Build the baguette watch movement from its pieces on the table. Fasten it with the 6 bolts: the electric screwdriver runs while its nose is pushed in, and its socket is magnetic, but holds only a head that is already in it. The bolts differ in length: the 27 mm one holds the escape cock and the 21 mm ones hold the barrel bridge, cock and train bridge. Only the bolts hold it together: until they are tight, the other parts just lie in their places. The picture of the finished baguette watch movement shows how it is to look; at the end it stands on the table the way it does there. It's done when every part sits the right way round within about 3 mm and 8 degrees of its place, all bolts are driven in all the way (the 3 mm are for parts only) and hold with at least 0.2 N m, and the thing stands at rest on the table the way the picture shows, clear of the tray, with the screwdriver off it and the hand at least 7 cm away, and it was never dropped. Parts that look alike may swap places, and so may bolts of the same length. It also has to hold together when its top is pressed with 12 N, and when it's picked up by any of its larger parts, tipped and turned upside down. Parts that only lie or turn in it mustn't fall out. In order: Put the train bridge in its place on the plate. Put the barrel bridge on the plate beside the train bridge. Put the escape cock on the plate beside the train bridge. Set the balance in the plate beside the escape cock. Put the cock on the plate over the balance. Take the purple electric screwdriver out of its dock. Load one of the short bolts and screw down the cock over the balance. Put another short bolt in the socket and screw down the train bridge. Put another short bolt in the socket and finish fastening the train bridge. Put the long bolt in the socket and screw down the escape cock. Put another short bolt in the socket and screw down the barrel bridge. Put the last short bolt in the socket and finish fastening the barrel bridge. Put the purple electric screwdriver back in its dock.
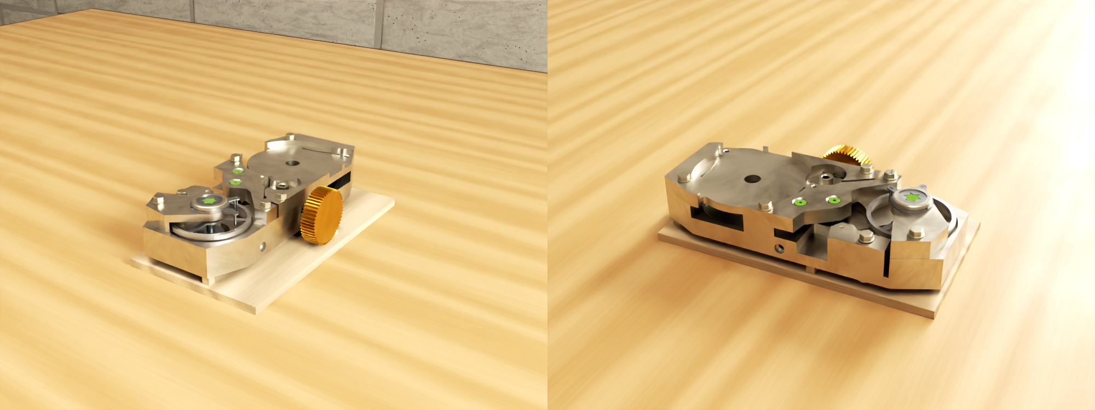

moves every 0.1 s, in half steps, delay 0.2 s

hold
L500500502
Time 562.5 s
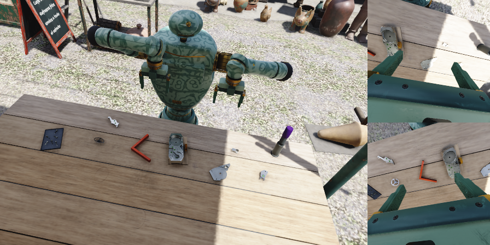C545 R480675475500600500599500484110e414627503 L567683467500600500599500483110e632647493

hold
R500498502
hold
hold
hold
L500498500
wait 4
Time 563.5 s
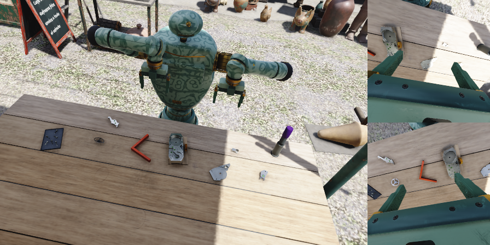C545 R480674475500600500599500484110e414627504 L567683466500600500599500483110e632647493

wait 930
L500500500
L498502496498500502500
L497502492496500502500
L495504487494502503500
L494504481489502505500e504500504
L495506477487502505500
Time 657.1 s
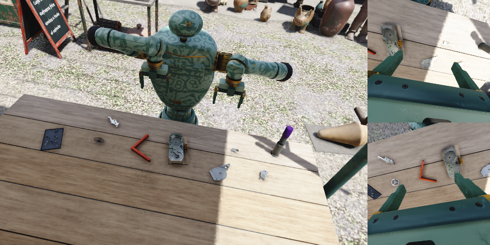C545 R480674475500600500599500484110e414627504 L567683465499600498599501483110e632648492

L493506473485504506500e504502504
L492508465483504506500
R500500500 L491506459479506508500e505504507
L491504455477508507500
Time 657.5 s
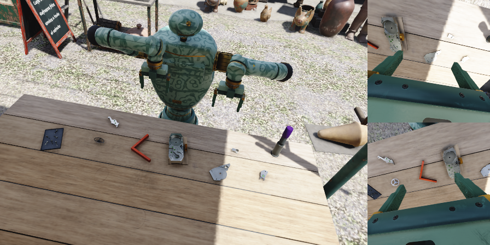C545 R480674475500600500599500484110e414627504 L565685458495599488598503480110e633649493

L490502448473510507500e507506507
L491500443469512506500
L491494439465516506500e509508509
L490490434459520505500e509506511
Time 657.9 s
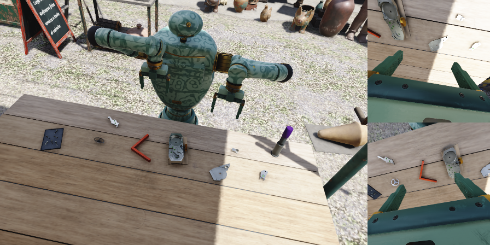C545 R480675475500600500599500484110e414627503 L563686447488595470596503473110e633650494

L488484430455522503500
L488478430452524500500e509510509
L490470430448528496500
L488462432443532491500e511510511
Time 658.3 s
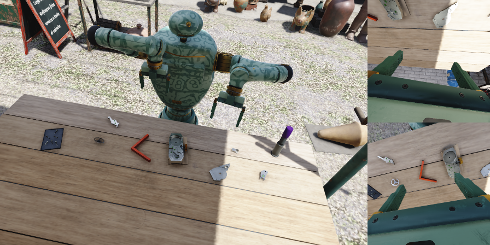C545 R480674475500600500599500484110e414627503 L561683432480581445591494458110e635652495

L485456438439534487500
L482448448436538480500e511510513
L479446457432540476500
L473442469431542470500e511512513
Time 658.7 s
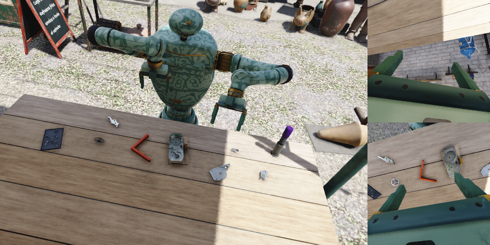C545 R480675475500600500599500484110e414626504 L558674419470555422576465445110e637654497

L470442484430544466500
L464446500426544461500e511512513
L458452513423546455500
L454460529423546451500
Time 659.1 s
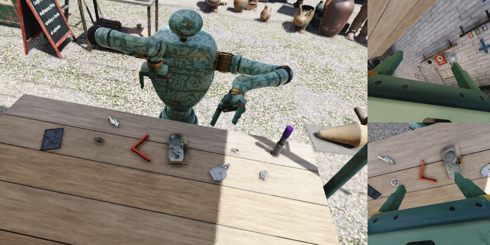C545 R480674475500600500599500484110e414626504 L551662414453522415544422455110e639656499

L453470545425548451500
L449480556427550451500
L450492567429550451500
L453504575431552454500
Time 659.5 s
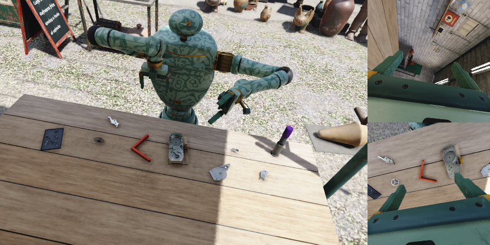C545 R480675475500600500599500484110e414626504 L541656423429500430502400498110e640659502

L459518580437556452500e503502506
L471534577447554452500
L486550569456552449500e500500500
L501558561464550447500
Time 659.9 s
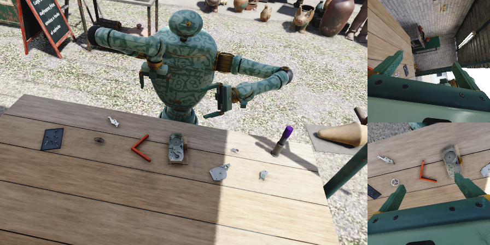C545 R480675475500600500599500484110e414627503 L532660438408504462477415547110e641660503

L519570548472544444500e498500496
Re500494502 L536574534477536441500
L552578520483530440500e498500496
Re500494500 L565576514487524440500
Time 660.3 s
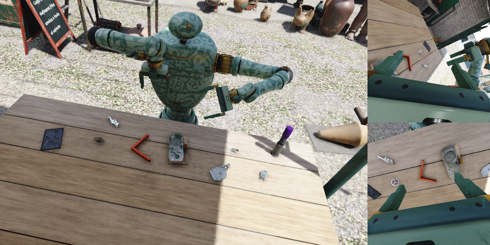C545 R480675475500600500599500484110e414628503 L536674449407536487467440573110e641659503

L576576501493518439500e499508494
Re500492502 L583560496495512441500
L588556492499506443500e497508492
Re500492502 L592538491500502446500
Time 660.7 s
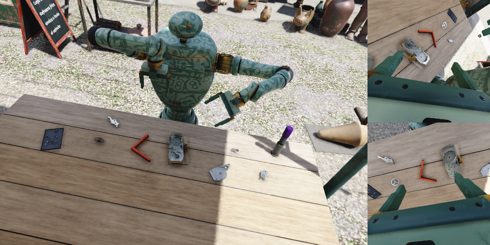C545 R480674474500600500599500484110e414628503 L553691449432574495456465582110e641659503

L592538491504496448500e497508492
Re500492500 L586520488503492454500
L584520492507488457500e497510492
Re500492502 L577504493504488462500
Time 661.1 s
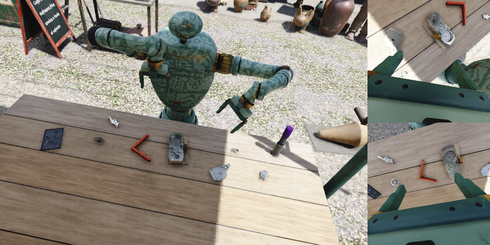C545 R480675475500600500599500484110e414628503 L570698447458591496445478581110e641659503

L571508498506486466500e499510494
Re500492502 L563496499505484470500
L554502502507484475500e497508492
Re500494500 L544492501505486478500
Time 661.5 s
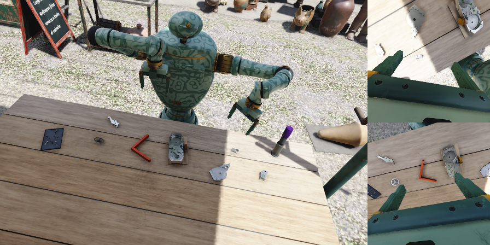C545 R480675475500600500599500484110e414628503 L585699446482598497433490574110e641659503

L538498502506486481500e497508494
Re500492502 L530490501504488484500
L524498505503490488500e498510496
Re500492502 L518492502501492492500
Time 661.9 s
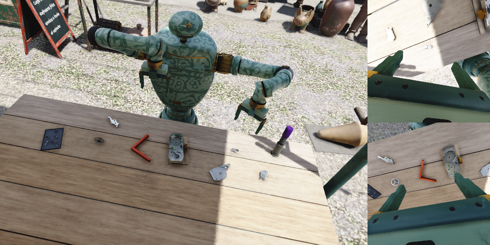C545 R480675475500600500599500484110e414628503 L594698447495600499426497567110e640659502

L514502504503494494500e500512496
Re500492502
Le498510496
Re500494502
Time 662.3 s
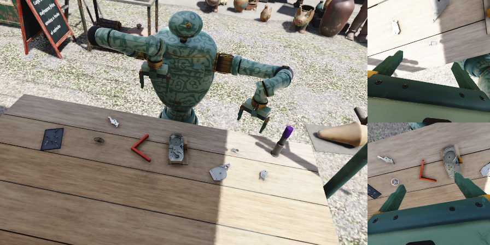C545 R480675475500600500599500484110e414628503 L597698447500600500423500564110e640659502

Le500508498
hold
hold
hold
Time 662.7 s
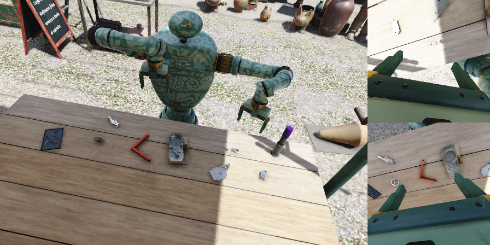C545 R480675475500600500599500484110e414628503 L597698447500600500423500564110e640659502

hold
hold
hold
hold
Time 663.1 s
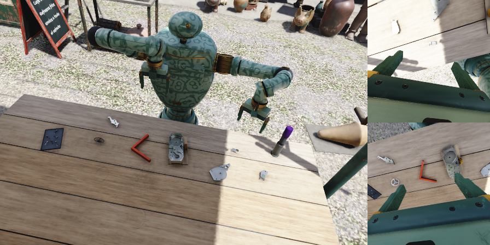C545 R480675475500600500599500484110e414628503 L597697447500600500423500564110e640659502

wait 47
E499500
E485500
E461500
E441500
E438500
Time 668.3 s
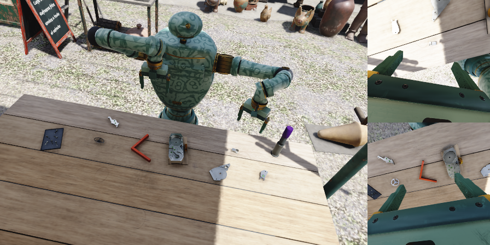C545 R480675475500600500599500484110e414628503 L597697447500600500423500564110e640659502

E455500
hold
hold
hold
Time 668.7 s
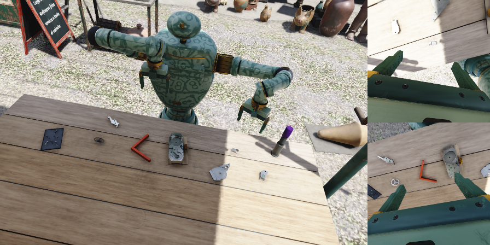C545 R480675475500600500599500484110e414628503 L596697447500600500423500564110e640659502

hold
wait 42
R492504503500506500460
R479516508500516500460
R458532513500530500460
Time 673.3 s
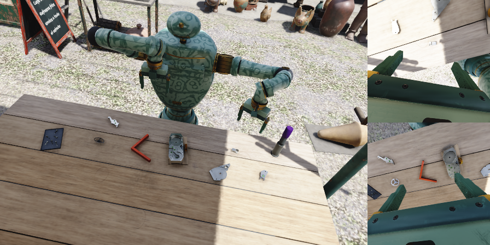C545 R480675475500600500598500482110e413628504 L597697447500600500423500564110e640659502

R436546519500544500469
R422554521500554500500
R418560520500558500500
R416562518500560500500
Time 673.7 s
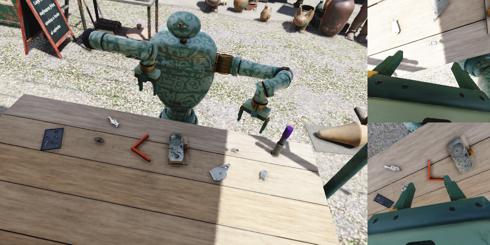C545 R467684478500600500589500454050e402635509 L596697447500600500423500564110e640659502

R416560518500560502500
R416560520500562502500
R416558520500560502500 L500498502
R416560518500560500500
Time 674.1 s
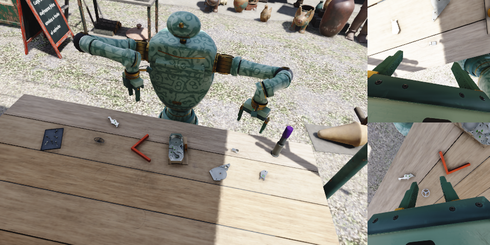C545 R449697482500600500560500420050e388645520 L596697447499600500423500564110e640659502

R414560518500562500500
R414560518500562502500
R418560520500560502500
R422558519500560502500
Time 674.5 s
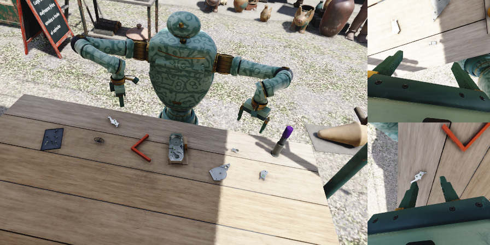C545 R429712486500600500512500401050e378657535 L596697447500600500423500564110e640659502

R422558521500560502500
R421558523500560502500
R416560522500562502500
R416560520500560502500
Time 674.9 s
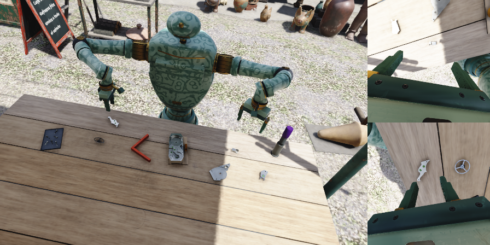C545 R414724490500600500473500404050e374666551 L597697447499600500423500564110e640659502

R416560518500560500500
R418558518498558500500
R419556515498558502500
R431548513500550502500
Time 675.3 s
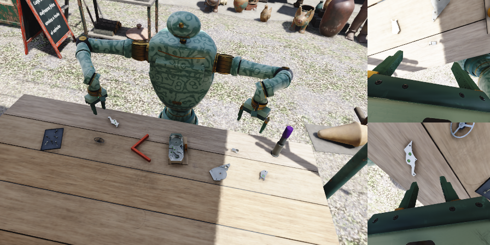C545 R394738495501600500430501428050e374671562 L597697447500600500423500564110e640659502

R453536508500534502500
R472522505498520502500
R490508502498510502500
R498500500
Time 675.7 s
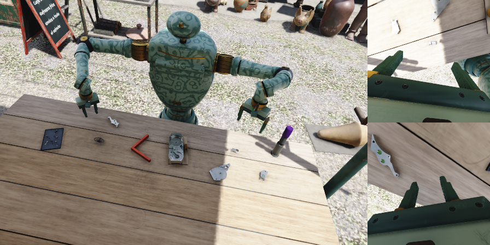C545 R386745497500600500416500446050e374672566 L596697447500600500423500564110e640659502

hold
hold
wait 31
B500503500
B499513500
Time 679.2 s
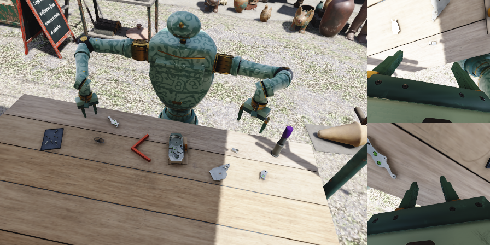C545 R385745497499600500415499447050e374672566 L597697447500600500423500564110e640659502

B498526500
B498537500
B497545500
B497548500
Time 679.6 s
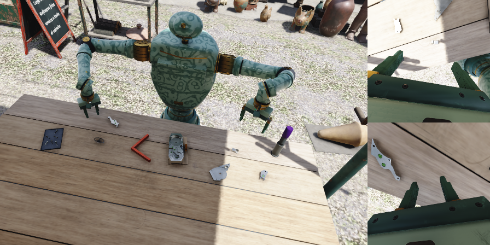C545 R392745496500600500415500447050e384672565 L604697446500600500423500564110e650659501

B497545500
B497540500
B498529500
B499517500
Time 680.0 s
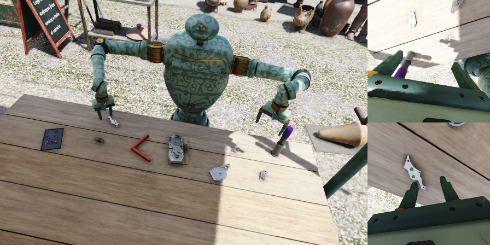C545 R412745494499600500415499447050e403672563 L624697444499600500423500564110e669659499

hold
hold
hold
hold
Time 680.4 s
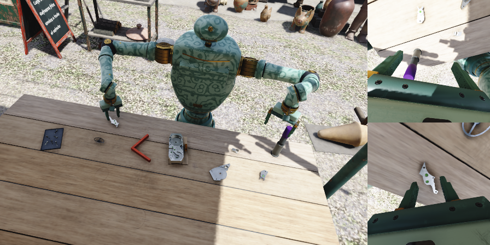C545 R418745493499600500415499447050e407672562 L629697443499600500423500564110e673659499

hold
hold
hold
hold
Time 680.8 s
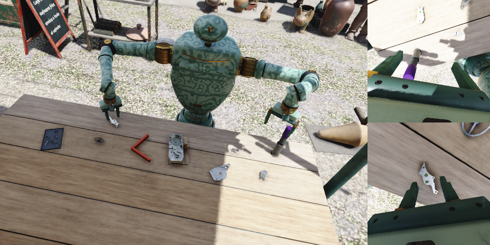C545 R418745493499600500415499447050e407672562 L629697443500600500423500564110e673659499

hold
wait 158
R499510504
R497522509
R498534511
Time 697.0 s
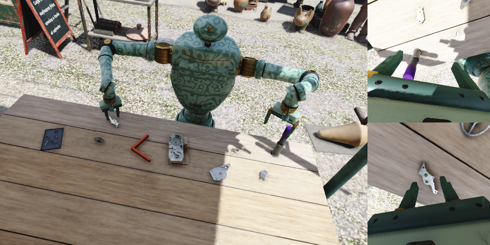C545 R418745493499600500415499447050e407672562 L629697443500600500423500564110e673659499

R498542512
R498540512
R497532509
R499524504
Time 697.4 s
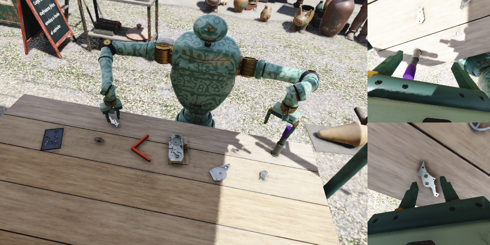C545 R417753496499600500415500447050e407673562 L629697443500600500423500564110e673659499

R500518502
R500510500
hold
hold
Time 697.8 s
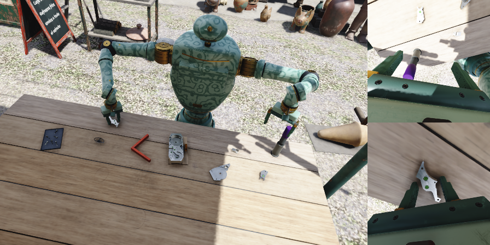C545 R417758496499600500415500447050e407673561 L629697443500600500423500564110e673659499

R500498500500500500460
R500498500500500500460
R500500500500500500460
hold
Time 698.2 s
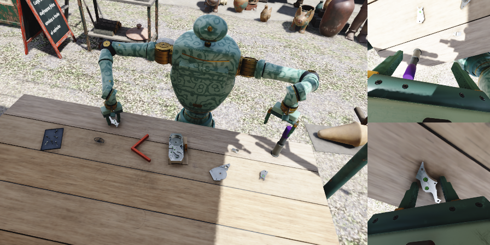C545 R417758496499600500415500447034e407673561 L629697443500600500423500564110e673659499

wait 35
R500492500
R500474500500502500500
R511454494500512500500
R538444484500534500500
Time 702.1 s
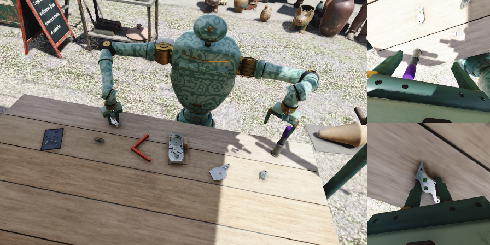C545 R417757496499600500415500447034e407673562 L629697443500600500423500564110e673659499

R562446471500554500500
R577456463500568500500
R582464458500578500500
R585470460500580500500
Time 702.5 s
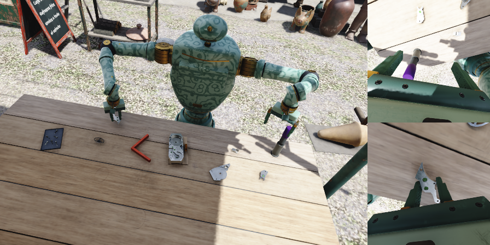C545 R426746492499600500403499474034e407672557 L629697443500600500423500564110e673659499

R587474459500580500500e505486422
R587480459500580500500
R586482457498582500500
R587488459498580498500
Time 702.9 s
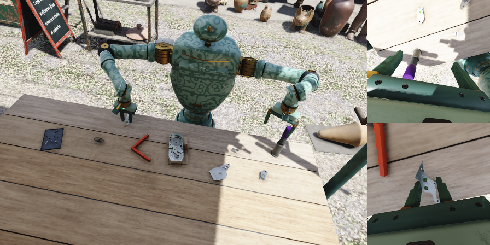C545 R444741483499600500405499532034e408669540 L629697443500600500423500564110e673659499

R585490462498580498500e527500417
R585492460500580498500
R586492455500580500500
R586494453500580498500
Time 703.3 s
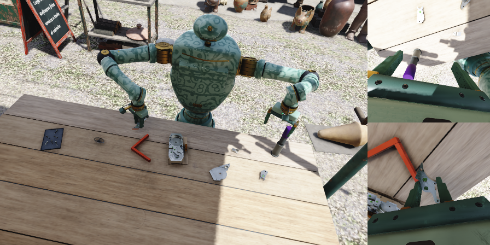C545 R463738474499600500439500579034e414670522 L629697443500600500423500564110e673660499

R584496456498582498500
R584500458500582498500
R585504460500580500500
R588506457500580500500
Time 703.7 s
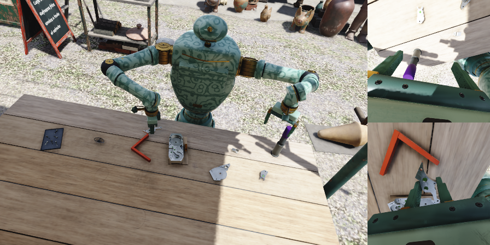C545 R483738463500600500501500600034e424674504 L629697443500600500423500564110e673659499

R586508455498578500500
R582514458498576498500
R573516464498568498500
R551512475498550500500
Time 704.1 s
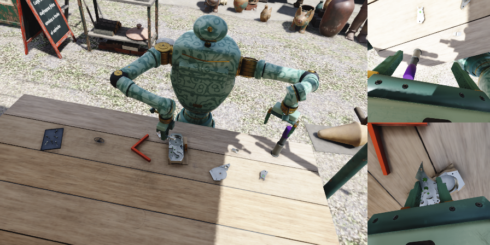C545 R500739455500600500551500586034e440681491 L629697443500600500423500564110e673659499

R532506485498532500500
R513502494
hold
hold
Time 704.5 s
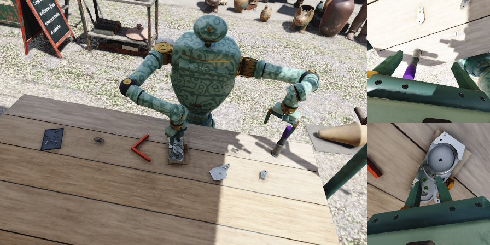C545 R509742450500600500576500566034e447684487 L629697443500600500423500564110e673660499

hold
hold
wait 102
R500502500
R500512500
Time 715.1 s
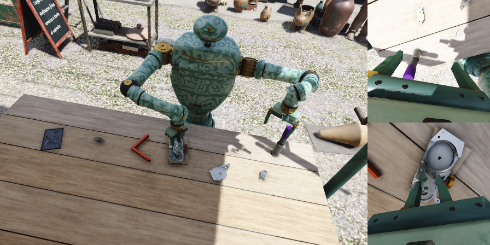C545 R509742450500600500575500566034e447684487 L629697443500600500423500564110e673660499

R498522502500502498500
R498528502
R498526500
R498520500
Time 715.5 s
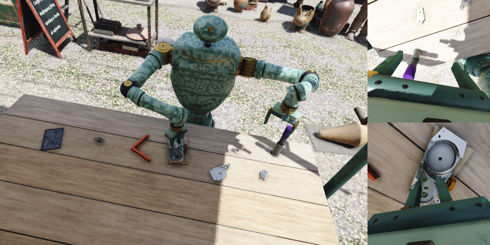C545 R509746450501600500576499565034e447687488 L629697443500600500423500564110e673660499

R498514500
hold
R500500502
hold
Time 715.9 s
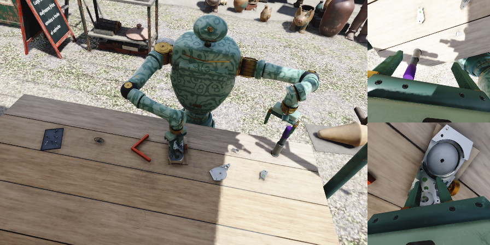C545 R509750449501600499576500565034e447689488 L629697443500600500423500564110e673660499

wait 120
R500500500
hold
hold
hold
hold
hold
hold
hold
hold
hold
hold
hold
hold
hold
hold
hold
hold
hold
hold
hold
hold
R502500500
hold
hold
hold
hold
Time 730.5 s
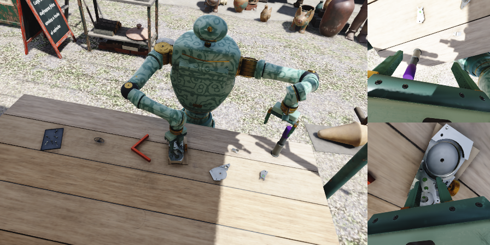C545 R509750449501600499576500565034e447689488 L629697443500600500423500564110e673660499

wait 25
R500500500500500500514
R500500500500500500511
hold
hold
hold
hold
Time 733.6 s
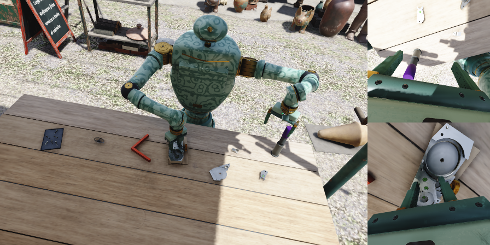C545 R509750449501600499576500565045e448689488 L629697443500600500423500564110e673660499

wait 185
R500496502 L498500500500500500480
R498480502 L487510496500504500500
R494464503500496500500 L472524488500508500500
R470456503500480500500e475460506 L452538482500512500500
R442458506500462500500 L437546476500514500500
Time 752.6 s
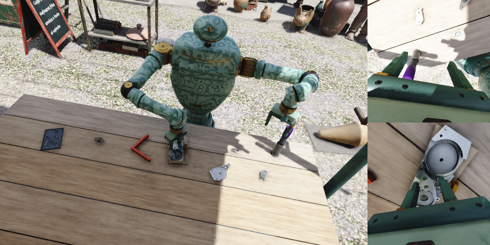C545 R509746450501600499575500566045e447687488 L626700442500600500425500566090e672660496

R420466509500448500500 L429554473500516500500
R409474511500440502500 L424558470498518500500
R402478510500438502500 L426560468498518500500
R400478510500436500500 L424564468498518502500
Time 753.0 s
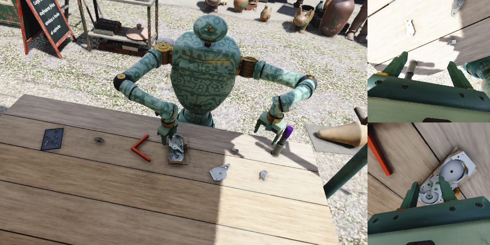C545 R494739451501600499548500588045e435678494 L612711436500600501433500574090e665661485

R401478512500436500500 L424564468500518502500
R403476512500438502500 L426562468500518500500
R405474512500438502500 L428562467498520500500
R409472511500438502500 L430562467498520502500
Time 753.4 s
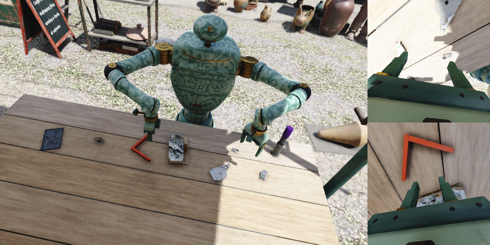C545 R472734453501600499503501600045e423672506 L596725429501600501443499582090e653666473

R414474508500440502500 L430562467498518502500
R422478507500446502500 L429560465498518500500
R438486506500458502500 L430558469498518500500
R458492505500472502500 L435552474498516500500
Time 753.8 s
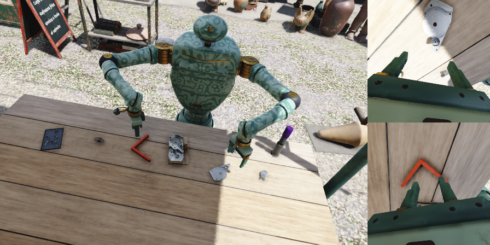C545 R452729455500600499457501590045e416667517 L579740421500600501457499590090e638672464

R480494503 L450538480498512500500
R494496501500496500500 L467526485498508502500
L485512492
hold
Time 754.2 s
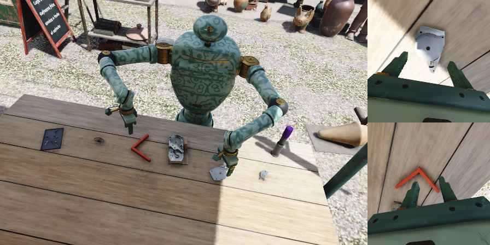C545 R448728456500600500449500586045e415666520 L570748418500600501464499593090e627677460

hold
hold
hold
hold
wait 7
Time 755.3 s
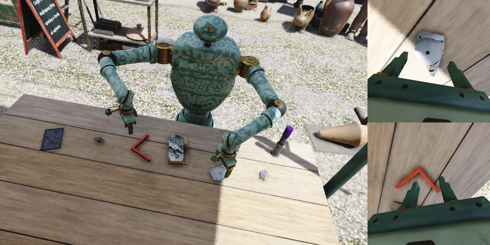C545 R448728456500600500449500586045e415666520 L569748417500600501464499593090e626678460

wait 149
L500500500
L500514500
L498530498
L500538498
L500536500
L502528500
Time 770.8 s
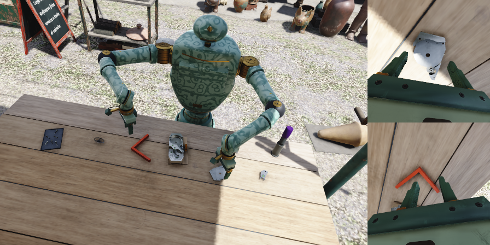C545 R448728456500600500449500586045e415666520 L569754417500600501464499593090e625681460

L502524500
L500512500
hold
hold
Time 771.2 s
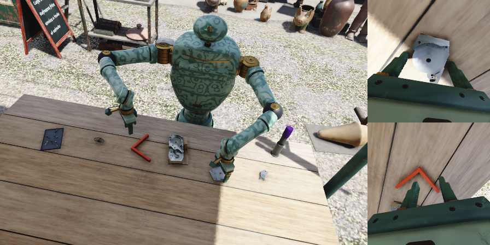C545 R448728456500600500449500586045e415666520 L569758417500600501464499593090e624684460

L500500502500500500460
L500500500500500500460
L500500500500500500460
L500498500500500500490
L500498500500500500490
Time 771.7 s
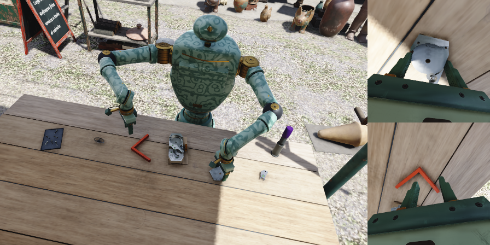C545 R448728456500600500449500586045e415666520 L569758417500600501464499593074e624684460

L500498500500500500490
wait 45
R492500503 L500482502
R483502505 L498462502500502500500
R469502507 L482442515498518500500
R459500509 L462432531498536500500
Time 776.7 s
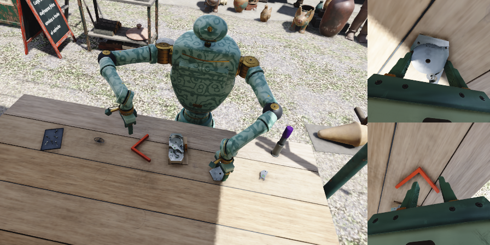C545 R447728456500600500449500586045e414666520 L569757417500600501464499593074e624682460

R449500510 L441438546500554500500
R445500511 L428450555502566500500
R451500508 L423464561502572500500
R458500505 L421470564500574500500
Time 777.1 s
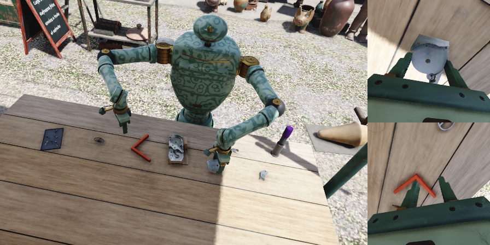C545 R437729458500600500449500586045e412667526 L558743425500600501501499600074e621674458

R468500505 L422476568500574500500
R479500506 L420478568500574500500
R488500504 L420484566500576502500
L419492564502578502500
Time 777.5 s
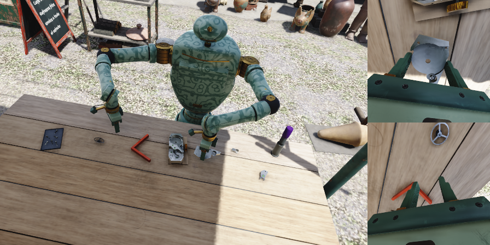C545 R430729458500600500449500586045e411667528 L543739437501600500547499588074e610669456

L419502564502576500500
L419510564500574500500
L421516564500572502500
L429518558500566502500
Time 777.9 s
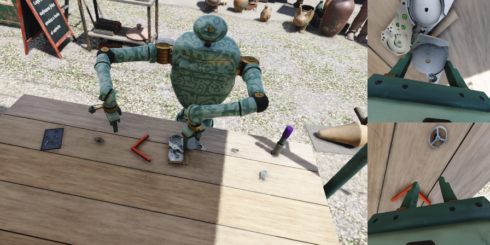C545 R429729459500600500449500586045e411667529 L526739451501600501588499548074e594667457

L446514543500550500500
L464508528500534500500
L482504515500518502500
hold
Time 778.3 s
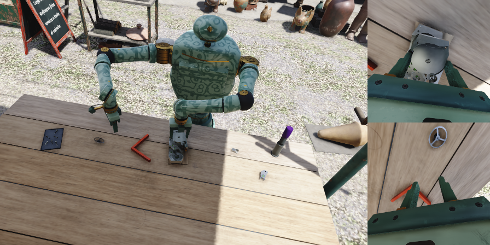C545 R429729459500600500449500586045e411667529 L512742461501600501600499507074e581669460

hold
hold
hold
hold
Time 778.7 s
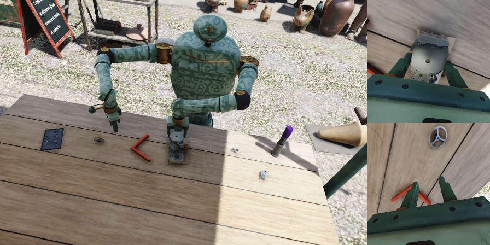C545 R429729459500600500449500586045e411667529 L511743463500600501600500502074e581669460

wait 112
L502504502500500498500
L502516502
L502520502
L502516500498500500500
L502512500
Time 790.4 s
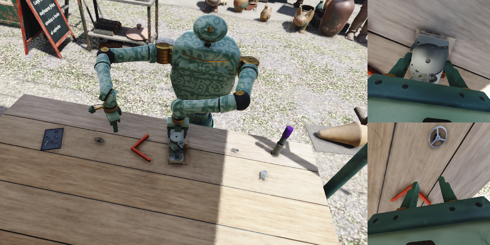C545 R429729459500600500449500586045e411667529 L511746463501600501600499502074e580671460

L500510502
hold
hold
L500496500
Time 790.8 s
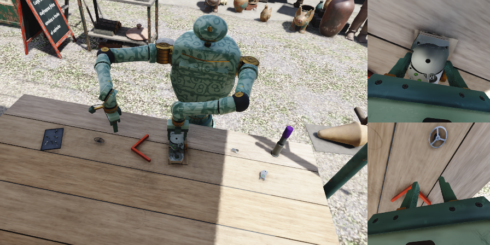C545 R429729459500600500449500586045e411667529 L511749463501600500600499502074e580672460

hold
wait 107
L500500502
hold
L500500500
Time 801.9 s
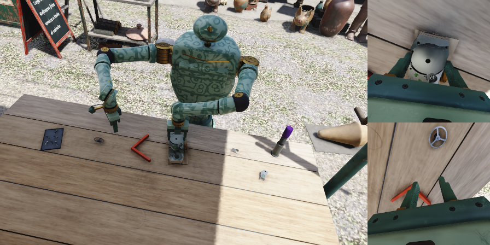C545 R429729459500600500449500586045e411667529 L511749463501600500600499502074e580672460

hold
hold
hold
L498496502
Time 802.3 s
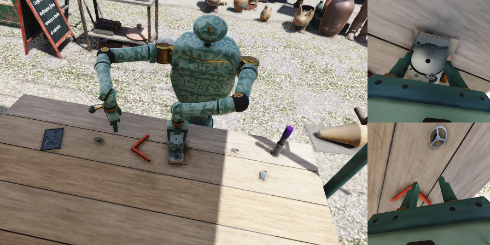C545 R429729459500600500449500586045e411667529 L511750462501600500600499502074e580673460

hold
L498498500
L498498500500500500500
hold
hold
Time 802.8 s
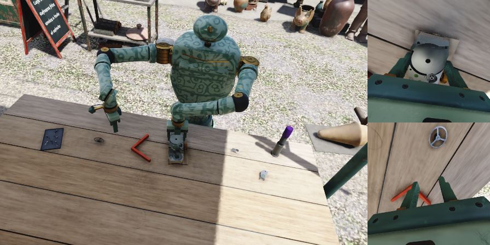C545 R429729459500600500449500586045e411667529 L511750462501600500600499503074e579673460

L500498500
L502500502
hold
hold
hold
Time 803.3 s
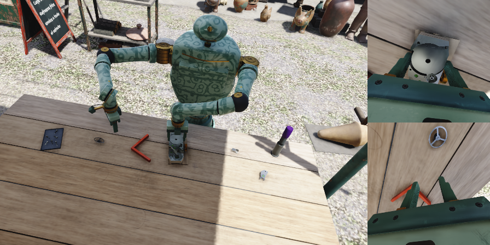C545 R429729459500600500449500586045e411667529 L511750462501600500600499502074e580673460

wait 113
L502500502500500500514
L502500502500500500511
hold
L500500500
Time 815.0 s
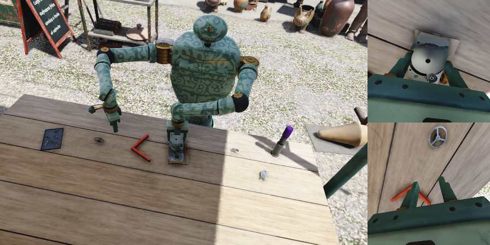C545 R429729459500600500449500586045e411667529 L511750463501600500600499503087e580673460

hold
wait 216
L500492502
L500474500
L512458498500494500460
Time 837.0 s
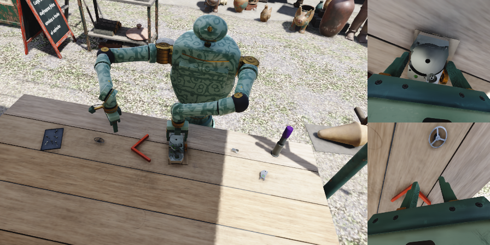C545 R429729459500600500449500586045e411667529 L511750463501600500600499502085e580673460

L542452495500484500460
L572456494500474500460e574476484
L592464491500466500484
L602474489500462500500
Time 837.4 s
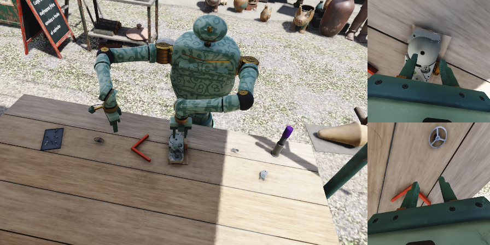C545 R429729459500600500449500586045e411667529 L519741462501600500599499513045e589667458

L604482489500460500500
L604488489500460498500
L606494491500460498500
L610500490500460498500
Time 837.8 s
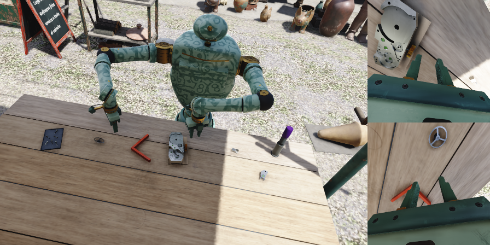C545 R429729459500600500449500586045e411667529 L540736459500600499592500540033e611664457

L612506490500460498500
L610512492500460498500
L606516493500460498500
L602520493500462500500
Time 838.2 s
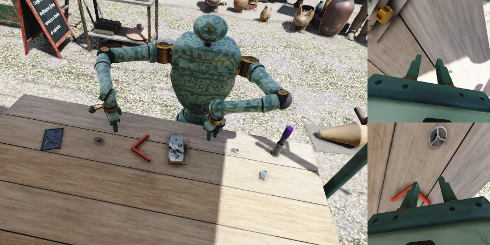C545 R429729459500600500449500586045e411667529 L566738457501600499574500568033e633665462

L600524492500462500500
L598526492500462498500
L592528493500464498500
L580526495500470500500
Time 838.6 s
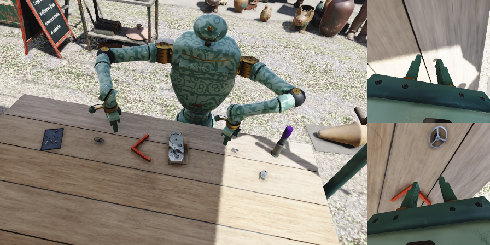C545 R429729459500600500449500586045e411667529 L587743455501600499552500585033e652668472

L560522496500478500500
L536514496500488498500
L516508497500494498500
hold
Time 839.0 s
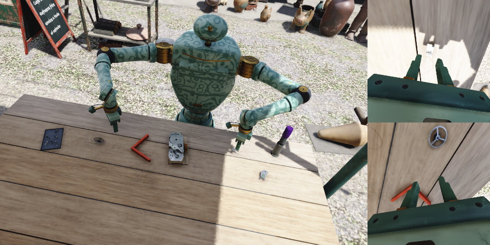C545 R429729459500600500449500586045e411667529 L598747454501600499540500592033e661670481

hold
hold
hold
hold
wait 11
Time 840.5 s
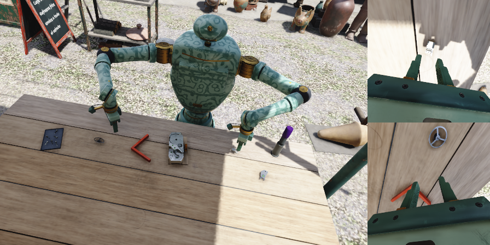C545 R429729459500600500449500586045e411667529 L598747454501600499539500592033e661670481

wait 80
L500508502
L500524500
L498536498
L498540500
L498534502
L500526502
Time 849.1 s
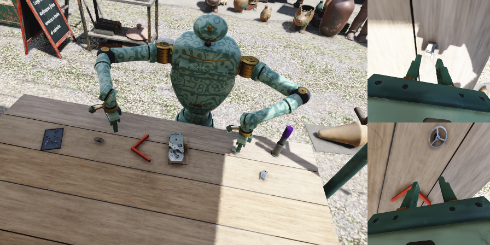C545 R429729459500600500449500586045e411667529 L598753453501600499539500592033e660673480

L500516502
L502508500
hold
hold
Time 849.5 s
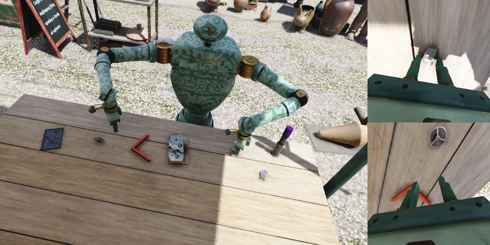C545 R429729459500600500449500586045e411667529 L598758454501600499539500592033e659675479

L500498500500500500467
hold
hold
hold
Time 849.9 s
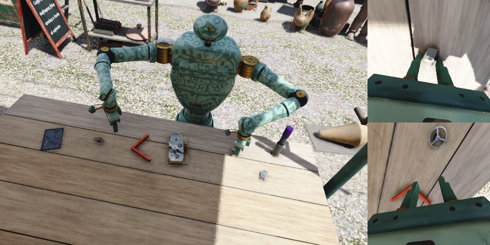C545 R429729459500600500449500586045e411667529 L598758453501600499539500592017e659675479

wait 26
R506498501500500500485 L500494502
R524498500499496496500 L498482502
R546496498499490492500 L496470503500496502500
R573496498498486488500 L490456504501484508500
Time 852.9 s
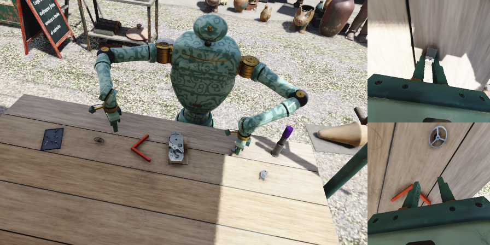C545 R431729459501600499448501586030e411667528 L598757453501600499539500592017e659675479

R591494499495484485500 L483450505502470514500
R602492501495482483500e507498481 L475458506505456519500
R606492501495480483500 L469470507510448523500
R607490498495480481500 L466474506512444524500
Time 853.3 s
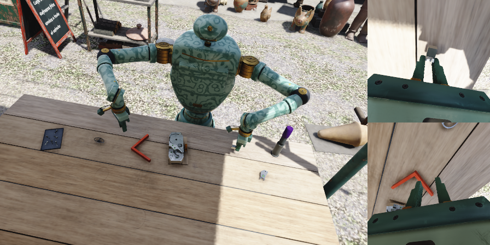C545 R446728458509600498440507580030e412667525 L595748454494600500524501597017e662673482

R609488496493480481500 L466474506514444524500
R607490496493482481500 L467476508516446524500
R607494496493482481500 L469478507518446523500
R605494497491480481500 L467476508522448523500
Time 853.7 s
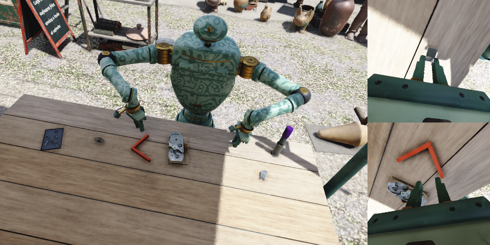C545 R469726457522597496431519570030e415668518 L588743455477597503484493598017e665675485

R605492497489480482500 L467474508524448522500
R607490496489482482500 L467474508526448522500
R609490494489482482500e531512456 L469476509528450522500e508502511
R609490496489482482500 L469476509530452521500
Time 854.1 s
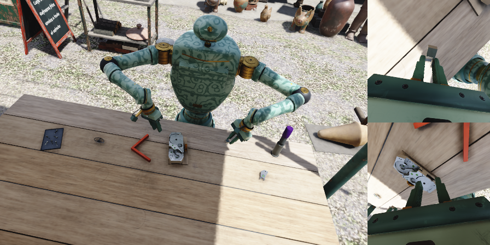C545 R494725457537593493425534557030e421672509 L580737457457590507447469579017e666677487

R607490498487482482500 L469474509532452521500
R607488498487482482500 L469474509536452520500
R607488496487484482500 L471474507535456518500
R609488496485484482500 L473476507535462516500
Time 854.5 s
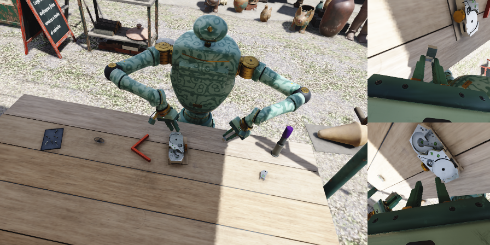C545 R514723456547588492423546545030e429675499 L574733458444582509432447551017e668678489

R605488499485484482500 L477480506529470514500
R605486499485484482500 L485484505522478511500
R603486495483486483500e559516464 L490490504513488508500
R601488495483486485500 L496496501507494505500
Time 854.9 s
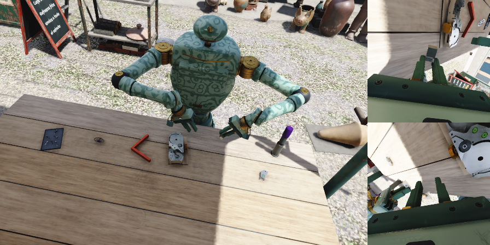C545 R537721456559580490425558530030e440680490 L569728459432573511429432518017e668680490

R589492497486488486500 L498498500
R567494499490492487500
R540496499492494491500
R518498501
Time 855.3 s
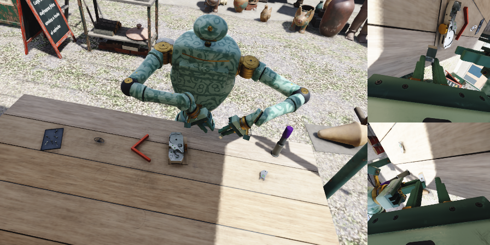C545 R557719455568573489429568516030e452683485 L568728460430570512431429511017e668680490

hold
hold
R500498500
hold
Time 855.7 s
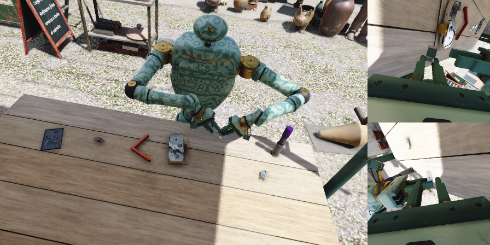C545 R560718455570571488431571514030e453684484 L568728460430570512431429512017e668680490

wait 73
R502502502
R512512500
R522522498
R528528497
R524526498
R520522499
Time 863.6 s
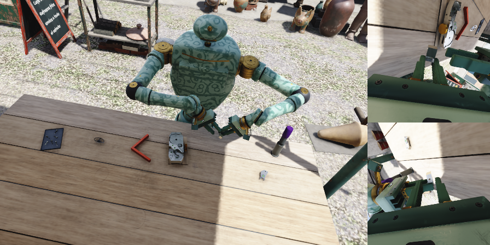C545 R564722454570571488431571514030e457686483 L568728460430570512431429512017e668680490

R514516500
R508510501
hold
hold
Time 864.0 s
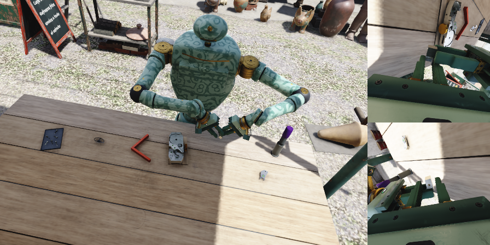C545 R568726454570571488431571514030e460689482 L568728460430570512431429512017e668680490

R500498502500500500471
hold
hold
hold
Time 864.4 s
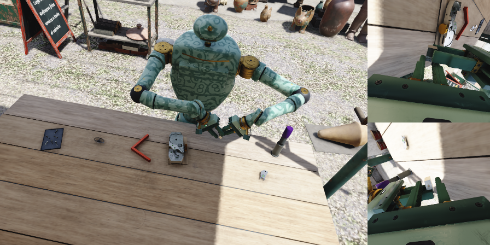C545 R568726454570571488431571514014e460689482 L568728460430570512431429512017e668680490

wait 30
L500498500500500500517
hold
hold
hold
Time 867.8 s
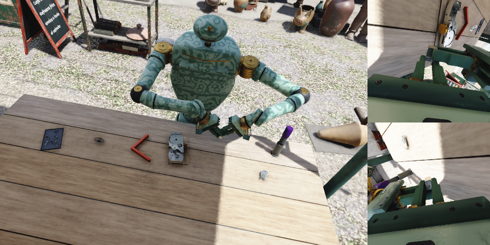C545 R568726454570571488431571514014e460689482 L568727460430570511431429512034e668680490

L502498502
L506492501
R494496499 L512484500
R478490500499500504500 L518478497
R457490497500498510500 L522474496
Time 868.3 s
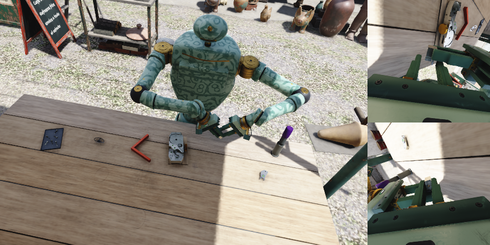C545 R568726454570571488431571514014e460689482 L569726459430570512431429512034e669679491

R429506487502496522500 L524474496
R407524477501494532500 L522478496
R396532473500492538500 L516482497
R392534473503492540500 L512488500
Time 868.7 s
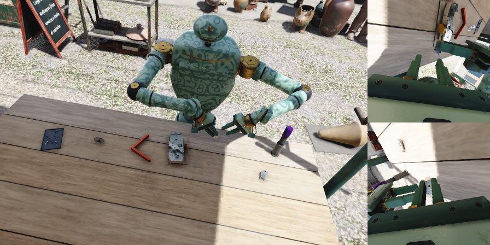C545 R553728451559580490421560512014e453682484 L574721458430570511431429512034e671677495

R390532474503492542500 L506494501
R392530473503492542500
R390532472503492542500
R390532474505490542500
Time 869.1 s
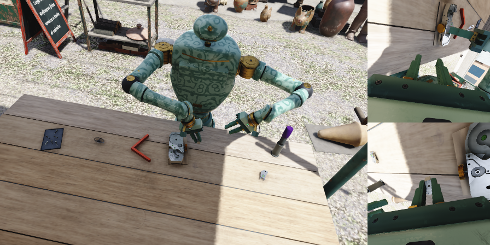C545 R534734446537592494408538508014e450673484 L576719458430570511431429512034e672676496

R398532474505490540500
R411530474504492534500
R432522479502494526500
R453514487503496518500
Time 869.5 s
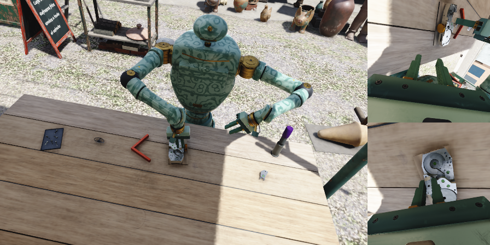C545 R512741440511599498401511502014e450668484 L576719458430570512431429512034e672676496

R479506495
R494502499
hold
hold
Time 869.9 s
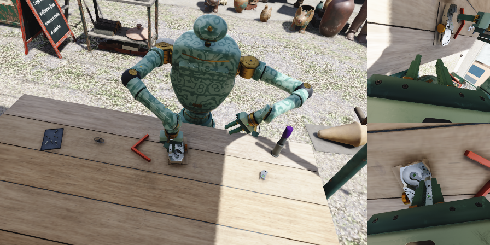C545 R503744438500600500400500500014e451667484 L576719458430570512431429512034e672676496

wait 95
R500504500
R500514502500502502500
R500522502500504502500
R500520500
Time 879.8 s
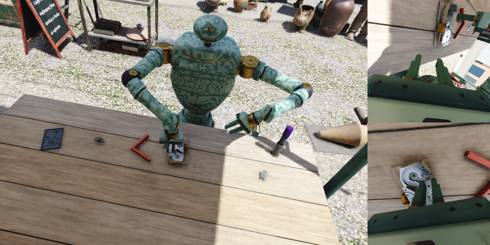C545 R503746438499600500400499500014e452668483 L576719458430570512431429512034e672676496

R500516502
R500514502
R500510502
hold
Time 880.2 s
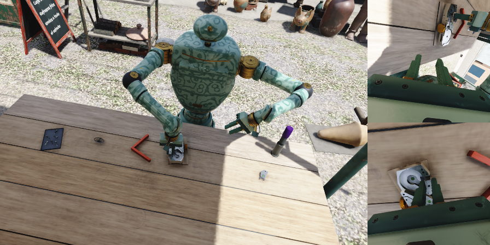C545 R503749438499600500400499501014e452671483 L576719458430570512431429512034e672676496

hold
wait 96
R500502502
R500506502
R500506502
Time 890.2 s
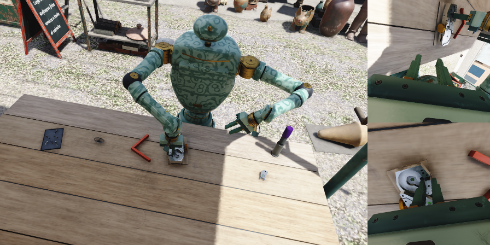C545 R503750438499600500400499501014e452671483 L576719458430570512431429512034e672676496

hold
hold
hold
hold
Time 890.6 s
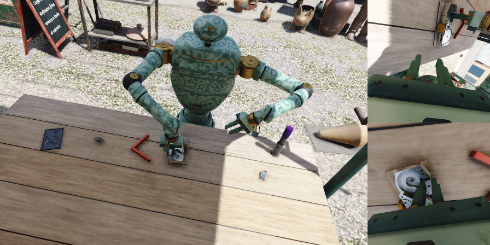C545 R503751438499600500400499501014e452672483 L576719458430570512431429512034e672676496

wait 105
R500500502500500500514
R500500502500500500511
hold
hold
hold
hold
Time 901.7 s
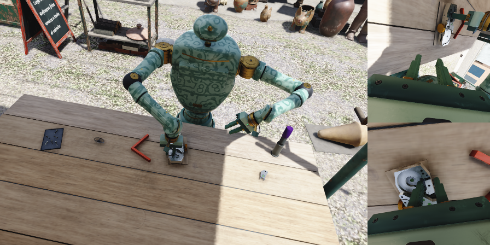C545 R503751438499600500400499501025e452672483 L576719458430570512431429512034e672676496

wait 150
R500498500
R500488500
R498470500500500500496
R479462506498500500500
R448468515493502505500
R422480521489502508500e441468534
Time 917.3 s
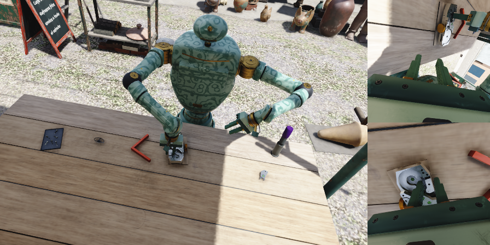C545 R503748438499600500400499501021e450669484 L576719458430570512431429512034e672676496

R411494523489500508500
R405502526489500510500
R403504526487500510500
R401502527487502510500
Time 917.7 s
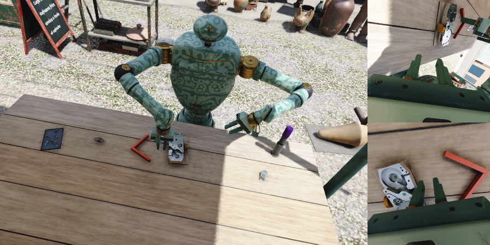C545 R486744442494600492400494502021e437664493 L576719458430570512431429512034e672676496

R401500527487502510500
R401498527487502510500
R403500524487500510500
R401500525488500512500
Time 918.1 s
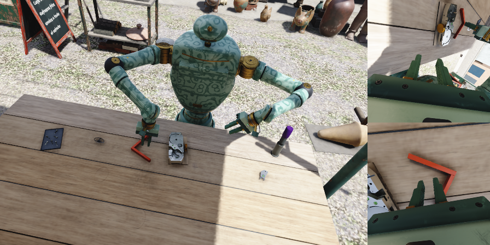C545 R463745449486597482401487504021e423663506 L576719458430570512431429512034e672676496

R399500529488502512500
R399500529487502510500e460502578
R401502529487502510500
R403502528487500510500e467524584
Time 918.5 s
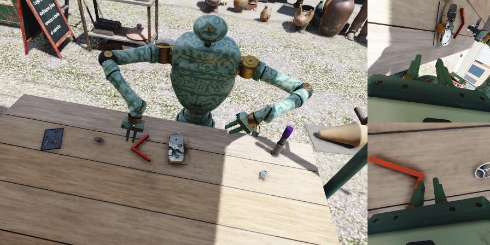C545 R444745453479594474402480506021e414663522 L576719458430570512431429512034e672676496

R403502528487500510500
R407500526487502510500
R413498525487502510500
R430500520491500508500
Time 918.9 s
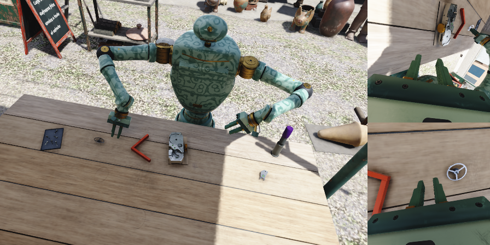C545 R423746459473590465404474509021e408668540 L576719458430570512431429512034e672676496

R448500515493500505500
R473498509
R490498504498502502500
hold
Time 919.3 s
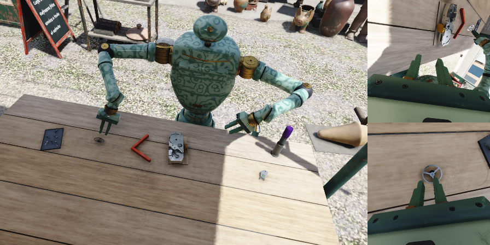C545 R409746463469586460405471511021e407670549 L576719458430570512431429512034e672676496

hold
R500500502
hold
hold
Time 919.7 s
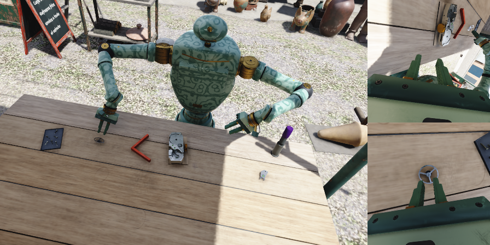C545 R409746463468586460405470511021e407670549 L576719458430570512431429512034e672676496

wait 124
R498502498
R492516491
R489528484
R489532484
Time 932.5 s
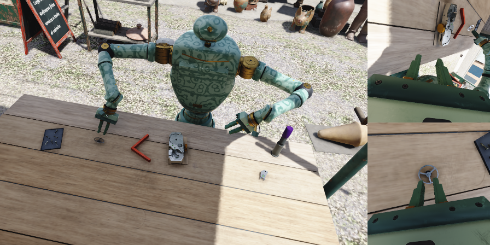C545 R408748462468586460405470511021e407671548 L576719458430570512431429512034e672676496

R489528486
R490524489 L500498502
R493516493
R498508498
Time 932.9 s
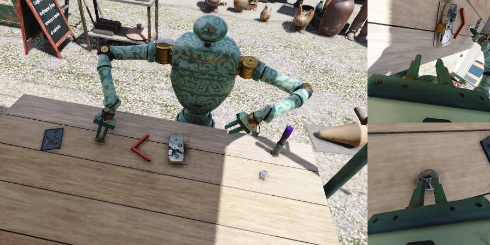C545 R406753459468586460405470511021e407671542 L576719458430570512431429512034e672676496

hold
hold
R500498500500500500480
hold
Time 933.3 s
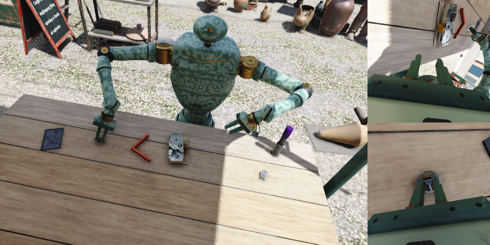C545 R406755459468586460405470511021e408672542 L576719458430570512431429512034e672676496

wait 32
R500496502
R502480502
R510462498502498500500
R535454492506490501500
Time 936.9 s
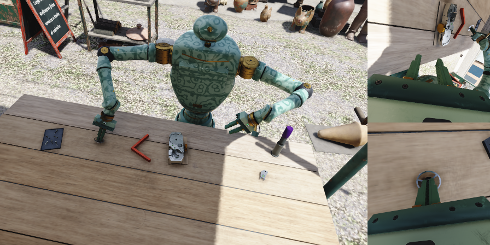C545 R406754459468586460405470511004e407671542 L576719458430570512431429512034e672676496

R564460485512482502500
R586476480518478501500
R597490476521476503500
R602498477523474502500
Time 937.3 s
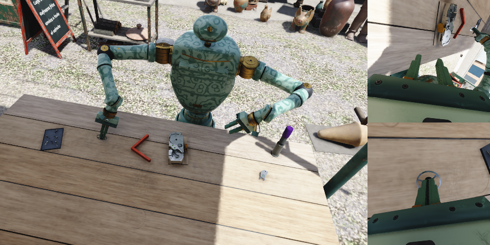C545 R415745456471588463405469501004e408668538 L576719458430570512431429512034e672676496

R604498477522472500500
R600496477520474499500e534480421
R600494479518474497500
R600494479518472497500
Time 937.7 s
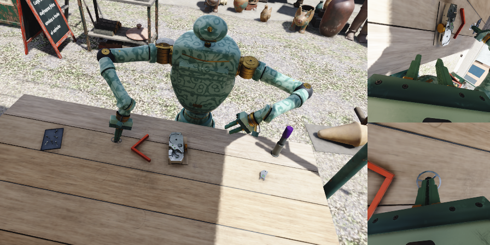C545 R437745451476593472407469478004e414665520 L576719458430570512431429512034e672676496

R600494481520472497500
R598496482518472497500
R598496480517472495500
R600496477517470495500
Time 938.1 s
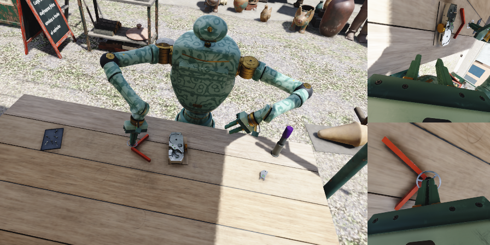C545 R460744446483597482415476453004e424663505 L576719458430570512431429512034e672676496

R597496476515472495500
R599494475515472493500
R602494477515470491500
R600494479513470492500
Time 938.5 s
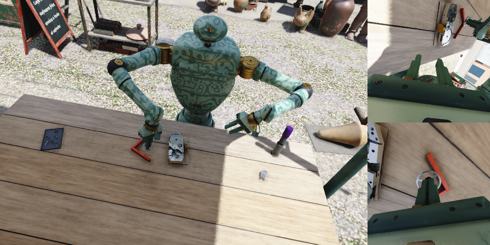C545 R479743442488599490425485436004e438663492 L576719458430570512431429512034e672676496

R598494482513472492500
R593496485513474492500
R585496484511476492500
R565496487507482495500
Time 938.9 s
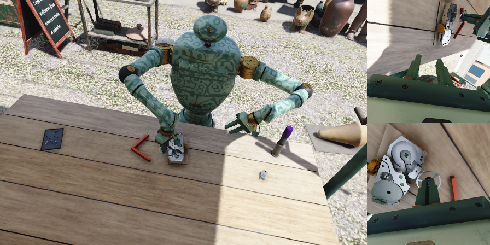C545 R503742437495600501441498419004e454664482 L576719458430570512431429512034e672676496

R541498493503488495500
R520498497502494498500
R506498499
hold
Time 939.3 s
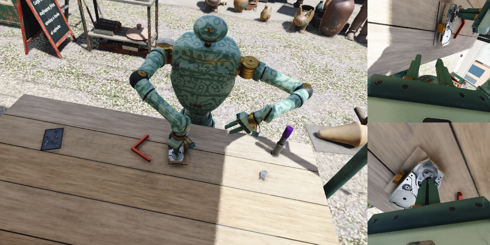C545 R513742435498600504450503414004e462666479 L576719458430570512431429512034e672676496

hold
hold
hold
hold
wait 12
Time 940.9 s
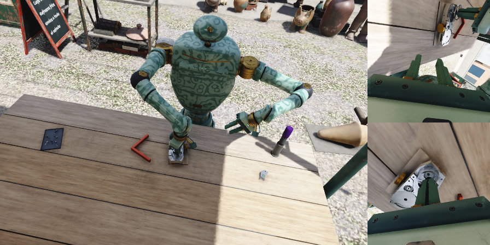C545 R513742435498600505450503414004e463666479 L576719458430570512431429512034e672676496

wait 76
R500506502500500498500
R500520502498500498500
R500526502496500499500
R501522504
R501516504
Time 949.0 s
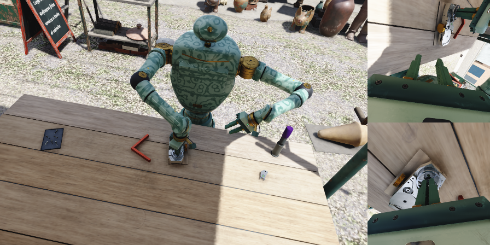C545 R513745435499600503450502414004e462668479 L576719458430570512431429512034e672676496

R500512502
R500508500
hold
hold
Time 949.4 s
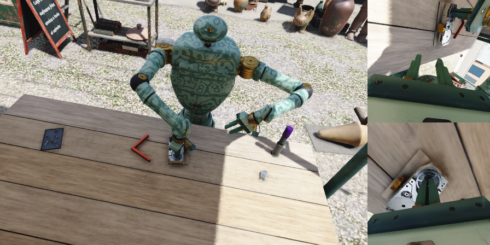C545 R513748435499600503450502414004e462670479 L576719458430570512431429512034e672676496

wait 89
R500502500
R500504502
R500504502
hold
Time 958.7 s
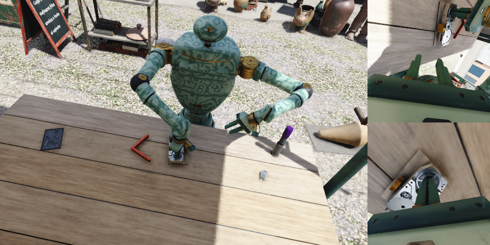C545 R513749435499600503450502414004e462670479 L576719458430570512431429512034e672676496

hold
hold
hold
hold
hold
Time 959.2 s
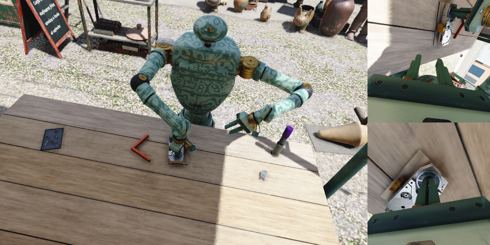C545 R513749436499600503450502414004e462670479 L576719458430570512431429512034e672676496

hold
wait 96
R500500502500500498515
R500500502500500498511
R500500500500500500500
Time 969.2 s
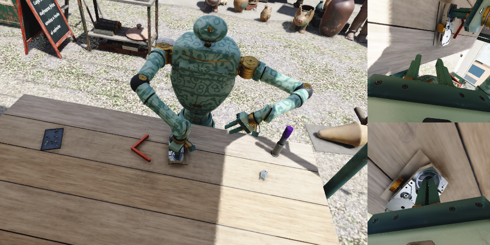C545 R513749436499600503450502414015e462670479 L576719458430570512431429512034e672676496

hold
R500496502
R500488502
R500478502
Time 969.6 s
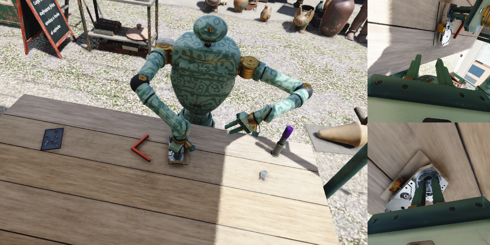C545 R513749436499600503450502414015e462670479 L576719458430570512431429512034e672676496

R500474502
R500476502500500500517
R500484502
hold
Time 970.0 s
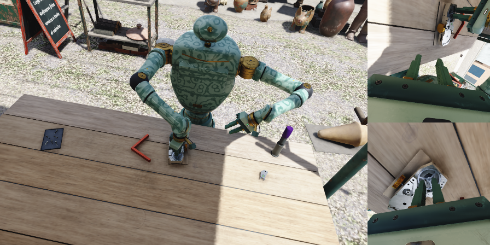C545 R513745436499600502450502414029e461667479 L576719458430570512431429512034e672676496

hold
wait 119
R498498500 L502500500500500498514
R492486501 L514508489497504492500
R483472505 L531518477492508487500
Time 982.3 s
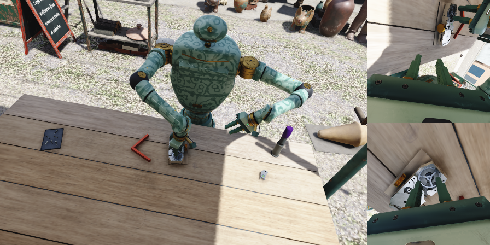C545 R513744436499600503450502414032e461667479 L576719458430570512431429512034e672676495

R456470515 L552530459488512478500
R428476528498500500500 L568538446485516470500e489490482
R408482531 L577544439484520466500
R402482530 L583546436486522464500
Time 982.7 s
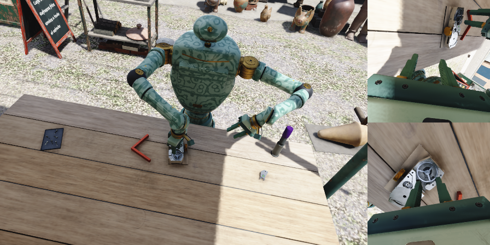C545 R507739438499600502450502414032e452663483 L584724452440579511424439521048e671676493

R402484530500500500500 L587546435486522462500
R404482530 L587544435486524462500
R406482532500500500500 L587542437488524462500
R406482532 L587544437490524461500
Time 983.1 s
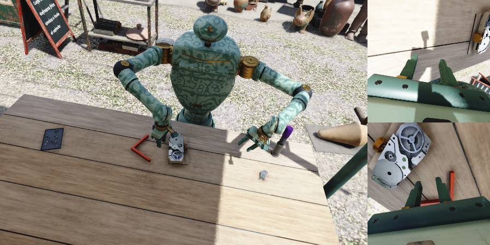C545 R484735445500600501450501414032e435659494 L604735436467594510416466542048e667675487

R406482530500500500500 L583542440492524463500
R408482529e450486565 L578536445494522464500
R410482529500500500500 L564526455495518470500
R417482528 L544518470495512481500
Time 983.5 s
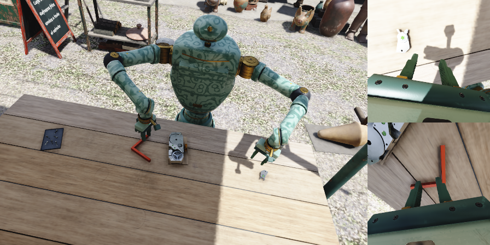C545 R466732450500600500450500413032e423657508 L619743425490599508418487556048e661674480

R433488523 L526512486496508490500
R456490515
R479494508 L502498500500500498500
hold
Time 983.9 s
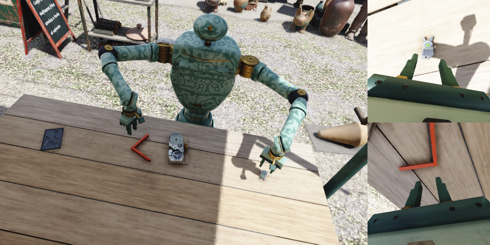C545 R450729456501600500450500413032e417656518 L628747419502600506422498562048e658674478

R498500500498500500500
L500500500
hold
hold
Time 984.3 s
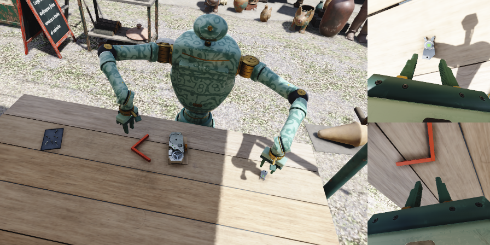C545 R449729456500600499450500413032e416656519 L628747419503600507422498562048e658674478

hold
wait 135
L500508502
L500522502
L498532502
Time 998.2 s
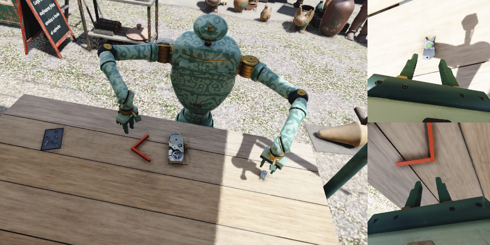C545 R449729456500600499450500413032e416656519 L628748419503600506422498562048e658674478

L498536502
L499532504
L500524502
L500516502
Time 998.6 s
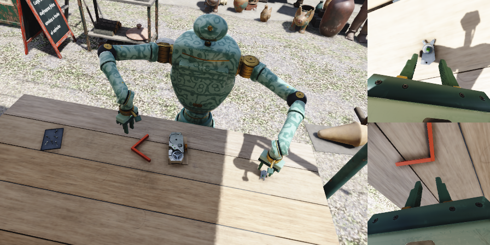C545 R449729456500600499450500413032e416656519 L627755420503600507422498562048e657678478

hold
hold
hold
L502500502500500500460
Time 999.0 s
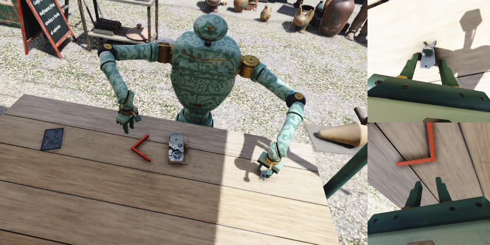C545 R449729456500600499450500413032e416656519 L627757420503600507422498562048e657679477

L500500500500500500460
L500498500500500500467
hold
hold
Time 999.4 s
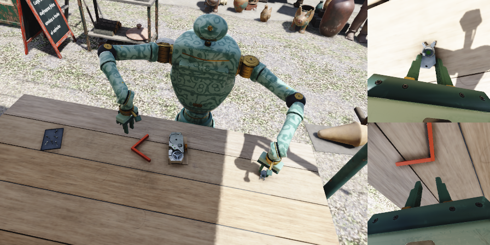C545 R449729456500600499450500413032e416656519 L627757420503600507422498562031e657679477

hold
hold
hold
hold
hold
hold
L500500502
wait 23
L500488502
L500470502500498500500
L488456500498484500500
R500498502 L470452501498460498500
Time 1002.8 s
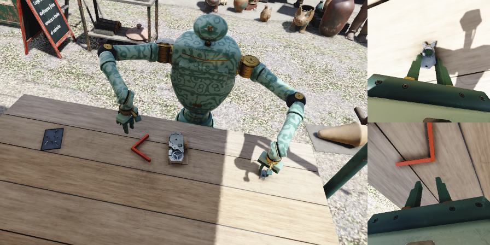C545 R449729456500600499450500413032e416656519 L628755420503600507421498562031e657677478

L454460502497440496500
L446474503495430497500
L444484503496426499500
L446486505496426499500
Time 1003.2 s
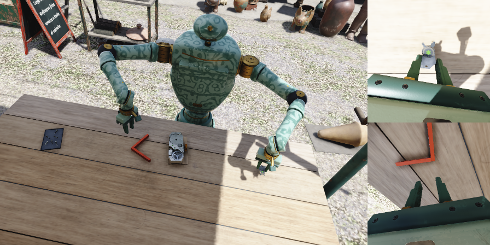C545 R449729456500600499450500413032e416656519 L619747420503600505404501527031e656676477

L446484505496424499500e483500485
L446484503496424501500
L444486503498424500500
L446486505498424500500
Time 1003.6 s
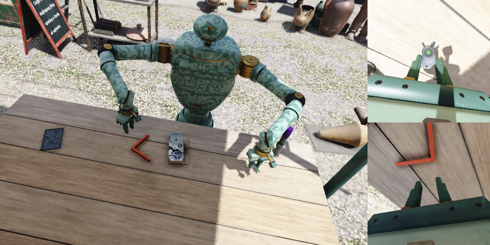C545 R449729456500600499450500413032e416657519 L606743421501600503406502465031e653676474

L446486505498424500500
L444486505498424500500
L444486505498424500500
L444486505498426502500
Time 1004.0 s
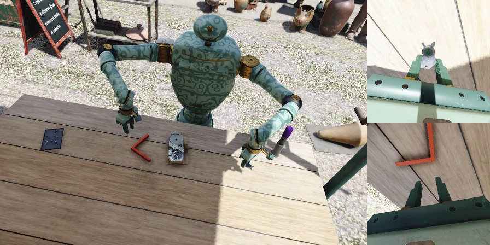C545 R449729456500600499450500413032e416656519 L595741422500600502434501425031e648679470

L446486503500424502500
L444484503500424502500
L446486503500426502500
L448486505498430502500
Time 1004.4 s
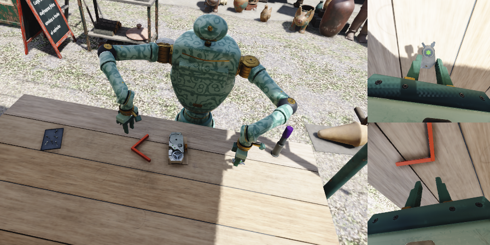C545 R449729456500600499450500413032e416656519 L582738422498600501491500400031e642681467

L458488505498442502500
L470490505500456502500
L482494503500474500500
L494496501500490500500
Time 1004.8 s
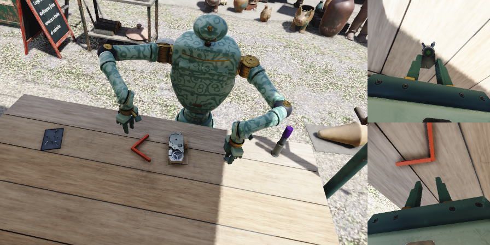C545 R449729456500600499450500413032e416656519 L574736423497600499530500404031e636684464

L498498500
hold
hold
hold
hold
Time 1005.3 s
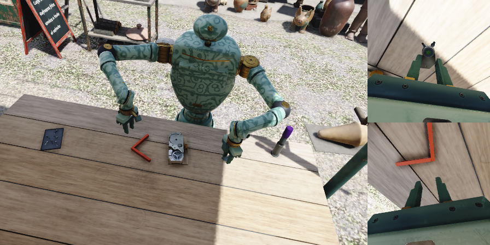C545 R449729456500600499450500413032e416656519 L574736423497600499531500405031e635684464

hold
hold
hold
hold
hold
hold
hold
hold
hold
hold
hold
hold
L500498502
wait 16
B500499500
B500493500
B500483500
B501472500
B501462500
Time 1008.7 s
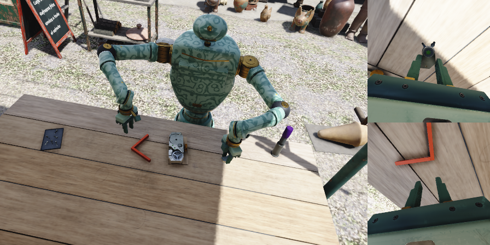C545 R446728456500600499450499413032e413656519 L571736423496600499531500405031e632684465

B501453500
B501447500
B501443500
B501440499
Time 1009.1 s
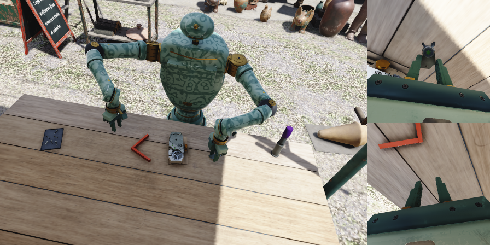C545 R424729460500600499450500413032e394656522 L548736426497600499531500405031e613684467

B501440499
B501442500
B500446500
B500453500
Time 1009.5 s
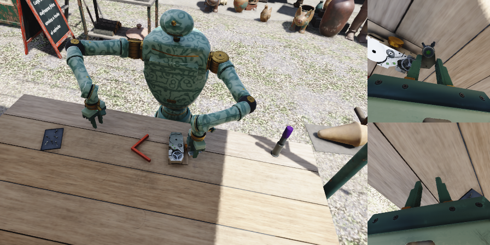C545 R401729463501600499450500414032e369656526 L526736430497600499531500405031e588684471

B501462499
B501471500
B500482500
hold
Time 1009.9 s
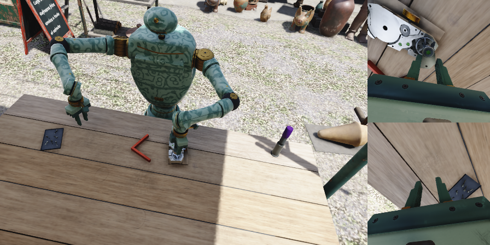C545 R384729466501600499450500414032e353657529 L508736432497600499531500405031e571684473

hold
hold
hold
hold
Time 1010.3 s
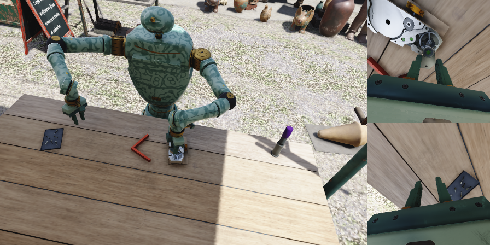C545 R383729466500600499450500414032e351656529 L508736432497600499531500405031e570684474

hold
hold
hold
hold
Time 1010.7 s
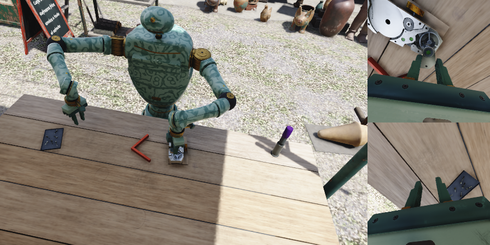C545 R383729466500600499450500414032e351656529 L508736433497600499531500405031e570684474

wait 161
L500508502
L502522502
L502532500
L501534496498500500500
L502528498
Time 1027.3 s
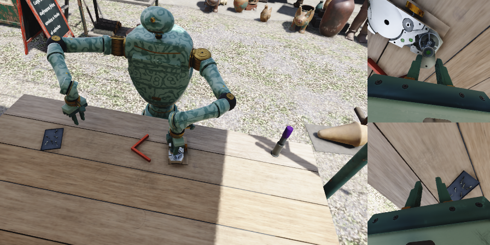C545 R383729466500600499450500414032e351656529 L508739433497600499531500405031e570686474

L502518500
L502514502
L500512502
hold
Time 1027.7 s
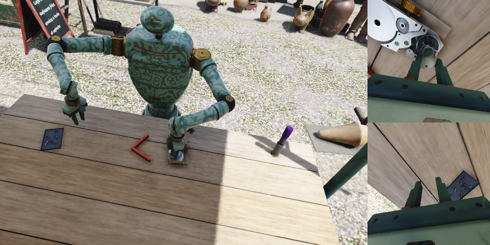C545 R383729466500600499450500414032e351656529 L508745432497600498531500405031e570689475

hold
hold
hold
hold
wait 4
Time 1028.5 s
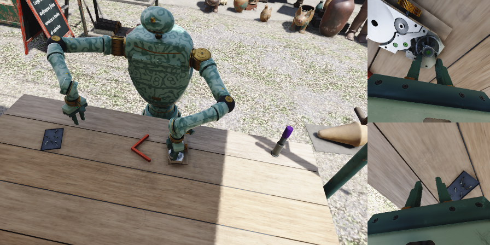C545 R383729466500600499450500414032e351656529 L508746432497600498531500405031e569689475

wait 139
L500500502
L500502502
hold
hold
hold
hold
hold
hold
hold
hold
hold
hold
hold
hold
hold
hold
hold
hold
hold
L500500500
L500506502
L500508502
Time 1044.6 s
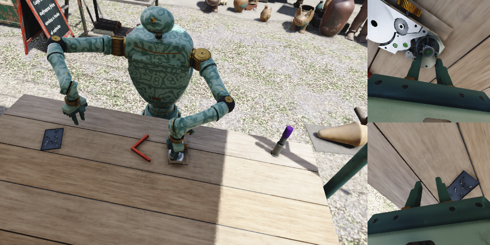C545 R383729466500600499450500414032e351656529 L508747432497600498531500405031e569690475

hold
hold
hold
hold
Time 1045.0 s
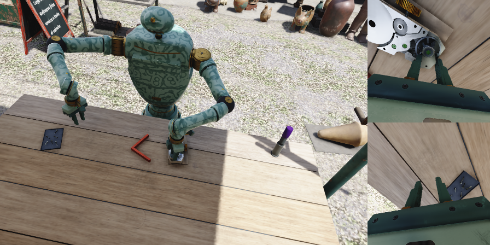C545 R383729466500600499450500414032e351656529 L508748432497600498531500405031e569690475

hold
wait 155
L498500502
hold
hold
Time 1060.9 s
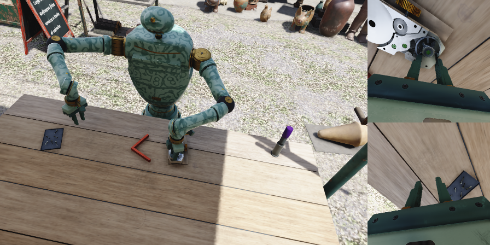C545 R383729466500600499450500414032e351656529 L508748432497600498531500405031e569690475

hold
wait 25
L500500502
hold
L500500502
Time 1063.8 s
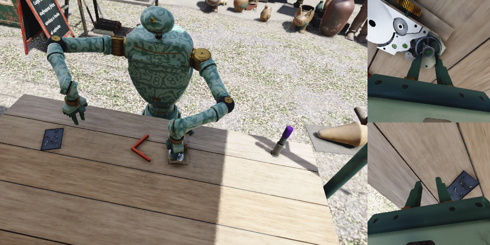C545 R383729466500600499450500414032e351656529 L508748432497600498531500405031e569690475

hold
hold
hold
hold
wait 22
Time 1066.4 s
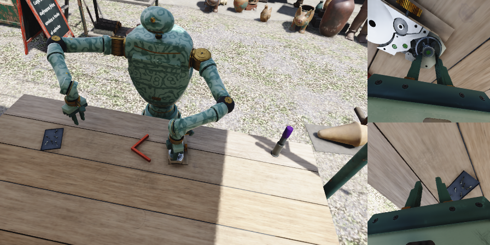C545 R383729466500600499450500414032e351656529 L508748433497600498531499405031e569691475

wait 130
L500500500500500498500
L500500500501500494500
L500502500501500494500
L500504500501500496500
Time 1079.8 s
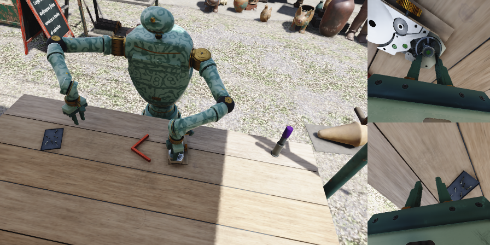C545 R383729466500600499450500414032e351656529 L508748432498600498531499405031e568690475

L500504502
hold
L500502502
L500500502
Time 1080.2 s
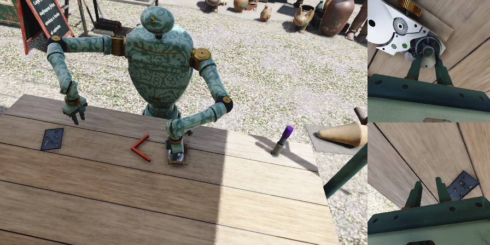C545 R383729466500600499450500414032e351656529 L508749432501600499531499405031e567690474

L500498502
hold
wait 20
L500498502500500500515
L500498502500500500511
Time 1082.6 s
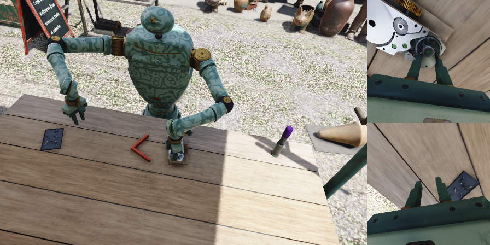C545 R383729466500600499450500414032e351656529 L508749432501600499531499405031e567690474

hold
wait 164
E503500
E520500
E546500
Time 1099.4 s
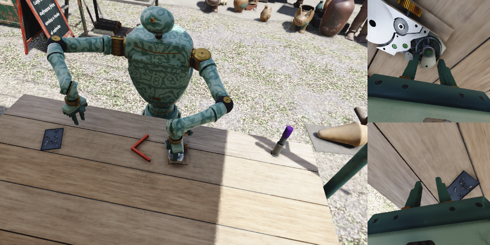C545 R383729466500600499450500414032e351656529 L508748433501600499531499405042e567690474

E567500
E569500
E549500
hold
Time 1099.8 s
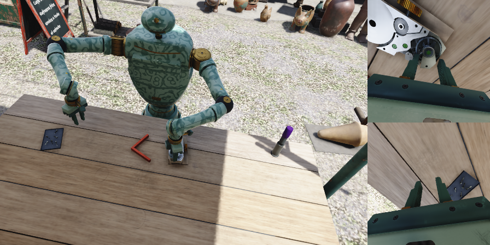C545 R383729466500600499450500414032e351656529 L508748433501600499531499405042e567690474

hold
hold
hold
hold
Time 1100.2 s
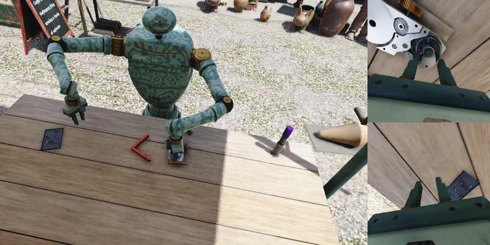C545 R383729466500600499450500414032e351656529 L508748433501600499531499405042e567690474

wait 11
L500496500
L500480500
L504460501500502500520
L526440504500508500500
L551432508500514500500
L571430511500520500500
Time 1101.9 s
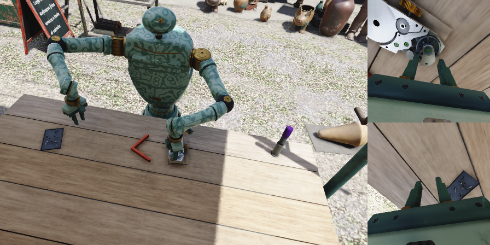C545 R383729466500600499450500414032e351656529 L510741433501600499529499404062e570685474

L581434512500524500500
L585436515502526500500
L589440515502528498500
L591442516500528498500
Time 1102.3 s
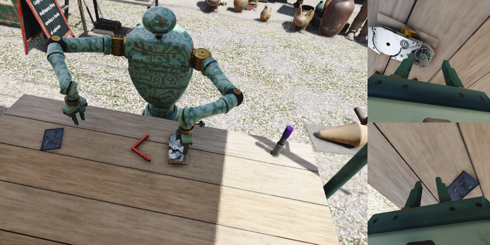C545 R383729466500600499450500414032e351657529 L524729435500600499515499401062e583676480

L591446516500528500500
L593448516502528500500
L595450516502528498500
L597452517500528498500
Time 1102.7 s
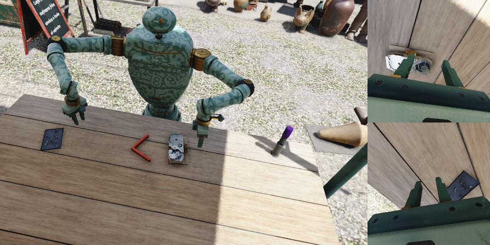C545 R383729466500600499450500414032e351657529 L543717438500600499495499400062e596669490

L597458515500528498500
L599462515500530498500
L599464515502530498500
L601466517502530500500
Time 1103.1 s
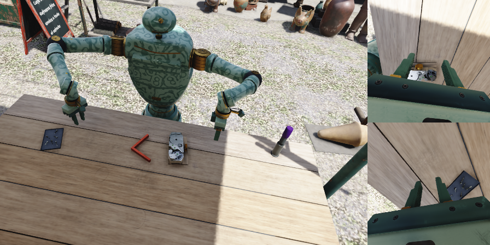C545 R383729466500600499450500414032e351657529 L566706441500600499471499404062e604665502

L601470517500530500500
L600474519500530498500
L600478519500530498500
L605480516500530498500
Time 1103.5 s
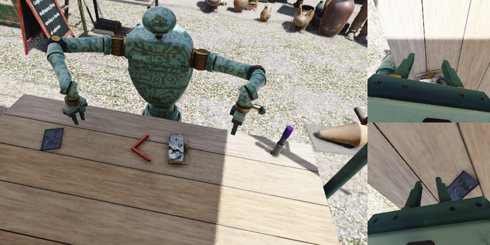C545 R383729466500600499450500414032e351657529 L587700445500600499450499413062e610664511

L607484514500532498500
L605488514500532498500
L605492516500532498500
L607496516500532498500
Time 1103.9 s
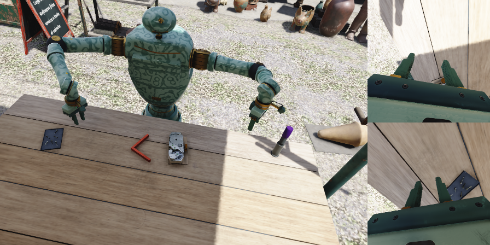C545 R383729466500600499450500414032e351657529 L606697447499600499434499425062e612664517

L607500514500530498500
L607506514500530498500
L605510516500532498500
L599516515500530498500
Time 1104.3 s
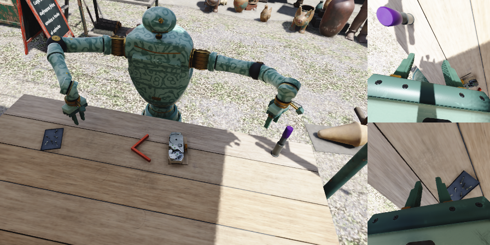C545 R383729466500600499450500414032e351656529 L629696450499600500418499443062e612663517

L593518514499528496500
L571514511499520496500
L547508507501514496500
L526504504
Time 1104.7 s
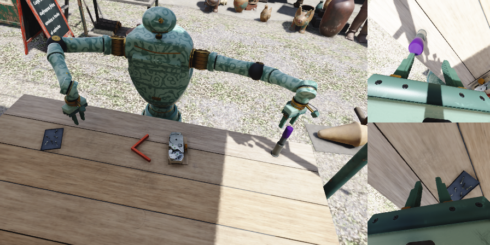C545 R383729466500600499450500414032e351657529 L648700453499600499408499461062e610662512

L510500501500502498500
hold
hold
hold
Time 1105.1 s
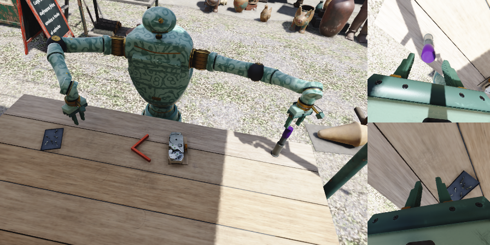C545 R383729466500600499450500414032e351656529 L653701454499600500406499465062e608661509

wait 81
L500502502
L500516502
L500534502
L500552502
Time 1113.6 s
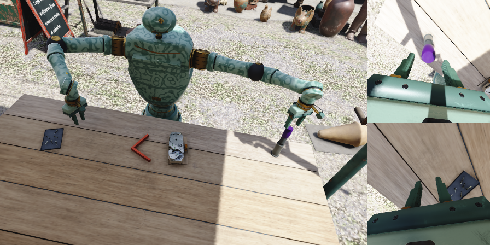C545 R383729466500600499450500414032e351656529 L653702454500600500406500465062e609661510

L502562502
L502564502
L500558502
L500544502
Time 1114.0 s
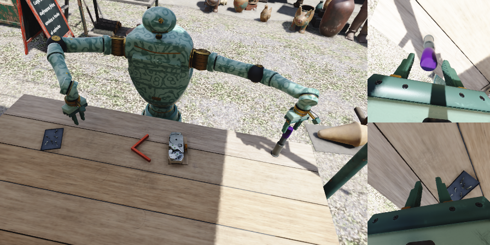C545 R383729466500600499450500414032e351656529 L653713454500600500406500465062e610666512

L500532502
L500516500
hold
hold
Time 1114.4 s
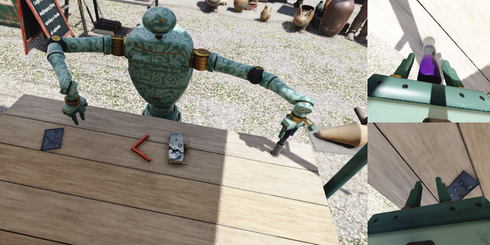C545 R383729466500600499450500414032e351656529 L653722454500600500406500465062e611669513

L500498502500500500460
L500498502500500500460
L500498502500500500460
L500500502500500500490
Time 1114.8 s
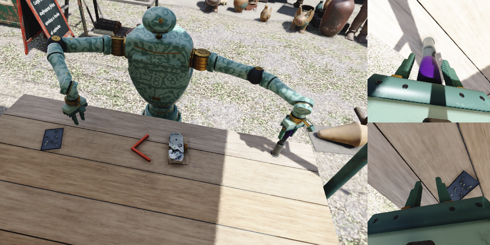C545 R383729466500600499450500414032e351656529 L653722454500600500406500465036e611669513

L500500502500500500490
L500500500500500500490
hold
hold
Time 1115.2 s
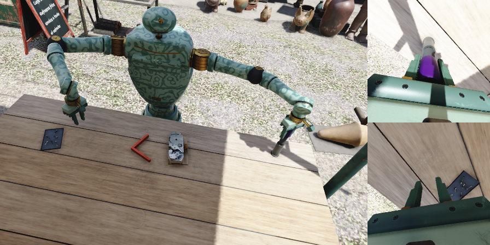C545 R383729466500600499450500414032e351656529 L653722454500600500406500465037e611669513

hold
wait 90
R496502499500500500494 L500492502
R488506500 L500476502
R476512500 L500458502
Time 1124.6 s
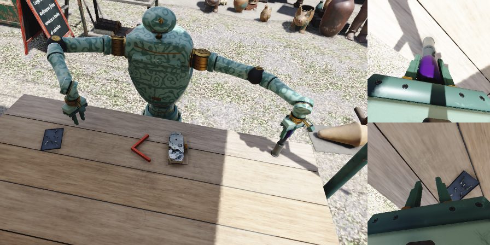C545 R383729466500600499450500414026e351657529 L653721454500600500406500465037e611668513

R464518499500498500500 L496444501
R454524497 L496434499
R448528496500498500500 L498420500
R442530497500498500500 L492410499
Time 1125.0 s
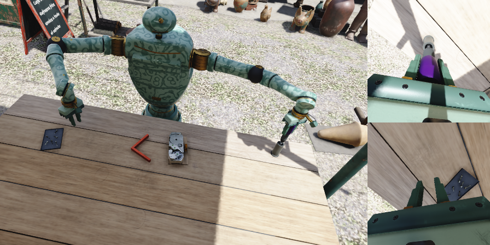C545 R376733465500600500451500413026e350659531 L653711454500600500406500465037e610666513

R438530497498496500500 L478408501e494460497
R436530496 L456426499
R438530497 L427462501
R440534497500498502500 L407492502
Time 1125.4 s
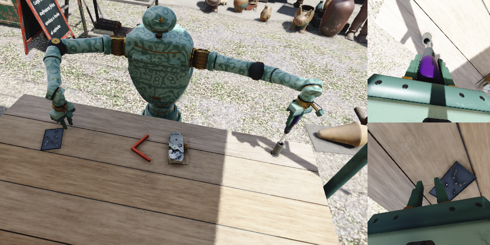C545 R361740465501600499452500412026e349661532 L646693454500600499406500465037e610659513

R440530495500496502500 L394498502
R446528498 L392498504
R456524499500498500500 L394498504
R464518497 L394500502
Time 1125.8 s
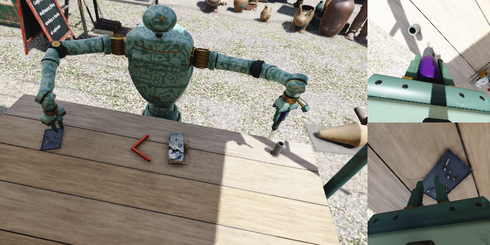C545 R351746464500600500454500411026e349665531 L627693454501600500406501465037e613663521

R476510496 L395498500
R484506500 L393496502
L392496504
L393500502
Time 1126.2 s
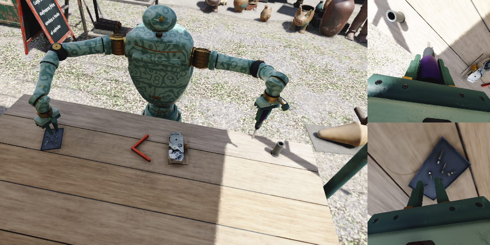C545 R345749463501600500455500411026e349667530 L605693455501600500406500465037e614664522

L393500500
L393498502e488486470
Re496502501 L394494504
L394494506e482478461
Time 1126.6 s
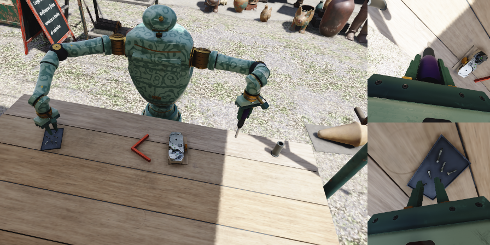C545 R345749463500600500455500411026e350666530 L583693455500600500406500465037e612662517

Re495506503 L396498503
L394492502e473468453
Re495508503 L396502503
L395494500e462472446
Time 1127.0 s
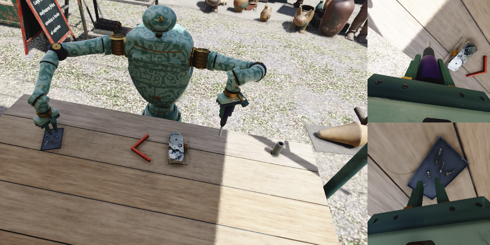C545 R345749464500600500454500411026e349667530 L561693455501600500406501465036e607659507

Re496508501 L393502500
L391494500e446476439
Re498506502 L392504504
L390498504e434484440
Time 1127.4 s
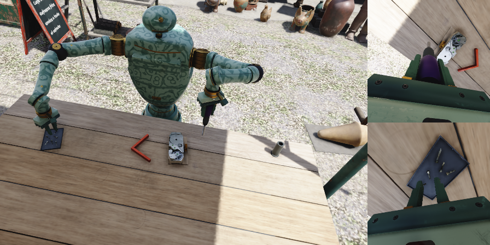C545 R345749463500600500454500411026e349667530 L536692455501600500406500465036e597655494

L392504504
L393500502
L394504504
L396500503
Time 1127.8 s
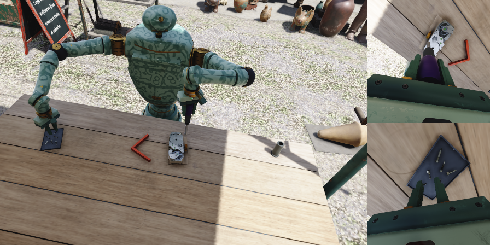C545 R345749463500600500454500411026e349666530 L516693455501600500406501465037e582653481

R500498500 L399498501
L411498501
L435498502
L461498502
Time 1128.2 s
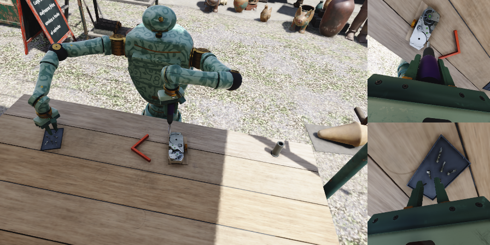C545 R345749463500600500455500411026e349666530 L494693455501600500406501466037e564652472

hold
hold
L500496502
hold
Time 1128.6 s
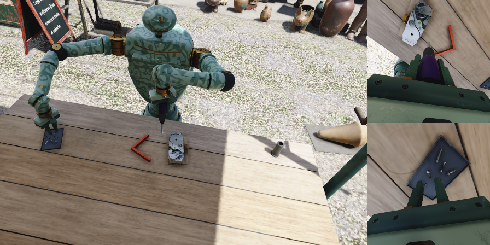C545 R345749463500600500455500411026e349666530 L491694455500600500406500465037e560652471

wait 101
R500500502500500500490
R500512502
R498524500
R498532498
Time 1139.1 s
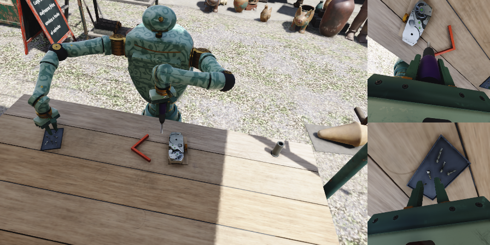C545 R345749463500600500454500411016e350667530 L491693455500600500406500465037e560652471

R498534498
R500528500
R500520502
hold
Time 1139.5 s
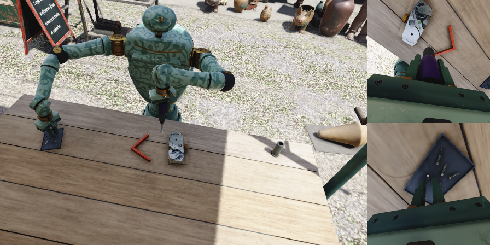C545 R344757463501600500455500411016e351670527 L491693455500600500406500465037e560652471

R500502502
hold
R500500502500500500485
hold
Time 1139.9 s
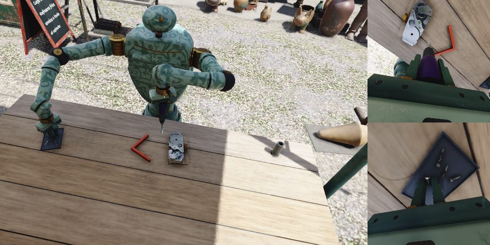C545 R344758463500600500455500411016e351671527 L491693455500600500406500465037e560652471

hold
hold
R500500500
hold
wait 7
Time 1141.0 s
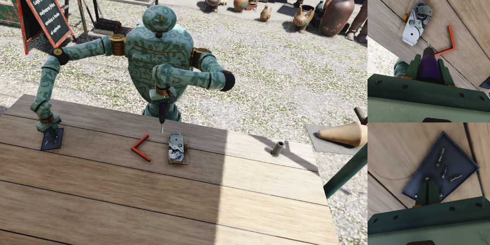C545 R344758463500600500455500411003e351671527 L491693455500600500406500465037e560652471

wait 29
R500498500 L498498502
R502482500 L490498502
R510464500498500498500 L477496503
R538460500494498487500 L461494504
R573466497490496472500 L446494508
R598478496487496464500 L434494508
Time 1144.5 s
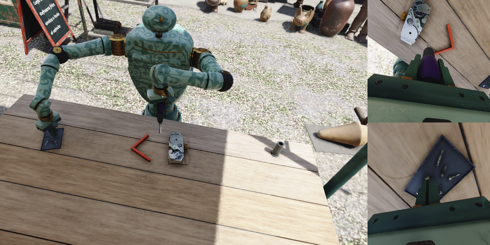C545 R350752462507600497455500411003e350669530 L484693456500600500406500465037e555652470

R610488496486496459500 L426492509
R614490497484496459500 L424492511
R616486495484496457500 L422494510
R614486497484496457500 L426496507
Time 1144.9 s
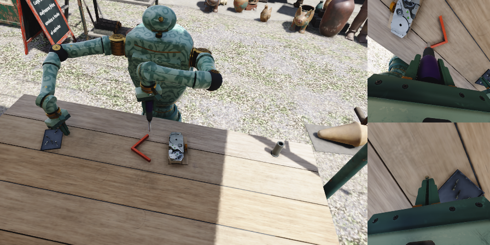C545 R370749461531595489458503409003e347671535 L471693457500600500406501465037e541650468

R613488499482496457500e496520512 L428498505
R613488499482498457500 L434498506
R614488497482498457500 L445500506
R616486497482498459500 L465506505
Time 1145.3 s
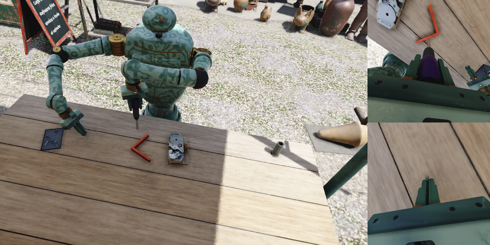C545 R393747461557579480462504408003e347675537 L455693459500600500406501465037e526650470

R615484499482498459500 L486514502
R615482499482498459500 L498510502
R613484499480498459500
R609484500480498459500
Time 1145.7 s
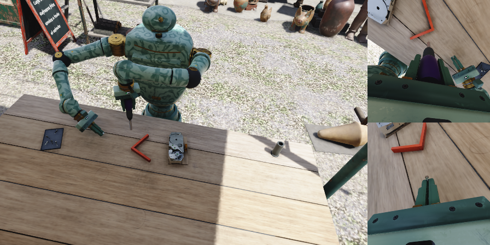C545 R421743460580553472465503406003e348684536 L450695459500600500406500465037e521651470

R605484500482500459500
R599484499482500461500e535574493
R593484500483500463500
R573486501486500470500
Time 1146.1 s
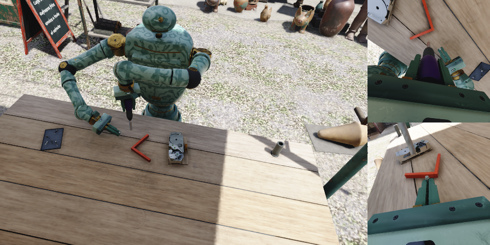C545 R440741460591528468467501406003e354699534 L450695459500600500406500465037e521651470

R550490501491502478500
R528494502
hold
hold
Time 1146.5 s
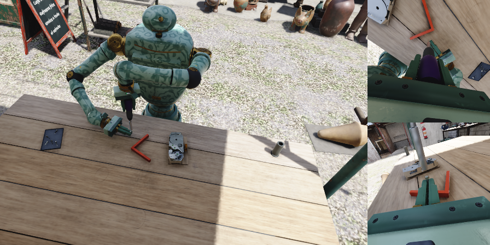C545 R451738460594511466466500406003e360709534 L450695459500600500406500465037e521651470

hold
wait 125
L502502502
L503510507
L503514507
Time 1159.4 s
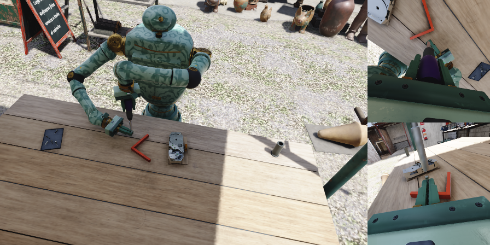C545 R452738460594511466466500406003e360709534 L450695459500600500406500465037e521651470

L503514505
L502510502
L502510502
L500510502
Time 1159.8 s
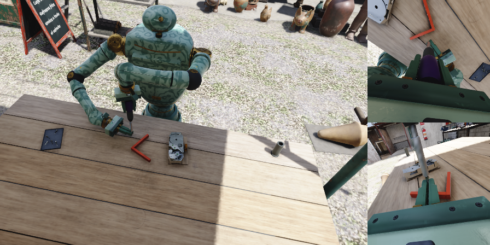C545 R452739460594511466466500406003e360709534 L451699460500600500406500465037e522653470

L502510502
L502508502
hold
L502502502
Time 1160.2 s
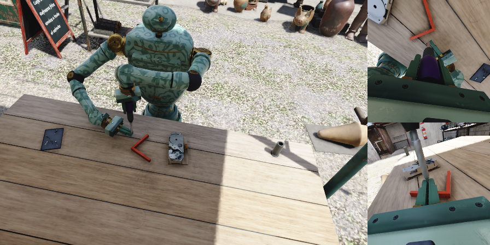C545 R452739460593512466466500406003e360709534 L451700460500600500406500465037e522654469

R500492500498500498500 L502500502
L502496502
L502494502
R500498502
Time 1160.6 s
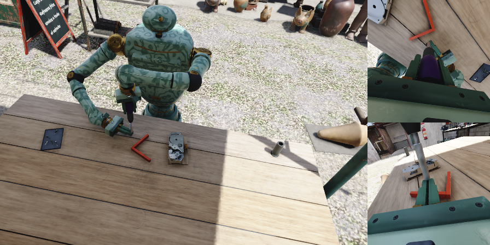C545 R452738460594511466466499406003e360709534 L451700460499600499406499465037e522654469

hold
hold
hold
hold
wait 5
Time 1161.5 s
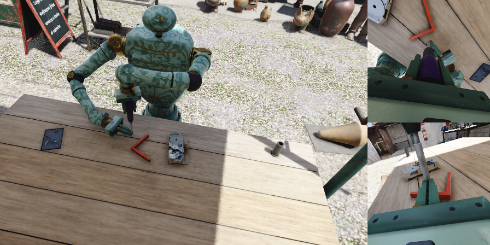C545 R452738460594511466466499406003e360709534 L451699460499600500406499465037e523654469

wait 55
R500498500500500500514
R500500500500500500513
L500496500
R489498506
R470494512504500499509 L500496502
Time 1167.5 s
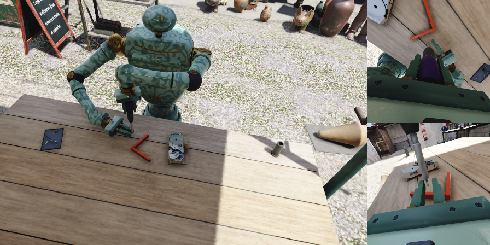C545 R451738460594511466466499406017e361709534 L451699460500600500406500465037e522654470

R449494515522502499500 L502490502
R435498515547506499500 L506480499
R432504510565512498500 L522480491
R438506507573516497500 L539490482
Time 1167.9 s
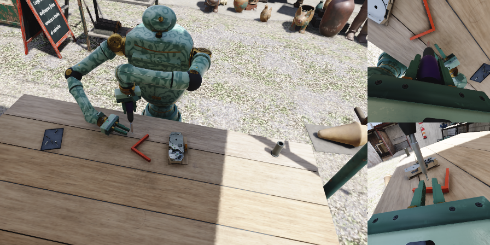C545 R440738462593518467463522410016e355703538 L452697459500600500406500465037e523653470

R445508504577518499500 L554498474
R445506504577520499500e479434493 L563502469
R447506504575524499500 L566502467
R445506504575530499500 L568502466
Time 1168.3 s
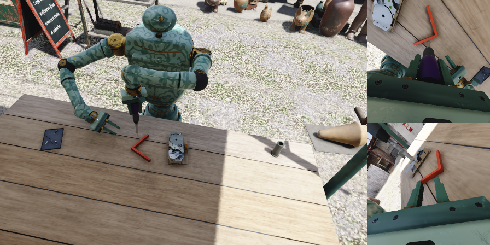C545 R429740463589533468454561436026e349690538 L462697454500600500406500465037e532652468

R445506506575532499500 L568500466
R445506506573534501500 L570502466e557508500
R443508504570538502500 L568502466
R441508503570542502500 L568502466
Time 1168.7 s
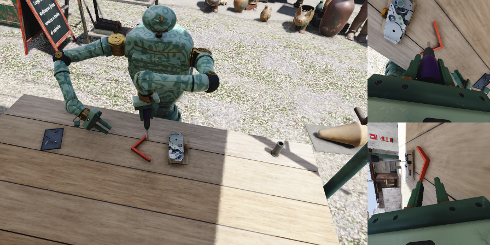C545 R416741464581551470445584495026e347679539 L478699446500600500406500465037e545653468

R441508503568544502500e499454496 L568500466
R443508506564546504500 L567500470
R443506506562550503500e500470502 L565502469
R443506506562552505500e497484508 L564502467
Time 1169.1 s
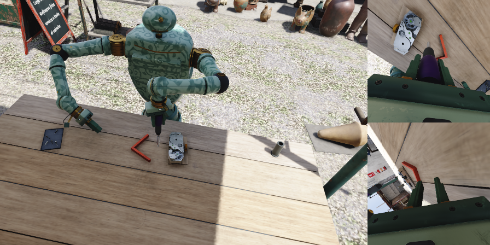C545 R404743464572564473451574546026e346670538 L491699439500600500406500465037e556654470

R440506507560554505500e497492510 L557504470
R440508507558556507500e497496510 L548508477
R441504505553560508500 L530510486
R443504506551562508500e500492502 L513514496
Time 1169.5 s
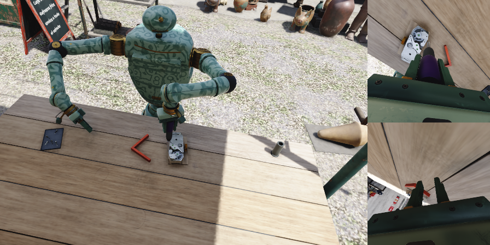C545 R391745465560577478477543587026e345668540 L503701433500600500406500465037e564655472

R441504505549564507500 L504510499
R441504505547564509500e500496500
R441504505543566510500
R441506505541568512500
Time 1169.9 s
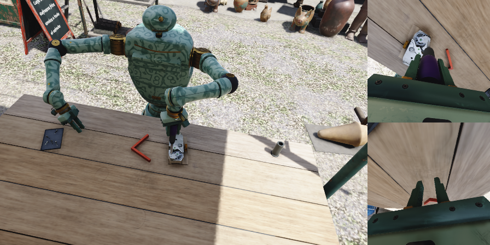C545 R378746467546587483520508598026e345666541 L505704432500600500406500465037e565656472

R441504505536568514500e503498496
R443504506534570515500
R442506508530572515500
R443506506528574516500
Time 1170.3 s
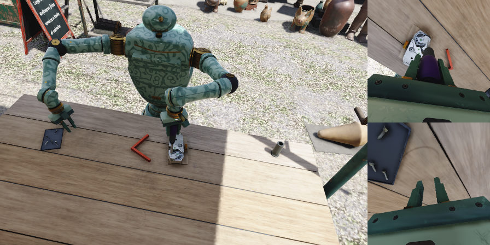C545 R364747468528595490571486569026e345666540 L505704432500600500406500465037e565656472

R441504505526574518500e501502492
R441504505521574519500
R441504505517574519500
R445498504513570518500
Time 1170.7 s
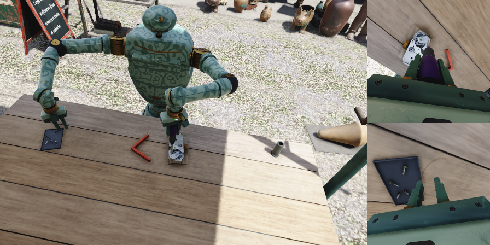C545 R353748469514599495596488526026e346666538 L505704432500600500406500465037e565657472

R455500505510558516500e503508492
R467500503506540513500
R481502503503524509500
R493500503
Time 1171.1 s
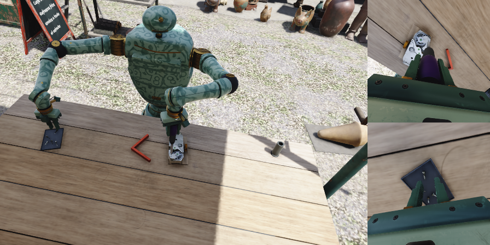C545 R343748469501600500598499483026e347666537 L505704432500600500406500465037e565656472

hold
hold
hold
hold
hold
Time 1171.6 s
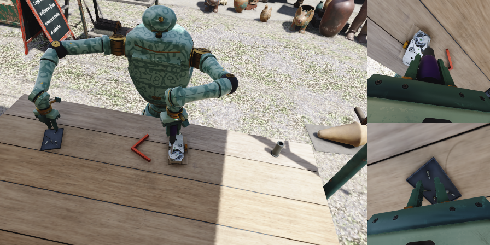C545 R342749470500600500598500479026e347666537 L505704432500600500406500465037e565656472

hold
hold
hold
hold
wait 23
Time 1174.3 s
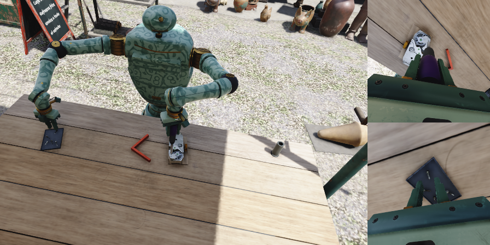C545 R342749470500600500598500479026e347666537 L505704432500600500406500465037e565656472

hold
hold
hold
hold
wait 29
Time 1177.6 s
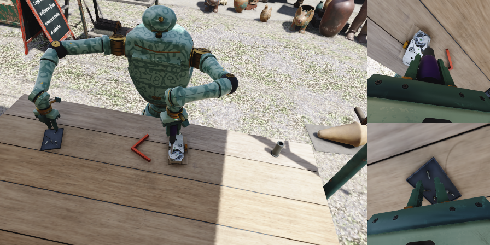C545 R342749470500600500598500479026e347666537 L505704432500600500406500465037e565656472

hold
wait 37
R500502500500500500490
R500514500
R500526502
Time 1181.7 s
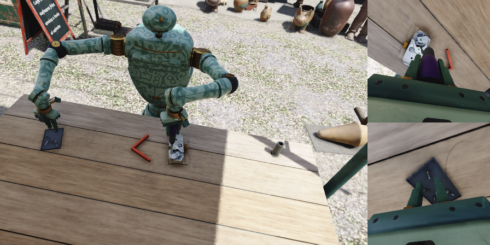C545 R342749470500600500598500479018e347666537 L505704432500600500406500465037e565656472

R500534502e503524496
R502534502e502532498
R502528502
R502520502
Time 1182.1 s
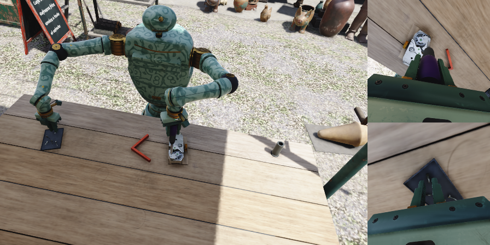C545 R342756470500600500598500479016e347671535 L505704432500600500406500465037e565656472

R500510502
hold
hold
R500502502500500500484
hold
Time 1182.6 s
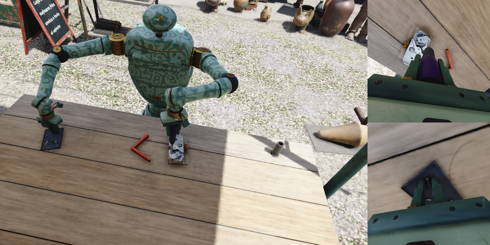C545 R342758470500600500598500479016e347673535 L505704432500600500406500465037e565656472

R500500500500500500506
hold
hold
hold
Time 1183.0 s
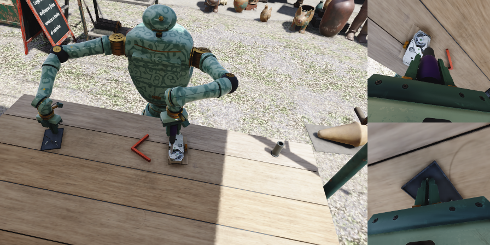C545 R342758470500600500598500479008e347673535 L505704432500600500406500465037e565656472

hold
hold
hold
hold
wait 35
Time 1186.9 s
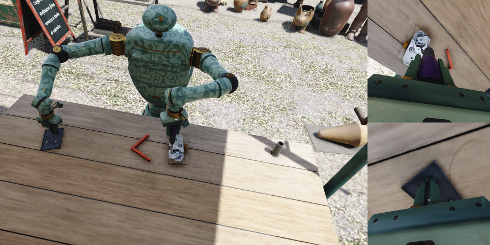C545 R342758470500600500598500479008e347673535 L505704432500600500406500465037e565656472

hold
hold
hold
hold
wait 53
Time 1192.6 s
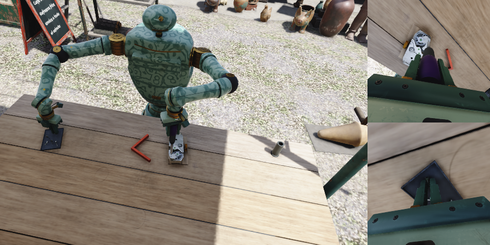C545 R342758470500600500598500479008e347673535 L505704432500600500406500465037e565656472

hold
hold
hold
hold
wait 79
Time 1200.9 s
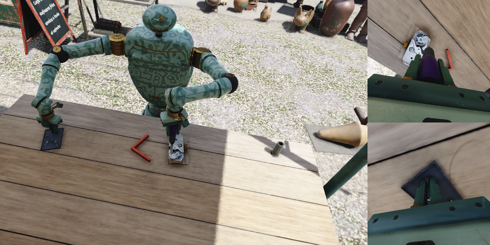C545 R342758470500600500598500479008e347673535 L505704432500600500406500465037e565656472

hold
hold
hold
hold
hold
R500498502500500500492
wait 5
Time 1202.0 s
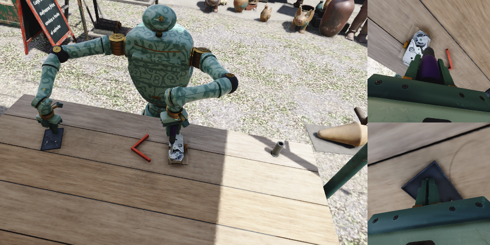C545 R342758470500600500598500479003e347673535 L505704432500600500406500465037e565656472

hold
hold
hold
hold
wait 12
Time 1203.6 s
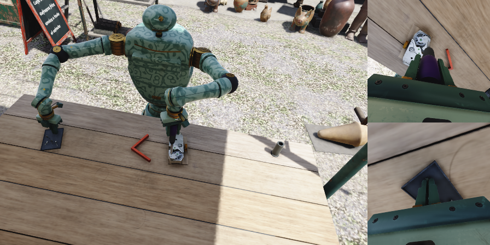C545 R342758470500600500598500479003e347673535 L505704432500600500406500465037e565656472

hold
hold
hold
hold
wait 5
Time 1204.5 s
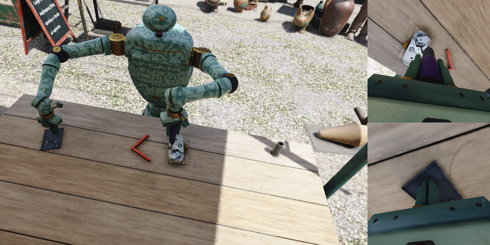C545 R342758470500600500598500479003e347673535 L505704432500600500406500465037e565656472

hold
hold
hold
hold
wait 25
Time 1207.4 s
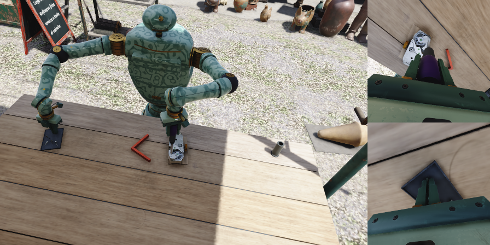C545 R342758470500600500598500479003e347673535 L505704432500600500406500465037e565656472

hold
hold
hold
hold
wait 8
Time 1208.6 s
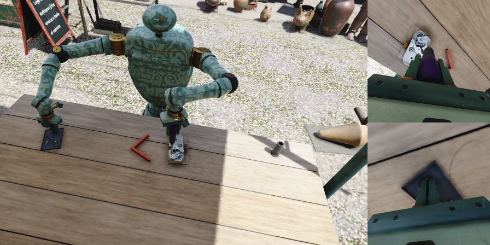C545 R342758470500600500598500479003e347673535 L505704432500600500406500465037e565656472

hold
hold
hold
hold
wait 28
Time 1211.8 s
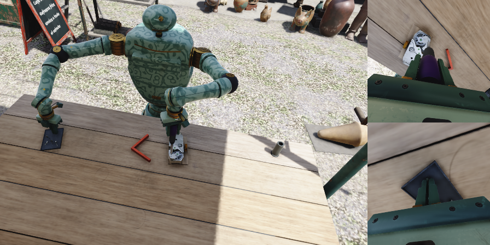C545 R342758470500600500598500479003e347673535 L505704432500600500406500465037e565656472

hold
hold
hold
hold
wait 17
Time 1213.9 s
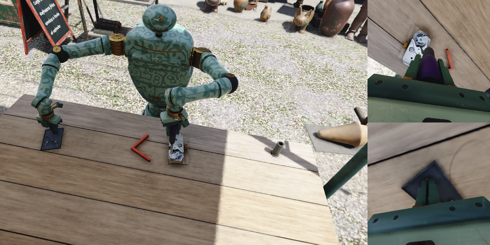C545 R342758470500600500598500479003e347673535 L505704432500600500406500465037e565656472

hold
hold
hold
hold
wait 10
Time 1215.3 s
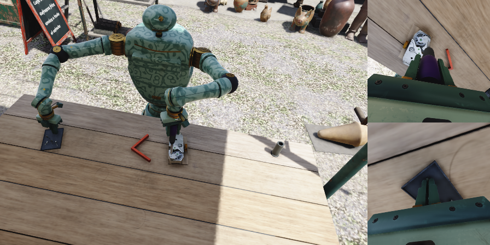C545 R342758470500600500598500479003e347673535 L505704432500600500406500465037e565656472

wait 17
L500500502
L500508502
L500512500
hold
L500500502
hold
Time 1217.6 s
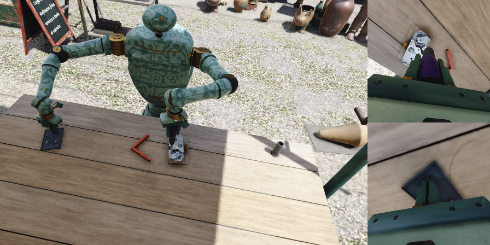C545 R342758470500600500598500479003e347673535 L505706432500600500406500465037e565657472

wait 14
L502496502
hold
L502496500
hold
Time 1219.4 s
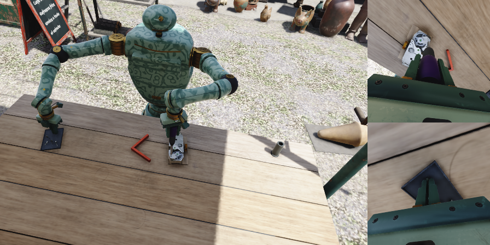C545 R342758470500600500598500479003e347673535 L505706432500600500406500465037e565657472

hold
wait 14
L500498502
L500504502
L500508502
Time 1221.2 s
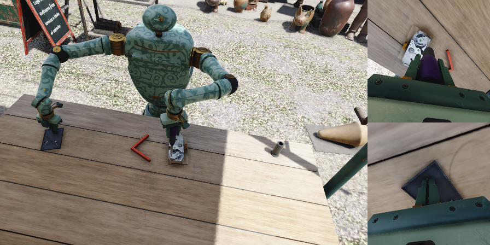C545 R342758470500600500598500479003e347673535 L505706432500600500406500465037e565657472

hold
hold
hold
L500498502
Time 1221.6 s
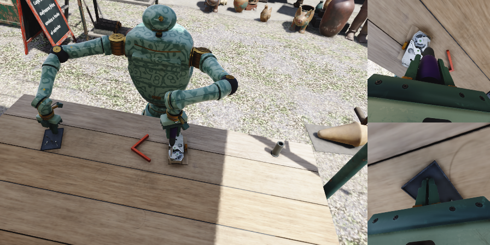C545 R342758470500600500598500479003e347673535 L505708432500600500406500465037e565658472

hold
hold
hold
hold
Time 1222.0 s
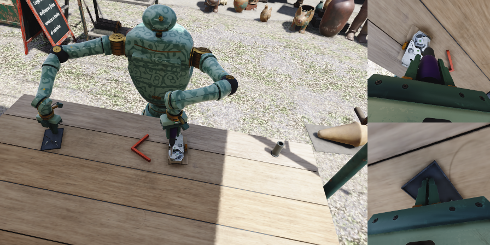C545 R342758470500600500598500479003e347673535 L505708432500600500406500465037e565658472

hold
L502496502
hold
hold
L500496502
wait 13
L500500502
L500506502
L502510502
L502510500
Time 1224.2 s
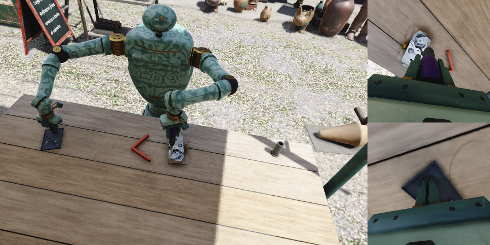C545 R342758470500600500598500479003e347673535 L505709432500600500406500465037e565659472

L500510500
L500512502
R500500500 L500514502
hold
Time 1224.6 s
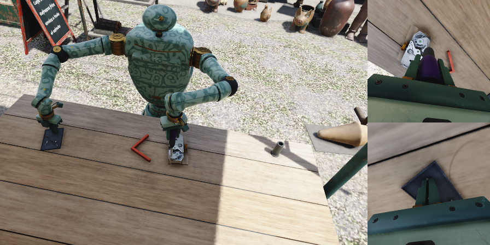C545 R342758470500600500598500479003e347672535 L505711432500600500406500465037e565660472

hold
hold
L502510502
hold
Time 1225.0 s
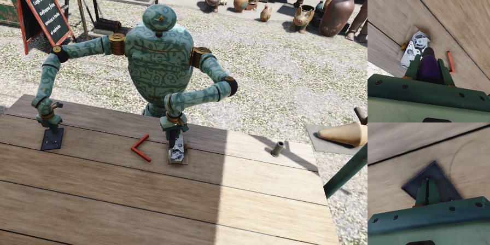C545 R342758470500600500598500479003e347673535 L505711432500600500406500465037e565660472

hold
L500510500
hold
hold
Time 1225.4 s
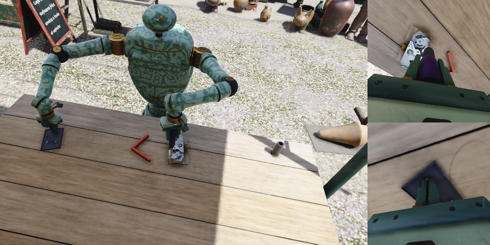C545 R342758470500600500598500479003e347673535 L505711432500600500406500465037e565660472

hold
hold
L502510500
hold
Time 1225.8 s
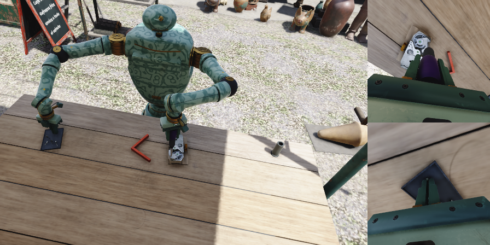C545 R342758470500600500598500479003e347673535 L505712432500600500406500465037e565660471

hold
hold
L500510502
hold
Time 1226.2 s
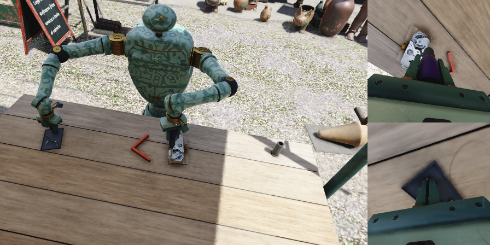C545 R342758470500600500598500479003e347673535 L505712432500600500406500465037e565660472

hold
L502510500
hold
hold
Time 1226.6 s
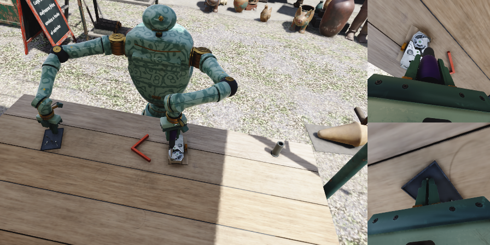C545 R342758470500600500598500479003e347673535 L505712432500600500406500465037e565661472

L500510500
hold
hold
L502510502
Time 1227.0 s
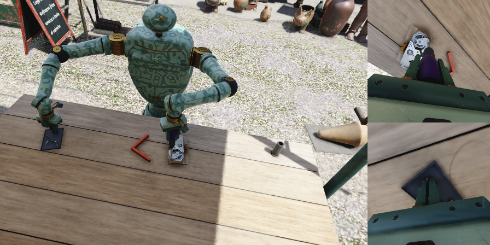C545 R342758470500600500598500479003e347673535 L505712432500600500406500465037e565661471

hold
L502510500
hold
L500510500
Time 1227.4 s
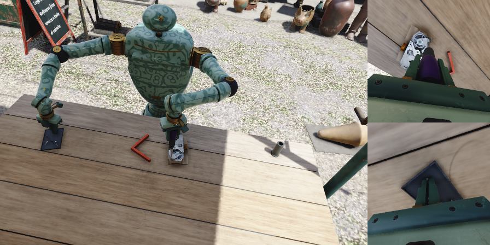C545 R342758470500600500598500479003e347673535 L505712432500600500406500465037e565661472

hold
hold
L502510500
hold
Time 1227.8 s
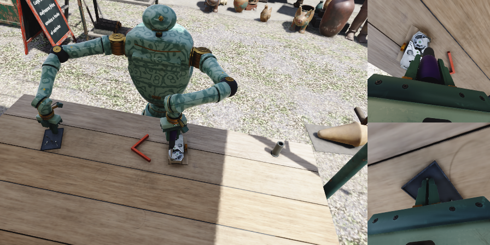C545 R342758470500600500598500479003e347673535 L505712432500600500406500465037e565661471

L502510502
L500510502
hold
L500512500
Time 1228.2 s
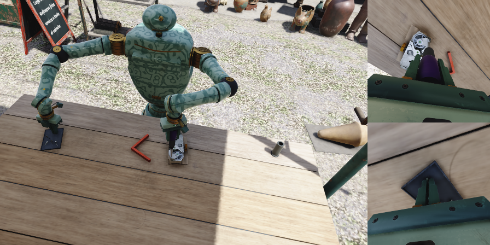C545 R342758470500600500598500479003e347673535 L505713432500600500406500465037e565661472

L502510500
hold
hold
L500510500
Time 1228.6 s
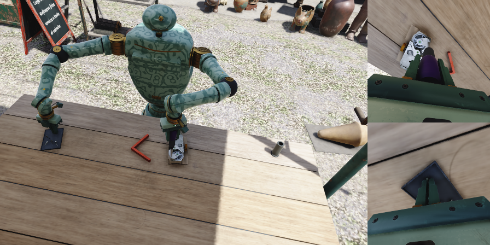C545 R342758470500600500598500479003e347673535 L505713432500600500407500464036e565661472

hold
hold
hold
hold
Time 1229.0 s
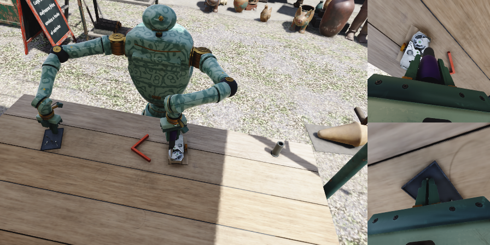C545 R342758470500600500598500479003e347673535 L505713432500600500406500465036e565661471

Le502490502
hold
hold
hold
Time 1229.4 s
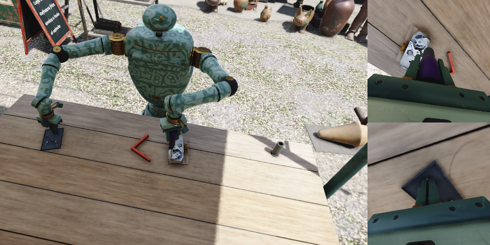C545 R342758470500600500598500479003e348672535 L505713432500600500406500465036e565659472

hold
L502512502
hold
hold
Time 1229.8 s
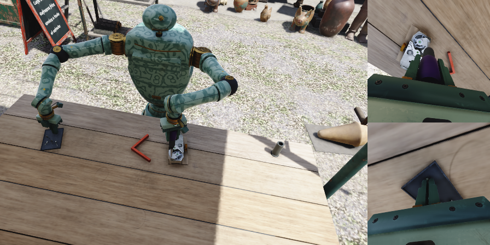C545 R342758470500600500598500479003e348672535 L505713432500600500406500465036e565659472

hold
hold
hold
hold
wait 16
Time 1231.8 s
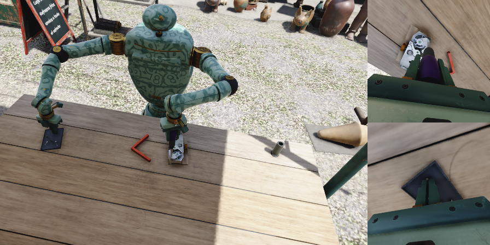C545 R342758470500600500598500479003e348672535 L505713432500600500406500465036e565659472

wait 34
R502488500 L500506500
R504470499498496500500 L500498500
R519460497497480493500 L500490502
R543464494494454485500 L500484502
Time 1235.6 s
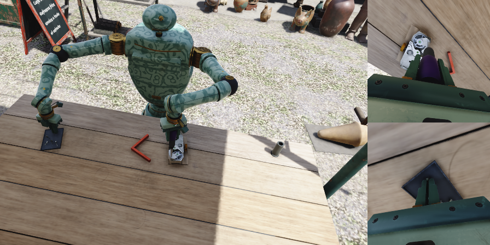C545 R342755470500600500598500480003e347671536 L505712432500600500406500465036e565659472

R564476493491436482500 L500474500
R570488494485428482500 L500460502
R572494495481426479500 L490458511
R572496495479426481500 L473462520
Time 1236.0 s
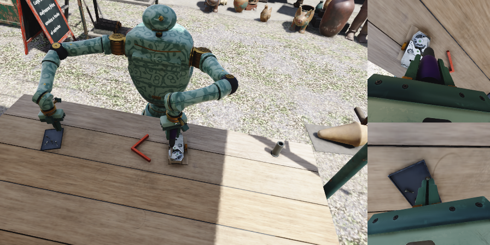C545 R354750468512599495597489522003e346670539 L505708432500600500406500465036e565656472

R574496495474426482500 L457468530
R574494495472426484500 L446474536
R572494495470428485500 L439480539
R570494494466430485500 L438482539
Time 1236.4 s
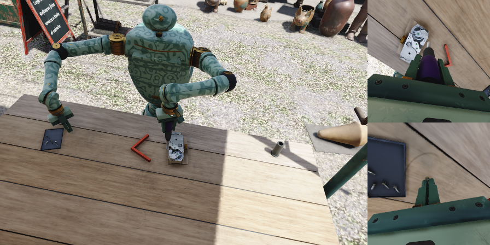C545 R371749466531594489564488576003e346672540 L495700438500600500406500465036e560652471

R570494494462432486500 L440482537
R572492495459432488500e500508498 L441482540
R574490495457432488500 L441482540
R572488495455436489500 L440484537
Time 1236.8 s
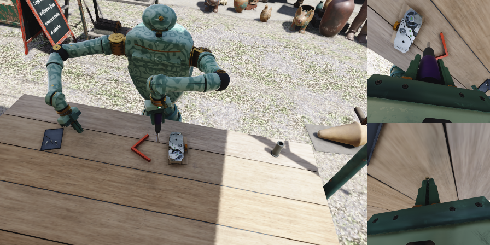C545 R385748465545588484523506597003e346674540 L483698446500600500406500465036e551650469

R570490494451438491500 L438482537
R570492494449440492500 L442484538
R572494495445440492500 L446486536
R570494494444444494500 L455492530
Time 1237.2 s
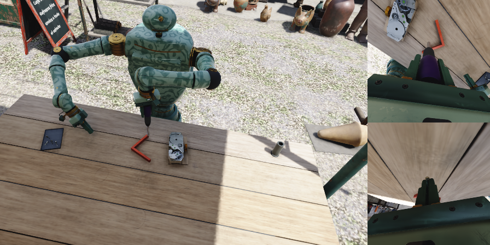C545 R400746463559578479479539590003e346677539 L470695453500600500406500465036e540649469

R568492494442446493500 L469498520
R570492494440448495500 L484508510
R572492495436452496500 L495510503
R570490494434454496500 L500506502
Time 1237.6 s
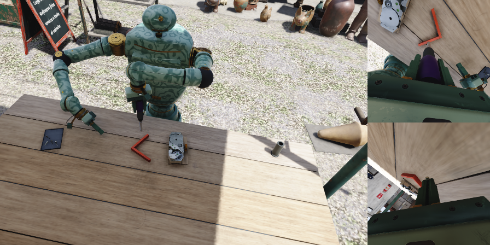C545 R417744462573564475450574544003e348683538 L463695458500600500406500465036e534649469

R568490494432456496500
R569488496432460498500
R571488497429462500500
R570488494427466499500
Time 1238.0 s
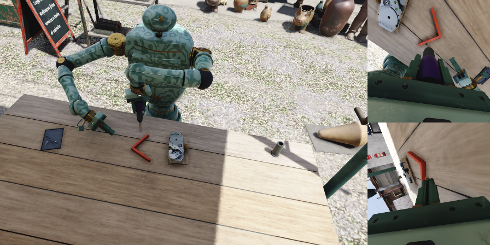C545 R430742461581551472445584494003e351692536 L463696458500600500406500465036e534649469

R568488492425468499500
R568490492425472499500
R570490492423476501500
R570490494423478501500
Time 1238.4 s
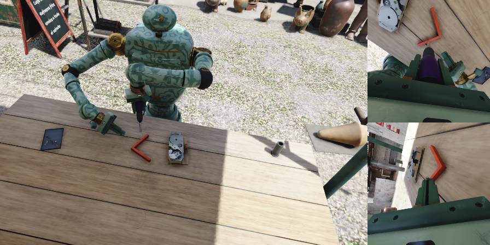C545 R445740459589535469454565440003e357703534 L463696458500600500406500465036e534649469

R565490496425482503500
R561492495427486501500
R551492496439490501500
R537494497455494501500
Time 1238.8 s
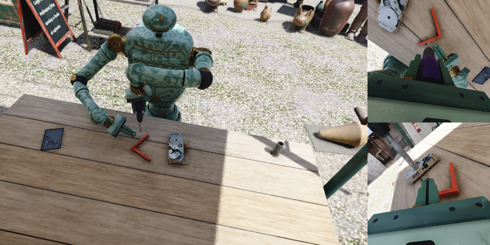C545 R459738457593518467464521409003e367717534 L463696458500600500406500465036e534649469

R522496499471496502500
hold
R502498502498500500500
hold
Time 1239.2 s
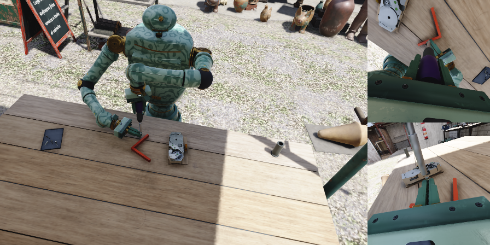C545 R464738457594511467467500406003e372722535 L463696458500600500406500465036e534649469

R500498502
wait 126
L502500500
L502506498
L502510498
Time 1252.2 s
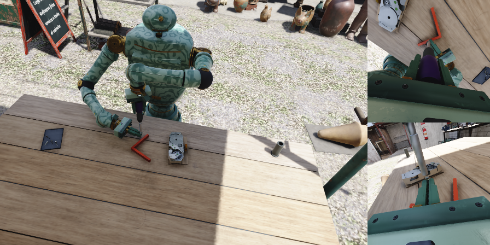C545 R464738457594511467467500406003e372722535 L463696458500600500406500465036e534650469

L502512500
L502512502
L502510502
L502510500
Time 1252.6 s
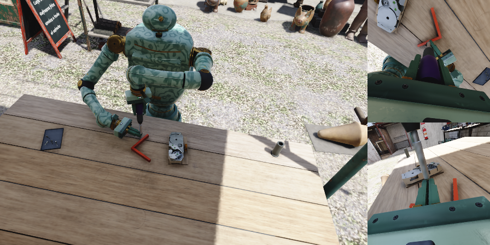C545 R464738457594512467467500406003e372722535 L463699457500600500406500465036e535651468

L502512500
hold
hold
L502502502
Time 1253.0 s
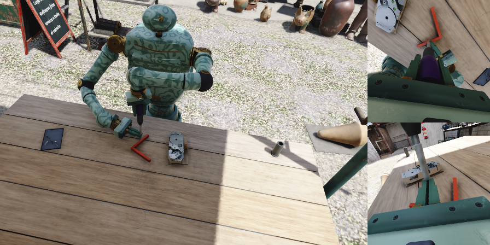C545 R464738457594512467467500406003e372722535 L463700457499600500406500465036e535652468

L500500502
L500496502
L500496502
L502498502
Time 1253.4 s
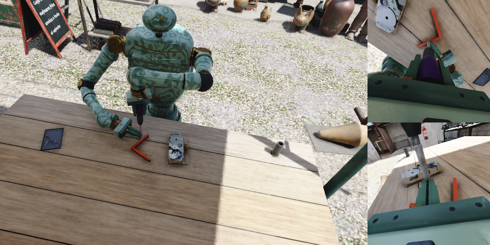C545 R464738457594512467467500406003e372722535 L463700457500600500406500465036e535652468

L502498502
hold
hold
hold
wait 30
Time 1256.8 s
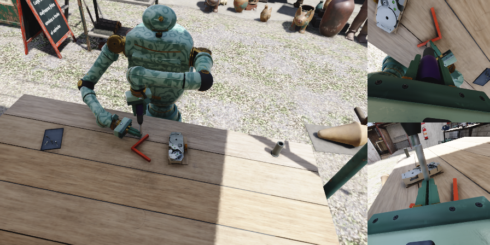C545 R464738457594511467467500406003e372722535 L463699457500600500406500465036e535652468

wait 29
R500498500500500500514
R500498500500500500513
hold
hold
R495500503
R480498509
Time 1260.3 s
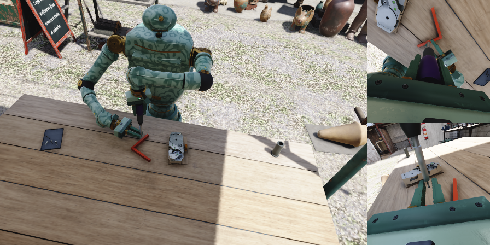C545 R464737457594511467467500406016e372722535 L463700457500600500406500465036e535652468

R461496514508502501510e469478516 L500494502
R437500513528504502500 L504484501
R418504508550508503500 L510478498
R414508505564512504500 L529484492
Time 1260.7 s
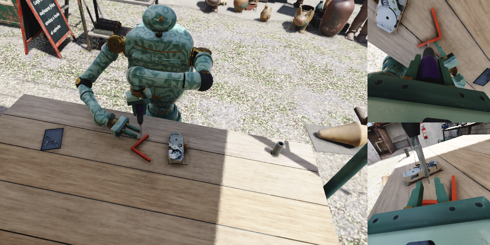C545 R456737459593515467465508407026e366717537 L464699457500600500406500465036e535651468

R417510502572516505500 L548494489
R417512500574520505500 L565500483
R417512500574524507500 L571504482
R417512500571530509500 L571504482
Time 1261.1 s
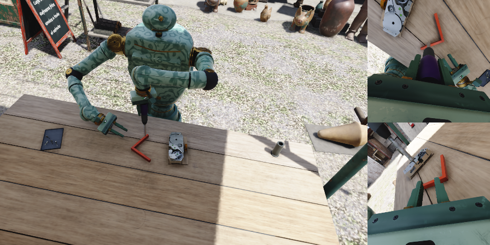C545 R436740459588537469453555431026e355703538 L475697454500600500406500465036e543650469

R419510500570532508500 L569504482
R417508500568536508500 L571504482
R417508500566538508500 L571504482
R415506501563542509500 L573502483
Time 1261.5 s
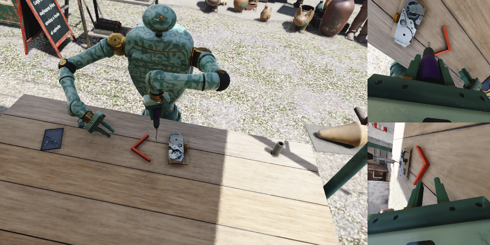C545 R420742459579554472439574472026e350692539 L488699450500600500406500465036e557651471

R417506504561544511500 L573500485
R415506501559548513500 L571502484
R415508501557550513500 L569504482
R413510501553554514500 L569506482
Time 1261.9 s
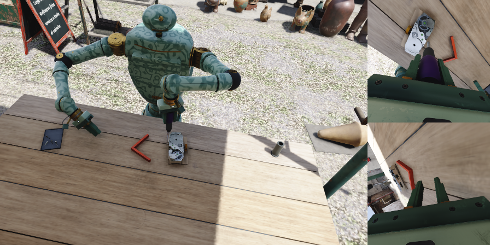C545 R402744459566571476434570528026e348684539 L503700447500600500406500465036e570652475

R411508501551556514500 L565506485
R413504501548558515500 L552506488
R415504501546560517500 L538508490
R413506501542564518500e502476484 L523512495
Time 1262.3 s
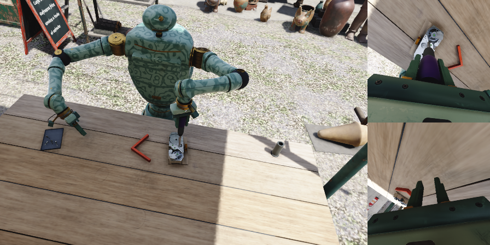C545 R383745459550585482451545575026e347679538 L517702443500600500406500465036e579653479

R415508501537564520500 L510514500
R413508501533564521500
R413508501531566521500
R413508501527568522500
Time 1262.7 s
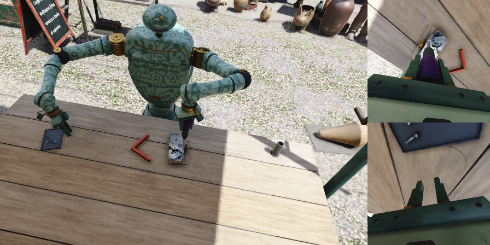C545 R364747459530595489489515598026e348675536 L520705442500600500406500465036e581655480

R417508502523568524500
R419506500518564525500
R425506499515558524500
R444504498509544520500
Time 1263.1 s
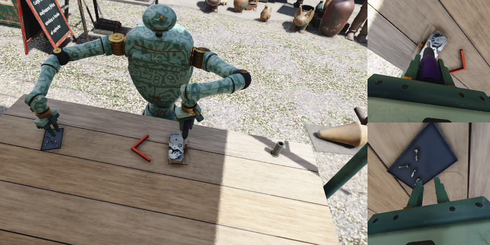C545 R343749460508600496543500590026e349674531 L520705442500600500406500465036e581655480

R466502499506530513500
R484500500503514507500
hold
hold
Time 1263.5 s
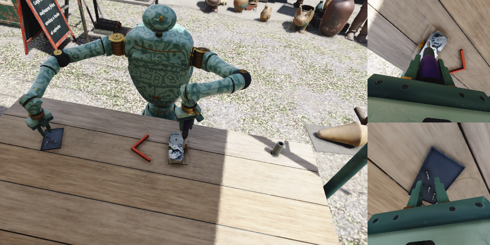C545 R336749460500600500559500581026e351674528 L520705442500600500406500465036e581655480

hold
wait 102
R500500502500500500490
R500514500
R500532500
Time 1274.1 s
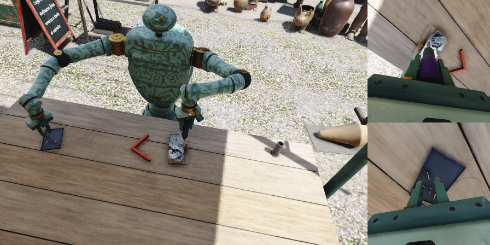C545 R336749459500600500559500581026e351674528 L520705442500600500406500465036e581655480

R500538500
R500532500
R502520500
R500510502
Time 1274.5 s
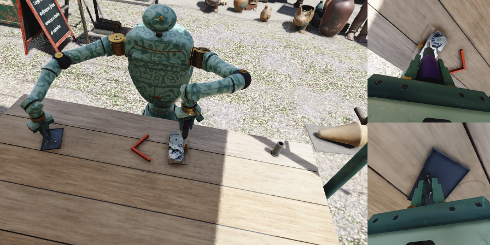C545 R336756459500600500559500581016e353678526 L520705442500600500406500465036e581655480

hold
hold
R500498500500500500484
hold
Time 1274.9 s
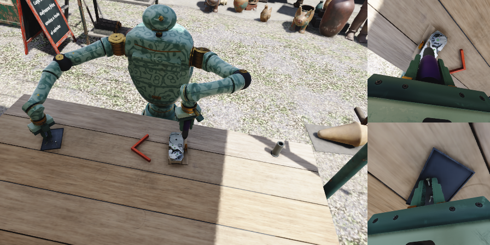C545 R336758459500600500559500581016e353679526 L520705442500600500406500465036e581655480

hold
hold
hold
hold
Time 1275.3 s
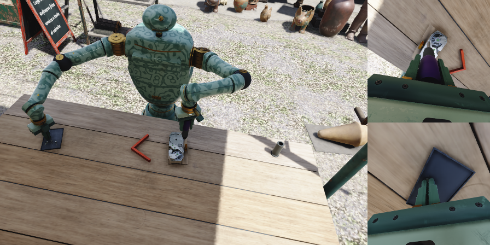C545 R336758459500600500559500581003e353679525 L520705442500600500406500465036e581655480

hold
hold
hold
hold
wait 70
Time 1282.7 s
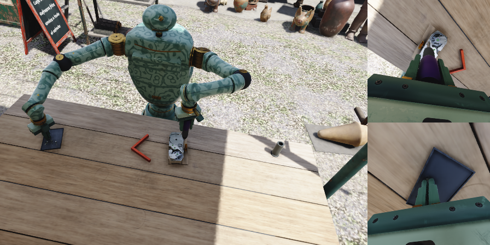C545 R336758459500600500559500581003e353679525 L520705442500600500406500465036e581655480

hold
hold
hold
hold
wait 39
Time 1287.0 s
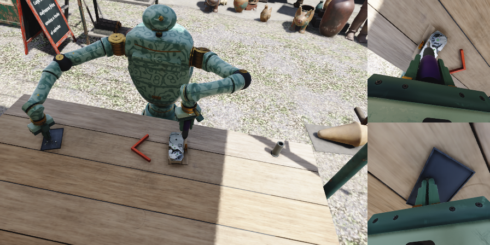C545 R336758459500600500559500581003e353679525 L520705442500600500406500465036e581655480

hold
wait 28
L500498500
L500504500
L498510500
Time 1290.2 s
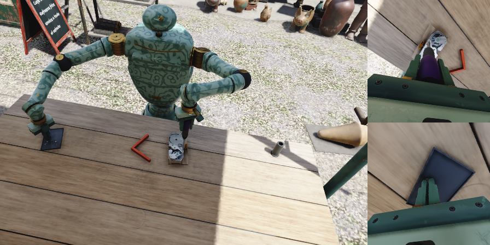C545 R336758459500600500559500581003e353679525 L520705442500600500406500465036e581655480

hold
hold
hold
hold
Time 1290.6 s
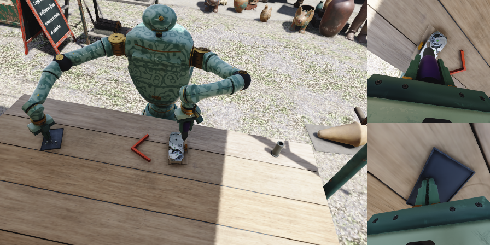C545 R336758459500600500559500581003e353679525 L520707442500600500406500465036e581656480

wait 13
L500502502
L500508502
L500508502
L500502502
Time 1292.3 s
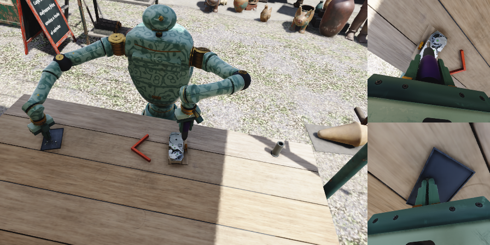C545 R336758459500600500559500581003e353679525 L519708442500600500406500465036e581656480

hold
hold
hold
hold
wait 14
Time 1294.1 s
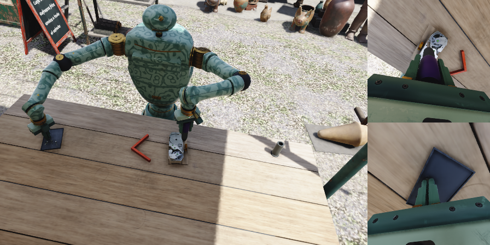C545 R336758459500600500559500581003e353679525 L519708442500600500406500465036e581657480

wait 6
L500498502
L500502502
L500506502
L500510502
L500510502
L500510502
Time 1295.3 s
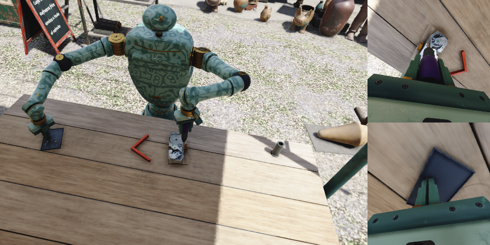C545 R336758459500600500559500581003e353679525 L519710442500600500406500465036e581657480

L500510502
L500512502
R502500500
hold
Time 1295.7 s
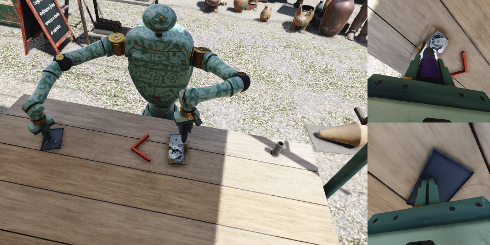C545 R336758459500600500559500581003e353679525 L519712442500600500406500465036e581658480

hold
L502508500
hold
hold
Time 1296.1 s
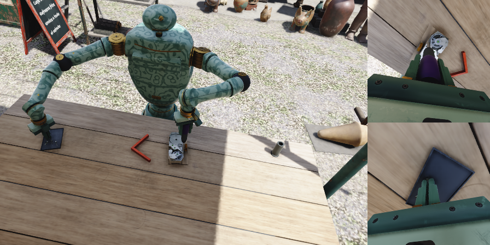C545 R336758459500600500559500581003e353679525 L519712442500600500406500465036e581658480

L500508502
L500510502
hold
hold
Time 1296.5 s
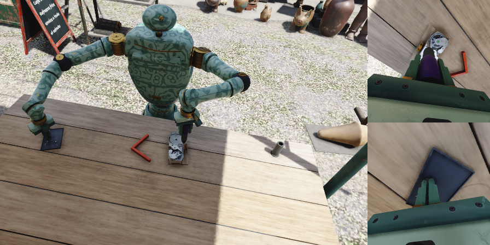C545 R336758459500600500559500581003e353679525 L519712442500600499406500465036e581659480

hold
hold
hold
L500510500
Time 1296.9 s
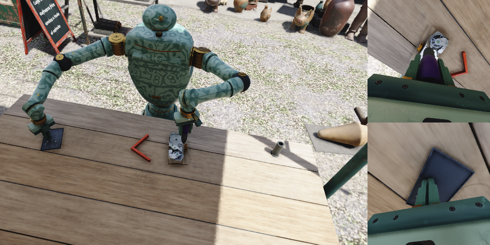C545 R336758459500600500559500581003e353679525 L519712442500600500406500465036e581659480

hold
hold
hold
hold
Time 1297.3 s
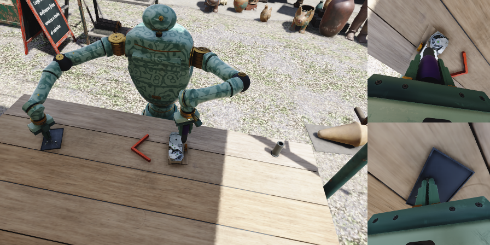C545 R336758459500600500559500581003e353679525 L519712442500600500406500465036e581659479

L502510502
hold
hold
hold
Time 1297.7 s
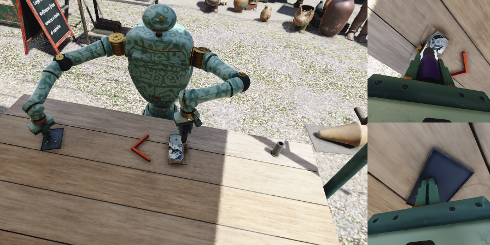C545 R336758459500600500559500581003e353679526 L519713442500600499406500465036e581659480

hold
L500510500
hold
hold
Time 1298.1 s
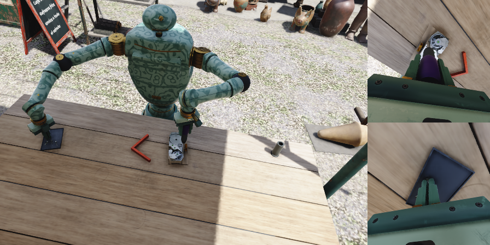C545 R336758459500600500559500581003e353679525 L519713442500600500406500465036e581659480

hold
L502510502
hold
hold
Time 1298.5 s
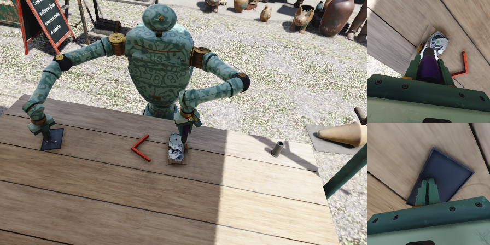C545 R336758459500600500559500581003e353679526 L519713442500600500406500465036e581659480

L500510500
hold
hold
L502510502
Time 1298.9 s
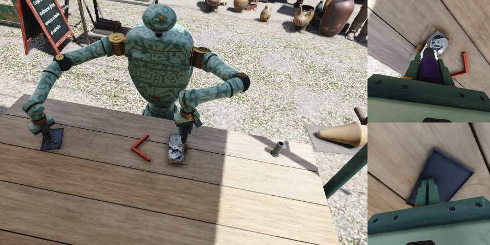C545 R336758459500600500559500581003e353679526 L519713442500600500406500465036e581659479

hold
hold
L500510500
hold
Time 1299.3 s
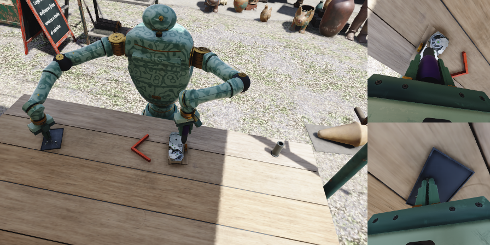C545 R336758459500600500559500581003e353679526 L519713442500600499406500465036e581659480

hold
L502510502
hold
hold
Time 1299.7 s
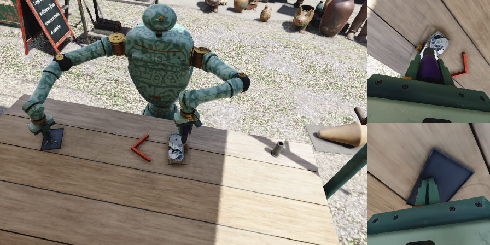C545 R336758459500600500559500581003e353679526 L519713442500600500406500465036e581659480

hold
hold
hold
Le501538496
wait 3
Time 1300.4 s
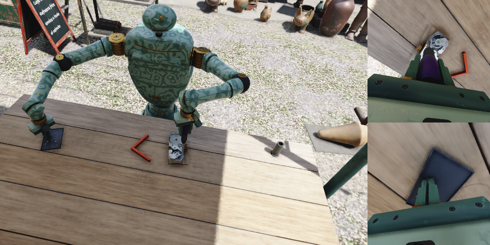C545 R336758459500600500559500581003e353679526 L519713442501600499406500465036e581663479

L500512502
hold
hold
hold
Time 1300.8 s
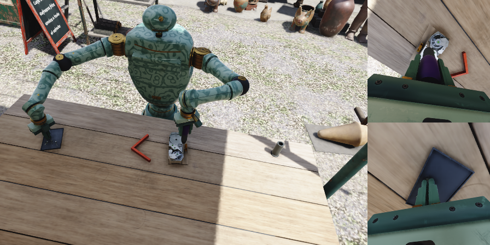C545 R336758459500600500559500581003e353679526 L519713442500600499406500465036e581663479

hold
hold
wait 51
R500494500 L502508500
R502476500500498500500 L502500500
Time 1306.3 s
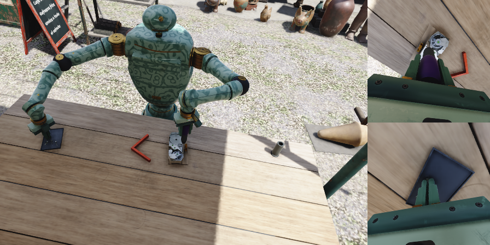C545 R336758459500600500559500581003e353679526 L519713442500600499406500465036e581663479

R514462500496490497500 L502490500
R547462499490468488500 L502482502
R579470498483448481500 L500474502
R594480496477436478500 L493456503
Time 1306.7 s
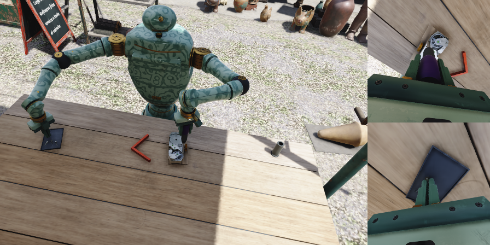C545 R341752459503600497550501587003e350676530 L519712442500600500406500465036e581663479

R600490497473432480500e487498530 L481450507
R602494497470432481500 L457460514
R601492499466432483500 L437472519
R601490501462434484500 L426480521
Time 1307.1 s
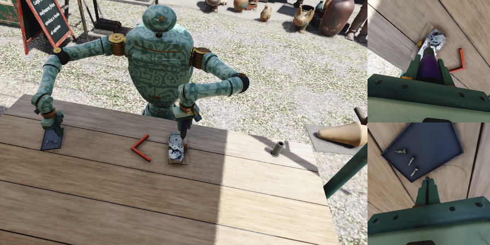C545 R361749458521596484505515599003e347675536 L515703443500600500406500465036e578658478

R601490501457436488500 L424480523
R601490501455436489500 L426482523
R601490501453438491500 L426482523
R599490499448440494500 L424482523
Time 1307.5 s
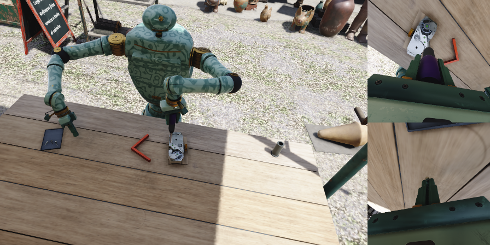C545 R383747458540587472462544582003e346678541 L499700448500600500406500465036e566655472

R597490498444442496500 L424482523
R599490501442446497500 L426484523
R601492501441450499500 L426486523
R601490499437452503500 L423484525
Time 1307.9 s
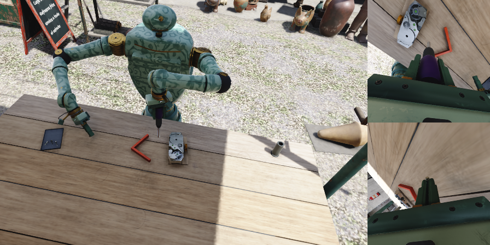C545 R403745458556573461437568537003e346683543 L483696452500600500406500465036e552653469

R601490499435454502500e512532488 L426484523
R599488499433458504500 L434488520
R597488498432464506500 L447494514
R599488499430466508500 L469506507
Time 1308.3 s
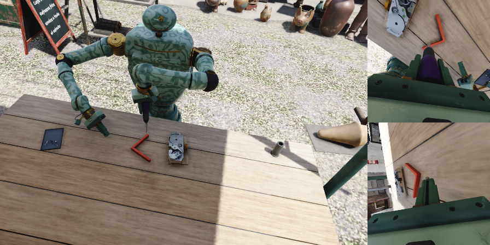C545 R424743457569554453432571482003e349689541 L468694457500600500406500465036e538651468

R599486499428470509500 L487512504
R601488499426474509500 L498508502
R599488499428478509500
R593488500430484510500
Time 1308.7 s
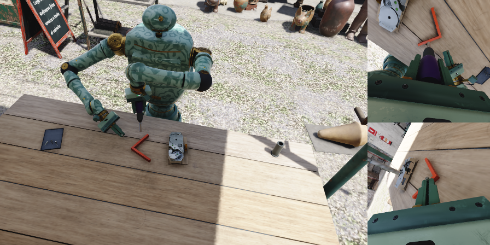C545 R448740457579530446439538431003e355703538 L463696458500600500406500465036e534652468

R581488500436488509500 L502498502
R560490503450492507500
R536494503469498505500
R518496503
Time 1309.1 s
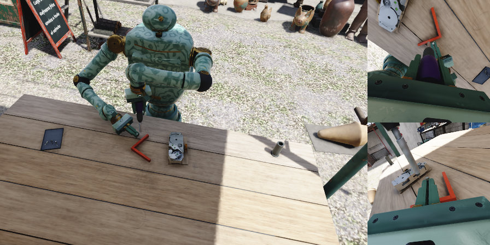C545 R462738456582514444443506418003e368721540 L463696458500600500406500465036e534653468

R506496501496500501500
hold
hold
hold
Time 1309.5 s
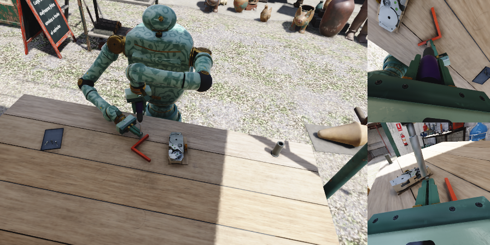C545 R464737457582511444443499418003e370723540 L463696458500600500406500465036e534653468

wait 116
L500498500
L501502496
L501508496
L502510498
L502510500
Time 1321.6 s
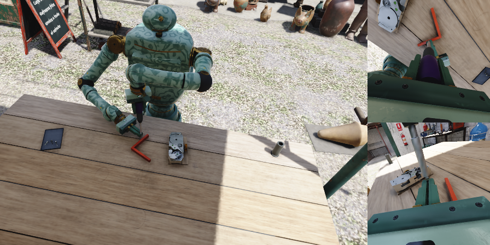C545 R464737456582511444443499418003e370723540 L463698457500600500406500465036e534653468

L500510500
L500510502
L500510502
L500510502
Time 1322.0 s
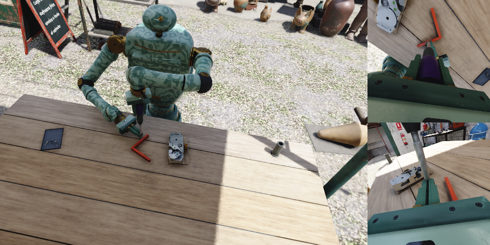C545 R464738457582512444443500418003e370723540 L463699457500600500406500465036e534655468

hold
hold
L502498502
L502496502
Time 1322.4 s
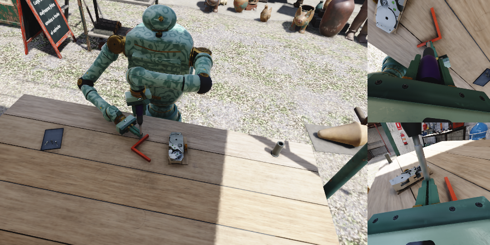C545 R464738456582512444443500418003e370723540 L463700457500600500406500465036e534655468

L500496502
L500496502
L500498502
hold
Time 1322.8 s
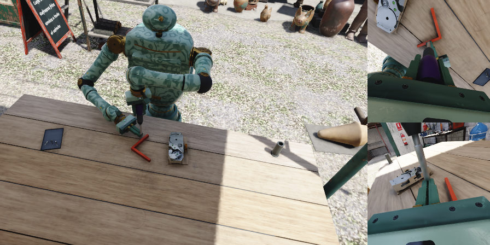C545 R464737456582511444443499418002e370723540 L463699457500600500406500465036e534654468

hold
hold
hold
hold
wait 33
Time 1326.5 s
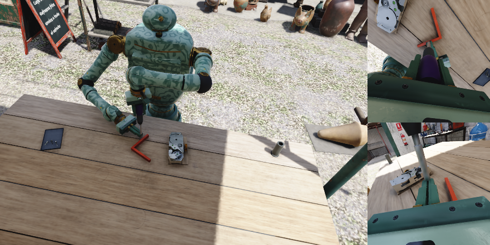C545 R464737457582511443443500418003e370723540 L463699457500600500406500465036e534654468

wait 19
R502500502500500500514
hold
hold
hold
R500498500
hold
R498498502
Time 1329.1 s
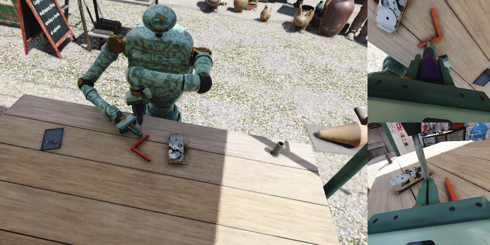C545 R464737457582511444443500418017e370723540 L463699457500600500406500465036e534655468

R486496512
R468496522506500499510
R444500520527504494500 L502488502
R429502512550508487500 L508480501
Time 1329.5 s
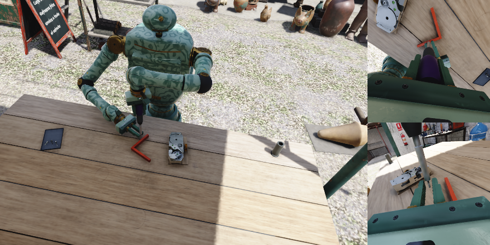C545 R461737459582512444443501418027e368722543 L463699457500600500406500465036e534655468

R423506501565512485500 L524482500
R426508495571516484500 L543492498
R425508491575522485500 L559500499
R425510489575526487500 L567504500
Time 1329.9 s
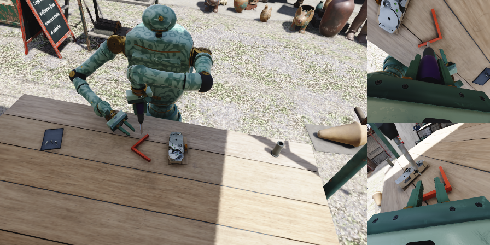C545 R445738459579528446439541432027e355706542 L468697457500600500406500465036e539653468

R423510488573530487500 L569504500
R425510491571532488500 L571504499
R428510493568536490500 L569504498
R426510495568540490500 L569504498
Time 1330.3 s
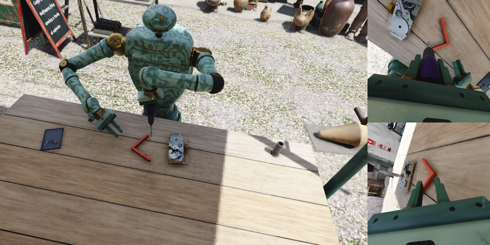C545 R431740457573546449435570471027e349692541 L480698456500600500406499465036e553655469

R424510495566544492500 L565504500
R422510492564546493500 L563506499
R422510492561550495500 L553510498
R426510493557552496500 L539514498
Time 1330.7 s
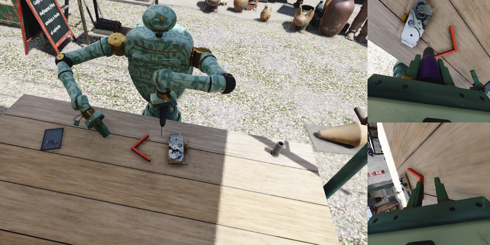C545 R415743456562565456441576528027e347684540 L495700456500600500406500465036e566656472

R426510493555554498500e500472484 L522516499
R424508493555558500500 L510514501e508518501
R424504493552560502500 L502508502
R424506493548562503500
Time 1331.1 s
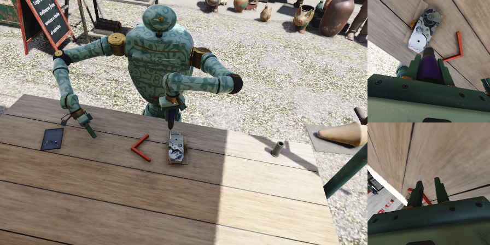C545 R396745454547582467469551580027e347679537 L502704455500600500406500465036e571659474

R422506492546566505500
R424506495543566509500
R424506495539566510500
R424506495536568514500
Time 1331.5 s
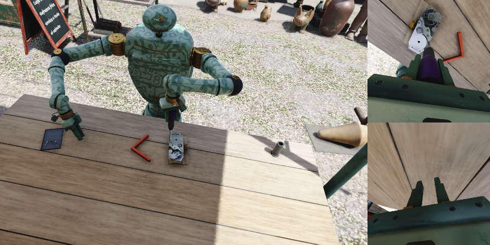C545 R382746452534591476506523597027e349676533 L502704455500600500406500465036e571660474

R424506495532570515500
R426506493530570517500
R428506493526568518500
R432504494521564519500
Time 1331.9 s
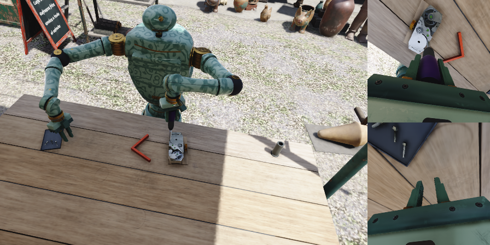C545 R365748451516598488553502585027e352674526 L502704455500600500406500465036e571659474

R446502496514550516500
R462500496508534513500
R482502499505516507500
R494500499
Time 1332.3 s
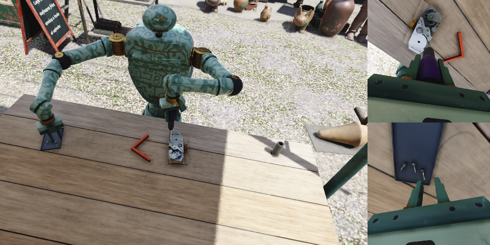C545 R352749450502600498583499555027e356674520 L502704455500600500406500465036e571659474

R500500500500500502500
hold
hold
hold
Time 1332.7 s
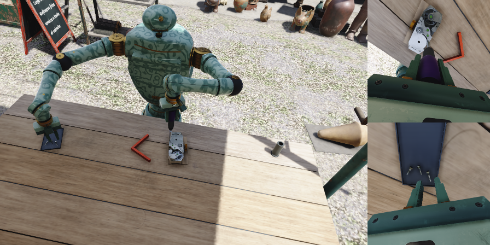C545 R350749450499600500586501551027e356674519 L502704455500600500406500465036e571660474

hold
hold
hold
hold
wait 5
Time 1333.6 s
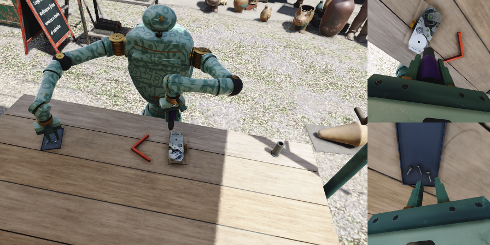C545 R350749450499600500586501552027e356674519 L502704455500600500406500465036e571660474

hold
hold
hold
hold
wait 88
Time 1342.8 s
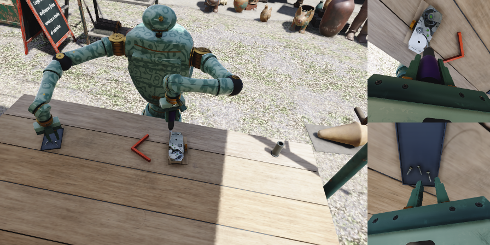C545 R350749450499600500586501552027e356674519 L502704455500600500406500465036e571660474

hold
hold
hold
hold
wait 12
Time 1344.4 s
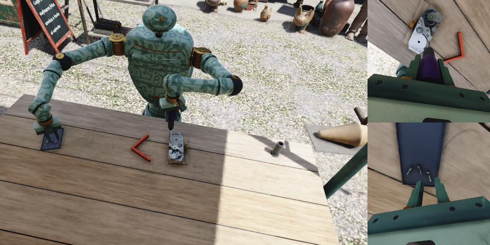C545 R350749450499600500586501552027e356674519 L502704455500600500406500465036e571660474

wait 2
R502504502500500500483
R500522502
R500538502
R502538502
R504528503
R502516502
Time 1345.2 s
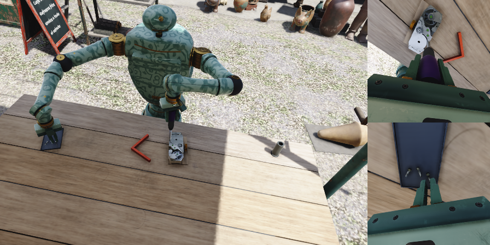C545 R350755450499600500586501552009e357677518 L502704455500600500406500465036e571660474

R500508500
hold
hold
R502498502500500500492
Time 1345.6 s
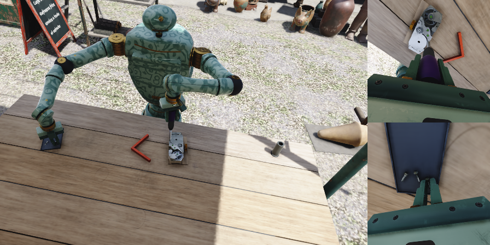C545 R351758450499600500586501552009e358679518 L502704455500600500406500465036e571660474

hold
hold
hold
hold
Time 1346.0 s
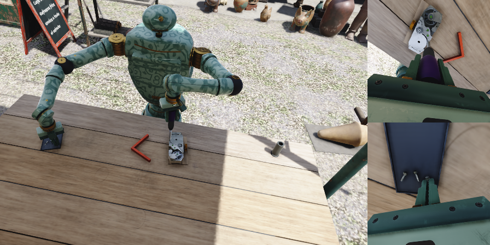C545 R351758450499600500586501552003e358679518 L502704455500600500406500465036e571660474

hold
hold
hold
hold
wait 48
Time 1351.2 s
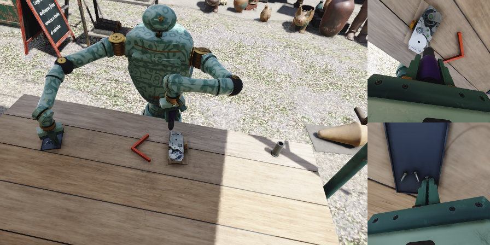C545 R351758450499600500586501552003e358679518 L502704455500600500406500465036e571660474

hold
hold
hold
hold
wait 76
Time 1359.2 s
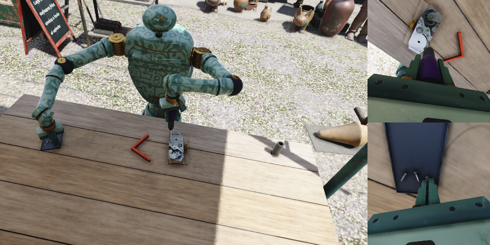C545 R351758450499600500586501552003e358679518 L502704455500600500406500465036e571660474

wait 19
L502500500
L502508500
L500512500
L500506500
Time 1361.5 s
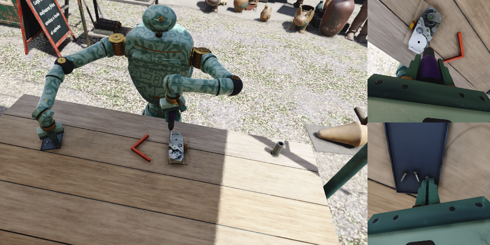C545 R351758450499600500586501552003e358679518 L502705455500600500406500465036e571660474

hold
hold
hold
hold
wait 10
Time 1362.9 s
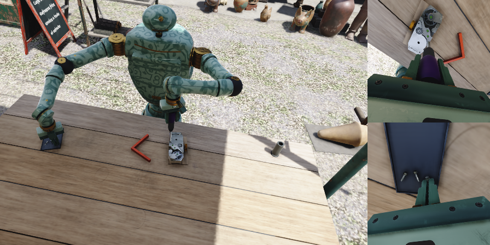C545 R351758450499600500586501552003e358679518 L502706455500600500406500465036e571661474

hold
hold
hold
hold
L499498504
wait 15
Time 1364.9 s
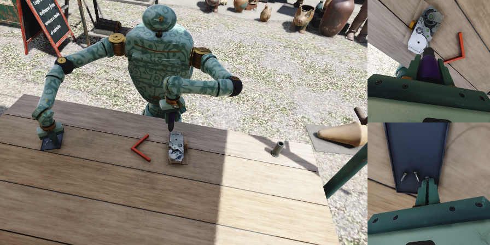C545 R351758450499600500586501552003e358679518 L502707455500600500406500465036e571661474

hold
hold
hold
L502502500
L502506500
L502506502
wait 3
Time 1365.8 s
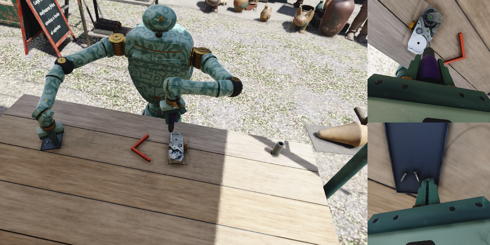C545 R351758450499600500586501552003e358679518 L502708455500600500406500465036e572662474

hold
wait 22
L500502502
L500508502
L502510502
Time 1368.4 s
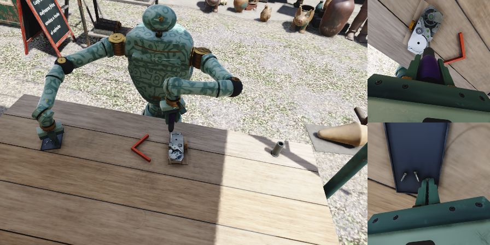C545 R351758450499600500586501552003e358679518 L502708455500600500406500465036e572662474

L502510500
L502510502
L500510502
L500512502
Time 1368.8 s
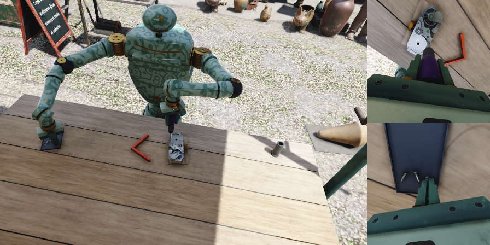C545 R351758450499600500586501552003e358679518 L502711455499600500406499465036e572663474

R500500500
L502508500
hold
L502508502
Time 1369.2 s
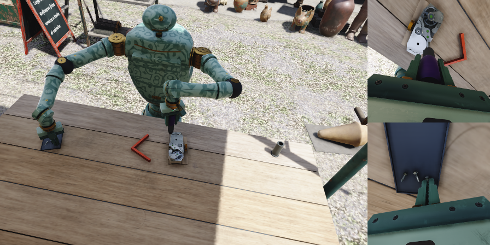C545 R351758450499600500586501552003e358679518 L502712455500600500406500465036e572664474

L502508502
hold
L500508500
hold
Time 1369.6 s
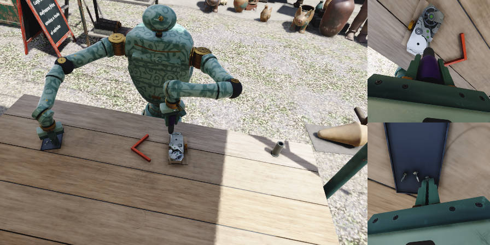C545 R351758450499600500586501552003e358679518 L502712455500600500406500465036e572664474

hold
L502508500
hold
L502510502
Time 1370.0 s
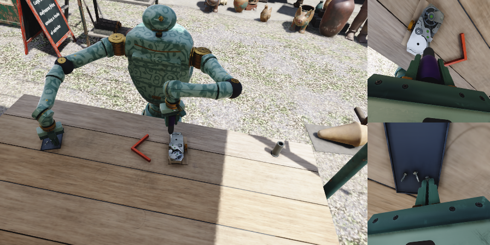C545 R351758450499600500586501552003e358679518 L502712455500600500406500465036e572664474

hold
L500508500
hold
L502508500
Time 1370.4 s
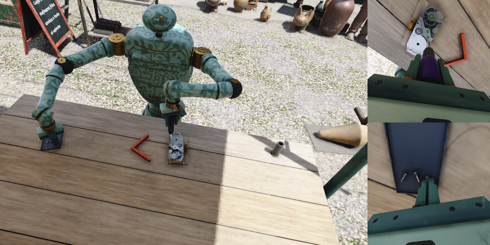C545 R351758450499600500586501552003e358679518 L502712455500600500406500465036e572664474

hold
hold
L500510500
hold
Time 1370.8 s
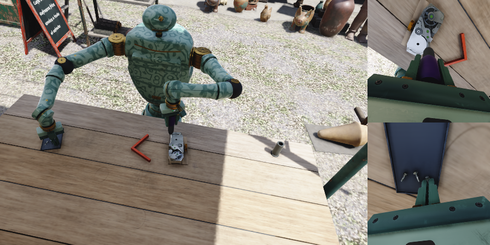C545 R351758450499600500586501552003e358679518 L502712455500600500406500465036e572664474

hold
hold
hold
hold
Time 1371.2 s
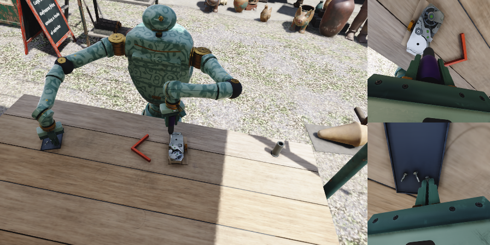C545 R351758450499600500586501552003e358679518 L502713455500600500406500465036e572664474

hold
hold
hold
L502508502
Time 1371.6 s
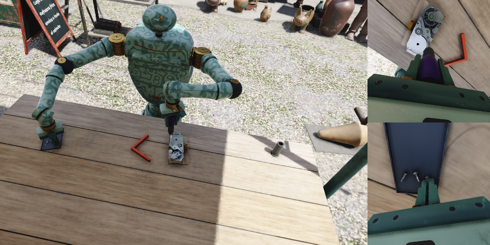C545 R351758450499600500586501552003e358679518 L502713455500600500406500465036e572665474

hold
L502510500
hold
L500508500
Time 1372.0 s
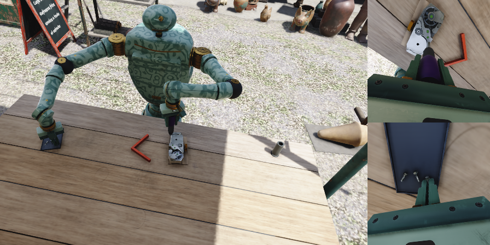C545 R351758450499600500586501552003e358679518 L502713455500600500406500465036e572665474

hold
hold
L502510502
hold
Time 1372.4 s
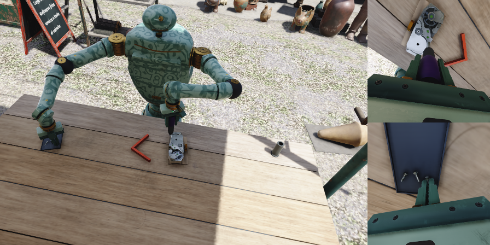C545 R351758450499600500586501552003e358679518 L502713455500600500406500465036e572665474

hold
L500508500
hold
hold
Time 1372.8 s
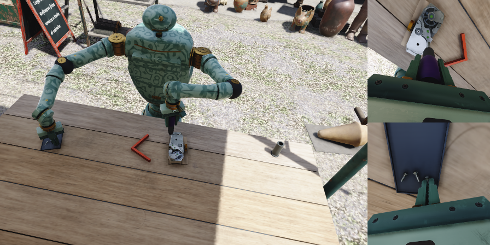C545 R351758450499600500586501552003e358679518 L502713455500600500406500465036e572665474

L502510500
hold
hold
hold
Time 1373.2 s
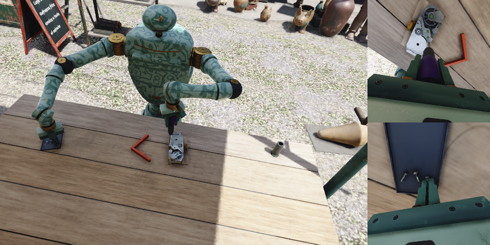C545 R351758450499600500586501552003e358679518 L502713455500600500406500465036e572665474

hold
Le500496500
hold
hold
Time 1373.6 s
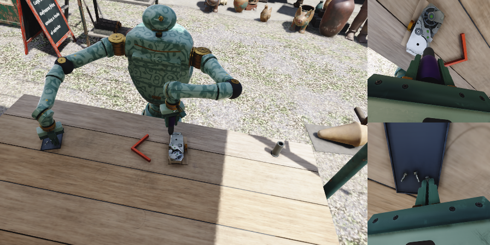C545 R351758450499600500586501552003e358679518 L502713455500600500406500465036e572664474

hold
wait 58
R500492500 L500506500
R502474500500498498500 L502498500
R514460502497486495500 L502490500
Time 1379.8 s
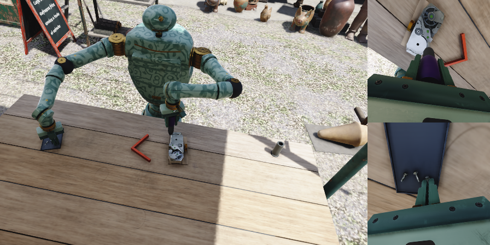C545 R351757450499600500586501552003e358679518 L502713455500600500406500465036e572664474

R540460502494462487500e485474518 L502486500
R562470505489442480500 L500476500
R572484505485432476500 L500462502
R576492505481428477500 L491456503
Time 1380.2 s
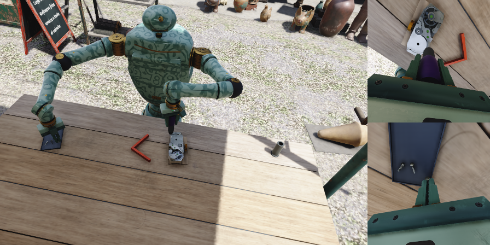C545 R358750450508600496570497571003e355674522 L502711455500600500406500465036e572662474

R576496505477428478500 L475458502
R576494507473430478500 L457464504
R574494507469432479500 L441472505
R576494505466432481500 L430478506
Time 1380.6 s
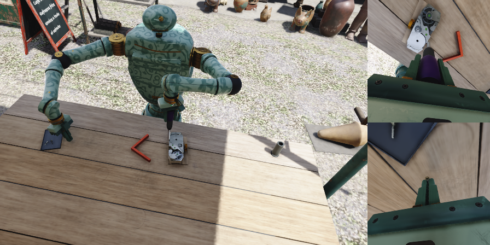C545 R376748451530595489519506598003e352676526 L496702455500600500406500465036e567657473

R578496506462432482500 L428480505
R578494506458434484500 L431478504
R578492506456438485500 L435478504
R578492506454440485500 L434478506
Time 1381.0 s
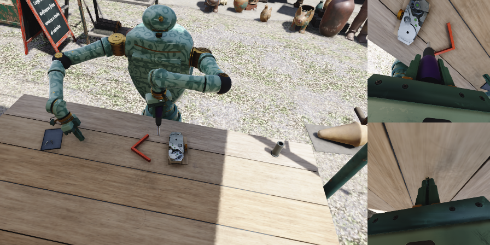C545 R391748452545587483478530593003e351680530 L483698456500600500406500465036e553654469

R576492505449440486500 L434480506
R574492505447444488500 L439482505
R576490505445446488500 L447486504
R576490505443450489500 L461494504
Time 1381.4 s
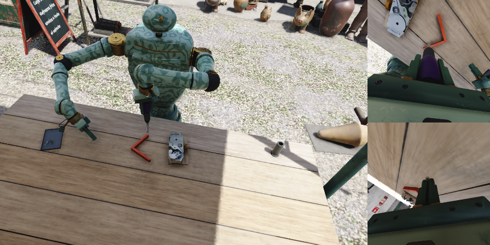C545 R407746453562575477447561559003e351685532 L469694457500600500406500465036e539651468

R576490505439452491500 L479506505
R576490507436454492500 L493510503
R574490505434456492500
R574490505432460492500
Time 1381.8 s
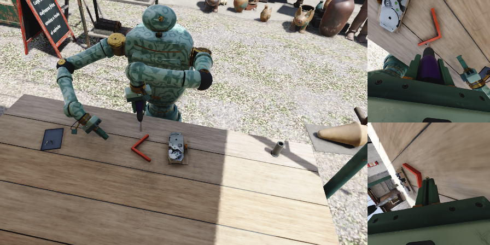C545 R423744454575560473439579506003e353692533 L463695458500600500406500465036e534651468

R574488507432464494500 L500498502
R574488507430468496500
R574486507426472495500
R573486509426474495500
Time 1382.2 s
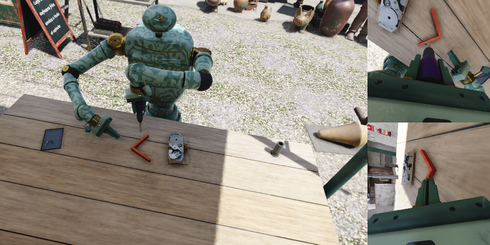C545 R439742455586542470448570451003e357702533 L463696458500600500406500465036e534651468

R572488509426478497500
R572490507426482497500
R566490506428486495500
R556490506438490497500
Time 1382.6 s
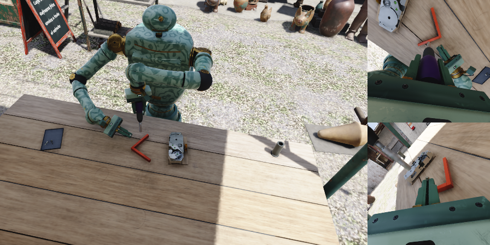C545 R455739456592522467461533414003e366716535 L463696458500600500406500465036e534651468

R542492504452494499500
R528494504470496500500
R512496502486498500500
hold
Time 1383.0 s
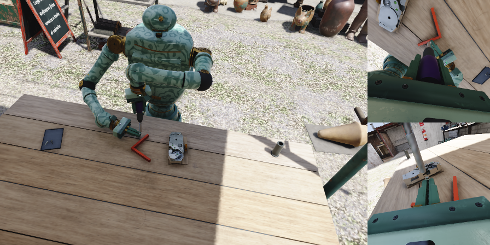C545 R464738457594509467467501406003e374725537 L463696458500600500406500465036e534651468

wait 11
R502498502
hold
hold
hold
hold
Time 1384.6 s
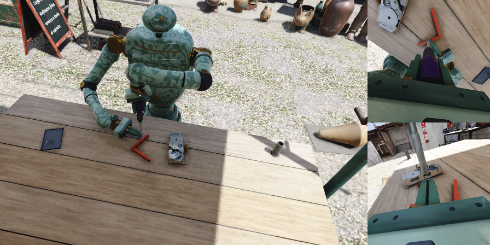C545 R464738457594508467467500406003e375725537 L463696458500600500406500465036e534652468

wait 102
L502500502
L502506500
L502510500
L500512500
L500510502
L500510502
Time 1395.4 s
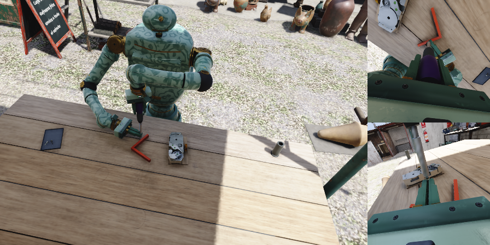C545 R464738457594508467467500406003e375725537 L463698457500600500406500465036e534653468

L502508502
L502508500
L500508500
hold
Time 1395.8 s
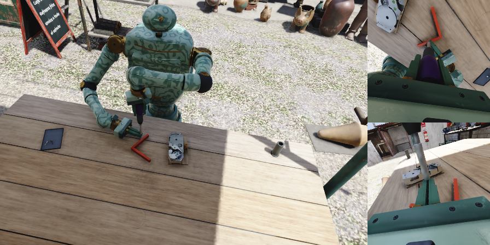C545 R464738457594509467467500406003e374725537 L463700457500600500406500465036e534654468

L500502502
L502498502
L502496502
L500494502
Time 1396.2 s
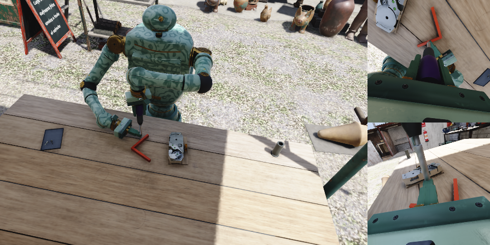C545 R464738457594509467467500406000e375725537 L463700457500600500406500465036e534654468

L500494502
hold
hold
L500498502
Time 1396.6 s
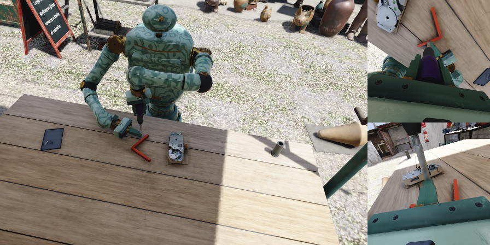C545 R464737457594508467467500406000e375725537 L463699457500600500406500465036e534654468

hold
hold
hold
hold
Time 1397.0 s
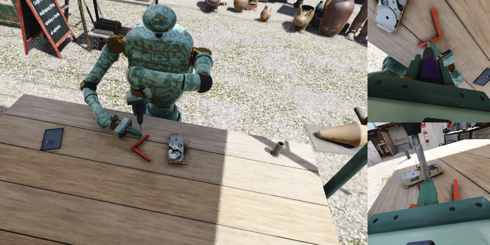C545 R464738457594508467467500406000e375725537 L463699458500600500406500465036e534654468

hold
hold
hold
hold
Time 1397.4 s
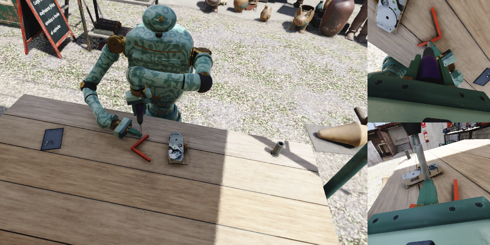C545 R464738457594508467467500406000e375725537 L463699457500600500406500465036e534654468

hold
hold
hold
hold
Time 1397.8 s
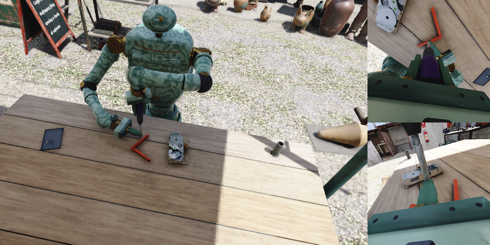C545 R464738457594508467467500406000e375725537 L463699458500600500406500465036e534654468

hold
hold
hold
hold
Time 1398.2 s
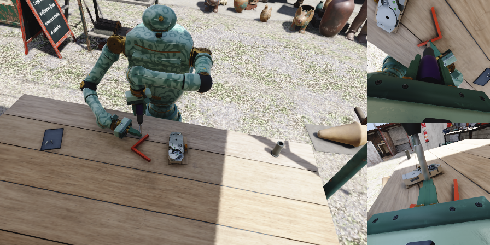C545 R464738457594508467467500406000e375725537 L463699458500600500406500465036e534654468

hold
hold
hold
hold
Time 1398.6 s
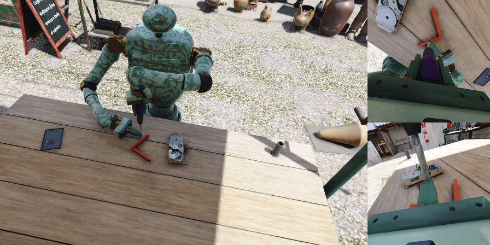C545 R464738457594508467467500406000e375725537 L463699457500600500406500465036e534654468

hold
hold
hold
hold
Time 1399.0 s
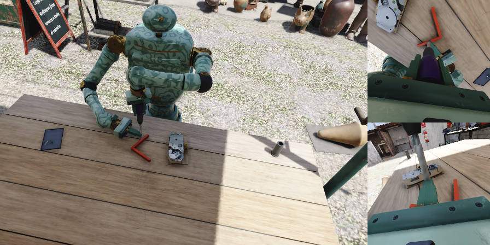C545 R464738457594508467467500406000e375725537 L463699458500600500406500465036e534654468

hold
L500500502
L502498502
hold
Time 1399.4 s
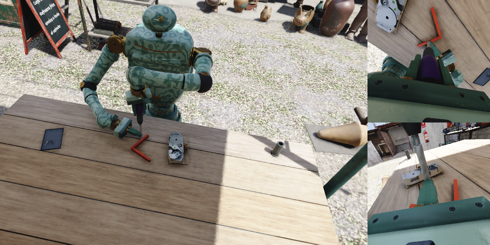C545 R464738457594508467467500406000e375725537 L463699458500600500406500465035e534654468

hold
hold
hold
L500496502
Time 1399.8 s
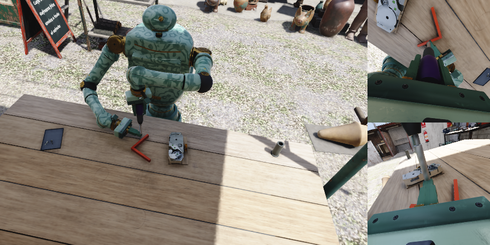C545 R464738457594508467467500406000e375725537 L463699458500600500406500465036e534654468

hold
hold
hold
hold
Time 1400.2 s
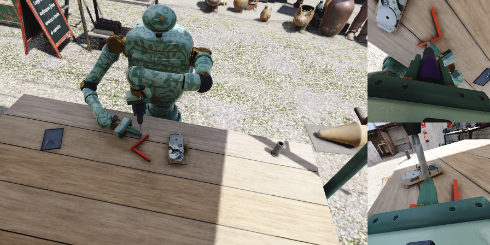C545 R464738457594508467467500406000e375725537 L463699458500600500406500465036e534654468

hold
hold
hold
hold
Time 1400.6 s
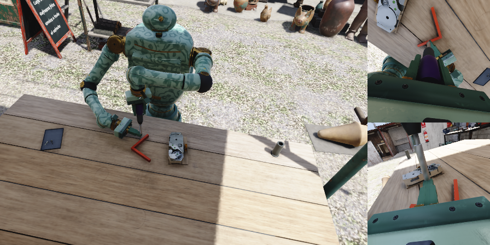C545 R464738457594508467467500406000e375725537 L463699458500600500406500465036e534654468

hold
hold
hold
hold
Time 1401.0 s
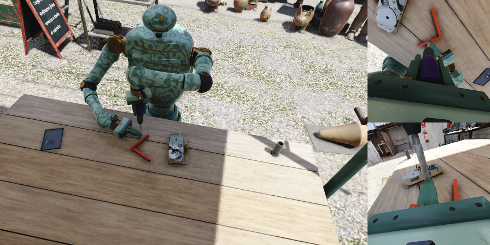C545 R464738457594508467467500406000e375725537 L463699458500600500406500465036e534654468

hold
hold
hold
hold
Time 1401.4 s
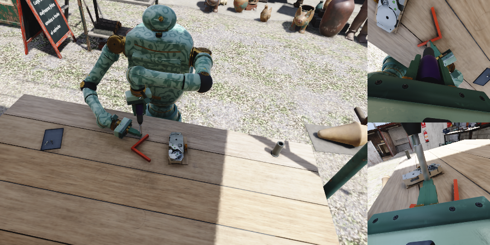C545 R464738457594508467467500406000e375725537 L463699458500600500406500465036e534654468

hold
hold
hold
hold
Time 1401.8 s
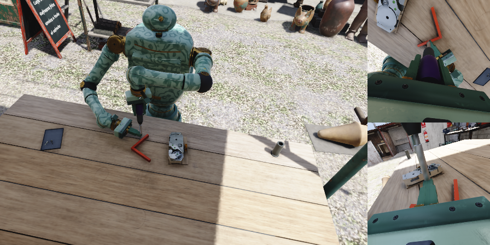C545 R464738457594508467467500406000e375725537 L463699458500600500406500465036e534654468

hold
hold
hold
R500500502500500500516
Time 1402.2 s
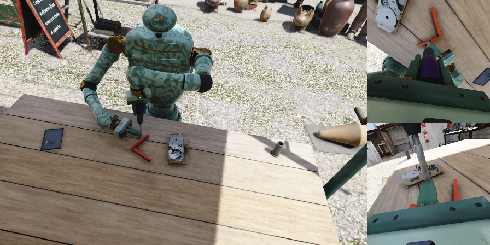C545 R464738457594508467467500406000e375725537 L463699458500600500406500465036e534654468

hold
hold
hold
R491498505
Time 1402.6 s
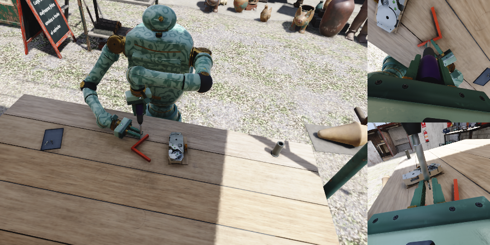C545 R464738457594508467467500406016e375725537 L463699458500600500406500465036e534654468

R474494510502500500500
R452496511518502501510 L502492500
R434500508540506500500e446452508 L506482499
R425504501561510501500 L517480494
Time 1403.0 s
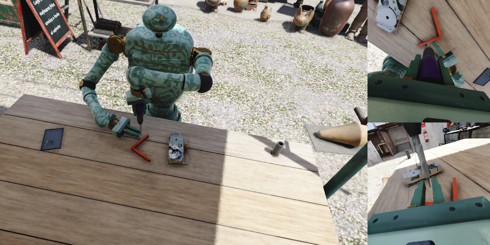C545 R459737459594511467466505406026e371723539 L463699458500600500406500465036e534654468

R426508497570512502500 L537490485
R430510496574516503500 L554500476
R430508496574520503500 L563504471
R428506497574524505500 L567502470
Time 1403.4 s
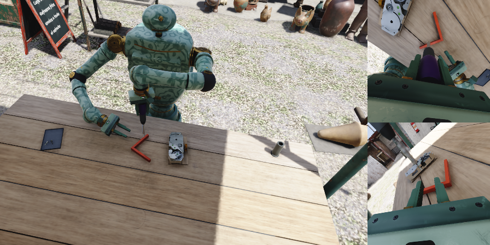C545 R443739458591528468458547423026e359709538 L470697454500600500406500465036e541652468

R428508497574528505500 L571502470
R428512495572532505500 L571504470
R426512493570536506500 L571504470
R422512492568538508500 L569504470
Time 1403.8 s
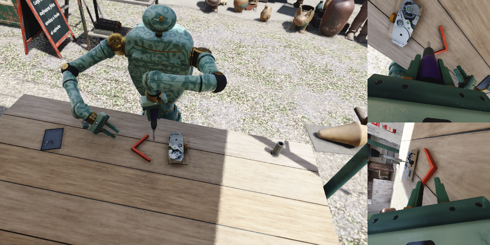C545 R428741457583547470445577467026e353697538 L485699448500600500406500465036e553653469

R426510495566540508500 L567506472
R428508495564544508500 L560508475
R428508495561548509500 L548510479
R424508495559552509500 L530512486
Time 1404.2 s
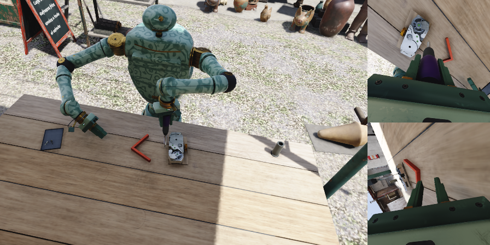C545 R411744456572564474440576523026e350689536 L499701441500600500406500465036e564654472

R424506497557554511500 L515516496
R424506497555556512500 L506512501
R426506495551558514500
R428506495549560513500 L500498502
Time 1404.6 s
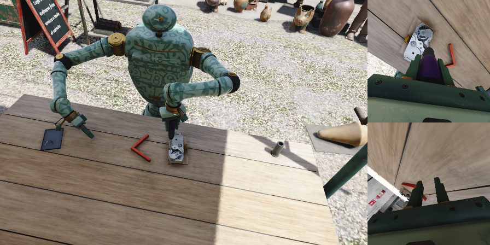C545 R395745455557579479455552573026e349683535 L503704439500600500406500465036e567656473

R428506495544562515500
R428506495540564516500
R426506497538566518500
R428504497536566518500
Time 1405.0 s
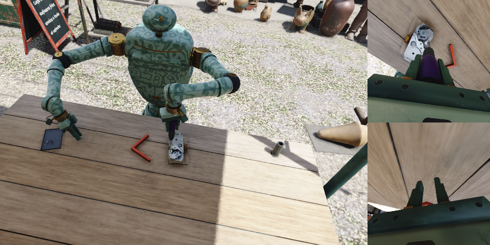C545 R379747453540590485493520598026e350679532 L503704439500600500406500465036e567656473

R428504495532568519500
R426502495529570521500
R424502495525572522500
R426502495521570523500
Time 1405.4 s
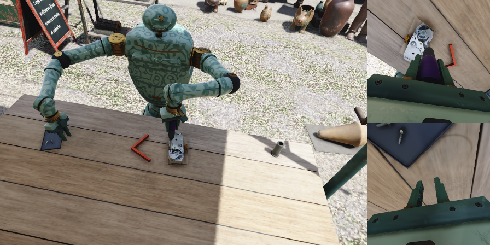C545 R361748452519598493547497588026e352677527 L503704439500600500406500465036e567656473

R432504496517566523500
R442502495511556520500
R458500498508540515500
R474500500504524511500
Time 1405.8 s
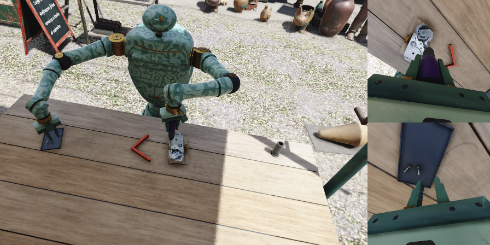C545 R348748451504600498579498561026e355676522 L503704439500600500406500465036e567656473

hold
hold
R500498500
hold
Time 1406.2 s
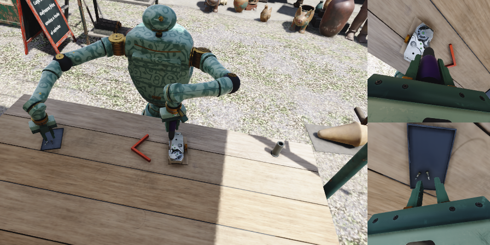C545 R344749451500600500585500552026e356676521 L503704439500600500406500465036e567656473

hold
hold
hold
hold
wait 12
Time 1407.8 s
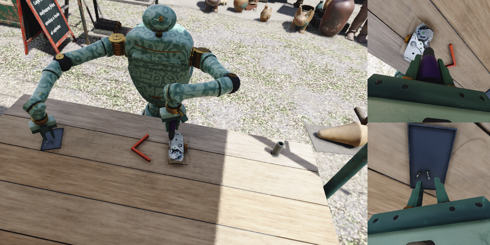C545 R344749451500600500585500553026e356676521 L503704439500600500406500465036e567656473

hold
hold
hold
hold
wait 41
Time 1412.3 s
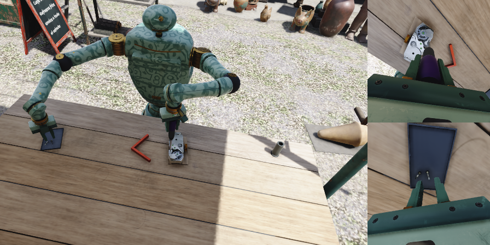C545 R344749451500600500585500553026e356676521 L503704439500600500406500465036e567656473

hold
hold
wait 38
R500506502500500500484
R500518500
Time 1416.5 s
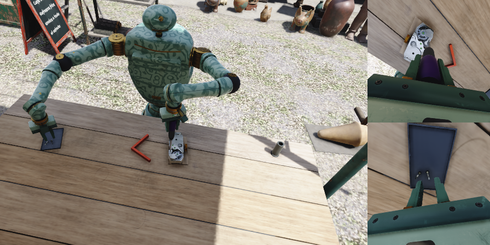C545 R344749451500600500585500553026e356676521 L503704439500600500406500465036e567656473

R500530500
R500534500
R500530502
R499522504
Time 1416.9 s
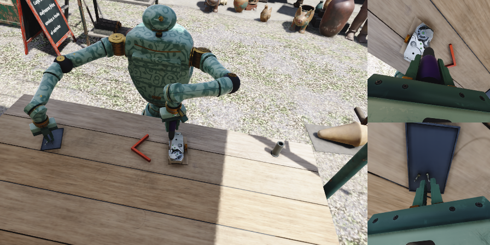C545 R344755451500600500585500553010e357679519 L503704439500600500406500465036e567656473

R502514502
R502506502
R500502500
hold
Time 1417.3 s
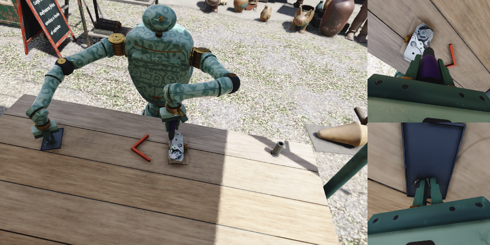C545 R344758451500600500585500553010e358681519 L503704439500600500406500465036e567656473

hold
hold
R502500502500500500490
hold
hold
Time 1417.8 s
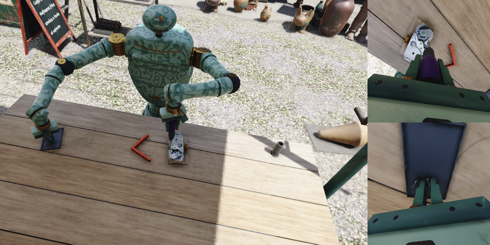C545 R344758451500600500585500553010e358681519 L503704439500600500406500465036e567656473

hold
hold
hold
hold
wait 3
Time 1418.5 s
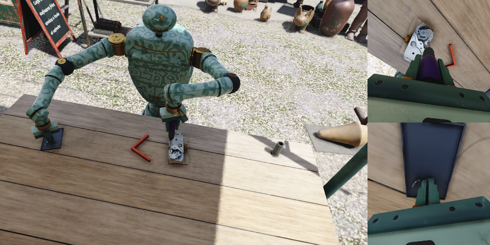C545 R345758451500600500585500553003e358681519 L503704439500600500406500465036e567656473

hold
hold
hold
hold
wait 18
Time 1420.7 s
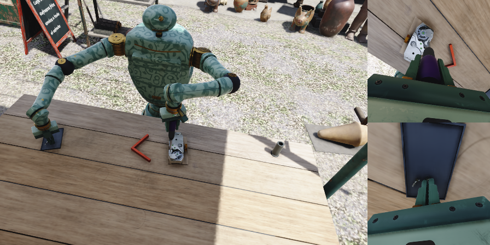C545 R345758451500600500585500553003e358681519 L503704439500600500406500465036e567656473

hold
hold
hold
hold
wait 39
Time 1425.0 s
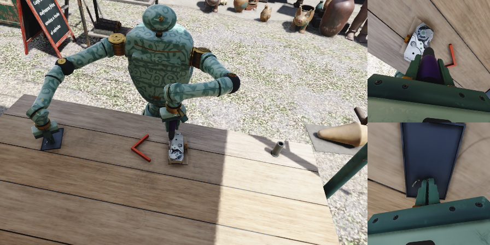C545 R345758451500600500585500553003e358681519 L503704439500600500406500465036e567656473

hold
hold
hold
hold
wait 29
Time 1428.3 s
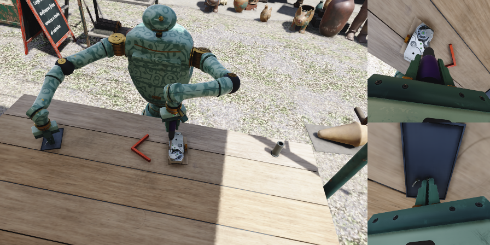C545 R345758451500600500585500553003e358681519 L503704439500600500406500465036e567656473

hold
hold
hold
hold
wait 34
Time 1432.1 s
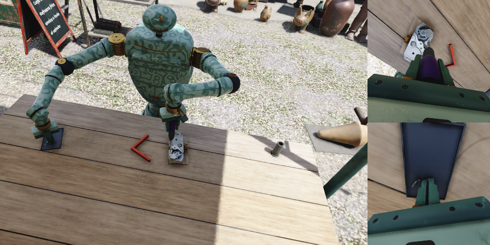C545 R345758451500600500585500553003e358681519 L503704439500600500406500465036e567656473

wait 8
L500498500
L500506500
L500510500
L500506500
hold
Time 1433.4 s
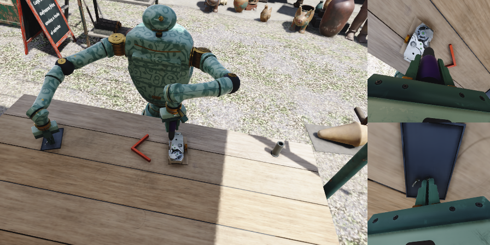C545 R345758451500600500585500553003e358681519 L503706439500600500406500465036e567657473

L500498502
hold
hold
hold
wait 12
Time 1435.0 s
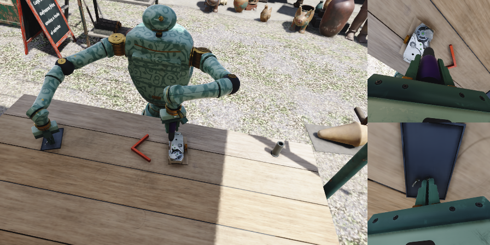C545 R345758451500600500585500553003e358681519 L503706439500600500406500465036e567657473

L500502500
L500506500
L500506502
hold
hold
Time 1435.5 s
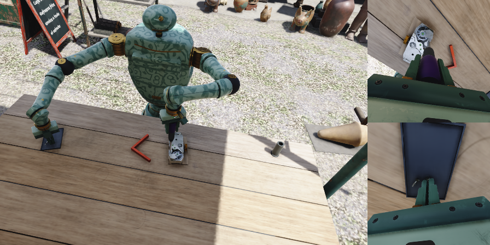C545 R345758451500600500585500553003e358681519 L503708439500600500406500465036e567658473

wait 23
L500500500
L500506500
L500510500
L500510502
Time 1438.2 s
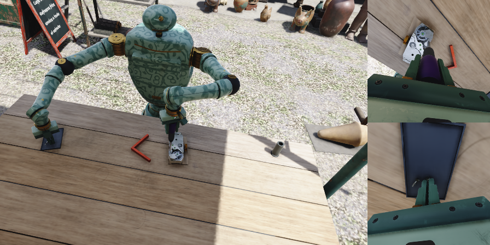C545 R345758451500600500585500553003e358681519 L503708439500600500406500465036e567658472

L500510502
L500510502
L500510500
L500510500
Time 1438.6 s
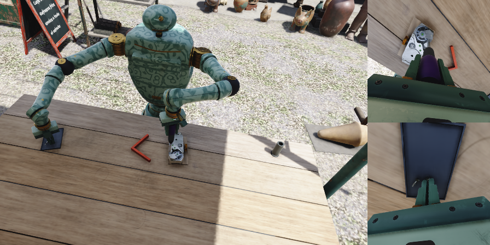C545 R345758451500600500585500553003e358681519 L503711439500600500406500465036e567660472

L500512502
hold
L502508500
hold
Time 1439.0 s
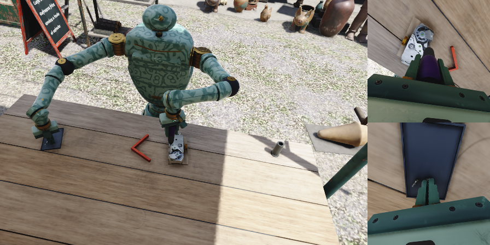C545 R345758452500600500585500553003e358681519 L503713439500600500406500465036e567661472

L500508500
L500508500
L500510500
hold
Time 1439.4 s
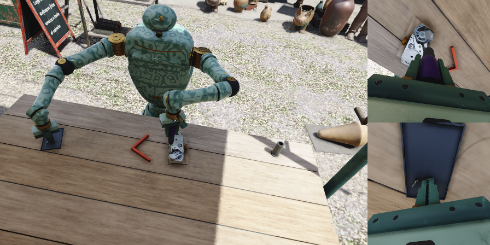C545 R345758452500600500585500553003e358681519 L503713439500600500406500465036e567661472

hold
hold
hold
hold
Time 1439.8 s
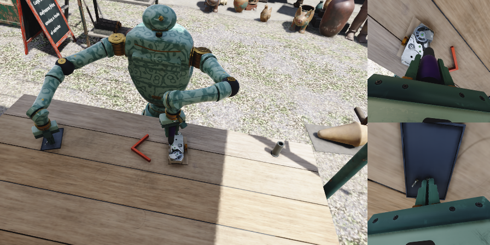C545 R345758452500600500585500553003e358681519 L503713439500600500406500465036e567661472

hold
L500510500
hold
hold
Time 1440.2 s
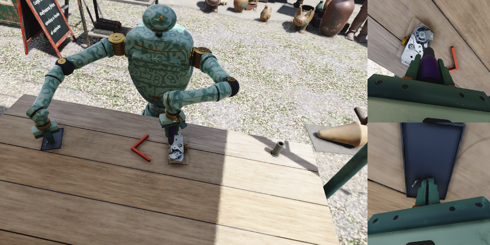C545 R345758452500600500585500553003e358681519 L503713439500600500406500465036e567661472

hold
hold
hold
L500510500
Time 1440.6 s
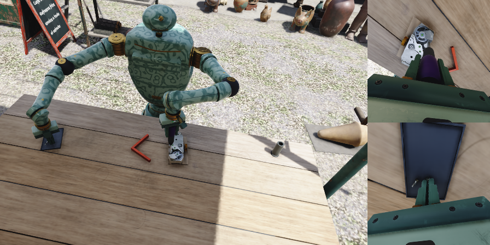C545 R345758452500600500585500553003e358681519 L503714439500600500406500465036e567661472

hold
hold
hold
hold
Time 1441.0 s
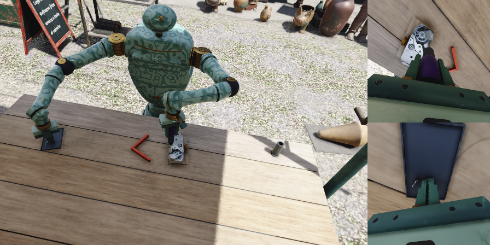C545 R345758452500600500585500553003e358681519 L503714439500600500406500465036e567661472

L502510500
hold
hold
L500510500
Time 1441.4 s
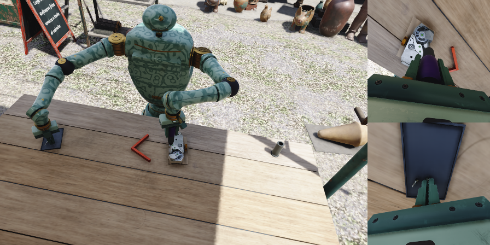C545 R344758452500600500585500553003e358681519 L503714439500600500406500465036e567661472

hold
hold
hold
L500510500
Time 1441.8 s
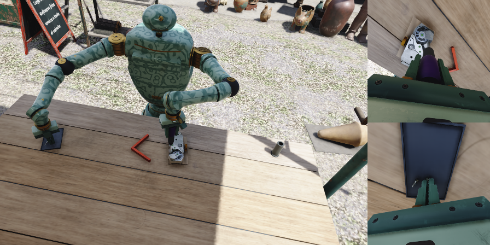C545 R344758452500600500585500553003e358681519 L503714439500600500406500465036e567662472

hold
hold
hold
L500510500
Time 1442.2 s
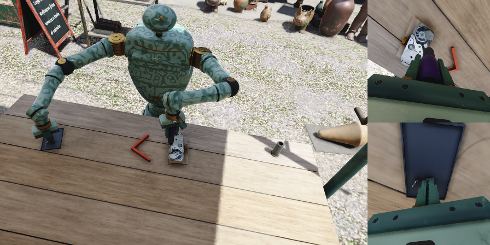C545 R344758452500600500585500553003e358681519 L503714439500600500406500465036e567662472

hold
hold
L502510500
hold
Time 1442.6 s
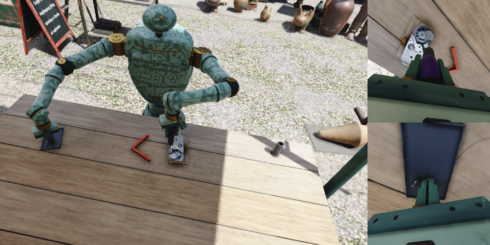C545 R345758452500600500585500553003e358681519 L503715439500600500406500465036e567662472

hold
L500510500
hold
L500510500
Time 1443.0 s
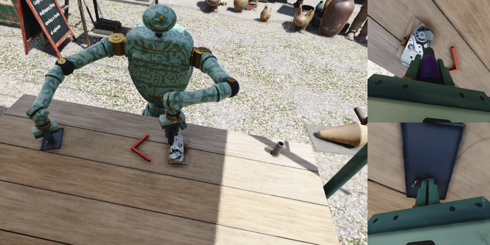C545 R345758452500600500585500553003e358681519 L503715439500600500406500465036e567662472

hold
hold
hold
hold
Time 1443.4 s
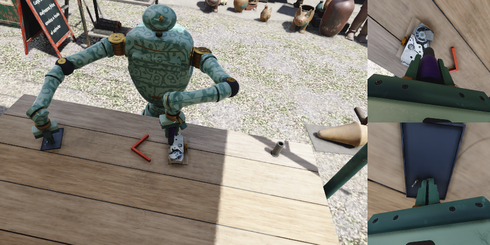C545 R345758452500600500585500553003e358681519 L503715439500600500406500465036e567662472

hold
hold
hold
hold
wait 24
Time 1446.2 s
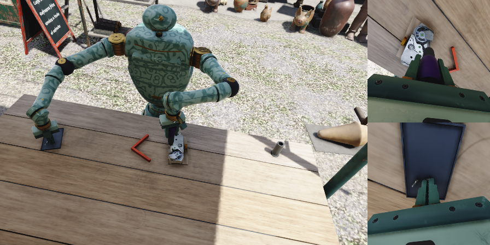C545 R345758452500600500585500553003e358681519 L503715439500600500406500465036e567662472

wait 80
R500492500 L500508500
R502474500498498500500 L500500500
R514462500497486495500 L502490502
R540462502494464487500e483474518 L502484502
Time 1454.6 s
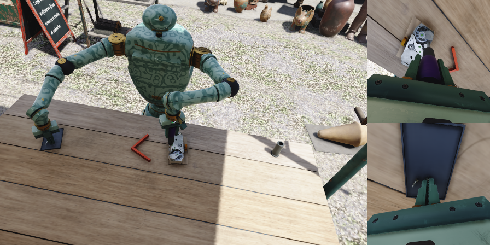C545 R344757452500600500585500553003e357680520 L503715439500600500406500465036e567662472

R564470504491444480500 L500474502
R576482507485432478500 L498456502
R582490508481428477500 L487452508
R582496504477428476500 L467460517
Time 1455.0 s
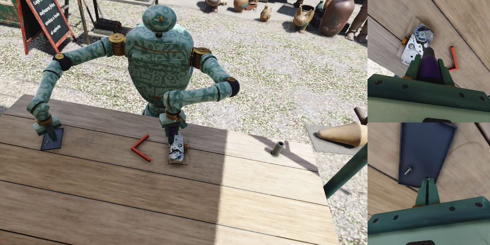C545 R354750452510599496565497576003e353676525 L503711439500600500406500465036e567659472

R583496502473430478500 L447468527
R583496502469430479500 L437472531
R582494504466432481500 L434476533
R582492504464434483500 L434476533
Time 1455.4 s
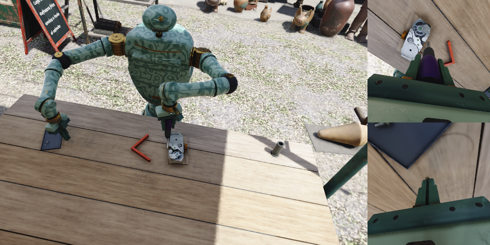C545 R374749452532594488512509599003e351678529 L493702444500600500406500465036e560655471

R584490505460434484500 L432476532
R580490504456436485500 L434476533
R578490504451438487500 L434476535
R578490504449440486500 L434476533
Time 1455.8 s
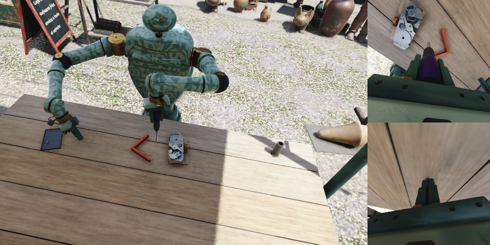C545 R389747453547587483472533590003e350682531 L481698449500600500406500465036e548652469

R578490504449444486500 L441480530
R578492504447446488500 L447486527
R578492506443450491500 L461494520
R578490508441452491500 L480504511
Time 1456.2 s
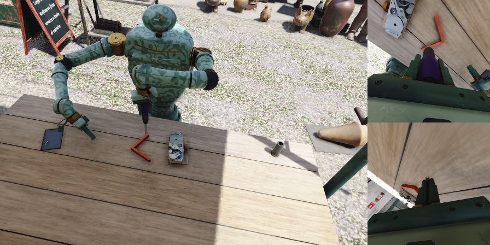C545 R406745453563574478444564553003e351687533 L467694456500600500406500465036e537649469

R578488508439454491500 L493508505
R580490508436456492500 L500506502
R580490508432460494500
R580488508430462494500
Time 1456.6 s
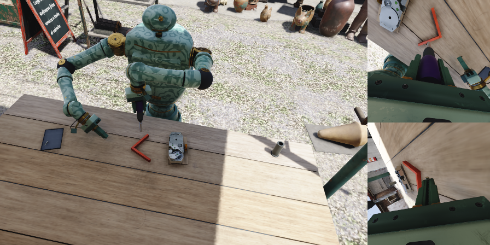C545 R423743455576559473439579499003e353694534 L463695458500600500406500465036e534650469

R580488508430466494500
R578490506430470496500
R576492505428472497500
R574490505426476497500
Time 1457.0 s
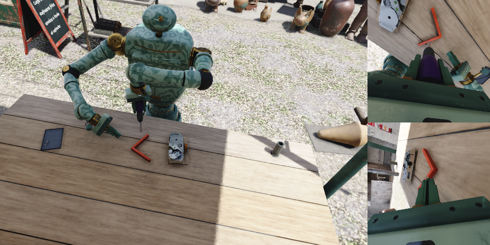C545 R440741456586541469449566446003e358705535 L463696458500600500406500465036e534650469

R574490505426480497500
R572490507428484495500
R562490505438488497500
R544490505454494499500
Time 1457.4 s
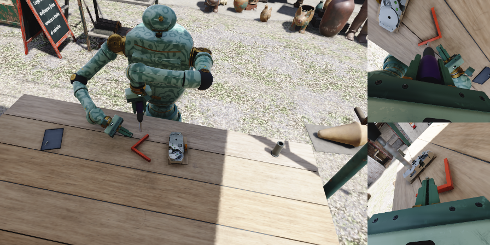C545 R456739457592522468462528412003e368719536 L463696458500600500406500465036e534650469

R528492504470496500500
R514496504486498500500
hold
hold
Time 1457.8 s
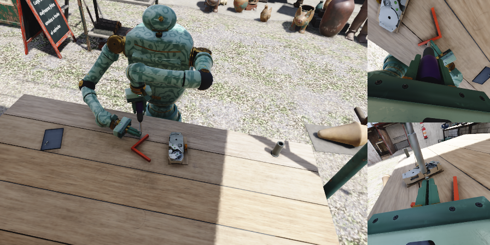C545 R464738458594511467467500406003e374724537 L463696458500600500406500465036e534650469

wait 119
L500500502
L498506502
L498510500
L500512500
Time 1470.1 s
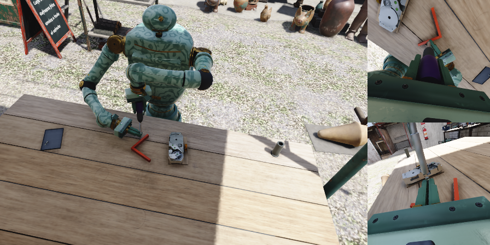C545 R464738458594511467467500406003e374724537 L463697458500600500406500465036e534651469

L500512502
L500510502
R502494500 L500510500
R502492500498500498500 L502512500
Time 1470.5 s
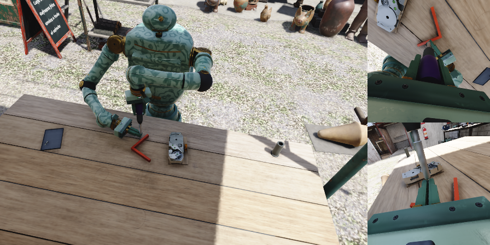C545 R464738458594512467467500406003e374724537 L463699458500600500406500465036e534653468

hold
hold
L500504502
L498500502
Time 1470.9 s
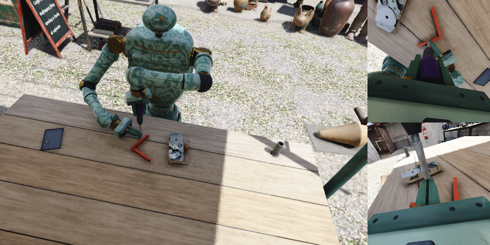C545 R464738458594512467467500406000e374724536 L463700458500600500406501465036e534653468

L498496502
L498496502
L500498502
L500498500
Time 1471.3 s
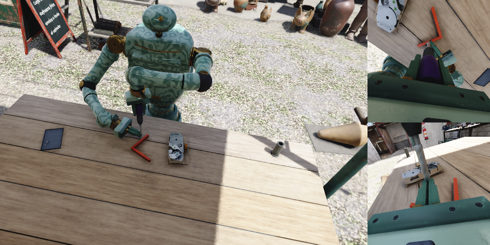C545 R464738458594511467467500406003e374724537 L463699458501600500406501465036e534652468

hold
hold
hold
hold
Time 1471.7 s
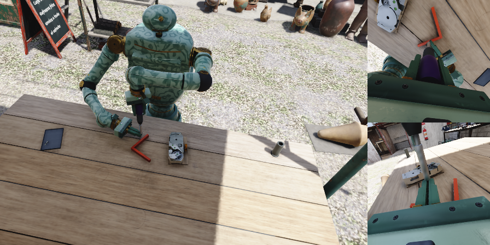C545 R464738458594511467467500406003e374724537 L463699458501600500406501465036e534652468

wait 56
R502500502500500500515
R502500502500500500513
hold
hold
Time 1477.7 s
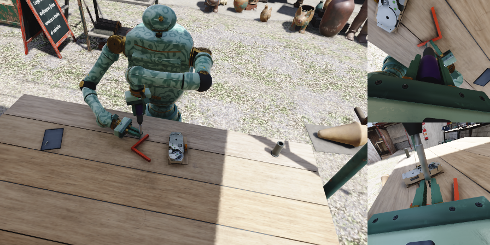C545 R464738458594511467467500406016e374724537 L463700457500600500406500465036e534653468

R496498501
R481496505502500500500
R462494509508500499510 L502496502
R444498508528504500500 L504486503
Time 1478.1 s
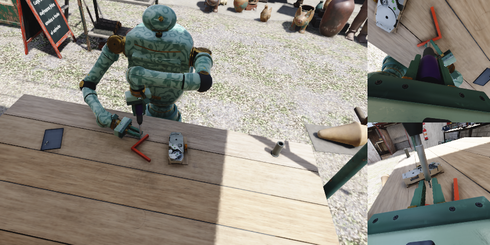C545 R463737458594511467467500406016e373724537 L463700457500600500406500465036e534653468

R430502506551508500500 L510478501
R431504502565512498500e447442500 L527484498
R436506496571516497500 L548494493
R438506493573518497500 L563500487
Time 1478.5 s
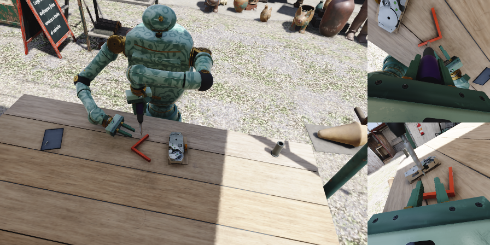C545 R449738459592521467462531413026e363715539 L465697457500600500406500465036e537651468

R440508495573520499500 L569500486
R436508496573524499500 L571500486
R436508498571528499500 L572502489
R436506498571532500500 L573504487
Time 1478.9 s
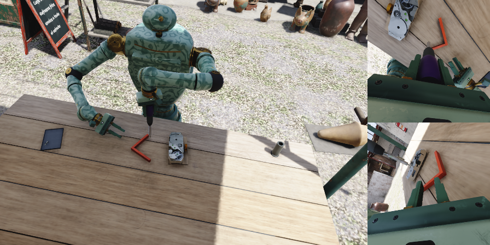C545 R434740458587539469451574454026e356704538 L481698454500600500406500465036e550652469

R440506497571532500500 L573502485
R438506495569536500500 L573500485
R438506495566538502500 L571502486
R436508494564542502500 L571504488
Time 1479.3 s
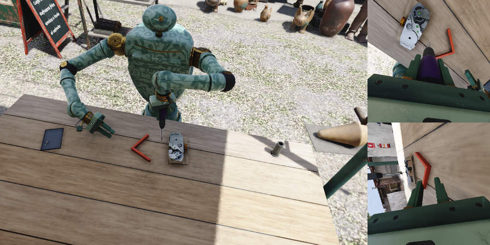C545 R421741457579554471446584509026e351695538 L497699450500600500406500465036e564653472

R436508494564544502500 L572502489
R436506496562546503500 L571500488
R436506496560548505500 L566500490
R436506496558552505500 L554506492
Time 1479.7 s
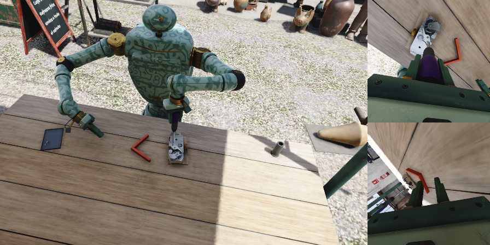C545 R407743455569568475458566562026e350688537 L512700448500600500406500465036e576653477

R438506497554554506500 L539512494
R436506498554556506500 L523516497
R436506498552556506500 L510514500
R436506498547558507500 L504508501
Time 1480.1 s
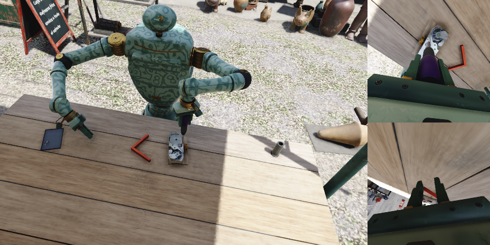C545 R395745455559578478484538591026e349683535 L519703446500600500406500465036e582655481

R434504498545562509500e502476488
R434504496543562510500
R432504496543564510500
R432506496539566512500
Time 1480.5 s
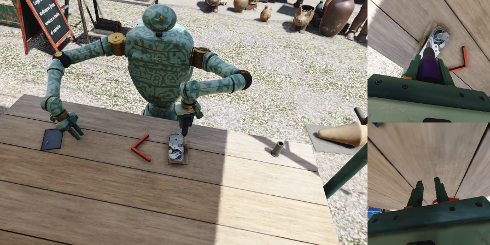C545 R381746454546587483525506597026e349679533 L519704446500600500406500465036e583656481

R434504496534566513500
R436504498532568513500
R435504500530570515500
R436504498528570516500 L500496502
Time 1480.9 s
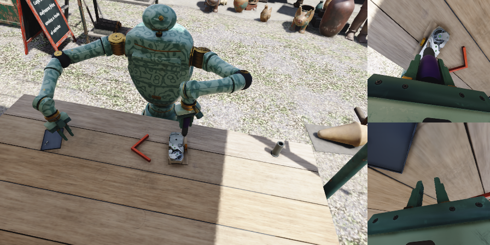C545 R366747453531594489569486571026e351677529 L519704446500600500406500465036e583656481

R436502496524570516500
R434502496522572517500
R436504498517572519500
R436502498515570518500
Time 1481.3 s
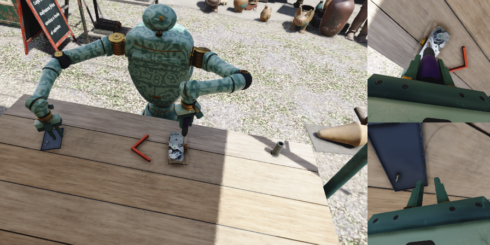C545 R350748452513599495598488517026e353676525 L519704446500600500406500465036e583656481

R442500497511564518500
R456500497508548515500
R472500498504532511500
R486500500501516506500
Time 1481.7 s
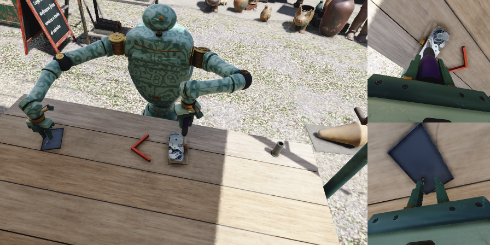C545 R340749452502600500597498478026e356676520 L519704446500600500406500465036e583656481

hold
hold
hold
hold
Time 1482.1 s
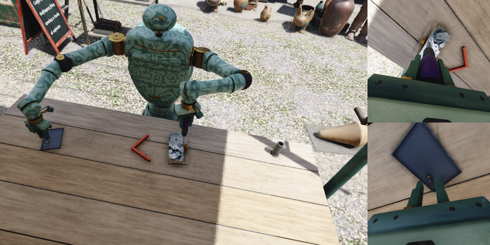C545 R338749452499600500596501471026e357676519 L519704446500600500406500465036e583656481

hold
hold
hold
hold
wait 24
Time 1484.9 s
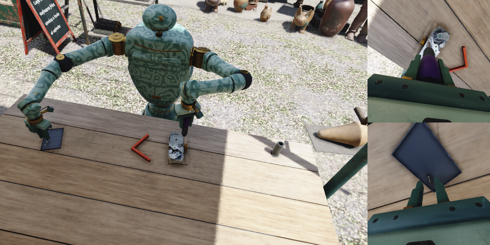C545 R338749452499600500596501471026e357676519 L519704446500600500406500465036e583656481

hold
hold
hold
hold
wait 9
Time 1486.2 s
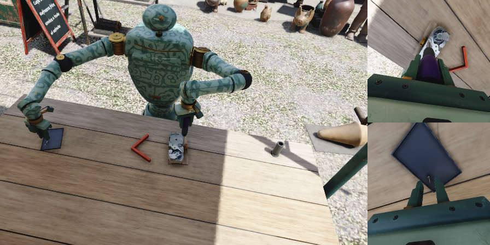C545 R338749452499600500596501471026e357676519 L519704446500600500406500465036e583656481

hold
hold
hold
hold
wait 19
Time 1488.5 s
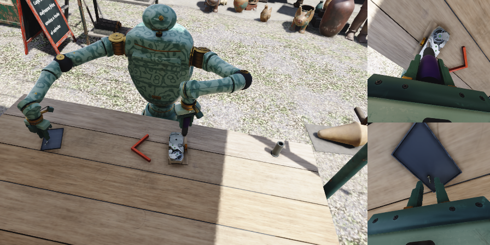C545 R338749452499600500596501471026e357676519 L519704446500600500406500465036e583656481

hold
hold
hold
hold
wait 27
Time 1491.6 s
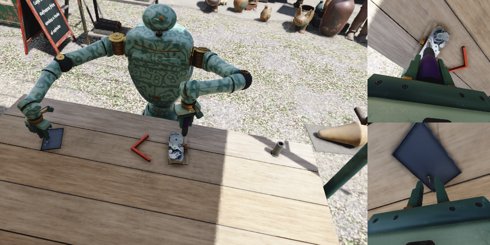C545 R338749452499600500596501471026e357676519 L519704446500600500406500465036e583656481

hold
hold
hold
hold
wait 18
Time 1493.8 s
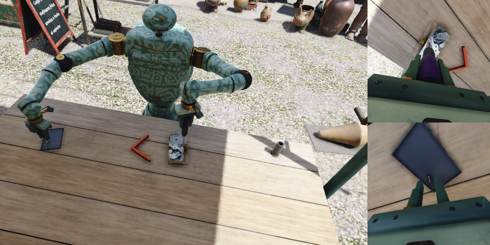C545 R338749452499600500596501471026e357676519 L519704446500600500406500465036e583656481

hold
R500500500500500500488
R500512500
R500524500
R500530500
R502528498
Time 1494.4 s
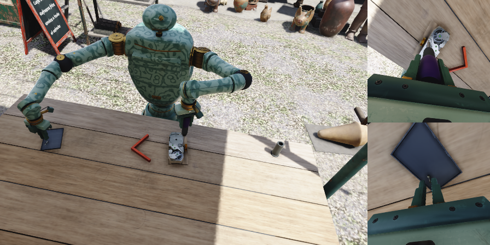C545 R338751452499600500596501471014e358677519 L519704446500600500406500465036e583656481

R502524500
R500518500
R500510500
R500502500
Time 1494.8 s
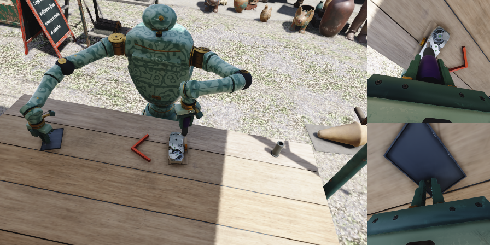C545 R338757451499600500596501471014e359680517 L519704446500600500406500465036e583656481

hold
R500498502500500500494
hold
hold
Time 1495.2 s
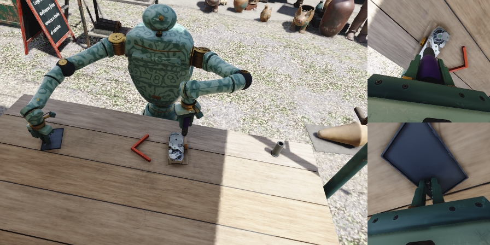C545 R338758451499600500596501471013e360681517 L519704446500600500406500465036e583656481

hold
hold
R505498507
R510498512
R509498509
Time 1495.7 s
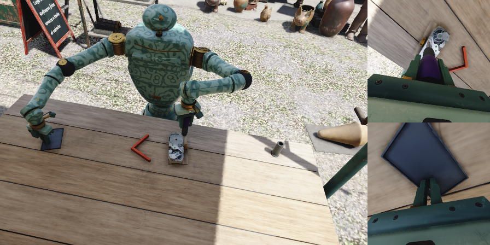C545 R339758452499600500596501471009e359681518 L519704446500600500406500465036e583656481

R503498505500500500505
R502498500
hold
hold
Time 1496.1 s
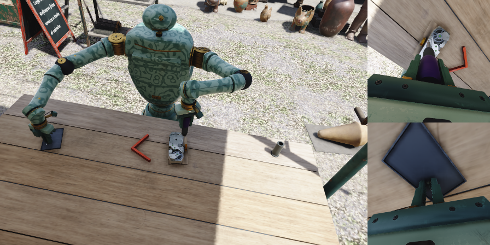C545 R340757453499600500596501471014e358680519 L519704446500600500406500465036e583656481

hold
R502488500
R500480498500500500508
R497482491
R496492485
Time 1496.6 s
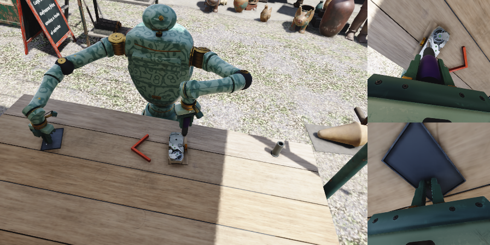C545 R340756452499600500596501471014e357679519 L519704446500600500406500465036e583656481

R498498488
hold
hold
hold
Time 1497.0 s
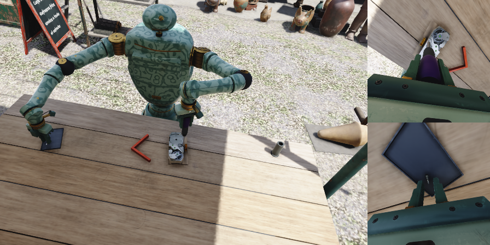C545 R339755450499600501596501471022e360679516 L519704446500600500406500465036e583656481

hold
hold
hold
hold
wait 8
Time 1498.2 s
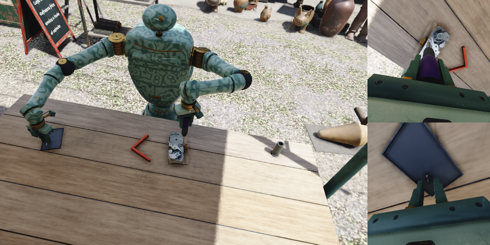C545 R339755450499600501596501471022e360679516 L519704446500600500406500465036e583656481

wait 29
R500500502498500500494
R498508502
R498514502
R500514502
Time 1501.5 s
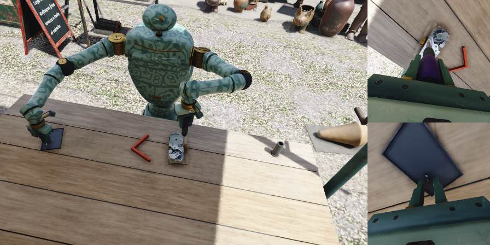C545 R339755450499600500596501471016e360680517 L519704446500600500406500465036e583656481

R500508502
R500504502
R500502502
hold
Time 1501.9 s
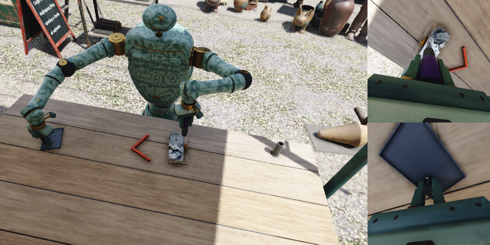C545 R339758450499600500596501471016e360681516 L519704446500600500406500465036e583656481

R500500502500500500484
hold
hold
hold
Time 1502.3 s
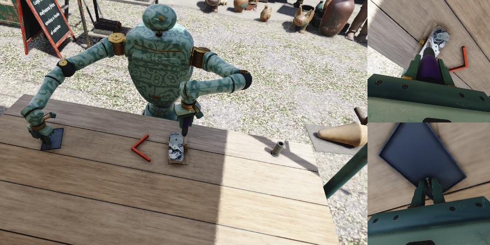C545 R339758450499600500596501471003e360681516 L519704446500600500406500465036e583656481

hold
hold
hold
hold
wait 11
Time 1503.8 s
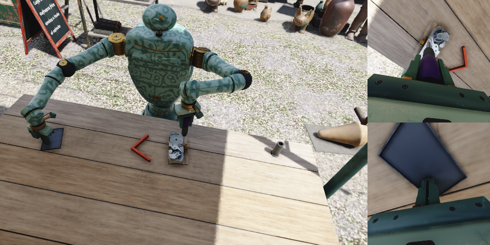C545 R339758450499600500596501471003e360681516 L519704446500600500406500465036e583656481

hold
hold
hold
hold
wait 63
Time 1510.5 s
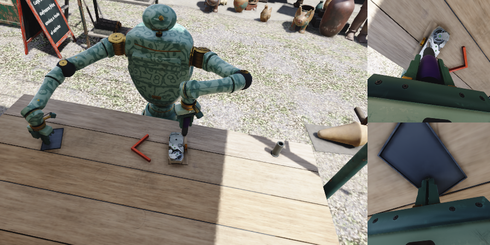C545 R339758450499600500596501471003e360681516 L519704446500600500406500465036e583656481

hold
hold
hold
hold
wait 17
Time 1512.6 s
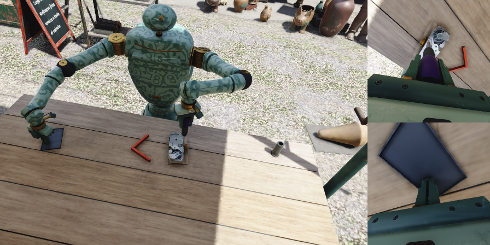C545 R339758450499600500596501471003e360681516 L519704446500600500406500465036e583656481

hold
hold
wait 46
L500502500
L500510500
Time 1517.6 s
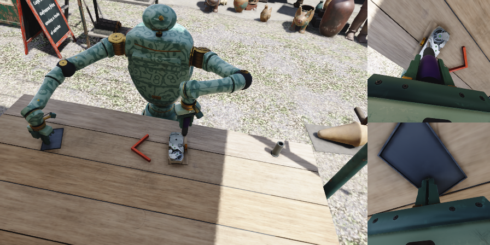C545 R339758450499600500596501471003e360681516 L519704446500600500406500465036e583656481

L500512500
hold
hold
hold
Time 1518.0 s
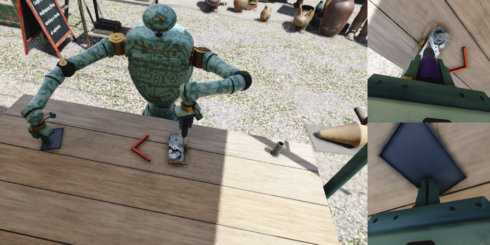C545 R339758450499600500596501471003e360681516 L519707446500600500406500465036e583657481

hold
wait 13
L502498500
hold
hold
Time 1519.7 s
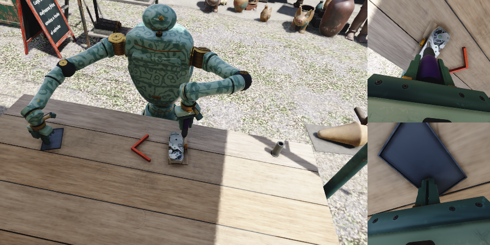C545 R339758450499600500596501471003e360681516 L519707446500600500406500465036e583657481

L502496502
hold
hold
hold
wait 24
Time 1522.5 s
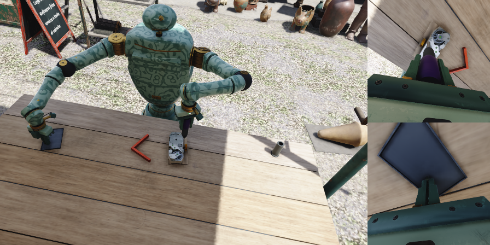C545 R339758450499600500596501471003e360681516 L520707446500600500406500465036e583657481

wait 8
L497498504
hold
hold
hold
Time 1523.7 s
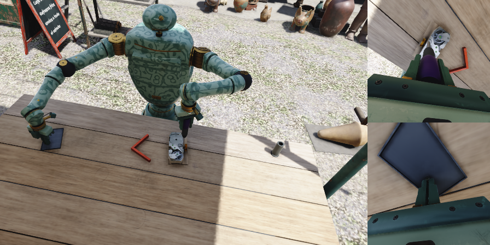C545 R339758450499600500596501471003e360681516 L519707446500600500406500465036e583657481

hold
hold
hold
hold
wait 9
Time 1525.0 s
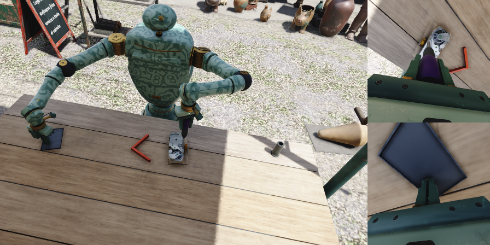C545 R339758450499600500596501471003e360681516 L519707446500600500406500465036e583657481

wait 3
L502496500
hold
hold
L500496502
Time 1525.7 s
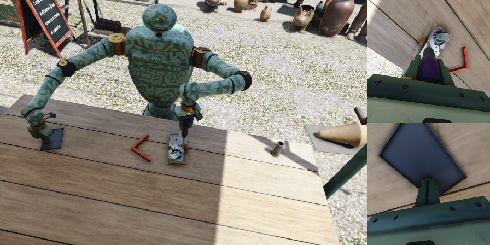C545 R339758450499600500596501471003e360681516 L520707446500600500406500465036e583657481

hold
hold
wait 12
L500500502
L500506502
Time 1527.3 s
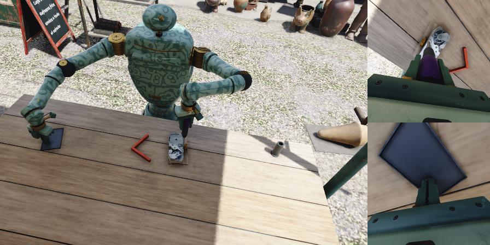C545 R339758450499600500596501471003e360681516 L520707446500600500406500465036e583657481

L502508502
hold
hold
hold
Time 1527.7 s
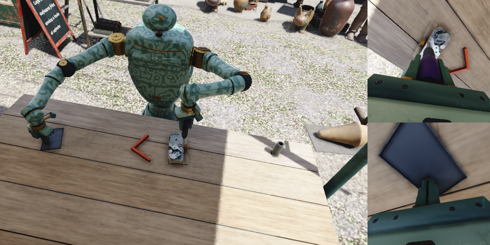C545 R339758450499600500596501471003e360681516 L520708446500600500406500465036e583658481

hold
hold
hold
hold
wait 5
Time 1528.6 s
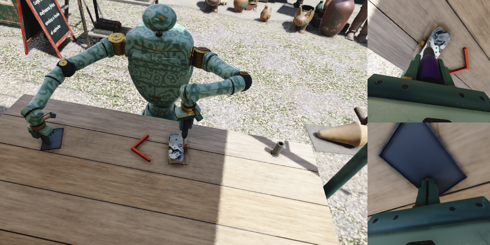C545 R339758450499600500596501471003e360681516 L520708446500600500406500465036e583658481

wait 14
L500500500
L500504500
L500508502
L500510502
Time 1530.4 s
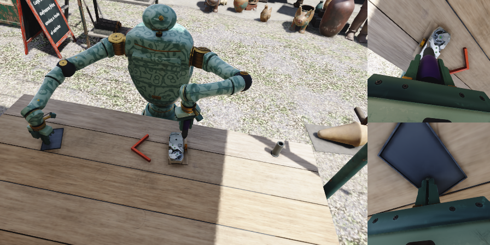C545 R339758450499600500596501471003e360681516 L520709446500600500406500465036e583658481

L500510502
L500510502
L500512502
hold
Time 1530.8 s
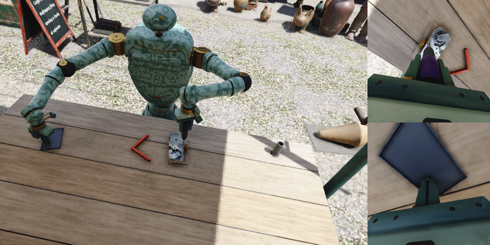C545 R339758450499600500596501471003e360681516 L520711446500600500406500465036e583659481

hold
L500508500
hold
hold
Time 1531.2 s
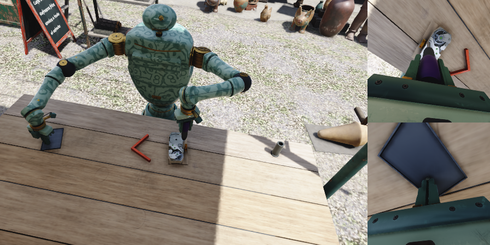C545 R339758450499600500596501471003e360681516 L520712446500600500406500465036e583660481

L502508500
hold
hold
L500508502
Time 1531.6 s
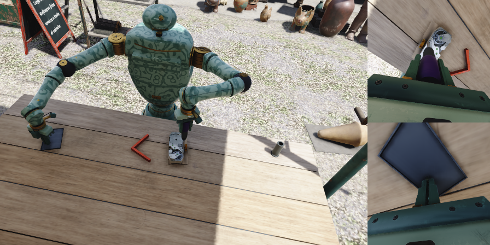C545 R339758450499600500596501471003e360681516 L520712446500600500406500465036e583660481

R500498500 L500510502
hold
hold
hold
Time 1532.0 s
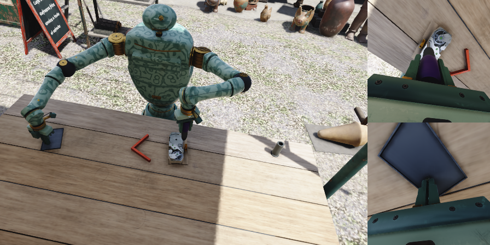C545 R339758451499600500596501471003e360681516 L519712446500600500406500465036e583660481

hold
hold
hold
L502510500
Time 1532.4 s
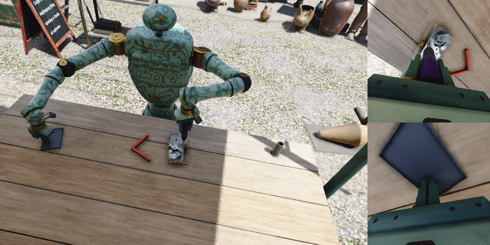C545 R339758450499600500596501471003e360681516 L520712446500600500406500465036e583660481

hold
hold
hold
hold
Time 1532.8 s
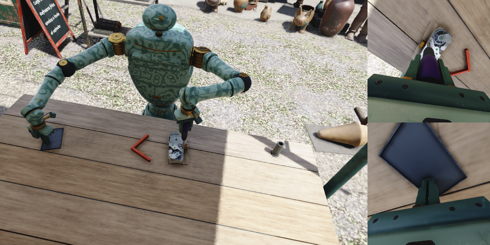C545 R339758451499600500596501471003e360681516 L520712446500600500406500465036e583660481

hold
L500510500
hold
hold
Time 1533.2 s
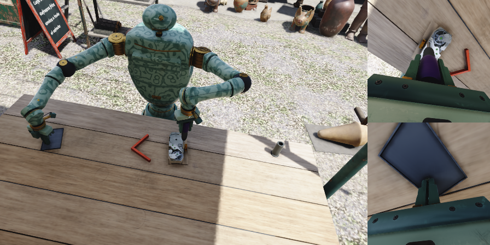C545 R339758450499600500596501471003e360681516 L520713446500600500406500465036e583660481

hold
hold
L502510502
hold
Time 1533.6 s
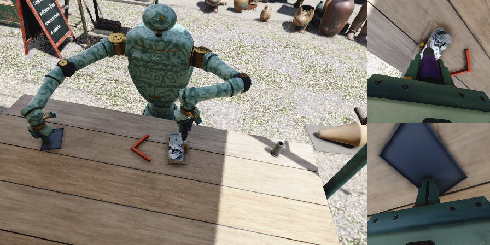C545 R339758450499600500596501471003e360681516 L520713446500600500406500465036e583660481

hold
hold
L500510500
hold
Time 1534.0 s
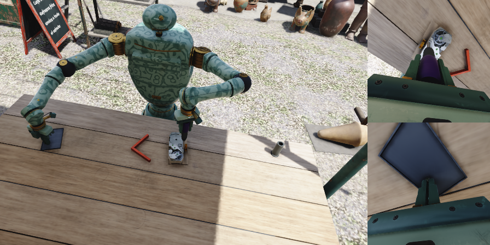C545 R339758450499600500596501471003e360681516 L520713446500600500406500465036e583660481

hold
hold
hold
L502510500
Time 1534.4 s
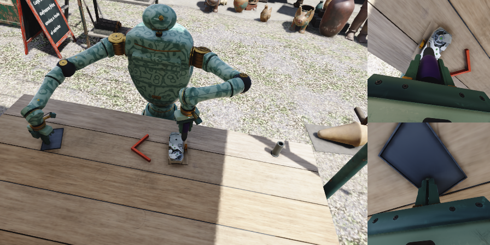C545 R339758450499600500596501471003e360681516 L520713446500600500406500465036e583660481

hold
hold
L500510502
hold
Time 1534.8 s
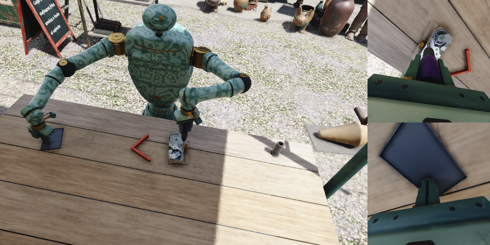C545 R339758451499600500596501471003e360681516 L520713446500600500406500465036e583660481

hold
hold
hold
hold
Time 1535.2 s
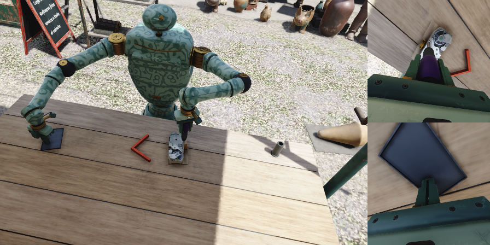C545 R339758450499600500596501471003e360681516 L520713446500600500406500465036e583660481

hold
Le500538498
hold
L502510500
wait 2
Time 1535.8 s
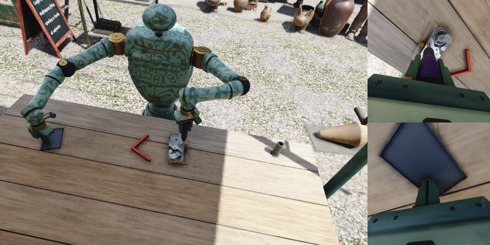C545 R339758450499600500596501471003e360681516 L520713446500600500406500465036e583664480

hold
hold
hold
hold
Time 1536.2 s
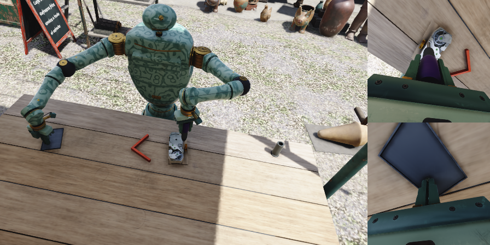C545 R339758451499600500596501471003e360681516 L520713446500600500406500465036e583664480

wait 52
R502492500 L500508502
R504476501500498498500 L500500502
R514462500499486496500 L500490502
R534462501496464489500 L500484502
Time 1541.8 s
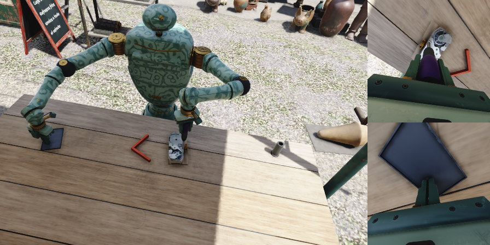C545 R339757450499600500596500471003e359680517 L520713446500600500406500465036e583664480

R554472502492442485500 L500476502
R566484504487430482500 L500460502
R572492505485428482500e482494524 L489456504
R572496507483430481500 L469462507
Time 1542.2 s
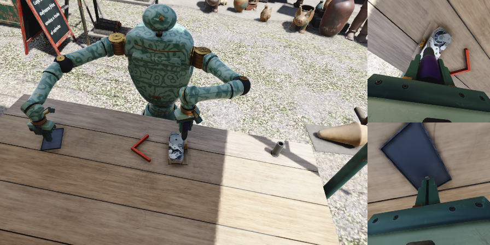C545 R347750450508600497600492502003e355677522 L520709446500600500406500465036e583662480

R572496507479430481500 L450470511
R570496506476430482500 L437476513
R570496506472430486500 L431482516
R570496504468430485500 L429484516
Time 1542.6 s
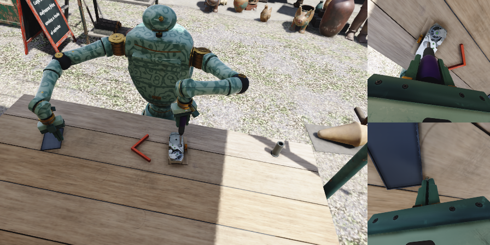C545 R362749451524597491583484553003e352677527 L512702448500600500406500465036e576658476

R570496502466432487500 L429484514
R568494504465434489500 L429484514
R570494504461434488500 L429484516
R568492504459436488500 L429484516
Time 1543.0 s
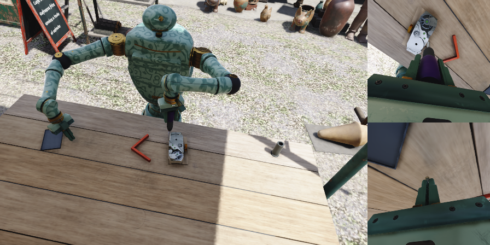C545 R378748452539591485544495590003e351680530 L497699450500600500406500465036e563657471

R568492504457438490500 L429484516
R568492504453440493500 L429486518
R568492506451442493500 L431486518
R568490508449442492500 L431484516
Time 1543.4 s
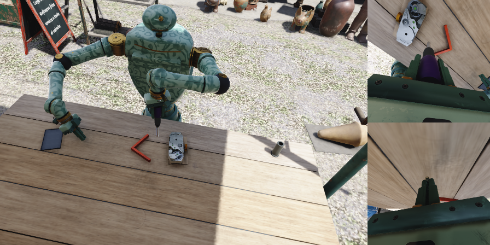C545 R394747452555581480494528596003e350683532 L480696454500600500406500465036e549654468

R568490506446444494500 L435486515
R566492504444448496500 L446490512
R568492504442450495500 L460498510
R568490504442452495500 L479508507
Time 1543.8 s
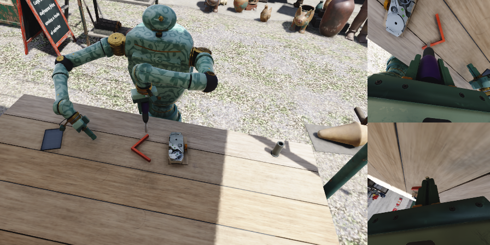C545 R409745453567570475461561568003e351688534 L466694457500600500406500465036e536652468

R568490504438454497500 L493512503
R568490504436456498500e510528500 L500506502
R568490504436458498500
R568492504434462498500
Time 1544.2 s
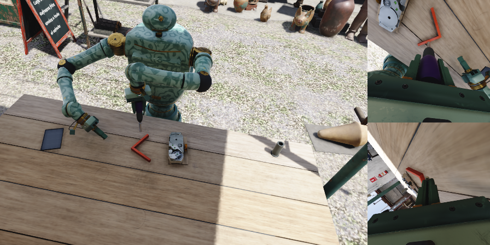C545 R421744454576558472447581526003e353694534 L463696457500600500406500465036e533654468

R568492504432466498500
R566492506431468500500
R566490506429470501500
R568488506427472501500
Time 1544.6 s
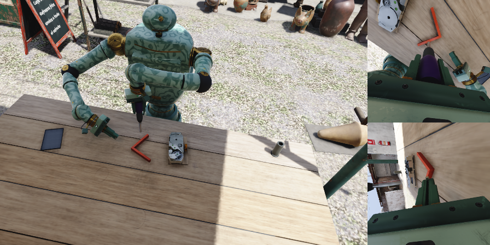C545 R436742455585544470448580470003e357703534 L463696458500600500406500465036e533654468

R570486506427476501500
R570486508427480501500
R568488508427482501500
R564490508429484501500
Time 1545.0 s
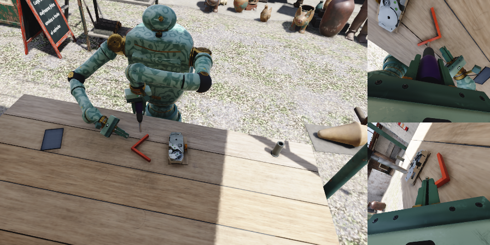C545 R450739456590528468457550425003e364714535 L463696458500600500406500465036e533654468

R554492506437490501500
R540494504453494501500
R524494504471496502500
R510494501486498500500
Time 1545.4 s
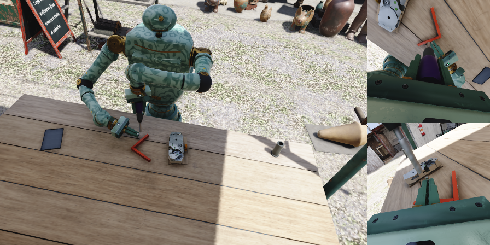C545 R463738457593513467466508407003e373724536 L463696458500600500406500465036e533654468

hold
R500500502500500500500
hold
hold
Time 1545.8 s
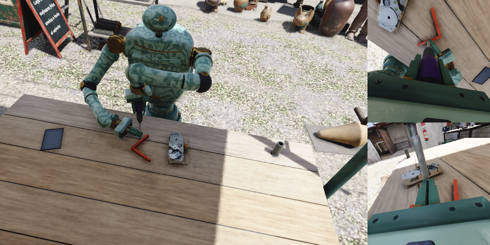C545 R465737457594510467467500406003e375725536 L463696458500600500406500465036e533654468

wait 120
L504500501
L506504499
L506508499
L504510501
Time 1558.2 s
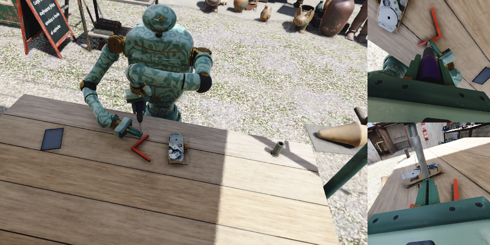C545 R465737457594511467467500406003e374725536 L464697457500600500406500465036e534654468

L502510502
L500510502
L500512502
L500512502
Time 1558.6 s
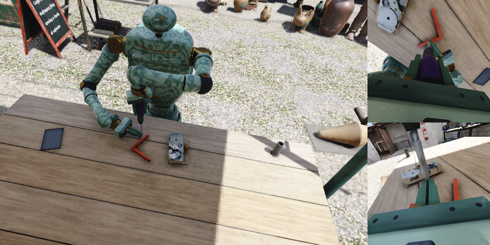C545 R464738457594511467467500406003e374725536 L464699457500600500406500465036e535656468

hold
hold
L502502502
L502498502
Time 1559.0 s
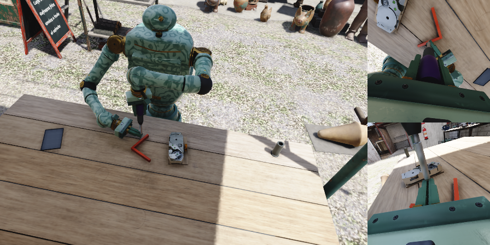C545 R465738457594511467467500406003e374725536 L464700457500600500406500465036e535656468

L502494502
L502494502
hold
hold
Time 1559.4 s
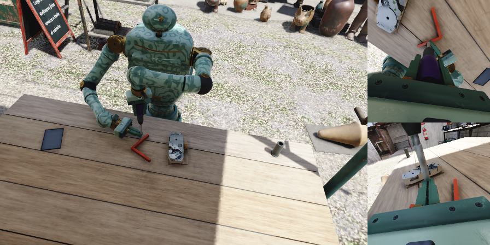C545 R465737457594511467467500406003e374725536 L464699457500600500406500465036e535656468

hold
hold
hold
hold
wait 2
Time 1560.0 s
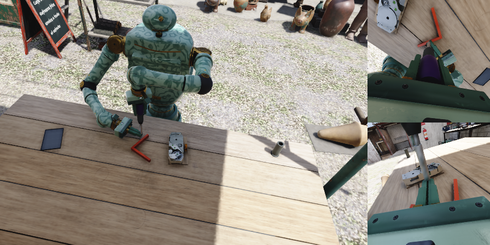C545 R465737457594511467467500406002e374725536 L464699457499600500406499465036e535656468

hold
hold
hold
hold
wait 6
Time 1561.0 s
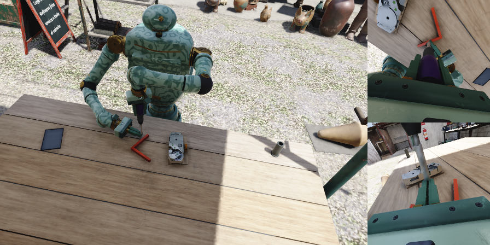C545 R465737457594511467467500406002e374725536 L464699457499600500406499465036e535656468

hold
hold
hold
hold
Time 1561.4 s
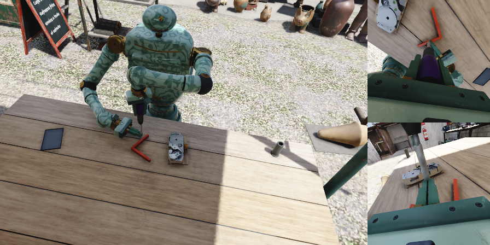C545 R465737457594511467467500406002e374725536 L464699457500600500406500465036e535656468

hold
hold
hold
hold
hold
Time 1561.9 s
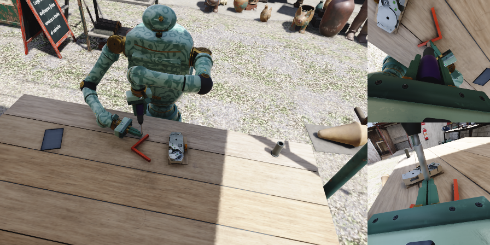C545 R465737457594511467467500406002e374725536 L464699457500600500406500465036e535656468

hold
hold
hold
hold
hold
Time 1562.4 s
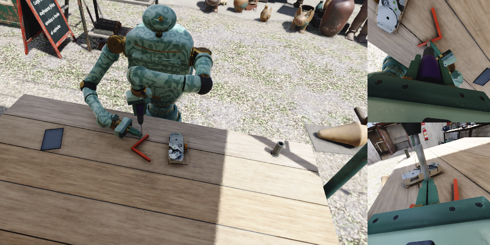C545 R465737457594511467467500406001e374725536 L464699457500600500406500465036e535656468

hold
hold
hold
hold
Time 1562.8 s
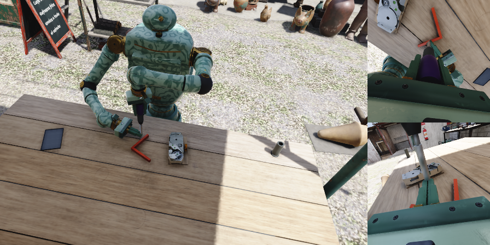C545 R465737457594511467467500406002e374725536 L464699457500600500406500465036e535656468

hold
hold
hold
hold
hold
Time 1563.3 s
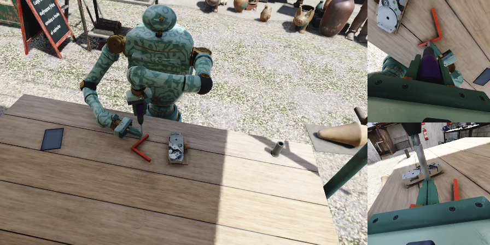C545 R465737457594511467467500406001e374725536 L464699457500600500406500465036e535656468

hold
hold
hold
hold
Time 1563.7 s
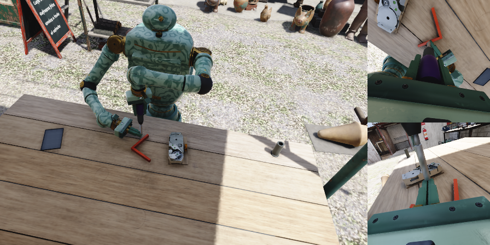C545 R465737457594511467467500406001e374725536 L464699457500600500406500465036e535656468

hold
hold
hold
hold
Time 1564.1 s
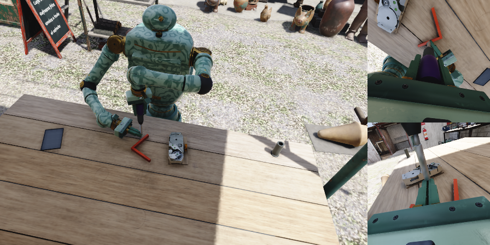C545 R465737457594511467467500406001e374725536 L464699457500600500406500465036e535656468

hold
hold
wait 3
R500498500500500500514
hold
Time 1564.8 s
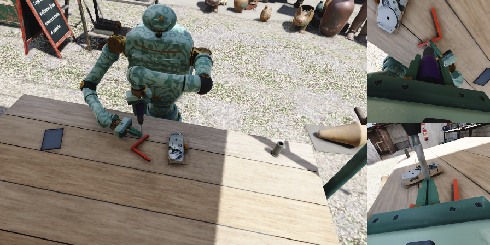C545 R465737457594511467467500406002e374725536 L464699457500600500406500465036e535656468

hold
R502500502
hold
R495498505
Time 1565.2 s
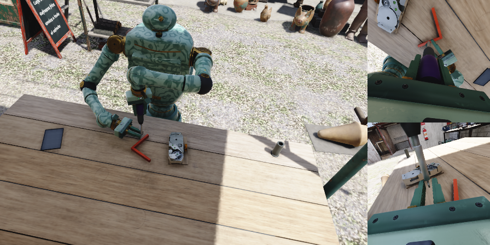C545 R465737457594511467467500406016e374725536 L464699457500600500406500465036e535656468

R485498508
R476496509 L508488503
R472494510 L517478507
R474494510 L542484514
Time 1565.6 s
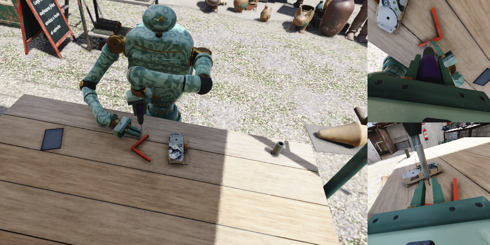C545 R462737458594511467467500406016e373724538 L464699458500600500406500465036e535655468

R480498509 L569498525
R489498504 L586506531
L592506534
L592504534
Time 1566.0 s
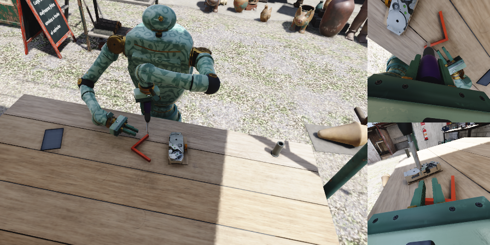C545 R457737460594511467467500406016e370723541 L479698463499600499406499465036e548656468

L596504535
L590504534
L578508532
L555514524
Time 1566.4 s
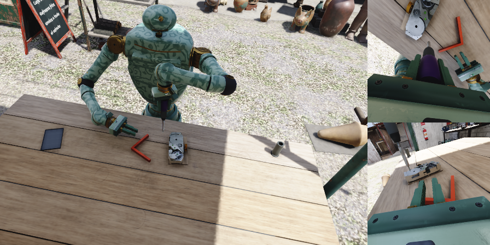C545 R457737460594511467467500406016e370723541 L497699469499600499406499465036e568658473

L528522512
L510518503
hold
L502498502
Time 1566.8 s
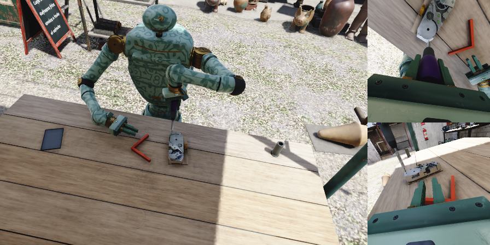C545 R457737460594511467467500406016e370723541 L504703472500600500406500465036e575661476

hold
hold
hold
hold
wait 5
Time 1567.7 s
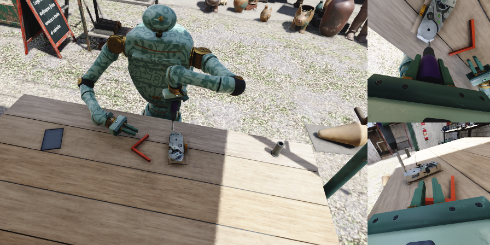C545 R457737460594511467467500406016e370723541 L504704472500600500406500465036e575661476

hold
hold
hold
hold
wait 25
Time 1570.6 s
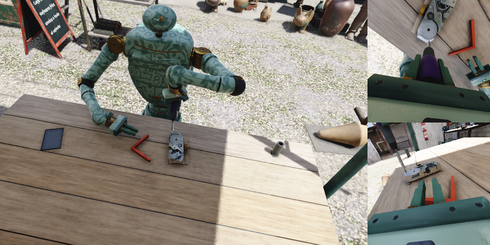C545 R457737460594511467467500406016e370723541 L504704472500600500406500465036e575661476

hold
hold
hold
hold
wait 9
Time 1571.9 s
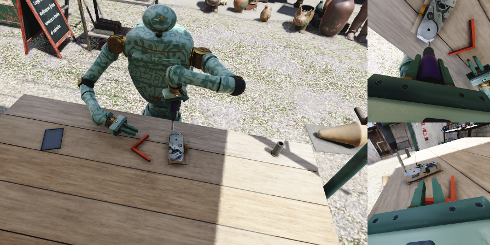C545 R457737460594511467467500406016e370723541 L504704472500600500406500465036e575661476

hold
hold
hold
hold
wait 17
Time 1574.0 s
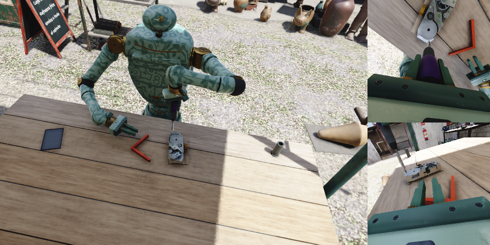C545 R457737460594511467467500406016e370723541 L504704472500600500406500465036e575661476

hold
hold
hold
hold
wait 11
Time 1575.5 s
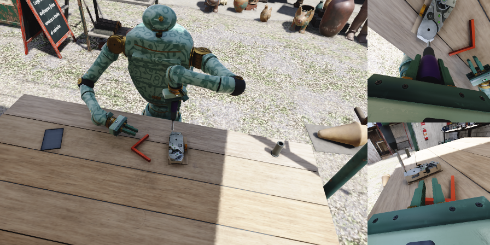C545 R457737460594511467467500406016e370723541 L504704472500600500406500465036e575661476

hold
hold
hold
hold
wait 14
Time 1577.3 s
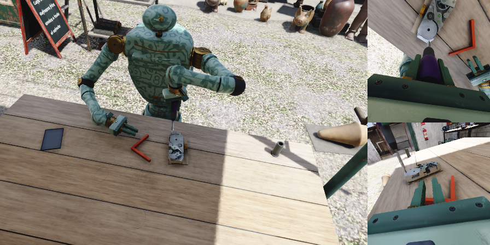C545 R457737460594511467467500406016e370723541 L504704472500600500406500465036e575661476

hold
hold
hold
hold
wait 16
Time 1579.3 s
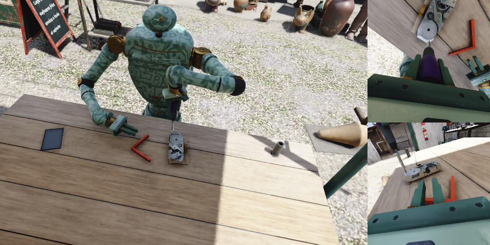C545 R457737460594511467467500406016e370723541 L504704472500600500406500465036e575661476

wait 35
L498502500
L498510500
L498516502
L497516504
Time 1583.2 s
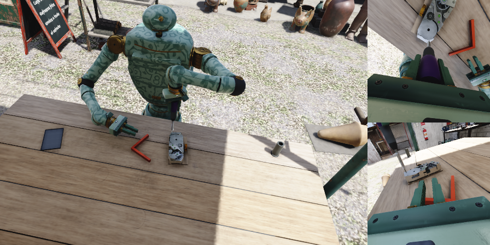C545 R457737460594511467467500406016e370723541 L504705471500600500406500465036e575662476

L500510502
L500504502
hold
hold
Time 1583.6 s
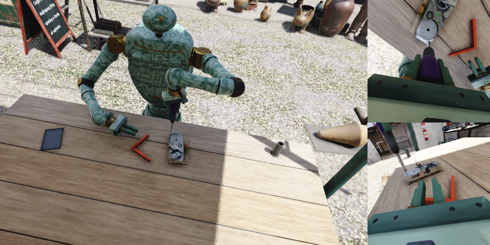C545 R457736460594511467467500406016e370723541 L504707472500600500406500465036e575663476

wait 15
L502504500
hold
hold
L500504502
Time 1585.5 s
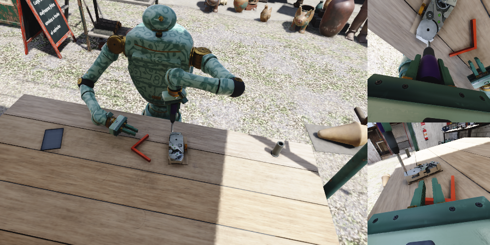C545 R457737460594511467467500406016e370723541 L504707472500600500406500465036e575663476

hold
hold
hold
hold
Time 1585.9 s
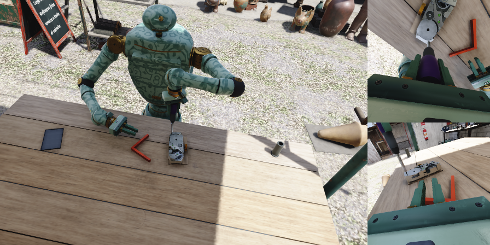C545 R457737460594511467467500406016e370723541 L504708472500600500406500465036e575663476

hold
hold
hold
hold
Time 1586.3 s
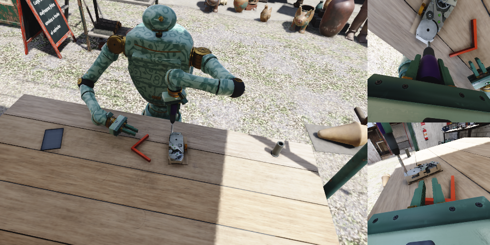C545 R457737460594511467467500406016e370723540 L504708472500600500406500465036e575664476

hold
hold
hold
hold
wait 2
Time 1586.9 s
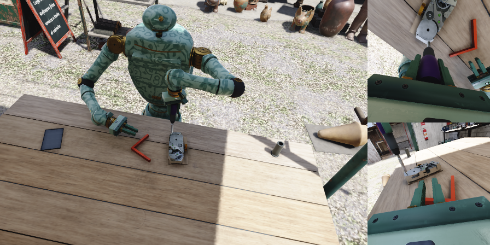C545 R457737460594511467467500406016e370723541 L504708472500600500406500465036e575664476

hold
L500496502
L500492502
hold
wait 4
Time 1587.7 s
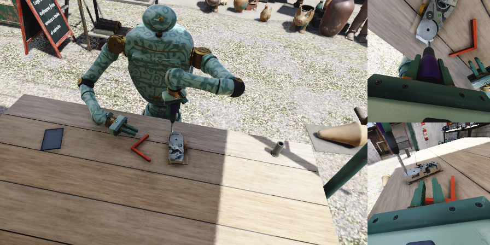C545 R457737460594511467467500406016e370723541 L504708472500600500406500465036e575663476

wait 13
L502500502
L502506502
L502508500
L500504500
hold
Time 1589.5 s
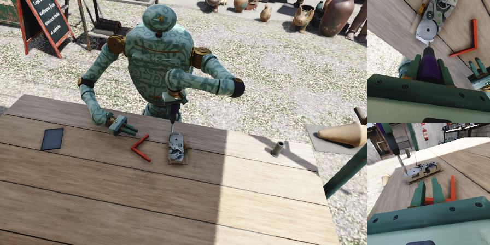C545 R457737460594511467467500406016e370723541 L504709472500600500406500465036e576664476

hold
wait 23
L502498502
L501502504
L501506504
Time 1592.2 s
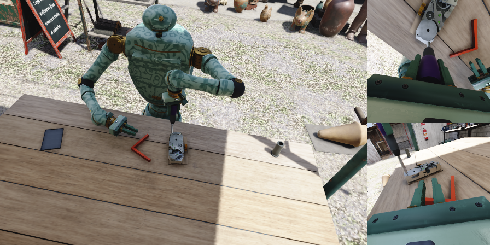C545 R457737460594511467467500406016e370723541 L504709472500600500406500465036e576664476

L499508504
L499510504
L501510504
L501510504
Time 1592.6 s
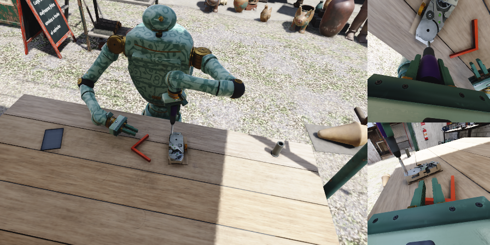C545 R457736460594511467467500406016e370723540 L504711472500600499406499465036e576665476

hold
hold
L501506504
L501508504
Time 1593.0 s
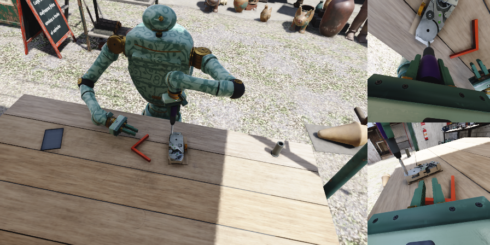C545 R457737460594511467467500406016e370723541 L504711472500600499406499465036e576666476

hold
hold
hold
L501508504
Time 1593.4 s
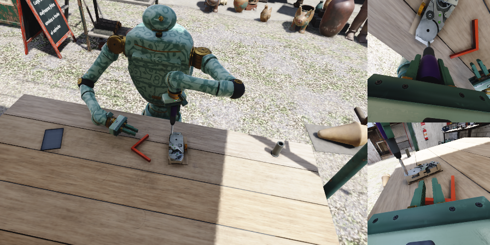C545 R457737460594511467467500406016e370723540 L504712472500600498406499465036e576666476

hold
hold
L502508502
hold
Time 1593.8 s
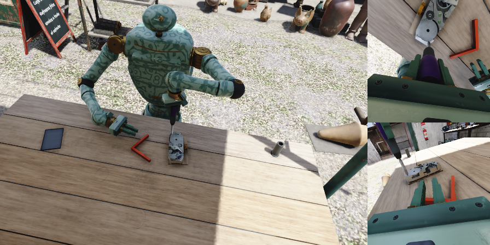C545 R457737460594511467467500406016e370723540 L504712472500600498406499465036e576666476

L501508504
hold
L501508504
hold
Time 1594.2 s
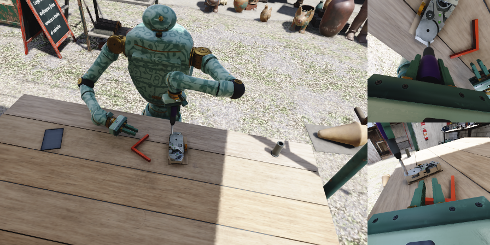C545 R457737460594511467467500406016e370723540 L504712472499600498406499465036e576666476

L501508504
hold
L501508504
hold
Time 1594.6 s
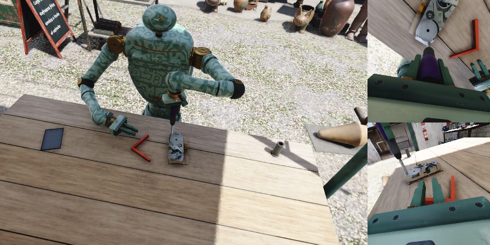C545 R457737460594511467467500406016e370723541 L504712472499600498406499465036e576666476

hold
hold
hold
hold
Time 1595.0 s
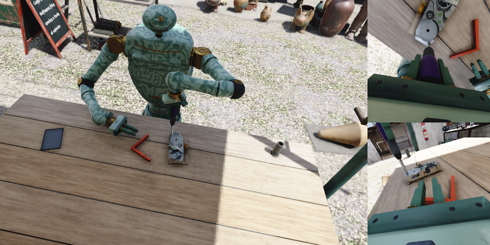C545 R457737460594511467467500406016e370723541 L504712472499600498406499465036e576666476

hold
hold
hold
hold
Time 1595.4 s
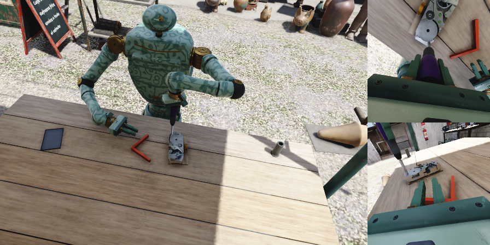C545 R457737460594511467467500406016e370723541 L504712472499600498406499465036e576666476

hold
hold
hold
hold
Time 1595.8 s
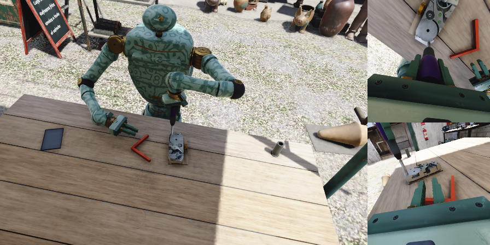C545 R457737460594511467467500406016e370723541 L504712472499600498406499465036e576666476

hold
hold
hold
L501506504
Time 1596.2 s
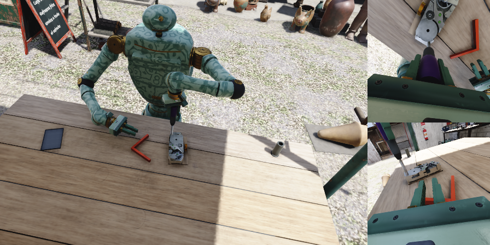C545 R457737460594511467467500406016e370723541 L504713472499600498406499465036e576666476

L501508504
L501508506
hold
L501508506
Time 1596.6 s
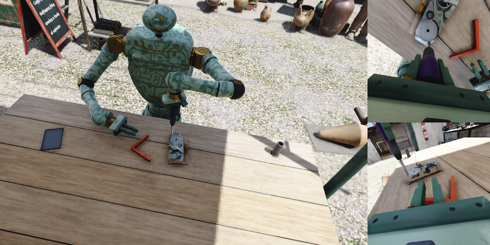C545 R457737460594511467467500406016e370723541 L504713472499600498406499465036e576667476

L501508508
hold
L503510507
L503508507
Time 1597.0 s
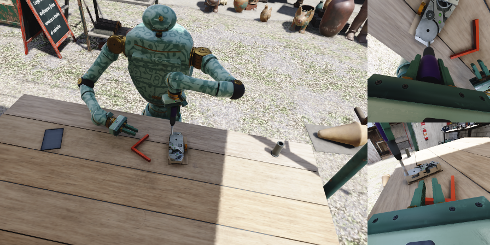C545 R457737460594511467467500406016e370723541 L504713472499600498407499464036e576667476

hold
L501508506
hold
L501510506
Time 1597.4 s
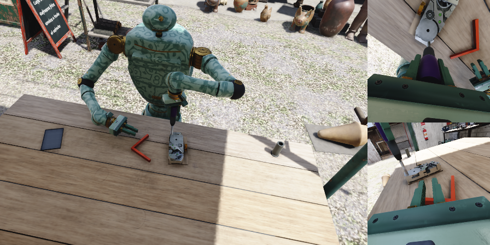C545 R457737460594511467467500406016e370723540 L504713473499600497406498465036e576667476

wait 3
L503508507
hold
hold
L501510506
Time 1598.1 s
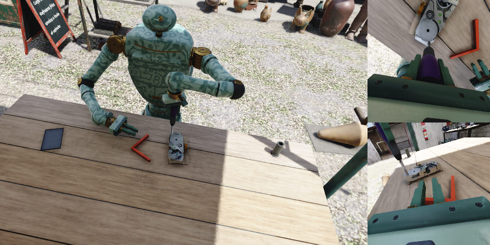C545 R457737460594511467467500406016e370723540 L504713473499600497406498465036e576667476

hold
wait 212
L503508505
L502504502
L502502502
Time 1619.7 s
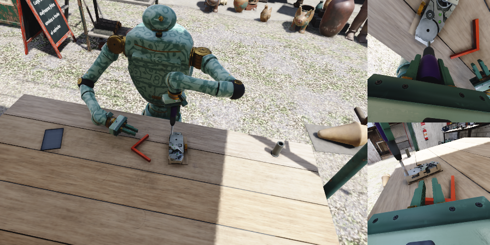C545 R457737460594511467467500406016e370723541 L504713473499600498406498465036e576667476

L500500502
L502500502
hold
L502502502
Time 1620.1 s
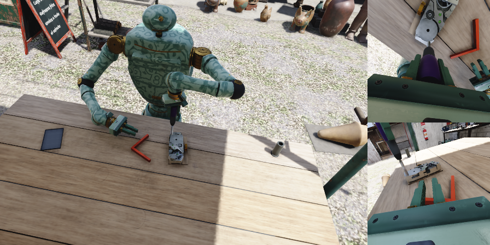C545 R457736460594511467467500406016e370723541 L504712472500600499406499465036e576666476

hold
hold
hold
hold
hold
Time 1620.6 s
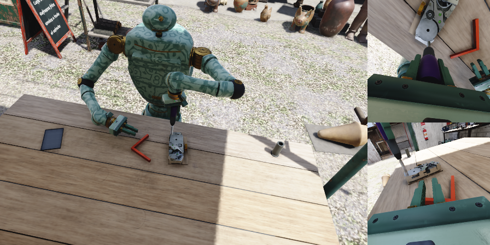C545 R457737460594511467467500406016e370723541 L504712472499600499406499465036e576666476

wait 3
L501504504
L501508504
hold
L502506502
L502508502
hold
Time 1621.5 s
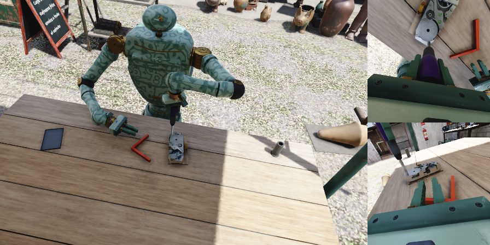C545 R457737460594511467467500406016e370723541 L504713472499600499407499464036e576667476

hold
L501508504
hold
hold
L502508502
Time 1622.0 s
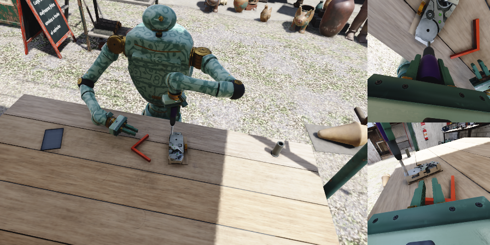C545 R457736460594511467467500406016e370723540 L504713472499600499406499465036e576667476

hold
L502510502
hold
hold
hold
L502508502
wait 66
L501506504
L501496504
L502482502
L502470502
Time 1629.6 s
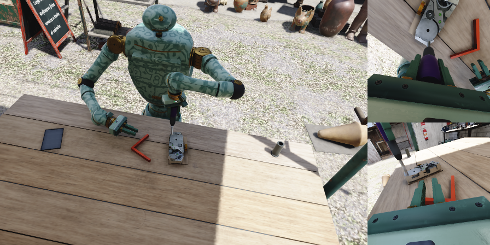C545 R457737460594511467467500406016e370723541 L504712472499600499406499465036e576666476

L502460502
L500458502
L500464500
L500478500
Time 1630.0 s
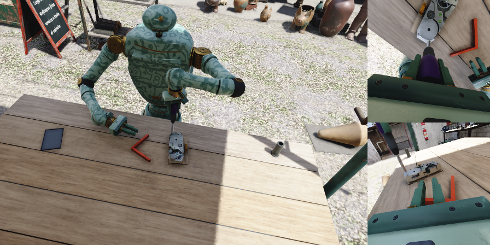C545 R457736460594511467467500406016e370723540 L504705472500600500406500465036e575662476

hold
hold
hold
hold
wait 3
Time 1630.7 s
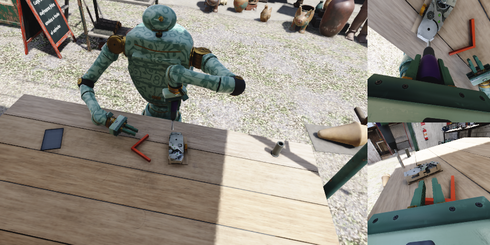C545 R457737460594511467467500406016e370723541 L504703472500600500406500465036e575661476

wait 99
R496498501501500506500 L514496500
R490498500504500515500 L533496499
R482496501508500526500 L557494494
R474496500511500534500 L578494491
R466494499516500543500 L593492490
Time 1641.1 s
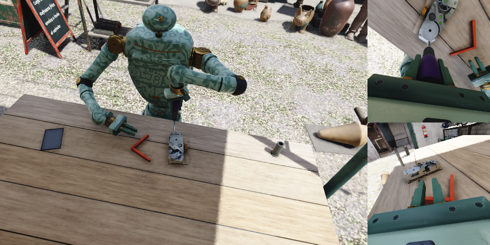C545 R455736460592521467467500406016e366718538 L511703471500600500406500465036e582661480

R458494498517500549500 L601490489
R452492499519500551500 L603488489
R450492499520500554500 L602490491
R451490501520500554500 L600490491
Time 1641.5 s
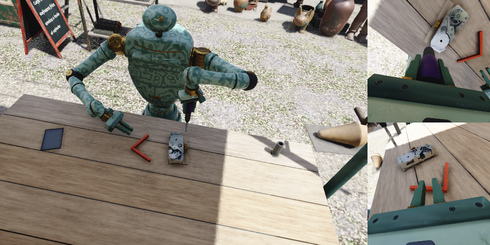C545 R448736459582550471467499406016e357700531 L529702469499600500406499465036e598661494

R451490501520500554500 L603490489
R451490501520498556500 L605488489
R451488501520498556500 L606488492
R449486502520500554500 L607488490
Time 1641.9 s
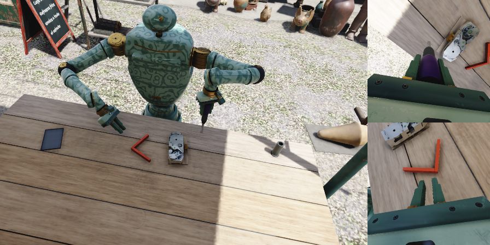C545 R437734459556580480466500406016e357686521 L550701467499600500406499465036e609662510

R451486505518500553500 L605490489
R455484503517498549500 L605490489
R461484502516498541500 L607490490
R471488504513500532500 L607490488
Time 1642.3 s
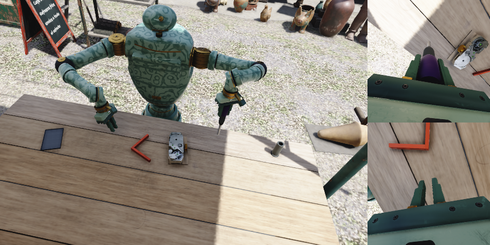C545 R427731459522597491466499406016e362673512 L572699465499600500406499465036e614664522

R481492503509500522500 L605492489
R490496502506498513500 L603494489
L602492491
L600492491
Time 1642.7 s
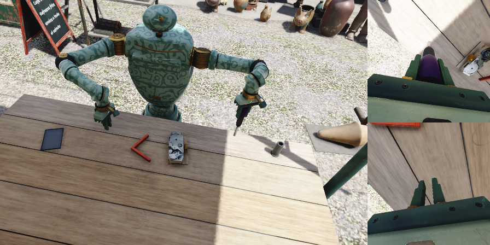C545 R421729459501600499466499406016e366667508 L595698462499600500406499465036e615666528

L600492491
L603492487
R500498502 L605492487
L601492487
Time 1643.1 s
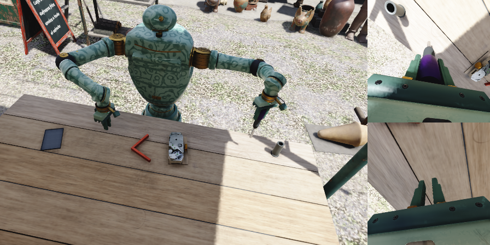C545 R420729459500600500467500406016e367667507 L617697460499600500406499465036e615665528

L599492487
L597490486
L593490488e477472440
L574490491
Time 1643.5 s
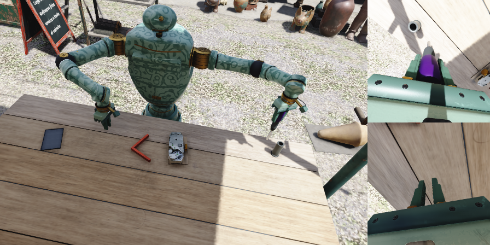C545 R420729459500600500467500406016e367667507 L638696457499600500406499465036e613664519

L551492496
L529494498
hold
hold
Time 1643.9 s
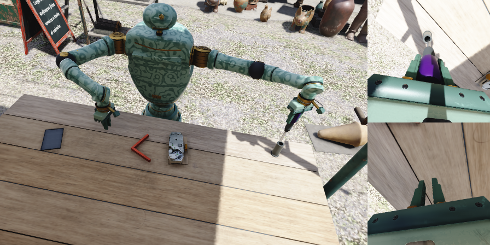C545 R420729459500600500467500406016e367666508 L653695456499600500406499465036e608658509

hold
hold
hold
hold
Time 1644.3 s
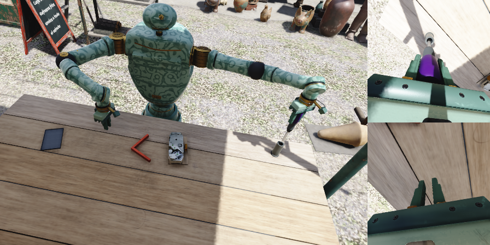C545 R420729459500600500467500406016e367666508 L653695455500600500406500465036e608658509

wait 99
L498506502
L496520499
L496538499
L498552502
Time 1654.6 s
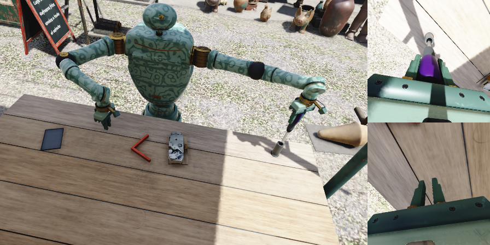C545 R420729459500600500467500406016e367666508 L653696455500600500406500465036e608660509

L498560502
L498562502
L500556500
L502542500
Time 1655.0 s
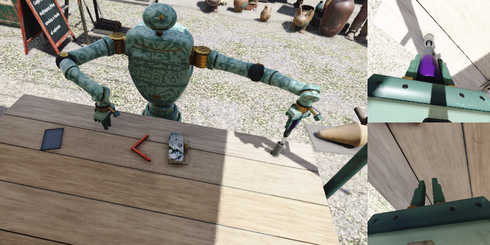C545 R421729459500600500467500406016e367666508 L653708455500600500406500465036e610665513

L502530500
L502524502
L500520502
L499518504
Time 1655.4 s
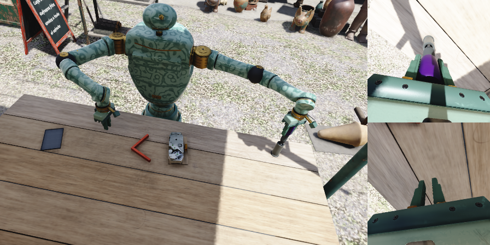C545 R420729459500600500467500406016e367666508 L653718455500600500406500465036e610667513

L499512504
hold
hold
hold
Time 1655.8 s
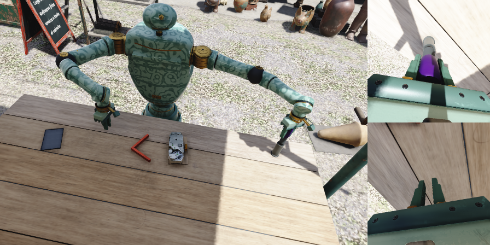C545 R420729459500600500467500406016e367666508 L653721455500600500406500465036e611668514

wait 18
L500496502500500500526
L500488502
L498468502
L498448500
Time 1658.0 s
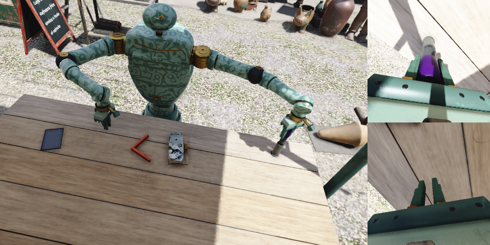C545 R420729459500600500467500406016e367666508 L653721455499600500406499465062e611668514

L498434498
L500426500
L499424504
L497434504e494468489
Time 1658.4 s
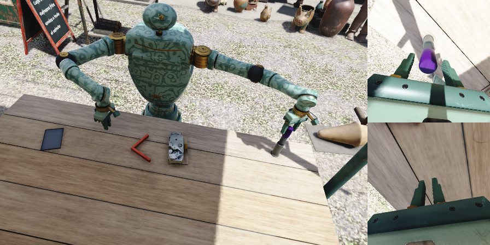C545 R420729459500600500467500406016e367666508 L653706455499600499406499465062e610664512

L500448502
L500468502
hold
hold
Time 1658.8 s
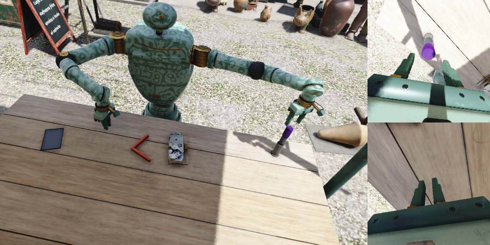C545 R420729459500600500467500406016e367666508 L653696455499600499406499465062e608659510

hold
hold
hold
hold
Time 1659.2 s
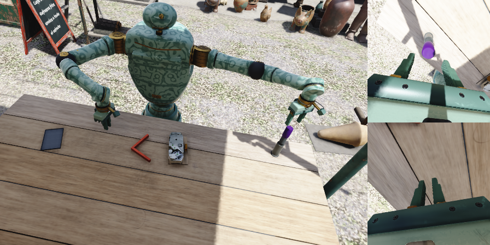C545 R420729459500600500467500406016e367666508 L653696455500600500406499465062e608659510

hold
hold
hold
hold
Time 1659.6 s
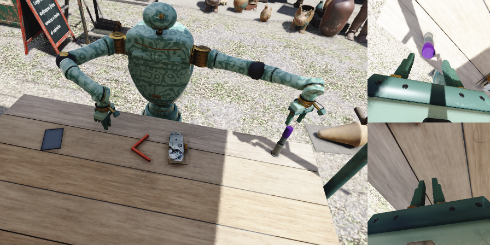C545 R420729459500600500467500406016e367666508 L653696455499600500406499465062e608659510

hold
hold
hold
hold
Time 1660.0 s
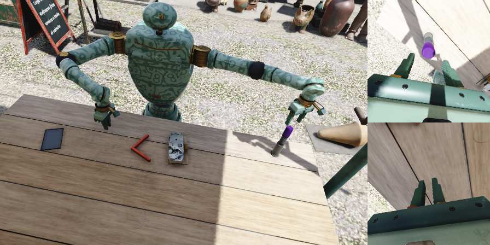C545 R420729459500600500467500406016e367666508 L653696455499600500406499465062e608659510

done
